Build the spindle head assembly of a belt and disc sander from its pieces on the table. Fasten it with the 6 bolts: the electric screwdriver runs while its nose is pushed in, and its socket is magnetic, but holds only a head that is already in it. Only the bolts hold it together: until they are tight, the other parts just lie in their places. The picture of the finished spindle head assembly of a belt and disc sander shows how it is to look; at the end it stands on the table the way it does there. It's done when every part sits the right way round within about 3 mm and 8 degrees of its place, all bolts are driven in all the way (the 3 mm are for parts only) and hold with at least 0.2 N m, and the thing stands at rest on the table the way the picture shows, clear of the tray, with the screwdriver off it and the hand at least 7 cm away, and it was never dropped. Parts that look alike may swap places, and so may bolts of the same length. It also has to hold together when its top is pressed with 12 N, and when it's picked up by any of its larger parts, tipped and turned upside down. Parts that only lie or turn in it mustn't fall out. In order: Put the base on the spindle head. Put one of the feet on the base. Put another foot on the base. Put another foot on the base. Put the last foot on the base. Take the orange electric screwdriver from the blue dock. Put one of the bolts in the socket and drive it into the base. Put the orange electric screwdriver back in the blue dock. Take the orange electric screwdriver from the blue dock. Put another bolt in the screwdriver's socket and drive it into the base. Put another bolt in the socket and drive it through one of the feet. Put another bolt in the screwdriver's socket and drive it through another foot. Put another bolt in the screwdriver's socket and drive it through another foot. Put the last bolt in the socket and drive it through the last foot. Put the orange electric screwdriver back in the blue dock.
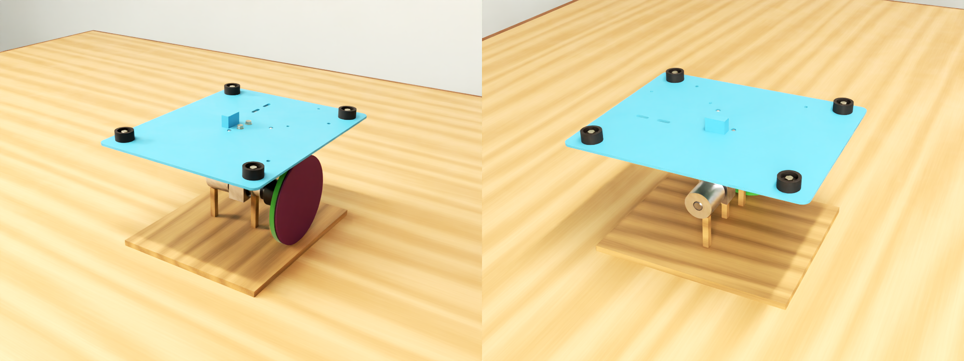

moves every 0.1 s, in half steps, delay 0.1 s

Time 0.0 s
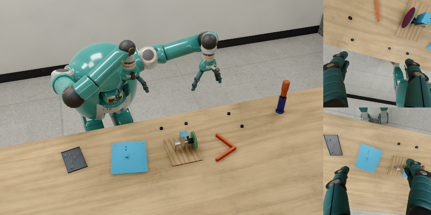C539 R461749582500600500588500547126t500425646i512574647m488574647e406724545 L551762616500600500411500453126t500575645i512426647m488426647e555737683

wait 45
R500502500 L500502500
Le498490505
Le499482508
L500500500e498478510
R500504500 Le496474514
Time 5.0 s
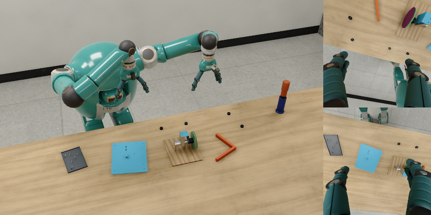C539 R461749582500600500588500547126t500425646i512574647m488574647e405722544 L551762616500600499411500454126t500575645i512426647m488426647e555734684

Re493492497 L500506500e497472512
Re489482500 Le496466514
Re487480501 Le495466511
R501504498e486480502 Le496468509
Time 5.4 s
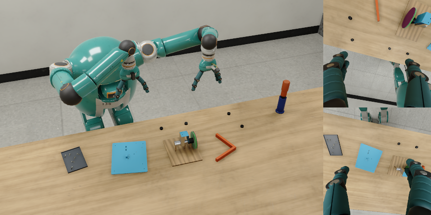C539 R461749582500600500588500547126t500425646i512574647m488574647e403719544 L551762616500600500412500453126t500575645i512426647m488426647e554727687

Re485476504 L501500498500500500500e496466509
Re483470508 L501500498e496466509
Re481474509 Le497474507
Re481472513 Le497476507
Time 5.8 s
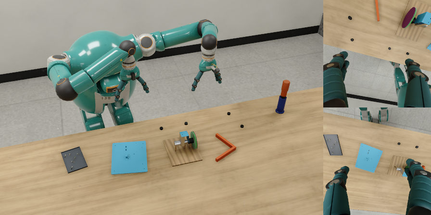C539 R461749582500600500588500547126t500425646i512574647m488574647e399713546 L551762616500600500412500453126t500575645i512426647m488426647e553720689

Re480472515 Le496480505
Re481474518
R500500500e482476521 L500500500
Re484476521
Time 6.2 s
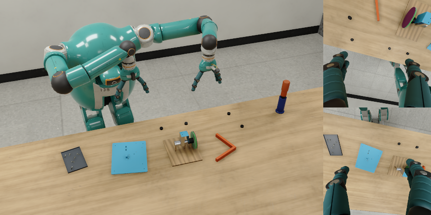C539 R461749582500600500588500547126t500425646i512574647m488574647e395707550 L551762616500600500412500453126t500575645i512426647m488426647e552716690

R500500500e486480518 L499500502
R498500499e489486515 L499500502
L500496500
R500496500e495492506
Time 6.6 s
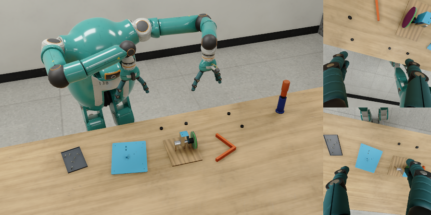C539 R461749582500600500588500547126t500425646i512574647m488574647e393703553 L551762616500600500412500453126t500575645i512426647m488426647e551715690

hold
hold
R499500502
hold
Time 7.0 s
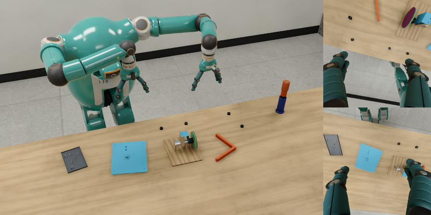C539 R461749582500600500588500547126t500425646i512574647m488574647e393703554 L551762616500600500412500453126t500575645i512426647m488426647e551715690

L500496500
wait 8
R500500500
hold
hold
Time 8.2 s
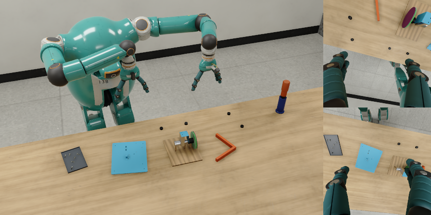C539 R461749582500600500588500547126t500425646i512574647m488574647e393703554 L551762616500600500412500453126t500575645i512426647m488426647e551715690

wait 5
E505501
E526506
E558514
E588522
E604526
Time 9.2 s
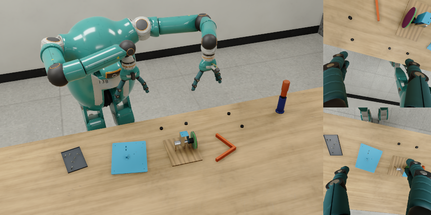C539 R461749582500600500588500547126t500425646i512574647m488574647e393703554 L551762616500600500412500453126t500575645i512426647m488426647e551715690

E601525
E579519
hold
hold
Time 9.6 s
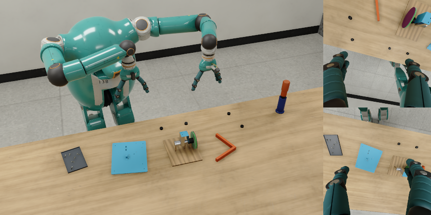C539 R461749582500600500588500547126t500425646i512574647m488574647e393703554 L551762616500600500412500453126t500575645i512426647m488426647e551715690

hold
hold
hold
hold
hold
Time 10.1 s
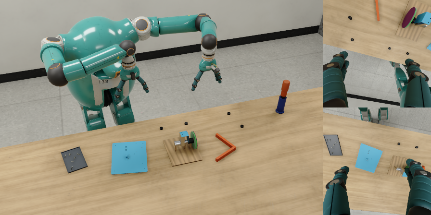C539 R461749582500600500588500547126t500425646i512574647m488574647e393703554 L551762616500600500412500453126t500575645i512426647m488426647e551715690

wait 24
E498500
E484500
E457500
E423500
E392500
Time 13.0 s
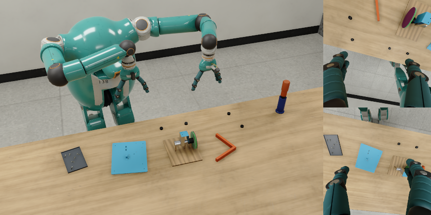C539 R461749582500600500588500547126t500425646i512574647m488574647e393703554 L551762616500600500412500453126t500575645i512426647m488426647e551715690

E370500
E361500
E365500
E383500
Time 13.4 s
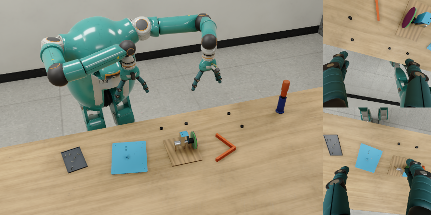C539 R461749582500600500588500547126t500425646i512574647m488574647e393703554 L551762616500600500412500453126t500575645i512426647m488426647e551715690

E412500
E447500
hold
hold
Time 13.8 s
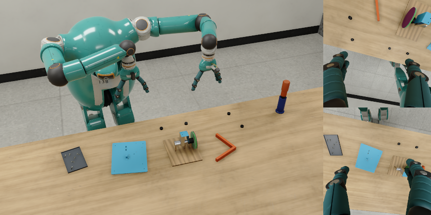C539 R461749582500600500588500547126t500425646i512574647m488574647e393703554 L551762616500600500412500453126t500575645i512426647m488426647e551715690

hold
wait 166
R502500500
R506502500502502496500
R510504500504502494500
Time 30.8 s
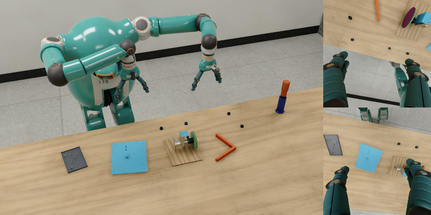C539 R461749582500600500588500547126t500425646i512574647m488574647e393703554 L551762616500600500412500453126t500575645i512426647m488426647e551715690

R514506500504504490500
R522508499504506486500
R526508499505506484500
R530508499507508482500e490510496
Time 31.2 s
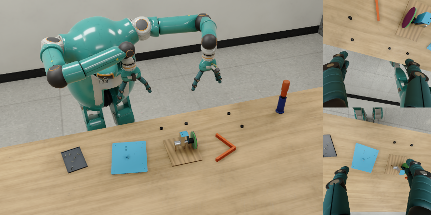C539 R465750582507600503589492544126t500425646i512574647m488574647e392705553 L551762616500600500412500453126t500575645i512426647m488426647e551715690

R534508499509510478500
R538508497511510476500
R544508494511510474500e486522492
R548502492511512470500
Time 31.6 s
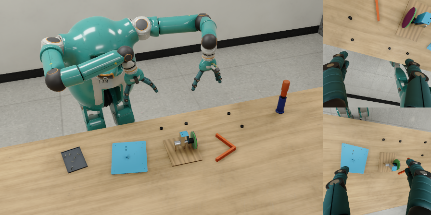C539 R474752582526596509589473536126t500425646i512574647m488574647e389710552 L551762616500600500412500453126t500575645i512426647m488426647e551715690

R548500492513514468500e480524493
R548496490515514463500
R550490486515514461500e476530493
R549486484515514459500
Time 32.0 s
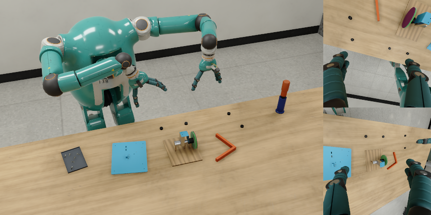C539 R486751580550585515582447523126t500425646i512574647m488574647e385716550 L551762616500600500412500453126t500575645i512426647m488426647e551715690

R547480480517514457500e474534495
R543474479516514455500
R537468475516512453500e470534497
R531464473516512453500
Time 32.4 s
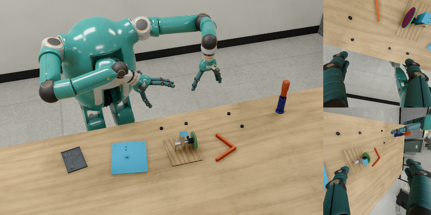C539 R497746575576563517562422507126t500425646i512574647m488574647e379724549 L551762616500600500412500453126t500575645i512426647m488426647e551715690

R523458469516512451500e468538499
R515454469518510449500e464536501
R505450468516510447500e464538503
R493446468514508447500e464540505
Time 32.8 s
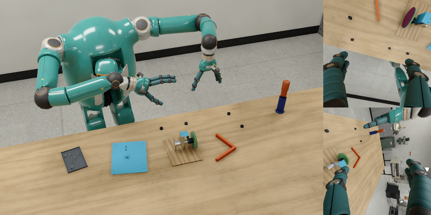C539 R501735569595528516530405492126t500425646i512574647m488574647e372732549 L551762616500600500412500453126t500575645i512426647m488426647e550715690

R479446471512504448500e462542505
R467442473508502446500
R457442479500500446500e462534507
R446442488490498444500
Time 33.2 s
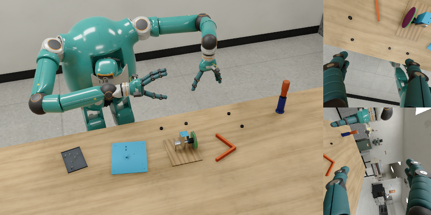C539 R496721562598488513490402484126t500425646i512574647m488574647e363739551 L551762616500600500412500453126t500575645i512426647m488426647e551715690

R436444504476496445500
R429450522456494447500
R430462548436492450500
R436480566420492457500
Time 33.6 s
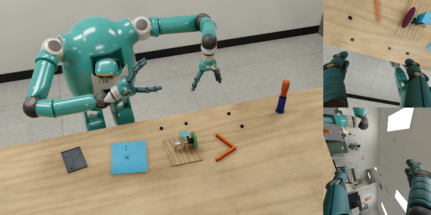C539 R481709565586456526453412507126t500425646i512574647m488574647e355741552 L551762616500600500412500453126t500575645i512426647m488426647e551715690

R448500572411492463500e486468494
R456518572407490469500
R460538565407490473500
R462554555407488473500
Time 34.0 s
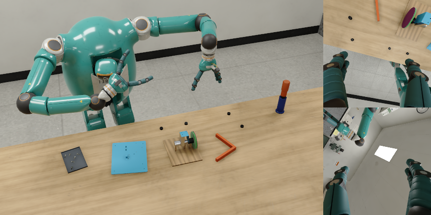C539 R470710580573460556433443547126t500425646i512574647m488574647e353735551 L551762616500600500412500453126t500575645i512426647m488426647e551715690

R461564543407484475500
R461572527409482479500
R458578511413480483500
R456580496418478487500
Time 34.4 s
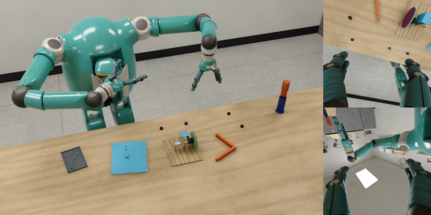C539 R461725590561496579421497561126t500425646i512574647m488574647e351726549 L551762616500600500412500453126t500575645i512426647m488426647e551715690

R453580482422476491500
R453578468424474493500
R450572454428472496500
R450564444432472500500
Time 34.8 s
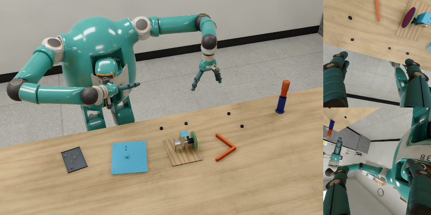C539 R449746585546545577412538530126t500425646i512574647m488574647e348715550 L551762616500600500412500453126t500575645i512426647m488426647e551715690

R450556436436474504500
R450548432442476508500
R449538428446476508500
R449530426450478510500
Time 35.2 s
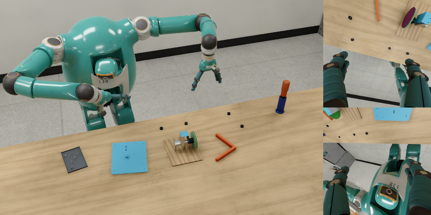C539 R437759569531577555409540494126t500425646i512574647m488574647e346708551 L551762616500600500412500453126t500575645i512426647m488426647e551715690

R451522426452480512500
R454514430456482514500
R456506433462484513500
R460502439466486513500
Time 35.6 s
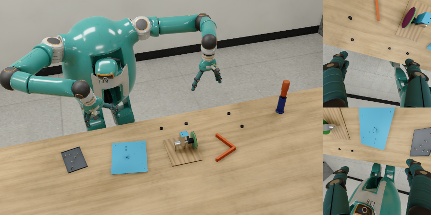C539 R426763552517594529409526468126t500425646i512574647m488574647e343703552 L551762616500600500412500453126t500575645i512426647m488426647e551715690

R464500445470488513500
R468496451474490511500
R471494457478492511500
R475492465482494511500
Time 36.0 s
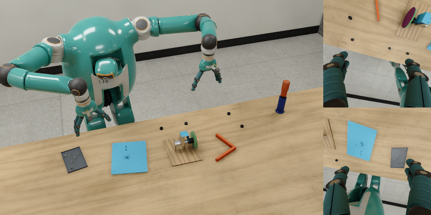C539 R418763540506599510410510457126t500425646i512574647m488574647e342701553 L551762616500600500412500453126t500575645i512426647m488426647e551715690

R481494473486494508500
R487496478490496504500
R492496486494498504500
R496498494496500502500
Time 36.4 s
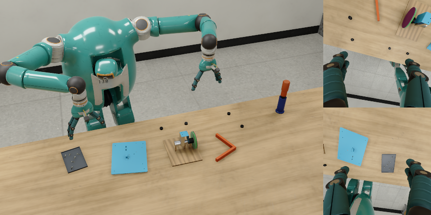C539 R414762534501600501412502453126t500425646i512574647m488574647e342700553 L551762616500600500412500453126t500575645i512426647m488426647e551715690

R498500498498500500500
hold
hold
hold
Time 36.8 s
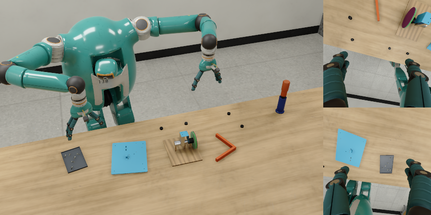C539 R414761533500600500412500453126t500425646i512574647m488574647e341699553 L551762616500600500412500453126t500575645i512426647m488426647e551715690

B500501500
B500504500
B500510500
B500516500
B500521500
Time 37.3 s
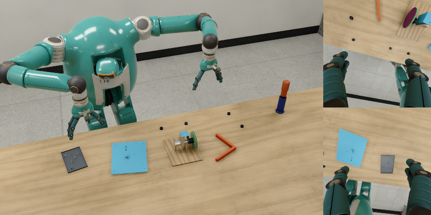C539 R417762535501600500412500453126t500425646i512574647m488574647e345699555 L554762618500600500412500453126t500575645i512426647m488426647e554715692

R504498502 B500526500
B500529500
B500532500
B500534500
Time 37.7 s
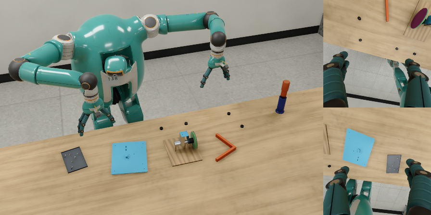C539 R428761541500600500412500453126t500425646i512574647m488574647e356699561 L565762624500600500412500453126t500575645i512426647m488426647e565715698

B500535499
B500535499
B500534500
B500532500
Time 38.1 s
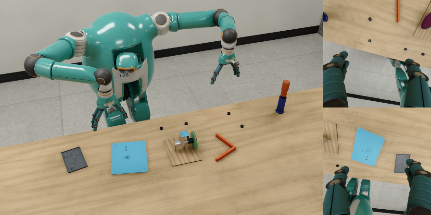C539 R442761549500600500412500453126t500425646i512574647m488574647e370699568 L579762631500600500411500453126t500575645i512426647m488426647e579715705

B500529500
B500525500
B500521500
B500516500
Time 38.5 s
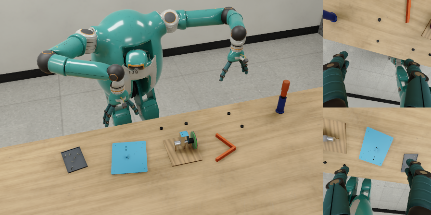C539 R452761554500600500412500453126t500425646i512574647m488574647e380699574 L589762637500600500411500454126t500575645i512426647m488426647e589715710

B500510500
B500505500
hold
hold
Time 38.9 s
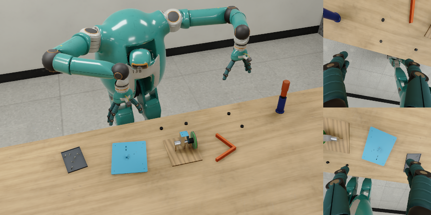C539 R454761555500600500412500453126t500425646i512574647m488574647e382699575 L591762638500600500411500454126t500575645i512426647m488426647e592715712

hold
hold
hold
hold
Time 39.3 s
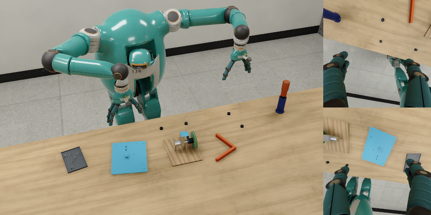C539 R454761555500600500412500453126t500425646i512574647m488574647e382699575 L591762638500600500411500454126t500575645i512426647m488426647e591715711

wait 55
R500502500t500503500i500497500m500497500
R500520500500506500500t500512500i500488500m500488500
R498546500500512500500
R496570500500516500500t500510500i500489500m500489500
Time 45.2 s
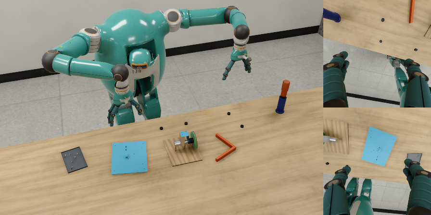C539 R454766555500600500410500457113t500434646i512564647m488564647e382701575 L591762638500600500411500454126t500575645i512426647m488426647e591715711

R494582500500520500500t500507499i500490499m500490499
R492590500500522500500t500506500i500489500m500489500
R492592498500522500500t500506500i500489500m500489500
R492590498500522500500t500506500i500488499m500488499
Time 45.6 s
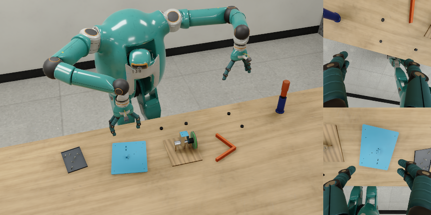C539 R453785555500600500404500472093t500442646i512552647m488552647e382710574 L591762638500600500411500454126t500575645i512426647m488426647e591715711

R494588500500522498500t500507500i500488496m500488496
R496582500498520498500t500508500i500488491m500488491e508534496
R494572498498518500500t500509500i500487485m500487485
R496558498500514500500t500509497i500489488m500489488
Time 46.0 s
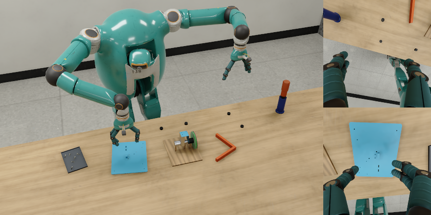C539 R451803555500600500401500487069t500451646i512536639m488536639e384718573 L591762638500600500411500454126t500575645i512426647m488426647e591715711

R496546500500510500500t500509493i500490492m500490492
R498526502500506500500t500509490i500490497m500490497
R500508500t500512486i500489499m500489499
Rt500511490i500495500m500495500
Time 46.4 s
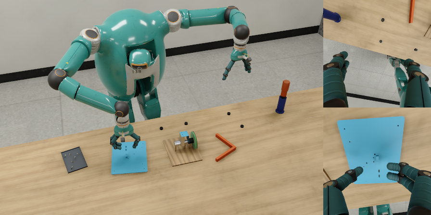C539 R451810555500600500400500492044t500463636i512524631m488524631e384722573 L591762638500600500411500454126t500575645i512426647m488426647e591715711

R500500500t500509494i500495500m500495500
Rt500506498i500496500m500496500
Rt500505500
Rt500506500i500498500m500498500
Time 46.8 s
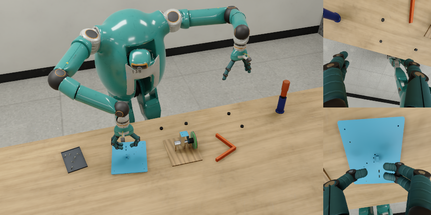C539 R451810555500600500400500492029t500473630i512519631m488519631e384722573 L591762638500600500411500453126t500575645i512426647m488426647e591715711

Rt500504499i500499499m500499499
Rt500508497i500496498m500496498
Rt500511495i500492496m500492496
Rt500512495i500491496m500491496
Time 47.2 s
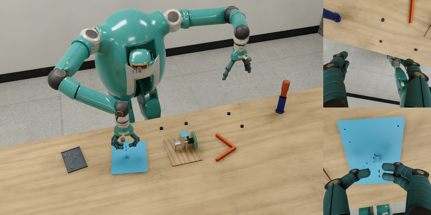C539 R451810555500600500400500492020t500479628i512516630m488516630e384722573 L591762638500600500411500454126t500575645i512426647m488426647e591715711

Rt500508497i500494498m500494498
Rt500496504i500506503m500506503
Rt500493505
hold
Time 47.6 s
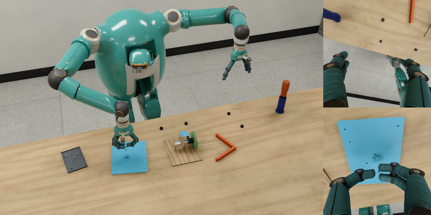C539 R451810555500600500400500492013t500484628i512514629m488514629e384722573 L591762638500600500411500454126t500575645i512426647m488426647e591715711

hold
hold
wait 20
R500504500
R500522498
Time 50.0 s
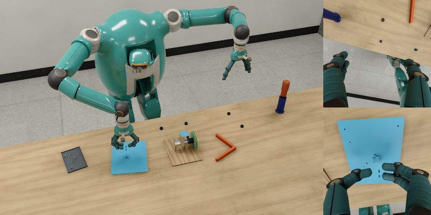C539 R451810555500600500400500492020t500481630i512518630m488518630e384722573 L591762638500600500411500454126t500575645i512426647m488426647e591715711

R498542496
R500554494
R502554494
R500544496
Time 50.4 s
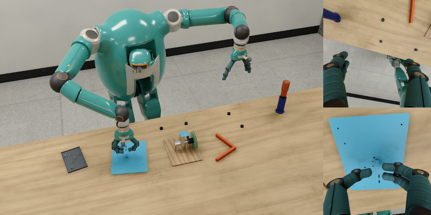C539 R451819554500600500400500492020t500481630i512518630m488518630e387728572 L591762638500600500411500454126t500575645i512426647m488426647e591715711

R498532498
R500518498
R500506500
hold
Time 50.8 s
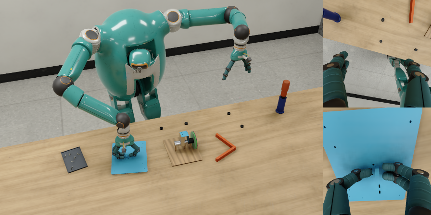C539 R451825553500600500400500492020t500481630i512518630m488518630e388731573 L591762638500600500411500454126t500575645i512426647m488426647e591715711

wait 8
R500502498
Rt500507500i500495500m500495500
hold
R500502500
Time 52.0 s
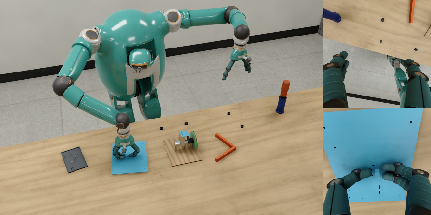C539 R451825553500600500400500492015t500484629i512516630m488516630e388731573 L591762638500600500411500454126t500575645i512426647m488426647e591715711

R500504500t500503500i500495500m500495500
Rt500502500i500495500m500495500
Rt500502500
Rt500501500i500495500m500501500
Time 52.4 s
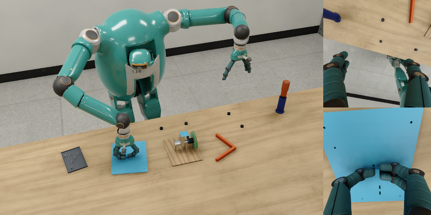C539 R451825553500600500400500492005t500488629i512510630m488511630e388731573 L591762638500600500411500454126t500575645i512426647m488426647e591715711

R500502500t500503497i500497498m500497498
Rt500508494i500494496m500493496
Rt500512491i500491494m500489494
Rt500511493m500491495
Rt500512493i500490495m500490495
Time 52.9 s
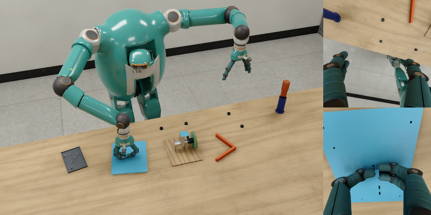C539 R451825553500600500400500492003t500490628i512509629m488509629e388731573 L591762638500600500411500454126t500575645i512426647m488426647e591715711

hold
R500496500e488516506
R500480500
R500464500
R502450496t500512492i500488493m500488494
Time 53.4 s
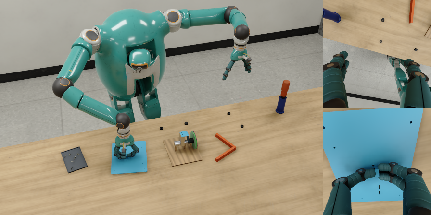C539 R450823553500600500400500492003t500490629i512509631m488509630e386731573 L591762638500600500411500454126t500575645i512426647m488426647e591715711

R502458500
R500476500
Rt500513491
hold
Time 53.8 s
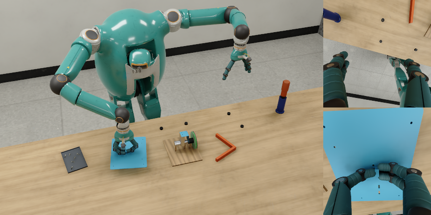C539 R451817553500600500400500492002t500490629i512509631m488509631e385728573 L591762638500600500411500454126t500575645i512426647m488426647e591715711

hold
hold
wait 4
R508480502
R520456503
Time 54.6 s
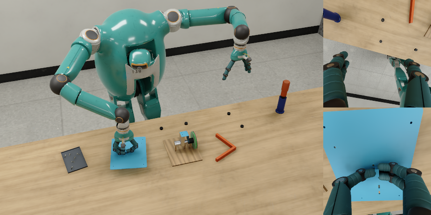C539 R451816553500600500400500492002t500490629i512509631m488509631e385728573 L591762638500600500411500454126t500575645i512426647m488426647e591715711

R530432505500498498500t500513491
R534420509
R538418511
R544424510m500488492
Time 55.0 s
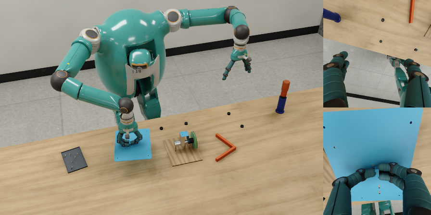C539 R457802554501600500400501491002t500490629i512509631m488509631e387723572 L591762638500600500411500454126t500575645i512426647m488426647e591715711

R554438512
R564456512502496500500
R574472511502492500500
R583484513500490500500
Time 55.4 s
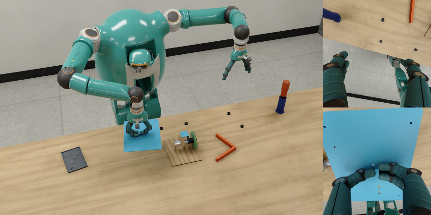C539 R472790557500600501401500488002t500490629i512509631m488509631e400719570 L591762638500600500411500454126t500575645i512426647m488426647e591715711

R587492517498492498500
R587496517498492498500
R587496515500490498500
R589496513500490500500
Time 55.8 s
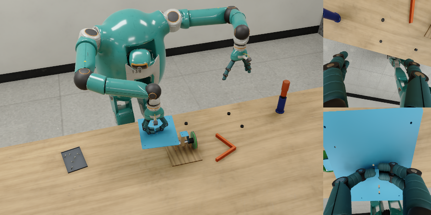C539 R491790560500600500402501481002t500490629i512509631m488509631e418721571 L591762638500600500411500454126t500575645i512426647m488426647e591715711

R588498511500490500500t500512492
R587498513500490498500
R575504513
R558514510498496498500
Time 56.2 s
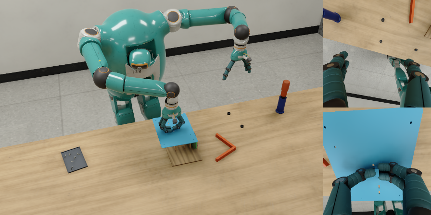C539 R508790563500600501403500475002t500490629i512509631m488509631e433722575 L591762638500600500411500454126t500575645i512426647m488426647e591715711

R536522507
R522522505i500488492
R510514502
hold
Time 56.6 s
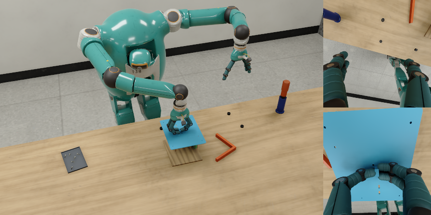C539 R516796564500600500403500474002t500490630i512509631m488509631e444725580 L591762638500600500411500454126t500575645i512426647m488426647e591715711

R500498500
hold
hold
hold
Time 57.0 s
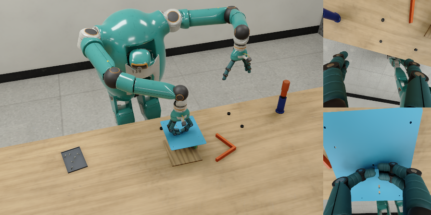C539 R516796564500600500403500474002t500490630i512509631m488509631e444726580 L591762638500600500411500453126t500575645i512426647m488426647e591715711

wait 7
R500498500
R498504500
R498508500
R500504500
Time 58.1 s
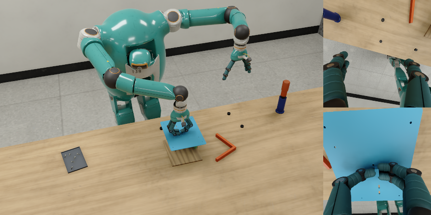C539 R516797564500600500403500474002t500490630i512509631m488509631e443726580 L591762638500600500411500454126t500575645i512426647m488426647e591715711

hold
R500496500
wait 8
R500496498500500498500
R500498498
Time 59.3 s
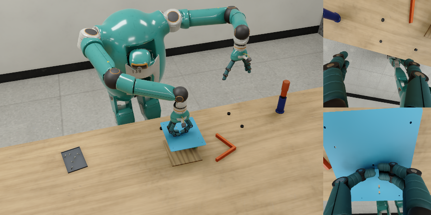C539 R516798564501600500403501474002t500490630i512509631m488509631e443727580 L591762638500600500411500454126t500575645i512426647m488426647e591715711

R500500498
R500500500
R502500500
R502502500
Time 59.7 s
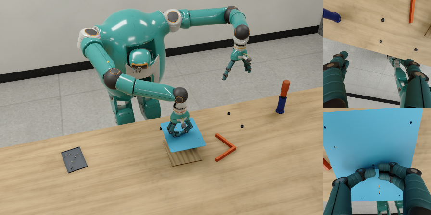C539 R516799563501600500403501474002t500490630i512509631m488509631e444727580 L591762638500600500411500454126t500575645i512426647m488426647e591715711

R500502500
R500502500
hold
Rt500512493
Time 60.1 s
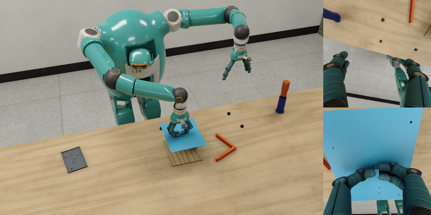C539 R516799563501600500403501474002t500490629i512509631m488509631e444727580 L591762638500600500411500454126t500575645i512426647m488426647e591715711

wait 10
R500504500t500507496i500493496m500492496
Rt500501499i500499499m500499499
Rt500499500i500501500m500501500
Rt500497500i500503500m500503500
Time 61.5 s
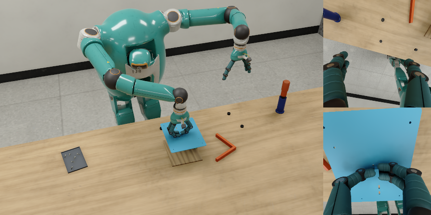C539 R516799563501600500403501474002t500489629i512509630m488509630e444727580 L591762638500600500411500453126t500575645i512426647m488426647e591715711

Rt500496500i500505500m500505500
Rt500493501i500508501m500508501
Rt500490502i500511501m500511501
Rt500490502i500511501m500511501
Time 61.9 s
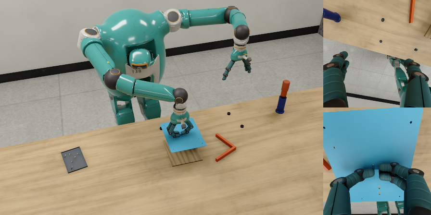C539 R516799563501600500403501474011t500485629i512513630m488513630e444727580 L591762638500600500411500454126t500575645i512426647m488426647e591715711

Rt500491501i500509500m500509500
Rt500493501i500506500m500506500
R500500500t500495500
R500494500t500499500
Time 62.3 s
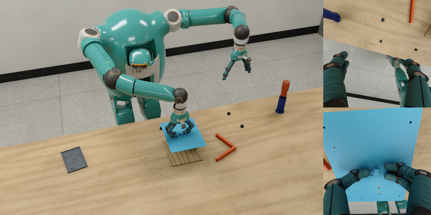C539 R516799563501600500403501474029t500476629i512523630m488523630e444727580 L591762638500600500411500454126t500575645i512426647m488426647e591715711

R500488500t500505499i500499500m500500501
R500480500t500511497i500495498m500495498
R500480500t500514495i500491497m500491497
Rt500514493i500489495m500488495
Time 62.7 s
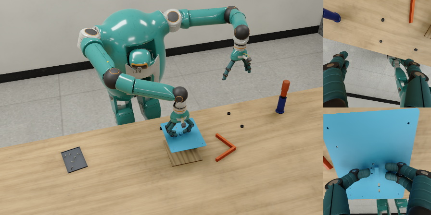C539 R516796563501600500403501474023t500482628i512521629m488522630e443726579 L591762638500600500411500454126t500575645i512426647m488426647e591715711

Rt500509496i500492497m500492497
R500500500t500491505i500503503m500503503
Rt500488506
hold
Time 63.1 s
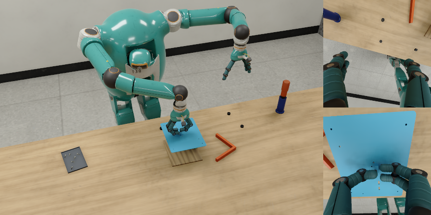C539 R516796563501600500403501474010t500488626i512515628m488515628e443725579 L591762638500600500411500454126t500575645i512426647m488426647e591715711

hold
hold
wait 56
E503500
E520500
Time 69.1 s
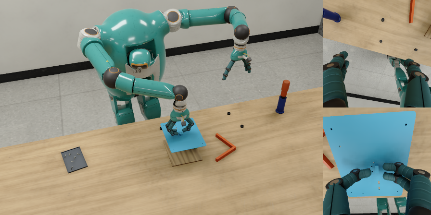C539 R516796563501600500403501474023t500480629i512519631m488519631e443725579 L591762638500600500411500454126t500575645i512426647m488426647e591715711

E550500
E583500
E610500
E623500
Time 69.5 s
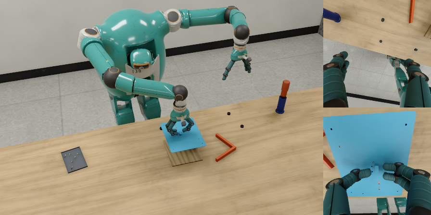C539 R516796563501600500403501474023t500480629i512519631m488519631e443725579 L591762638500600500411500454126t500575645i512426647m488426647e591715711

E619500
E599500
E566500
hold
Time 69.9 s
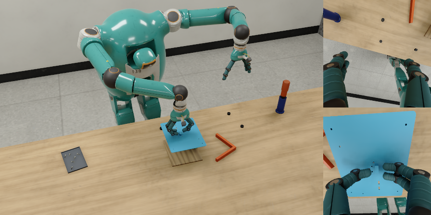C539 R516796563501600500403501474023t500479629i512519631m488519631e443725579 L591762638500600500411500454126t500575645i512426647m488426647e591715711

hold
hold
hold
hold
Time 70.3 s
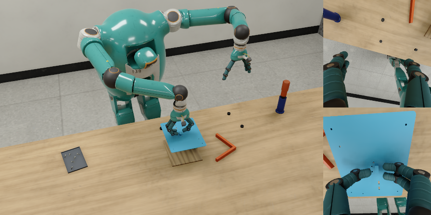C539 R516796563501600500403501474023t500479629i512519631m488519631e443725579 L591762638500600500411500454126t500575645i512426647m488426647e591715711

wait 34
R499490499t500498500i500502500m500502500 L493504499500498500500t500493500i500507500m500507500
R496470499 L479516493500494500500t500488500i500512500m500512500
R482456499 L460532487500492500500t500488500i500512500m500512500
R449462495 L446546481500488500500t500490500i500511500m500511500
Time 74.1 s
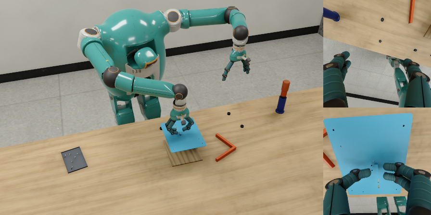C539 R515791563501600500403501474025t500478629i512521631m488521631e441722578 L588764637500600500413500451115t500567646i512435647m488435647e592717710

R421472493 L436554477500486500500t500493500i500511500m500511500
R409478493 L432556476500484500500t500495500i500511500m500511500
R409478493501500501500e411474477 L430556477500484500500t500495500i500511500m500511500
R411478494 L432556479500484500500t500494499i500511498m500511498
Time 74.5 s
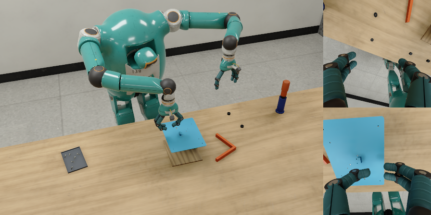C539 R498785562502600500403501474026t500478629i512521631m488521631e421717571 L574776632500600500419500442093t500558646i512447647m488447647e591725703

R412476496 L433558477500484500500t500493499i500511494m500511494
R409480496 L433560477499486501500t500492499i500512489m500512489
R411480494 L435558476497486500500t500491499i500513486m500513486
R411478494 L435558476500484500500t500491496i500511489m500511489
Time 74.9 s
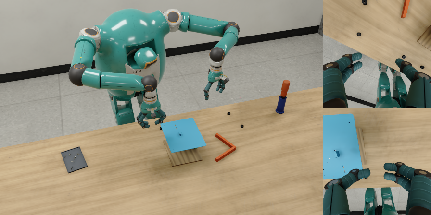C539 R478780561501600500403501474026t500478629i512521631m488521631e401713570 L559789627500600500426500433070t500550645i512462639m488462639e589735694

R409478496 L437556476500484500500t500491493i500511494m500511494
R408480494 L437554476500484500500t500490489i500510498m500510498
R408480494 L435554476500484500500t500488487i500506499m500506499
R409478496 L435556476500486500500t500490491i500505500m500505500
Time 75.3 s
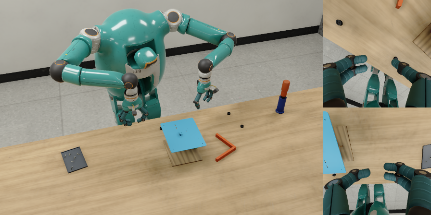C539 R458775560501600500403501474026t500478629i512521631m488521631e382709574 L545801621500600500435500424045t500537637i512475631m488475631e583746683

R412476496 L437554478499486499500t500492495i500503500m500503500
R414478494 L443548481499486499500t500494499i500502500m500502500
R418482493 L450540482499488501500t500494500
R426484496 L459532485499492501500
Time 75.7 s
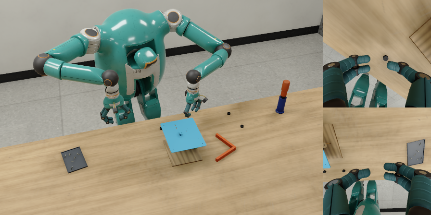C539 R438770559501600500403501474026t500478629i512521631m488521631e365704582 L532813617500600500444501417031t500527629i512479631m488479631e576755675

R446488498 L472524492500494500500t500495499i500502499m500502499
R473494499 L486512497t500494498i500505498m500505498
Lt500493497i500506497m500506497
R501500499499500501500 Lt500500501i500499501m500499501
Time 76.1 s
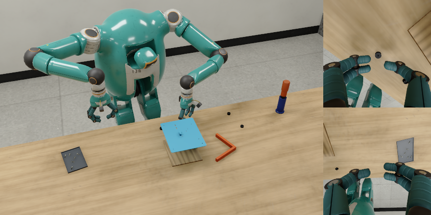C539 R429768558501600500403501474026t500478629i512521631m488521631e359703586 L526817615500600500447500415022t500521628i512481630m488481630e573757673

Li500497501m500497501
hold
hold
Lt500501500
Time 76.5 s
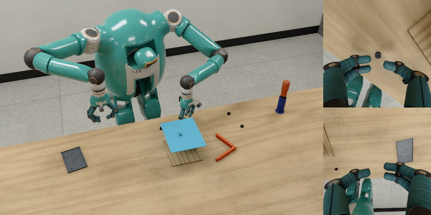C539 R429768558500600499403500474026t500478629i512521631m488521631e360703586 L526817615500600500447500415026t500522630i512479630m488479630e573757673

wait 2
L500502500
L500518497
L500540494
L499544496
L499534496
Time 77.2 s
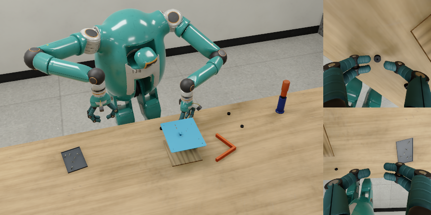C539 R429768558500600499403500474026t500478629i512521631m488521631e360703586 L526824614500600501447500415026t500522630i512479630m488479630e572760673

L500518497
hold
hold
hold
Lt500498500i500501500m500501500
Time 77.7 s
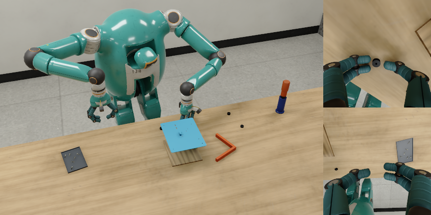C539 R429768558500600499403500474026t500478629i512521631m488521631e360703586 L526826614500600500447500415025t500522630i512479630m488479630e571761673

Lt500494500i500505500m500505500
hold
Li500505500m500505500
Lt500497500i500505500m500505500
Li500505500m500505500
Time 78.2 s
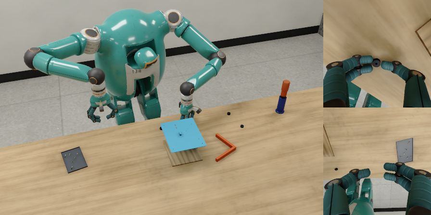C539 R429768558500600499403500474026t500478629i512521631m488521631e360703586 L526826614500600500447500415015t500516630i512484630m488484630e571761673

Lt500497500i500505500m500505500
Lt500497500i500505500m500505500
Lt500499500i500505500m500500501
Lt500500499i500501499m500501499
Lt500498497i500502498m500502498
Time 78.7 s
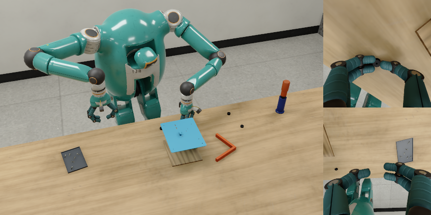C539 R429768558500600499403500474026t500478629i512521631m488521631e360703586 L526826614500600500447500415009t500515630i512489631m488488631e571761673

Lt500497497m500503498
hold
Lt500496499i500503499m500504499
hold
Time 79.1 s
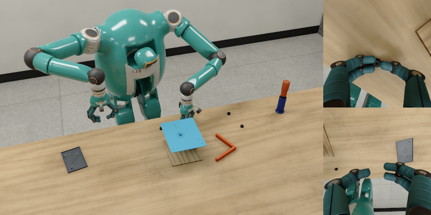C539 R429768558500600499403500474026t500478629i512521631m488521631e360703586 L526826614500600500447500415009t500514629i512489630m488488631e571761673

Lm500504498
Li500503498
hold
hold
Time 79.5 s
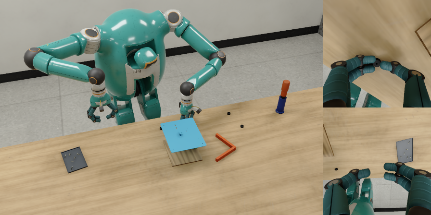C539 R429768558500600499403500474026t500478629i512521631m488521631e360703586 L526826614500600500447500415008t500514629i512489631m488488631e571761673

R510502501504500496500t500502500i500499500m500499500 L500488500
R534506502508496486500t500504499i500497499m500497499e508502494 L500464500
R557510505514494474500t500507498i500495498m500495498 L500440500
R574512510516492466500t500507497i500494497m500494497 L499420501
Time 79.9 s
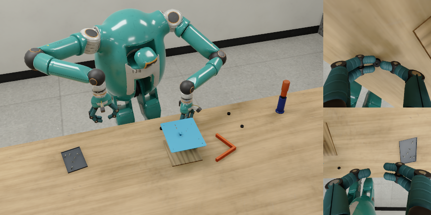C539 R434769559508600504404509472023t500480629i512520630m488520630e361703585 L526820614500600500446500416008t500514629i512489631m488488631e573757673

R581516511519492460500t500505498i500496498m500496498 L497412503
R586510508519492457500t500496502i500502502m500502502 L499406499
R588510507519492457500m500503502 L499412496t500497499
R588512507516492457500 L503420491499502504500e514452483
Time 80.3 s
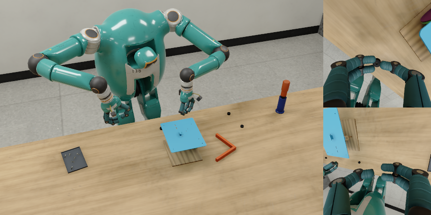C539 R451772561532593517412536470014t500485627i512516628m488516629e364709582 L526803614500600500447500416008t500514629i512489631m488488631e575751671

R586514506516492457500t500498501 L505432483492508514500e524452501
R585516510518492456500 L504448470482516533500
R586514511516494454500e530562490 L505464460472522546500
R588516513515496456500 L505476455467524549500
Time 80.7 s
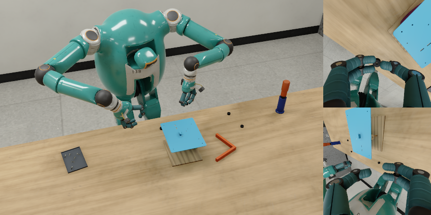C539 R473775564561572533433569473022t500480629i512519631m488518630e372724577 L526787609483598491441482421008t500514630i512489630m488488631e581743675

R589518514515496456500 L503482450463524547500
R587520514515496456500 L505486449461522546500
R584516514516496454500 L506484448458520546500
R581512517520498453500 L506484448455518543500
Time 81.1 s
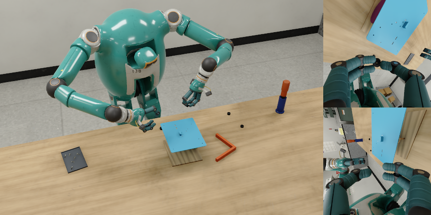C539 R493777567579544543461590480022t500480630i512519631m488518630e383744577 L526782597447580472443442443008t500514630i512489630m488489631e581752684

R572512520520500456500 L505486449454516542500
R558506520518502462500 L501486450453516540500
R546504516516502469500 L491490452454512542500
R534502511514502477500 L474494452463506544500
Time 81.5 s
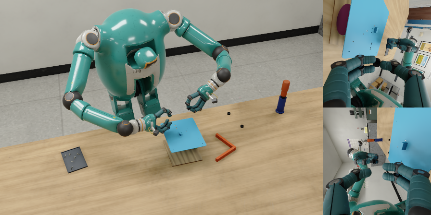C539 R508778571588511547491599494022t500480630i512519631m488518630e395762583 L526778586422546458462411475008t500514630i512489630m488489631e573765683

R523502508508500486500 L464500457470502543500
L461504462477500539500i500503499m500505498
L464508471482498530500
L469504478486498523500
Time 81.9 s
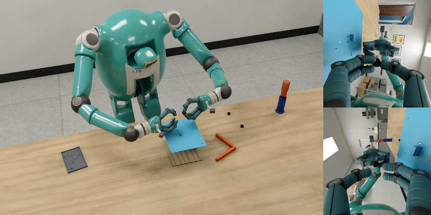C539 R513778572588500547500600499022t500480630i512519631m488518630e399766585 L518777577412510453491401495008t500514630i512490630m488489631e559777678

L480502486492500514500t500496498
L491502494497500506500m500504497
hold
hold
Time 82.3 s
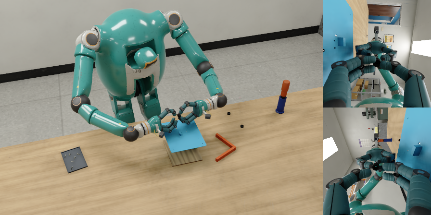C539 R512778572588500547500600499022t500480630i512519631m488518630e399766585 L515777574412500452500400500008t500514630i512490630m488489631e555779676

hold
hold
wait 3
R503496500
R506492503
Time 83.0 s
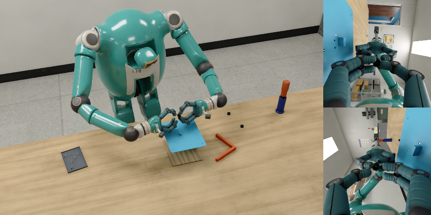C539 R512778572588501547500600499022t500480630i512519631m488518630e399766585 L515777574412500452500400500008t500514630i512490630m488489631e555779676

R507492504
R510498504
R510500504
R510500504
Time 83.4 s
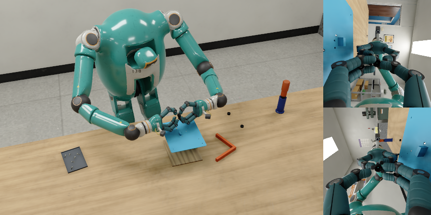C539 R514777573588500547500600499022t500480630i512519631m488518630e400765585 L515777574412500452500400500008t500514630i512490630m488489631e555779676

R507500504
R507500504
R509500503
R509500503
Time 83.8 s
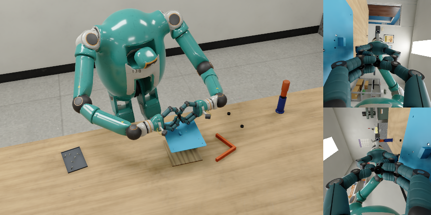C539 R516777574588501547500600499022t500480630i512519631m488518630e401766585 L515777574412500452500400500008t500514630i512490630m488489631e556779676

R500500500 Lm500505497
R497498500
hold
hold
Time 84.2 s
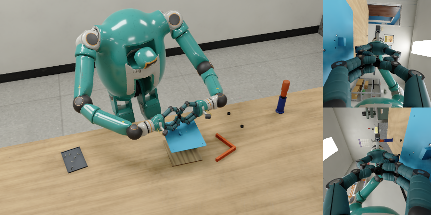C539 R516777574588501547500600499022t500480629i512519631m488518630e401765585 L515777574412500452500400500008t500514630i512490630m488489631e556779676

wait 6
Rt500505500i500496500m500496500
Rt500506500i500495500m500495500
R500500503i500495500
Rt500504500i500495500m500495500
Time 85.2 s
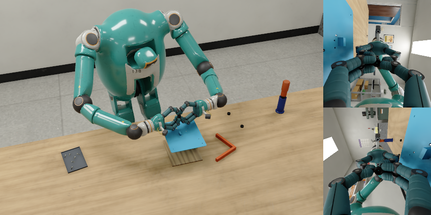C539 R516777574588501547500600499013t500485629i512515631m488515630e401766585 L515777574412500452500400500008t500514630i512490630m488489631e556779676

Ri500495500m500501500
Rt500503500i500495500
Rt500498500i500499500m500499500
Rt500500499i500498498m500497499
Rt500502498i500497498m500495499
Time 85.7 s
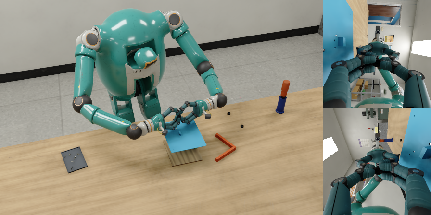C539 R516777574588501547500600499010t500486630i512512632m488515631e401766585 L515777574412500452500400500008t500514630i512490630m488489631e556779676

Ri500497498
Ri500497498
Rm500496498 Lt500497499i500502499m500504498
Ri500496498 Lt500499499i500501499m500502499
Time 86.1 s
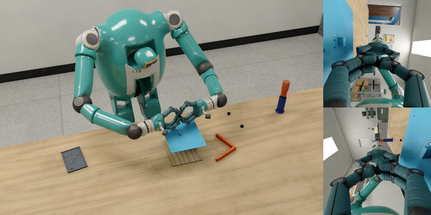C539 R516777574588501547500600499009t500487629i512512631m488513631e401766585 L515777574412500452500400500008t500515630i512490630m488489630e556779676

Lt500501500i500499500m500499500
Lt500502500i500498500m500498500
R500500500 Lt500503500i500496500m500496500
Lt500504500i500495500m500495500
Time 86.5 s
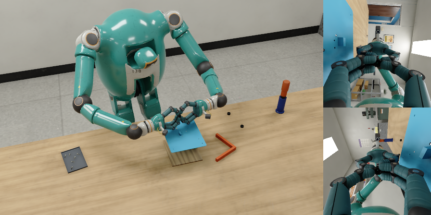C539 R516777574588500547500600499009t500487629i512511631m488513631e401766585 L515777574412500452500400500010t500516630i512489630m488488630e556779676

Lt500506500i500493500m500493500
Li500494500
Ri500497499 Lt500502499
Lt500501500
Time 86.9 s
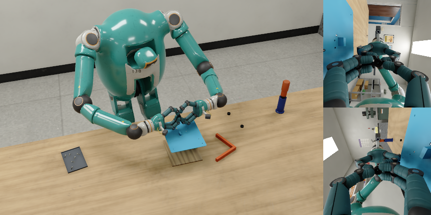C539 R516777574588500547500600499009t500486629i512511631m488513630e401766585 L515777574412500452500400500022t500521630i512483630m488482630e555779676

Lt500499500
hold
hold
Lt500499500
hold
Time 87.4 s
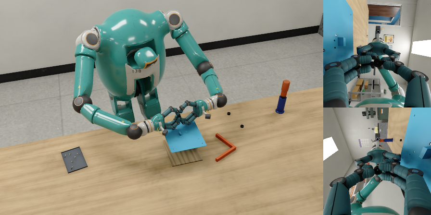C539 R516777574588501547500600499009t500486629i512511631m488513630e401766585 L515777574412500452500400500022t500520629i512481630m488481630e556779676

hold
Ri500497498
hold
hold
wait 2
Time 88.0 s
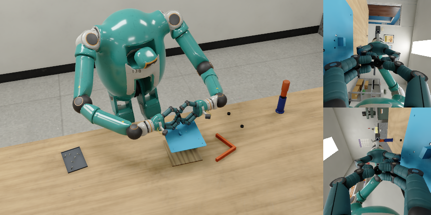C539 R516777574588501547500600499009t500486629i512511631m488513630e401766585 L515777574412500452500400500022t500520629i512481630m488481630e556779676

hold
Lt500501500i500499500m500499500
R489500492 L514496508t500502500i500498500m500498500
R467500479m500496498 L537494519
R464504471494500509500 L554506533504500490500
R477506466485500524500 L563520544512500476500
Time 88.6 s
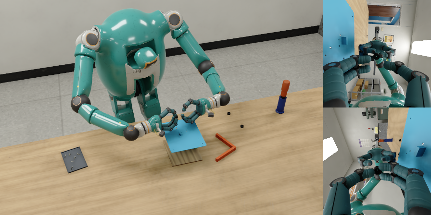C539 R511778570588504547497600498009t500486629i512511631m488513630e398764584 L522777578412503452497400499026t500522630i512480630m488479630e560778680

R491506466479500539500 L566528553518500467500
R498508465477500544500 L565534557521500461500
R501510465475500546500 L563538556522500460500
R499510466475500546500 L562536554522502460500
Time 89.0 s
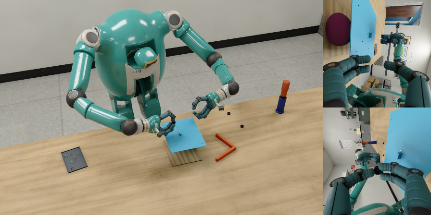C539 R510780563581538544467593481009t500486629i512511631m488513630e398748576 L536785590418534454469406484026t500522630i512479630m488479630e572769690

R499512466475500546500 L563534556522502460500
R499512466474500547500 L565534557522500460500
R502512469475500546500 L563534556521500461500
R504512467475500546500 L562536554521500461500
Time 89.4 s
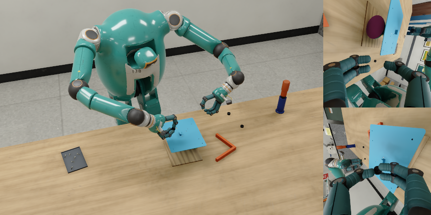C539 R509784555563570534439571466008t500486629i512511631m488513630e407732571 L551794603433564463443423471026t500522630i512479630m488479630e581759699

R502512466475500546500 L562536554522500460500
R502512466475500546500t500503499m500496498 L562536554522500460500
R501512467475500546500 L560538553522500460500
R502512469474500544500 L559538551522500460500
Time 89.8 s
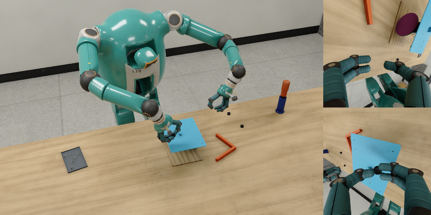C539 R508787547534592519419539456008t500486629i512511631m488513630e424721572 L565803615456586475424449460026t500522630i512479630m488479630e585751704

R504512470477500541500 L559538551522500460500
R504512473478500537500 L559542551522500460500
R501508479482500530500 L557540550521500464500
R501506484486500523500 L553532543518500467500
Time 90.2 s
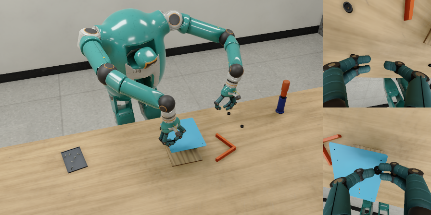C539 R508790541507600503413508452008t500486629i512511631m488513630e441718578 L579812627483598490414480454026t500522630i512479630m488479630e587746707

R501506490492500514500 L544524537515500470500
R503504497496500507500 L534520531514500477500
L522514518508500486500
R500500500 L510506507
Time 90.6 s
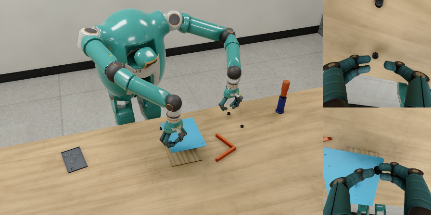C539 R508790539500600499412500452008t500486629i512511630m488513630e447719581 L587817633499600499412499453026t500522630i512479630m488479630e588745707

hold
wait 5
Rm500495498
hold
hold
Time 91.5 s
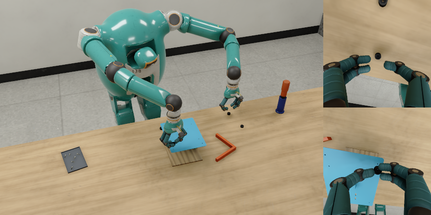C539 R508790539500600499412500452008t500486629i512511630m488512631e447719581 L587817634500600499412500453026t500522630i512479630m488479630e588744707

hold
hold
Ri500498499
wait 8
R500512500m500495497
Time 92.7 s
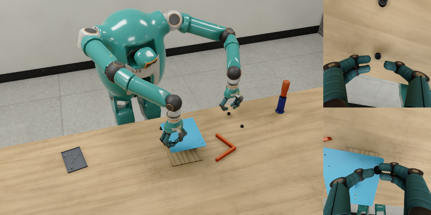C539 R508790539500600499412500452008t500486629i512511630m488512631e447719581 L587817634500600499412500453026t500522630i512479630m488479630e588744707

R500528500
R500534500
R500528500
R501516501
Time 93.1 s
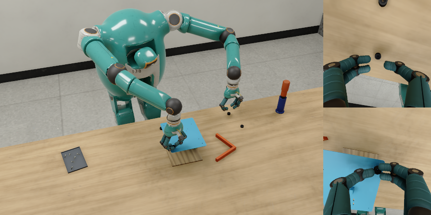C539 R508797539500600499412500452008t500486629i512511630m488512631e448723582 L587817634500600499412500453026t500522630i512479630m488479630e588745707

R501506501
hold
Ri500498500
hold
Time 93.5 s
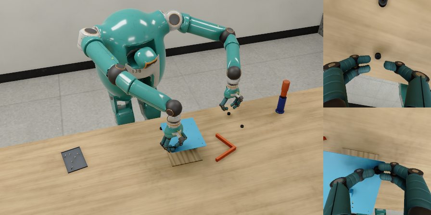C539 R508797539500600499412500452008t500486629i512511631m488512631e448723582 L587817634500600499412500453026t500522630i512479630m488479630e588744707

Rt500502500i500499500m500498499
Rt500500499i500500499m500499500
Rt500498500i500502499m500502500
Rt500497500i500503500m500503500
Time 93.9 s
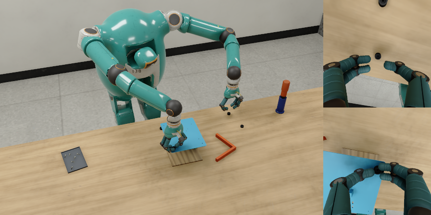C539 R508797539500600499412500452009t500486629i512511631m488512631e448723582 L587817634500600499412500453026t500522630i512479630m488479630e588744707

Rt500495500i500505500m500505500
Rt500494500i500508500m500507500
hold
hold
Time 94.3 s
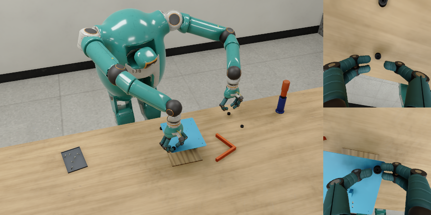C539 R508797539500600499412500452021t500480629i512518630m488519631e448723582 L587817634500600499412500453026t500522630i512479630m488479630e588744707

hold
hold
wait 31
R500494500t500499500i500501500m500501500 L500504500
R501474501 L499518499
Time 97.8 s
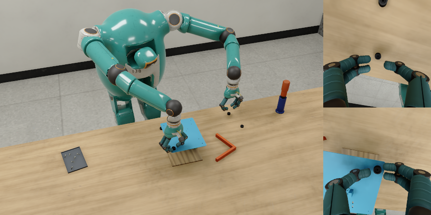C539 R508797539500600499412500452024t500479629i512520630m488520631e448723582 L587817634500600499412500453026t500522630i512479630m488479630e588745707

R499460510500506500500 L497530500
R492468537500518500500i500501500 L499530501e493522499
R485482561500530500500e446458473 L499528501
R481490577501536499500 L497522500
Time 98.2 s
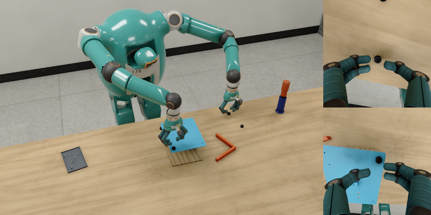C539 R507791547500600499407500463026t500478629i512521631m488521631e440715577 L587824634500600500412500453026t500522630i512479630m488479630e586749707

R480492587501540499500 L499518499
R479498594503542500500 L499514501
R480498592503542500500
R480498592501542501500
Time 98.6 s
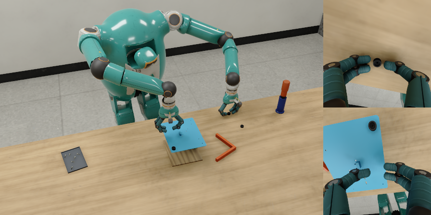C539 R502789567501600499400501493026t500478629i512521631m488521631e431708574 L587826634500600499412500453026t500522630i512479630m488479630e586750707

R480500595501542501500e492470500
R480500595503542500500
R479500591503544500500
R477500587500544500500
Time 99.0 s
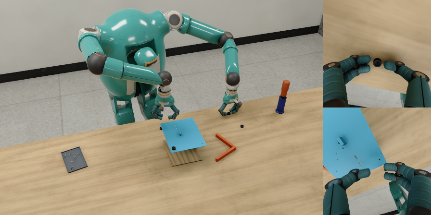C539 R498789587501600499403501525026t500478629i512521631m488521631e429702574 L587826634500600499412500453026t500522630i512479630m488479630e586750707

R479506585500542500500
R484520571501536501500
R488538553501526501500
R492558534503516500500
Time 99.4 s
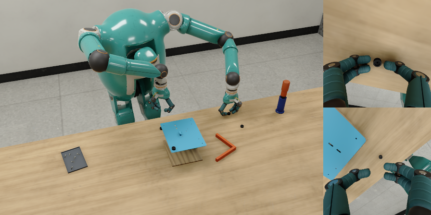C539 R494794603500600499413501550026t500478629i512521631m488521631e433702576 L587826634500600499412500453026t500522630i512479630m488479630e586750707

R497574517e521542501
R500578506500500500500
R500574500
R499562499
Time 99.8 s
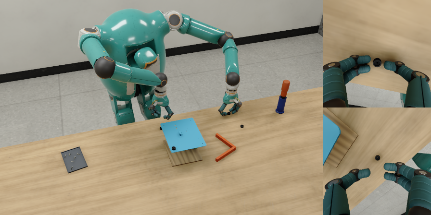C539 R493810605500600500415500552026t500478629i512521631m488521631e437712576 L587826634500600499412500453026t500522630i512479630m488479630e586750707

R499548499
R500528500
R500510500
R500502500
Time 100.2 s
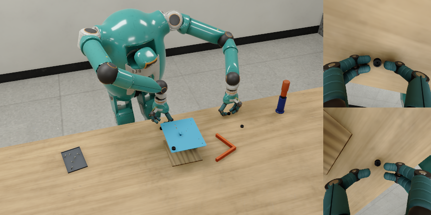C539 R493817605501600500415501552026t500478629i512521631m488521631e438717576 L587826634500600499412500453026t500522630i512479630m488479630e586750707

hold
Lt500497500i500501500m500501500
Lt500494500i500505500m500505500
hold
Lt500496500i500505500m500505500
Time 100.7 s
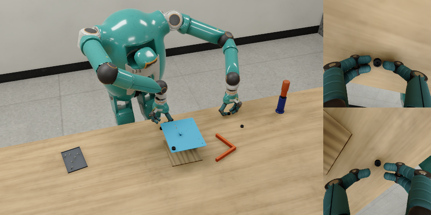C539 R493817605501600500415501552026t500478629i512521631m488521631e438717576 L587826634500600499412500453018t500518630i512482630m488482630e586750707

Lt500497500i500505500m500505500
Li500505500m500505500
Lt500497500i500505500m500505500
Lt500497500i500505500m500505500
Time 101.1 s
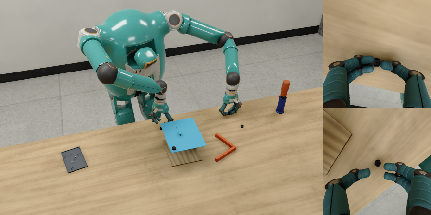C539 R493817605501600500415501552026t500478629i512521631m488521631e438717576 L587826634500600499412500453011t500515630i512487631m488487630e586750707

Lt500501500i500499500m500505500
Lm500502500
Lt500498498i500502499m500501499
Lt500495497i500504498m500501498
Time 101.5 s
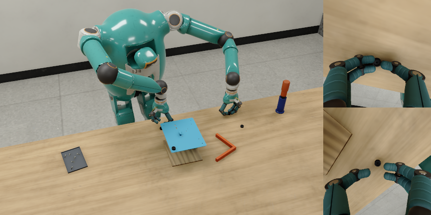C539 R493817605501600500415501552026t500478629i512521631m488521631e438717576 L587826634500600499412500453010t500516630i512487631m488490631e586750707

hold
Li500504498m500502498
Lt500497499m500503499
Li500505498
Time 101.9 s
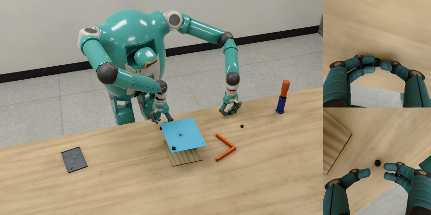C539 R493817605501600500415501552026t500478629i512521631m488521631e438717576 L587826634500600499412500453009t500514629i512487631m488489630e586750707

hold
hold
hold
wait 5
R500486500 L499486499t500497499
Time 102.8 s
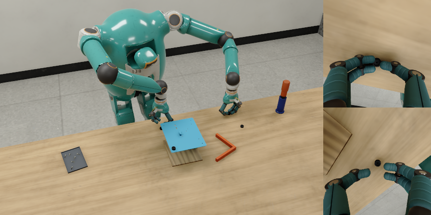C539 R493817605501600500415501552026t500478629i512521631m488521631e438717576 L587826634500600499412500453009t500514629i512488631m488490631e586750707

R500460500 L497462497
R501434499 L488440489
R499418499 L473428476
R493414496e476438499 L463422470
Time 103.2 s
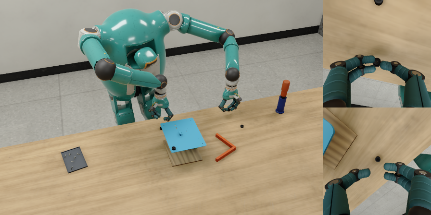C539 R493804605501600499415501552026t500478629i512521631m488521631e435709575 L584814631500600499412500453008t500514629i512488631m488490631e587745705

R484418490 L457422467i500505497
R471430481 L453424465
R454448470 L450428465
R443460456 L448436461
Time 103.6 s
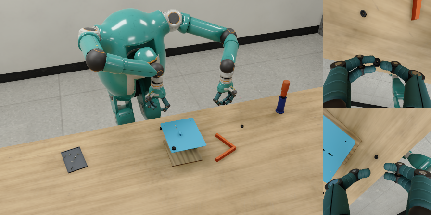C539 R487789601501600499415501552026t500478629i512521631m488521631e425698574 L574798624501600499412500453008t500514629i512488631m488490631e588741697

R434470447 L447452457t500497499
R430474446 L438470452m500502498
R428474445e412478501 L430486446
R427474443 L424496443
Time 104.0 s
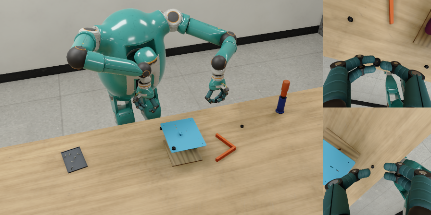C539 R471782589501600500415501552026t500478629i512521631m488521631e405693573 L560790613500600499412500453009t500514629i512488631m488490630e585741683

R424474443 L424500440
R420476445 L425500439e465494424
R423476445 L428502442t500497499
R424476446 L434502445
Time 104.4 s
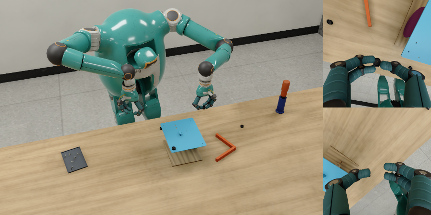C539 R454776577501600499414501552026t500478629i512521631m488521631e385691577 L544790600501600500412500453009t500515629i512488631m488490630e577742666

R426478447 L441504451
R426478447 L450500460
R426478450e438492532 L460502467
R428478453 L473502479
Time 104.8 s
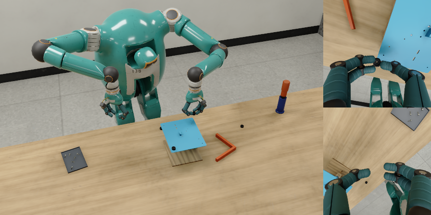C539 R438772565501600500415501552026t500478629i512521631m488521631e369690584 L532791591500600500412500453009t500515630i512488631m488490630e568742655

R438478457
R458482468 Li500505497m500502499
R481494485
hold
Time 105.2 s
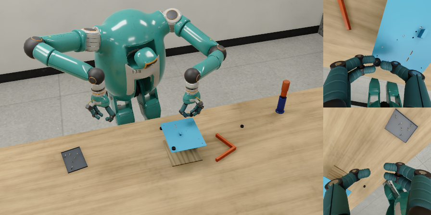C539 R428768559501600500414501552026t500478629i512521631m488521631e362690588 L531791590500600499412500453009t500515630i512488631m488490630e568742654

R500500500 L501502499
hold
hold
Lt500497499
hold
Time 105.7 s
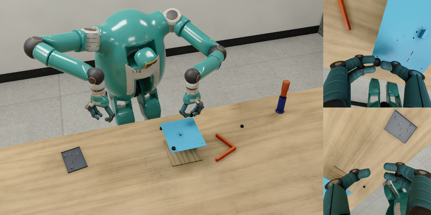C539 R428768559501600499415501552026t500478629i512521631m488521631e362690588 L531791590500600499412500453009t500515630i512488631m488490630e568742654

hold
hold
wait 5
Li500505496
hold
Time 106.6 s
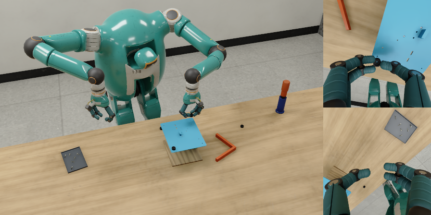C539 R428768559501600499415501552026t500478629i512521631m488521631e362690588 L531791590500600499412500453009t500515630i512488631m488490630e568742654

hold
Li500504498
L500510500t500496498
L500526500m500501500
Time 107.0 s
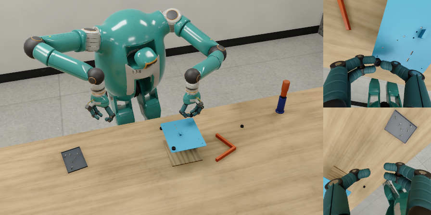C539 R428768559501600499415501552026t500478629i512521631m488521631e362690588 L531791590500600499412500453008t500515630i512489629m488490630e568743654

L500534500
L500530500i500504499
L500518500
hold
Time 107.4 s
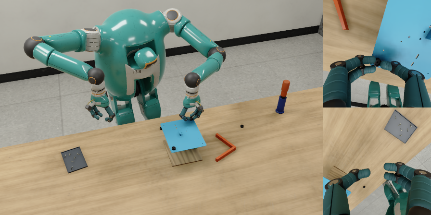C539 R428768559501600499415501552026t500478629i512521631m488521631e362690588 L531798590500600500412500453008t500515630i512489629m488490630e567745655

Lt500495497i500504499m500503499
L500502500
hold
Lt500498499i500502499m500501499
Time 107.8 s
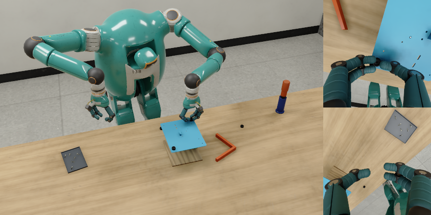C539 R428768559501600499415501552026t500478629i512521631m488521631e362690588 L531798590500600499412500453006t500513629i512490630m488491630e567746655

Lt500501501i500499500m500498500
Lt500504501i500496500m500495500
Lt500506501i500494500m500493500
Lt500508500i500491500m500490500
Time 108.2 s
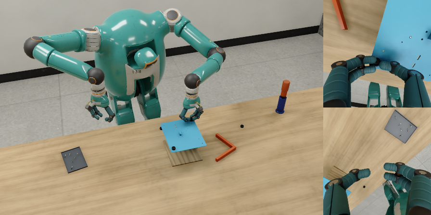C539 R428768559501600499415501552026t500478629i512521631m488521631e362690588 L531798590500600499412500453009t500514630i512489630m488489630e567746655

hold
Lm500495501
Li500497501
hold
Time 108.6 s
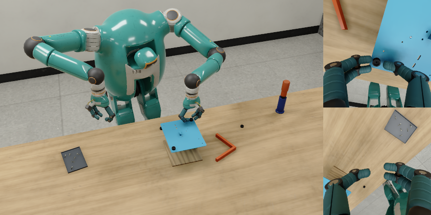C539 R428768559501600499415501552026t500478629i512521631m488521631e362690588 L531798590500600499412500453024t500521629i512481630m488480631e567746655

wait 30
Lt500501500i500499500m500499500
R513504510 L501484501
R531510522 L506464503
R552516536 L530462509
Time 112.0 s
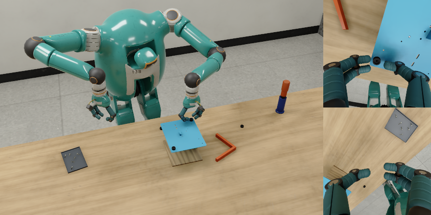C539 R431769561501600499415501552026t500478629i512521631m488521631e364690586 L531794590501600499412500453026t500522629i512479631m488479631e568744655

R564522546 L563472519
R572524553e560496469 L585482524
R573524554 L590488525
R573522554 L589490523
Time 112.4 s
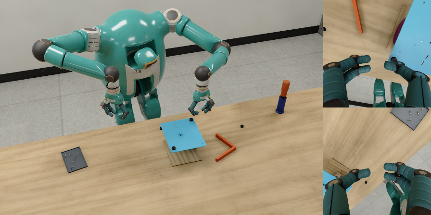C539 R444774570500600499415501552026t500478629i512521631m488521631e373690582 L545790594500600499412500453026t500522629i512479631m488479631e574741661

R573522554 L589492523
R573522554 L592494523
R570524554e583506483 L595498522
R569524553 L591506521
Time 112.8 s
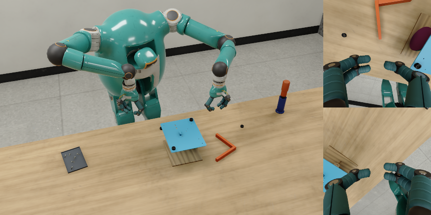C539 R462780584500600499415501552026t500478629i512521631m488521631e394692574 L568788600500600499412500453026t500522629i512479631m488479631e582736673

R570520551 L584514517
R572524553 L574536516
R573522551 L565548513
R569524550e589514506 L558562515
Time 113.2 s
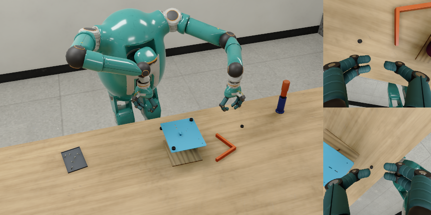C539 R476784594500600500415500552026t500478629i512521631m488521631e409694573 L583794603500600500412500453026t500522629i512479631m488479631e584736677

R564528548 L553572515
R556540540 L548572513
R546552530 L547562509
R530566518 L540552508
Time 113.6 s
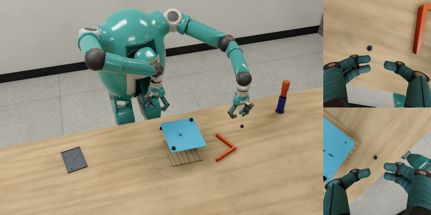C539 R491793604500600500415500552026t500478629i512521631m488521631e431701575 L596810606500600500412500453026t500522629i512479631m488479631e583742679

R517576508 L530544507
R507576501 L517528505
R501572501e518544504 L506510503
R500560500
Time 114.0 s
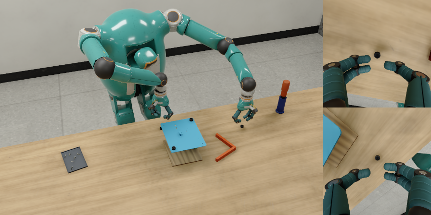C539 R493810605500600500415500552026t500478629i512521631m488521631e437712576 L600817607500600499412500453026t500522629i512479631m488479631e582744678

R500550500
R500532500
hold
hold
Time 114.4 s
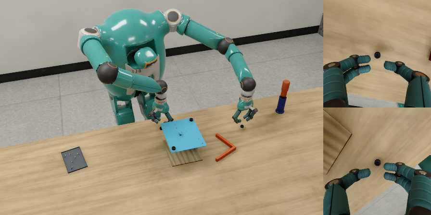C539 R493817605501600500415501552026t500478629i512521631m488521631e438717576 L600816607500600499412500453026t500522629i512479631m488479631e582744679

R500500500
hold
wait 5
R500512500
R500530500
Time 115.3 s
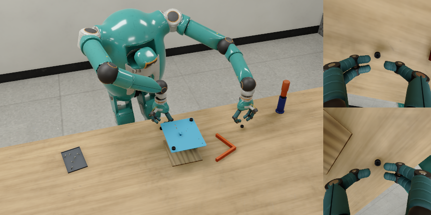C539 R493818605501600500415501552026t500478629i512521631m488521631e438718577 L600816607500600499412500453026t500522629i512479631m488479631e582744679

R500536500
R500532497
R500526500
R500522500
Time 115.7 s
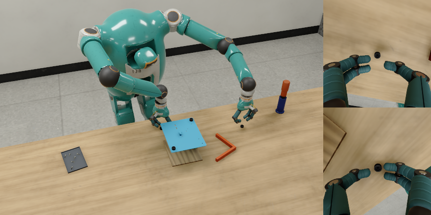C539 R493825605500600500415500552026t500478629i512521631m488521631e439723577 L600816607500600499412500453026t500522629i512479631m488479631e582744679

R499512499
R499504499
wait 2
Rt500502500i500498500m500498500
Rt500505500i500495500m500495500
hold
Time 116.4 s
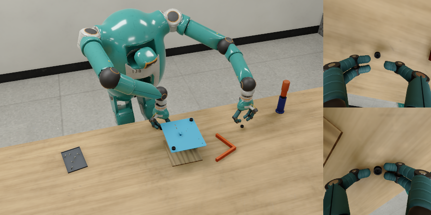C539 R493827605501600500415501552025t500479629i512520631m488521631e439724577 L600816607500600499412500453026t500522629i512479631m488479631e582744679

Rt500504500i500495500m500495500
Rt500503500i500495500m500495499
Ri500495500m500495500
Rt500503500i500495500m500495500
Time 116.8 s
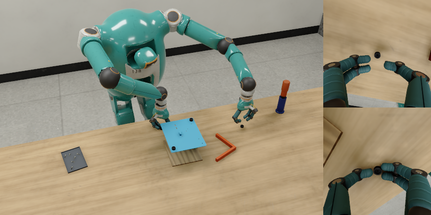C539 R493827605501600500415501552014t500483629i512515631m488515631e439724577 L600816607500600499412500453026t500522629i512479631m488479631e582744679

Rt500503500i500495500m500495500
Rt500499500i500498500m500495500
Rt500500499i500499499m500499499
Rt500502498i500498498m500498498
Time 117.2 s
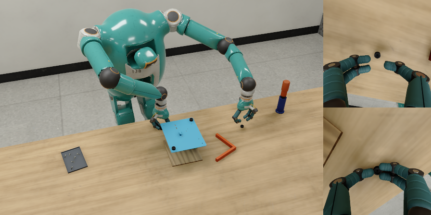C539 R493826605501600500415501552010t500484630i512512631m488511631e439724577 L600816607500600499412500453026t500522629i512479631m488479631e582744679

Rt500504498i500497498
hold
Rt500504499m500497499
hold
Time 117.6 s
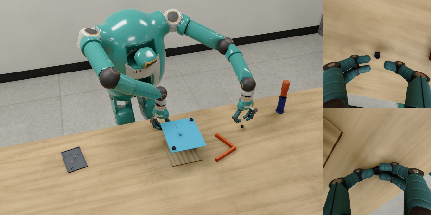C539 R493827605501600500415501552009t500485629i512511631m488511630e439724577 L600816607500600499412500453026t500522629i512479631m488479631e582744679

hold
Ri500496498
hold
hold
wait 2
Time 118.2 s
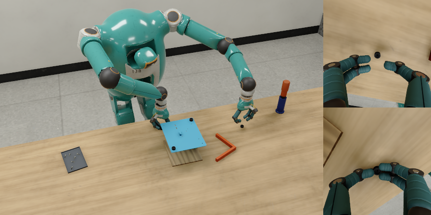C539 R493827605501600500415501552009t500485629i512512631m488511631e439724577 L600816607500600499412500453026t500522629i512479631m488479631e582744679

hold
Rm500497498
hold
R500484500
R500458500
R500432500
R501416501e490436496
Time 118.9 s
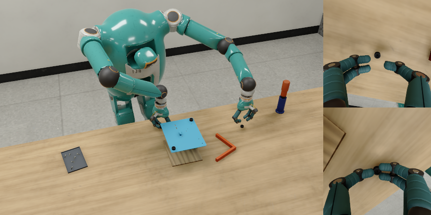C539 R493820605501600499415501552009t500485629i512512631m488511631e438718576 L600816607500600499412500453026t500522629i512479631m488479631e582744679

R501410499
R500408497
R500416489 L500502500
R502428475
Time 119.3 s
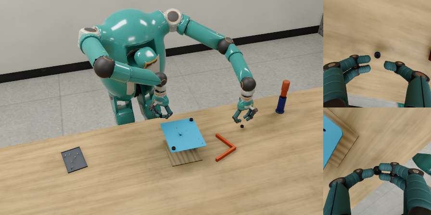C539 R493801605501600499415501552009t500485629i512512631m488511631e434705576 L600816607500600499412500453026t500522629i512479631m488479631e582744678

R506450456
R510470438
R513486429
R510498429
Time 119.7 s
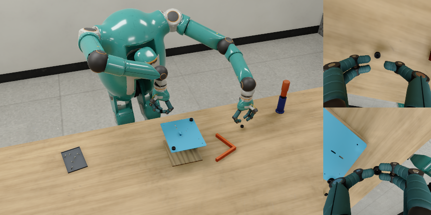C539 R495791594501600500415501552009t500485629i512512631m488511631e429702575 L600816607500600499412500453026t500522629i512479631m488479631e582744678

R509502439
R506502450
R505502469
R503500486
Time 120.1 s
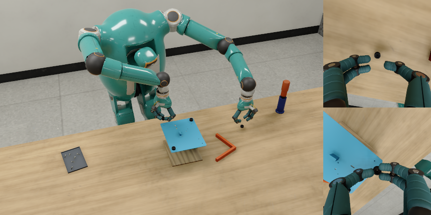C539 R496791582500600500414500552009t500485629i512511631m488511631e428704574 L600816607500600499412500453026t500522629i512479631m488479631e582744678

R501500499
hold
hold
hold
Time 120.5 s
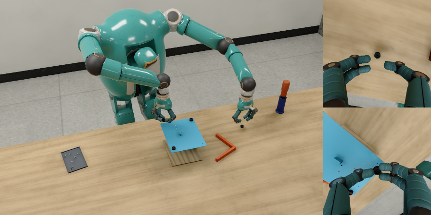C539 R497791581501600499415501552009t500485629i512511631m488511631e428704574 L600816607500600499412500453026t500522629i512479631m488479631e582744678

hold
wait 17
R500510500
R500528500
R501536499e510516501
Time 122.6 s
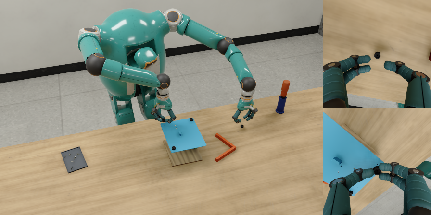C539 R497794581501600500415501552009t500485629i512511631m488511631e428706574 L600816607500600499412500453026t500522629i512479631m488479631e582744678

R501532499
R500520500
hold
R500502500
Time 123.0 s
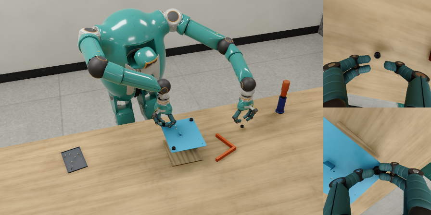C539 R497799580501600499415501552009t500485629i512511631m488511631e430708574 L600816607500600499412500453026t500522629i512479631m488479631e582744678

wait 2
Rt500501500i500498499m500498499
Rt500501500i500499500m500499500
Rt500498500i500502500m500502500
Rt500497500i500503500m500503500
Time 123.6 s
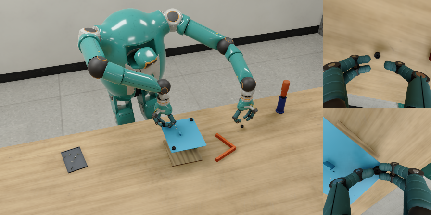C539 R497799580501600499415501552009t500485629i512512631m488511631e430708574 L600816607500600499412500453026t500522629i512479631m488479631e582744678

Rt500496500i500505500m500505500
Rt500494500i500507500m500508500
Rt500496500
Rt500498500
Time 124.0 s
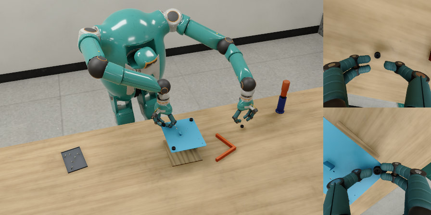C539 R497799580501600499415501552020t500480629i512517631m488517631e430708574 L600816607500600499412500453026t500522629i512479631m488479631e582744678

hold
hold
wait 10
R500494500t500499500i500501500m500501500 L500504500
R497474500 L500520500
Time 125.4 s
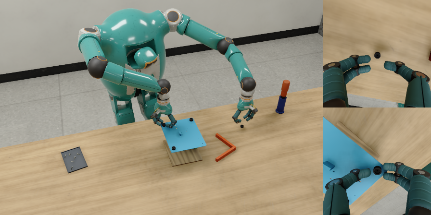C539 R497798580501600500415501552024t500479629i512520631m488520631e430708574 L600817607500600499412500453026t500522629i512479631m488479631e582744678

R487456496 L499532499
R462456488 L500536497
R436466480 L501534499
R423470476 L499528501
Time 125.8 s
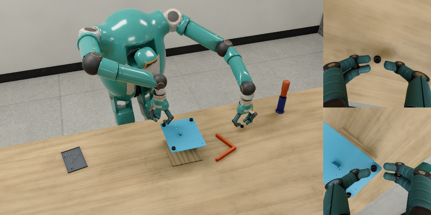C539 R489789578501600499415501552026t500478629i512521631m488521631e420702573 L600824607500600499412500453026t500522629i512479631m488479631e580748676

R419470474 L499518501
R419472474
R419474474e419474506 L500502500
R419474474
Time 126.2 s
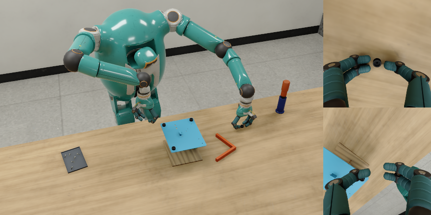C539 R471783572501600499415501552026t500478629i512521631m488521631e402696573 L600827607500600499412500453026t500522629i512479631m488479631e579749676

R419472474
R418470473
R419470474
R418472476
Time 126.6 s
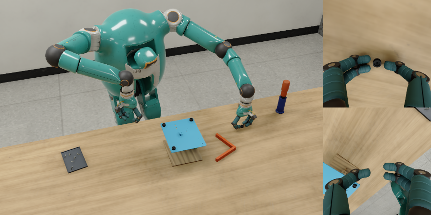C539 R453777567501600499415501552026t500478629i512521631m488521631e383693577 L600826607500600499412500453026t500522629i512479631m488479631e579749676

R419472474
R423474476
R429476476e444488532
R436478477 Le497506500
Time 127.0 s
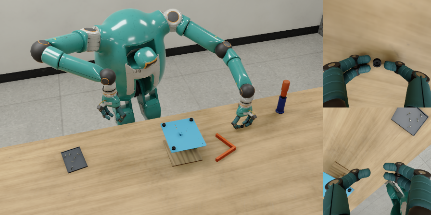C539 R436771561501600499415501552026t500478629i512521631m488521631e368691584 L600826607500600499412500453026t500522629i512479631m488479631e580749676

R449484484
R473488491
hold
hold
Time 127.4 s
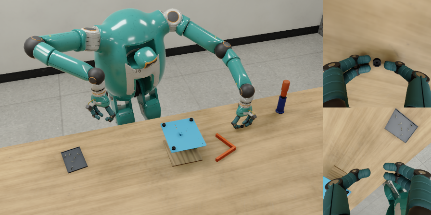C539 R429769559501600500415501552026t500478629i512521631m488521631e363690588 L600827607500600499412500453026t500522629i512479631m488479631e579750676

hold
Lt500494500i500505500m500505500
hold
Li500505500m500505500
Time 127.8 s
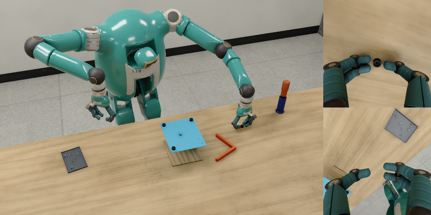C539 R429769559501600499415501552026t500478629i512521631m488521631e363690588 L600826607500600499412500453019t500519629i512482631m488482631e579750676

Lt500497500i500505500m500505500
Lt500498500i500505500m500505500
Lt500498500i500505500m500505500
Lt500497500i500505500m500505500
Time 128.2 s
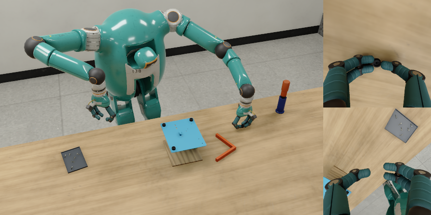C539 R429769559501600499415501552026t500478629i512521631m488521631e363690588 L600826607500600499412500453011t500516629i512487631m488488631e579750676

Lt500501500i500501500m500505500
Lt500500499i500501499m500501499
Lt500498498i500502498m500501498
Lt500496498i500503498m500502498
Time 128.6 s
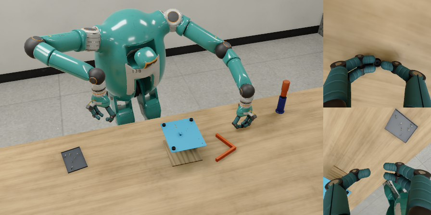C539 R429769559501600499415501552026t500478629i512521631m488521631e363690588 L600826607500600499412500453010t500516629i512488631m488490631e579750676

hold
Lt500496499i500504499
Lm500503499
hold
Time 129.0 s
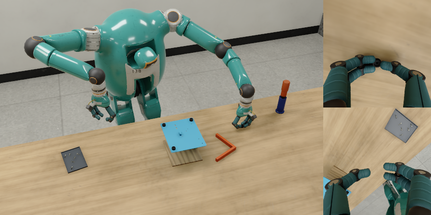C539 R429769559501600499415501552026t500478629i512521631m488521631e363690588 L600826607500600499412500453009t500515629i512488631m488489631e579750676

Li500504498
hold
hold
L500482500
L500456500
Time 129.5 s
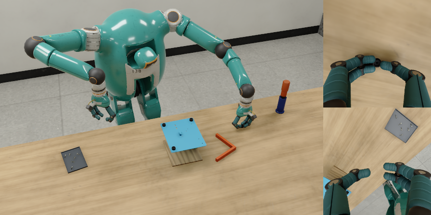C539 R429769559501600499415501552026t500478629i512521631m488521631e363690588 L600826607500600499412500453009t500515629i512488631m488489631e579750676

L499436499
L500432500
L500452500
L500480500
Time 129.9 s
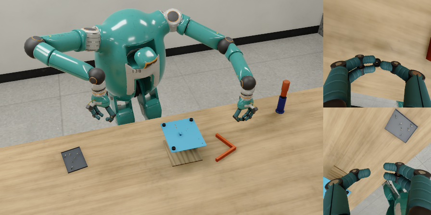C539 R429769559501600499415501552026t500478629i512521631m488521631e363690588 L600812607501600499412500453009t500515629i512488631m488489631e582743679

hold
hold
hold
B500498500
B500494500
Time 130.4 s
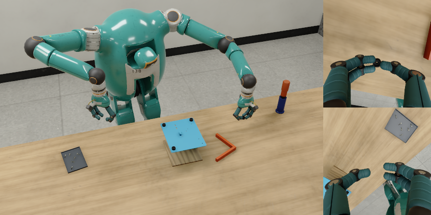C539 R429769559500600499415501552026t500478629i512521631m488521631e363690587 L600812607500600499412500453009t500515629i512488631m488489631e582743679

B500489500
B500483500
B500478500
B500474501
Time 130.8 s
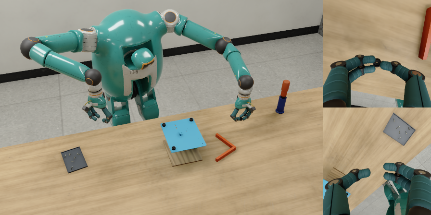C539 R423769556500600499415501552026t500478629i512521631m488521631e357690584 L594812604500600499412500453009t500515629i512488631m488489631e576743676

B500470501
B500468500
B500466500
Lm500504498 B500465501
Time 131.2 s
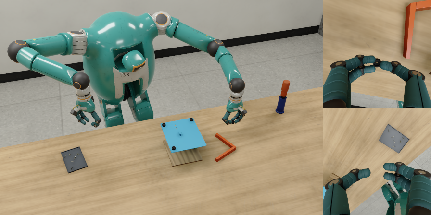C539 R410769549500600499414501552026t500478629i512521631m488521631e344690578 L582812597500600499412500453009t500515629i512488631m488489631e564743669

B500465501
Lt500497499 B500466500
Lm500503498 B501467500
B501470500
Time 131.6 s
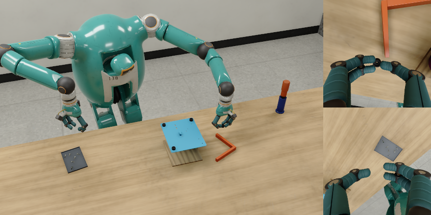C539 R397769542501600499414501552026t500478629i512521631m488521631e331690570 L568812590500600499412500453009t500515629i512488631m488490631e551743662

B500474501
Li500504497 B500478501
B500483500
B500489500
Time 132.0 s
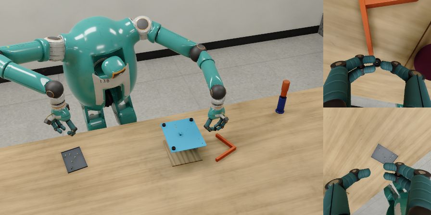C539 R388769537501600499414501552026t500478629i512521631m488521631e322690565 L560812585501600499412500453009t500515629i512488631m488490631e542743658

B500494500
hold
hold
hold
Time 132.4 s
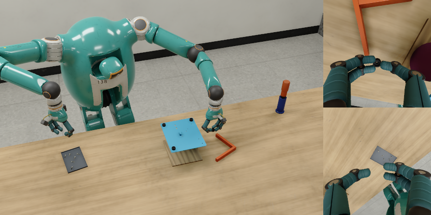C539 R387769536501600499414501552026t500478629i512521631m488521631e321690564 L558812585500600499412500453009t500515629i512488631m488490631e540743657

hold
hold
hold
hold
hold
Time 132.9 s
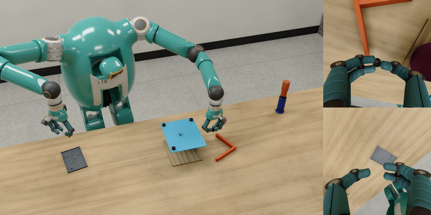C539 R387769536501600499414501552026t500478629i512521631m488521631e321690564 L558812585500600499412500453009t500515629i512488631m488490631e540743657

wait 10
Lt500498499
hold
hold
hold
Lt500497499
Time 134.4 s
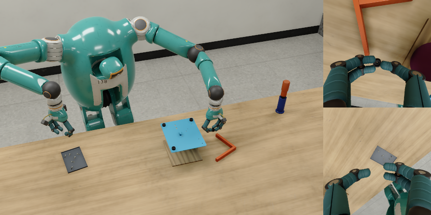C539 R387769536501600499414501552026t500478629i512521631m488521631e321690564 L558812585500600499412500453009t500515629i512489631m488490631e540743657

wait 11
Li500504498
hold
hold
hold
hold
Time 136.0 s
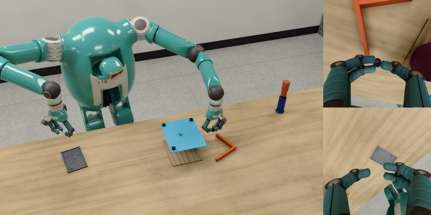C539 R387769536501600499414501552026t500478629i512521631m488521631e321690564 L558812585500600499412500453009t500515629i512489631m488490631e540743657

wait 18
L500498500
L501474499
L501446499
L499428499
L499422496500500500500
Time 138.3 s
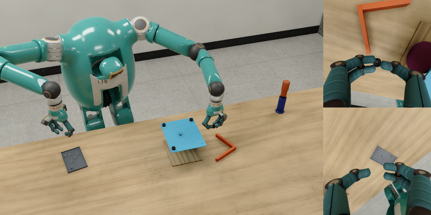C539 R387769536501600499414501552026t500478629i512521631m488521631e321690564 L558802585501600499412500453009t500515629i512489631m488490631e542738658

L491430480
L480446463
L470468442
L464488425
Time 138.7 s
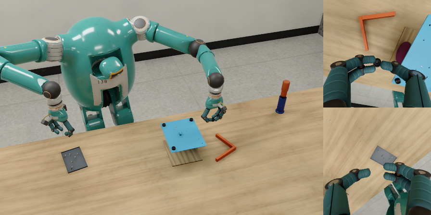C539 R387769536500600499414501552026t500478629i512521631m488521631e321690564 L555790577500600499412500453009t500515629i512489631m488490631e540733651

L459498418m500503498
L459498416
L461498420
L467502428
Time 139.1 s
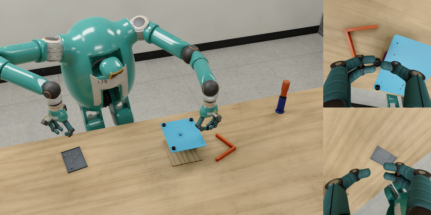C539 R387769536500600499414501552026t500478629i512521631m488521631e321690564 L547789561500600499412500453009t500515629i512489631m488490630e532732636

L472502442
L480500455
L490498473
hold
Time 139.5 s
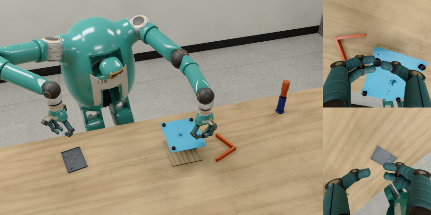C539 R387769536500600499414501552026t500478629i512521631m488521631e321690564 L541789549500600499412500453009t500515629i512489631m488490630e516728620

hold
hold
hold
hold
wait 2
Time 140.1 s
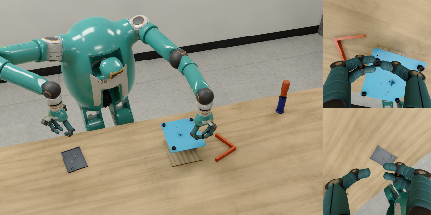C539 R387769536501600499414501552026t500478629i512521631m488521631e321690564 L541789549501600499412500453009t500515629i512489631m488490630e516728620

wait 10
L500502500
L500514500
L500526500
L500532500
L501532499
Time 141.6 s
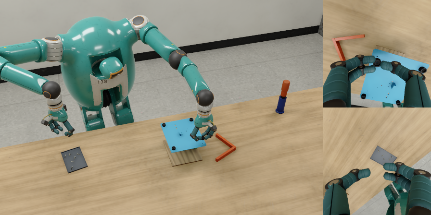C539 R387769536501600499414501552026t500478629i512521631m488521631e321690564 L541793549500600499412500453009t500515629i512489631m488490630e515729619

L501526499
L500520500
L500512500
hold
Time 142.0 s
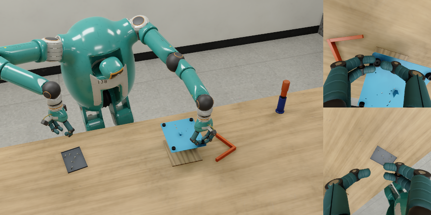C539 R387769536501600499414501552026t500478629i512521631m488521631e321690564 L542799549500600499412500453008t500515629i512489630m488490630e512731617

Lt500496498m500503499
hold
Li500503499
Lt500499500i500501500m500501500
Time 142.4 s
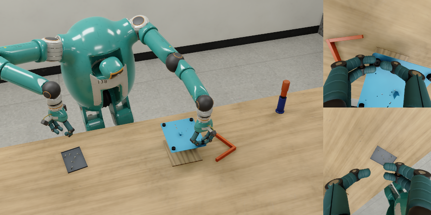C539 R387769536501600499414501552026t500478629i512521631m488521631e321690564 L541799549501600499412500453007t500515629i512490630m488491630e512731617

Lt500501500i500499500m500499500
Lt500502500i500498500m500498500
Lt500504500i500496500m500496500
Lt500505500i500494500m500494500
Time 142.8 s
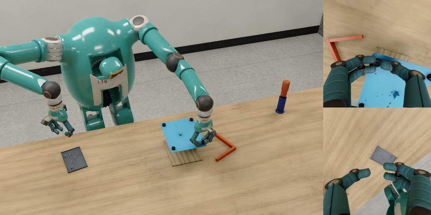C539 R387769536501600499414501552026t500478629i512521631m488521631e321690564 L541799549500600499412500453010t500516629i512488630m488490630e512731617

Lt500505500i500492500m500491500
hold
hold
hold
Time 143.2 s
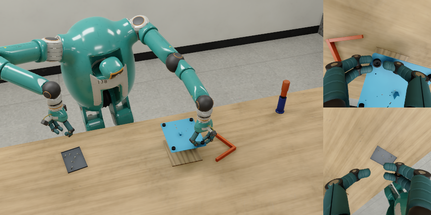C539 R387769536501600499414501552026t500478629i512521631m488521631e321690564 L541799549501600499412500453022t500521629i512481630m488482630e512731617

hold
hold
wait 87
L500490500
L499470501
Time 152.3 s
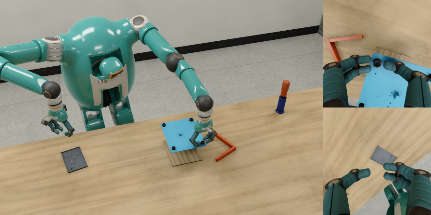C539 R387769536501600499414501552026t500478629i512521631m488521631e321690564 L541798549501600499412500453024t500521629i512480630m488480630e513731618

L501452501
L503446503
L501458501
L500480500
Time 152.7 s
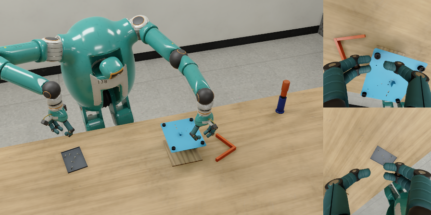C539 R387769536501600499414501552026t500478629i512521631m488521631e321690565 L542788549501600499412500453024t500521629i512480630m488480630e517727620

hold
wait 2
Lt500501502i500498502m500498502
Lt500511510i500488510m500488510
Lt500528517i500469517m500469518
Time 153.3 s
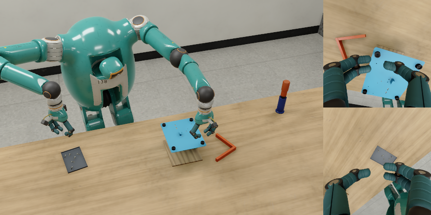C539 R387769536501600499414501552026t500478629i512521631m488521631e321690564 L542787549501600499412500453026t500522630i512479631m488480631e517726620

Lt500542516i500454515m500454515
Lt500542508i500458507m500457507
Lt500525501m500473500
Lt500515497i500489498m500488498
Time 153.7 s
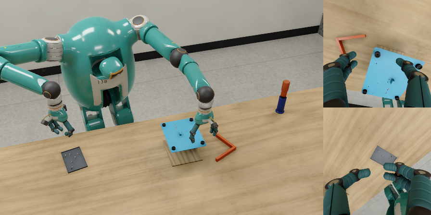C539 R387769536501600499414501552026t500478629i512521631m488521631e321690564 L542787549501600499412500453116t500566648i512433648m488433648e517726620

Lt500506498
hold
L501500501t500498500i500501500m500502500
L511494514t500488500i500510500m500510500
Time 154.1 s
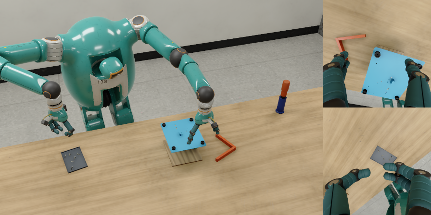C539 R387769536501600499414501552026t500478629i512521631m488521631e321690564 L542787549501600499412500453126t500575646i512427647m488426647e517726620

L524488529i500511500m500511500
L539482546t500490499i500510499m500510499
L549478559t500493499i500510499m500510499
L556474569t500494500i500510500m500511500e557502567
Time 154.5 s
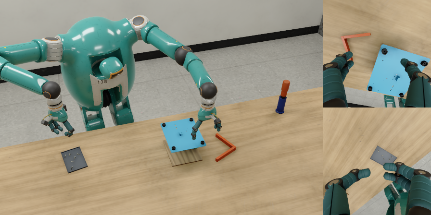C539 R387769536501600499414501552026t500478629i512521631m488521631e321690564 L548784557501600499412500453106t500562646i512439647m488439647e528727631

L559472571t500494500i500511500m500512500
L560472570t500494500i500512500m500512500
L560472570t500493500i500511500m500510500
L559472569t500493500i500504500m500505500
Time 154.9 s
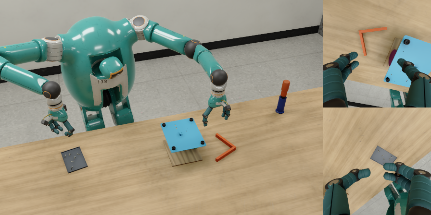C539 R387769536501600499414501552026t500478629i512521631m488521631e321690564 L561778572501600499412500453086t500555646i512452647m488452647e539725645

L557472567t500492500i500504500m500503500
L555474564t500498500i500501500m500501500
L550474560i500505500m500505500
L545478555t500497500i500507500m500507500
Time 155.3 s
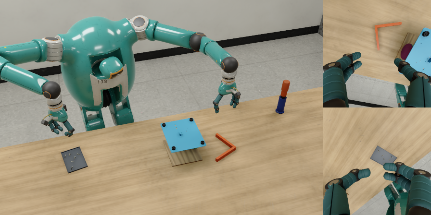C539 R387769536501600499414501552026t500478629i512521631m488521631e321690565 L574772587501600499412500453075t500548646i512456647m488456647e544722656

L539482546t500495500
L533486535t500494500
L524490527t500498500i500496500m500496500
L513494515t500499500
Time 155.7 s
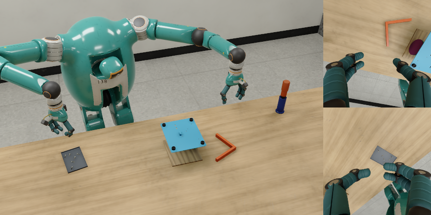C539 R387769536501600499414501552026t500478629i512521631m488521631e321690565 L582768596500600499412500453065t500544646i512462647m488462647e546720662

L506498506
hold
hold
hold
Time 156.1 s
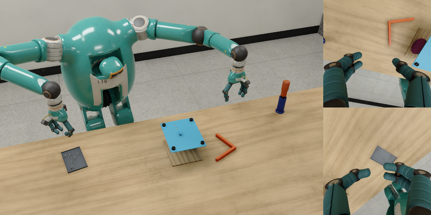C539 R387769536501600499414501552026t500478629i512521631m488521631e321690564 L583768597501600499412500453069t500544646i512457647m488458647e546719662

B500501500
B500504500
L500500500 B500508500
B500511500
B500515500
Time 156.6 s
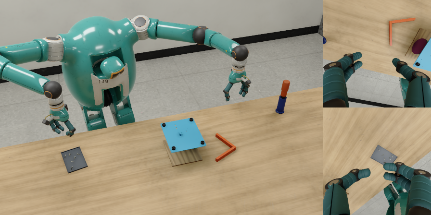C539 R390769538501600499414501552026t500478629i512521631m488521631e324690566 L585767599501600499412500453069t500544646i512457647m488458647e549719663

B500518500
B500521500
B500524500
B500527499
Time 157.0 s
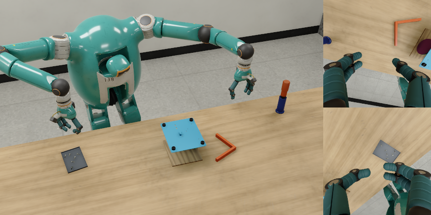C539 R398769542501600499414501552026t500478629i512521631m488521631e332690570 L593767603501600499412500453069t500544646i512457647m488458647e557719668

B500529499
B500531500
B500533500
B500535500
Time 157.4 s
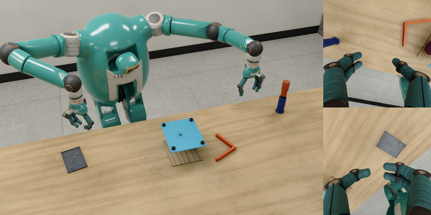C539 R410769548501600499414501552026t500478629i512521631m488521631e344690577 L605767609501600499412500453069t500544646i512457647m488458647e569719674

B500537500
B499538500
B499538499
B500538499
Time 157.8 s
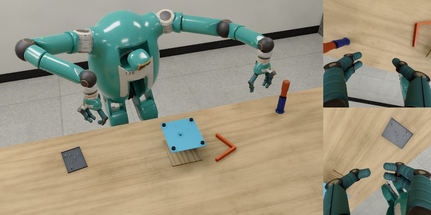C539 R424769557500600499414501552026t500478629i512521631m488521631e358690585 L620768617501600499412500453069t500544646i512457647m488458647e583719682

B500538500
B500538500
B500537500
B500536500
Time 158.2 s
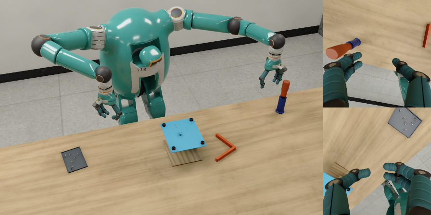C539 R439769564500600499414501552026t500478629i512521631m488521631e373690593 L635768625500600499412500453069t500544646i512457647m488458647e598719690

B500535500
B500533499
B500531499
B500529500
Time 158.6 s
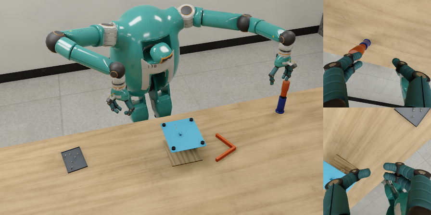C539 R450769571500600499415501552026t500478629i512521631m488521631e383690598 L646768631500600499412500453069t500544646i512457647m488458647e608719695

B500526500
B500523500
B500520500
B500518500
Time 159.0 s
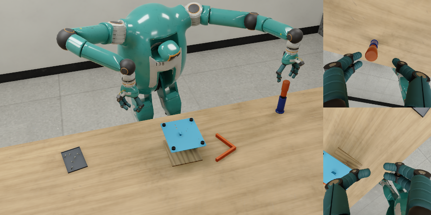C539 R460769576500600499415501552026t500478629i512521631m488521631e393690604 L656768636500600499412500453069t500544646i512457647m488458647e619719700

B500514500
B500511500
B500507500
hold
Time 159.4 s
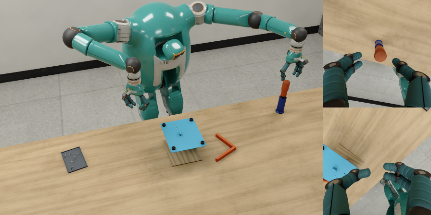C539 R466769579500600499415501552026t500478629i512521631m488521631e400690607 L661768639500600499412500453069t500544646i512457647m488458647e625719704

hold
hold
hold
hold
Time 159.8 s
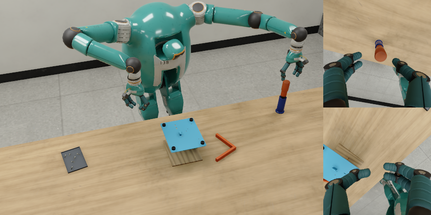C539 R465769579501600499415501552026t500478629i512521631m488521631e399690607 L661767639501600499412500453069t500544646i512457647m488458647e625719704

hold
hold
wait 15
Lt500497500i500503500m500503500
L492510500t500495500i500505500m500505500
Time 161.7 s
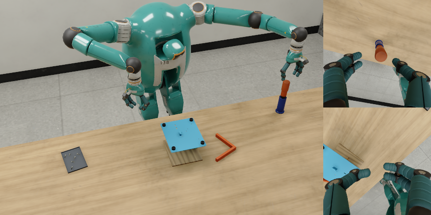C539 R466769579501600499415501552026t500478629i512521631m488521631e399690607 L661768639501600499412500453069t500544646i512457647m488458647e625719704

L482530499499498499500
L486554497t500495500i500505500m500505500
L497568497499498501500i500502500m500502500
L500574497t500493499i500505499m500505499
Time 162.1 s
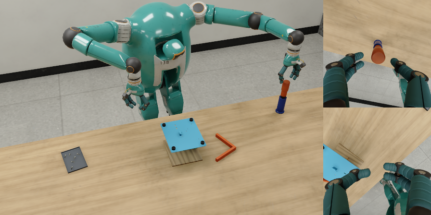C539 R466769579501600499415501552026t500478629i512521631m488521631e399690607 L659776638501600498412500452059t500539646i512463647m488463647e625724706

L500572500500500500500t500493499i500506499m500506499
L500566500t500501500i500501500m500501500
L500558500t500503500
L500544500m500497501
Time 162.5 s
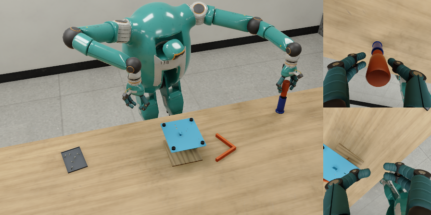C539 R466769579501600499415501552026t500478629i512521631m488521631e399690607 L659791638500600499412500452051t500534645i512466646m488466646e624731705

L499532499
L500516500i500499500
hold
L500500500
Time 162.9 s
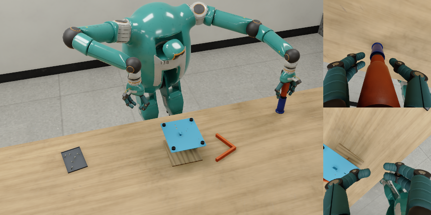C539 R466769579501600499415501552026t500478629i512521631m488521631e399690607 L659797638501600499412500452055t500537645i512465647m488464647e624733705

hold
Lt500498500i500502500m500502500
Lt500495500i500505500m500505500
hold
Lt500495500i500505500m500505500
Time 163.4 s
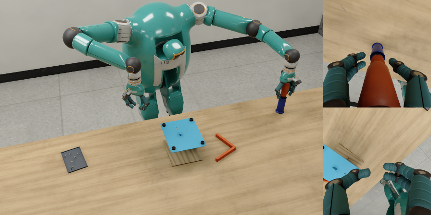C539 R466769579501600499415501552026t500478629i512521631m488521631e399690607 L659797638501600498412500452049t500534645i512468647m488468647e624733705

Lt500495500i500505500m500506500
Lt500495500i500505500m500506500
Lt500495500i500505500m500506500
Lt500495500i500505500m500506500
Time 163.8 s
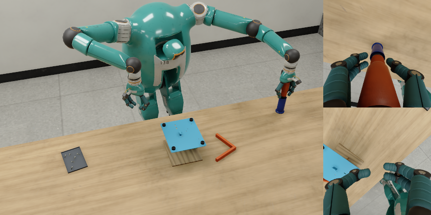C539 R466769579501600499415501552026t500478629i512521631m488521631e400690607 L659797638501600498412500452038t500528645i512473647m488474647e624733705

Lt500495500i500505500m500506500
Lt500495500i500505500m500506500
Lt500495500i500505500m500506500
Lt500501500i500505500m500506500
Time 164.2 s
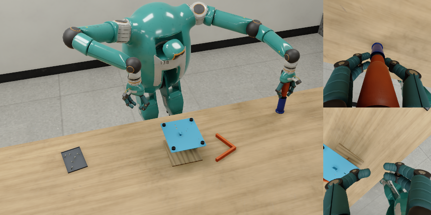C539 R466769579501600499415501552026t500478629i512521631m488521631e400690607 L659797638501600498412500452028t500524645i512478647m488479647e624733705

Li500505500m500506500
Li500505500m500501500
Li500505500
Lt500499500i500501500m500503499
Lt500489497i500507497m500510497
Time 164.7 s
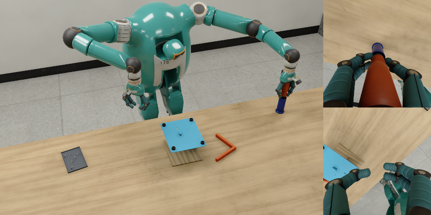C539 R466769579501600499415501552026t500478629i512521631m488521631e400690607 L659797638501600498412500452026t500526646i512483647m488483647e624733705

Lt500480493i500513494m500516494
Lt500476490i500518492m500519492
hold
L500488500m500519492
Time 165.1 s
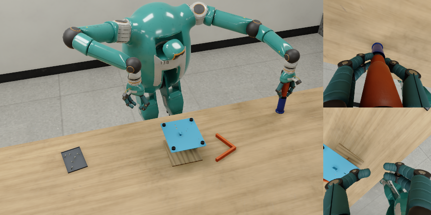C539 R466769579501600499415501552026t500478629i512521631m488521631e399690607 L659797638501600498412500452021t500523645i512484646m488485646e624733705

L500464500i500517493
L500438500500500500500
L500416500
L500406500
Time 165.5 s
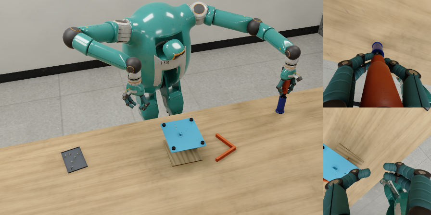C539 R466768579501600499415501552026t500478629i512521631m488521631e399690607 L659788638501600499412500452021t500523645i512484646m488485646e625728706

L500402500
L494408500
L487416499
L476428496
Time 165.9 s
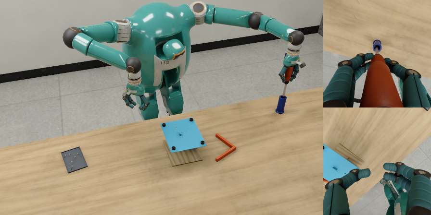C539 R466769579501600499415501552026t500478629i512521631m488521631e399690607 L658770638501600498412500452021t500523645i512484646m488485646e625720706

L457444492
L439460488
L421476484
L411486480
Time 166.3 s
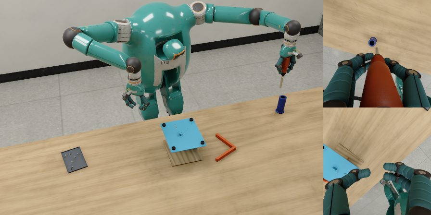C539 R466769579501600499415501552026t500478629i512521631m488521631e400690607 L647757636501600499412500452021t500523645i512484646m488485646e626715706

L406492482e499492496
L405492480e497484492
L404490482e496480487
L404492482
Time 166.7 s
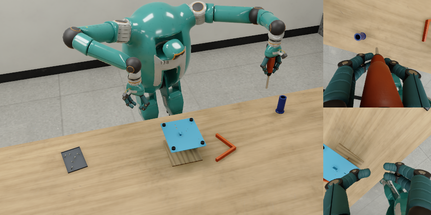C539 R466769579501600499415501552026t500478629i512521631m488521631e400690607 L626755632501600499412500452021t500523645i512484646m488485646e625713705

L406488479
L408488478e490488465
L408488480e487476465
L408486483
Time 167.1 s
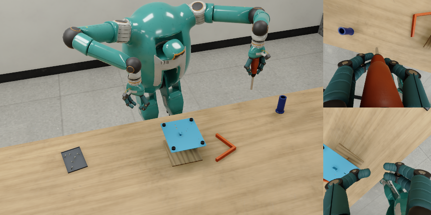C539 R466769579500600500415501552026t500478629i512521631m488521631e400690607 L606753628501600499412500452021t500523645i512484646m488486646e623710698

L409484485
L411490486
L408492483e475476457
L406492482
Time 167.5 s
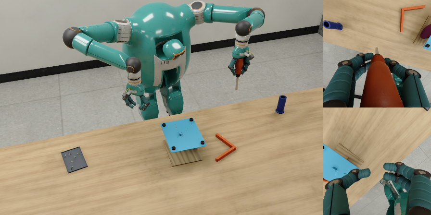C539 R466769579500600499415501552026t500478629i512521631m488521631e400690607 L585750624501600499412500452020t500522645i512484646m488486646e618707688

L406490482e467480448
L406492482
L408490483
L408490483
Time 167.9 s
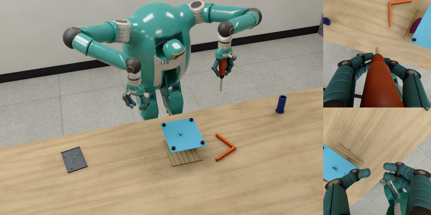C539 R466769579500600499415501552026t500478629i512521631m488521631e399690607 L565749620501600499412500452020t500522645i512484646m488486646e609704676

L408490480
L408490480
L409490482
L415490482
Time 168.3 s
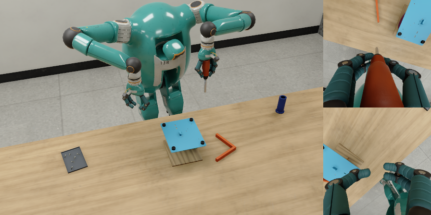C539 R466769579500600499415501552026t500478629i512521631m488521631e399690607 L544747616501600499412500452020t500522645i512484646m488486646e597702664

L425490483
L438492487
L453494491
L467496493
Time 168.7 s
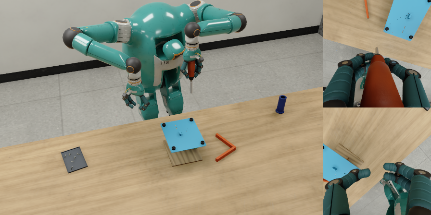C539 R466769579500600499415501552026t500478629i512521631m488521631e399690607 L529746613501600499412500452020t500522645i512484646m488486646e586700657

L483496497
hold
hold
hold
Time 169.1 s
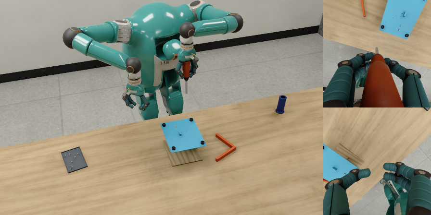C539 R466769579501600499415501552026t500478629i512521631m488521631e399690607 L525745612501600499412500452020t500522645i512484646m488486646e585700656

hold
B500498500
B500495500
B500492500
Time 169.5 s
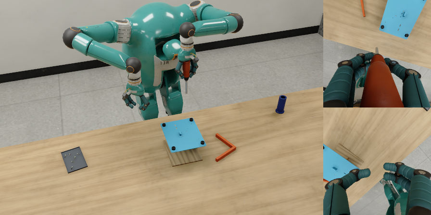C539 R465769578500600499415501552026t500478629i512521631m488521631e399690607 L525745612500600499412500452020t500522645i512484646m488486646e584700655

B500488500
B500485500
B500482500
B501480500
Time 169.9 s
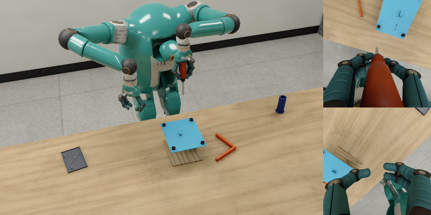C539 R459769575500600499415501552026t500478629i512521631m488521631e393690604 L519745609501600499412500452020t500522645i512484646m488486646e578700653

B501477500
B500474500
Li500518493 B500472500
B501470500
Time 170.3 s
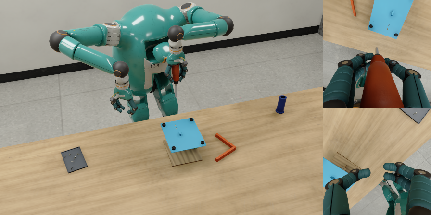C539 R451769571500600499415501552026t500478629i512521631m488521631e386690600 L511745604500600499412500452020t500522645i512484646m488486646e571700649

B501468500
B500466500
B500464500
B501463500
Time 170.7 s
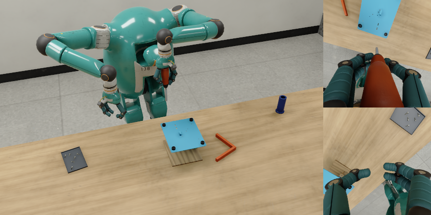C539 R437769563500600499415501552026t500478629i512521631m488521631e370690591 L496745596501600499412500452020t500522645i512484646m488486646e555700640

B501463500
B501462500
B500461500
B500461500
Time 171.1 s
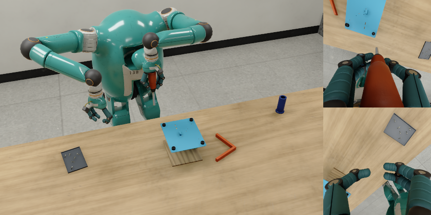C539 R422769554500600499415501552026t500478629i512521631m488521631e355690583 L482745588501600499412500452020t500522645i512484646m488486646e541700632

B501462500
B501462500
B500463500
B500464500
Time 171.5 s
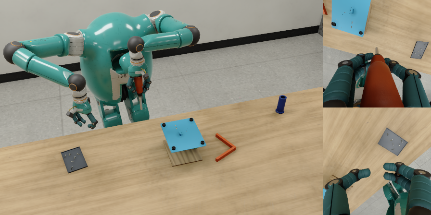C539 R407769546501600499415501552026t500478629i512521631m488521631e341690575 L467745580501600499412500452020t500522645i512484646m488486646e526700624

B501465500
B501466500
B501468500
B500471500
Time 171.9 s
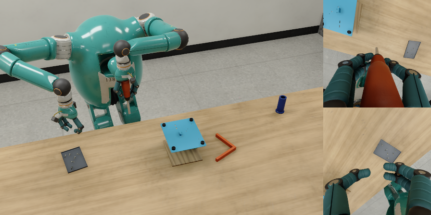C539 R394769539501600499415501552026t500478629i512521631m488521631e328690568 L454745573501600499412500452020t500522645i512484646m488486646e513700616

B500473500
B500475500
B500477500
B501480500
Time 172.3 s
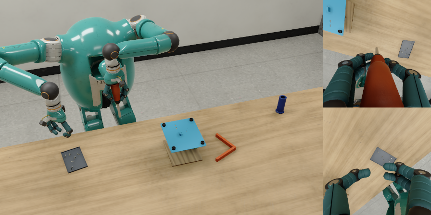C539 R384769534501600499415501552026t500478629i512521631m488521631e318690562 L444745567501600499412500452020t500522645i512484646m488486646e503700611

B501484500
B500487500
B500490500
B500493500
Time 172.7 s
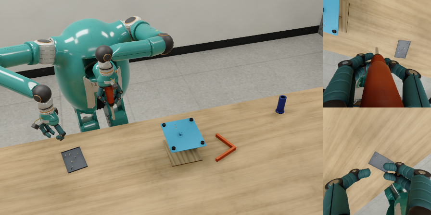C539 R378769531501600499415501552026t500478629i512521631m488521631e312690559 L438745564501600499412500452020t500522645i512484646m488486646e498700608

B500496500
hold
hold
hold
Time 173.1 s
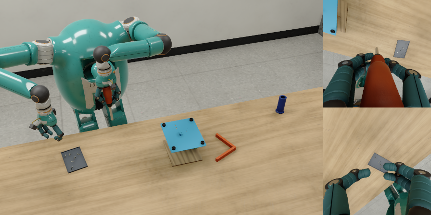C539 R378769530501600499415501552026t500478629i512521631m488521631e311690559 L437745564501600499412500452020t500522645i512484646m488486646e497700607

L500498500t500478492
hold
hold
hold
hold
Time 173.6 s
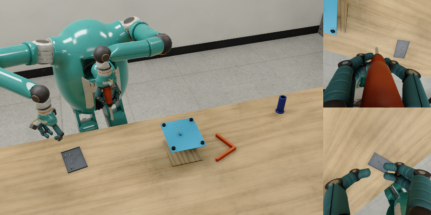C539 R378769530501600499415501552026t500478629i512521631m488521631e312690559 L438745564501600499412500452020t500522645i512484646m488486646e497700607

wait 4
E487500
E463500
E437500
E425500
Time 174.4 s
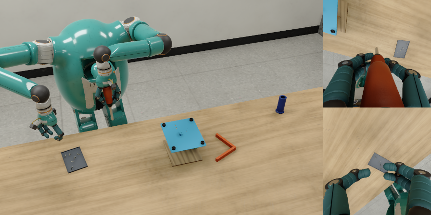C539 R378769530501600499415501552026t500478629i512521631m488521631e312690559 L438745564501600499412500452020t500522645i512484646m488486646e497700607

E436500
hold
hold
hold
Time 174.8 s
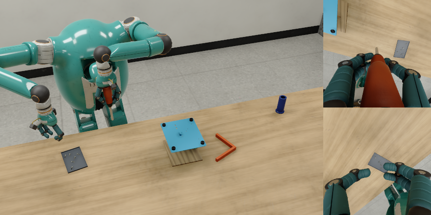C539 R378769530501600499415501552026t500478629i512521631m488521631e312690559 L438745564501600499412500452020t500522645i512484646m488486646e497700607

hold
hold
hold
hold
hold
hold
hold
hold
hold
hold
hold
hold
hold
hold
hold
hold
hold
hold
hold
hold
hold
hold
hold
hold
Li500518492
hold
hold
hold
hold
hold
hold
hold
hold
hold
hold
hold
hold
hold
hold
hold
hold
hold
hold
hold
hold
hold
hold
hold
hold
hold
hold
hold
hold
hold
Lm500517493
hold
hold
hold
hold
hold
hold
hold
hold
hold
hold
hold
hold
hold
hold
hold
hold
hold
hold
hold
hold
hold
hold
hold
hold
hold
hold
hold
hold
hold
hold
hold
hold
hold
hold
hold
hold
hold
hold
Lt500478491
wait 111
Li500519492
hold
hold
hold
hold
hold
hold
hold
hold
hold
hold
hold
hold
hold
hold
hold
hold
B500502501
B500509502
B499517504
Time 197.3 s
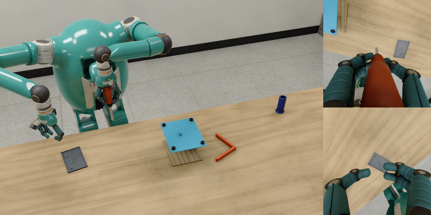C539 R378769530501600499414501552026t500478629i512521631m488521631e313690559 L438745564501600499412500452020t500522645i512484646m488486646e498700608

B499524506
B499527507
B499526506
B500520505
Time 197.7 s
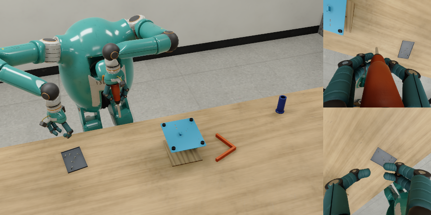C539 R390769536500600499414501550026t500478629i512521631m488521631e324690563 L449745570501600499413500450020t500522645i512484646m488486646e509700616

B500512503
hold
hold
hold
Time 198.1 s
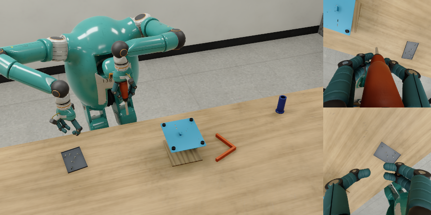C539 R395769538500600499413501550026t500478629i512521631m488521631e328690564 L454745573500600499414500450020t500522645i512484646m488486646e512700618

hold
hold
hold
hold
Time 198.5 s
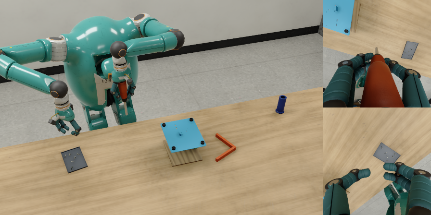C539 R394769537501600499413501550026t500478629i512521631m488521631e327690564 L453745573501600499414500450020t500522645i512484646m488486646e511700618

hold
hold
hold
hold
E492500
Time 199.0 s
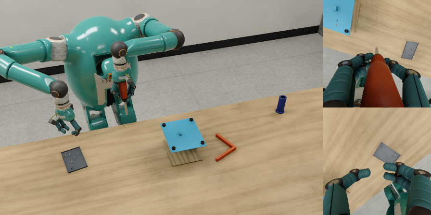C539 R394769537501600499413501550026t500478629i512521631m488521631e328690564 L454745573501600499414500450020t500522645i512484646m488486646e511700618

E469500
E436500
E404500
E385500
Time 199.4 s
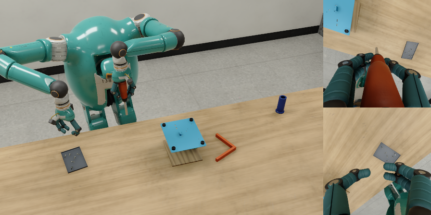C539 R394769537501600499413501550026t500478629i512521631m488521631e328690564 L453745573501600499414500450020t500522645i512484646m488486646e511700618

E383500
E399500
E430500
hold
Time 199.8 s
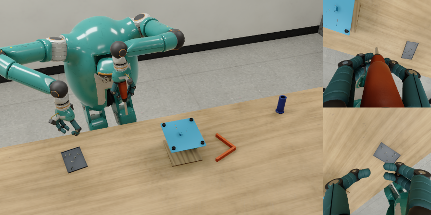C539 R394769537501600499413501550026t500478629i512521631m488521631e328690564 L453745573501600499414500450020t500522645i512484646m488486646e511700618

hold
hold
hold
hold
hold
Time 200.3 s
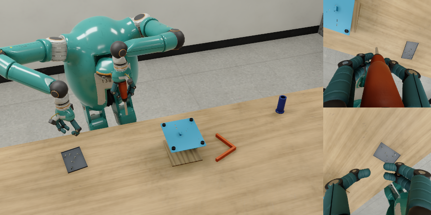C539 R394769537501600499413501550026t500478629i512521631m488521631e328690564 L453745573501600499414500450020t500522645i512484646m488486646e511700618

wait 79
Rt500499500i500501499m500501499
R499508502500482500500t500495500i500505499m500505499
R497522505499458498500i500505500m500505500
R496540507499436498500
R493552512498418499500
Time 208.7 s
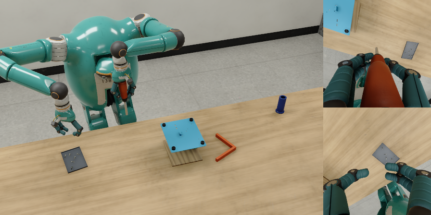C539 R394774538501600499403501523034t500474629i512525631m488525631e327692564 L453745573501600499414500450020t500522645i512484646m488486646e511700618

R493560512498408499500i500501500
R493560511498406499500e500516494
R493560512498404499500
R494558514498404499500
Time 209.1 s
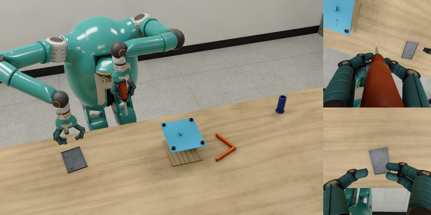C539 R393787541503600499412502453036t500473629i512526631m488526631e327696562 L453746573501600499414500450020t500522645i512484646m488486646e512700617

R494558514498406499500
R491560513498406499500
R489560514498404499500e506518492
R491560513498404499500
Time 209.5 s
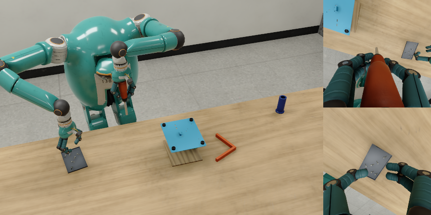C539 R391800544504600500465501406036t500473629i512526631m488526631e328701560 L453745573501600499414500450020t500522645i512484646m488486646e512700618

R493558512495406497500
R491558513495408497500
R493552511496416499500
R494544508496426499500e514516490
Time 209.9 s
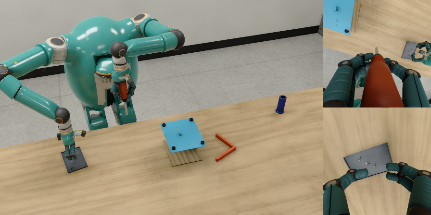C539 R390813547505600500532498405036t500473629i512526631m488526631e329707558 L453745573501600499414500450020t500522645i512484646m488486646e512700618

R496536507498440499500
R495530506498454499500
R497520503498472501500
hold
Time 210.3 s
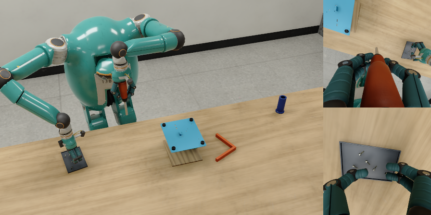C539 R389819548505600500563496423036t500473629i512526631m488526631e331710557 L453745573501600499414500450020t500522645i512484646m488486646e512700617

R500500500500498500500
hold
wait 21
R500502500t500504500i500497500m500496500
R498512501500502500500t500512500i500488500m500488500
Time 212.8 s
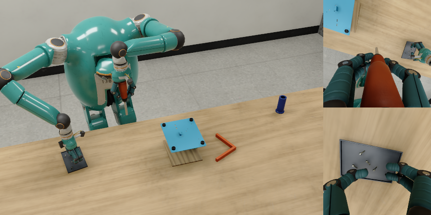C539 R389820548505600500564496423035t500473629i512525631m488525631e332710557 L453745573501600499414500450020t500522645i512484646m488486646e512700617

R498524499500504500500t500512500i500488500m500488500
R498526499t500500499i500499499m500500499
R498520501t500501499i500499499m500499499
R500512500t500502498i500498498m500498498
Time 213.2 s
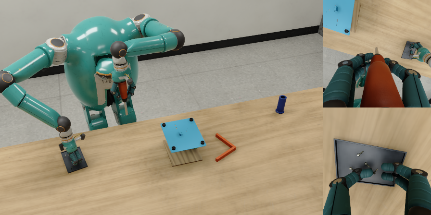C539 R389824548505600500563496422021t500480629i512518630m488518630e333713556 L453745573501600499414500450020t500522645i512484646m488486646e512700617

R500504500t500505498
hold
Rt500503499i500497499m500497499
Ri500498500
Rt500502500m500498500
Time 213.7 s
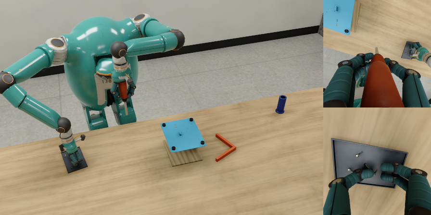C539 R389825548505600500563496422009t500487627i512513629m488513629e333713556 L453745573501600499414500450020t500522645i512484646m488486646e512700617

Rt500502500i500498500m500498500
Rt500502500i500498500m500498500
R498502501t500502500i500498500m500498500
Rt500502500i500498500m500498500
R500504500t500498502i500501502m500502502
Ri500502502
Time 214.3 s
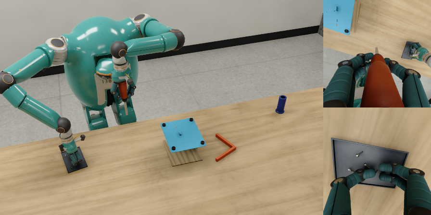C539 R389825548505600500563496422005t500489627i512511629m488511629e333713556 L453745573501600499414500450020t500522645i512484646m488486646e512700617

R500502500t500500502i500500502m500500502
R500502500t500501500i500499500m500499500
R500504500t500503499i500497499m500497499
Rt500505498i500496498m500496498
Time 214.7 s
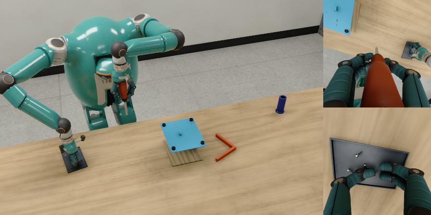C539 R389826548505600500563496422006t500488629i512511630m488511630e333714556 L453745573501600499414500450020t500522645i512484646m488486646e512700617

hold
Rt500499501i500500501m500500501
hold
R499504502t500498502i500501501m500501501
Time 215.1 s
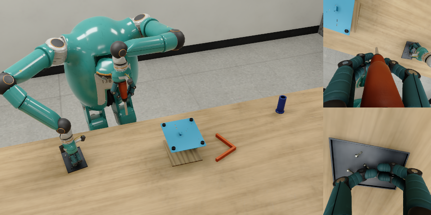C539 R389826548505600500563496422002t500490628i512509630m488509630e333714555 L453745573501600499414500450020t500522645i512484646m488486646e512700617

Rt500504501i500496500m500496500
R498504501t500504501i500495500
Rt500504501
Rt500501499i500498499m500499500
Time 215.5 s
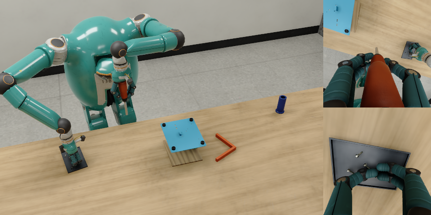C539 R389826548505600500563496422000t500493629i512506630m488506630e333714556 L453745573501600499414500450020t500522645i512484646m488486646e512700617

R500502500t500506496i500495496m500495497 Lm500516494
Rt500510493i500491494m500491495
Rt500510493
Rt500507495i500495497m500494497 Lm500517493
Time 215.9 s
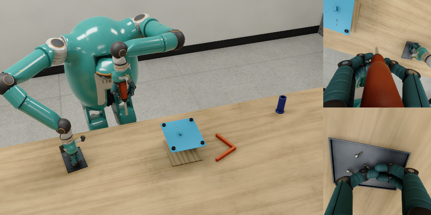C539 R389827548505600500563496422000t500495628i512503628m488505628e333714555 L453745573501600499414500450020t500522645i512484646m488486647e512700617

R500502500t500505497i500498499m500496498
Rt500503499i500499501m500497500
Rt500501500i500500501m500499501
Ri500500501
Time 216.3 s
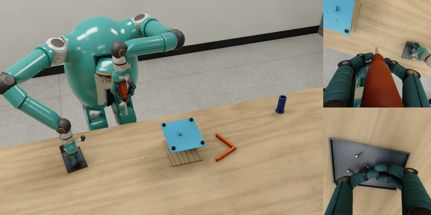C539 R389826548505600500563496422000t500496628i512503629m488504629e333714555 L453745573501600499414500450020t500522645i512484646m488486647e512700617

Re478526511
R498496501
R496482501t500501499
R502470499t500502499i500499499m500498500
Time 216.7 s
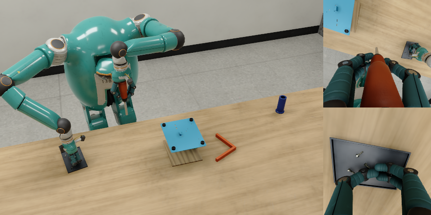C539 R388825548505600500563497422000t500495628i512503630m488505630e330716557 L453745573501600499414500450020t500522645i512484646m488486647e512700618

R502466499
R500474500
R500488500i500498499m500498499
Rt500503498
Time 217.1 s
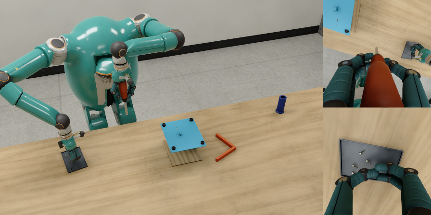C539 R389820548505600500563496422000t500495629i512503630m488504630e328713558 L453745573501600499414500450020t500522645i512484646m488486647e512700618

R500500500t500504498m500497499
Rm500497498
R500496500i500497498
R498486501
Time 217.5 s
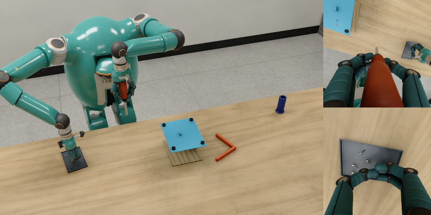C539 R389819548505600500563496422000t500495629i512503630m488504630e328713558 L453745573501600499414500450020t500522645i512484646m488486647e512700618

R498476501t500504497m500496498
R500470500t500505497
R502470501i500496498
Rm500495497
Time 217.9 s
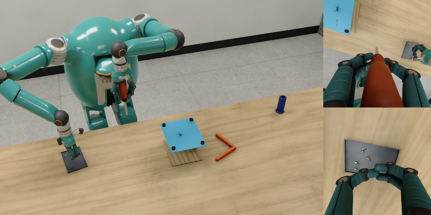C539 R389813548505600500563496422000t500496629i512503629m488504630e326710560 L453745573501600499414500450020t500522645i512484646m488486647e512700618

R500496500
hold
Rt500505496
Rt500506496i500496498 B500499500
Rm500494497 B500494500
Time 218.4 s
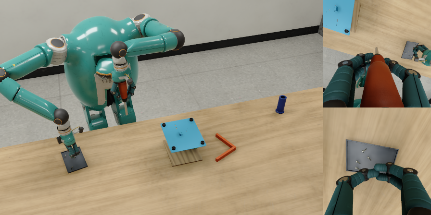C539 R389813548505600500563496422000t500496629i512503629m488504630e326709560 L453745573501600499414500450020t500522645i512484646m488486647e511700617

B500486500
B500479500
B500475500
B500475500
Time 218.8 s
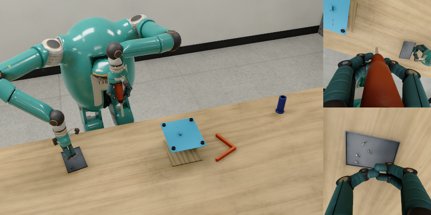C539 R381813544505600500563496422000t500496629i512502630m488504630e319710556 L446745568501600499414500450020t500522645i512484646m488486647e504700614

B500480500
Rt500507496 B500488500
Ri500495497
Rt500506496
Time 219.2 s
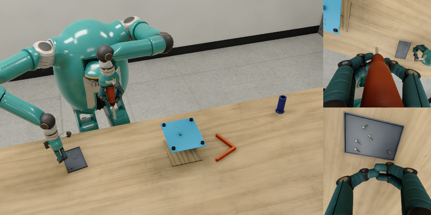C539 R376813541506600500563496422000t500496629i512502630m488504630e313710553 L440745565501600499414500450020t500522645i512484646m488486647e499700610

Rt500504497i500497499m500496498
Ri500498499
hold
hold
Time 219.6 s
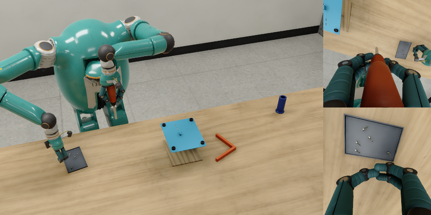C539 R377813541505600500563496422000t500496629i512503630m488504630e314710553 L441745566501600499414500450020t500522645i512484646m488486647e499700611

hold
hold
hold
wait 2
E510500
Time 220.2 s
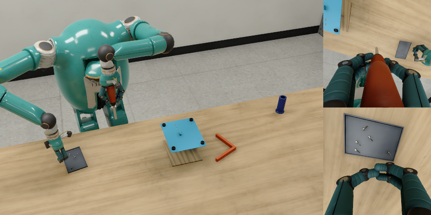C539 R376813541505600500563496422000t500496629i512503630m488504630e314710553 L441745566501600499414500450020t500522645i512484646m488486647e499700611

E532500
E563500
E595500
E622500
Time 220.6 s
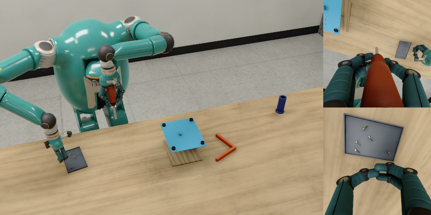C539 R376813541505600500563496422000t500496629i512503630m488504630e314710553 L441745566501600499414500450020t500522645i512484646m488486647e499700611

E641500
E650500
E647500
E634500
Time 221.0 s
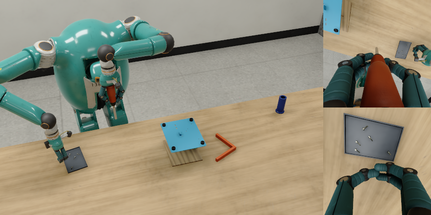C539 R376813541505600500563496422000t500496629i512503630m488504630e314710553 L441745566501600499414500450020t500522645i512484646m488486647e499700611

E612500
E581500
E547500
hold
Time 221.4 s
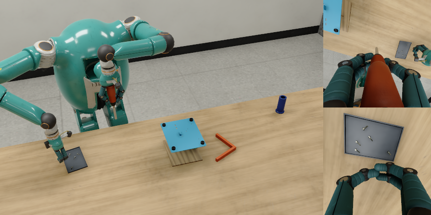C539 R376813541505600500563496422000t500496629i512503630m488504630e314710553 L441745566501600499414500450020t500522645i512484646m488486647e499700611

hold
hold
hold
hold
hold
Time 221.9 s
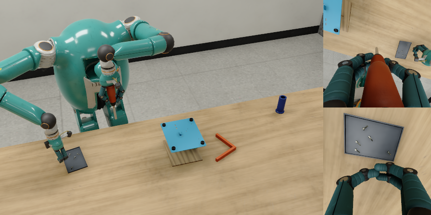C539 R376813541505600500563496422000t500496629i512503630m488504630e314710553 L441745566501600499414500450020t500522645i512484646m488486647e499700611

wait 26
Lt500479491
hold
hold
hold
hold
hold
hold
hold
hold
hold
hold
hold
hold
hold
hold
hold
hold
R508496502504508495500 L496498498501502497500
R522490505511522488500 L491500494504504495500e481486493
R535486511519536481500 L491500494
R546484513525546477500 L495498496501500497500
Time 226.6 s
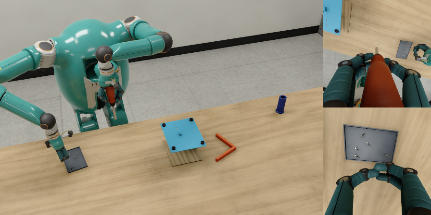C539 R381811543514599506550498413000t500496629i512503630m488504630e313709553 L440746565503600501413503451020t500522645i512484646m488486647e497699610

R552482514530552476500
R555480515535554477500
R555480515539552480500
R554480513542550480500
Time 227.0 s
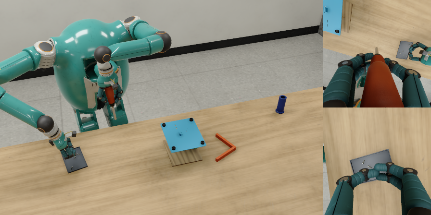C539 R393806546535591521513518402000t500496629i512503630m488504630e313712553 L440745565504600501413504451020t500522645i512484646m488486647e496698609

R554480513545548481500
R555480515547546484500
R556480517551542487500
R557480518552540488500
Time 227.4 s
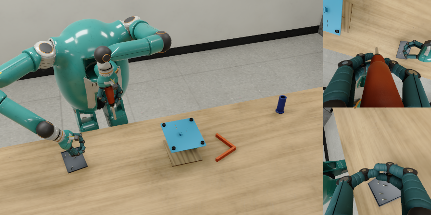C539 R406802549555575535484551416000t500496629i512503630m488504630e314717552 L440745565504600501413503451020t500522645i512484646m488486647e496698609

R556480517556538491500e518530491
R555480515558536491500
R555482515560532493500
R554484518562528496500
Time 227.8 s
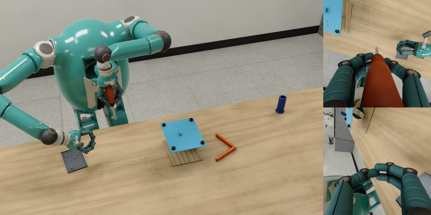C539 R417797553569556545470579447000t500496629i512503630m488504630e317723551 L440745565504600501413503451020t500522645i512484646m488486647e496698610

R554482518562526496500
R554484518563522498500
R554484518564518500500
R554482518564514500500
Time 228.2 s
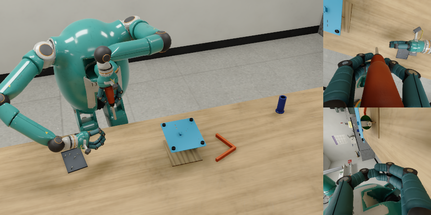C539 R431793557580528554466594502000t500496629i512503630m488504630e325736549 L440745565504600501413504451020t500522645i512484646m488486647e496698610

R551482517558510498500e537544495
R543486515551506498500
R535490511542504499500
R529490508533502500500
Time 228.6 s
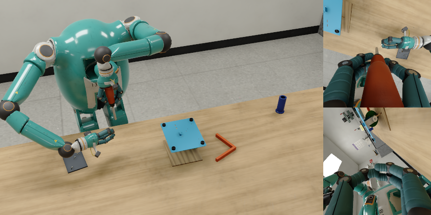C539 R441789560583506556467586540000t500496629i512503630m488504630e332745549 L440746565504600501413503451020t500522645i512484646m488486647e496698609

R518494505522500500500
hold
R500500500
hold
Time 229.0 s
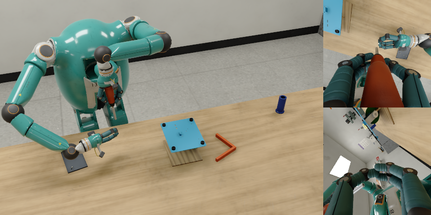C539 R443788561583500556467581548000t500496629i512503630m488504630e335748549 L440745565504600501413503451020t500522645i512484646m488486647e496698609

hold
hold
hold
hold
hold
hold
hold
hold
hold
hold
hold
hold
hold
hold
Lm500518493
hold
hold
hold
hold
hold
hold
hold
hold
hold
Lt500479492
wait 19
Lm500518492
hold
hold
hold
hold
hold
hold
hold
hold
hold
hold
hold
hold
L500502500498504501500
L505516497498516504500
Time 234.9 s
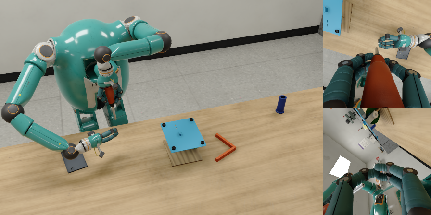C539 R443788561583500556467582548000t500496629i512503630m488504630e334747549 L440746565503600500412503452020t500522645i512484646m488486647e497699609

L509530492495526508500
L510534489495526508500
L505530492497520507500
L501524497498512504500
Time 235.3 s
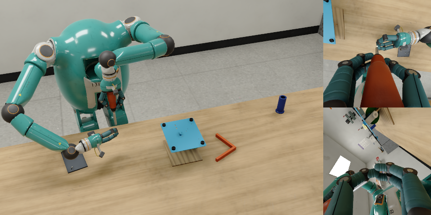C539 R443788561583500556467582548000t500496629i512503630m488504630e334747549 L441753563498600497405497468020t500522645i512484646m488486647e500704610

L500516500
L500506500
hold
hold
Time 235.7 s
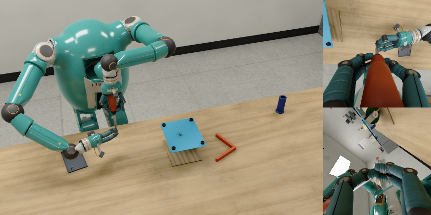C539 R443788561583500556467582548000t500496629i512503630m488504630e334747549 L441755563497600497405496470020t500522645i512484646m488486647e501706610

hold
L500500500500498500500
L500504500500484500500
L500506500500476500500
L500504500500500500500
L500502500500530500500
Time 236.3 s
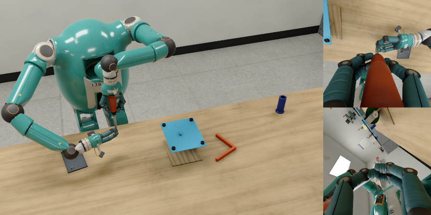C539 R443788561583500556467582548000t500496629i512503630m488504630e334747549 L441756562498600497408496461020t500522645i512484646m488486647e501706610

L498500501500534500500
L498500501500520500500
L498500501500488500500
L497500502500466500500
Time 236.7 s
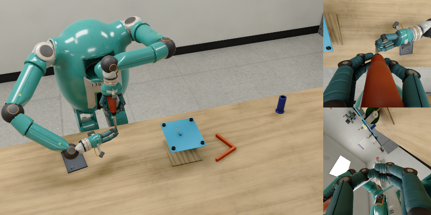C539 R443788561583500556467582548000t500496629i512503630m488504630e334747549 L441757563497600497403497477020t500522645i512484646m488486647e501707610

L498500501500482500500
L500500500500506500500
L502498499500510500500
L500496500
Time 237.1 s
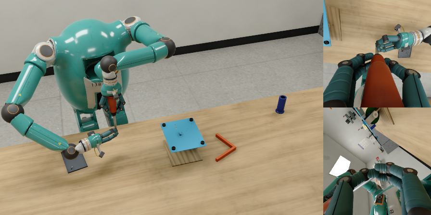C539 R443788561583500556467582548000t500496629i512503630m488504630e334748549 L441757563498600497405497469020t500522645i512484646m488486647e501707610

L500496500
hold
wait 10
Rt500501498i500499499m500498499
Rt500495500i500505500m500504500
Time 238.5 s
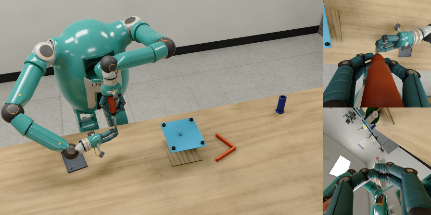C539 R443788561583500556467582548000t500496629i512503630m488504630e334747549 L441757563498600497405497470020t500522645i512484646m488486647e501707610

Rt500489501i500510500m500510500
Rt500488502i500511500m500511500
Rt500490501m500509500
Rt500496500i500505501
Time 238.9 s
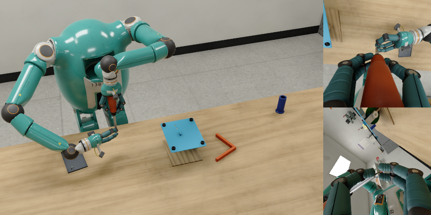C539 R443788561583500556467582548011t500485630i512513630m488513630e334747549 L441757563498600497405497470020t500522645i512484646m488486647e501707610

hold
hold
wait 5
Rt500499500i500502500m500501501 L500496500
R485498491t500491500i500510500m500509500 L504484500
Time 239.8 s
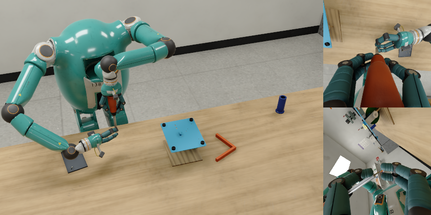C539 R443788561583500556467582548015t500483630i512515631m488515630e334747549 L441757563498600497405497470020t500522645i512484646m488486647e501707610

R462496477t500489501i500511500m500511500 L511466502
R445492466491500513500 L537468505500498500500
R437486464481500529500m500505500e456412490 L570486505500494500500
R436476467473500539500t500498500 L591498506500492500500
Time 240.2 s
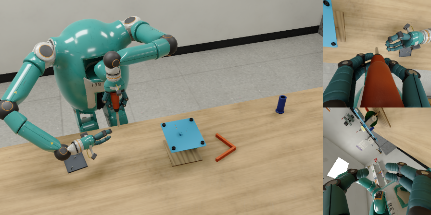C539 R434787556582509556462581544034t500474631i512525631m488525630e330743549 L447752563498600497405497469020t500522645i512484646m488486647e503704612

R437472472469498544500t500500499 L598500509500492500500
R437470472470498545500 L595498511500494500500
R436470470470500545500 L595498511502494499500
R437472469470500545500 L594498509502492499500
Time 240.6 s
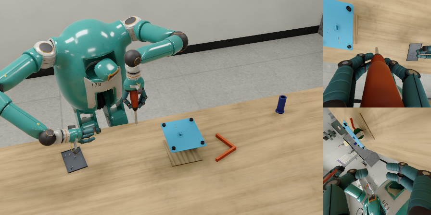C539 R417781548571551548433570524036t500473630i512526631m488526630e319713550 L471752565498600497407497463020t500522645i512484646m488486647e518706624

R437474469470498545500 L595498508500492500500
R436474470470498545500e490424521 L596496510500494500500
R438474470469498544500 L596494510500494500500
R440474472470498545500 L595496508500492500500
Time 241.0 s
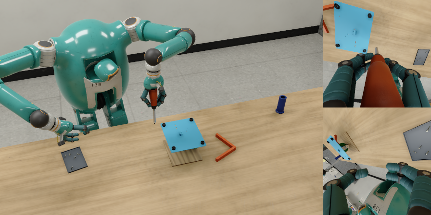C539 R403776541549581532413548510036t500473630i512526631m488526630e315697555 L492752567497600497409496458020t500522645i512484646m488486647e527707634

R440476472470500545500 L596496505499492498500
R441478474470500545500 L594500506500494500500e516496537
R441478474470498545500 L589502510500494500500
R446478475472498542500 L569512508499494498500
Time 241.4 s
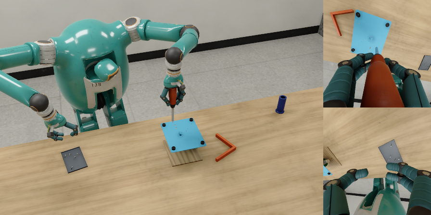C539 R389771534519598511402519502036t500473630i512526631m488526630e314688559 L513751569497600496412496453020t500522645i512484646m488486647e531706642

R453486478479500537500 L541534505
R469490484486500526500 L519536500
L506534498
L500522500
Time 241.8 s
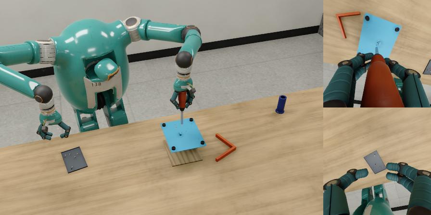C539 R381769530501600500400501501036t500473630i512526631m488526630e316686559 L519758569498600496412496452020t500522645i512484646m488486647e532709644

hold
hold
R500500500
hold
hold
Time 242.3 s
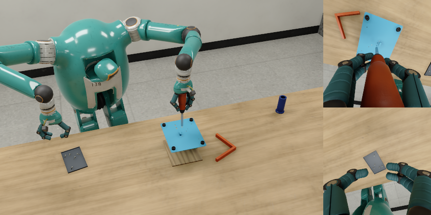C539 R381769530500600500400500501036t500473630i512526631m488526630e316686558 L519760569498600496412497452020t500522645i512484646m488486647e532710644

E490500
E465500
E432500
E404500
E391500
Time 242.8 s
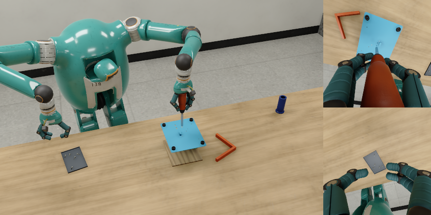C539 R381769530500600500400500501036t500473630i512526631m488526630e316686558 L519760569498600496412497452020t500522645i512484646m488486647e532710644

E398500
E423500
hold
hold
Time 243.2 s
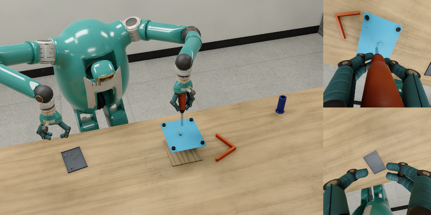C539 R381769530500600500400500501036t500473630i512526631m488526630e316686558 L519760569498600496412497452020t500522645i512484646m488486647e532710644

hold
hold
hold
hold
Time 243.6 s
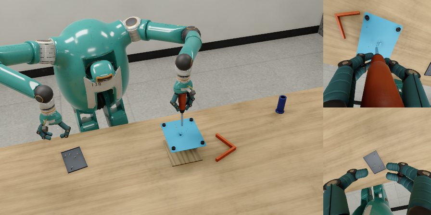C539 R381769530500600500400500501036t500473630i512526631m488526630e316686558 L519760569498600496412497452020t500522645i512484646m488486647e532710644

hold
hold
hold
hold
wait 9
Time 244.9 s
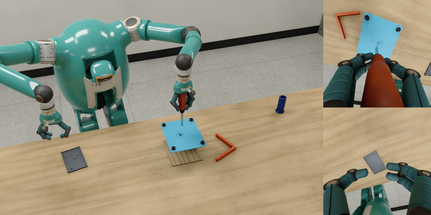C539 R381769530500600500400500501036t500473630i512526631m488526630e316686558 L519760569498600496412497452020t500522645i512484646m488486647e532710644

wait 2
L500500500
L499512497502498501500
L498526495
L499528497
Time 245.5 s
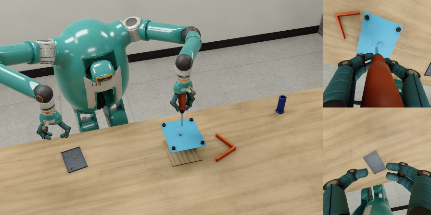C539 R381769530500600500400500501036t500473630i512526631m488526630e316686558 L519762569498600497413497451020t500522645i512484646m488486647e532711644

L500522500
L500512500
L500504500
hold
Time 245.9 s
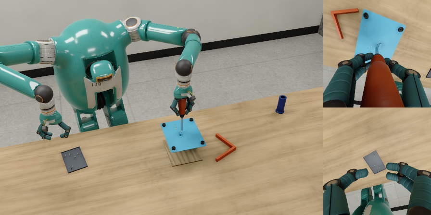C539 R381769530500600500400500501036t500473630i512526631m488526630e316686558 L518767568498600497413497451020t500522645i512484646m488486647e532713643

hold
hold
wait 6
L499500502
L499502502
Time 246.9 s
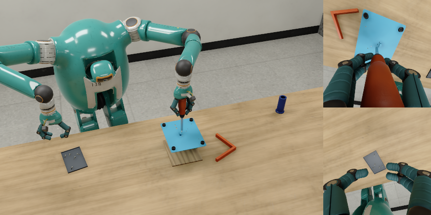C539 R381769530500600500400500501036t500473630i512526631m488526630e316686558 L518767569498600497413497451020t500522645i512484646m488486647e532713644

L500502500
L500502500
L500504500
hold
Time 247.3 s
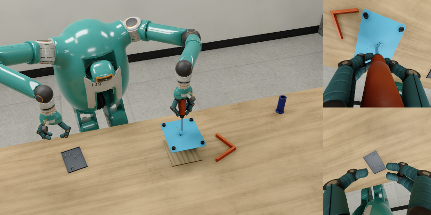C539 R381769530500600500400500501036t500473630i512526631m488526630e316686558 L518768569498600497413497451020t500522645i512484646m488486647e532714644

hold
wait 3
L500504500
L500512500
L499516502
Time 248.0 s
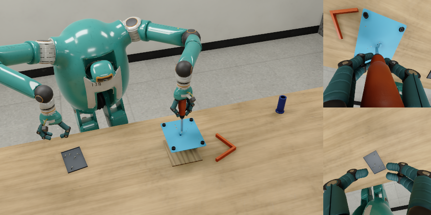C539 R381769530500600500400500501036t500473630i512526631m488526630e316686558 L519769569498600497413497451020t500522645i512484646m488486647e532715644

L499516502
R500500500 L500516500
L500512500
hold
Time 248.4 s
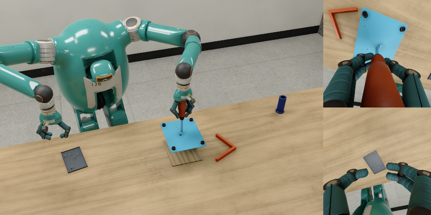C539 R381769530500600500400500501036t500473630i512526631m488526630e316686558 L518771569498600497413497451020t500522645i512485646m488487646e532715644

hold
hold
hold
L502510501
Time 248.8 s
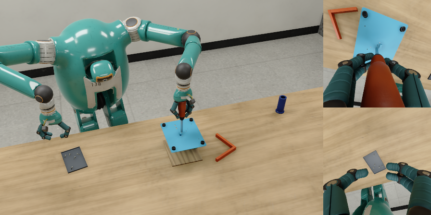C539 R381769530500600500400500501036t500473630i512526631m488526630e316686558 L518771569498600497413497451019t500522645i512485646m488487646e532715644

hold
hold
hold
L499510502
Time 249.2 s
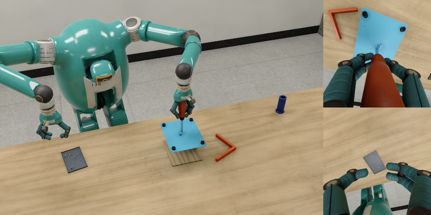C539 R381769530500600500400500501036t500473630i512526631m488526630e316686558 L519771569498600497413497451019t500522645i512485646m488487646e532715644

hold
hold
hold
hold
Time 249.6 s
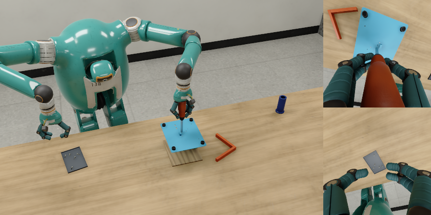C539 R381769530500600500400500501036t500473630i512526631m488526630e316686558 L518771569498600497413497451019t500522645i512485646m488487646e532716644

L502510501
hold
L500512500
hold
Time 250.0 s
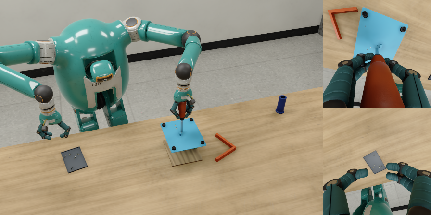C539 R381769530500600500400500501036t500473630i512526631m488526630e316686558 L518771569498600497413497451019t500522645i512485646m488487646e532716644

hold
hold
hold
hold
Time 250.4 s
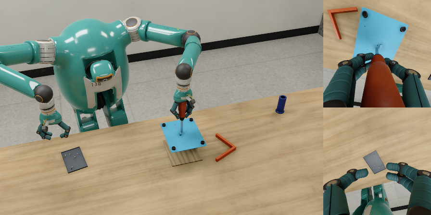C539 R381769530500600500400500501036t500473630i512526631m488526630e316686558 L518772568498600497413497451019t500522645i512485646m488487646e532716644

hold
L499512502
hold
hold
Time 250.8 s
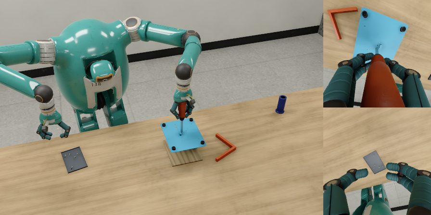C539 R381769530500600500400500501036t500473630i512526631m488526630e316686558 L518772569498600497413497451019t500522645i512485646m488487646e532716644

hold
hold
hold
hold
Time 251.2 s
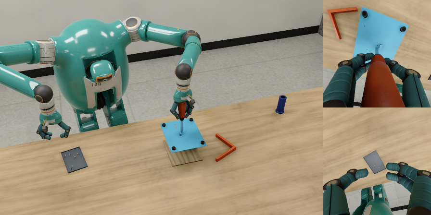C539 R381769530500600500400500501036t500473630i512526631m488526630e316686558 L518772569498600497413497451019t500522645i512485646m488487646e532716644

L502512501
hold
hold
hold
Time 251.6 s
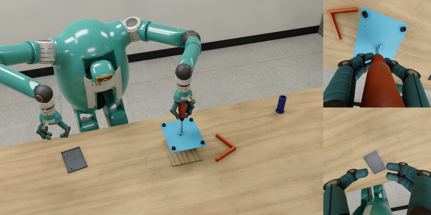C539 R381769530500600500400500501036t500473630i512526631m488526630e316686558 L518772569498600497413497451019t500522645i512485646m488487646e532716644

hold
L499512502
hold
hold
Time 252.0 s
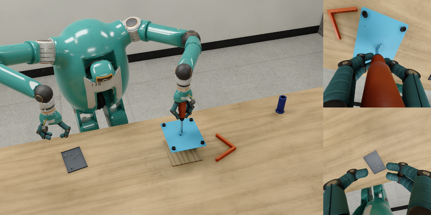C539 R381769530500600500400500501036t500473630i512526631m488526630e316686558 L518772569498600497413497451019t500522645i512485646m488487646e532716644

hold
hold
L502512501
hold
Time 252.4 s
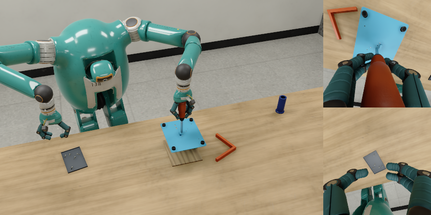C539 R381769530500600500400500501036t500473630i512526631m488526630e316686558 L518772569498600497413497451019t500522645i512485646m488487646e532716644

hold
Lt500478491m500513495
L499510497t500482493i500523491m500506498
L500508500t500490496i500509498m500506499
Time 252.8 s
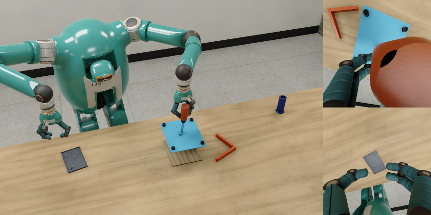C539 R381769530500600500400500501036t500473630i512526631m488526630e316686558 L519774569498600497413497451000t500507640i512498641m488500641e532717644

L500506500m500507498
L499500502t500490496i500506499m500508498
Lt500489495i500507497m500509497
Li500508497
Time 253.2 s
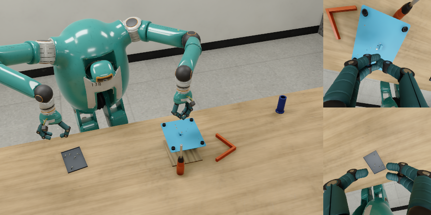C539 R381768530500600500400500501036t500473630i512526631m488526630e316686558 L518774569498600497413497451000t500506641i512500642m488501642e533717644

Lt500488494i500508497m500510496
Li500509497
L500500500t500487493i500509496
R500500500 Lm500510495
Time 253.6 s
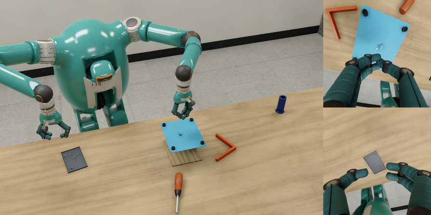C539 R381768530500600500400500501036t500473630i512526631m488526630e316686558 L518774569498600497413497451000t500506641i512501643m488502643e533717644

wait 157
R500498500 L500498500
hold
R500498500e494510500 L500496500e509504499
R500498500e491518496
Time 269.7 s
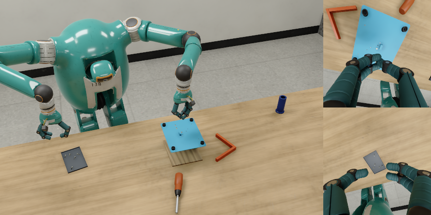C539 R381768530500600500400500501036t500473630i512526631m488526630e316686558 L518773569498600497413497451000t500506641i512501643m488502643e533717644

Re489524496 L500500500e517514496
Re486524499 Le519512497
R499500502500500500500e487536495 Le522524494
Re486538499 L501490498498500499500e519520495
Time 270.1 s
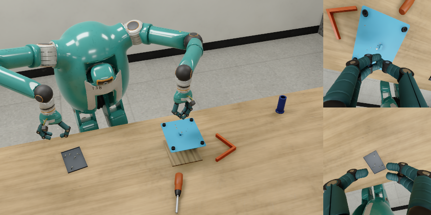C539 R381769530500600500400500501036t500473630i512526631m488526630e313693557 L518774569498600497413497451000t500506641i512501643m488502643e537721643

Re489544496 Le517524494
Re491548496 Le516526491
Re491552494 L500498500e514530491
Re494556493 Le511534489
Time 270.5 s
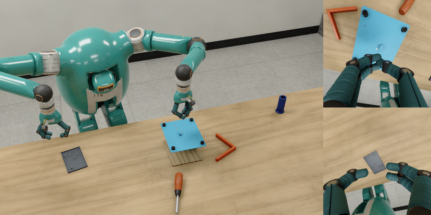C539 R381768530501600500400501501036t500473630i512526631m488526630e311703556 L518774569498600497413497451000t500506641i512501643m488502643e541727641

R500498500e496554494 L500496500e509532488
Re500554494 Le507534488
Re501552492 Le507534488
Re504550491 L500498500e503532486
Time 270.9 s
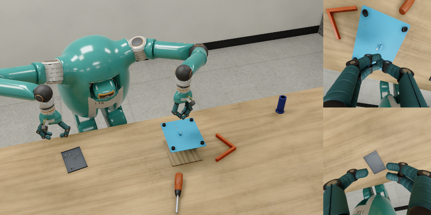C539 R381768530501600499400501501036t500473630i512526631m488526630e311715555 L518773569498600497413497451000t500506641i512501643m488502643e542734639

R500502500e506546491 Le503530486
Re506542491 Le501530487
Re507540492 L500502500e501528487
Re507536492 Le500524489
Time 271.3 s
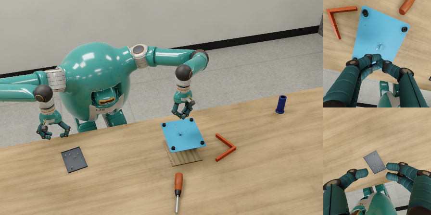C539 R381768530501600499400501501036t500473630i512526631m488526630e311725553 L518773569498600496413497451000t500506641i512501643m488502643e543741637

Re507532492 Le498522488
Re507526492 Le498520488
R500502500e507522494
R501504498e507520494
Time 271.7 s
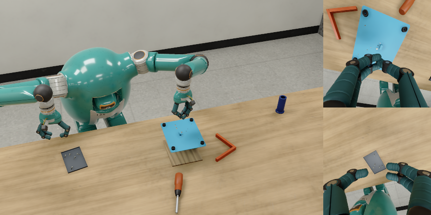C539 R381768530501600500400501501036t500473630i512526631m488526630e313731552 L518773569498600497413497451000t500506641i512501643m488502643e543746634

L500504500
Re503510497
hold
hold
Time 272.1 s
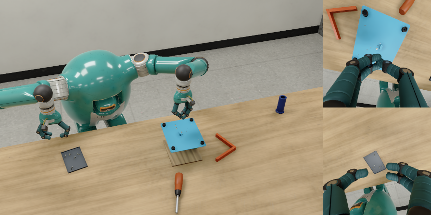C539 R381769530501600500400501501036t500473630i512526631m488526630e313734551 L518774569498600497413497451000t500506641i512501643m488502643e543748634

hold
hold
hold
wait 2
B501497500
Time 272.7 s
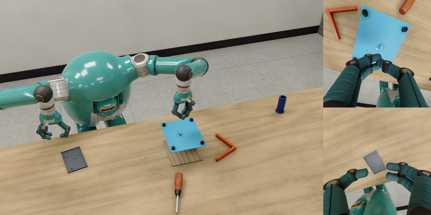C539 R381768530501600500400501501036t500473630i512526631m488526630e313734551 L518774569498600497413497451000t500506641i512501643m488502643e543748634

B504491500
B508484500
B510477500
B512472500
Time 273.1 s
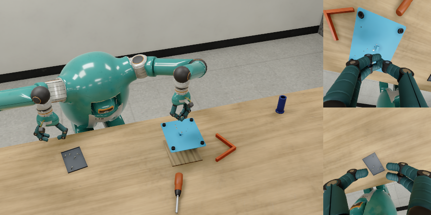C539 R377768525500600500400500501036t500473630i512526631m488526630e309734545 L515774563498600497413496451000t500506641i512501643m488502643e539748628

B514469500
B515468500
B515467500
B514468500
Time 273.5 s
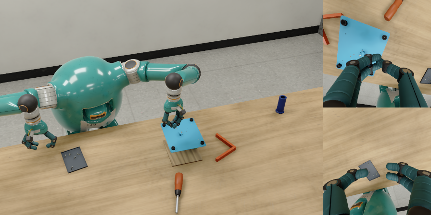C539 R368769512501600500400501501036t500473630i512526631m488526630e300734533 L505774551498600497413497451000t500506641i512501643m488502643e529748615

B513471500
B511475500
L502500501 B509480500
B506486500
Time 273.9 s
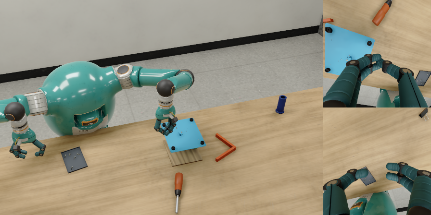C539 R360769502501600500400501501036t500473630i512526631m488526630e293734523 L498774540498600497413497451000t500506641i512501643m488502643e522748605

R501500503 B503493500
hold
hold
hold
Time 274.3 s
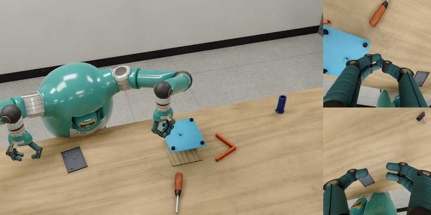C539 R359769501501600500400501501036t500473630i512526631m488526630e291734521 L496774539498600497413497451000t500506641i512501643m488502643e521748604

hold
hold
hold
hold
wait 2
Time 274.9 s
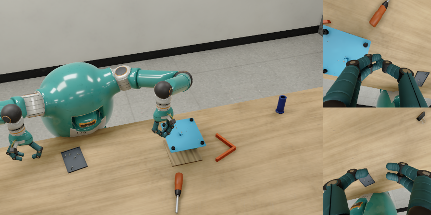C539 R359769501501600500400501501036t500473630i512526631m488526630e292734521 L497774539498600497413497451000t500506641i512501643m488502643e521748604

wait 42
L503504493500486500500t500490495i500505497m500506497e498490499
L507510481502460501500t500505501i500489502m500489502e494474500
L512516470504436501500t500520504i500475504m500474504e489460496
L516522459506416502500t500527504i500469504m500468504e486470482
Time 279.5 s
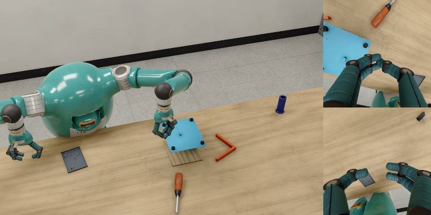C539 R359769501500600500400500501036t500473630i512526631m488526630e292734521 L498776536498600498425497434000t500508642i512497643m488499643e519743603

L520522454504404500500t500524503i500474502
L523532453505400498500i500484501m500483501
L523530453505400498500i500492500m500492500
L520526454505402498500
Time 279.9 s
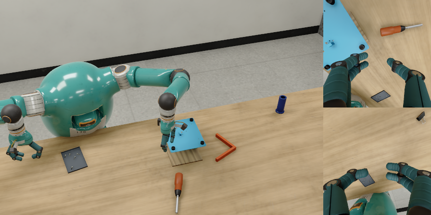C539 R359769501500600500400500501036t500473630i512526631m488526630e291733521 L502781526499600501487501401048t500534646i512468647m488469647e516742595

L519526456503402497500
L524526456504400495500
L524526456505400493500
L521526452505402493500
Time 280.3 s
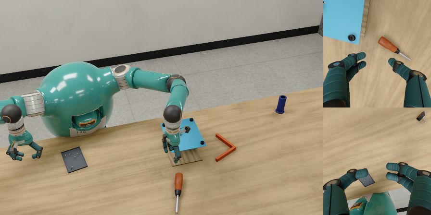C539 R359769501501600500400501501036t500473630i512526631m488526630e291733521 L507787516499600505559505419051t500535646i512466647m488467647e510744585

L519524456503406493500
L518520460503416493500
L515516467502428494500
L510514474502442494500
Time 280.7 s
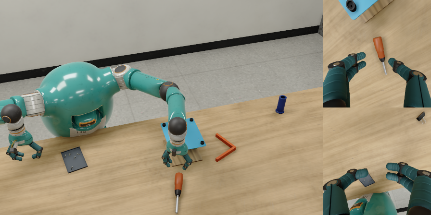C539 R359769501501600500400501501036t500473630i512526631m488526630e291733521 L511792507499600508597503474051t500535646i512466647m488467647e501746575

L508512484502462494500
hold
L501500498498498499500
hold
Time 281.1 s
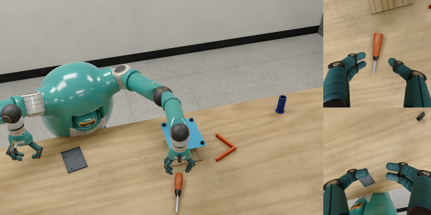C539 R359769501501600500400501501036t500473630i512526631m488526630e291733521 L513794504500600509600500498051t500535646i512466647m488467647e497747572

hold
hold
hold
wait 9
L500508500
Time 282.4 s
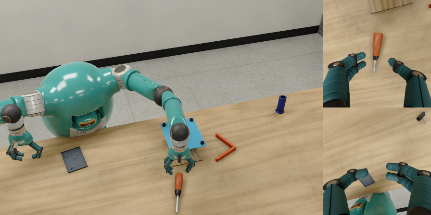C539 R359769501501600500400501501036t500473630i512526631m488526630e291733521 L513794504500600508600500497051t500535646i512466647m488467647e498747572

L500526500500504500500
L500542500500506500500
L499548497500506500500
L499550497500506500500
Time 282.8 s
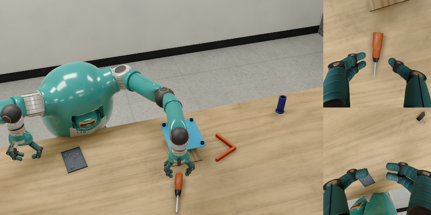C539 R359769501501600500400501501036t500473630i512526631m488526630e291733521 L513802504500600508600500494051t500535646i512466647m488467647e499751572

L499548497500508500500
L499550497500506500500
L499548497
L498546499
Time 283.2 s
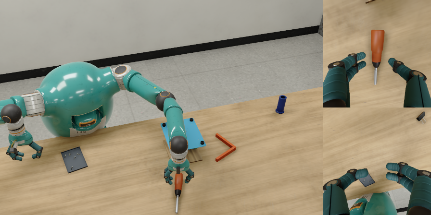C539 R359769501501600500400501501036t500473630i512526631m488526630e291733521 L512812503500600509599500490051t500535646i512466647m488467647e500756572

L501544498
L501542498
L500532500
L501520503
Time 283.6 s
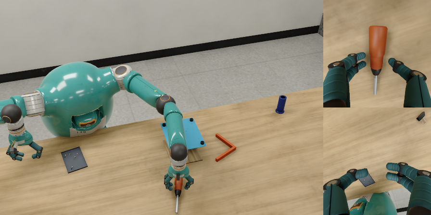C539 R359769501501600500400501501036t500473630i512526631m488526630e291733521 L512821503500600509599500490051t500535646i512466647m488467647e500761572

L502508501
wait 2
Lm500499499
Lt500495500i500505500m500506500
Lm500505500
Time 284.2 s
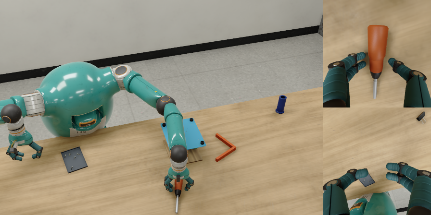C539 R359769501501600500400501501036t500473630i512526631m488526630e291733521 L512822503500600508600500490051t500534646i512467647m488467647e500761572

Lt500495500i500505500
Lt500495500i500505500m500505500
Lt500495500i500505500m500505500
Lt500495500i500505500m500505500
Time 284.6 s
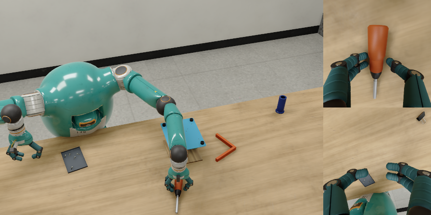C539 R359769501501600500400501501036t500473630i512526631m488526630e291733521 L512822503500600508600500490038t500528646i512473647m488473647e500761572

Lt500495500i500505500m500505500
Lt500495500i500505500m500505500
Lt500495500i500505500m500506500
Lt500495500i500506500m500506500
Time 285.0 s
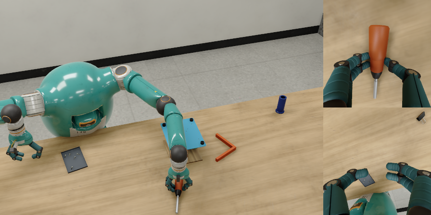C539 R359769501501600500400501501036t500473630i512526631m488526630e291733521 L512822503500600508600500490028t500523646i512478647m488478647e500761572

Lt500498499i500502499m500502499
Lt500489496i500508497m500508497
Lt500481492i500514495m500514495
L500500500t500476489i500518493m500518493
hold
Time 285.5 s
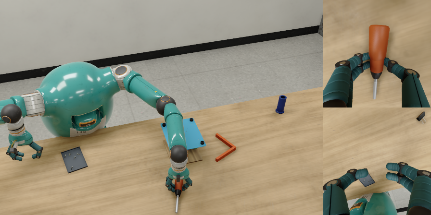C539 R359769501501600500400501501036t500473630i512526631m488526630e291733521 L512822503500600508600500490024t500520645i512479646m488479646e500761572

Li500519493m500519493
Lt500479491
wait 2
L500498500
L500480500
L500458500
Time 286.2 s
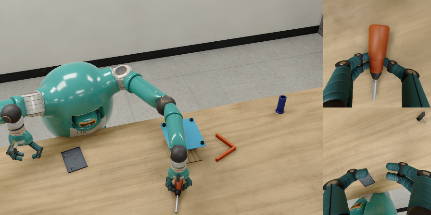C539 R359769501501600500400501501036t500473630i512526631m488526630e291733521 L512822503500600508600500490023t500519644i512479646m488480646e500761573

L498436499
L497428501
L499426504
L499428504
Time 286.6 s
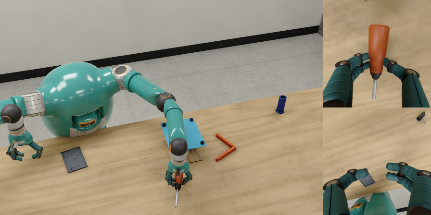C539 R359769501501600500400501501036t500473630i512526631m488526630e291733521 L512809503501600508599500490023t500519644i512479646m488480646e500753573

L499428502
L500430500
L499432497
L499436497
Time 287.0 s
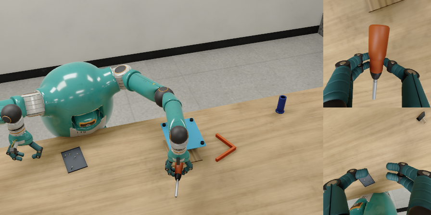C539 R359769501501600500400501501036t500473630i512526631m488526630e291733521 L512793504500600508600500490023t500519644i512479646m488480646e496746571

L498446499
L498460499
L498476499
hold
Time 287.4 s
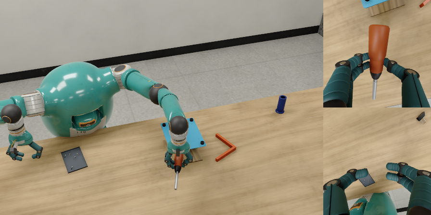C539 R359769501501600500400501501036t500473630i512526631m488526630e291733521 L512783503500600508600501490023t500519644i512479646m488480646e492741569

hold
hold
hold
hold
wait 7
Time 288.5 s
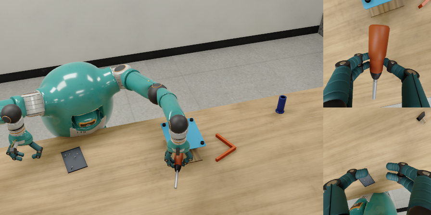C539 R359769501501600500400501501036t500473630i512526631m488526630e291733521 L512783503500600508599500490023t500519644i512479646m488480646e492741569

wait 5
Lt500480492
hold
hold
Lm500519493
Lt500479491
hold
hold
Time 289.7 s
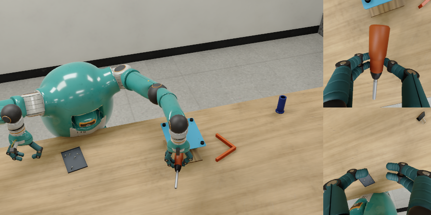C539 R359769501501600500400501501036t500473630i512526631m488526630e291733521 L512783503500600508599500490023t500520645i512480646m488480646e492741569

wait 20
L499496504500508500500
L493490517499536502500
L488486530498566506500
L485482539499584508500
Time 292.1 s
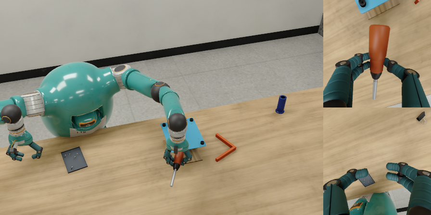C539 R359769500501600500400501501036t500473630i512526631m488526630e291733521 L510781506501600507593502464023t500520645i512480646m488480646e498740574

L483480543499594508500
L482480545499598508500e541480555
L484482547500598506500
L484480547498598506500e532484551
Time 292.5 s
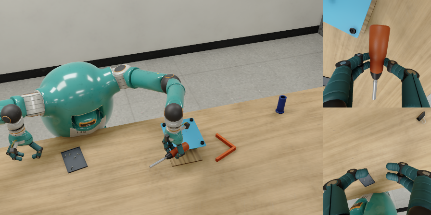C539 R359769501501600500400501501036t500473630i512526631m488526630e291733522 L507777516501600506545505411023t500520645i512480646m488480646e508737586

L484480545498598506500
L482480545498596506500e521480545
L481480544500598506500
L482480547499598504500
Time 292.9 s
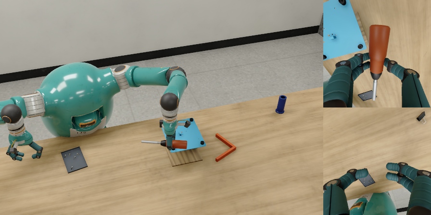C539 R359769501501600500400501501036t500473630i512526631m488526630e292734521 L503773526500600503472503404023t500520645i512480646m488480646e513734596

L482482547499598504500
L482482547499598504500e517496539
L483480543499596502500e512484541
L484478541497592501500
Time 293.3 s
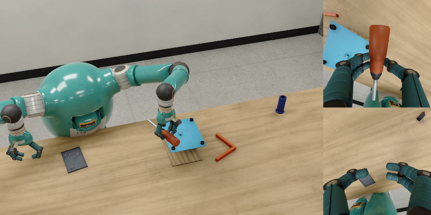C539 R359769501501600500400501501036t500473630i512526631m488526630e291733521 L499770537500600501414501448023t500520645i512480646m488480646e517733605

L485480537499584502500e507492531
L488484530499568502500
L490488520499550502500
L494494510500526500500
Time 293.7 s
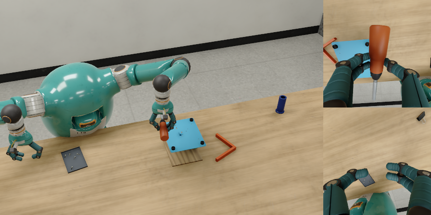C539 R359769501501600500400501501036t500473630i512526631m488526630e292734521 L496766543500600500400500498023t500520645i512480646m488480646e519732610

hold
L500498500
hold
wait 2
R500502500 L500500500e501492503
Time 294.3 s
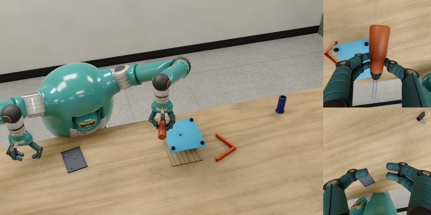C539 R359769501501600500400501501036t500473630i512526631m488526630e292734521 L496766544500600500400500502023t500520645i512480646m488480646e519732610

hold
Re497486503 Le500486504
Re496484505 L500502500e500484506
Re495476507 Le502480507
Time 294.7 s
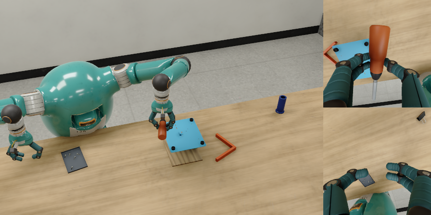C539 R359769501500600500400500501036t500473630i512526631m488526630e291730522 L496766544500600500400500501023t500520645i512480646m488480646e519729611

R500502500e493474506 Le502480507
Re493468506 L500500500e502474507
Re494466509 Le502472507
Re494460509 Le499470508
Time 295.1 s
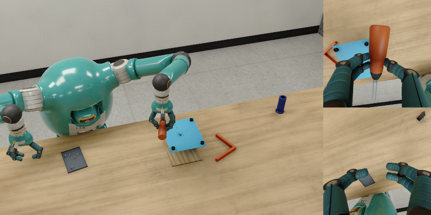C539 R359769501500600500400500501036t500473630i512526631m488526630e290726523 L496767544500600500400500501023t500520645i512480646m488480646e519726612

Re495458507 Le499468508
R500502500e497452507 Le497464507
Re499450508 L500502500e495464507
R500502500500500500500e500448506 Le493462506
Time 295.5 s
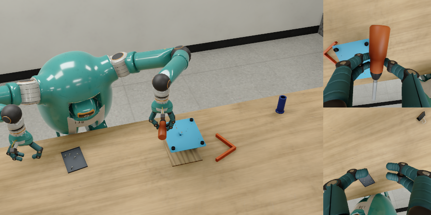C539 R359769500500600500400500501036t500473630i512526631m488526630e289713525 L496767544500600500400500501023t500520645i512480646m488480646e518717614

Re502446505 Le493462506
Re504444506 Le491460505
Re506444507 Le488462504
R498500499e507446505 Le486466503
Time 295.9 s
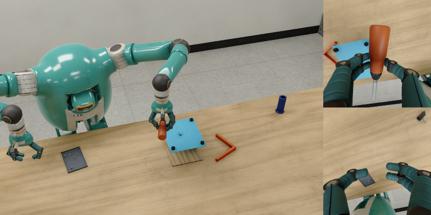C539 R359769501500600500400500501036t500473630i512526631m488526630e290701526 L496767544500600500400500501022t500520645i512480646m488480646e516708615

Re509450506 L500498500e485468505
R499500502e510454506 Le483470504
R499500502e510462506 L499498502e484476502
Re510468506 Le483478504
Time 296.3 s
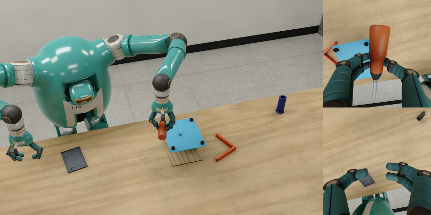C539 R359769501500600500400500501036t500473630i512526631m488526630e292693527 L496767544500600500400500501022t500520645i512480646m488481646e514703616

R500498500e509474506 L500496500e484482502
R500496500e506478507
L499498502
R500496500e500490504 Le494492504
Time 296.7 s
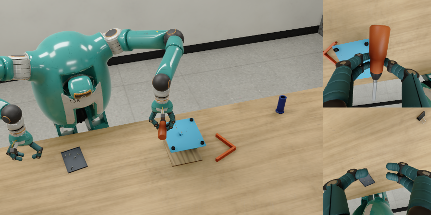C539 R359769501500600500400500501036t500473630i512526631m488526630e294687528 L496767544500600500400500501022t500520645i512480646m488481646e510699616

hold
hold
hold
hold
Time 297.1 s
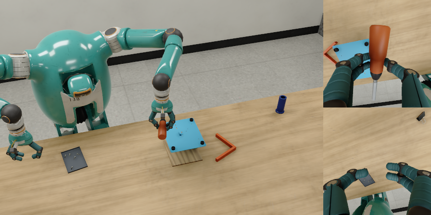C539 R359769501500600500400500501036t500473630i512526631m488526630e295686529 L496767544500600500400500501022t500520645i512480646m488481646e509699616

hold
hold
B500501500
B500503500
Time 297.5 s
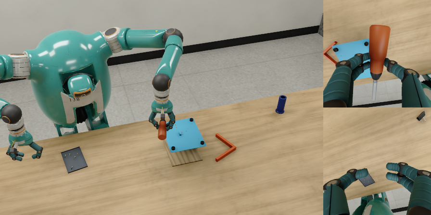C539 R359769501500600500400500501036t500473630i512526631m488526630e294686529 L496767544500600500400500501022t500520645i512480646m488481646e510699616

B499505500
B499507500
B499509500
B499511500
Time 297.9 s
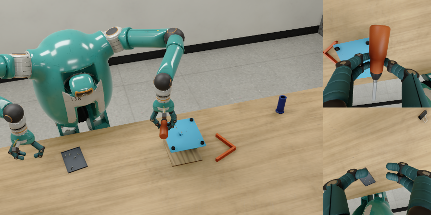C539 R362769502500600500400500501036t500473630i512526631m488526630e297686531 L498766546500600500400500501022t500520645i512480646m488481646e512698618

B499513500
Lt500479492 B499515500
B499517500
B498519500
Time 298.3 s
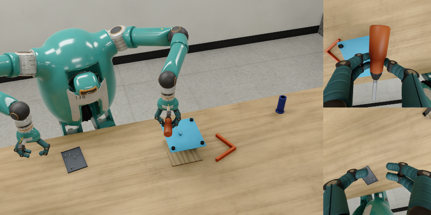C539 R367769506500600500400500501036t500473630i512526631m488526630e302686534 L504766549500600500400500501022t500520645i512480646m488481646e517698622

B498521500
B498523500
B498524499
B497526499
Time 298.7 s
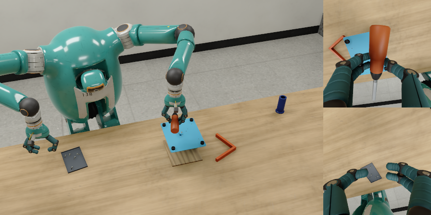C539 R375769512500600500400500501036t500473630i512526631m488526630e310686540 L512766555500600500400500501022t500520645i512480646m488481646e526698627

Lt500479491 B497528500
B497529500
B497530500
B497532500
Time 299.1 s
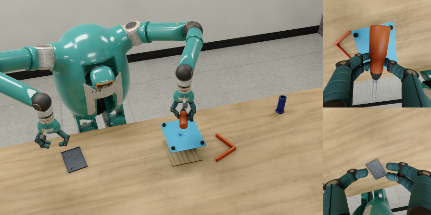C539 R386769519500600500400500501036t500473630i512526631m488526630e321686547 L522766562500600500400500501022t500520645i512480646m488481646e536698635

R500500500 B497533500
B497534500
B497535500
B497537499
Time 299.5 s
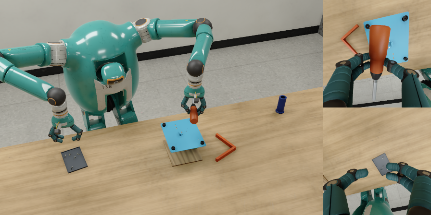C539 R398769528500600500400500501036t500473630i512526631m488526630e333686556 L535766571500600500400500501022t500520645i512480646m488481646e548698643

B497537499
B497538500
B496539500
B496539500
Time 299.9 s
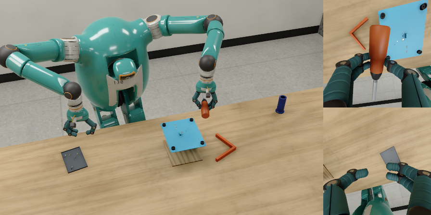C539 R412769537500600500400500501036t500473630i512526631m488526630e347686566 L549766580500600500400500502022t500520645i512480646m488481646e562698653

B496539500
B496540500
B497540499
B497540499
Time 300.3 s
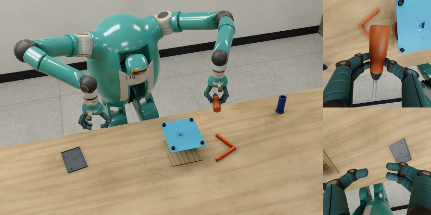C539 R424769546500600500400500501036t500473630i512526631m488526630e358686573 L561766589500600500400500502022t500520645i512480646m488481646e573698660

B496540500
B496540500
B496539500
B496539500
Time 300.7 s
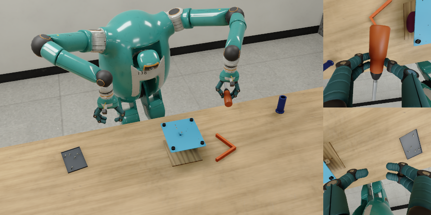C539 R441769557500600500400500501036t500473630i512526631m488526630e376686586 L578766600500600500400500502022t500520645i512480646m488481646e591698673

B497539500
B497538499
B497537499
B496536500
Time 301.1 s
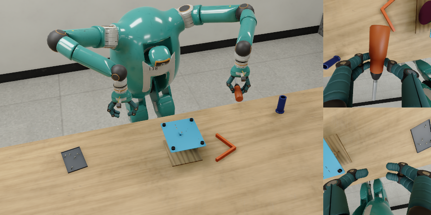C539 R455769567500600500400500502036t500473630i512526631m488526630e390686596 L592766609500600500400500502022t500520645i512480646m488481646e606698682

B496536500
B497535500
B497533500
B497532500
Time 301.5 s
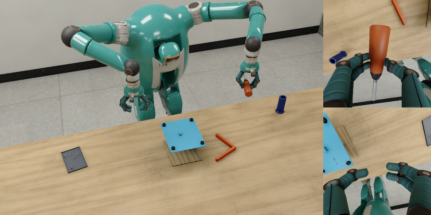C539 R468769576500600500400500502036t500473630i512526631m488526630e402686604 L605766618500600500400500502022t500520645i512480646m488481646e618698691

B497531500
B498529500
B498528499
B497526499
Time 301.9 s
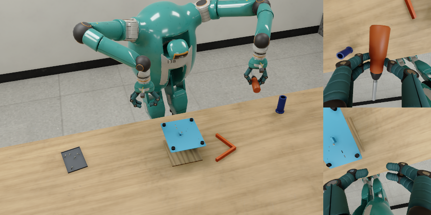C539 R478769583500600500400500502036t500473630i512526631m488526630e413686612 L615766625500600500400500502022t500520645i512480646m488481646e629698698

B497525500
B498523500
B498521500
B498519500
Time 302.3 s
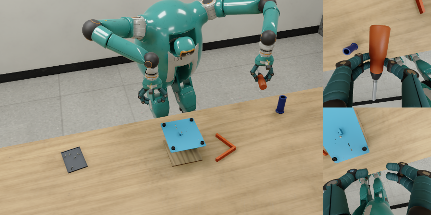C539 R487769589500600500400500502036t500473630i512526631m488526630e422686618 L624766631500600500400500502022t500520645i512480646m488481646e638698704

B499517500
B499515500
B499514500
B499512500
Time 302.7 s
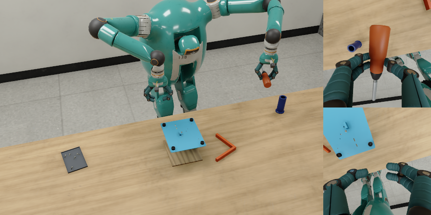C539 R492769593500600500400500502036t500473630i512526631m488526630e426686621 L629766635500600500400500502022t500520645i512480646m488481646e642698707

B499509500
B499507500
B499505500
B500503500
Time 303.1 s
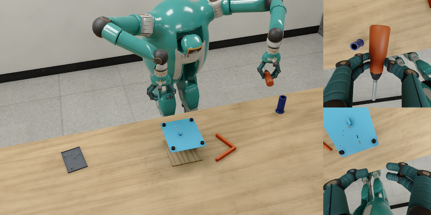C539 R495769595500600500400500502036t500473630i512526631m488526630e430686624 L632766637500600500400500502022t500520645i512480646m488481646e646698710

hold
hold
hold
hold
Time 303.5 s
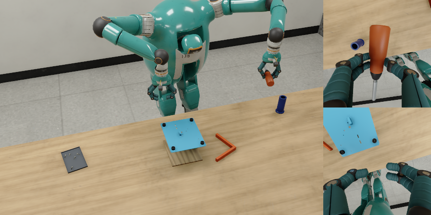C539 R495769595500600500400500502036t500473630i512526631m488526630e431686624 L632766637500600500400500502022t500520645i512480646m488481646e646698710

hold
hold
hold
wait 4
L518498505
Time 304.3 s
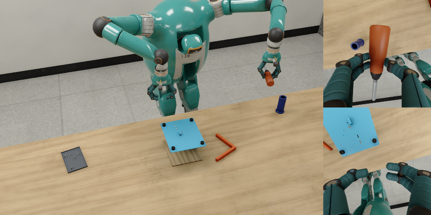C539 R495769595500600500400500502036t500473630i512526631m488526630e431686624 L632766637500600500400500502022t500520645i512480646m488481646e646698710

L544496508500498500500
L560496512497498501500
L561498513494498500500
L551496511478498500500
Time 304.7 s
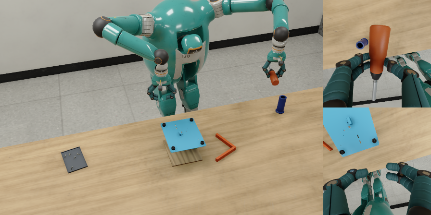C539 R495769595500600500400500502036t500473630i512526631m488526630e431686624 L642766639499600499400499501022t500520645i512480646m488481646e649699714

L533494508460500499500
L524494511447500499500
L517494511444500500500
L516494508444500500500
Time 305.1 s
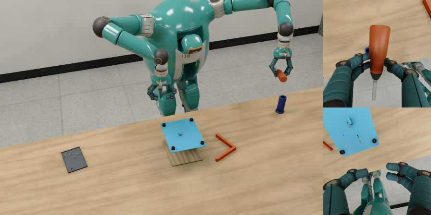C539 R495769595500600500400500502036t500473630i512526631m488526630e431686624 L650765640500595468400500500022t500520645i512480646m488481646e654701736

L515496506444500500500
L514496508444500500500
L516494508444500500500
L514494508452500501500
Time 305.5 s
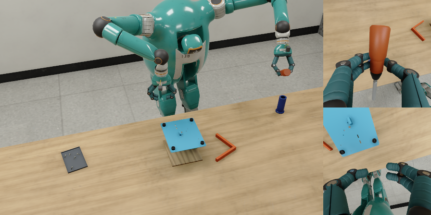C539 R495769595500600500400500502036t500473630i512526631m488526630e431686624 L653764641501573432400501500022t500520645i512481646m488481646e654702755

L510498506461500500500i500517494
L510500502466500500500
L507500503470500501500
L505498504476502501500
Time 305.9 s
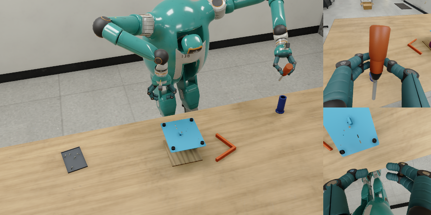C539 R495769595500600500400500502036t500473630i512526631m488526630e431686624 L656763641501551414400501500022t500520645i512481646m488481646e654706762

L503498503478502500500
L504498500479500498500
L506500500481500499500
L508496501478500500500
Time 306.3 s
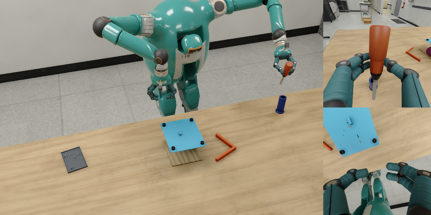C539 R495769595500600500400500502036t500473630i512526631m488526630e431686624 L657763641500536407400500500022t500520645i512481646m488481646e653718767

L508496501470500499500
L511498504461500500500
L518496505460498499500
L514496503466498500500
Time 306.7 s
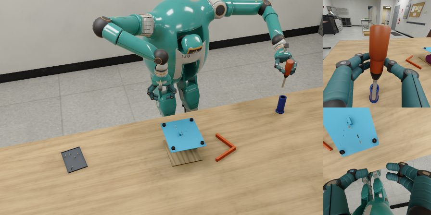C539 R495769595500600500400500502036t500473630i512526631m488526630e431686624 L659762642499513401400500501022t500520645i512481646m488481646e649742773

L506496500477498500500
hold
hold
hold
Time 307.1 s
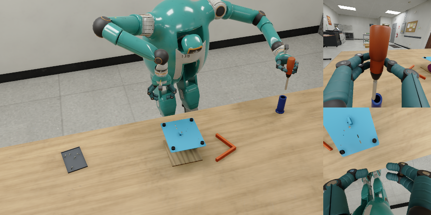C539 R495769595500600500400500502036t500473630i512526631m488526630e431686624 L661762642500499400400501500022t500520645i512481646m488481646e646750773

hold
E502500
L500498500 E517500
E544500
E574500
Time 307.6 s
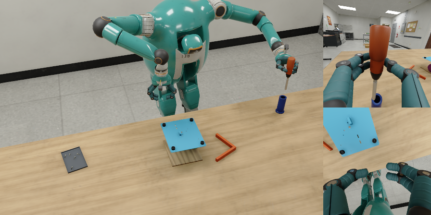C539 R495769595500600500400500502036t500473630i512526631m488526630e431686624 L660761642501500400400500499022t500520645i512481646m488481646e646750773

E592500
E589500
E566500
hold
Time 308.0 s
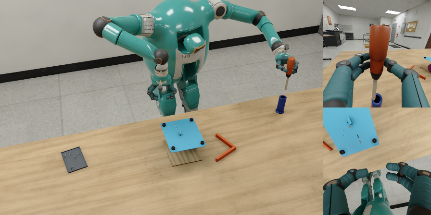C539 R495769595500600500400500502036t500473630i512526631m488526630e431686624 L661761642501500400400500499022t500520645i512481646m488481646e646750773

hold
hold
hold
hold
hold
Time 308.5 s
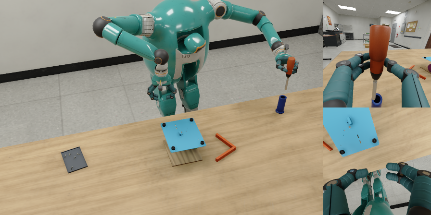C539 R495769595500600500400500502036t500473630i512526631m488526630e431686624 L661761642501500400400500499022t500520645i512481646m488481646e646750773

hold
hold
hold
hold
hold
hold
hold
hold
hold
hold
hold
hold
hold
Li500516494
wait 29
L497504497
L496514493498500501500e502504490
L497520487
L498518486498500501500
L497516487497500503500
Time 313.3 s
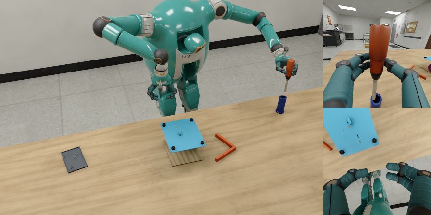C539 R495769595500600500400500502036t500473630i512526631m488526630e431686624 L660765640500499400400500500022t500520645i512481646m488481646e646752771

L495520488
L496514490500500503500
hold
hold
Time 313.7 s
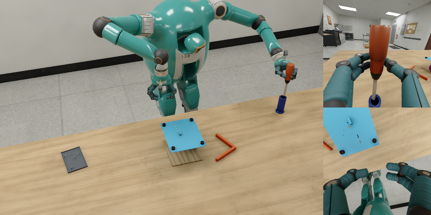C539 R495769595500600500400500502036t500473630i512526631m488526630e430686624 L659768637501498400400498500022t500520645i512481646m488481646e645755768

L498500501
hold
L500502500
L500506500
L500508500
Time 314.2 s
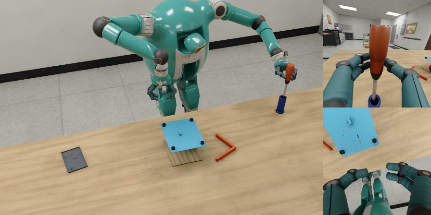C539 R495769595500600500400500502036t500473630i512526631m488526630e431686624 L659769638501498400400497500022t500520645i512481646m488481646e645755768

L500510500e502496496
L500510500
L500508500
L497512500
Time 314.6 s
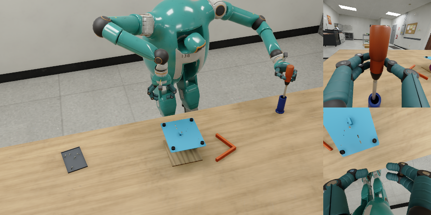C539 R495769595500600500400500502036t500473630i512526631m488526630e431685624 L659772638501498400400497500022t500520645i512481646m488481646e645755768

L499508498
L500510500
L500508500
L500506500
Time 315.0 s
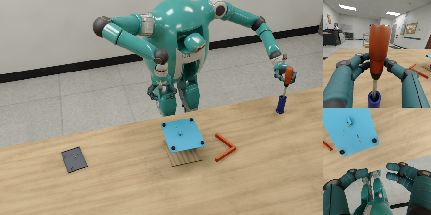C539 R495769595500600500400500502036t500473630i512526631m488526630e431686624 L659774637501498400400497499022t500520645i512481646m488481646e645757767

hold
hold
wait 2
L498512501
L498530501
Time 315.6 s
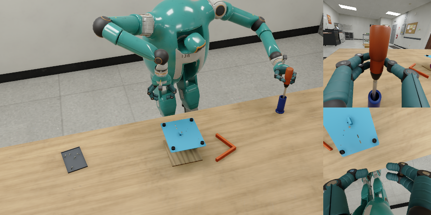C539 R495769595500600500400500502036t500473630i512526631m488526630e431685624 L659774637501498400400497500022t500520645i512481646m488481646e644757767

L500540500
L500540500
L500540500e502504487
L502538499
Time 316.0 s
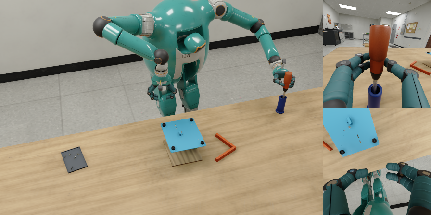C539 R495769595500600500400500502036t500473630i512526631m488526630e431686624 L659783638500498400400497500022t500520645i512481646m488481646e644760765

L502534499
L499526498
L500516500
hold
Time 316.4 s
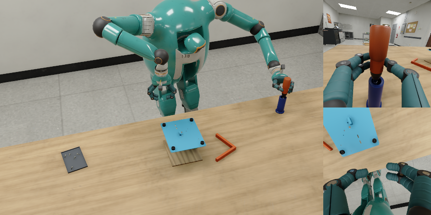C539 R495769595500600500400500502036t500473630i512526631m488526630e431686624 L659790637501498400400498499022t500520645i512481646m488481646e643762763

hold
Li500515495
hold
L498502501
L500506503
L501508502
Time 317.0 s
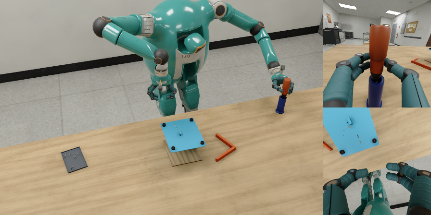C539 R495769595500600500400500502036t500473630i512526631m488526630e431686624 L659791637501498400400497499022t500520645i512481646m488481646e643762763

hold
L502504499
L502506499
L500508500t500478490m500518493
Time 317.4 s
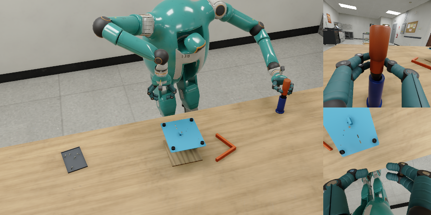C539 R495769595500600500400500502036t500473630i512526631m488526630e431686624 L659792637500498400400497500022t500520645i512481646m488481646e643763762

L501508502
L501506502
hold
hold
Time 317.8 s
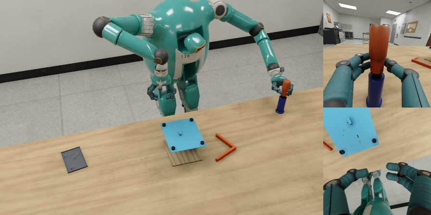C539 R495769595500600500400500502036t500473630i512526631m488526630e431686624 L659793637500498400400497500022t500520645i512481646m488481646e642763762

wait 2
Lt500487496i500509498m500510497
Lt500499500i500501500m500501500
Lt500501500i500499500m500499500
Lt500502500i500498500m500497500
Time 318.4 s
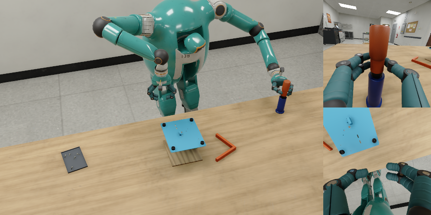C539 R495769595500600500400500502036t500473630i512526631m488526630e431686624 L659794637501498400400497499025t500522646i512480647m488481646e642763762

Lt500502499i500496500m500496500
L500500500t500506499i500493500m500493500
Lt500516499i500484499m500485500
Lt500516500i500485500m500485500
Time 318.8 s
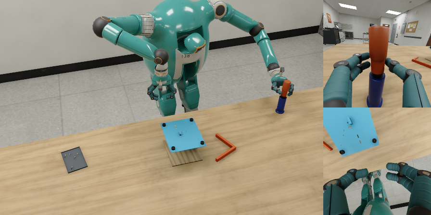C539 R495769595500600500400500502036t500473630i512526631m488526630e431686624 L659794637501498400400497499038t500529645i512473646m488474646e642763762

Lt500511500i500489500
hold
hold
hold
hold
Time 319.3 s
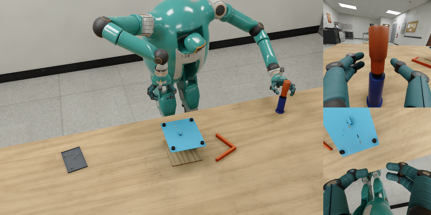C539 R495769595500600500400500502036t500473630i512526631m488526630e431686624 L659794637501498400400497499060t500540645i512462646m488463646e642763762

hold
L501500510
L499500533
L500500555
L501496568499500498500
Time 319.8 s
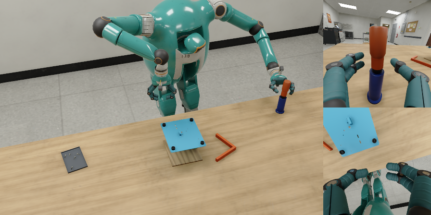C539 R495769595500600500400500502036t500473630i512526631m488526630e431686624 L659794644501498400400497499060t500540645i512462646m488463646e642761768

L501482565
L501460547
L501438528
L499424514
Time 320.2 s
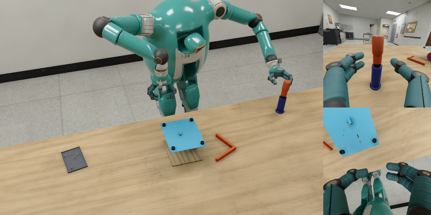C539 R495769595500600500400500502036t500473630i512526631m488526630e431686624 L659786655501498400400498499060t500540645i512462646m488463646e642753779

L498414507
L500410506
L500410506
L498412504
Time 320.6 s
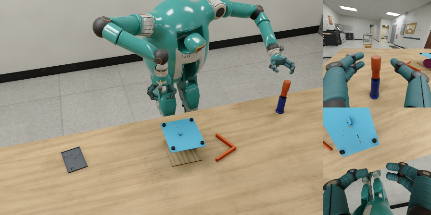C539 R495769595500600500400500502036t500473630i512526631m488526630e431686624 L659766657501498400400498499060t500540645i512462646m488463646e644741784

L498420504
L500430503
L500442500
L500456500
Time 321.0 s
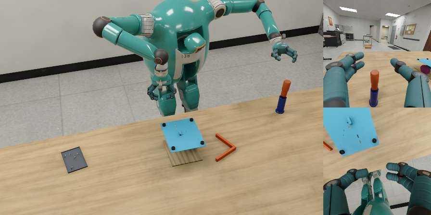C539 R495769595500600500400500502036t500473630i512526631m488526630e431686624 L659751657501498400400498500060t500540645i512462646m488463646e645732787

L501474502
L501488502
hold
hold
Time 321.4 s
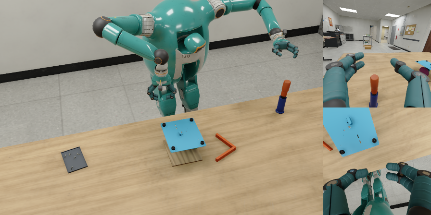C539 R495769595500600500400500502036t500473630i512526631m488526630e431686624 L659747657501497400400498499060t500540645i512462646m488463646e645729787

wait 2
L500502497501500502500
L500504494503500503500
L502504490507500505500
L503506485508498506500
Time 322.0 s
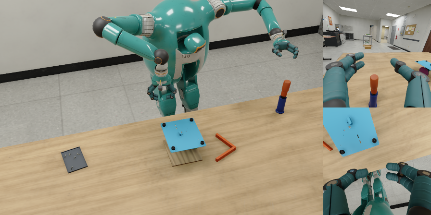C539 R495769595500600500400500502036t500473630i512526631m488526630e431686624 L659748657501499400400496499060t500540645i512462646m488463646e646728786

L503510479511496509500
L502512475515496511500
L501512473516498512500
L498516473520498514500
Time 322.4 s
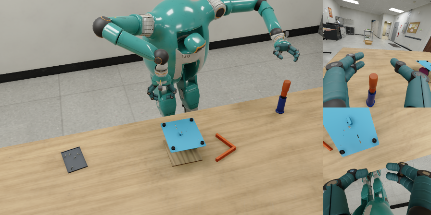C539 R495769595500600500400500502036t500473630i512526631m488526630e431686624 L660749652502507400401490497060t500540645i512462646m488463646e647730783

L496516471523496514500
L495516473524496516500
L493518474527496516500
L490516477530496516500
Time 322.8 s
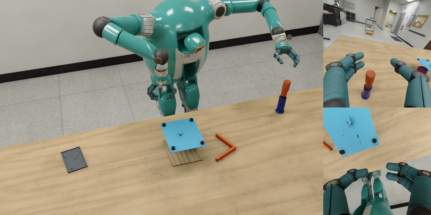C539 R495769595500600500400500502036t500473630i512526631m488526630e431686624 L659754646503526403403479492060t500540645i512462646m488463646e651728775

L484516482533496517500
L481514487534496515500e513480463
L481510493537496515500e511474461
L479506500539496514500e511470461
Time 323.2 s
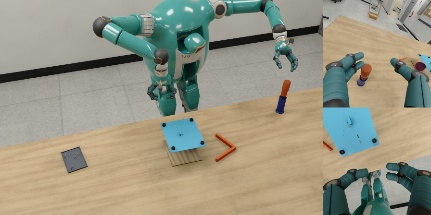C539 R495769595500600500400500502036t500473630i512526631m488526630e431686624 L656758642501546411406471483060t500540645i512462646m488463646e653725769

L475504508537496513500e510470465
L475504517539496511500e508470467
L478490524539496508500e505464469
L478492532541496507500e504466470
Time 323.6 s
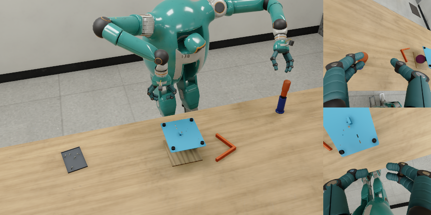C539 R495768595500600500400500502036t500473630i512526631m488526630e430686624 L650759645498572431410469470060t500540645i512462646m488463646e655716760

L477490538539496506500e502466472
L481486543539496503500e500466476
L482484547538496501500e499468477
L484480548535498501500e499468480
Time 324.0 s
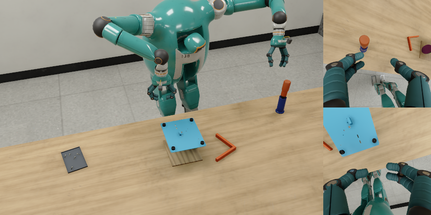C539 R495769595500600500400500502036t500473630i512526631m488526630e431686624 L646758653497588452412475460060t500540645i512462646m488463646e655711756

L485482550535498501500
L489478549534498500500e498472483
L490474546530498498500
L490476543526498499500e496476490
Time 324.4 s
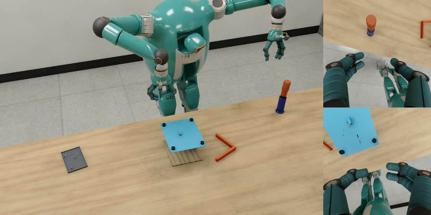C539 R495769595500600500400500502036t500473630i512526631m488526630e430686624 L643752666498598479413488452060t500540645i512462646m488462646e655703752

L493478538523500499500
L496478532520500499500e496482493
L497482527516500500500
L497488521511500498500
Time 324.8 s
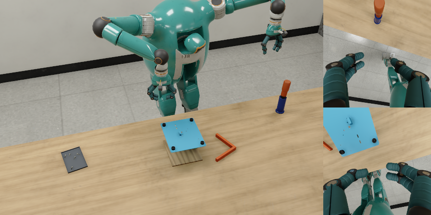C539 R495768595501600500400501502036t500473630i512526631m488526630e430685624 L641747675499600495413497451060t500540645i512462646m488462646e654699751

L498496513510500499500
L500496506
hold
hold
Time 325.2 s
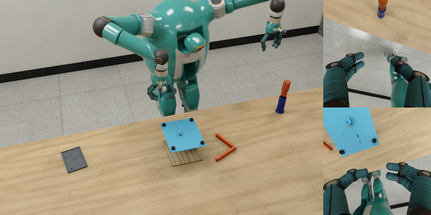C539 R495769595500600500400500502036t500473630i512526631m488526630e431686624 L641746677500600500413500450060t500540645i512462646m488462646e654699750

hold
hold
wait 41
L505504490t500505500i500495500m500495500
L513514473e503504476
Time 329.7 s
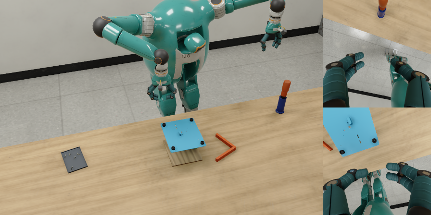C539 R495769595500600500400500502036t500473630i512526631m488526630e431686624 L641746678500600500413500451060t500540645i512462646m488462646e654699750

L523526451m500495500
L530534431
L533540422
L536544419
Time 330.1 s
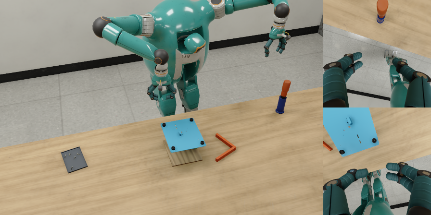C539 R495769595500600500400500502036t500473630i512526631m488526630e430686624 L646752665499600500413500451070t500544645i512458646m488457646e655704736

L537544420
L535542425
L532540433
L527534442
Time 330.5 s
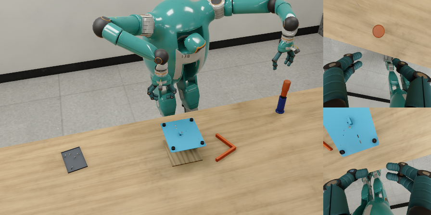C539 R495769595500600500400500502036t500473630i512526631m488526630e430686624 L654762648499600501413499451070t500544645i512458646m488457646e653710721

L523526453
L520518462
L513512475
L506506489
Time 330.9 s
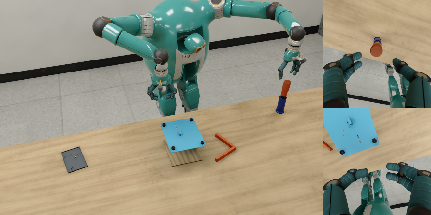C539 R495769595500600500400500502036t500473630i512526631m488526630e430686624 L659767639499600500413499451070t500544645i512458646m488457646e650713712

hold
hold
hold
hold
hold
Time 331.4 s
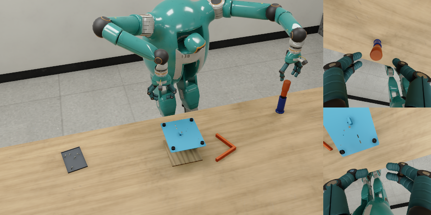C539 R495769595500600500400500502036t500473630i512526631m488526630e430686624 L659767638500600500413500451070t500544645i512458646m488457646e650713712

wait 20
L501506502498498501500t500494500i500505500m500505500
L503524503495498504500
L504544505494500508500i500505500m500505500
L503560503t500499500i500501500m500501500
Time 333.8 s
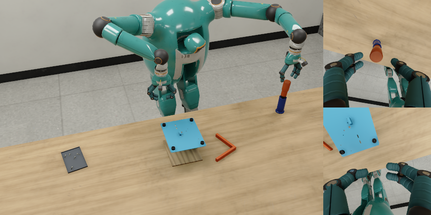C539 R495769595500600500400500502036t500473630i512526631m488526630e430686624 L659773638497600497413496450061t500539645i512462646m488461646e651716714

L500568500t500492500i500506500m500506500
L497570500t500485498i500512499m500512499
L497566500t500482497i500514498m500514498
L499560498t500504500i500498500m500498500
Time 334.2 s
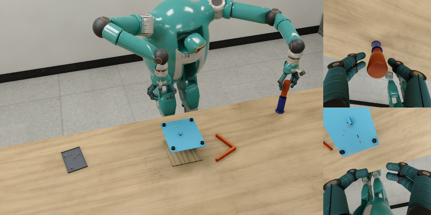C539 R495769595500600500400500502036t500473630i512526631m488526630e430686624 L659787638496600497413495450039t500527644i512471646m488471646e651723714

L499552498
L497540500t500513502
L497528500t500506501
hold
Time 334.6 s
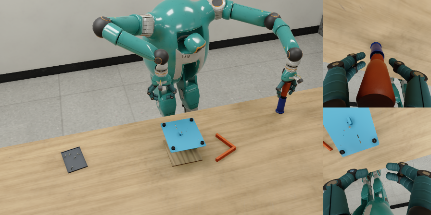C539 R495769595500600500400500502036t500473630i512526631m488526630e430686624 L659797638496600497414495450055t500537645i512465646m488464646e650727713

L500504500
hold
Lt500499500
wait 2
L500502500
L500504500
hold
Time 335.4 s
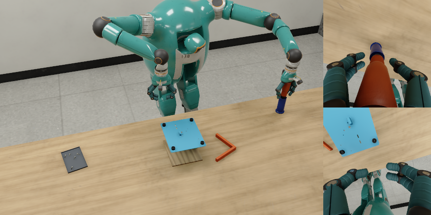C539 R495769595500600500400500502036t500473630i512526631m488526630e430686624 L659797638496600497414495450056t500537645i512464646m488464646e650728713

L498504501
hold
L500504500
hold
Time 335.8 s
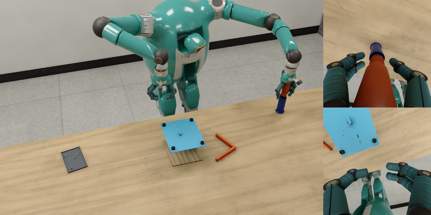C539 R495769595500600500400500502036t500473630i512526631m488526630e430686624 L658798638496600497414495450056t500537645i512464646m488464646e650728713

L500504497
hold
L500500500
hold
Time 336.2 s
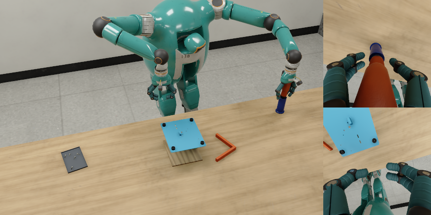C539 R495769595500600500400500502036t500473630i512526631m488526630e430686624 L659798638496600497413495450056t500537645i512464646m488464646e650728713

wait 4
Lt500497500i500502500m500502500
Lt500495500i500505500m500505500
Lt500495500
Lt500495500i500505500m500505500
Lt500495500i500505500m500504500
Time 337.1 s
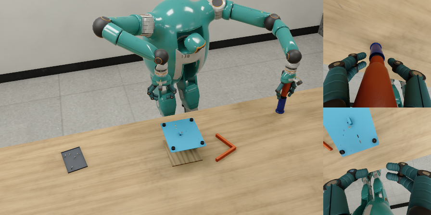C539 R495769595500600500400500502036t500473630i512526631m488526630e430686624 L659798638496600497413495450047t500532646i512469646m488468646e650728713

Lt500495500i500505500m500505500
Lt500495500i500505500
Lt500495500i500505500m500504500
Lt500495500i500505500m500504500
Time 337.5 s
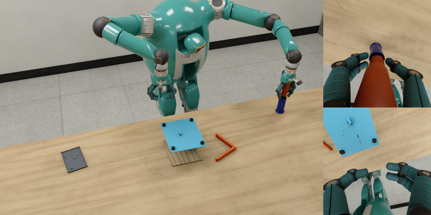C539 R495769595500600500400500502036t500473630i512526631m488526630e430686624 L659798638496600497413495450037t500527646i512474646m488473646e650728713

Lt500495500i500505500m500504500
Lt500495500i500505500m500504500
Lt500495500i500505500m500504500
Lt500499500i500505500m500504500
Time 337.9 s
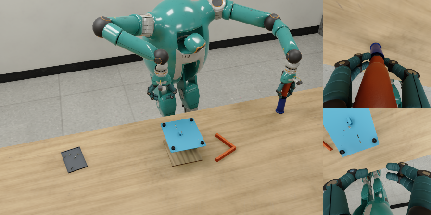C539 R495769595500600500400500502036t500473630i512526631m488526630e430686624 L658798638496600497413495450026t500522646i512479647m488477646e650728713

Li500505500m500504500
Lt500501499i500505500m500504500
Li500506499m500504500
Li500506499m500504500
Li500506499m500505500
Lt500499500i500501500m500505500
Lt500499500m500505500
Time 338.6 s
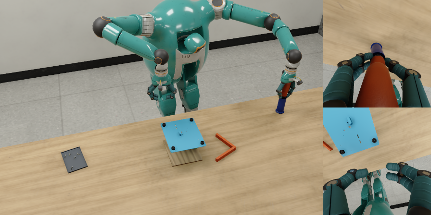C539 R495769595500600500400500502036t500473630i512526631m488526630e431686624 L659798638496600497414495450025t500524646i512482647m488482647e650728713

Lm500506500
Lt500499500
Lm500507499
Lm500508499
Lm500508499
Lm500508499
Lm500509498
Lm500509498
hold
Lm500509498
Lt500494498i500504498m500507497
Lt500486495i500510496m500513495
Lt500478492i500516494m500520492
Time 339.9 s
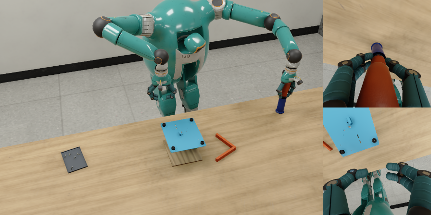C539 R495769595500600500400500502036t500473630i512526631m488526630e431686624 L659798638497600497413496450023t500524646i512483647m488483648e650728713

Lt500475489i500519492m500523490
Lt500476490
hold
Li500520492
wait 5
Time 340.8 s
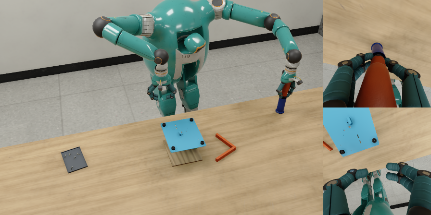C539 R495769595500600500400500502036t500473630i512526631m488526630e430686624 L659798638497600498413496450022t500522645i512483647m488483648e650728713

L495492497498500501500
L493468495503500497500
L493438495503500495500i500519492
L496408495m500520491
L497404500m500519492
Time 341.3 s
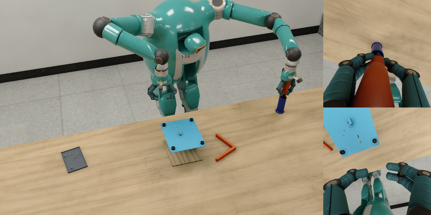C539 R495768595501600500400501502036t500473630i512526631m488526630e430686624 L658789638500600499413500450019t500521645i512485646m488486647e650722712

L500404500
L497408497
L488412495
L473426497
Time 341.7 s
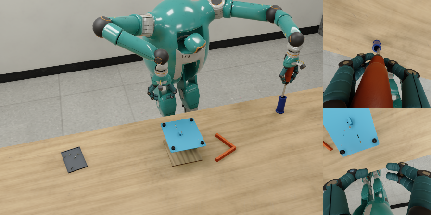C539 R495769595500600500400500502036t500473630i512526631m488526630e430686624 L658768637500600499413500450019t500521645i512485646m488486647e650713712

L455444497
L438462496
L421476494
L410484494
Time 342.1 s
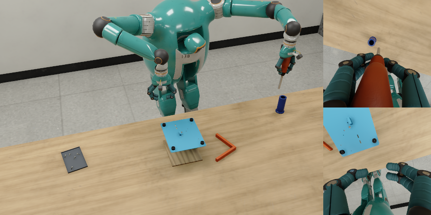C539 R495769595500600500400500502036t500473630i512526631m488526630e430686624 L647757637500600499413500450019t500521645i512485646m488486647e649709711

L404488490
L403486489
L404486490
L408486492i500518492
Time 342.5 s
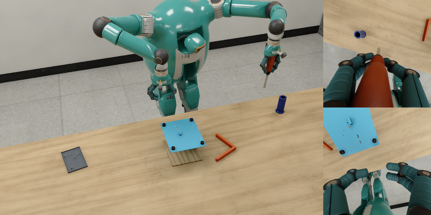C539 R495769595500600500400500502036t500473630i512526631m488526630e430686624 L626755635500600499413500450019t500521645i512485646m488486647e646708705

L410486494
L407486493
L407488491
L407488491
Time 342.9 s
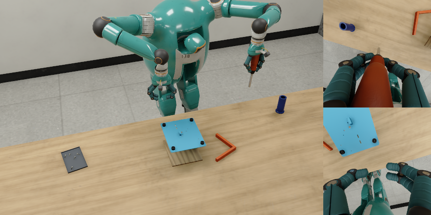C539 R495769595500600500400500502036t500473630i512526631m488526630e430686624 L605752633500600499413500450018t500521645i512485646m488486647e640706696

L405488495
L405488495
L406488492e452482454
L406486492
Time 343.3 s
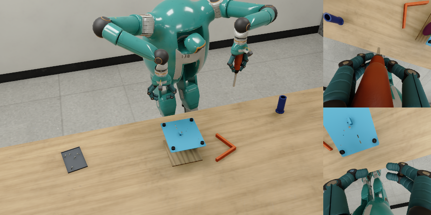C539 R495769595500600500400500502036t500473630i512526631m488526630e431686624 L584750632500600499413500450018t500521645i512485646m488486647e631704686

L408484492
L416486491
L428488493t500478490
L442490494m500518493
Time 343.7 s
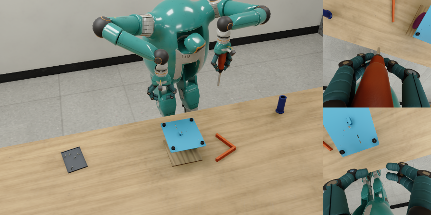C539 R495769595500600500400500502036t500473630i512526631m488526630e431686624 L565747630500600500413500450018t500521645i512485646m488486647e619701677

L456494495
L470496496
L486496499
hold
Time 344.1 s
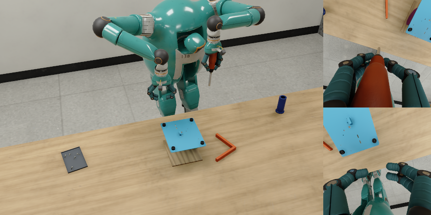C539 R495769595500600500400500502036t500473630i512526631m488526630e431686624 L556746629500600500413500450018t500521645i512485646m488486647e614700674

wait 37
Lm500517493
hold
hold
hold
hold
hold
hold
hold
hold
hold
hold
hold
hold
hold
hold
Li500519492
hold
hold
hold
hold
B500499500
B500497500
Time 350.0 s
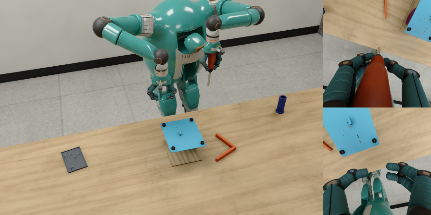C539 R495769595500600500400500502036t500473630i512526631m488526630e431686624 L556746629500600499413500450018t500521645i512485646m488486647e614700674

B500494500
B500491500
B500489500
B501487500
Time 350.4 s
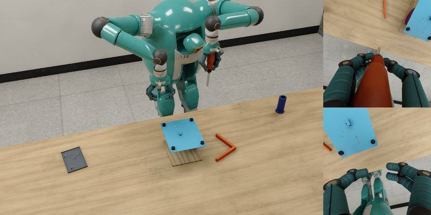C539 R493769594500600500400500502036t500473630i512526631m488526630e427686622 L554746627500600499413500450018t500521645i512485646m488486647e611700673

B501484501
B500482501
B500479500
B500477500
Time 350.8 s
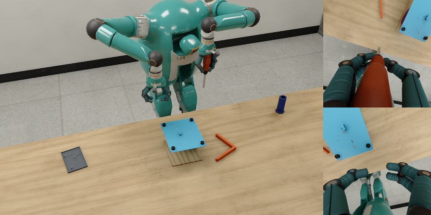C539 R488769590500600500400500502036t500473630i512526631m488526630e423686619 L549746624500600499413500450018t500521645i512485646m488486647e607700670

B501475501
B501473501
B501471500
B501470500
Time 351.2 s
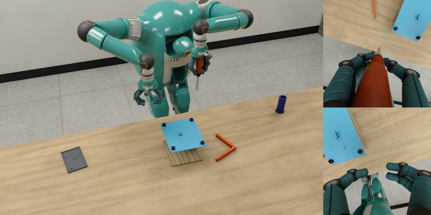C539 R477769584500600500400500501036t500473630i512526631m488526630e411686611 L538746618500600499414500450018t500521645i512485646m488486647e594700663

B501468501
B500467501
B500465501
B501464500
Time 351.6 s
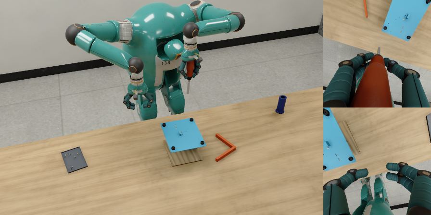C539 R465769577500600500400500501036t500473630i512526631m488526630e398686604 L526746611500600499414500450018t500521645i512485646m488486647e582700656

B501463500
B501462501
B501462501
B501461501
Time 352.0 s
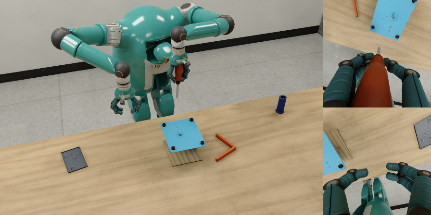C539 R451769568500600500400500501036t500473630i512526631m488526630e384686595 L512746602500600499414500449018t500521645i512485646m488486647e568700647

B501461501
B501461501
B501461501
Lm500517494 B501461501
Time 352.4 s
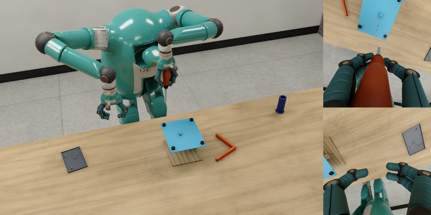C539 R436769559500600500400500501036t500473630i512526631m488526630e369686586 L497746594500600499414500449018t500521645i512485646m488486647e553700639

B501461500
B501461500
Li500519491 B501462501
B500464501
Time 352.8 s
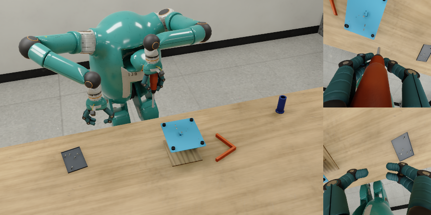C539 R422769550500600500400500501036t500473630i512526631m488526630e355686577 L482746585500600499414500449018t500521645i512485646m488486648e538700630

B500465501
B501466501
B501467500
B501468500
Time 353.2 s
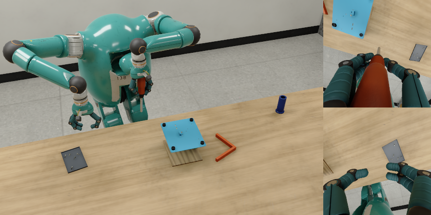C539 R409769542500600500400500500036t500473630i512526631m488526630e342686569 L469746577500600499414500449018t500521645i512485646m488486648e525700622

B501470501
B501472501
B500474500
B500476500
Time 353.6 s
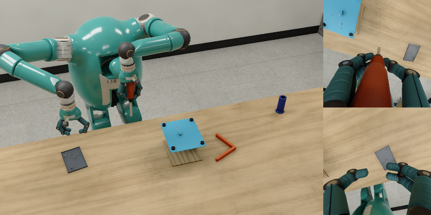C539 R398769535500600500400500500036t500473630i512526631m488526630e331686562 L458746570500600499414500449018t500521645i512485646m488486648e514700616

B501478501
B501480501
L502500499 B500482500
B500485500
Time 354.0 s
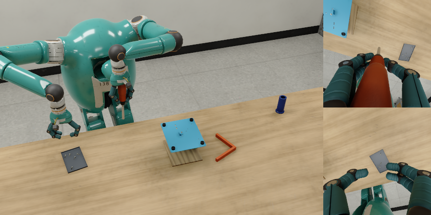C539 R390769530500600500400500500036t500473630i512526631m488526630e324686558 L450746565500600499414500449018t500521645i512485646m488486648e507700611

B500488500
B500490500
Lm500517493 B500492500
B500495500
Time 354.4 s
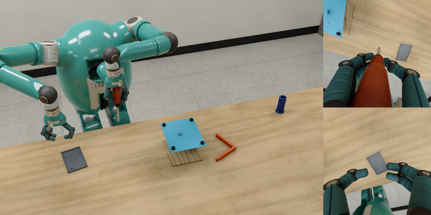C539 R385769528500600500400500500036t500473630i512526631m488526630e320686555 L446746563500600499414500449018t500521645i512485646m488486648e503700609

hold
hold
hold
hold
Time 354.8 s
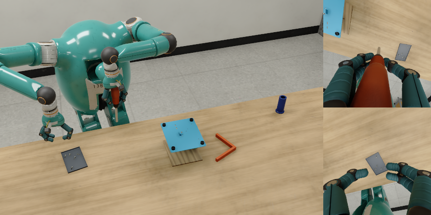C539 R385769528500600500400500500036t500473630i512526631m488526630e320686555 L445746562500600499414500449018t500521645i512485646m488486648e502700609

hold
hold
hold
hold
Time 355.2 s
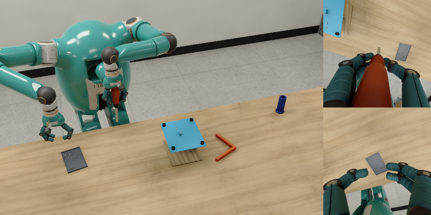C539 R385769527500600500400500500036t500473630i512526631m488526630e319686555 L445746562500600499414500449018t500521645i512485646m488486648e502700609

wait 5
E495500
E477500
E448500
E415500
E386500
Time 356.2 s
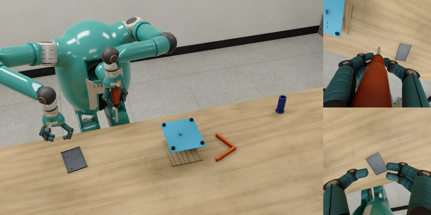C539 R385769527500600500400500500036t500473630i512526631m488526630e319686555 L445746562500600499414500449018t500521645i512485646m488486648e502700609

E366500
E357500
E360500
E375500
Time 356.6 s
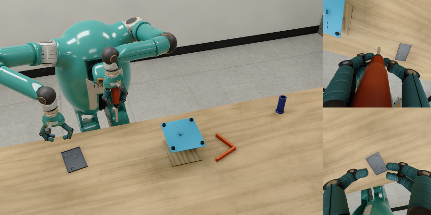C539 R385769527500600500400500500036t500473630i512526631m488526630e319686555 L445746562500600499414500449018t500521645i512485646m488486648e502700609

E401500
E435500
hold
hold
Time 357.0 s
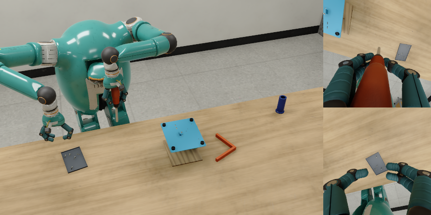C539 R385769527500600500400500500036t500473630i512526631m488526630e319686555 L445746562500600499414500449018t500521645i512485646m488486648e502700609

hold
hold
hold
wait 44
E511500
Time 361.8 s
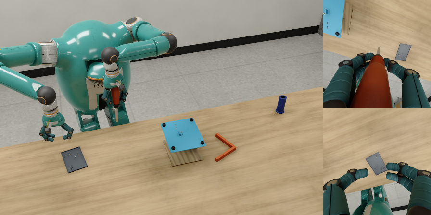C539 R385769527500600500400500500036t500473630i512526631m488526630e319686555 L445746562500600499414500449018t500521645i512485646m488486648e502700609

E535500
E568500
E600500
E625500
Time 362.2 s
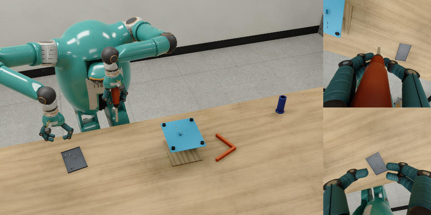C539 R385769527500600500400500500036t500473630i512526631m488526630e319686555 L445746562500600499414500449018t500521645i512485646m488486648e502700609

E637500
E635500
E618500
E590500
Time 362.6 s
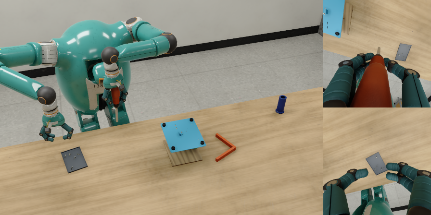C539 R385769527500600500400500500036t500473630i512526631m488526630e319686555 L445746562500600499414500449018t500521645i512485646m488486648e502700609

E554500
hold
hold
hold
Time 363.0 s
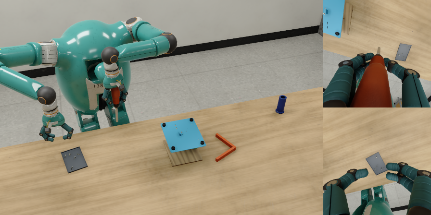C539 R385769527500600500400500500036t500473630i512526631m488526630e319686555 L445746562500600499414500449018t500521645i512485646m488486648e502700609

hold
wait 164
R500504503500498500500
R502522513500494500500
R503544524499488501500
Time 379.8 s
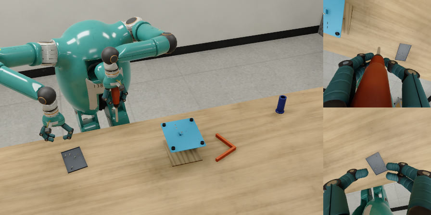C539 R385771529500600500400500498036t500473630i512526631m488526630e320686555 L445746562500600499414500449018t500521645i512485646m488486648e502700609

R502564534497480500500
R502576540497478500500
R505582542497476500500
R505582542497476500500e529522477
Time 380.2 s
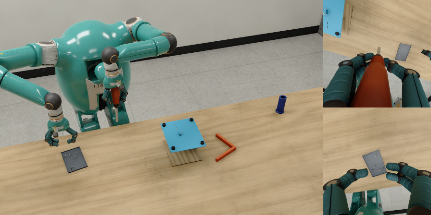C539 R386787537500600498402499482036t500473630i512526631m488526630e323691551 L445746562500600499414500449018t500521645i512485646m488486648e502700609

R502582542497476500500
R502580542497476500500
R501580541499476501500
R502574540499478501500
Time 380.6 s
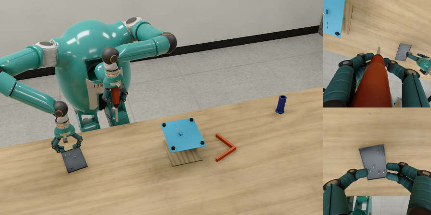C539 R386805546499600496407498464036t500473630i512526631m488526630e330698545 L445746562500600499414500449018t500521645i512485646m488486648e502700609

R503568532497484500500e537538477
R503560524497488500500
R501548511
R501536501
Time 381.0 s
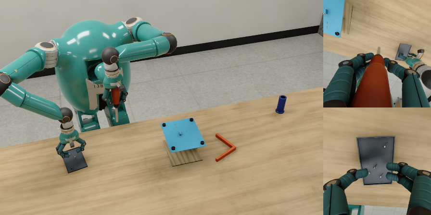C539 R387818551499600495411497455036t500473630i512526631m488526630e336706541 L445746562500600499414500449018t500521645i512485646m488486648e502700609

R500520500500500500500
hold
hold
hold
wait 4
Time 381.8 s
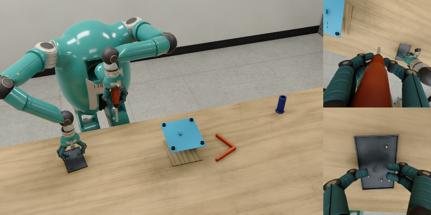C539 R387820551499600495411497455036t500473630i512526631m488526630e337708541 L445746562500600499414500449018t500521645i512485646m488486648e502700609

hold
hold
Li500518492
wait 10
Rt500502500i500498500m500498500
R500510500t500510500i500490500m500490500
R501522501t500512500i500488500m500488500
R500526503i500489500m500489500
R501520501t500499499i500499499m500500499
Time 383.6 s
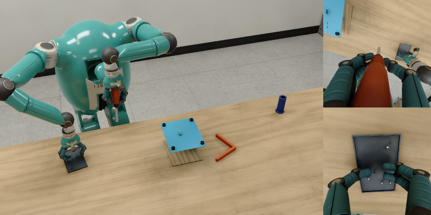C539 R387824551499600495411497455015t500483630i512516631m488516631e339711540 L445746562500600499414500449018t500521645i512485646m488486648e502700609

R501512501t500500498i500499498m500499499
Rt500502498i500498498m500498499
Rt500504498m500496499
Ri500496499
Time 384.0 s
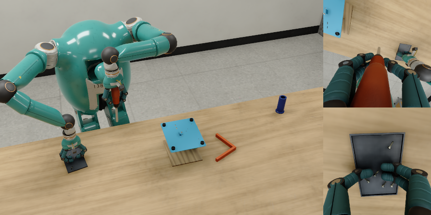C539 R387826551499600495411497455014t500484628i512515629m488515630e339713540 L445746562500600499414500449018t500521645i512485646m488486648e502700609

Rt500503499i500497499m500497499
Ri500497500
Rt500502500m500498500
Rt500502500i500498500m500498500
R500502500t500499503i500502502m500502502
hold
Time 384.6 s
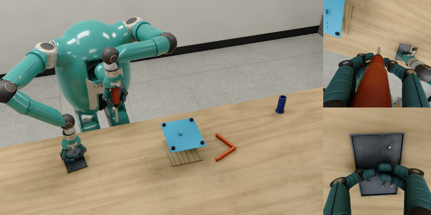C539 R387826551499600495411497455006t500488628i512510629m488511629e339713540 L445746562500600499414500449018t500521645i512485646m488486648e502700609

R500502500t500498502
R500502500
R500504500t500501500i500499500m500499500
Rt500502499
Rt500503499i500497499m500497499
Rt500505498i500496498m500496498
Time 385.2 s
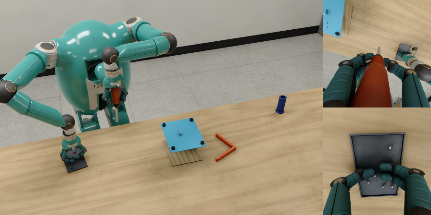C539 R387826551499600495411497455007t500488629i512512631m488512630e339713540 L445746562500600499414500449018t500521645i512485646m488486648e502700609

hold
R499500501
Rt500497502i500501501m500501502
hold
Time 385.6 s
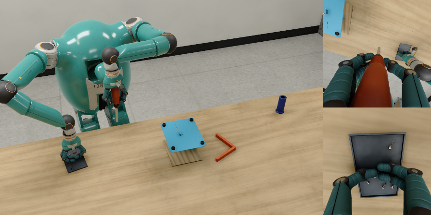C539 R387827551499600495411497455000t500492627i512508629m488509629e339713540 L445746562500600499414500449018t500521645i512485646m488486648e502700609

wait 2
Rm500501501
Rt500499501
hold
Rt500504501i500496501m500496501
R500502500
Ri500495500m500495500
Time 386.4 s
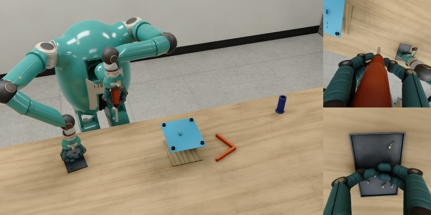C539 R387826551499600495411497455001t500490629i512509631m488509630e339713540 L445746562500600499414500449018t500521645i512485646m488486648e502700609

Rt500500499i500499499m500499500
Rt500505497i500495497m500496498
Rt500510493i500492494m500492495
Rt500512492i500490494m500490494
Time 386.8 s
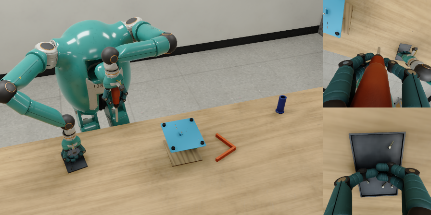C539 R387826551499600495411497455000t500494628i512505629m488505629e339713540 L445746562500600499414500449018t500521645i512485646m488486648e502700609

Rt500508494i500493496m500493496
Rt500506497i500496499m500495498
R500498500t500503498i500499500m500497499e476520505
R500486500t500501500i500500501m500499501
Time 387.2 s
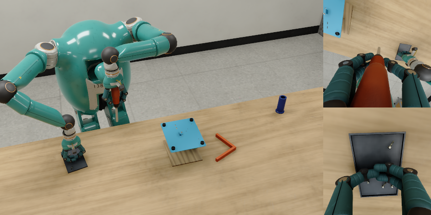C539 R387826551499600495411497455000t500496628i512502629m488504629e337715540 L445746562500600499414500449018t500521645i512485646m488486648e502700609

R499474499m500498500
R501466499t500502499
R501468501
R501482501i500498499m500497499
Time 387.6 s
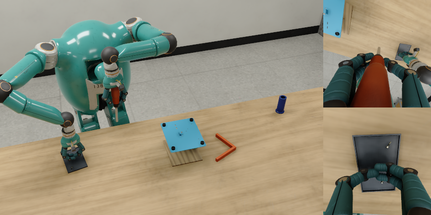C539 R387821552499600495411497455000t500495628i512503630m488504630e334711541 L445746562500600499414500449018t500521645i512485646m488486648e502700609

R500494500t500503498
Ri500497498m500497498
Rt500504497m500496498
hold
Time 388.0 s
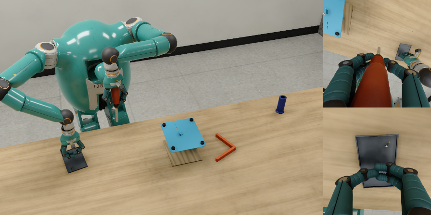C539 R387819551499600495411497455000t500495629i512503630m488504630e334711542 L445746562500600499414500449018t500521645i512485646m488486648e503700609

Rt500505497i500497498
R504496501501500499500i500496498 L499498501501500499500
R511482502505502494500t500506496m500495497 L493498505504500496500
R521470503511506485500 L489496509505502494500
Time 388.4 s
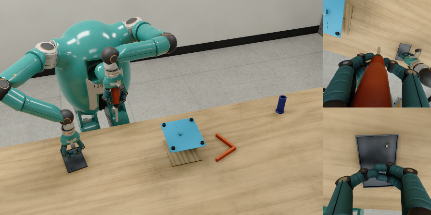C539 R388819552499600495411497455000t500495629i512502629m488504630e334711542 L445746562500600500414500449018t500521645i512485646m488486648e502700609

R534468507519508476500 L490496508505502494500e481486494
R547472507525510469500 L493498505505500494500
R554472506529512464500t500506496i500496498
R553472504529512464500m500494497
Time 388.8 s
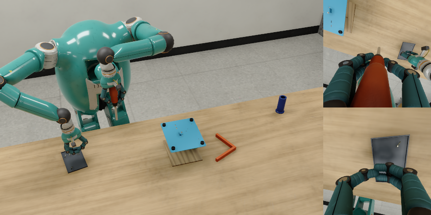C539 R397812553519598511410522463000t500495628i512502629m488504630e327707545 L443745564505600504414507449018t500521645i512485646m488486648e498698607

R555472504529512464500t500507496
R555474504531512466500 L500498500
R554474503534510466500t500506496
R553474504534510466500t500505497i500497498m500496497
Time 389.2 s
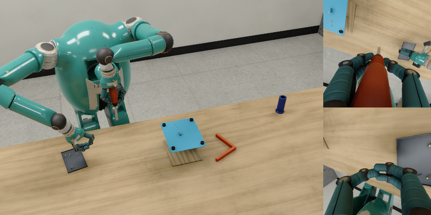C539 R410805555545585529416551480000t500496629i512502630m488504630e323712546 L443746564505600504414507449018t500521645i512485646m488486648e498698607

R554476509535510467500m500496498
R556476510535508467500
R556476507535508467500m500495497
R556476507535506470500
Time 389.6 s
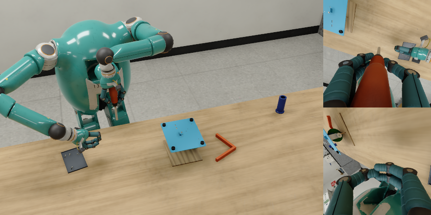C539 R423799557565561544431573501000t500496629i512502630m488503630e322726546 L443746564505600504414507449018t500521645i512485646m488486648e498698607

R557478508537506471500
R557480508538506470500m500496498e524572503
R554480509535504470500
R553478507533502473500
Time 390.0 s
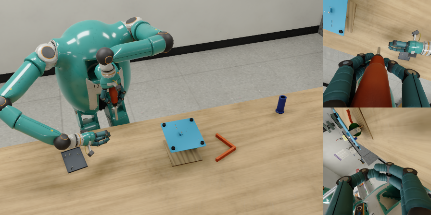C539 R435794559578531555449582525000t500496629i512502630m488503630e328742547 L443746564505600504414507449018t500521645i512485646m488486648e498698607

R546478506530502476500
R537482507526502480500t500504497
R529488507519500485500
R520492505515500489500
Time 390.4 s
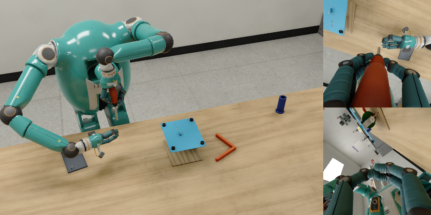C539 R445789560581506558463582543000t500496629i512502630m488503630e334753549 L443746564505600504414507449018t500521645i512485646m488486648e498698607

R510496501
hold
hold
hold
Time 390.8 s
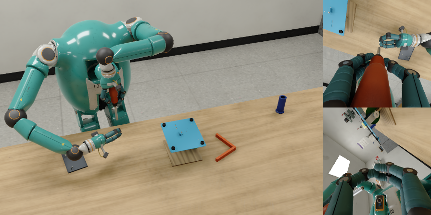C539 R447788560581500558466581547000t500496629i512502630m488503630e336755549 L443746564505600504414507449018t500521645i512485646m488486648e498698607

hold
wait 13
L503508497500512500500
L507526490501530499500
L509536487501536499500
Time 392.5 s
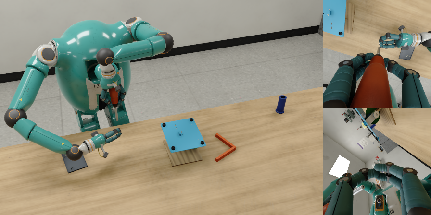C539 R447788560581500558466581547000t500496629i512502630m488503630e335755549 L444748563506600504409507459018t500521645i512485646m488486648e498700607

L509534487500534500500
L507530493500524500500
L503522497
L500512500
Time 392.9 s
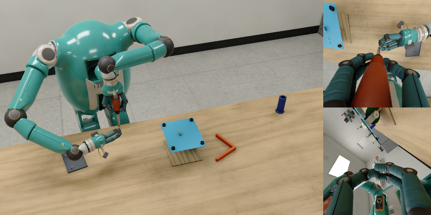C539 R447788560581500558466581547000t500496629i512502630m488503630e335755549 L446755561507600503403507475018t500521645i512485646m488486648e499703606

hold
hold
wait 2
L499500499500492500500
L499502499500478500500
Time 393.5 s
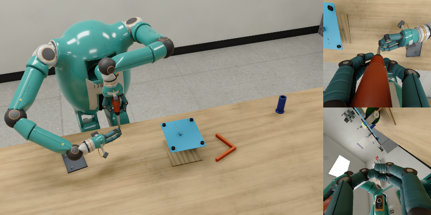C539 R447788560581500558466581547000t500496629i512502630m488503630e335755549 L446756561507600503404507474018t500521645i512485646m488486648e499704606

L499504499500486500500
L500502500500518500500
L499500501500534500500
L499500501500528500500
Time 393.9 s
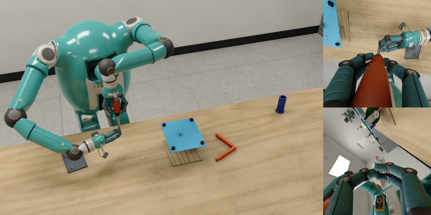C539 R447788560581500558466581547000t500496629i512502630m488503630e335755549 L445757561507600503403508476018t500521645i512485646m488486648e499705606

L499500501500506500500
L497500500500474500500
L499500499500470500500
L500502500500494500500
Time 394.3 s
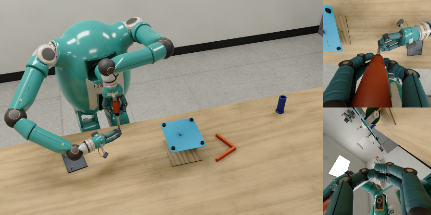C539 R447788560581500558466581547000t500496629i512502630m488503630e335755549 L445757561507600504404508472018t500521645i512485646m488486648e499705606

L500500500500510500500
hold
hold
hold
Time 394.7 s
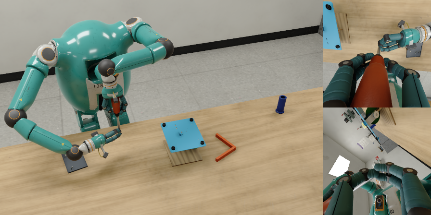C539 R447788560581500558466581547000t500496629i512502630m488503630e336755549 L445758561507600504403508475018t500521645i512485646m488486648e499705606

hold
hold
hold
L500496500
hold
hold
L500496500
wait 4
Rt500503498i500498499m500498498
Rt500498499i500504500m500503499
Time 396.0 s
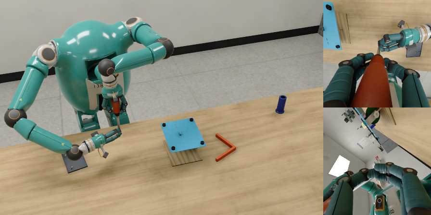C539 R447788560581500558466581547000t500496629i512502630m488503630e335755549 L445757561507600504403508475018t500521645i512485646m488486648e499705606

Rt500491501i500510501m500510500
Rt500488502i500511500m500511500
Rt500489502i500510501m500511501
Rt500495500m500506501 L500498500
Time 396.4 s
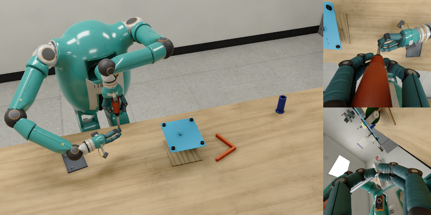C539 R447788560581500558466581547010t500486630i512512630m488513630e335755549 L445757561507600503403508475018t500521645i512485646m488486648e499705606

hold
hold
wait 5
L503492500
L507474501
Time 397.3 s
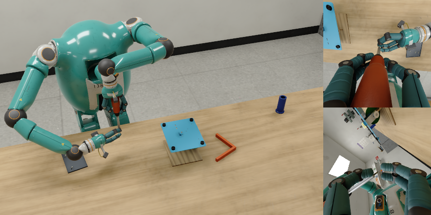C539 R447788560581500558466581547014t500484629i512515631m488515631e336755549 L445757561507600504403508475018t500521645i512485646m488486648e499704606

L523464502499498501500
L554476503499494501500
L581494503500490500500
L592500505500490500500
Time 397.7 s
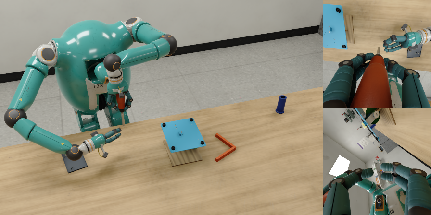C539 R447788560581500558466581547014t500484629i512515631m488515631e335755549 L456752561506600503405507471018t500521645i512485646m488486648e506703610

L594498506500490500500
L595498508501490499500
R508496500503500503500t500494500i500506500m500506500 L594498506501490499500
R527486497512502508500t500486501i500515500m500514500 L592500505500490500500
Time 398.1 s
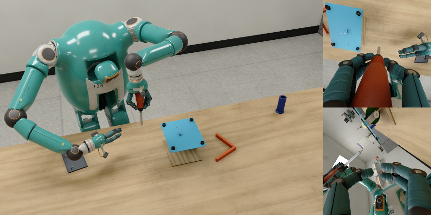C539 R447788560581501558465581548016t500483629i512516631m488516631e336755549 L477752563506600504407507464018t500521645i512485646m488486648e518703619

R546476491521502513500t500484502i500515500m500515500 L592498505500490500500
R562466485528502520500t500488501 L594496506500490500500
R571460484532504524500 L594496506500490500500e530494538
R576456485535504524500 L591498507500490500500
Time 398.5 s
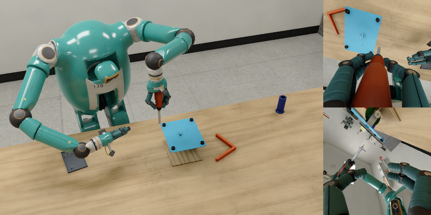C539 R460781558583500556457564563045t500468631i512530631m488530631e346751545 L498752564505600504410507457018t500521645i512485646m488486648e525703628

R576456485535504524500 L589498505500490497500
R577456483535506524500t500500499 L587500505500492497500
R576456482535506524500 L572506503500492500500
R574458483535504524500e566464489 L545524500
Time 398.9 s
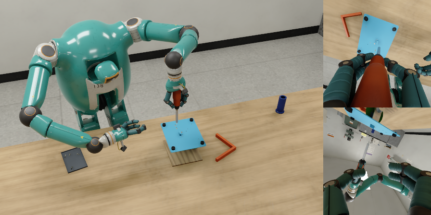C539 R477771554584500554450536579046t500467630i512531631m488531631e360745542 L516753565505600505413507451018t500521645i512485646m488486648e530704634

R569460484534504522500 L521536500
R559466486531504520500 L507538501
R549470488526504516500 L501528501
R541474491522504512500
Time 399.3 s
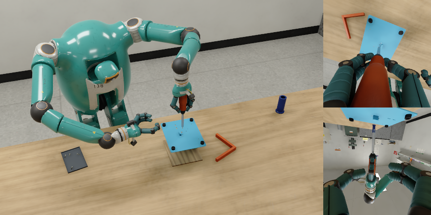C539 R489764551585500552448511585046t500468630i512531631m488531631e370740541 L519760565505600505414507450018t500521645i512485646m488486648e531707635

R531482496515502508500 L499500499
hold
R503498500501502501500
R499500499
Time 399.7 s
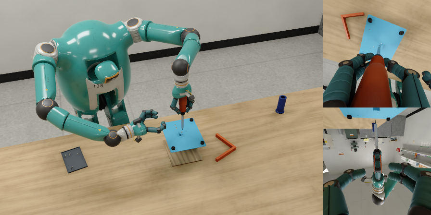C539 R495761550586500551449501586046t500468630i512531631m488531631e376738541 L519761565505600505414507450018t500521645i512485646m488486648e531708635

R499498499500500500500
hold
hold
hold
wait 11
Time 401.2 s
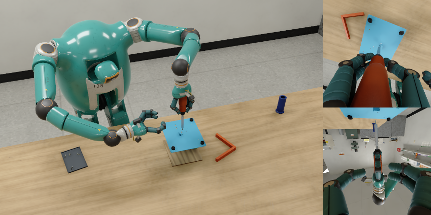C539 R494761550586500551449501586046t500468630i512531631m488531631e376738541 L519761565505600505414507450018t500521645i512485646m488486648e531708635

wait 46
L500502500
L500514500
L501528499
L501528499
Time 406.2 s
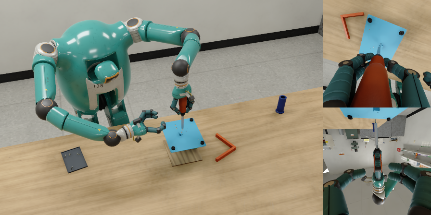C539 R494761550586500551449501586046t500468630i512531631m488531631e376738541 L519763565505600505414507450018t500521645i512485646m488486648e531710635

L500520500
L497510500
hold
L500498500
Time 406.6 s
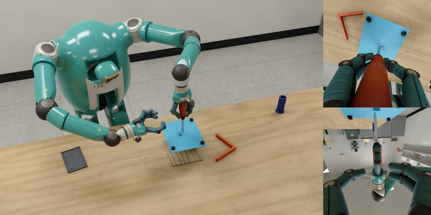C539 R494761550586500551449501586046t500468630i512531631m488531631e376738541 L519767565505600505414507450018t500521645i512485646m488486648e531711635

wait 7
L500500500
L500502503
L500504503
L501504501
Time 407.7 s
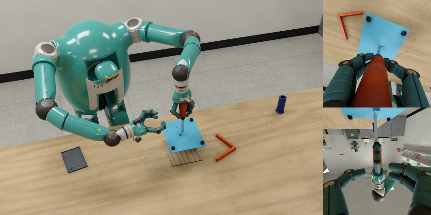C539 R494761550586500551449501586046t500468630i512531631m488531631e376738541 L519768565505600505414507450018t500521645i512485646m488486648e531711635

L500504500i500519491
hold
hold
hold
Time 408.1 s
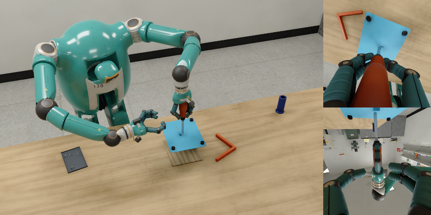C539 R494761550586500551449501586046t500468630i512531631m488531631e376738541 L519769565505600505414507450018t500521645i512485646m488486648e531712635

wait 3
R512502508
R529504518
R541502526
R543500528i500499500m500499500
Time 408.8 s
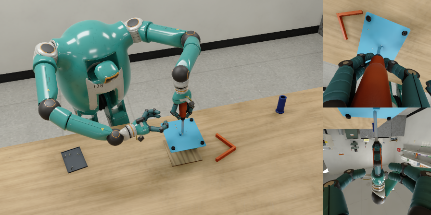C539 R500761553586500551449501586046t500468630i512531631m488531631e381739542 L519769565505600505414507450018t500521645i512485646m488486648e531712635

R541500526t500501500i500498499m500498499
R542500525500502500500t500504500i500496499m500496499
R545500525t500508498i500493498m500493498e540498515
R545500525t500501500i500500501m500500501
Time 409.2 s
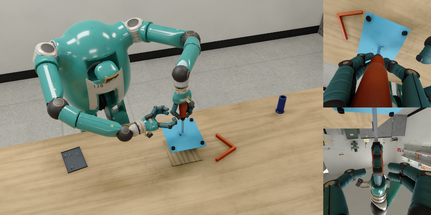C539 R509761559586500550450501586040t500471629i512527630m488528630e389739546 L519769565505600505414507450018t500521645i512485646m488486648e531712635

R544500523i500502501m500502501
R541502523
R535500521m500502500
R526500516
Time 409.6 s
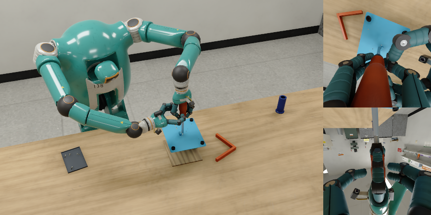C539 R518762564586500550450501586042t500470630i512529631m488529631e398740550 L519769565505600505414507450018t500521645i512485646m488486648e531712635

R515500511
R504500504
hold
hold
hold
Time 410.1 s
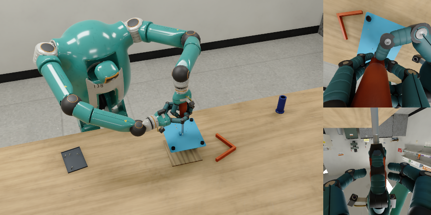C539 R520762565587500550450501587043t500470630i512529631m488530631e400740551 L519769565505600505414507450018t500521645i512485646m488486647e531712635

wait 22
Lm500518492
hold
hold
Li500519492m500517493
hold
hold
hold
hold
hold
hold
hold
hold
hold
hold
hold
hold
hold
hold
hold
hold
hold
L500502500
L500508500
L500516500
L500518500
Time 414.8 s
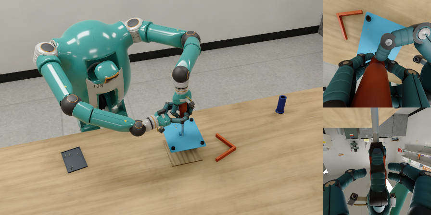C539 R520762565587500550450501587043t500470630i512529631m488530631e399740551 L519770565505600505414507450018t500521645i512485646m488486647e531713635

L500520500
L500518500
hold
L501516501
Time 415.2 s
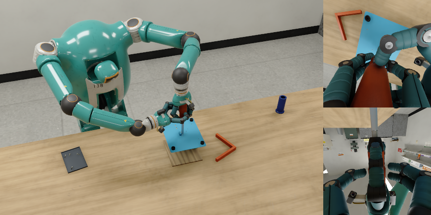C539 R520762565587500550450501587043t500470630i512529631m488530631e400740551 L519772565506600504414507450018t500520644i512485646m488486647e531713635

hold
L500518503
hold
hold
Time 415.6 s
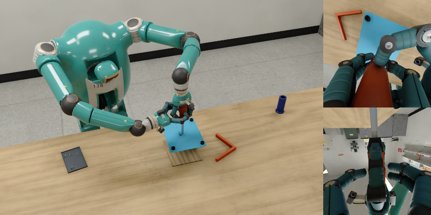C539 R520762565587500550450500587043t500470630i512529631m488530631e400740551 L519772565506600504414507450018t500520644i512485646m488486647e531713635

L501516501
hold
L501516501501500501500
hold
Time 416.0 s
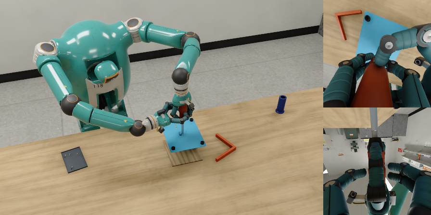C539 R520762565587500550450500587043t500470630i512529631m488530631e400740551 L519772565506600504414507450018t500520644i512485646m488486647e531713635

L500518503
hold
Lt500479491
hold
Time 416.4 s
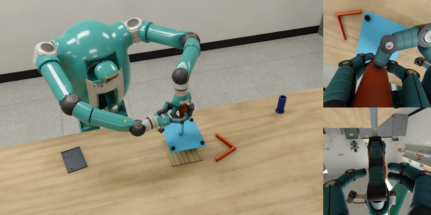C539 R520762565587500550450501587043t500470630i512529631m488530631e400740551 L519772565505600504414507450018t500520644i512485646m488486647e531713635

hold
hold
L501518501
hold
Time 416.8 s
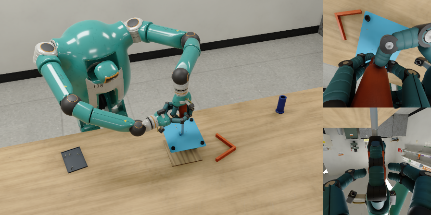C539 R520762565587500550450501587043t500470630i512529631m488530631e400740551 L519772565506600504414507450018t500520644i512485646m488486647e531714635

hold
hold
L500520503
hold
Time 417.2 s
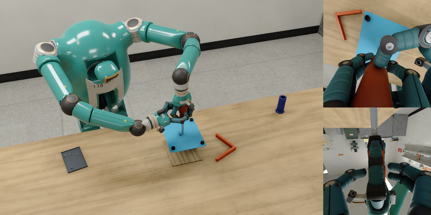C539 R520761565587500550450501587043t500470630i512529631m488530631e400740551 L519772565505600504414507450018t500521644i512485646m488486647e531714635

hold
Li500519491
hold
hold
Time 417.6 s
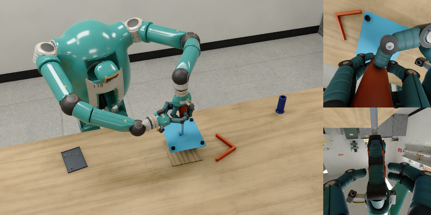C539 R520761565587500550450501587043t500470630i512529631m488530631e400740551 L519772565506600504414507450018t500520644i512485646m488486647e531714635

Li500519492
hold
hold
L501520501
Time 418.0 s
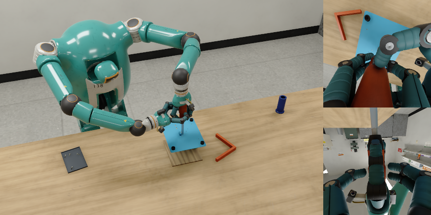C539 R520761565587500550450501587043t500470630i512529631m488530631e399740551 L519772565505600504414507450018t500520644i512485646m488486647e531714635

hold
hold
hold
hold
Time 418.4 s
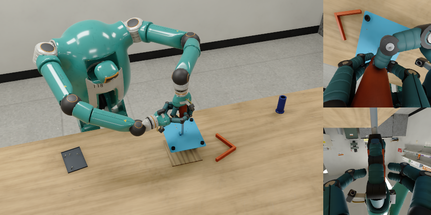C539 R520761565587500550450501587043t500470630i512529631m488530631e399740551 L519773565505600504414507450018t500520644i512485646m488486647e531714635

hold
L500520503
hold
hold
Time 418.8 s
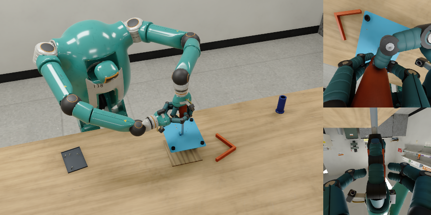C539 R520761565587500550450501587043t500470630i512529631m488530631e399740551 L519773565505600504414507450018t500520644i512485646m488486647e531714635

L501520501
hold
hold
hold
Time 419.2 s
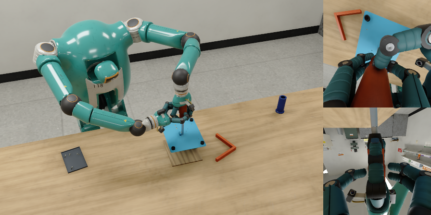C539 R520761565587500550450501587043t500470630i512529631m488530631e399740551 L519773565505600504414507450018t500520644i512485646m488486647e531714635

hold
L501520501
hold
hold
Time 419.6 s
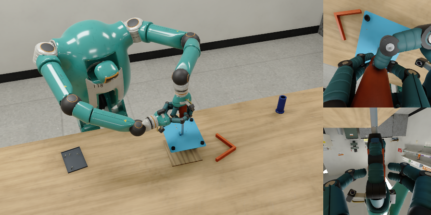C539 R520761565587500550450501587043t500470630i512529631m488530631e399740551 L519773565505600504414507450018t500520644i512485646m488486647e531714635

hold
L500522503
hold
L501520501i500517493m500520491
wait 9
Le500538500
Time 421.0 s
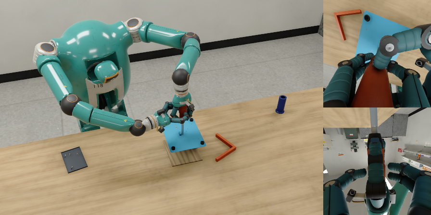C539 R520761565587500550450501587043t500470630i512529631m488530631e399740551 L519773565505600504414507450018t500520644i512485646m488486647e531714635

hold
hold
hold
hold
hold
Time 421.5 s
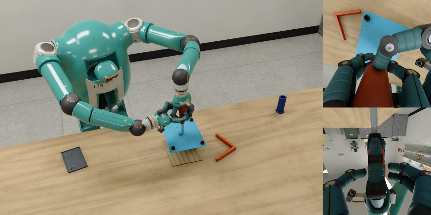C539 R520761565587500550450501587043t500470630i512529631m488530631e400740551 L519773565505600504414507450018t500520644i512485646m488486647e531718635

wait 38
L500516503
L500508503
L500500503
L500490503
R500500503 L500490503
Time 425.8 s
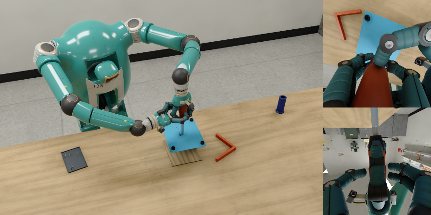C539 R520761565587500550450501587043t500470630i512529631m488530631e399740551 L519772565505600504414507450018t500521644i512485646m488486647e531717635

L499492504
R498500509 L497492506
R496502513 L495498509
R496504513 L495502509
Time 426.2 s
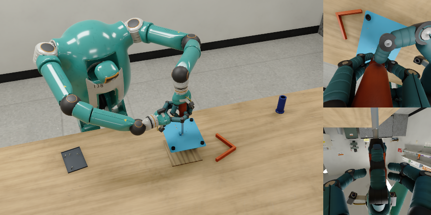C539 R520761567587500550450501587043t500469630i512529631m488530631e399740551 L518770566505600505414507450018t500521644i512485646m488486647e532716636

R498504511 L498502509
R498504509 L499502507
R497504506 L497502506
hold
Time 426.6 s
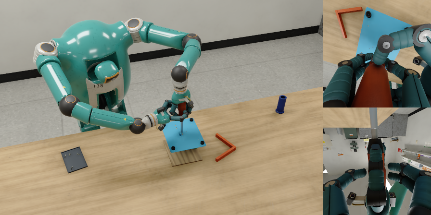C539 R520761569587500550450501587043t500469630i512529631m488530631e398740550 L518771568505600505414507450018t500521644i512485646m488486647e533716637

hold
hold
hold
hold
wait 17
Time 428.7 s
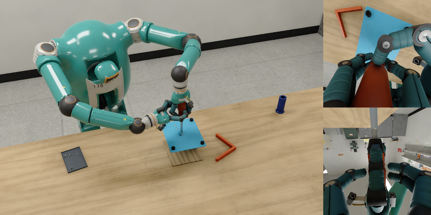C539 R520761569587500550450501587043t500469630i512529631m488530631e398741550 L518771568505600505414507450018t500521644i512485646m488486647e533717637

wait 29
L501498501
hold
L501498501
hold
hold
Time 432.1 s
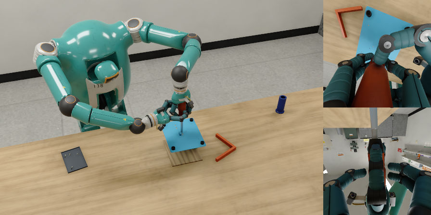C539 R520761569587500550450501587043t500469630i512529631m488530631e398741550 L518771568505600505414507450018t500521644i512485646m488486647e533717637

hold
hold
hold
L500496500
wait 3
L500500500
L500506500
L500514500
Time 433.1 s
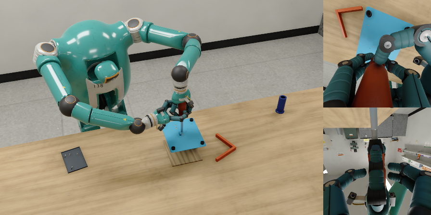C539 R520761569587500550450501587043t500469630i512529631m488530631e398741550 L518771568505600505414507450018t500521644i512485646m488486647e533717637

L499520501
L499522501
hold
L503518503i500517494m500519492
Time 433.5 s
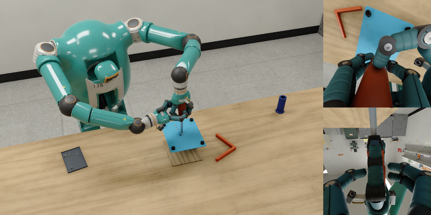C539 R519761569587500550450501587043t500469630i512529631m488530631e398741551 L518772568505600504414506450018t500521644i512485646m488486647e533717637

L504518501
hold
L500514500i500518493
L500516500
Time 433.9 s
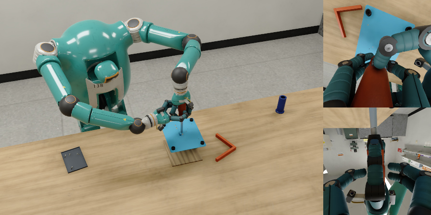C539 R519762569587500550450500587043t500469630i512529631m488530631e398741550 L518773568505600505414507450018t500520644i512484646m488486647e533718637

hold
hold
L501518501
hold
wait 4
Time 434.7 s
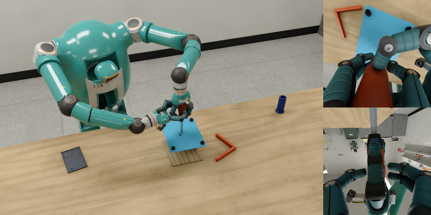C539 R519761569587500550450501587043t500469630i512529631m488530631e398741550 L518773568505600505414507450018t500520644i512484646m488486647e533718637

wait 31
Li500518493
hold
hold
hold
hold
hold
hold
hold
hold
hold
hold
hold
hold
hold
hold
hold
hold
hold
hold
hold
Rt500498500i500502500m500501500
R482502490 Li500519492
R459502477
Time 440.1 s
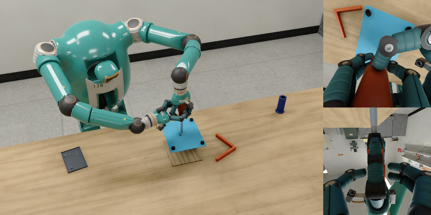C539 R518761568587500550450501587045t500468630i512530631m488530631e396741549 L518773568505600504414507450018t500521644i512485646m488486647e533718637

R436502461m500501500 L500518500
R423500454t500501500i500497500m500497500
R417504455t500503500i500495500m500496500
R414510461497498500500e421490474
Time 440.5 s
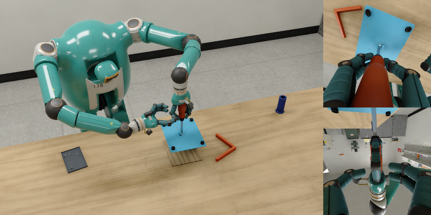C539 R502761559587500550450501587043t500469630i512529631m488529631e380740543 L518773568505600505414507450018t500520644i512485646m488486647e533718637

R412518472472498499500i500499500m500499500
R411524482439496496500t500504499i500499499m500498499
R410528492422490494500t500506498i500497499m500497499
R412534499420486496500t500506498m500496499
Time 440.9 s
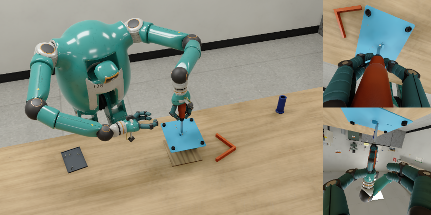C539 R484766555586514549449528581038t500472629i512527630m488527630e366735539 L518773568505600505414507450018t500520644i512485646m488486647e533718637

R411538500420482496500i500497499
R411540500422478497500t500498502i500501501m500501501e436442499
R412540499423472498500t500497502
R415540499425468500500
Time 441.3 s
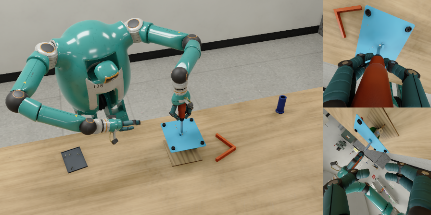C539 R461776555579543544441572536033t500475629i512525630m488525630e347721538 L518773568505600505414507450018t500520644i512485646m488486647e533718637

R416542500428464502500
R415540502431460502500
R412538502434456505500
R411536500435452506500e474442514
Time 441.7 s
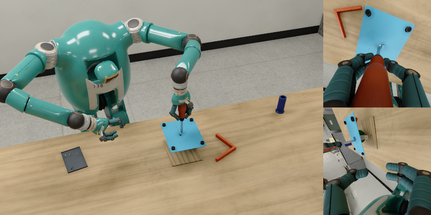C539 R442785555566566535438575476035t500473630i512526631m488526631e338710540 L518773568505600505414507450018t500520644i512485646m488486647e533718637

R414538500438448509500
R415540502441446512500
R414542503444442511500
R415542504447440514500
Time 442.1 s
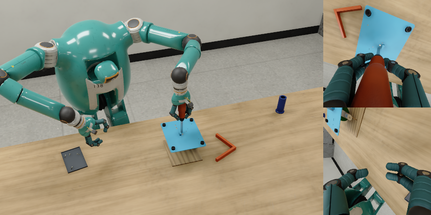C539 R422794556549584525456548424035t500473630i512526631m488526631e333700543 L518773568505600505414507450018t500520644i512485646m488486647e533718637

R415542504451438518500
R414542503456436519500
R414542503459432522500e483506507
R417542506462430525500
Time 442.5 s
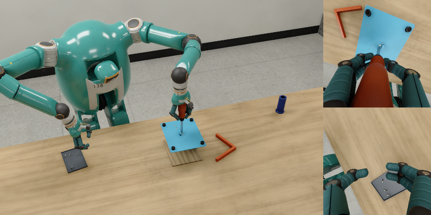C539 R402803557527596512497513401035t500473630i512526631m488526631e330698545 L518773568505600505414507450018t500520644i512485646m488486647e533718637

R418540504469430526500e489518501
R419540503472432528500
R429540501477440525500e494528495
R445538499484452523500e497532494
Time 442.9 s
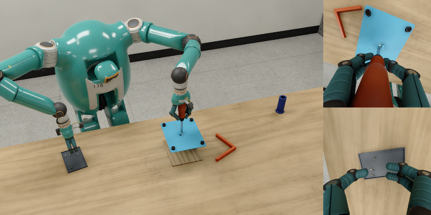C539 R384812558506600498545496411035t500473630i512526631m488526631e328702545 L518773568505600505414507450018t500520644i512485646m488486647e533718637

R465540500491470516500
R487540499 Li500518493
R496530502
hold
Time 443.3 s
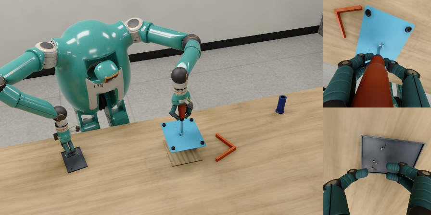C539 R379820558499600495557496418035t500473630i512526631m488526631e329708544 L518773568505600505414507450018t500520644i512485646m488486647e533718637

hold
hold
hold
hold
hold
hold
R501502499
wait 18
R501504499t500507500i500494500m500494500 L501512501
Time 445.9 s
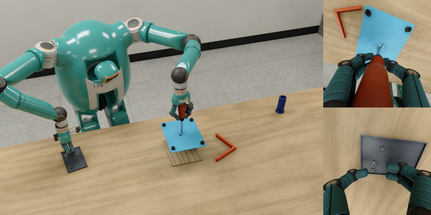C539 R379820558499600495557496418035t500473630i512526631m488526631e329709544 L518773568505600505414507450018t500520644i512485646m488486647e533718637

R501516499t500513500i500488500m500488500 L501496501
R500526500t500509500i500491500m500491500 L500478503
R500526500t500501499i500499499m500499499 L500462503
R500518500t500501498i500499498m500499498 L499448501
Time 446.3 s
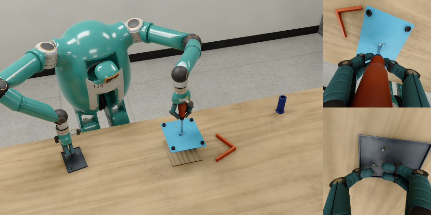C539 R379824557499600495557496418017t500483630i512517631m488517631e330712543 L518768568505600505414507450018t500521644i512485646m488486647e533715638

Rt500503497i500498498m500498498 L499454501
Rt500504498 L499468501
Rt500503499 L500484500
Rt500502500i500498500m500498500 L500496500
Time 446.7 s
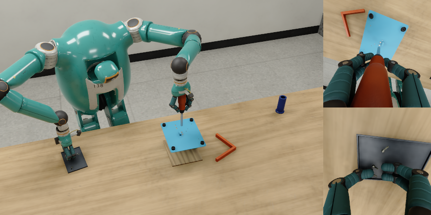C539 R379825557499600494557496418014t500485627i512516629m488516629e331712543 L518761568505600505414507450018t500521644i512485646m488486647e533712638

Rt500502500i500498500m500498500
Rt500502500i500498500m500498500
Rt500502500i500498500m500498500
Rt500502500i500498500m500498500
Rt500502500i500498500m500498500
Rt500502500i500498500m500498500
Rt500497502i500501502m500501502
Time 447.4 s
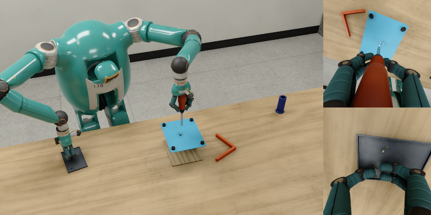C539 R379825557499600495557496418005t500489628i512512629m488511629e331713543 L518761569505600505414507450018t500521644i512485646m488486647e533712638

Rt500497502
hold
R500504500
hold
hold
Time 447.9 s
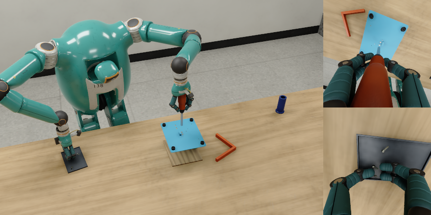C539 R379826557499600495557496418010t500486629i512513631m488513631e331713542 L518761569505600505414507450018t500521644i512485646m488486647e533712637

R500502500 L500500500
R499504501
R499504501t500502500i500497500m500498500
R500504500t500502499i500498499m500498499
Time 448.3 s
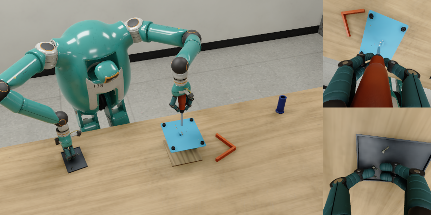C539 R379826558499600495557496418009t500486629i512513631m488513631e331713542 L518761569505600505414507450018t500521644i512485646m488486647e533712637

Rt500504498i500497498m500497498
Rt500505498i500497498m500496498
hold
hold
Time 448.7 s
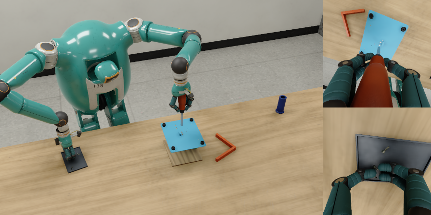C539 R379827557499600495557496418001t500491627i512509629m488509629e331713542 L518761568505600505414507450018t500521644i512485646m488486647e533712637

Rt500497502i500501502m500501502
Rm500502502
hold
hold
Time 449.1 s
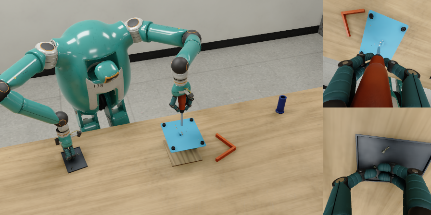C539 R380826557499600495557496418003t500489628i512509630m488510630e331713542 L518761569505600505414507450018t500521644i512485646m488486647e533712637

Rt500498502i500502501
Rt500498502
Ri500502502
Rt500504501i500496501m500495500
hold
Rm500495500
Rt500500499i500499499m500499499
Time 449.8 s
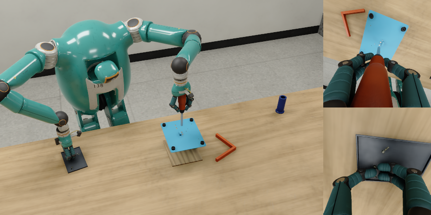C539 R380826557499600495557496418000t500492629i512507630m488507631e331713542 L518761569505600505414507450018t500521644i512485646m488486647e533712637

Rt500505497i500495498m500495497
Rt500510493i500491495m500491494
R500500500t500512492i500490494m500490494
Rt500508494i500493496m500493496
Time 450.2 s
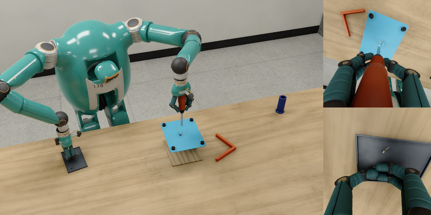C539 R380827557499600495557496418000t500495628i512504629m488502628e331713542 L518761569505600505414507450018t500521644i512485646m488486647e533712637

Rt500506496i500495498m500496498
R499496499t500507496i500494498m500496498e481510507
R499482501m500495498
R497472503t500508495i500493497m500494497
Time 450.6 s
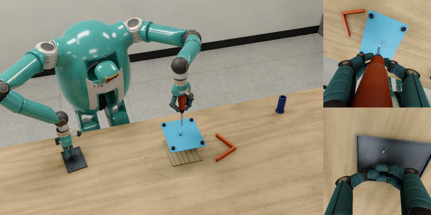C539 R379826557499600495557496418000t500496628i512504629m488502629e328714543 L518761568505600505414507450018t500521644i512485646m488486647e533712637

R500466500
R501472499t500507495m500495497
R500486500i500494497
hold
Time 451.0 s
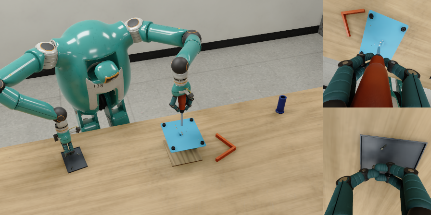C539 R379819557499600494557496418000t500496628i512504630m488502629e326710545 L518761569505600505414507450018t500521644i512485646m488486647e533712637

hold
Ri500493496
R500500500
hold
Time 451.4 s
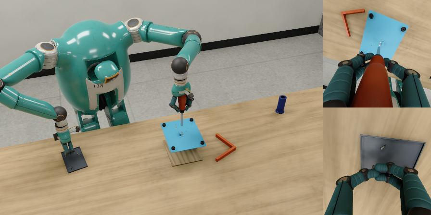C539 R379819557499600495557496418000t500496628i512503630m488502629e326710545 L518761569505600505414507450018t500521644i512485646m488486647e533712637

R507490501503502497500i500494496 L484490499
R516476501507506490500 L464478498
R531470501515514481500t500507496 L443466497
R547472502523520472500 L426458495e480462477
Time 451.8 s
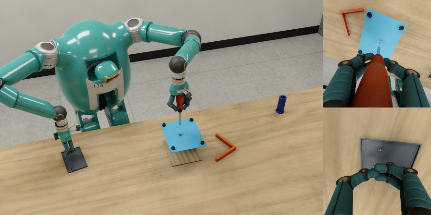C539 R381817558502600497555496416000t500496628i512503630m488502629e325708546 L515759568505600505414507450018t500521644i512485646m488486647e532711636

R557474500529522467500 L419458494
R561472501531524466500t500506497i500495497m500496498 L416460492e470454470
R561472501532524467500t500505497 L413468495e469456469
R560474503537524468500m500497498 L412470496
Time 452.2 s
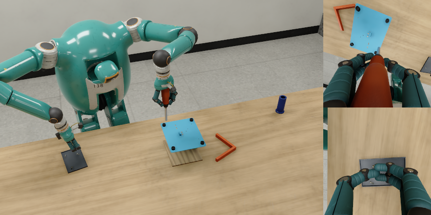C539 R395809558529594517538504408000t500497628i512503630m488502629e320706548 L495750567505600505414507450018t500521644i512485646m488486647e525700629

R561476504538522470500t500504498i500496498 L409484496
R561474504538522470500 L406492494
R563474505540520471500m500497498 L406496494
R563472505541518472500t500503498i500498498m500498499 L406494494
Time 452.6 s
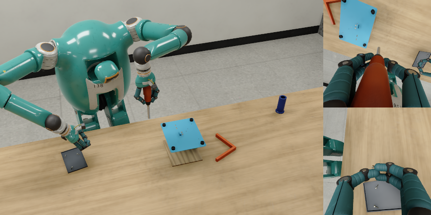C539 R409803559553578534525524406000t500497628i512503630m488503630e319713548 L475747566505600505414507450018t500521644i512485646m488486647e516698620

R563472505544516472500t500502498 L409494493
R563474505545516474500 L412498493
R561476504547514475500t500503498i500497498m500497498 L422500494
R562474502546512476500t500505497i500496497m500495497e517584502 L432498495
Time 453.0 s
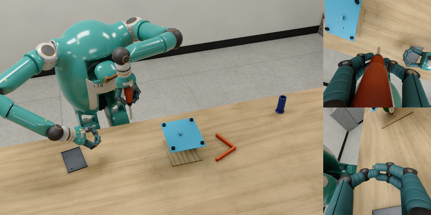C539 R424797560571551548522549416000t500497628i512503630m488503630e321728547 L455746564505600505414507450018t500521644i512485646m488486647e505697611

R562474502546510476500e522592509 L446496497
R561476504547506478500 L457496497
R557480503541504481500t500504498m500496499 L474496498
R550486504536504484500t500503498i500497498m500497499
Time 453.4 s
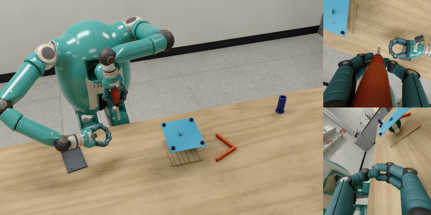C539 R437790561580520557528572436000t500497628i512503630m488503630e328746548 L444746564506600505414507450018t500521644i512485646m488486647e498696608

R540488504529502486500
R531492504522500490500t500502499i500498499m500498499 L500496500
R519494503514500494500
hold
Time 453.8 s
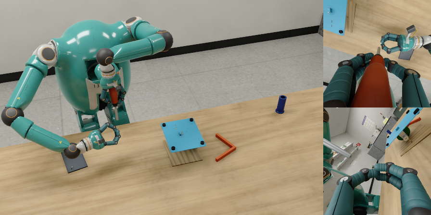C539 R446787562581501558534580451000t500497628i512503630m488503630e334754550 L443746564505600505414507450018t500521644i512485646m488486647e498696607

hold
hold
Ri500499499
hold
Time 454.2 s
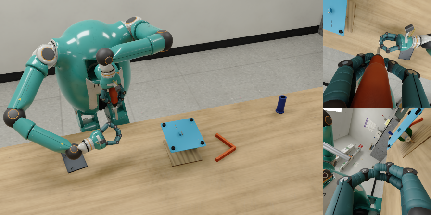C539 R446787562581500558535581452000t500497629i512502630m488503630e334755550 L443746564505600505414507450018t500521644i512485646m488486647e498696607

hold
hold
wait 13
L500498500500498500500
L501510496500488500500
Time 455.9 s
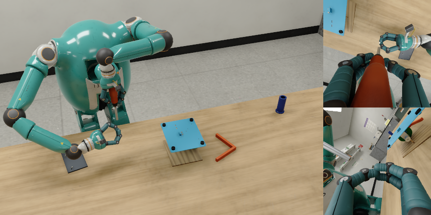C539 R446787562581500558535581452000t500497629i512503630m488503630e334754550 L443746564505600505414507450018t500521644i512485646m488486647e498696607

L505524491500474500500
L508534488500468500500
L505536488500472500500
R500500500 L503530494499482501500
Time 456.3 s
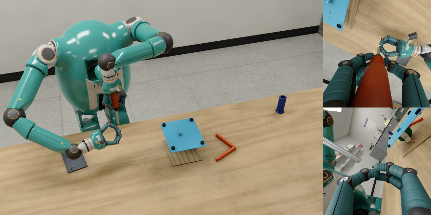C539 R446787562581500558534581452000t500497629i512503630m488503630e334755550 L445753561504600506426507433018t500521644i512485646m488486647e498700607

L501522499
L501512501500498500500
hold
hold
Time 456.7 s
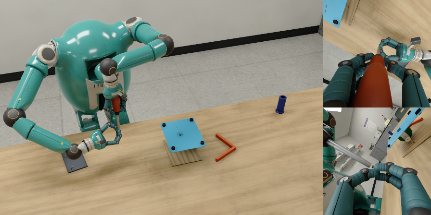C539 R446787562581500558535581452000t500497629i512503630m488503630e334754550 L445756561503600506428507431018t500521644i512485646m488486647e499701607

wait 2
L500500500500490500500
L500504497500476500500
L501504499500490500500
L500502500500522500500
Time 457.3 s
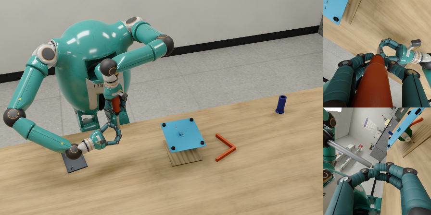C539 R446787562581500558535581452000t500497629i512503630m488503630e334755550 L445757561503600507435507424018t500521644i512485646m488486647e499702607

L499500501500534500500
L499502501500528500500
L499500501500502500500
L500500500500470500500
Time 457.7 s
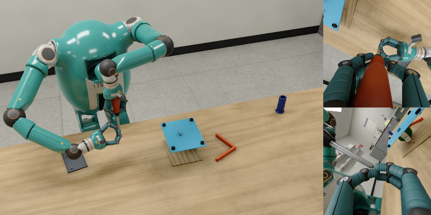C539 R446787562581500558535581452000t500497629i512503630m488503630e334755550 L445757561504600506422507437018t500521644i512485646m488486647e499702607

L500500500500470500500
L500500500500498500500
L500500500500512500500
L499498501
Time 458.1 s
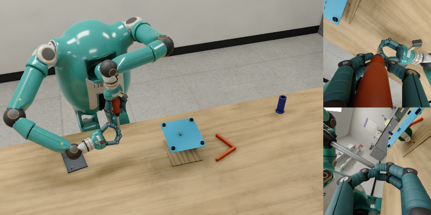C539 R446787562581500558535581452000t500497629i512503630m488503630e334755550 L445758561504600506430507429018t500521644i512485646m488486647e499702607

Ri500498498
hold
hold
hold
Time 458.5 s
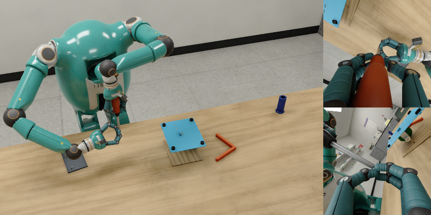C539 R446787562581500558535581452000t500497629i512503630m488503630e334755550 L445758561504600506428507430018t500521644i512485646m488487647e499702607

Rm500497498
L500496500
hold
Rt500503498i500497498 L500496500
R500500500 L500496500
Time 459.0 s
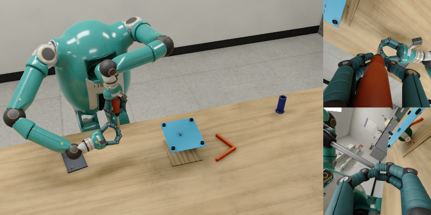C539 R446787562581500558535581452000t500497629i512503630m488503630e334754550 L445758561504600506428507430018t500521644i512485646m488487647e499702607

hold
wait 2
Rt500501499i500499499m500498499
Rt500496500i500504500m500503500
Rt500490501i500510500m500509500
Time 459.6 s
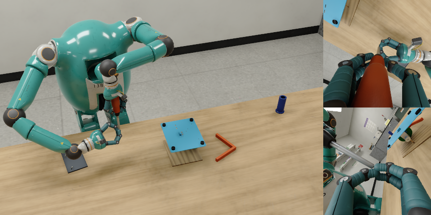C539 R446787562581500558535581452000t500496628i512503630m488503630e334754550 L445757561504600506428507430018t500521644i512485646m488487647e499702607

Rt500488502i500510500m500511500
Rt500488502i500510501m500510501
Li500519492
Rt500495500
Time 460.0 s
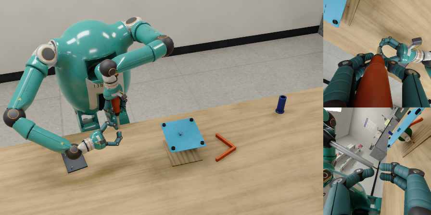C539 R446787562581500558534581452014t500483630i512514631m488514630e334754550 L445757561504600506428507430018t500521644i512485646m488487647e499702607

Rt500500499i500501500m500501500
hold
Rt500502500
hold
Rt500501500
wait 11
R499500499t500498500i500503500m500503500 L500496500
R484500488t500489501i500511500m500511500 L504482501
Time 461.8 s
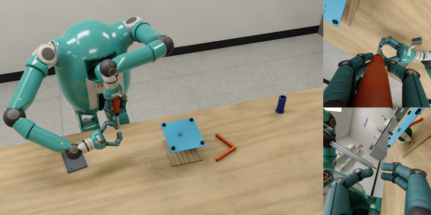C539 R446787562581500558535581452014t500484630i512515631m488515631e334754550 L445757561504600506428507430018t500521644i512485646m488487647e499702607

R462502474 L513464504500502500500
R447508469495504517500 L539468514500504500500
R442516472488508537500 L568486523500506500500
R446518476484508548500 L588498528500506500500
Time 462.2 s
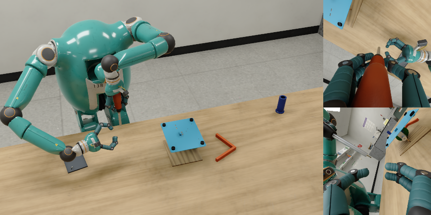C539 R439788557582505557530582450034t500474630i512525631m488525631e329751550 L449752562504600506427507432018t500521644i512485646m488487647e502699609

R448520477483510549500t500500499e467404486 L591500528500506500500
R448522477481512551500 L588500531500508500500e565500553
R445524477481514551500 L585500531500508500500
R445522477481516551500 L585496531500506500500
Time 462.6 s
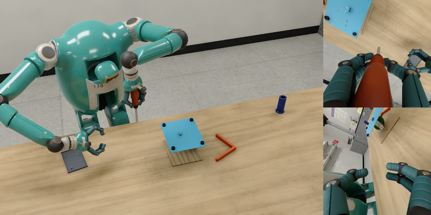C539 R425795551576546546490578438036t500473630i512526631m488526631e320726547 L470752570504600505423506436018t500521644i512485646m488487647e520700623

R446524479481516551500 L585496531501506501500
R448524477480518549500 L588498531500508500500
R448524477478520548500 L589500529501508499500
R449522479478520545500e542416492 L588500531501508499500
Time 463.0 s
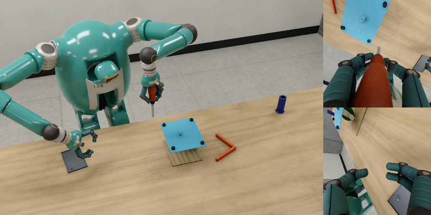C539 R414800546561574530460561432036t500473629i512526631m488526631e321713547 L487752576504600505421506440018t500521644i512485646m488487647e528701633

R451524480478520545500 L587498529500506500500
R452524481477520544500e567430488 L584498530500506500500
R454526483479520541500e549464490 L578500527501506499500
R455526481478520539500e525500490 L575498527501506499500
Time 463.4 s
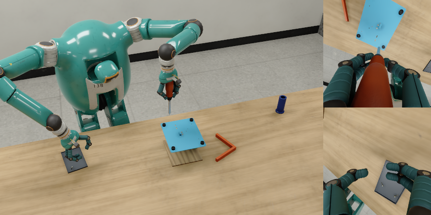C539 R401807541533594506432528433036t500473629i512526631m488526631e333695545 L509753583504600505417506444018t500521644i512485646m488487647e536702649

R451526477474522541500e514522488 L578496527500506500500
R452528478474522538500e513536485 L579500526500506500500
R462526479475518531500e515540486 L572498522499506499500
R472530486483514522500 L553504516m500518492
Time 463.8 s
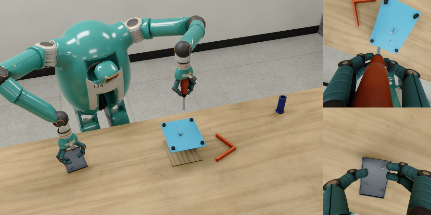C539 R390813536505599485418495442036t500473629i512526631m488526631e336701542 L526752589504600505415506448018t500521644i512485646m488487647e540702659

R486536495492508512500 L527514508501502499500
R494534500497502503500 L509522502
R497518500
hold
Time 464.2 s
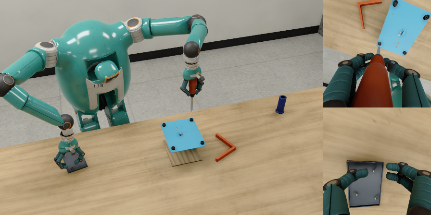C539 R387819534497598480416486447036t500473629i512526631m488526631e339707540 L531756590505600506414507450018t500521644i512485646m488487647e540703660

hold
hold
R500502500
hold
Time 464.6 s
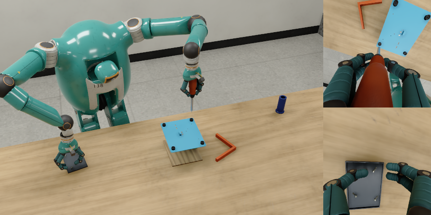C539 R387819534497598479416486447036t500473629i512526631m488526631e339707541 L531756590505600505414507450018t500521644i512485646m488487647e540703660

hold
hold
L500498500499500501500
hold
hold
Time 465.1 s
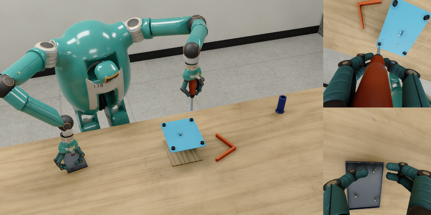C539 R387820534497598479416486447036t500473629i512526631m488526631e339707540 L531756590504600505414506450018t500521644i512485646m488487647e540703661

hold
hold
hold
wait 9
L500502500
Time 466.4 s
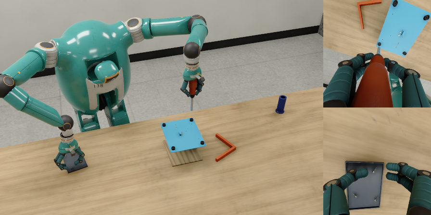C539 R387820534497598479416486447036t500473629i512526631m488526631e339707540 L531756590504600505414506450018t500521644i512485646m488487647e540703661

L500518500
L501534499
L501538499
L499534499
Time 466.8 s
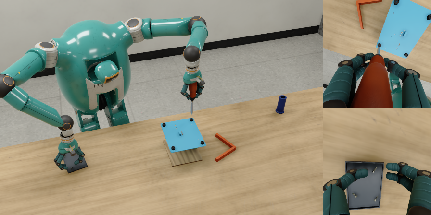C539 R387820534497598479416486447036t500473629i512526631m488526631e339707540 L532762590504600505414506450018t500521644i512485646m488487647e541706661

L499526499
L499516499
L500506500
hold
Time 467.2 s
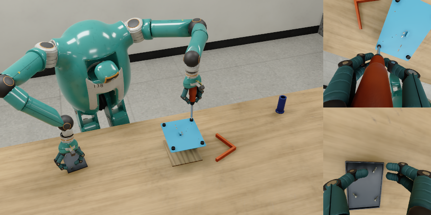C539 R387819534497598479416486447036t500473629i512526631m488526631e339707540 L531766590504600505414506450018t500521644i512485646m488487647e541708660

hold
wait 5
L500500500
L497502500
L497502500
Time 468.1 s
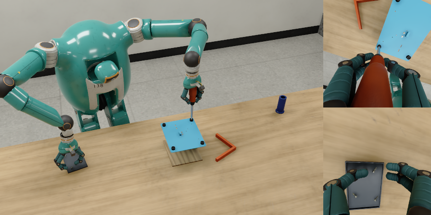C539 R387820534497598479416486447036t500473629i512526631m488526631e339707540 L531767590504600505414506450018t500521644i512485646m488487647e541708661

L500502500
L500502500
L499502499
hold
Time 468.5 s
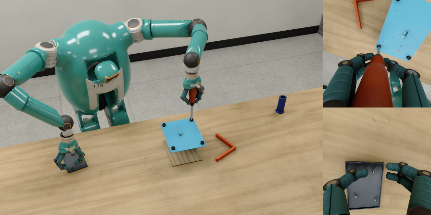C539 R387820534497598479416486447036t500473629i512526631m488526631e339707540 L531768590504600505414506450018t500521644i512485646m488487647e541708660

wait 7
L500500500
hold
L500500503
hold
L500498500
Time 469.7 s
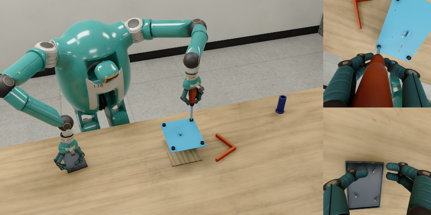C539 R387820534497598479416486447036t500473629i512526631m488526631e339707540 L531768590504600505414506450018t500521644i512485646m488487647e541709661

hold
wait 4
L500500500
L500502500
L500504500
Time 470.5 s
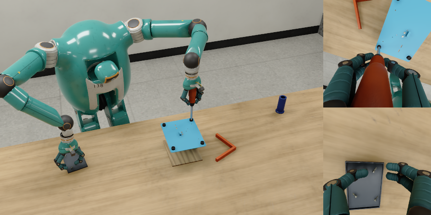C539 R387819534497598479416486447036t500473629i512526631m488526631e339707540 L531768590504600505414506450018t500521644i512485646m488487647e541709661

L500504500
L500504500
hold
hold
L500502500
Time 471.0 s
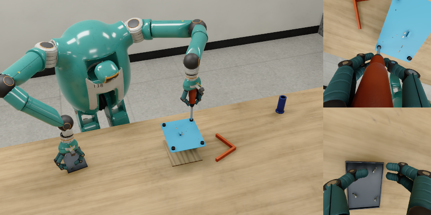C539 R387820534497598479416486447036t500473629i512526631m488526631e339707541 L531769590504600505414506450018t500521644i512485646m488487647e541709660

hold
Li500519491
hold
hold
L497500500
hold
L497500500
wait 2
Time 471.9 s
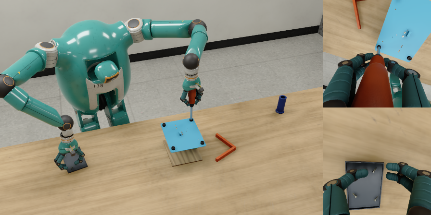C539 R387820534497598479416486447036t500473629i512526631m488526631e339707540 L531769590505600505414506450018t500521644i512485646m488487647e541709660

hold
L500498500
hold
hold
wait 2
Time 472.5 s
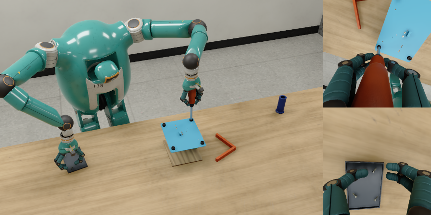C539 R387819534497598479416486447036t500473629i512526631m488526631e339707540 L531769590504600505414506450018t500521644i512485646m488487647e541709660

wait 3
L500502500
L500508500
L500514500
L500518500
Li500519492
hold
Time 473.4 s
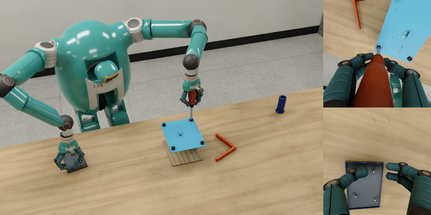C539 R387820535497598479416486447036t500473629i512526631m488526631e339707541 L531771590505600505414506450018t500521644i512485646m488487647e541710660

L499512501
hold
L501512501
L501514501
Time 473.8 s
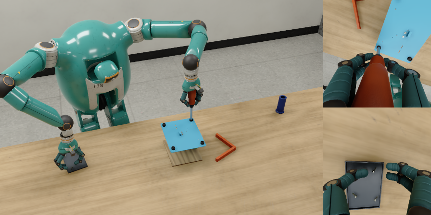C539 R387820535497598479416486447036t500473629i512526631m488526631e339707540 L531771590505600505414506450018t500521644i512485646m488487647e541710660

hold
hold
hold
hold
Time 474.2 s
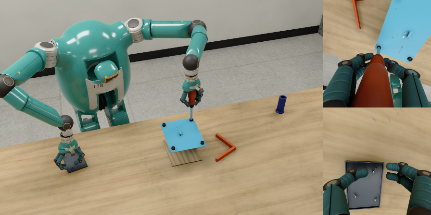C539 R387820535497598479416486447036t500473629i512526631m488526631e339707540 L531771590505600505414506450018t500521644i512485646m488487647e541710660

hold
hold
hold
hold
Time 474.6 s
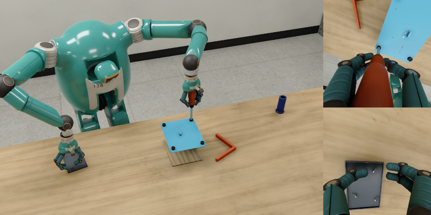C539 R387820535497598479416486447036t500473629i512526631m488526631e339707540 L531771590505600505414506450018t500521644i512485646m488487647e541710660

hold
L500514500
hold
hold
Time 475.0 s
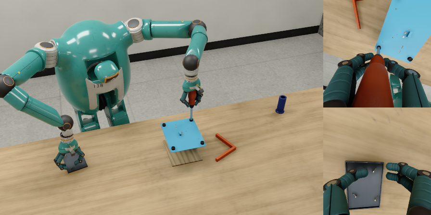C539 R387819535497598479416486447036t500473629i512526631m488526631e339707541 L531771590505600505414506450018t500520644i512485646m488487647e541710660

L500514503
hold
hold
hold
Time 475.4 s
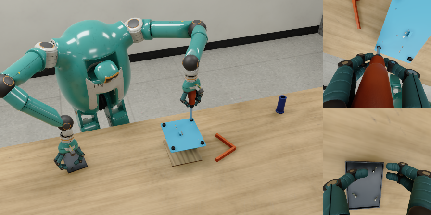C539 R387820535497598479416486447036t500473629i512526631m488526631e339707541 L531771590505600505414506450018t500521644i512485646m488487647e541710660

L500514500
hold
hold
L501514501
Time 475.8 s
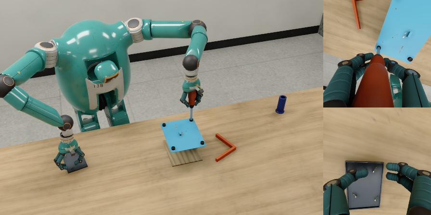C539 R387820535497598479416486447036t500473629i512526631m488526631e339707541 L531771590505600505414506450018t500521644i512485646m488487647e541710660

hold
hold
hold
L499516501
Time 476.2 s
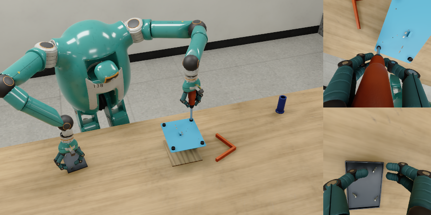C539 R387819535497598479416486447036t500473629i512526631m488526631e339707540 L531771590505600505414506450018t500521644i512485646m488487647e541710660

hold
L501514501
hold
hold
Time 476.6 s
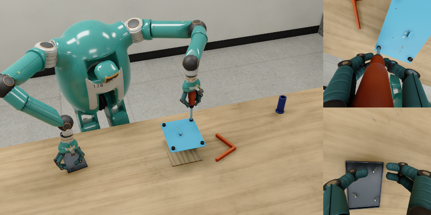C539 R387819535497598479416486447036t500473629i512526631m488526631e339707540 L531771590505600505414506450018t500521644i512485646m488487647e541710660

hold
L500516500
hold
L500514503
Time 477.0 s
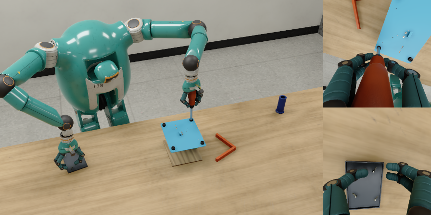C539 R387819535497598479416486447036t500473629i512526631m488526631e339707541 L531772590505600505414506450018t500520644i512485646m488487647e541710660

hold
hold
L500514500
hold
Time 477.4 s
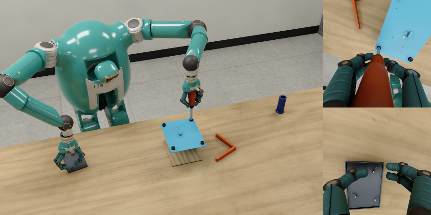C539 R387819535497598479416486447036t500473629i512526631m488526631e339707540 L531772590505600504414506450018t500521644i512485646m488487647e541710660

hold
L501516501m500517493
hold
hold
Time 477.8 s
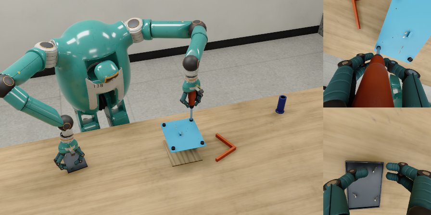C539 R387819534497598479416486447036t500473629i512526631m488526631e339707541 L531772590505600504414506449018t500521644i512484646m488487647e541710660

hold
hold
hold
hold
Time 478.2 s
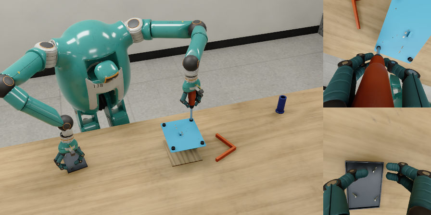C539 R387819535497598479416486447036t500473629i512526631m488526631e339707540 L531772590504600504414506450018t500521644i512484646m488487647e541710660

hold
hold
hold
hold
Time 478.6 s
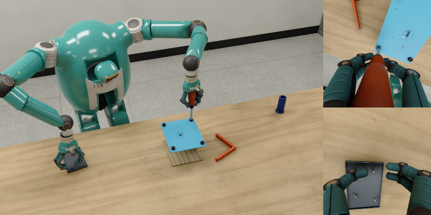C539 R387819535497598479416486447036t500473629i512526631m488526631e339707541 L531772590504600504414506450018t500521644i512484646m488487647e541710660

hold
hold
hold
hold
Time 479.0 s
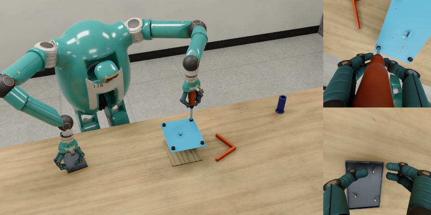C539 R387819535497598479416486447036t500473629i512526631m488526631e339707540 L531772590504600504414506450018t500521644i512484646m488487647e541710660

hold
hold
hold
hold
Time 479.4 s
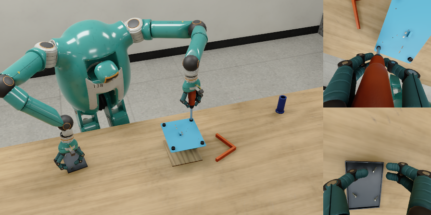C539 R387819535497598479416486447036t500473629i512526631m488526631e339707540 L531772590504600504414506450018t500521644i512484646m488487647e541710660

hold
hold
hold
hold
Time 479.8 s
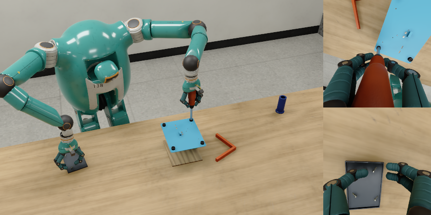C539 R387819535497598479416486447036t500473629i512526631m488526631e339707540 L531772590504600504414506450018t500521644i512484646m488487647e541710660

hold
hold
hold
hold
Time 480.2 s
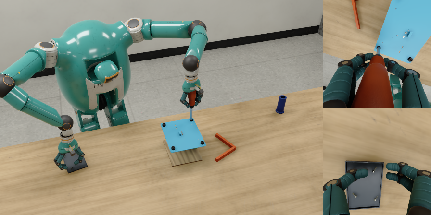C539 R387819535497598479416486447036t500473629i512526631m488526631e339707540 L531772590504600504414506450018t500521644i512484646m488487647e541710660

hold
hold
hold
hold
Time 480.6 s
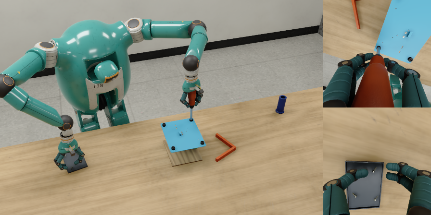C539 R387819535497598479416486447036t500473629i512526631m488526631e339707540 L531772590504600504414506450018t500521644i512484646m488487647e541710660

hold
hold
hold
hold
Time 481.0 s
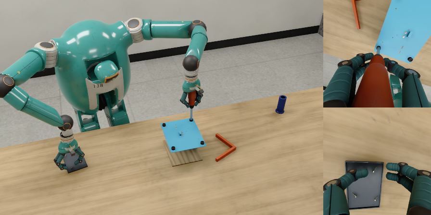C539 R387819535497598479416486447036t500473629i512526631m488526631e339707540 L531772590504600504414506450018t500521644i512484646m488487647e541710660

hold
hold
hold
hold
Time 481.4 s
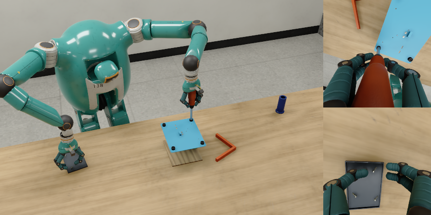C539 R387819535497598479416486447036t500473629i512526631m488526631e339707540 L531772590504600504414506450018t500521644i512484646m488487647e541710660

hold
hold
hold
hold
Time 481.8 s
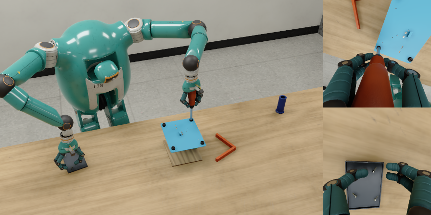C539 R387819535497598479416486447036t500473629i512526631m488526631e339707540 L531772590504600504414506450018t500521644i512484646m488487647e541710660

hold
hold
hold
hold
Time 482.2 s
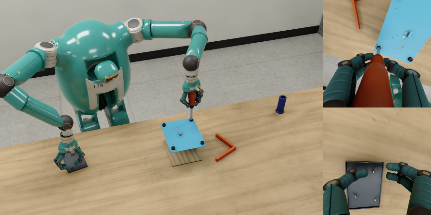C539 R387819535497598479416486447036t500473629i512526631m488526631e339707540 L531772590504600504414506450018t500521644i512484646m488487647e541710660

hold
hold
hold
hold
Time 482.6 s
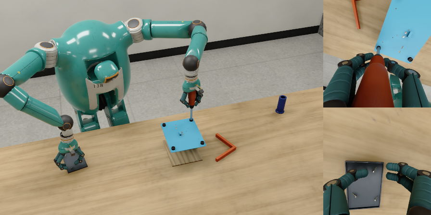C539 R387819535497598479416486447036t500473629i512526631m488526631e339707540 L531772590504600504414506450018t500521644i512484646m488487647e541710660

hold
hold
hold
hold
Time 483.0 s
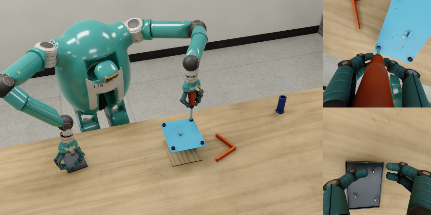C539 R387819535497598479416486447036t500473629i512526631m488526631e339707540 L531772590504600504414506450018t500521644i512484646m488487647e541710660

hold
hold
R501504499t500506500i500494500m500494500 L501510501
R503516500t500512500i500488500m500488500 L500494500
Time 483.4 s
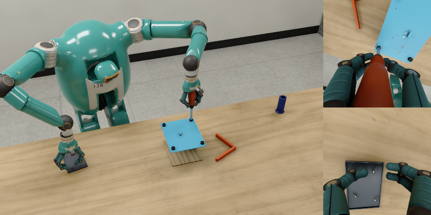C539 R387819534497598479416486447036t500473629i512526631m488526631e339707540 L531772590504600504414506450018t500521644i512484646m488487647e541710660

R501526501500498500500i500488500m500488500 L499476501
R501526501t500499499i500499499m500500499 L500462503
R503518500t500500499i500499499m500499499 L500446503
R499512501t500502498i500498498m500498498 L499452501
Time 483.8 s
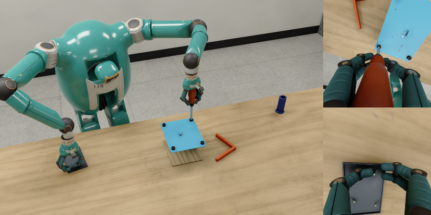C539 R388824534497598479417486446018t500481629i512517631m488517630e341710540 L531765590504600504414506450018t500521644i512484646m488487647e541707661

R499506501 L499466499
Ri500496499
Rt500503499i500497499m500497499 L501496499
Ri500497500m500497500 L500500500
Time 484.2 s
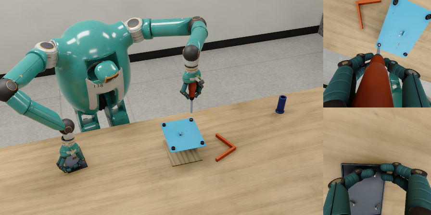C539 R387825534497598479417486446012t500485628i512514629m488514629e341711540 L531759590504600505414506450018t500521644i512484646m488487647e541705661

Rt500502500i500498500
Rt500502500i500498500m500498500
Rt500503500i500498500m500498500
Ri500498500m500498500
Rt500502500i500498500m500498500
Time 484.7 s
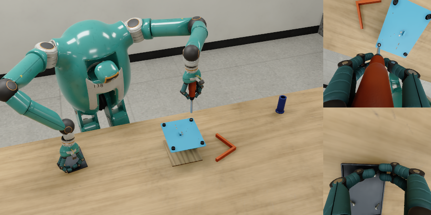C539 R387825534497598479417486446006t500488627i512511629m488511629e341711540 L531759590504600505414506450018t500521644i512484646m488487647e541705661

Rt500497502i500503502m500502502
Rt500497502i500503502
R500502503
hold
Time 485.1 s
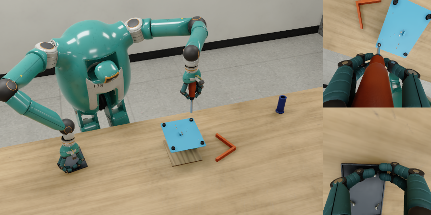C539 R387825535497598479417486446009t500486629i512512631m488512630e341711540 L531759590504600505414506450018t500521644i512484646m488487647e541705661

R501504501
R500504500
R500504500
Rt500501500
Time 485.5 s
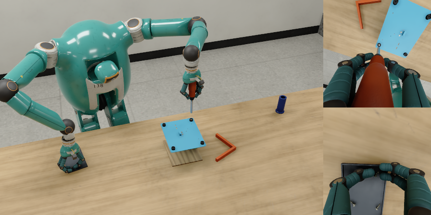C539 R388826535497598479417486446009t500486629i512513631m488512631e341711539 L531759590504600505414506450018t500521644i512484646m488487647e541705661

Rt500503499i500498499m500498499
R497504500t500504498i500497498m500497498
Rt500505498i500496498m500496498
R500502500
Ri500498499
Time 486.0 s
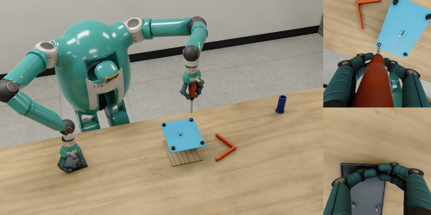C539 R388826535497598479417486446001t500491627i512510629m488509629e341712539 L531759590504600505414506450018t500521644i512484646m488487647e541706661

Rt500497503i500501502m500501502
hold
Rt500497502
hold
Rt500498501i500501501m500501501
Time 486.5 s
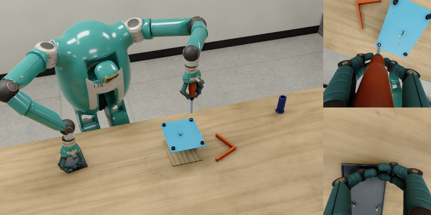C539 R388826535497598479417486446003t500489629i512510630m488510630e341712539 L531759590504600505414506450018t500521644i512484646m488487647e541706661

hold
Rt500504501i500496501m500496501
hold
Ri500495500m500495500
R500502500t500500499i500499500m500499500
Rt500505497i500496498m500495498
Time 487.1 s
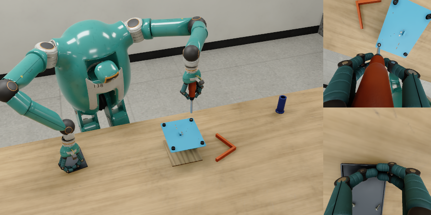C539 R388826535497598479417486446000t500493630i512506630m488506630e341711539 L531759590504600505414506450018t500521644i512484646m488487647e541706661

Rt500510493i500492495m500492495
Rt500513492i500490494m500490494 Lm500517493
Rt500508494i500493496m500493496
Rt500506496i500496498m500494498
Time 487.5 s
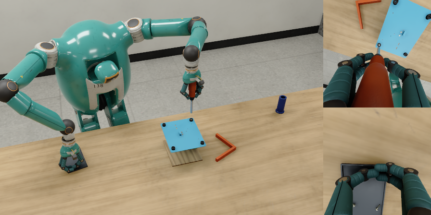C539 R388826535497598479417486446000t500496628i512502628m488504629e341712539 L531759590504600505414506450018t500521644i512484646m488487647e541706661

R500500500t500506496e476520505
R500488500t500507495i500496498m500494497
R497476500i500495498m500493497
R501468501m500494497
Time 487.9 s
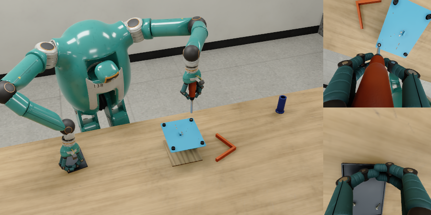C539 R388825535497598479417486446000t500496628i512502629m488503629e338713540 L531759590504600505414506450018t500521644i512484646m488487647e540705661

R503468500t500507495
R501478499t500507496i500496498
hold
hold
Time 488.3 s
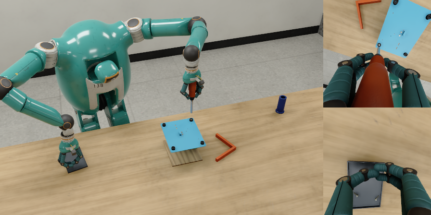C539 R388818535497598479417486446000t500496629i512502629m488503630e336709541 L531759590504600505414506450018t500521644i512484646m488487647e540705661

Rt500506496m500495497
Ri500497498
hold
R503496503503500497500 L491494498
R512484505507502490500i500496498 L471486493
R522474509512506481500 L448478486
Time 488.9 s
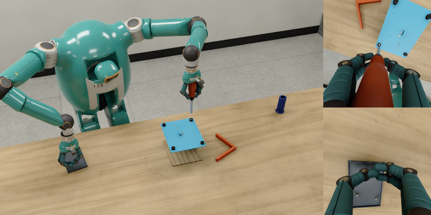C539 R389818535499598481417488446000t500496629i512502630m488504630e334708542 L530759590504600505414506450018t500521644i512484646m488487647e540705659

R533472517520510472500 L428470478
R545472522528512463500 L417466476
R552474523532512462500e474490511 L414464473
R554474521533514463500 L414468473
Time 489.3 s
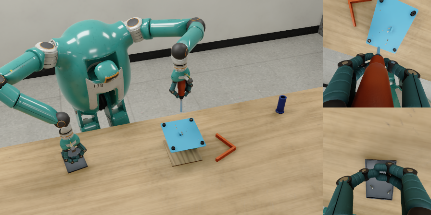C539 R398812539521598496413517453000t500496629i512502630m488504630e328706545 L513752585505600505414506450018t500521644i512484646m488487647e537703650

R554474521533514463500 L414474473
R554474521536512463500 L411480471
R555476523538510464500 L408488471
R554478524538510464500 L405492471
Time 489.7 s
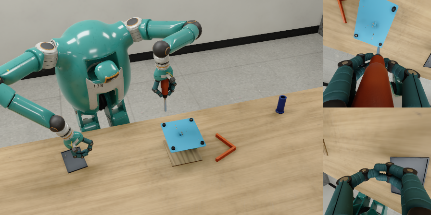C539 R410806545547587518419550471000t500496629i512502630m488503630e324710546 L494748579505600505414506450018t500521644i512484646m488487647e530701636

R552478526539510465500t500505497m500495498 L404494472
R552476523539508468500 L405494474e450486439
R554476521541506470500i500497498m500496498 L407496472
R554476521542504468500t500503498i500498499m500498499 L408496471500500500500
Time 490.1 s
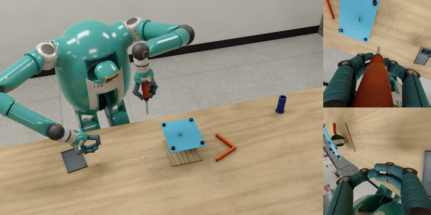C539 R423800550567565536433574494000t500496629i512502630m488503630e322724546 L473747573505600505414507450018t500521644i512484646m488487647e519699622

R554476521542504468500 L408496471
R552476523544504469500 L414494473
R554476524544502472500 L424494477
R551478521541500475500 L437494481
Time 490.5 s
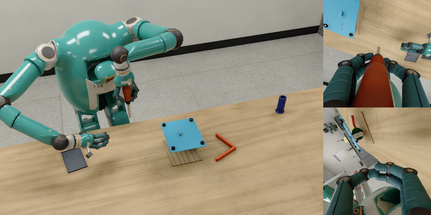C539 R435794555580533551451584522000t500496629i512503630m488503630e326742548 L453746567505600505414507450018t500521644i512484646m488487647e505697611

R546480517537498477500e538558505 L452498484
R539484516530498481500 L467498489
R532488515523496486500 L484498497
R522492512517498491500
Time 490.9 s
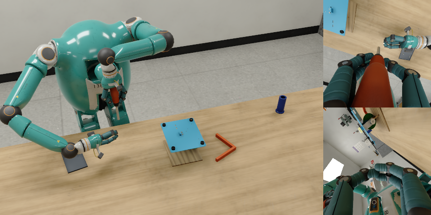C539 R444789560582506557464583543000t500496629i512503630m488503630e334753549 L444746564505600505414507450018t500521644i512484646m488487647e498697607

R512494505508500494500
hold
hold
hold
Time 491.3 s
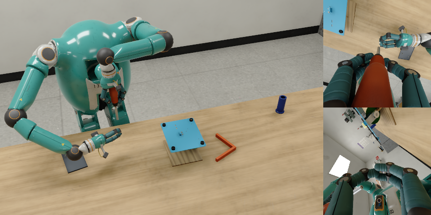C539 R447788560582500558467582547000t500496629i512503630m488503630e336755549 L444746564505600505414507450018t500521644i512484646m488487647e498697607

hold
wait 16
L501508496500514500500
L504524493500538500500
L505534491499552501500
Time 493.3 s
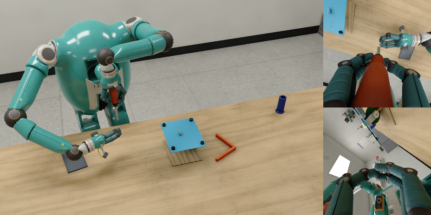C539 R447788561582500558467582547000t500496629i512503630m488503630e335755549 L444747563505600505410507457018t500521644i512484646m488487647e498698607

L505536491499550501500
R500500500 L504530493500536500500
L501522496500516500500
L500512500
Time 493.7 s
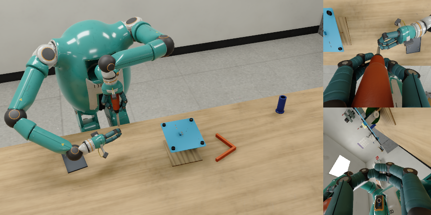C539 R447788560582500558467581547000t500496629i512503630m488503630e335755549 L445755561506600503401506487018t500521644i512484646m488487647e499703606

hold
L500500500
hold
hold
L500500500500494500500
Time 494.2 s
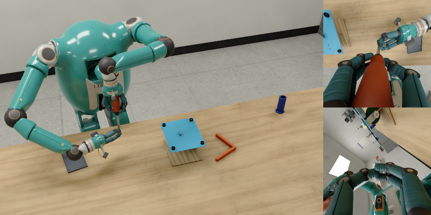C539 R447788560582500558467582547000t500496629i512503630m488503630e335755549 L445756561506600503401506487018t500521644i512484646m488487647e499703606

L500504500500480500500
L501506501
L501504501500514500500
L501502501500534500500
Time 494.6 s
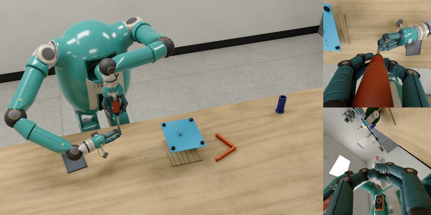C539 R447788560582500558467581547000t500496629i512503630m488503630e335755549 L445757561505600503402506480018t500521644i512484646m488487647e500704606

L499500501500530500500
L499500501500508500500
L499500501500476500500
L500500500500468500500
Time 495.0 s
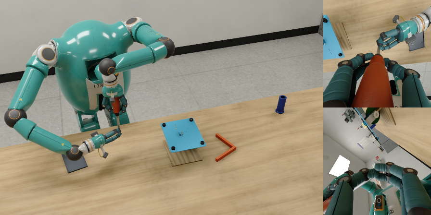C539 R447788561582500558467582547000t500496629i512503630m488503630e335755549 L445758562506600502400506493018t500521644i512484646m488487647e500704606

L500500500500492500500
L500500500500510500500
L500498500
L500496500
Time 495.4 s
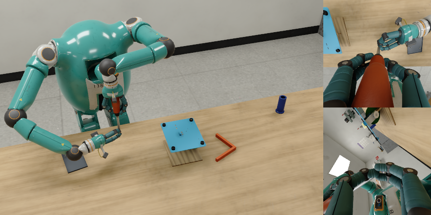C539 R447788560582500558467582547000t500496629i512503630m488503630e335755549 L445758561505600503401506487018t500521644i512484646m488487647e500705606

hold
hold
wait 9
L500498500500496500500
L501500501500482500500
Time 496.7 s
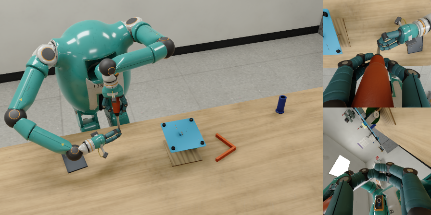C539 R447788560582500558467582547000t500496629i512503630m488503630e335755549 L445758561505600503401506487018t500521644i512484646m488487647e500704606

L501502501500480500500
L499500501500508500500
L499500501500528500500
L500500500500516500500
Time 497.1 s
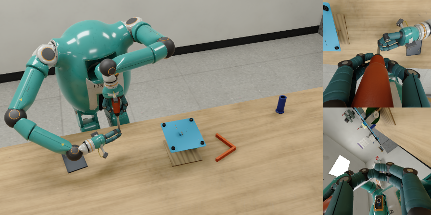C539 R447788561582500558466582547000t500496629i512503630m488503630e335755549 L445758562505600503401505485018t500521644i512484646m488487647e500705607

R500498500 L500500500500498500500
L500498500
L500496500
hold
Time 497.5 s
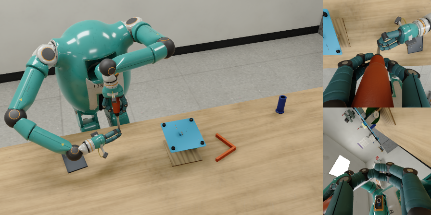C539 R447788561582500558467581547000t500496629i512503630m488503630e335755549 L445758562505600503401505487018t500521644i512484646m488487647e500705607

hold
hold
hold
hold
hold
L500496500
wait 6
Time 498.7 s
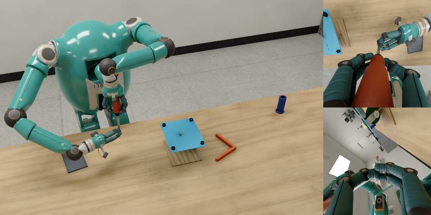C539 R447788561582500558467582547000t500496629i512503630m488503630e335755549 L445758562505600503401505487018t500521644i512484646m488487647e500704607

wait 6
Rt500501498i500500499m500500499
Rt500495500i500506500m500506500
Rt500489501i500511500m500510500
Rt500488502i500511501m500511501
R500500500t500492501
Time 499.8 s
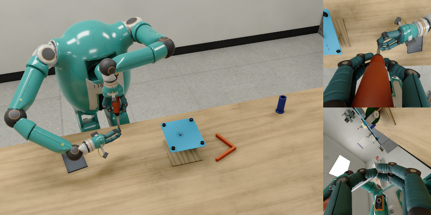C539 R447788560582500558466581547006t500487630i512511630m488510630e335755549 L445757562505600503401505487018t500521644i512484646m488487647e500704607

hold
Rt500499499m500502500
hold
hold
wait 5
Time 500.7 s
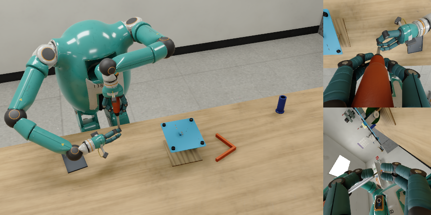C539 R447788560582500558467581547014t500484629i512515631m488515631e335755549 L445757562505600503401506487018t500521644i512484646m488487647e500704607

hold
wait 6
R494500497t500494501i500506500m500505500 L500492500
R478502486t500488502i500511500m500511500 L504474501
R462504476492500500500t500489501 L517464508500496500500
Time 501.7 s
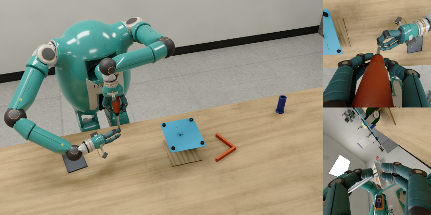C539 R445788559582500558466582547022t500480630i512519631m488519631e334754549 L446755562505600503401506487018t500521644i512484646m488487647e500703607

R451508483467500500500 L546476520500490500500
R449514494445500499500 L571494529500484500500
R453518501433498499500 L582500534500482500500
R455520505429494498500t500500499 L582498534500482500500
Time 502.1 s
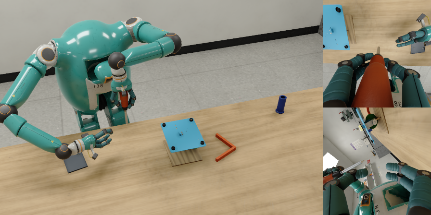C539 R434792557581520554467593515036t500472630i512526631m488526631e324746550 L459753567505600503403505477018t500521644i512484646m488487647e512702615

R453520504428490500500e458442505 L581498533501482499500
R453520504429486504500 L582500531501480499500
R453518504431482505500 L582500531500482500500
R454522507432476506500 L582500531500482500500
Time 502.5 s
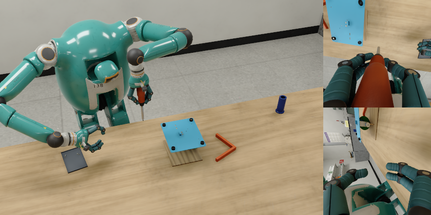C539 R423797557576548543467586462036t500473629i512526631m488526631e315734552 L477753574505600504407506463018t500521644i512484646m488487647e524703627

R455522505434472508500 L578498530501482499500
R455524505437470510500 L571498529501484499500
R456524507440466513500 L562498527500486500500
R456522507440462516500 L549502520500488500500
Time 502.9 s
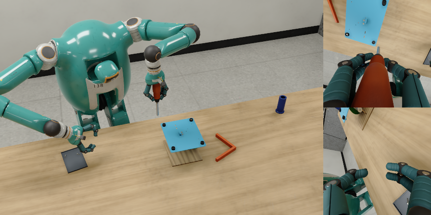C539 R413802558563572530476555420036t500473629i512526631m488526631e313723552 L493753581504600504412506452018t500521644i512484646m488487647e532703639

R455522505441460517500 L527514511
R455522505444458520500 L510520504
R456522504447456523500 L503512500
R456522504450452525500
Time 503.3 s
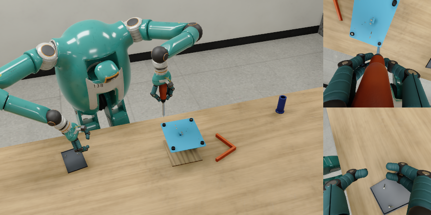C539 R403808559544589513501514401036t500473629i512526631m488526631e313717552 L497756582504600505414506450018t500521644i512484646m488487647e534705642

R458522502455452529500
R462524503460454529500
R470528503470462524500e525514485
R479530503478474518500
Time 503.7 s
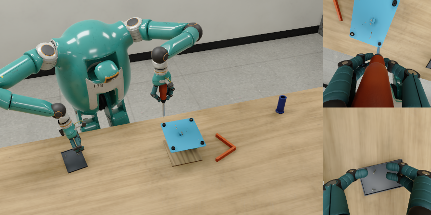C539 R395812560526597498531490405036t500473629i512526631m488526631e315719550 L497756582504600505414506450018t500521644i512484646m488487647e534705642

R489534501489486509500
R494532503
R499518501 Lm500516494
hold
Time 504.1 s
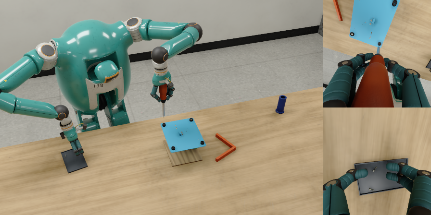C539 R393819560520598493540485410036t500473629i512526631m488526631e318723549 L497756582504600505414506450018t500521644i512484646m488487647e534705642

hold
Lt500478490m500516493
hold
hold
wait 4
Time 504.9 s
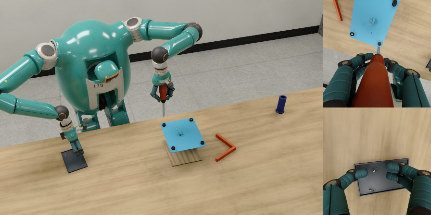C539 R393819560521598493540486409036t500473629i512526631m488526631e318723549 L497756582504600505414506450018t500521644i512484646m488487647e534705642

hold
hold
hold
hold
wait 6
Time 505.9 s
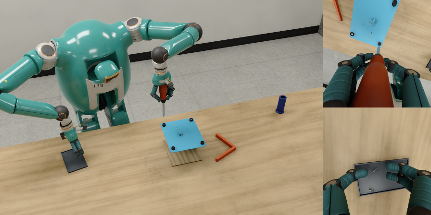C539 R393819560521598493540486409036t500473629i512526631m488526631e318723549 L497756582504600505414506450018t500521644i512484646m488487647e534705642

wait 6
L500506500
L500522497
L498534496
L500536497
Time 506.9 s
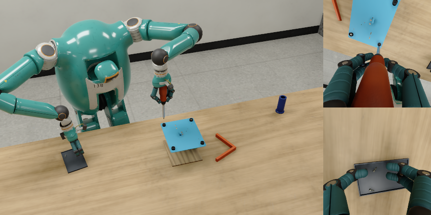C539 R393819560520598493540486409036t500473629i512526631m488526631e318723549 L497761581504600505414506450018t500521644i512484646m488487647e534707642

L500532500
L500526500
L501518499
hold
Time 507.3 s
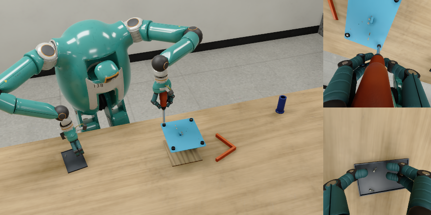C539 R393819560521598493540486409036t500473629i512526631m488526631e318723549 L497767581504600505414506450018t500521644i512484646m488487647e534710642

hold
hold
hold
hold
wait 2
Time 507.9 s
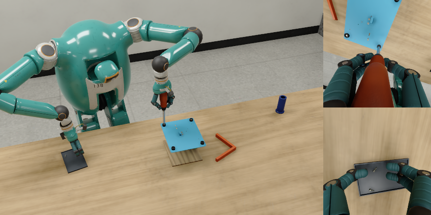C539 R393819560521598493540486409036t500473629i512526631m488526631e318723549 L497767581504600505414506450018t500521644i512484646m488487647e534710642

hold
L499500501501500501500e500494500
hold
L499500501
L500502500
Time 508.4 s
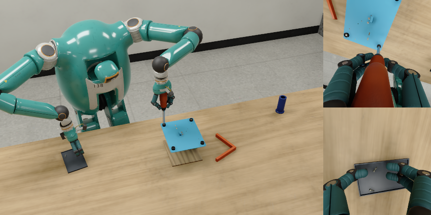C539 R393819560520598493540486409036t500473629i512526631m488526631e318723549 L497767581504600505414506450018t500521644i512484646m488487647e534710642

L500504500
hold
L499500501t500478491
hold
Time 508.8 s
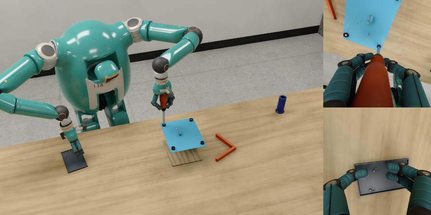C539 R393819560521598493540486409036t500473629i512526631m488526631e318723549 L497768581504600505414506450018t500521644i512484646m488487647e534710642

hold
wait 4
L500500500
hold
L501502501
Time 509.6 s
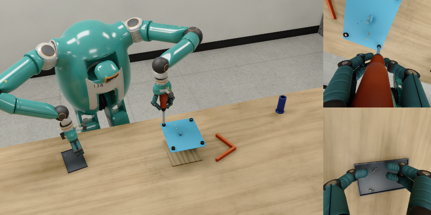C539 R393819560521598493540486409036t500473629i512526631m488526631e318723549 L497768581504600505414506450018t500521645i512484646m488487647e534710642

L500502500
L499504501
L499504501
L500504500
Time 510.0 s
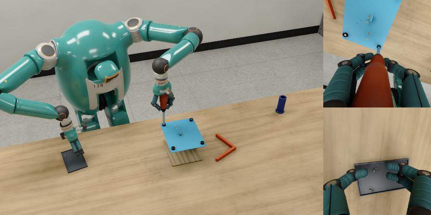C539 R393819560521598493540486409036t500473629i512526631m488526631e318723549 L497769582504600505414506450018t500521645i512484646m488487647e535711642

L500502500
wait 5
L500506500
L500510500
L500512500
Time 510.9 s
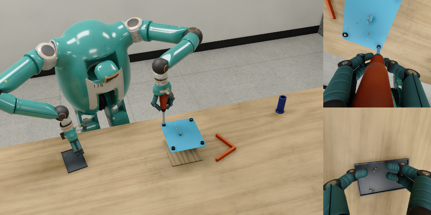C539 R393819560521598493540486409036t500473629i512526631m488526631e318723549 L497770582504600505414506450018t500521644i512484646m488487647e534711642

L500512500
R501500499
L501510501
hold
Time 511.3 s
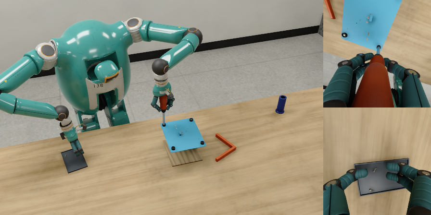C539 R393819560520598493540486409036t500473629i512526631m488526631e318724548 L497770582504600505414506450018t500521644i512484646m488487647e534711642

L500510500
hold
L501512501
hold
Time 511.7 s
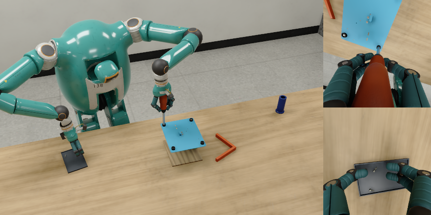C539 R393819560521598493540486409036t500473629i512526631m488526631e318723548 L497771581504600505414506450018t500521644i512484646m488487647e534711642

hold
hold
hold
hold
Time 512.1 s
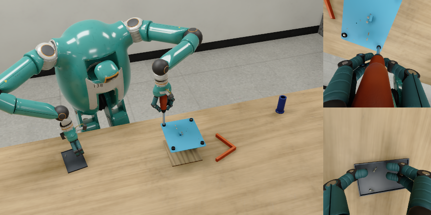C539 R393819560521598494540486409036t500473629i512526631m488526631e318724548 L497771582504600505414506450018t500521644i512484646m488487647e535711642

hold
hold
L499512501
hold
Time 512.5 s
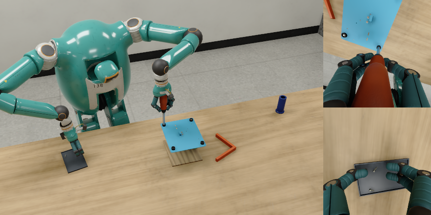C539 R393819560521598493540486409036t500473629i512526631m488526631e318723548 L497771582504600505414506450018t500521644i512484646m488487647e535712642

L500510500500500500500
L501512501
hold
hold
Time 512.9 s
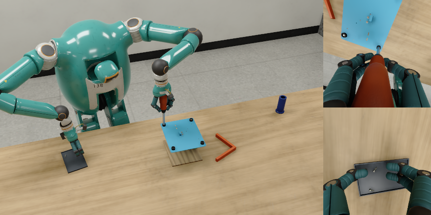C539 R393819560521598493540486409036t500473629i512526631m488526631e318723548 L497771582504600505414506450018t500521644i512484646m488487647e535712642

hold
hold
L500512500
hold
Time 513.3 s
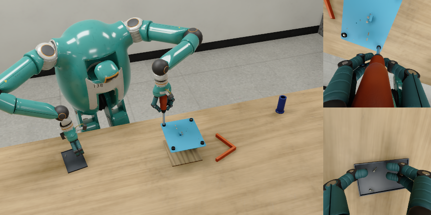C539 R393819560521598493540486409036t500473629i512526631m488526631e318723548 L497771582504600505414506450018t500521644i512484646m488487647e535712642

hold
hold
hold
hold
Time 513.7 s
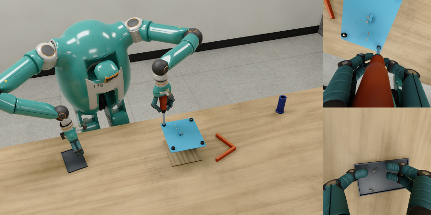C539 R393819560521598493540486409036t500473629i512526631m488526631e318723548 L497771582504600505414506450018t500521644i512484646m488487647e535712642

L500512500
hold
L501512501
hold
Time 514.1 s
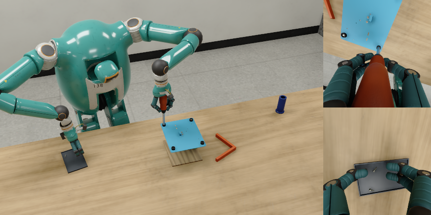C539 R393819560521598493540485409036t500473629i512526631m488526631e318723548 L497771582504600505414506450018t500521644i512484646m488487647e535712642

hold
L500512500
hold
hold
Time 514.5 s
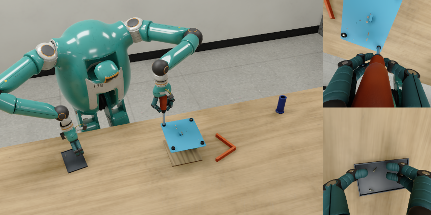C539 R393819560521598493540485409036t500473629i512526631m488526631e318723548 L497771582504600505414506450018t500521644i512484646m488487647e535712642

hold
L501512501
hold
hold
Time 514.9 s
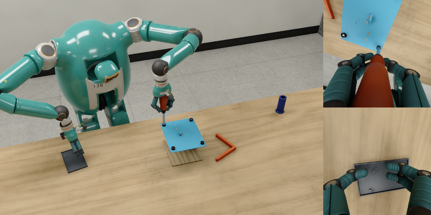C539 R393819560521598493540485409036t500473629i512526631m488526631e318723548 L497772582504600505414506450018t500521644i512484646m488487647e535712642

L500512500
hold
hold
hold
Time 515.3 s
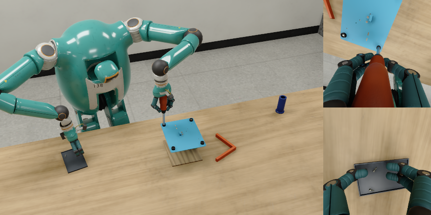C539 R393819560521598493540485409036t500473629i512526631m488526631e318723548 L497772582504600505414506450018t500521644i512484646m488487647e535712642

L500512500
hold
hold
hold
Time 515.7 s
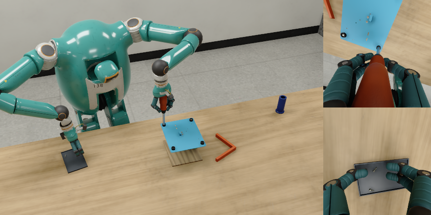C539 R393819560521598493540485409036t500473629i512526631m488526631e318723548 L497772582504600505414506449018t500521644i512484646m488487647e535712642

hold
L501512501t500478490e501576499
hold
hold
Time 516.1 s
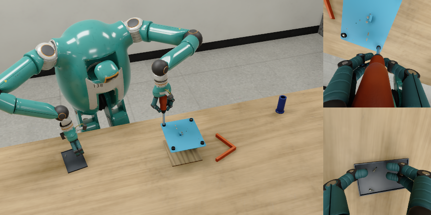C539 R393819560521598493540485409036t500473629i512526631m488526631e318723548 L497772582504600505414506450018t500520644i512484646m488487647e535718641

Lt500479491i500518493m500519491
hold
hold
Lm500518492
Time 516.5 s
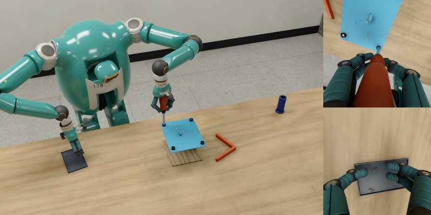C539 R393819560521598493540485409036t500473629i512526631m488526631e318723548 L497772582504600504414506450018t500521644i512484646m488487647e535721641

hold
hold
hold
hold
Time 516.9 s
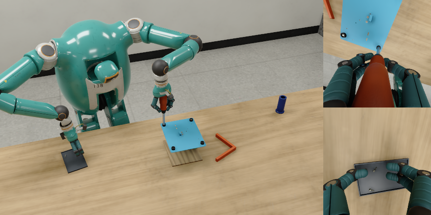C539 R393819560521598493540485409036t500473629i512526631m488526631e318724548 L497772582504600504414506450018t500521644i512484646m488487647e535721641

hold
hold
hold
hold
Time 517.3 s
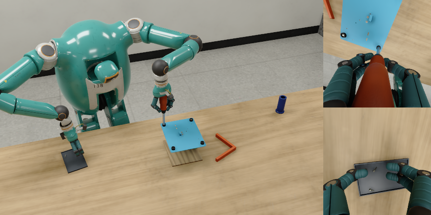C539 R393819560521598493540485409036t500473629i512526631m488526631e318724548 L497772582504600504414506450018t500521644i512484646m488487647e535721641

hold
hold
hold
hold
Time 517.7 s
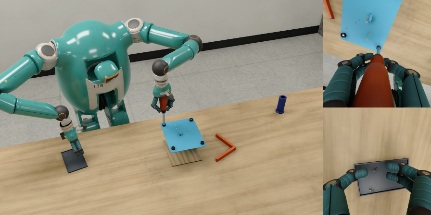C539 R393819560521598493540485409036t500473629i512526631m488526631e318724548 L497772582504600504414506450018t500521644i512484646m488487647e535721641

hold
hold
hold
hold
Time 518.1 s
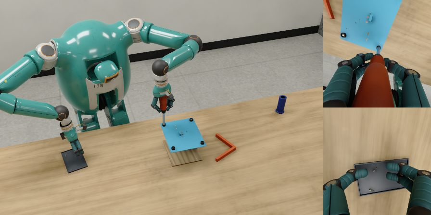C539 R393819560521598493540485409036t500473629i512526631m488526631e318724548 L497772582504600504414506450018t500521644i512484646m488487647e535721641

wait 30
Rt500502501i500498500m500498500
R500510500t500510501i500490500m500489500 L501500501
R501524501t500512500i500488500m500488500 L501482501
R503528500499502501500t500511500i500489500m500489500 L503464500
R501522499t500499499i500499499m500499499 L501450499e499464499
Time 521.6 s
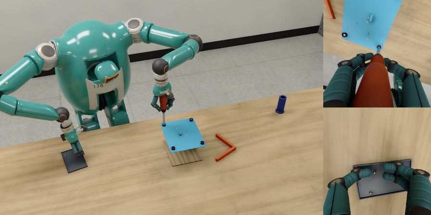C539 R393823560520598493539485409016t500483630i512516631m488516631e319727548 L497768582504600505414506450018t500521644i512484646m488487647e535719641

R497514500500500500500t500500498i500499498m500499498 L499450499e497452500
Rt500502497i500497498m500497498 L499458499
L500474497
L501492499
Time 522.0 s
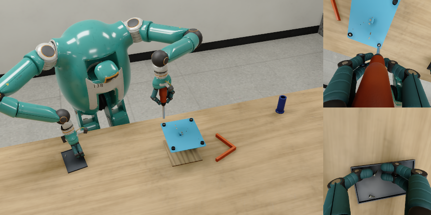C539 R393825560520598493539485409011t500485627i512513629m488513629e320728548 L497759581504600505414506450018t500521644i512484646m488487647e534712641

R501502501t500503500i500497500m500497500
Rm500498500
Rt500502500i500498500m500498500
Rt500499502i500502501m500502501
hold
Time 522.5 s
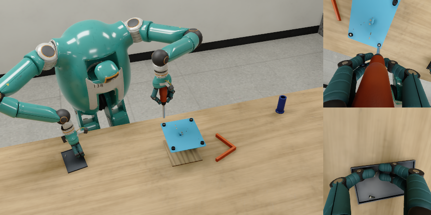C539 R393825560520598493539485409006t500487628i512510629m488510629e320728548 L497759581504600505414506450018t500521644i512484646m488487647e534712641

hold
Ri500501501
Rm500501501
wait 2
R500502500
hold
R500504500
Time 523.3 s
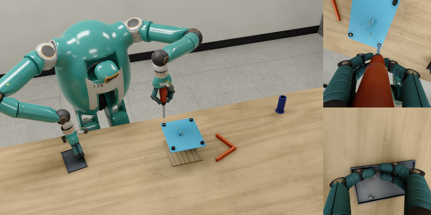C539 R393825560520598493539485409010t500486629i512513630m488513631e320728548 L497759581504600505414506450018t500521644i512484646m488487647e534712641

hold
R499502501t500502500i500498500m500498500
R499502501t500502499i500499499m500499499
Rt500504499i500497499m500497499
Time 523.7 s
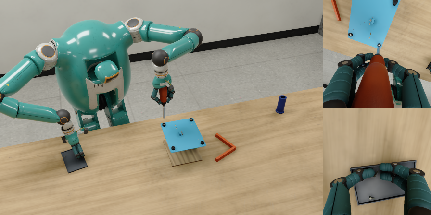C539 R393826560520598493539485409009t500487629i512512631m488512631e320728548 L497759581504600505414506450018t500521644i512484646m488487647e534712641

R500504500t500505497i500496498m500496498
Rt500504498
Rt500503499m500497499
Rt500497502i500502501m500501501
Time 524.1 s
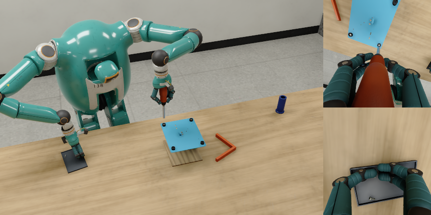C539 R393826560520598493539485409000t500492627i512508629m488509629e320729548 L497759581504600505414506450018t500521644i512484646m488487647e534712641

Ri500502502
Rt500497502
Rt500499502m500501501
Rt500504502i500496501m500496501
Rt500504501
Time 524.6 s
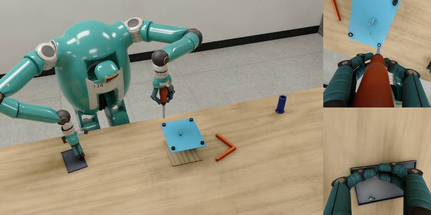C539 R393826560520598493539485409003t500490629i512510630m488510630e320728548 L497759581504600505414506450018t500521644i512484646m488487647e534712641

Ri500495500m500495500 Lm500517493
Rt500502499i500498499m500498499
Rt500507495i500494497m500494497
Rt500511492i500491495m500491495
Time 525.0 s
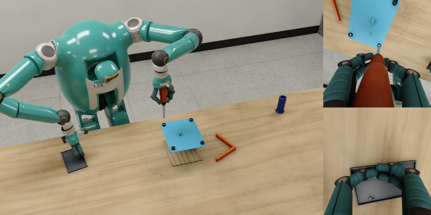C539 R393826560520598493539485409000t500494629i512506630m488505630e320728548 L497759581504600505414506450018t500521644i512484646m488487647e534712641

Rt500511492i500491495m500491495
Rt500508495i500494497m500493497
Rt500506496i500497499m500495498e490512508
R499496499t500503498i500499500m500497499
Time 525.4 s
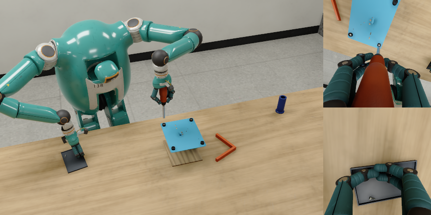C539 R393826560520598493540485409000t500496628i512502628m488504629e319729549 L497759581504600505414506450018t500521644i512484646m488487647e534712641

R497482500t500501499i500501500m500499500
R500470500t500502499m500498500
R501466499i500499500
R501472501m500497499
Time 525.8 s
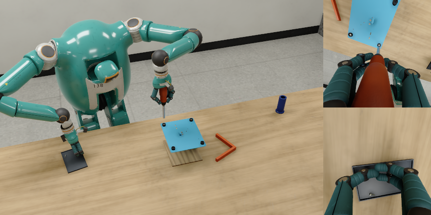C539 R393821560520598493539485409000t500495628i512504629m488504630e317726549 L497759581504600505414506450018t500521644i512484646m488487647e534712641

Rt500504498i500498499
R500498500i500497498m500497498
Rm500496498
Rt500505497
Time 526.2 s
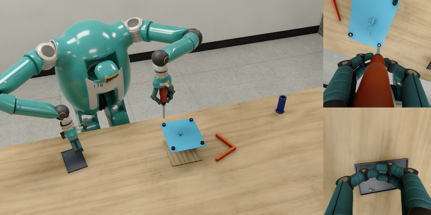C539 R393819560520598493539485409000t500496629i512503629m488504630e317725549 L497759581504600505414506450018t500521644i512484646m488487647e534712641

hold
R500498500i500497499 L497496500
R507488501504506496500 L483488495e494480489
R518474500512516489500t500505496i500496498m500495497 L463474491e485466478
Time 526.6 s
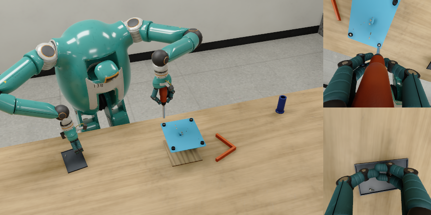C539 R393818560520598493539486409000t500496629i512503629m488504630e317725549 L497759581504600505414506450018t500521644i512484646m488487647e534710640

R530470500523530480500 L444462485
R541472499534542474500 L431454481e467462456
R544476499542546471500t500506496 L424460477e459452450
R547474499547548472500i500496498m500494497 L421466472
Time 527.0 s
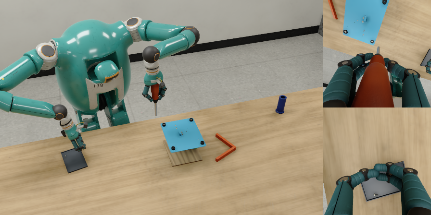C539 R401812561535593506514501401000t500496629i512503629m488504630e314721551 L484751578504600505414506450018t500521644i512484646m488487647e526701631

R547474499548546476500 L415478469
R550474499551544479500 L409486469
R550476499556540480500 L408492471
R548476497557538481500 L409494472
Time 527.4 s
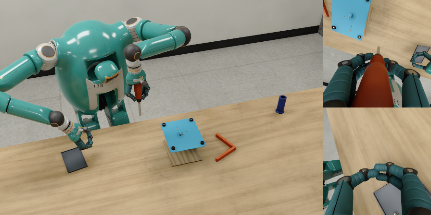C539 R412806561556580523483539409000t500496629i512502629m488504630e314724551 L464747571504600505414506450018t500521644i512484646m488487647e514698617

R548476495560536484500 L419494476
R549478496563534487500t500507496 L432494479
R550478499565530491500 L447496484
R550476499566526492500t500506496 L458498489
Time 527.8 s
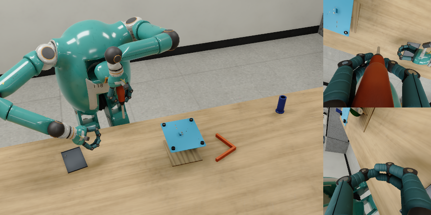C539 R423801560572558538469576443000t500496629i512503629m488504630e316734551 L448746566504600505414506450018t500521644i512484646m488487647e502697609

R551474500568522494500t500504497i500497499m500496498 L477498493
R550474502569518495500t500503497 L491498498
R550476502571512496500 L500498500
R551476500569508498500i500497498e547548496
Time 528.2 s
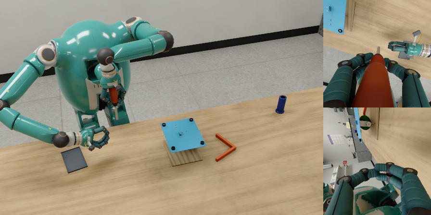C539 R434795560580532551467594494000t500496629i512503630m488504630e323747551 L443746565504600505414506450018t500521644i512484646m488487647e499697608

R548478500562506500500t500505497
R543482501554502500500i500496498m500496498
R531486501544500502500
R524488500534500501500t500504497i500497498
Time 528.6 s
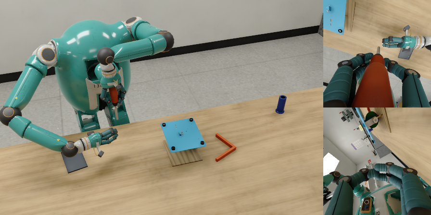C539 R444790561582507557467587537000t500496629i512502630m488503630e333755551 L443746565504600505414506450018t500521644i512484646m488487647e499697608

R513492501518500500500t500503498i500498499m500497498
R504498501
hold
R500500500500500500500
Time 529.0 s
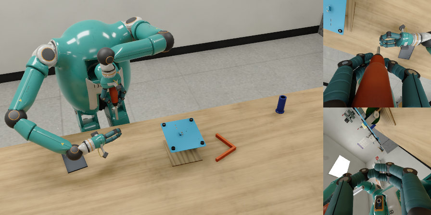C539 R447788560582500558466582547000t500496629i512503630m488503630e335757551 L443746565504600505414506450018t500521644i512484646m488487647e499697608

hold
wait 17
L501510496500518500500
L507526490500544500500
L508536485500552500500
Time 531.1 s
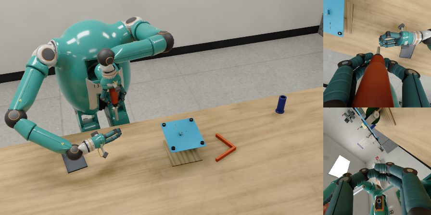C539 R447788560582500558466582547000t500496629i512503630m488503630e335757551 L444749564505600504407506464018t500521644i512484646m488487647e499699607

L506534487499548501500
L504526493500532500500
L500518497
L499512499
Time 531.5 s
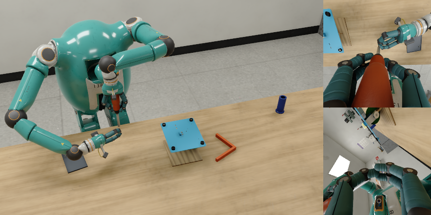C539 R447788560582500558466582547000t500496629i512503630m488503630e335757551 L445755562505600503401506487018t500521644i512484646m488487647e499703607

hold
L500498500
hold
hold
L500500500499492501500
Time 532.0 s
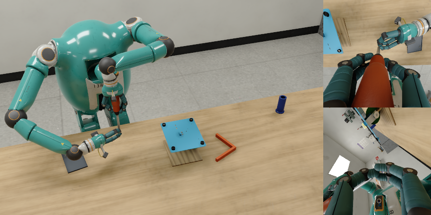C539 R447788560582500558466582547000t500496629i512503630m488503630e335757551 L445756562505600503401506487018t500521644i512484646m488487647e499703607

L500504497499478501500
L500504497500486500500
L500502500501518499500
L500502500500534500500
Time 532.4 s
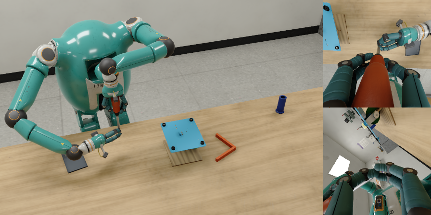C539 R447788560582500558466582547000t500496629i512503630m488503630e335757551 L445757561505600503402505480018t500521644i512484646m488487647e499704606

L499500501500530500500
L499500501500506500500t500478491
L499502501500472500500
L500502500500468500500
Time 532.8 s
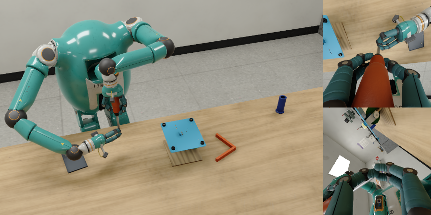C539 R447788560582500558466582547000t500496629i512503630m488503630e335757551 L445757561505600503400505492018t500521644i512484646m488487647e499704606

L500502500500494500500
L500500500500512500500
hold
L501498499i500519492
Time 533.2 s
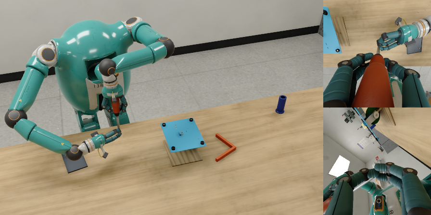C539 R447788560582500558466582547000t500496629i512503630m488504631e335757551 L445758561505600503401505487018t500521644i512484646m488487647e499704606

hold
hold
hold
hold
L500500503499490499500
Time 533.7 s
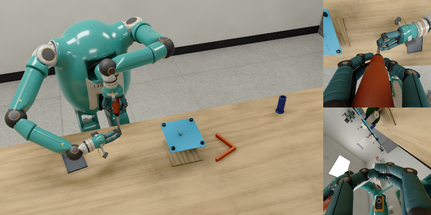C539 R447788560582500558466582547000t500496629i512503630m488504631e335757551 L445757561505600503401505487018t500521644i512484646m488487647e499704606

L500500503499466499500
L500500500500468500500
Rt500504497 L500500500500518500500
L500498500500558500500
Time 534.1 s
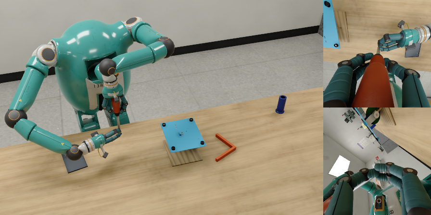C539 R447788560582500558466582547000t500496629i512503630m488504630e335757551 L445758561505600504404506473018t500521645i512484646m488487647e500704606

L499498499500556500500
L500498497500520500500
L501498499499462501500
Ri500497498 L501498499499434501500
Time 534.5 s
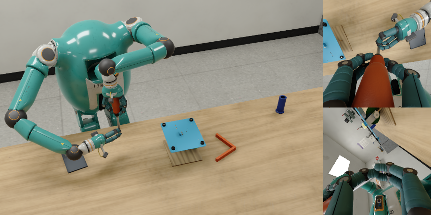C539 R447788560582500558466582547000t500496629i512503630m488504630e335757551 L445758561506600503400506498018t500521645i512484646m488487647e500705606

R500500503 L501498501500458500500
L500498503500502500500
Rm500496498 L500498503499552499500
L499498501499564499500
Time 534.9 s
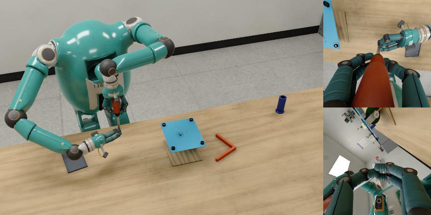C539 R447788561582500558466582547000t500496629i512503630m488504630e335757551 L445758561505600503402505481018t500521645i512484646m488487647e500705607

L497498500500524500500
L499498499500476500500
L500498497500440500500
L500498497500444500500
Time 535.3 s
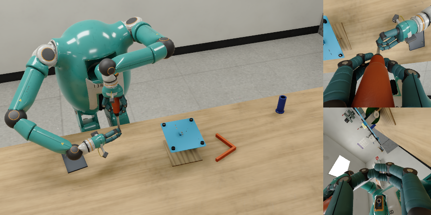C539 R447788561582500558466582547000t500496629i512503630m488503630e335757551 L445758561505600503401506487018t500521645i512484646m488487647e499705606

L500500500499498501500
Rm500497498 L500500500497534500500
L501498501499526499500
hold
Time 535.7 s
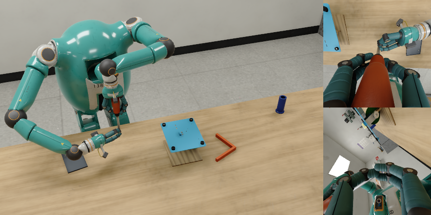C539 R447788561582500558466582547000t500496629i512503630m488503630e335757551 L445758561505600503401506485018t500521645i512484646m488487647e500705606

L500498500500502500500
hold
hold
hold
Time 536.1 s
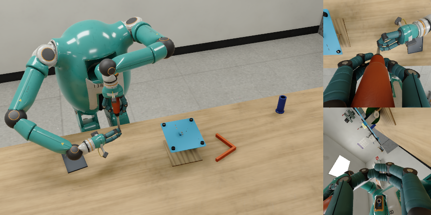C539 R447788561582500558466582547000t500496629i512503630m488503630e335757551 L445758561505600503401506487018t500521645i512484646m488487647e500705606

hold
L500496500
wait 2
L500496500
Lt500478490
hold
R500502500
Rt500500498i500501499m500500499
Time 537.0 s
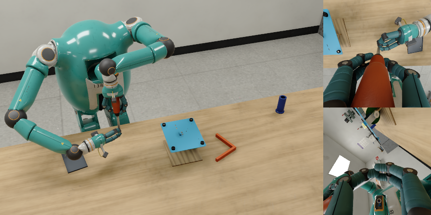C539 R447788561582500558466582547000t500496629i512503630m488503630e335757551 L445758561505600503401506487018t500521645i512484646m488487647e500705607

Rt500493500i500508500m500507500
Rt500489500i500511500m500511500
Rt500489501i500511501m500512500
Rm500507501
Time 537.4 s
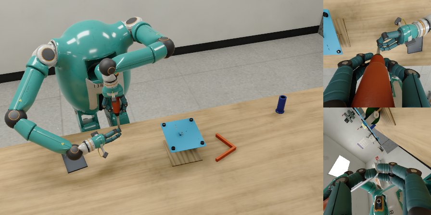C539 R447788561582501558466582547008t500487629i512511630m488512630e335757551 L445757561505600503401506487018t500521645i512484646m488487647e500704607

hold
Rt500499500
hold
hold
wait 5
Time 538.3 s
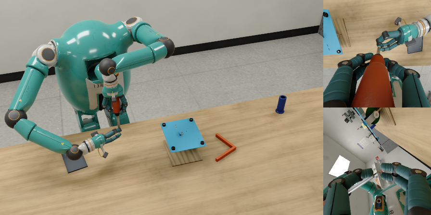C539 R447788561582500558466582547014t500483629i512515630m488515631e335757551 L445757561505600503401506487018t500521645i512484646m488487647e500704607

hold
hold
hold
hold
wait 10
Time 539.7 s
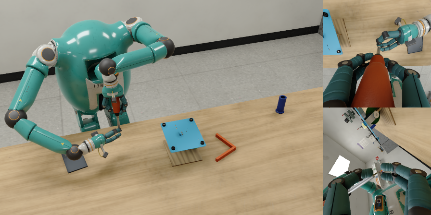C539 R447788561582500558466582547014t500483629i512515630m488515631e335757551 L445757561505600503401506487018t500521645i512484646m488487647e500704607

hold
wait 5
Lm500516493
hold
hold
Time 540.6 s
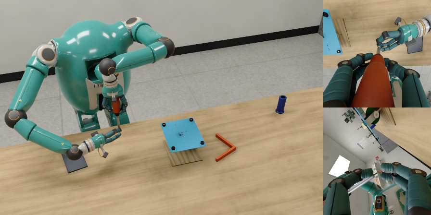C539 R447788561582500558466582547014t500483629i512515630m488515631e335757551 L445757561505600503401506487018t500521645i512484646m488487647e500704607

hold
hold
hold
hold
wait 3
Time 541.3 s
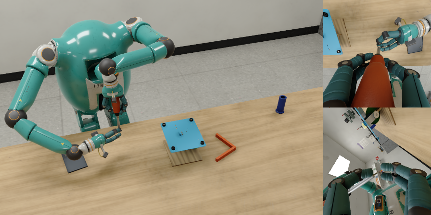C539 R447788561582500558466582547014t500483629i512515630m488515631e335757551 L445757561505600503401506487018t500521645i512484646m488487647e500704607

hold
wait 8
R497500497t500496500i500504500m500504500 L500496500
R478500486t500488501i500513500m500512499 L504480498
R459502474496500499500t500488500m500513499 L514466496500498500500
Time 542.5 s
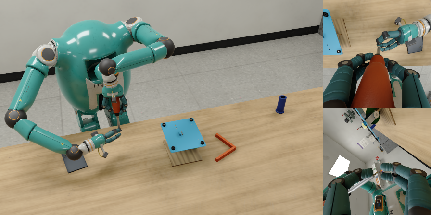C539 R446788560582500558466582547017t500482629i512516630m488516631e333757551 L445757561505600503401506487018t500521645i512484646m488487647e500704607

R448508477470500500500m500510500 L539474489500492500500
R443516489443500500500 L566492481500486500500
R439518496429498501500 L581498476500484500500
R438518500425494500500e438434506 L581498473500486500500
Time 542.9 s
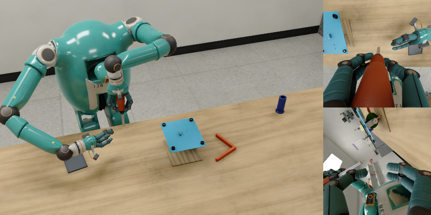C539 R436790556582513556467590528039t500472629i512527631m488527631e326751552 L453753559505600503402506481018t500521645i512484646m488487647e503702609

R439516499424488501500 L581496470500484500500
R439516499427484504500 L583498470500484500500
R442516499428478508500 L585496472500484500500
R443520500430474509500 L586498473500484500500
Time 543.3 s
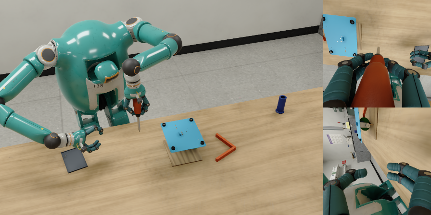C539 R420795555576547544466587465040t500471629i512528631m488528631e312733554 L474753552504600504405505469018t500521645i512484646m488487647e510703613

R443520500431470511500 L586496473499486499500
R441520500434468513500 L585496472499486499500
R441520500437464516500 L581496473499484499500
R441520500439458517500 L577496475499486499500
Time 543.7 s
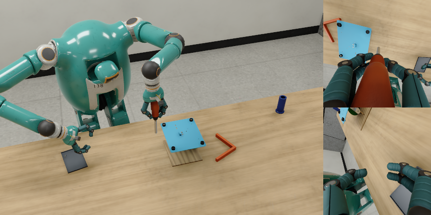C539 R409800555564570531472559424040t500471629i512528630m488528631e307724556 L491752546504600504409505459018t500521644i512484646m488487647e511703614

R441522500440456522500 L568498478499488499500
R441524500445454526500 L554504482499490499500
R442522499449452530500 L531514490
R442522499451450531500 L510522495500498500500
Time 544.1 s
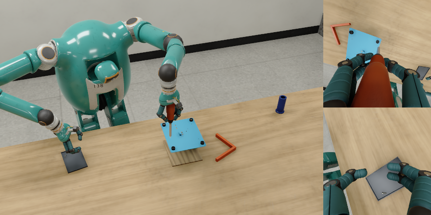C539 R396805555544589513496516401040t500471629i512528630m488528631e305716558 L506753541503600504413505450018t500521644i512484646m488487647e509704613

R442522499456448533500 L500516500
R443522500461448535500 L499504501
R453522501469456531500
R465526500477466528500
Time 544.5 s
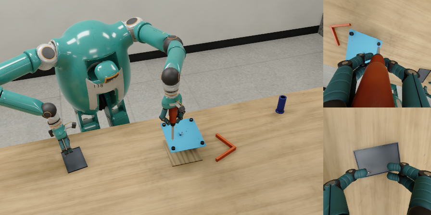C539 R382810554520598493534487407040t500471629i512528631m488528631e305716558 L507756541503600504414505450018t500521644i512484646m488487647e509706612

R480534501488480516500e516524485
R496538502 Le497496500
R501524501
R500506500
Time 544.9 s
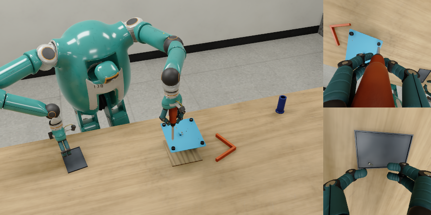C539 R377817555509598485551483416040t500471629i512528630m488528631e307721556 L507757541503600505414505449018t500521644i512484646m488487647e510706612

hold
hold
hold
hold
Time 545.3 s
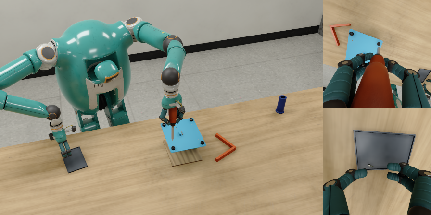C539 R377818555509598485551483416040t500471629i512528630m488528631e307722556 L507756541503600504414505450018t500521644i512484646m488487647e509705612

hold
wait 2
R500500500499500501500
hold
hold
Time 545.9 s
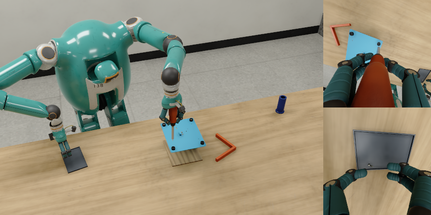C539 R377818555509598485551482416040t500471629i512528630m488528631e308722556 L507756541503600504414505450018t500521644i512484646m488487647e509705612

hold
hold
hold
hold
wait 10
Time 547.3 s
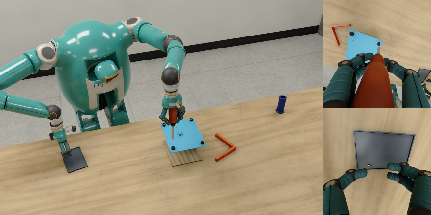C539 R377818555509598485551482416040t500471629i512528631m488528631e308722556 L507756541503600504414505450018t500521644i512484646m488487647e509705612

hold
L500500500
L500516500
L503534500
L501540499499500499500
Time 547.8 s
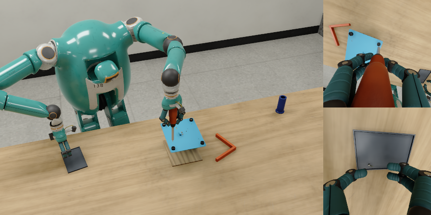C539 R377818555509598485551482416040t500471629i512528631m488528631e308722556 L507759541503600504414505450018t500521644i512484646m488487647e509706612

L500534500
L500526500
L500518500
hold
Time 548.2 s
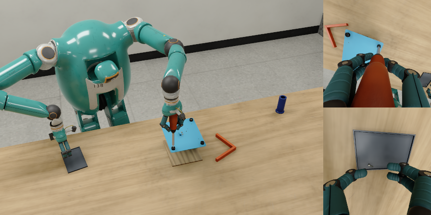C539 R377818555509598485551482416040t500471629i512528630m488528631e308722556 L507766541504600504414505449018t500521644i512484646m488487647e511710613

hold
L500498500
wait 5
L500500500
hold
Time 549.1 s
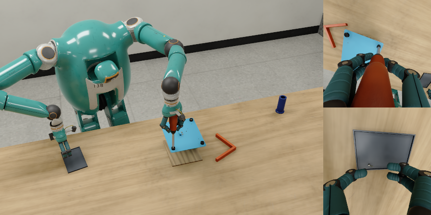C539 R377818555509598485551482416040t500471629i512528630m488528631e308722556 L507767541504600504414505449018t500521644i512484646m488487647e511711613

L500502500
L499502499
L499502499
L500502500
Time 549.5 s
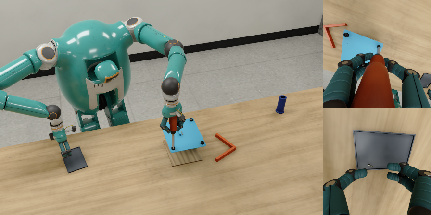C539 R377818555509598485551482416040t500471629i512528631m488528631e308722556 L507768541504600504414505449018t500520644i512484646m488487647e510711613

hold
Lm500516494
hold
hold
hold
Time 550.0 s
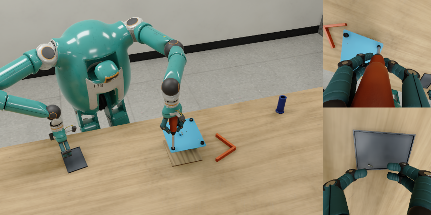C539 R377818555509598485551482416040t500471629i512528630m488528631e308722556 L507768541504600504414505450018t500521644i512484646m488487647e511711613

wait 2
L497498500
L497500500
L497502500
L500504500
L500504500
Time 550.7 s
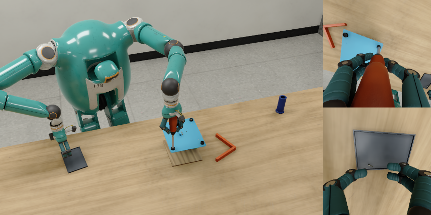C539 R377818555509598485551482416040t500471629i512528630m488528631e308722556 L507769541504600504414505450018t500521644i512484646m488487647e511712613

L500504500
hold
Lm500516493
hold
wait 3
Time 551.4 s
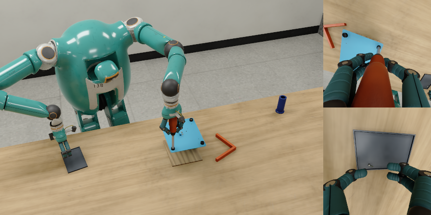C539 R377818555509598485551483416040t500471629i512528630m488528631e308722556 L507769541504600504414505449018t500521644i512484646m488487647e510712613

L500504500
L500510500
L500512500
L500512500
L500512500
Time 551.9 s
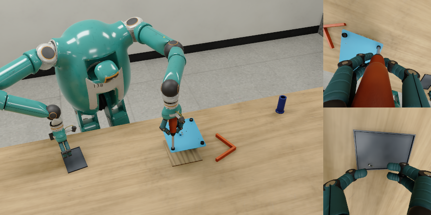C539 R377818555509598485551482416040t500471629i512528630m488528631e308722556 L507770541504600503414505449018t500520644i512484646m488487647e510712613

L500512500
hold
L500512500
hold
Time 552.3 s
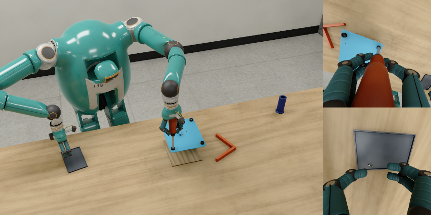C539 R377818555509598485551483416040t500471629i512528630m488528631e308722556 L507771541504600503414505449018t500520644i512484646m488487647e510713613

hold
L500514500
hold
hold
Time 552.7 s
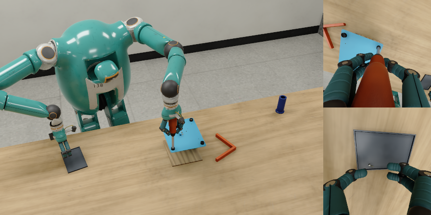C539 R377818555509598485551483416040t500471629i512528631m488528631e308722556 L507771541504600503414505449018t500520644i512484646m488487647e510713613

hold
hold
hold
hold
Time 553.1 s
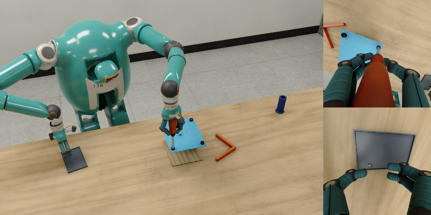C539 R377818555509598485551483416040t500471629i512528630m488528631e308722556 L507771541504600503414505449018t500520644i512484646m488487647e510713612

hold
hold
L501514501
hold
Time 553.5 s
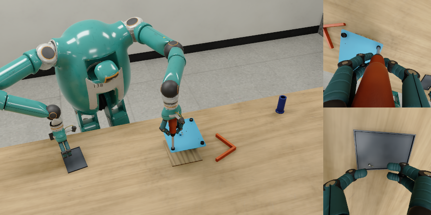C539 R377818555509598485551482416040t500471629i512528631m488528631e308722556 L507771541504600503414505449018t500520644i512484646m488487647e510713613

hold
hold
hold
L500514500
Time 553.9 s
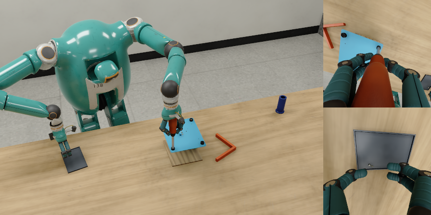C539 R377818555509598485551482416040t500471629i512528630m488528631e308722556 L507771541504600503414505449018t500520644i512484646m488487647e511713613

hold
hold
hold
L501516501
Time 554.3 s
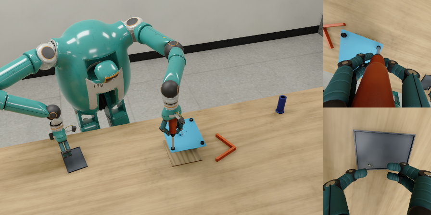C539 R377818555509598485551482416040t500471629i512528630m488528631e308722556 L507771541504600503414505449018t500520644i512484646m488487647e511713613

hold
hold
L501514499
hold
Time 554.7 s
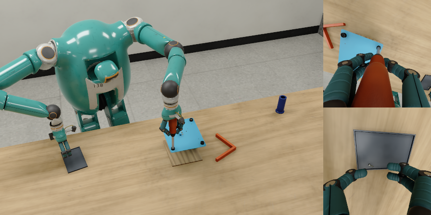C539 R377818555509598485551482416040t500471629i512528630m488528631e308722556 L507771541504600503414505449018t500520644i512484646m488487647e511713613

L500514500
hold
hold
L501516501
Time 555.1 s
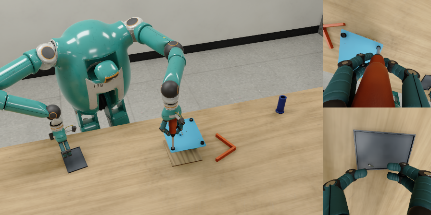C539 R377818555509598485551482416040t500471629i512528630m488528631e308722556 L507771541504600503414505449018t500520644i512484646m488487647e510713613

hold
hold
hold
hold
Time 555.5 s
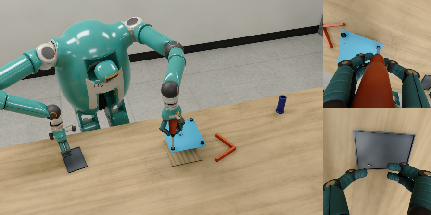C539 R377818555509598485551482416040t500471629i512528630m488528631e308722556 L507772541504600503414505449018t500520644i512484646m488487647e511713613

hold
hold
hold
hold
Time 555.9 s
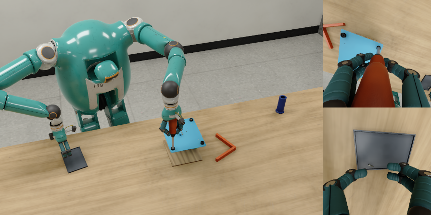C539 R377818555509598485551482416040t500471629i512528630m488528631e308722556 L507772541504600503414505449018t500520644i512484646m488487647e511713613

L500516500
hold
Li500520492
hold
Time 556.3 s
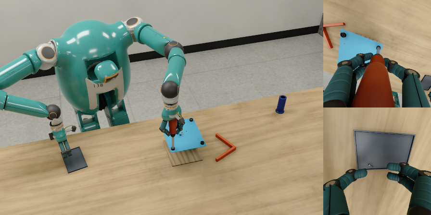C539 R377818555509598485551482416040t500471629i512528630m488528631e308722556 L507772541504600503414505449018t500520644i512484646m488487647e511713613

hold
hold
hold
hold
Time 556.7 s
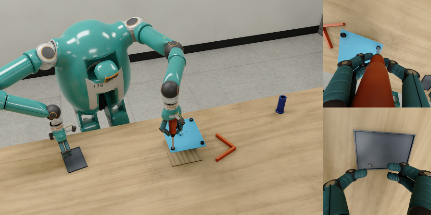C539 R377818555509598485551482416040t500471629i512528630m488528631e308722556 L507772541504600503414505449018t500520644i512484646m488487647e511713613

hold
hold
hold
hold
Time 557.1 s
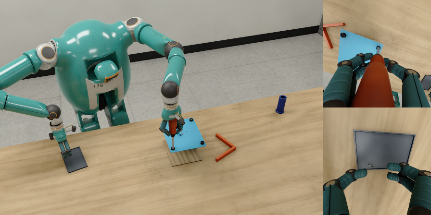C539 R377818555509598485551482416040t500471629i512528630m488528631e308722556 L507772541504600503414505449018t500520644i512484646m488487647e511713613

hold
hold
hold
hold
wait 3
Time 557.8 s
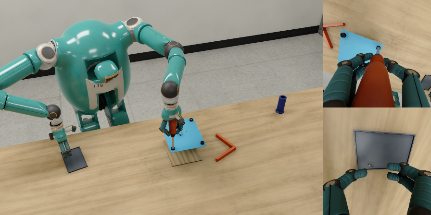C539 R377818555509598485551482416040t500471629i512528630m488528631e308722556 L507772541504600503414505449018t500520644i512484646m488487647e511713613

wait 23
Lt500479491
hold
hold
hold
hold
hold
hold
hold
hold
hold
hold
hold
hold
hold
hold
R500504500 L503510500
R500518500 L501494501
R501528501 L501474501
R501526501 L501460501
R499518501 L500444500
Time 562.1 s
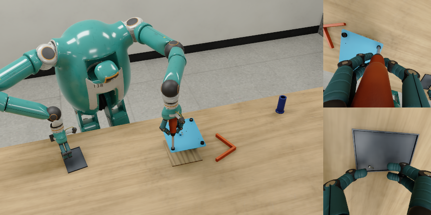C539 R378822555509598485551483416040t500471629i512528630m488528631e308726555 L507769541504600504414505449018t500520644i512484646m488487647e511711613

R496512502 L497454500i500520491
R499506501 L499468499
L501484499
hold
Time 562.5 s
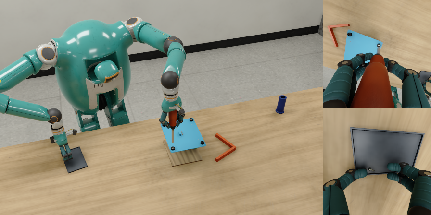C539 R377824555509598485551482416040t500471629i512528630m488528631e309726555 L507759540504600503414505449018t500520644i512484646m488487647e510707613

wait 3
R499502501
hold
hold
R500504500
R501504496
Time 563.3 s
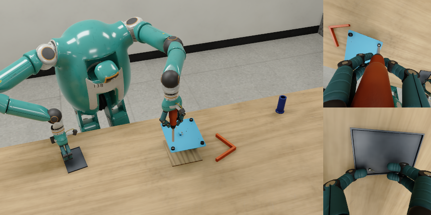C539 R377824555509598485551482416040t500471629i512528631m488528631e309726555 L507759541504600504414505449018t500520644i512484646m488487647e510707613

R504502493
R505502491
R505502491
R507502490
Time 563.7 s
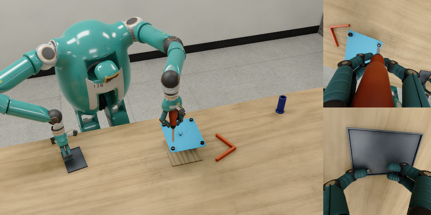C539 R378824553509598485551482416040t500471629i512528630m488528631e309727555 L507759541504600504414505450018t500520644i512484646m488487647e510707613

R507502490
R505500491
R505500491
hold
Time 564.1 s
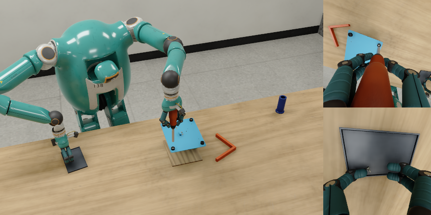C539 R380824551509598485551482416040t500471629i512528630m488528631e311727554 L507759541504600504414505450018t500520644i512484646m488487647e510707613

R501502499
hold
hold
R499498501
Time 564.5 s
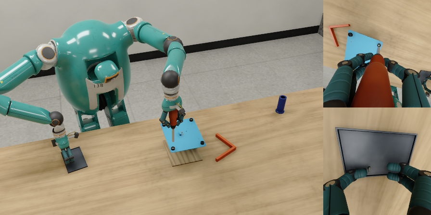C539 R380825550509598485551482416040t500471629i512528630m488528631e311727554 L507759541504600504414505450018t500520644i512484646m488487647e510707612

R497488503
R496476504
R496470504
R497470506
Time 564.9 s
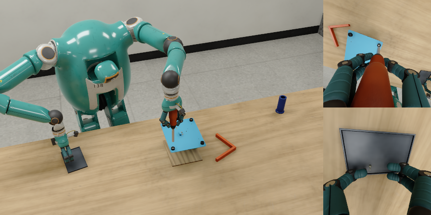C539 R379821551509598485551482416040t500471629i512528630m488528631e309724555 L507759541504600504414505450018t500520644i512484646m488487647e510707612

R497482503
R499494501
hold
hold
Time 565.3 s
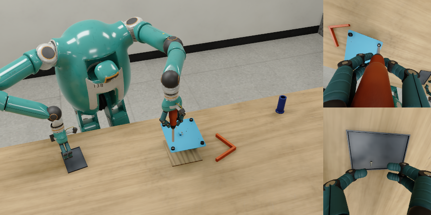C539 R379818552509598485551482416040t500471629i512528631m488528631e309723555 L507759541504600504414505450018t500520644i512484646m488487647e510707612

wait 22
R499500501501510501500t500502500i500499500m500499500
R497502503504532504500t500504499i500498499m500497499
R495504506506552508500t500506499i500496499m500496499
R493506507505568512500t500505499i500496499m500496499
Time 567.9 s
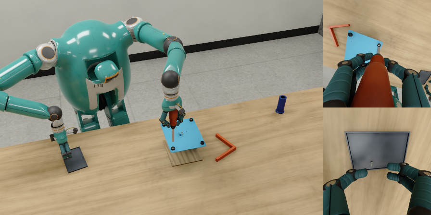C539 R378818552504599486536485408036t500473629i512527630m488527630e310725554 L507759541504600504414505450018t500520644i512484646m488487647e510707612

R493506507502574515500t500499501i500500501m500500501
R493504507501568514500t500497501i500501501m500501501
R495504506499556513500
R496504504498546511500m500501500e523516489
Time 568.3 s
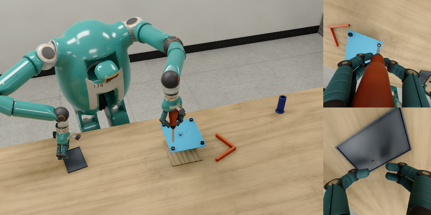C539 R377819553490599489492489401033t500475629i512525630m488525631e315730551 L507760541504600504414505450018t500520644i512484646m488487647e510707612

R497504503496532507500
R499502501497514503500
L499500501
hold
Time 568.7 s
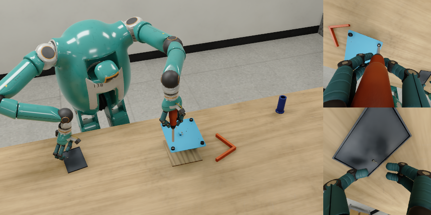C539 R376820554482598491469486406036t500473629i512526631m488526631e318733550 L507760541504600504414505450018t500520644i512484646m488487647e509707613

hold
hold
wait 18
R500506500t500509500i500492500m500491500
R501518499500498500500t500513500i500488500m500488500
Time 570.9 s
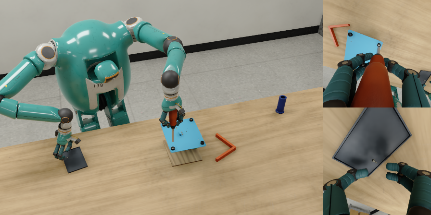C539 R376820554482598491469486406033t500474630i512525631m488525631e318733550 L507759541504600504414505450018t500520644i512484646m488487647e509707613

R501526499i500488500m500488500
R501522501t500500499i500500499m500500499
R499514501t500500498i500499498m500499498 L500498500
Rt500502498i500498498m500498498
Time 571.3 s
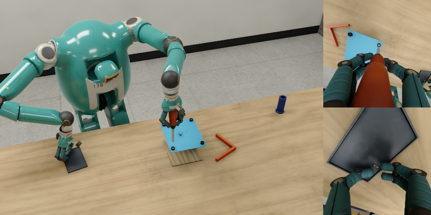C539 R376825554482598491470486406018t500482629i512517630m488517630e319736550 L507759541504600504414505450018t500520644i512484646m488487647e509707613

Rt500504498
hold
Rt500503500i500497500m500497500
Rt500502500
Rt500502500m500498500
Rt500502500i500498500m500498500
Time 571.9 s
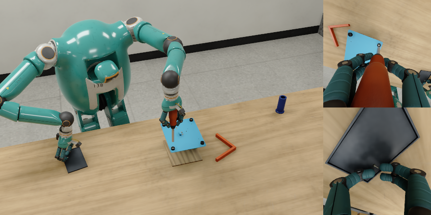C539 R376825554482598491470486406007t500488627i512512629m488512629e319736550 L507759541504600504414505450018t500520644i512484646m488487647e509707613

R500502500t500498502i500501502m500501502
hold
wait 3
R500502500t500501500i500499500m500499500 Li500521491
Rt500503499i500497499m500497499
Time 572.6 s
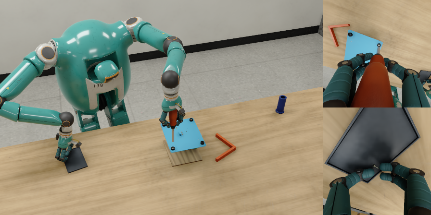C539 R376825554482598491470486406010t500486629i512513631m488513631e319736550 L507759541504600504414505450018t500520644i512484646m488487647e509707613

Rt500505498i500496498m500496498
R501502501t500505498i500496498m500496498
Rt500504498m500497498
Rt500498501i500501501m500501501
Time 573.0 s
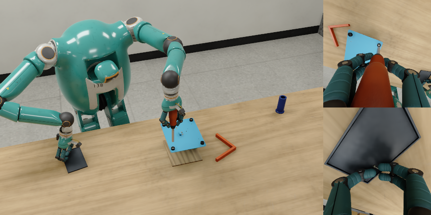C539 R376826554482598491470486406003t500490628i512509629m488509629e319736550 L507759541504600504414505450018t500520644i512484646m488487647e509707613

Rt500497502
hold
hold
Rt500505501i500496501m500496501
hold
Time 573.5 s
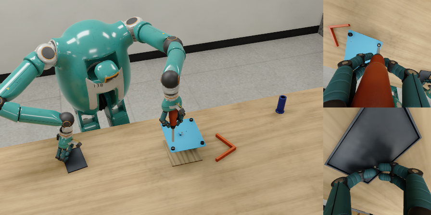C539 R376826554482598491470486406005t500488629i512510630m488510630e319737550 L507759541504600504414505450018t500520644i512484646m488487647e509707613

Rt500505500i500495500m500495500
R499502499t500501499i500498499m500498499
Rt500506496i500494497m500494497
Rt500511492i500491494m500491494
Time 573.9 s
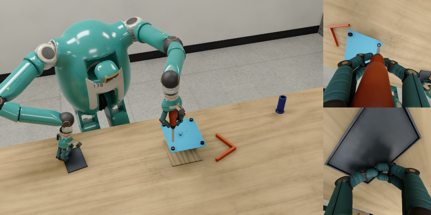C539 R376826554482598491470486406000t500493629i512506630m488506631e319737550 L507759541504600504414505450018t500520644i512484646m488487647e509707613

Rt500512491i500490494m500490494
Rt500509494i500493496m500493496
Rt500508495i500493497m500495498
hold
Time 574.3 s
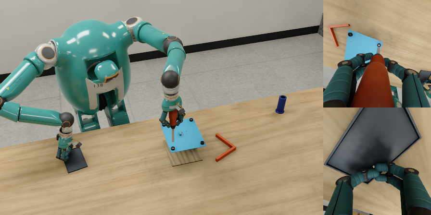C539 R376826554482598491470486406000t500496628i512504629m488502628e319737550 L507759541504600504414505450018t500520644i512484646m488487647e509707613

Rt500509494i500492496m500494497
R500502500
Ri500492496
hold
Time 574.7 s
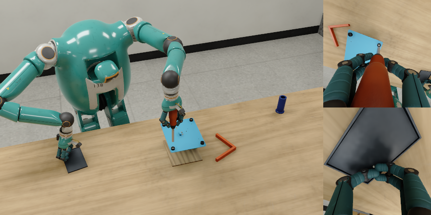C539 R376826554482598491470486406000t500496628i512504629m488502629e319737550 L507759541504600504414505450018t500520644i512484646m488487647e509707613

hold
R500498500e487530515
R499486501
R497474503t500508495i500493496m500495497
R501464499
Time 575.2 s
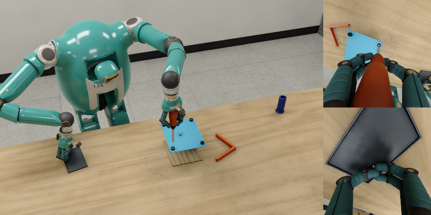C539 R376824554482598491470486406000t500496628i512504630m488502629e317739552 L507760541504600504414505449018t500520644i512484646m488487647e510707613

R500470500t500507495
R499482499i500493497m500496498
Rt500507496
Ri500494497
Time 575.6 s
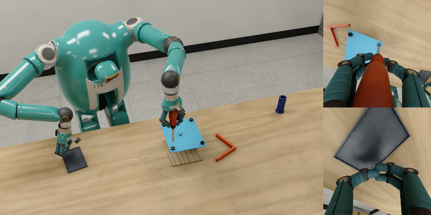C539 R376819554482598491470486406000t500496629i512504630m488502629e316736552 L507759541504600504414505449018t500520644i512484646m488487647e510707613

Rt500505497i500496498m500497498
Rt500503498i500497498m500499499
hold
R507494501503500497500 L489492503
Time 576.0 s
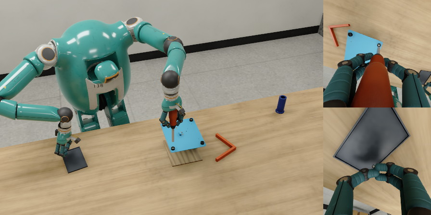C539 R376819554482598491470486406000t500496629i512504630m488502630e316736552 L507759541504600504414505449018t500520644i512484646m488487647e510707613

R517480502508500491500t500504497i500496498m500497498 L470482513
R531470504515500481500 L449470521
R547470505522500469500 L432464525
R558472504528502463500 L421462525
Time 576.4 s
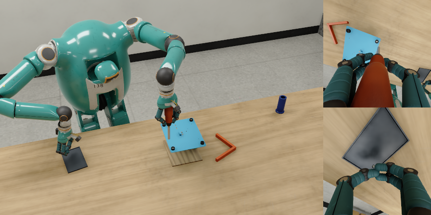C539 R381814555492600499469497405000t500496629i512504630m488503630e314732552 L499755544504600503414505450018t500520644i512484646m488487647e512704614

R561474504529502459500 L416464527
R564474504529500459500 L414470530
R562474502528500460500 L411478530
R564474504529502459500 L408486533
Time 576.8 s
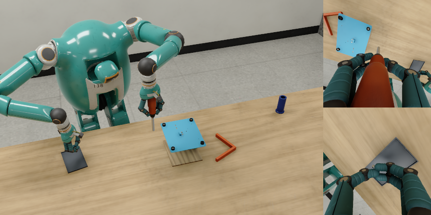C539 R394809556518597518471523407000t500496629i512504630m488503630e312730553 L483749549504600503414505450018t500520644i512484646m488487647e511701614

R563474505529502459500 L408492536
R563474505528502457500 L411496536
R563476505526502459500 L417496533
R564476507528502460500 L422494530
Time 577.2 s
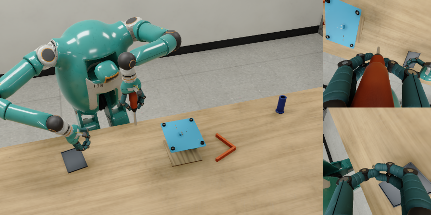C539 R411802558549578539484552416000t500496629i512504630m488503630e312738555 L460747558504600504414506450018t500520644i512484646m488487647e505699611

R564476507529500459500 L428494526
R564476507529502459500 L439496520
R563478508528502460500 L453496517
R563478508526502459500 L471496511
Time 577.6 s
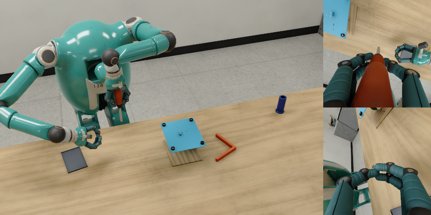C539 R425796559569549552502571430000t500496629i512503630m488503630e318753557 L446746563504600504414506449018t500520644i512484646m488487647e500697608

R564478507526502459500e542574519 L488498505
R560480508525502463500
R553482507521502468500
R544486508518502474500
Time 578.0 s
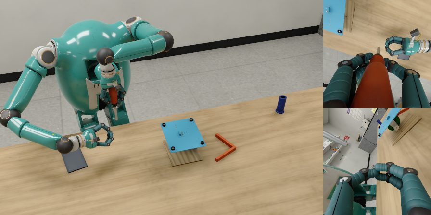C539 R439790561580517558524580445000t500496629i512503630m488503630e328768561 L443746564504600504414505450018t500520644i512484646m488487647e499697608

R536488505514502478500
R523492504509502487500 Lm500515494
R510498501
R503500500501500499500
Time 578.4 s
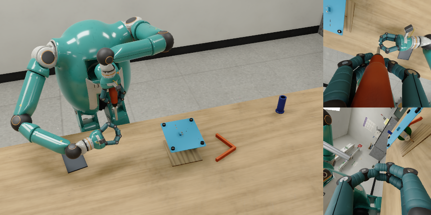C539 R446787562582500558534581452000t500496629i512503630m488503630e333774564 L443746564504600504414505450018t500520644i512484646m488487647e499697608

hold
hold
hold
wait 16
L504512496500510500500
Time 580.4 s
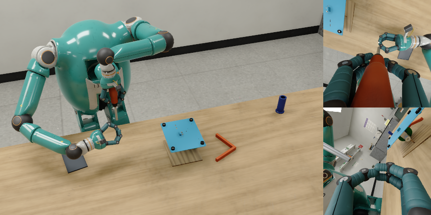C539 R446787562581500558534581452000t500496629i512503630m488503630e333774564 L443746564504600504414505450018t500520644i512484646m488487647e499697608

L507528490500520500500
L508536488501522499500
L507534490501518499500
L503528494500512500500
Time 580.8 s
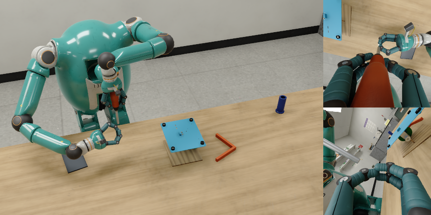C539 R446788562581500558534581452000t500496629i512503630m488503630e333774564 L445753562505600504408506461018t500520644i512484646m488487647e499701607

L500520497
L500510500
hold
L500498500
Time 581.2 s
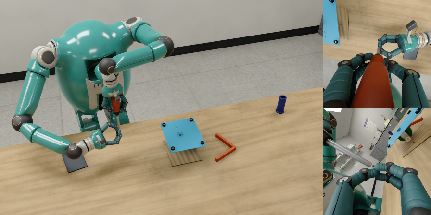C539 R446787562581500558534581452000t500496629i512503630m488503630e333774564 L445757561505600504407506465018t500520644i512484646m488487647e499703607

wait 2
L500500500500488500500
L501502499500476500500
L500504500500492500500
L501502501500524500500
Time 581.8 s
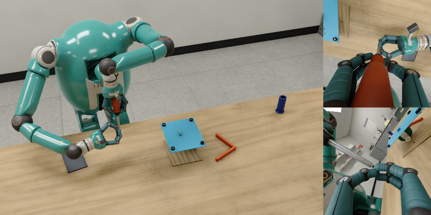C539 R446787562581500558534581452000t500496629i512503630m488503630e333774564 L445757561505600504411506456018t500520644i512484646m488487647e499703607

L500500503500534500500
L501500501500526500500
L500500500500498500500
L500502500500468500500
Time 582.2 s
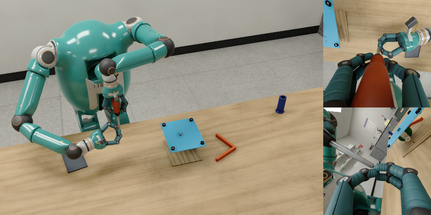C539 R446788562581500558534581452000t500496629i512503630m488503630e333774564 L445758562505600503404506473018t500520644i512484646m488487647e500704607

L500502500500474500500
L500500500500500500500
L499498501500512500500
L499496501
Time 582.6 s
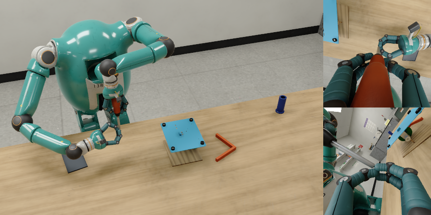C539 R446788562581500558534581452000t500496629i512503630m488503630e333774564 L445758562505600504407506463018t500520644i512484646m488487647e500704607

hold
hold
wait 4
L500496500
hold
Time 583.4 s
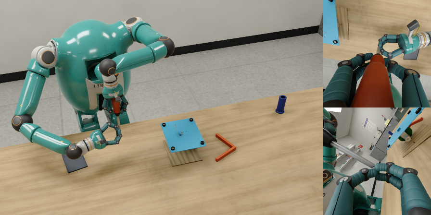C539 R446787562581500558534581452000t500496629i512503630m488503630e333774564 L445758562505600504407506465018t500520644i512484646m488487647e500704607

Ri500497498
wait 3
Rt500503498i500498498m500498499
Rt500497499i500503499m500503500
Rt500491500i500509500m500509500
Rt500488501i500511500m500511500
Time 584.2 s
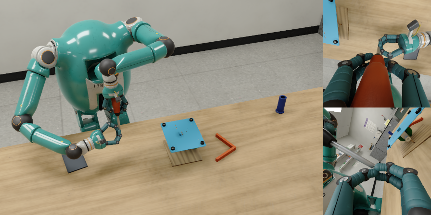C539 R446787562581500558534581452000t500495629i512504630m488504630e333774564 L445758562505600504407506465018t500520644i512484646m488487647e500704607

Rt500490501i500510501m500510501
Rt500493501
Rt500498500
Ri500501500
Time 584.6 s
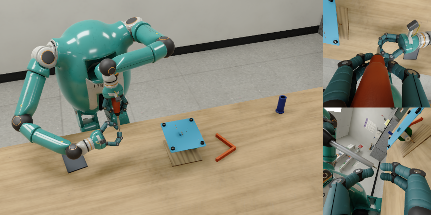C539 R446788562581500558534581452014t500483630i512515631m488514631e333774564 L445757562505600504407506465018t500520644i512484646m488487647e500704607

hold
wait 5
R491500495t500494500i500506500m500507500 L503492500
R472500480t500489501i500511500m500511500 L508472500
R453496468496500507500 L528462499500498500500
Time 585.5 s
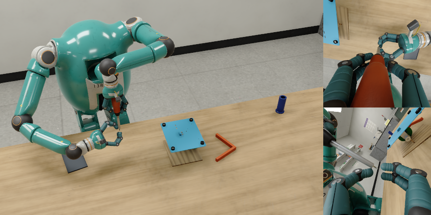C539 R444787561581500558534581452019t500481630i512517631m488518631e332773564 L446756562505600504407506465018t500520644i512484646m488487647e500702607

R442486466486500525500 L562476494500496500500
R437478465478500539500 L589492488500496500500
R437474465475500545500 L598498486500496500500
R436474467474502547500t500500499 L598498486500494500500
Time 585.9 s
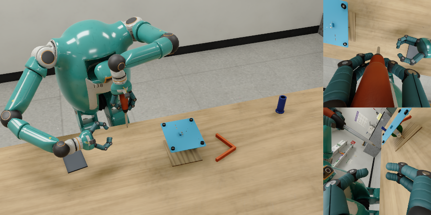C539 R431785553579524556517580442036t500473630i512526631m488526631e320756557 L460752560505600504408506462018t500520644i512484646m488487647e509702613

R436472467473502548500e459382474 L597500488500494500500
R437472468473502548500 L596500489500496500500
R439472466474502547500 L596498489500496500500
R439472466473502545500 L596498487500496500500
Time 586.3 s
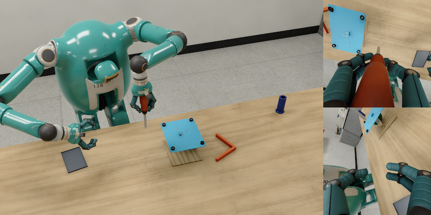C539 R417780546565561546488567427036t500473629i512526631m488526631e313732553 L482752557504600504409505459018t500520644i512484646m488487647e517703619

R440472468471504547500 L596498487499494499500
R442472469471506547500 L597496488
R442472469473506545500 L598496486500496500500
R442476469473504545500 L600498488500494500500
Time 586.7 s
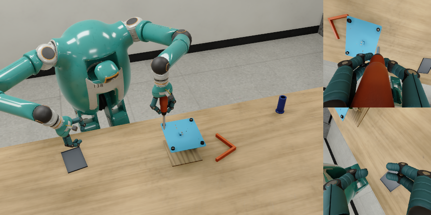C539 R405775539543585530468546417036t500473629i512526631m488526631e311720553 L500752554504600504410505456018t500520644i512484646m488487647e520703623

R442478469473504545500 L597500488500494497500
R443478470472506543500 L596500487500496497500
R452482473474506538500 L593502487499496499500
R464488481480504528500 L589504488499496499500
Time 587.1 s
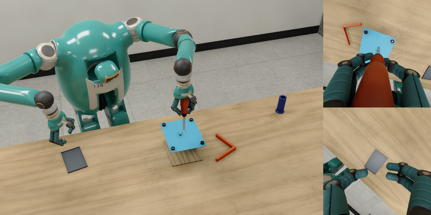C539 R389770531510599507453510412036t500473629i512526631m488526631e313712552 L525752551504600505412506452018t500520644i512484646m488488647e520704622

R484494491489502515500 L577502489500496500500
L558504490
L529516494500498497500
R499500501 L511520497
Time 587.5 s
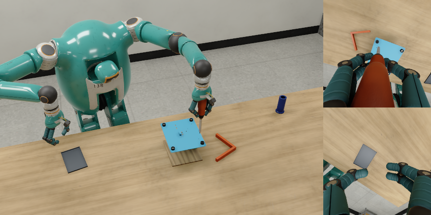C539 R386769528500600499451499413036t500473629i512526631m488526631e314711551 L540754549503600505414505450018t500520644i512484646m488488647e514706616

hold
L500502500
R500500500
hold
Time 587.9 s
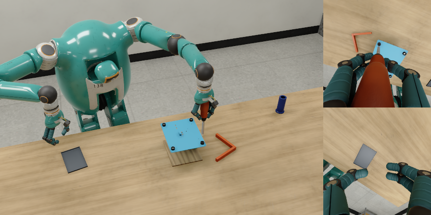C539 R386769529500600499451500413036t500473629i512526631m488526631e314711551 L541757549504600505414506450018t500520644i512484646m488488647e514706616

hold
hold
hold
hold
Li500521490
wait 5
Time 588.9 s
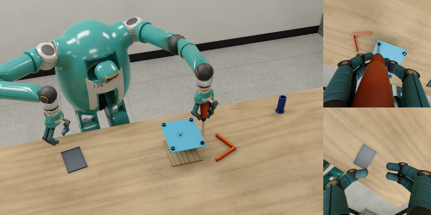C539 R386769528500600500451500413036t500473629i512526631m488526631e314711551 L541757549504600505414506450018t500520644i512484646m488488647e514706616

hold
hold
hold
hold
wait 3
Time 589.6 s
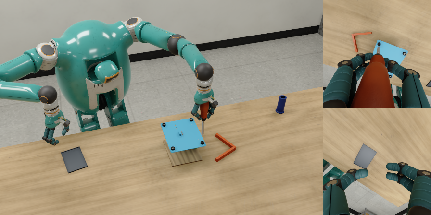C539 R386769528500600500451500413036t500473629i512526631m488526631e314711551 L541757549504600505414506450018t500520644i512484646m488488647e514706616

hold
hold
hold
L500510500
L499526501
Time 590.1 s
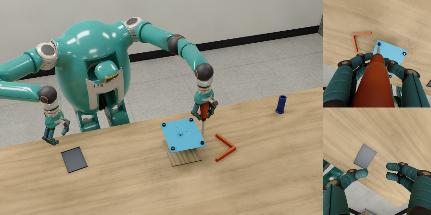C539 R386769528500600499451500413036t500473629i512526631m488526631e314711551 L541758549504600505414506450018t500520644i512484646m488488647e515707616

L500536500
L503534500
L501528499
L500518500
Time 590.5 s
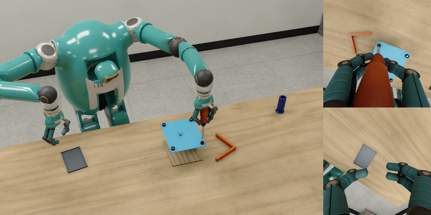C539 R386769528500600500451500413036t500473629i512526631m488526631e314711551 L541765549504600505414506449018t500520644i512484646m488488647e516710617

L499510501
L500504500
hold
hold
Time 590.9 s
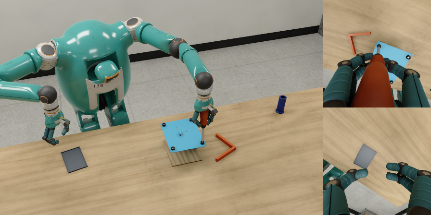C539 R386769528500600499451500413036t500473629i512526631m488526631e314711551 L541767549504600505414506449018t500520644i512484646m488488647e516712617

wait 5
L500496500
hold
L499496499
L500498497
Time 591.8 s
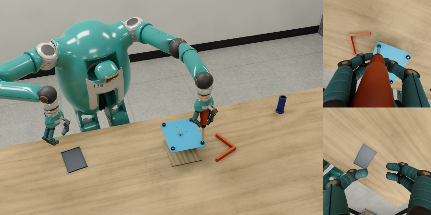C539 R386769529500600500451500413036t500473629i512526631m488526631e314711551 L541767549504600505414506449018t500520644i512484646m488488647e516712617

L501500499
L500502500
L499504501
hold
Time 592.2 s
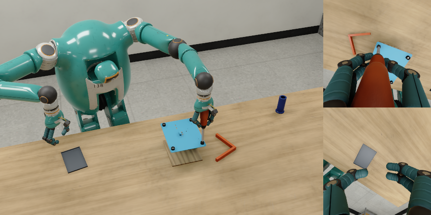C539 R386769528500600500451500413036t500473629i512526631m488526631e314711551 L541767549504600505414506450018t500520644i512484646m488488647e515712616

hold
hold
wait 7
L500500500
L500502500
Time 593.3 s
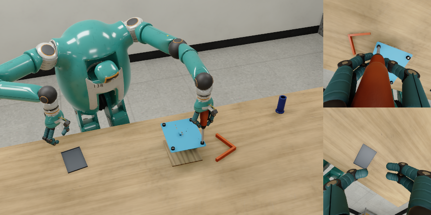C539 R386769528500600500451500413036t500473629i512526631m488526631e314711551 L541768549504600505414506449018t500520644i512484646m488488647e516712617

L500504500
L499504499
L500504500
L500502500
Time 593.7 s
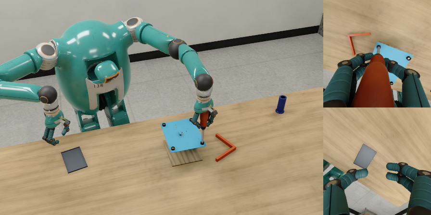C539 R386769528500600500451500413036t500473629i512526631m488526631e314711551 L541769548504600505414506450018t500520644i512484646m488488647e515713617

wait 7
L500500500
L500502500
L500502503
hold
L500502503
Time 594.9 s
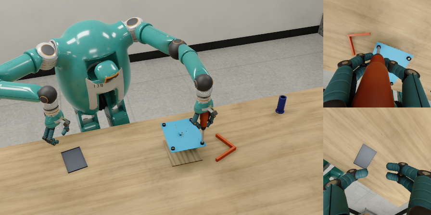C539 R386769529500600500451500413036t500473629i512526631m488526631e314711551 L541769549504600505414506449018t500520644i512484646m488488647e516713617

L500502503
L500502503
hold
hold
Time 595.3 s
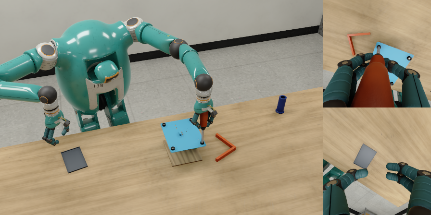C539 R386769529500600500451500413036t500473629i512526631m488526631e314711551 L541769549504600504414506450018t500520644i512484646m488488647e517713618

L500500500
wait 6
L500502500
L500506500
L500512500
L500514500i500521491
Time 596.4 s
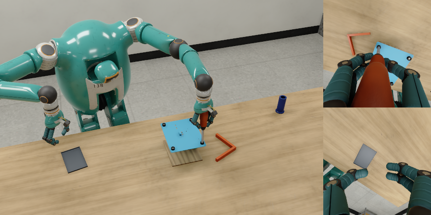C539 R386769529500600499451500413036t500473629i512526631m488526631e314711551 L541770549504600504414506449018t500520644i512484646m488488647e516713617

L500512500
hold
L500512500
hold
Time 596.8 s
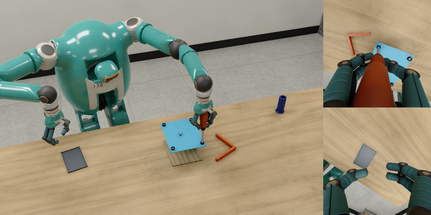C539 R386769529500600500451500413036t500473629i512526631m488526631e314711551 L541771549504600504414506449017t500520644i512484646m488488647e516714617

L503512500
hold
L500512500
hold
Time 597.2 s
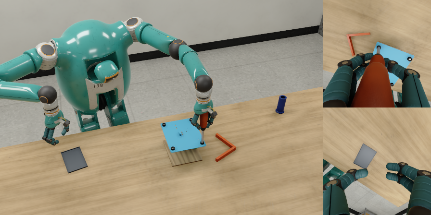C539 R386769529500600500451500413036t500473629i512526631m488526631e314711551 L541771549504600504414506449017t500520644i512484646m488488647e516714617

hold
L501514501
hold
hold
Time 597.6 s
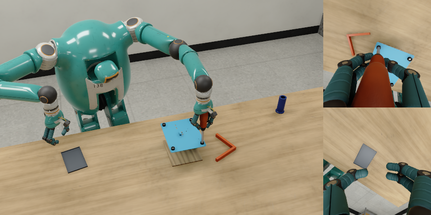C539 R386769529500600500451500413036t500473629i512526631m488526631e314711551 L541771549505600504414506449017t500520644i512484646m488488647e517714617

L501512499
hold
hold
L501514501
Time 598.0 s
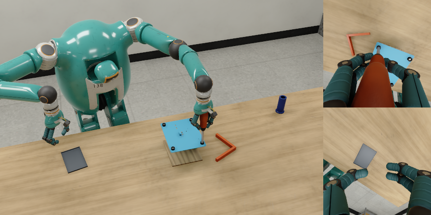C539 R386769529500600500451500413036t500473629i512526631m488526631e314711551 L541771549504600504414506449017t500520644i512484646m488488647e516714617

hold
hold
hold
hold
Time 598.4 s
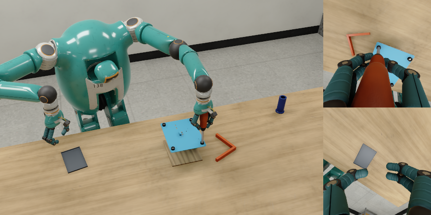C539 R386769529500600499451500413036t500473629i512526631m488526631e314711551 L541771549504600504414506449017t500520644i512484646m488488647e516714617

hold
hold
L500514500m500515493
hold
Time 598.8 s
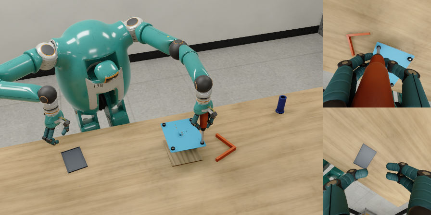C539 R386769529500600499451500413036t500473629i512526631m488526631e314711551 L541771549504600504414506449017t500520644i512484646m488488647e516714617

hold
Lm500515494
L501514499
hold
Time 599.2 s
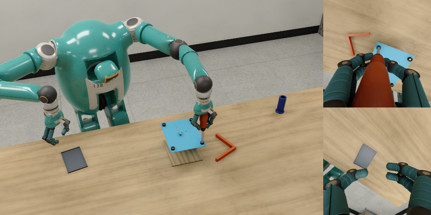C539 R386769529500600499451500413036t500473629i512526631m488526631e314711551 L541771549504600504414506449017t500520644i512484646m488488647e517714617

L501514501
hold
hold
L500516500
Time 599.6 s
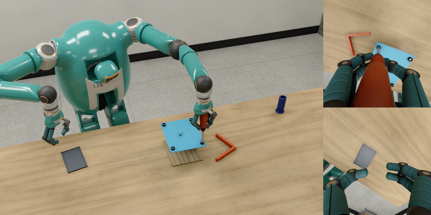C539 R386769529500600499451500413036t500473629i512526631m488526631e314711551 L541771549504600504414506449017t500520644i512484646m488488647e517714617

hold
hold
L501514499
hold
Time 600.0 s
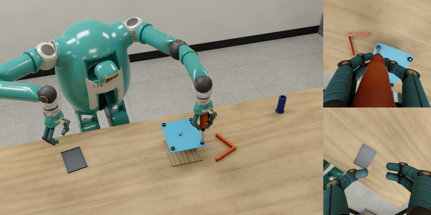C539 R386769529500600499451500413036t500473629i512526631m488526631e314711551 L541772549504600504414506449017t500520644i512484646m488488647e516714617

hold
L501514501
hold
hold
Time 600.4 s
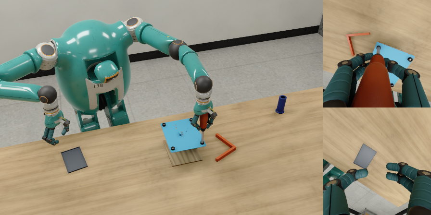C539 R386769529500600499451500413036t500473629i512526631m488526631e314711551 L541772549504600504414506449017t500520644i512484646m488488647e516714617

L500514500
L500516500
hold
hold
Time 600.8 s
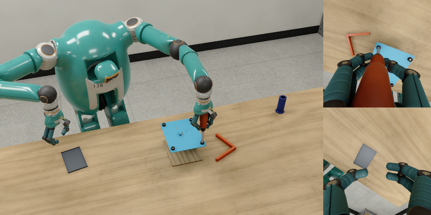C539 R386769529500600499451500413036t500473629i512526631m488526631e314711551 L541772549504600504414506449018t500520644i512484646m488488647e517714617

hold
hold
hold
hold
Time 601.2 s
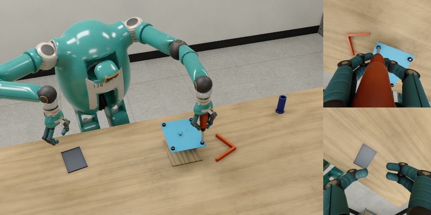C539 R386769529500600499451500413036t500473629i512526631m488526631e314711551 L541772549504600504414506449018t500520644i512484646m488488647e517714617

hold
hold
hold
hold
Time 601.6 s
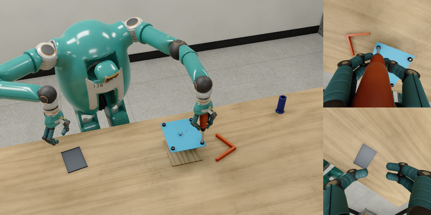C539 R386769529500600499451500413036t500473629i512526631m488526631e314711551 L541772549504600504414506449018t500520644i512484646m488488647e517714617

hold
hold
hold
hold
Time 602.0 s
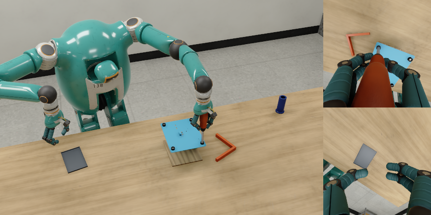C539 R386769529500600499451500413036t500473629i512526631m488526631e314711551 L541772549504600504414506449018t500520644i512484646m488488647e517714617

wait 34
L503506500
L503484500
L504456501
L506432508
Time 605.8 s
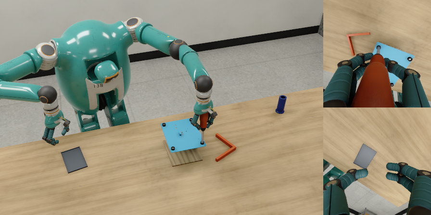C539 R386769528500600500451500413036t500473629i512526631m488526631e314711551 L541770549504600505414506450018t500521644i512484646m488488647e517712617

L514430521
L532468542
L550502561
L562516572e559498572
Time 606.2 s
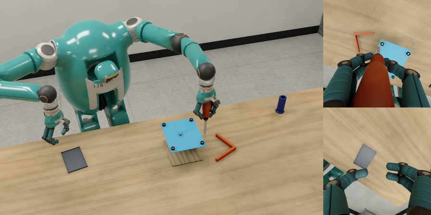C539 R386768529500600499451500413036t500473629i512526631m488526631e314711551 L546759556505600504414506450018t500521644i512484646m488488647e524707626

L563516576
L561518579
L559518578
L558518573
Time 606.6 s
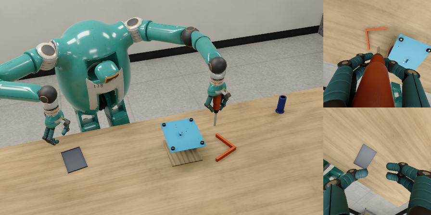C539 R386768529500600499451500413036t500473629i512526631m488526631e314711551 L560762572505600504414506449018t500521644i512484646m488488647e535708642

L553516567
L543514557
L534512546
L527510535
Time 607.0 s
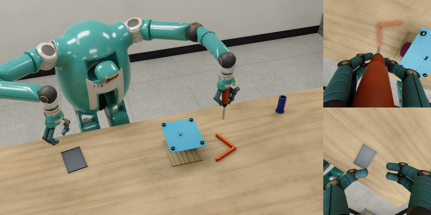C539 R386768529500600499451500413036t500473629i512526631m488526631e314711551 L571766586504600504414506449018t500521644i512484646m488488647e539709653

L520506526
hold
hold
L499500499
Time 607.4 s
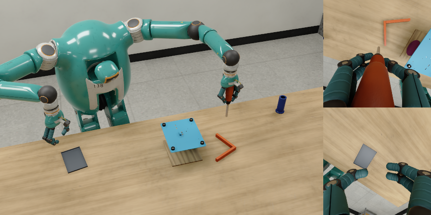C539 R386769529500600499451500413036t500473629i512526631m488526631e314711551 L574767591504600504414506449018t500521644i512484646m488488647e540709655

hold
L500500500
hold
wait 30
B500502500
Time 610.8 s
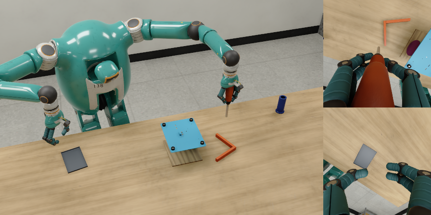C539 R386769529500600500451500413036t500473629i512526631m488526631e314711551 L574767591504600505414506449018t500521644i512484646m488488647e540709655

B500505500
B500509500
B499512500
B499515500
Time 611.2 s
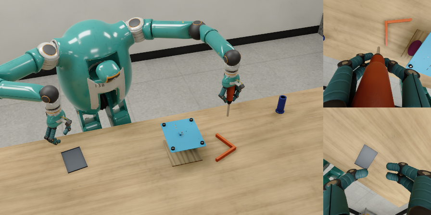C539 R389769530500600500451500413036t500473629i512526631m488526631e317711553 L577767592504600505414506449018t500521644i512484646m488488647e543709657

B500518500
B500521500
B499523500
B499526500
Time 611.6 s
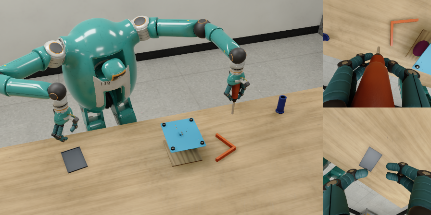C539 R396769535500600500451500413036t500473629i512526631m488526631e325711558 L585767597504600505414506450018t500521644i512484646m488488647e550709662

B499528500
B499530500
B499532500
B499534500
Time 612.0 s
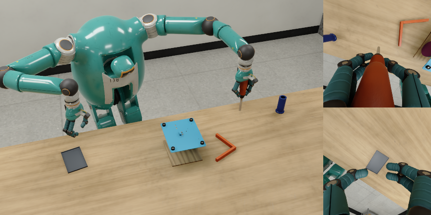C539 R406769541500600500451500413036t500473629i512526631m488526631e333711563 L594767603504600505414506449018t500521644i512484646m488488647e558709667

B499536500
B499537500
B499538500
B499538500
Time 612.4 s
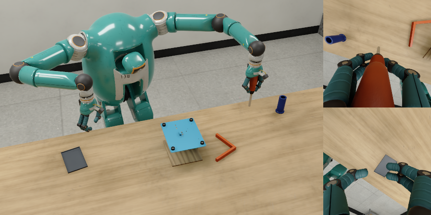C539 R422769551500600500451500413036t500473629i512526631m488526631e350711573 L610767613504600505414506449018t500521644i512484646m488488647e575709677

B498538500
B498538500
B499539500
B499538500
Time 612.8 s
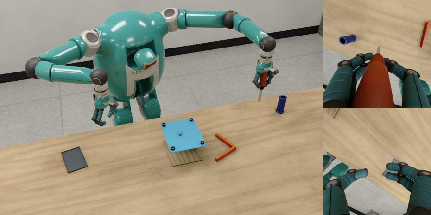C539 R436769560500600499451500413036t500473629i512526631m488526631e364711582 L624767622504600505414506449018t500521644i512484646m488488647e590709686

B499537500
B499536500
B499535499
B499533499
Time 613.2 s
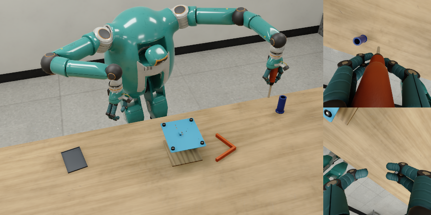C539 R450769568500600500451500413036t500473629i512526631m488526631e378711591 L638767630504600505414506450018t500521644i512484646m488488647e603709695

B499532500
B499530500
B499527500
B499525500
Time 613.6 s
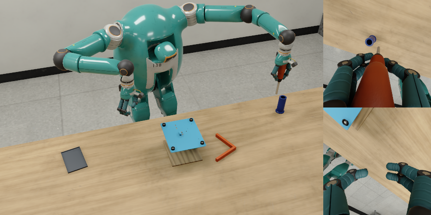C539 R460769574500600499451500413036t500473629i512526631m488526631e387711596 L648767636504600505414506450018t500521644i512484646m488488647e612709700

B499523500
B499520500
B500516500
B500513500
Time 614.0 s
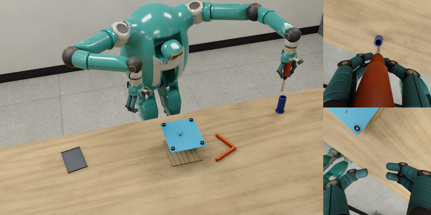C539 R469769580500600499451499413036t500473629i512526631m488526631e397711603 L657767642504600505414506450018t500521644i512484646m488488647e622709706

B500511500
B499508500
B500504500
hold
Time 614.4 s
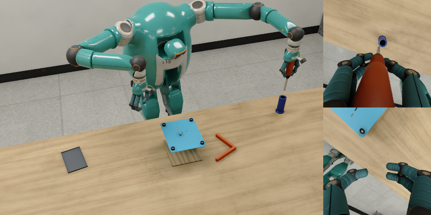C539 R472769582500600499451499413036t500473629i512526631m488526631e400711605 L660767644504600505414506450018t500521644i512484646m488488647e625709708

hold
hold
hold
hold
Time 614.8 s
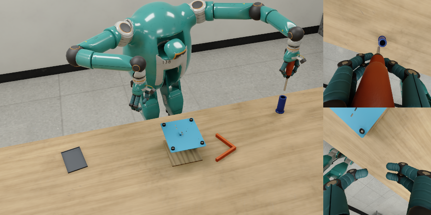C539 R471769581500600500451500413036t500473629i512526631m488526631e400711604 L660767643504600505414506450018t500521644i512484646m488488647e625709708

hold
hold
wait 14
L497506495
L492522482
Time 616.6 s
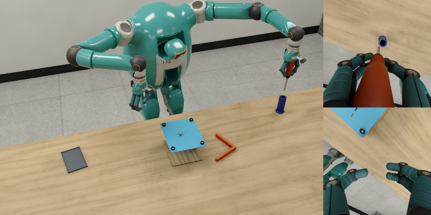C539 R471769582500600499451500413036t500473629i512526631m488526631e400711604 L660768643504600505414506450018t500521644i512484646m488488647e625709708

L490540475500498500500
L495552479
L497560489
L497566497
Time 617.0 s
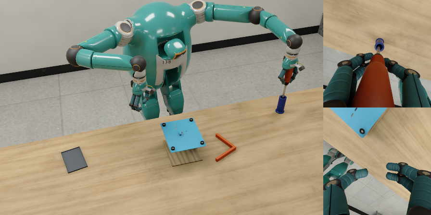C539 R471769582500600500451500413036t500473629i512526631m488526631e400711604 L658779639504600505414506449018t500521644i512484646m488488647e624715703

L499564501
L499556501
L499546501
L500536500
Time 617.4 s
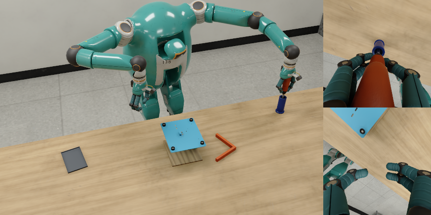C539 R471769582500600499451500413036t500473629i512526631m488526631e400711604 L658792639504600505414506449018t500521644i512484646m488488647e624721703

L500526500
L499512501
L499504501
L500502500
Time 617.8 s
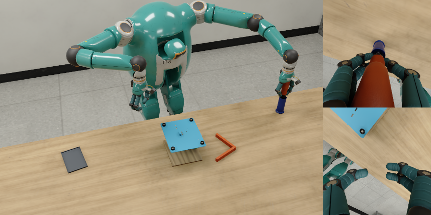C539 R471769582500600499451500413036t500473629i512526631m488526631e400711604 L658796639504600505414506449018t500521644i512484646m488488647e624723702

L501502499
L501502499
L499504499
L499506499
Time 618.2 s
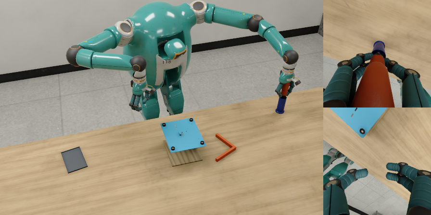C539 R471769582500600500451500413036t500473629i512526631m488526631e400711604 L658797639504600505414506449018t500521644i512484646m488488647e624724702

hold
L500500500
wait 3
L500502500t500487495i500513495m500509496
Lt500498499i500502499m500502499
Lt500501500i500499500m500499500
Lt500502500i500498500m500497500
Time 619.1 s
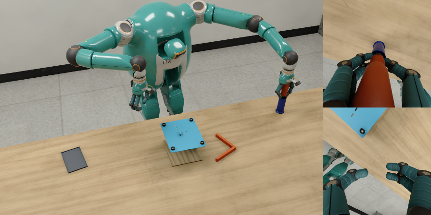C539 R471769582500600500451500413036t500473629i512526631m488526631e400711604 L658798639504600505414506449020t500522645i512483646m488488647e623724702

L499500501t500503500i500497500m500496500
Lt500506500i500493500m500490500
L500500500t500515501i500483500m500481500
Lt500519501i500479500m500470499
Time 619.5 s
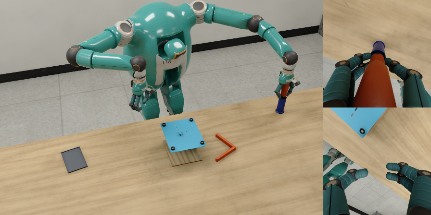C539 R471769582500600500451500413036t500473629i512526631m488526631e400711604 L658798639504600505414506449034t500529645i512476646m488479647e624724702

Lt500513500i500484500m500478499
Lt500506500m500488500
Lm500498500
Li500499500
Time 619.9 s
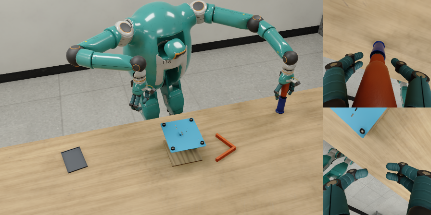C539 R471769582500600500451500413036t500473629i512526631m488526631e400711604 L658798639504600505414506449065t500541646i512460646m488459646e624724702

hold
Lm500501500
L500490500
L500468500
L501444499
L501426499
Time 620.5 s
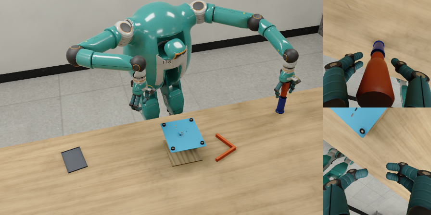C539 R471769582500600500451500413036t500473629i512526631m488526631e400711604 L658793639504600504414506449065t500541646i512460646m488459646e624723702

L500416497
L500414500
L500418500
L500426500
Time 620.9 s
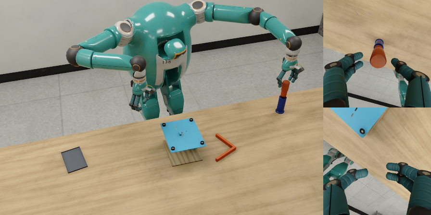C539 R471769582500600499451500413036t500473629i512526631m488526631e400711604 L658775639504600504414506449065t500541646i512460646m488459646e624714703

L501438501
L500452500
L497468500
L499486501
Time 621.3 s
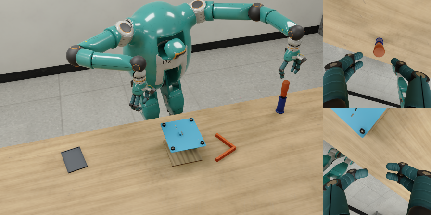C539 R471769582500600500451500413036t500473629i512526631m488526631e400711604 L658762639504600504414506449065t500541646i512460646m488459646e624708703

L500496500
hold
hold
hold
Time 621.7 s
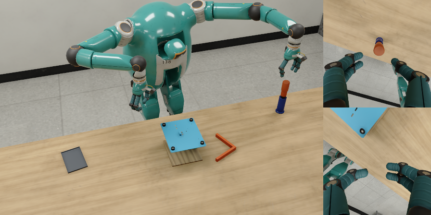C539 R471769582500600500451500413036t500473629i512526631m488526631e400711604 L658761639504600505414506449065t500541646i512460646m488459646e624707703

hold
hold
hold
hold
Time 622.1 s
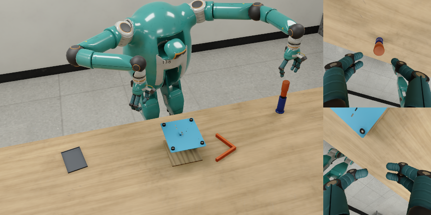C539 R471769582500600500451500413036t500473629i512526631m488526631e400711604 L658761639504600505414506449065t500541646i512460646m488459646e624707703

done
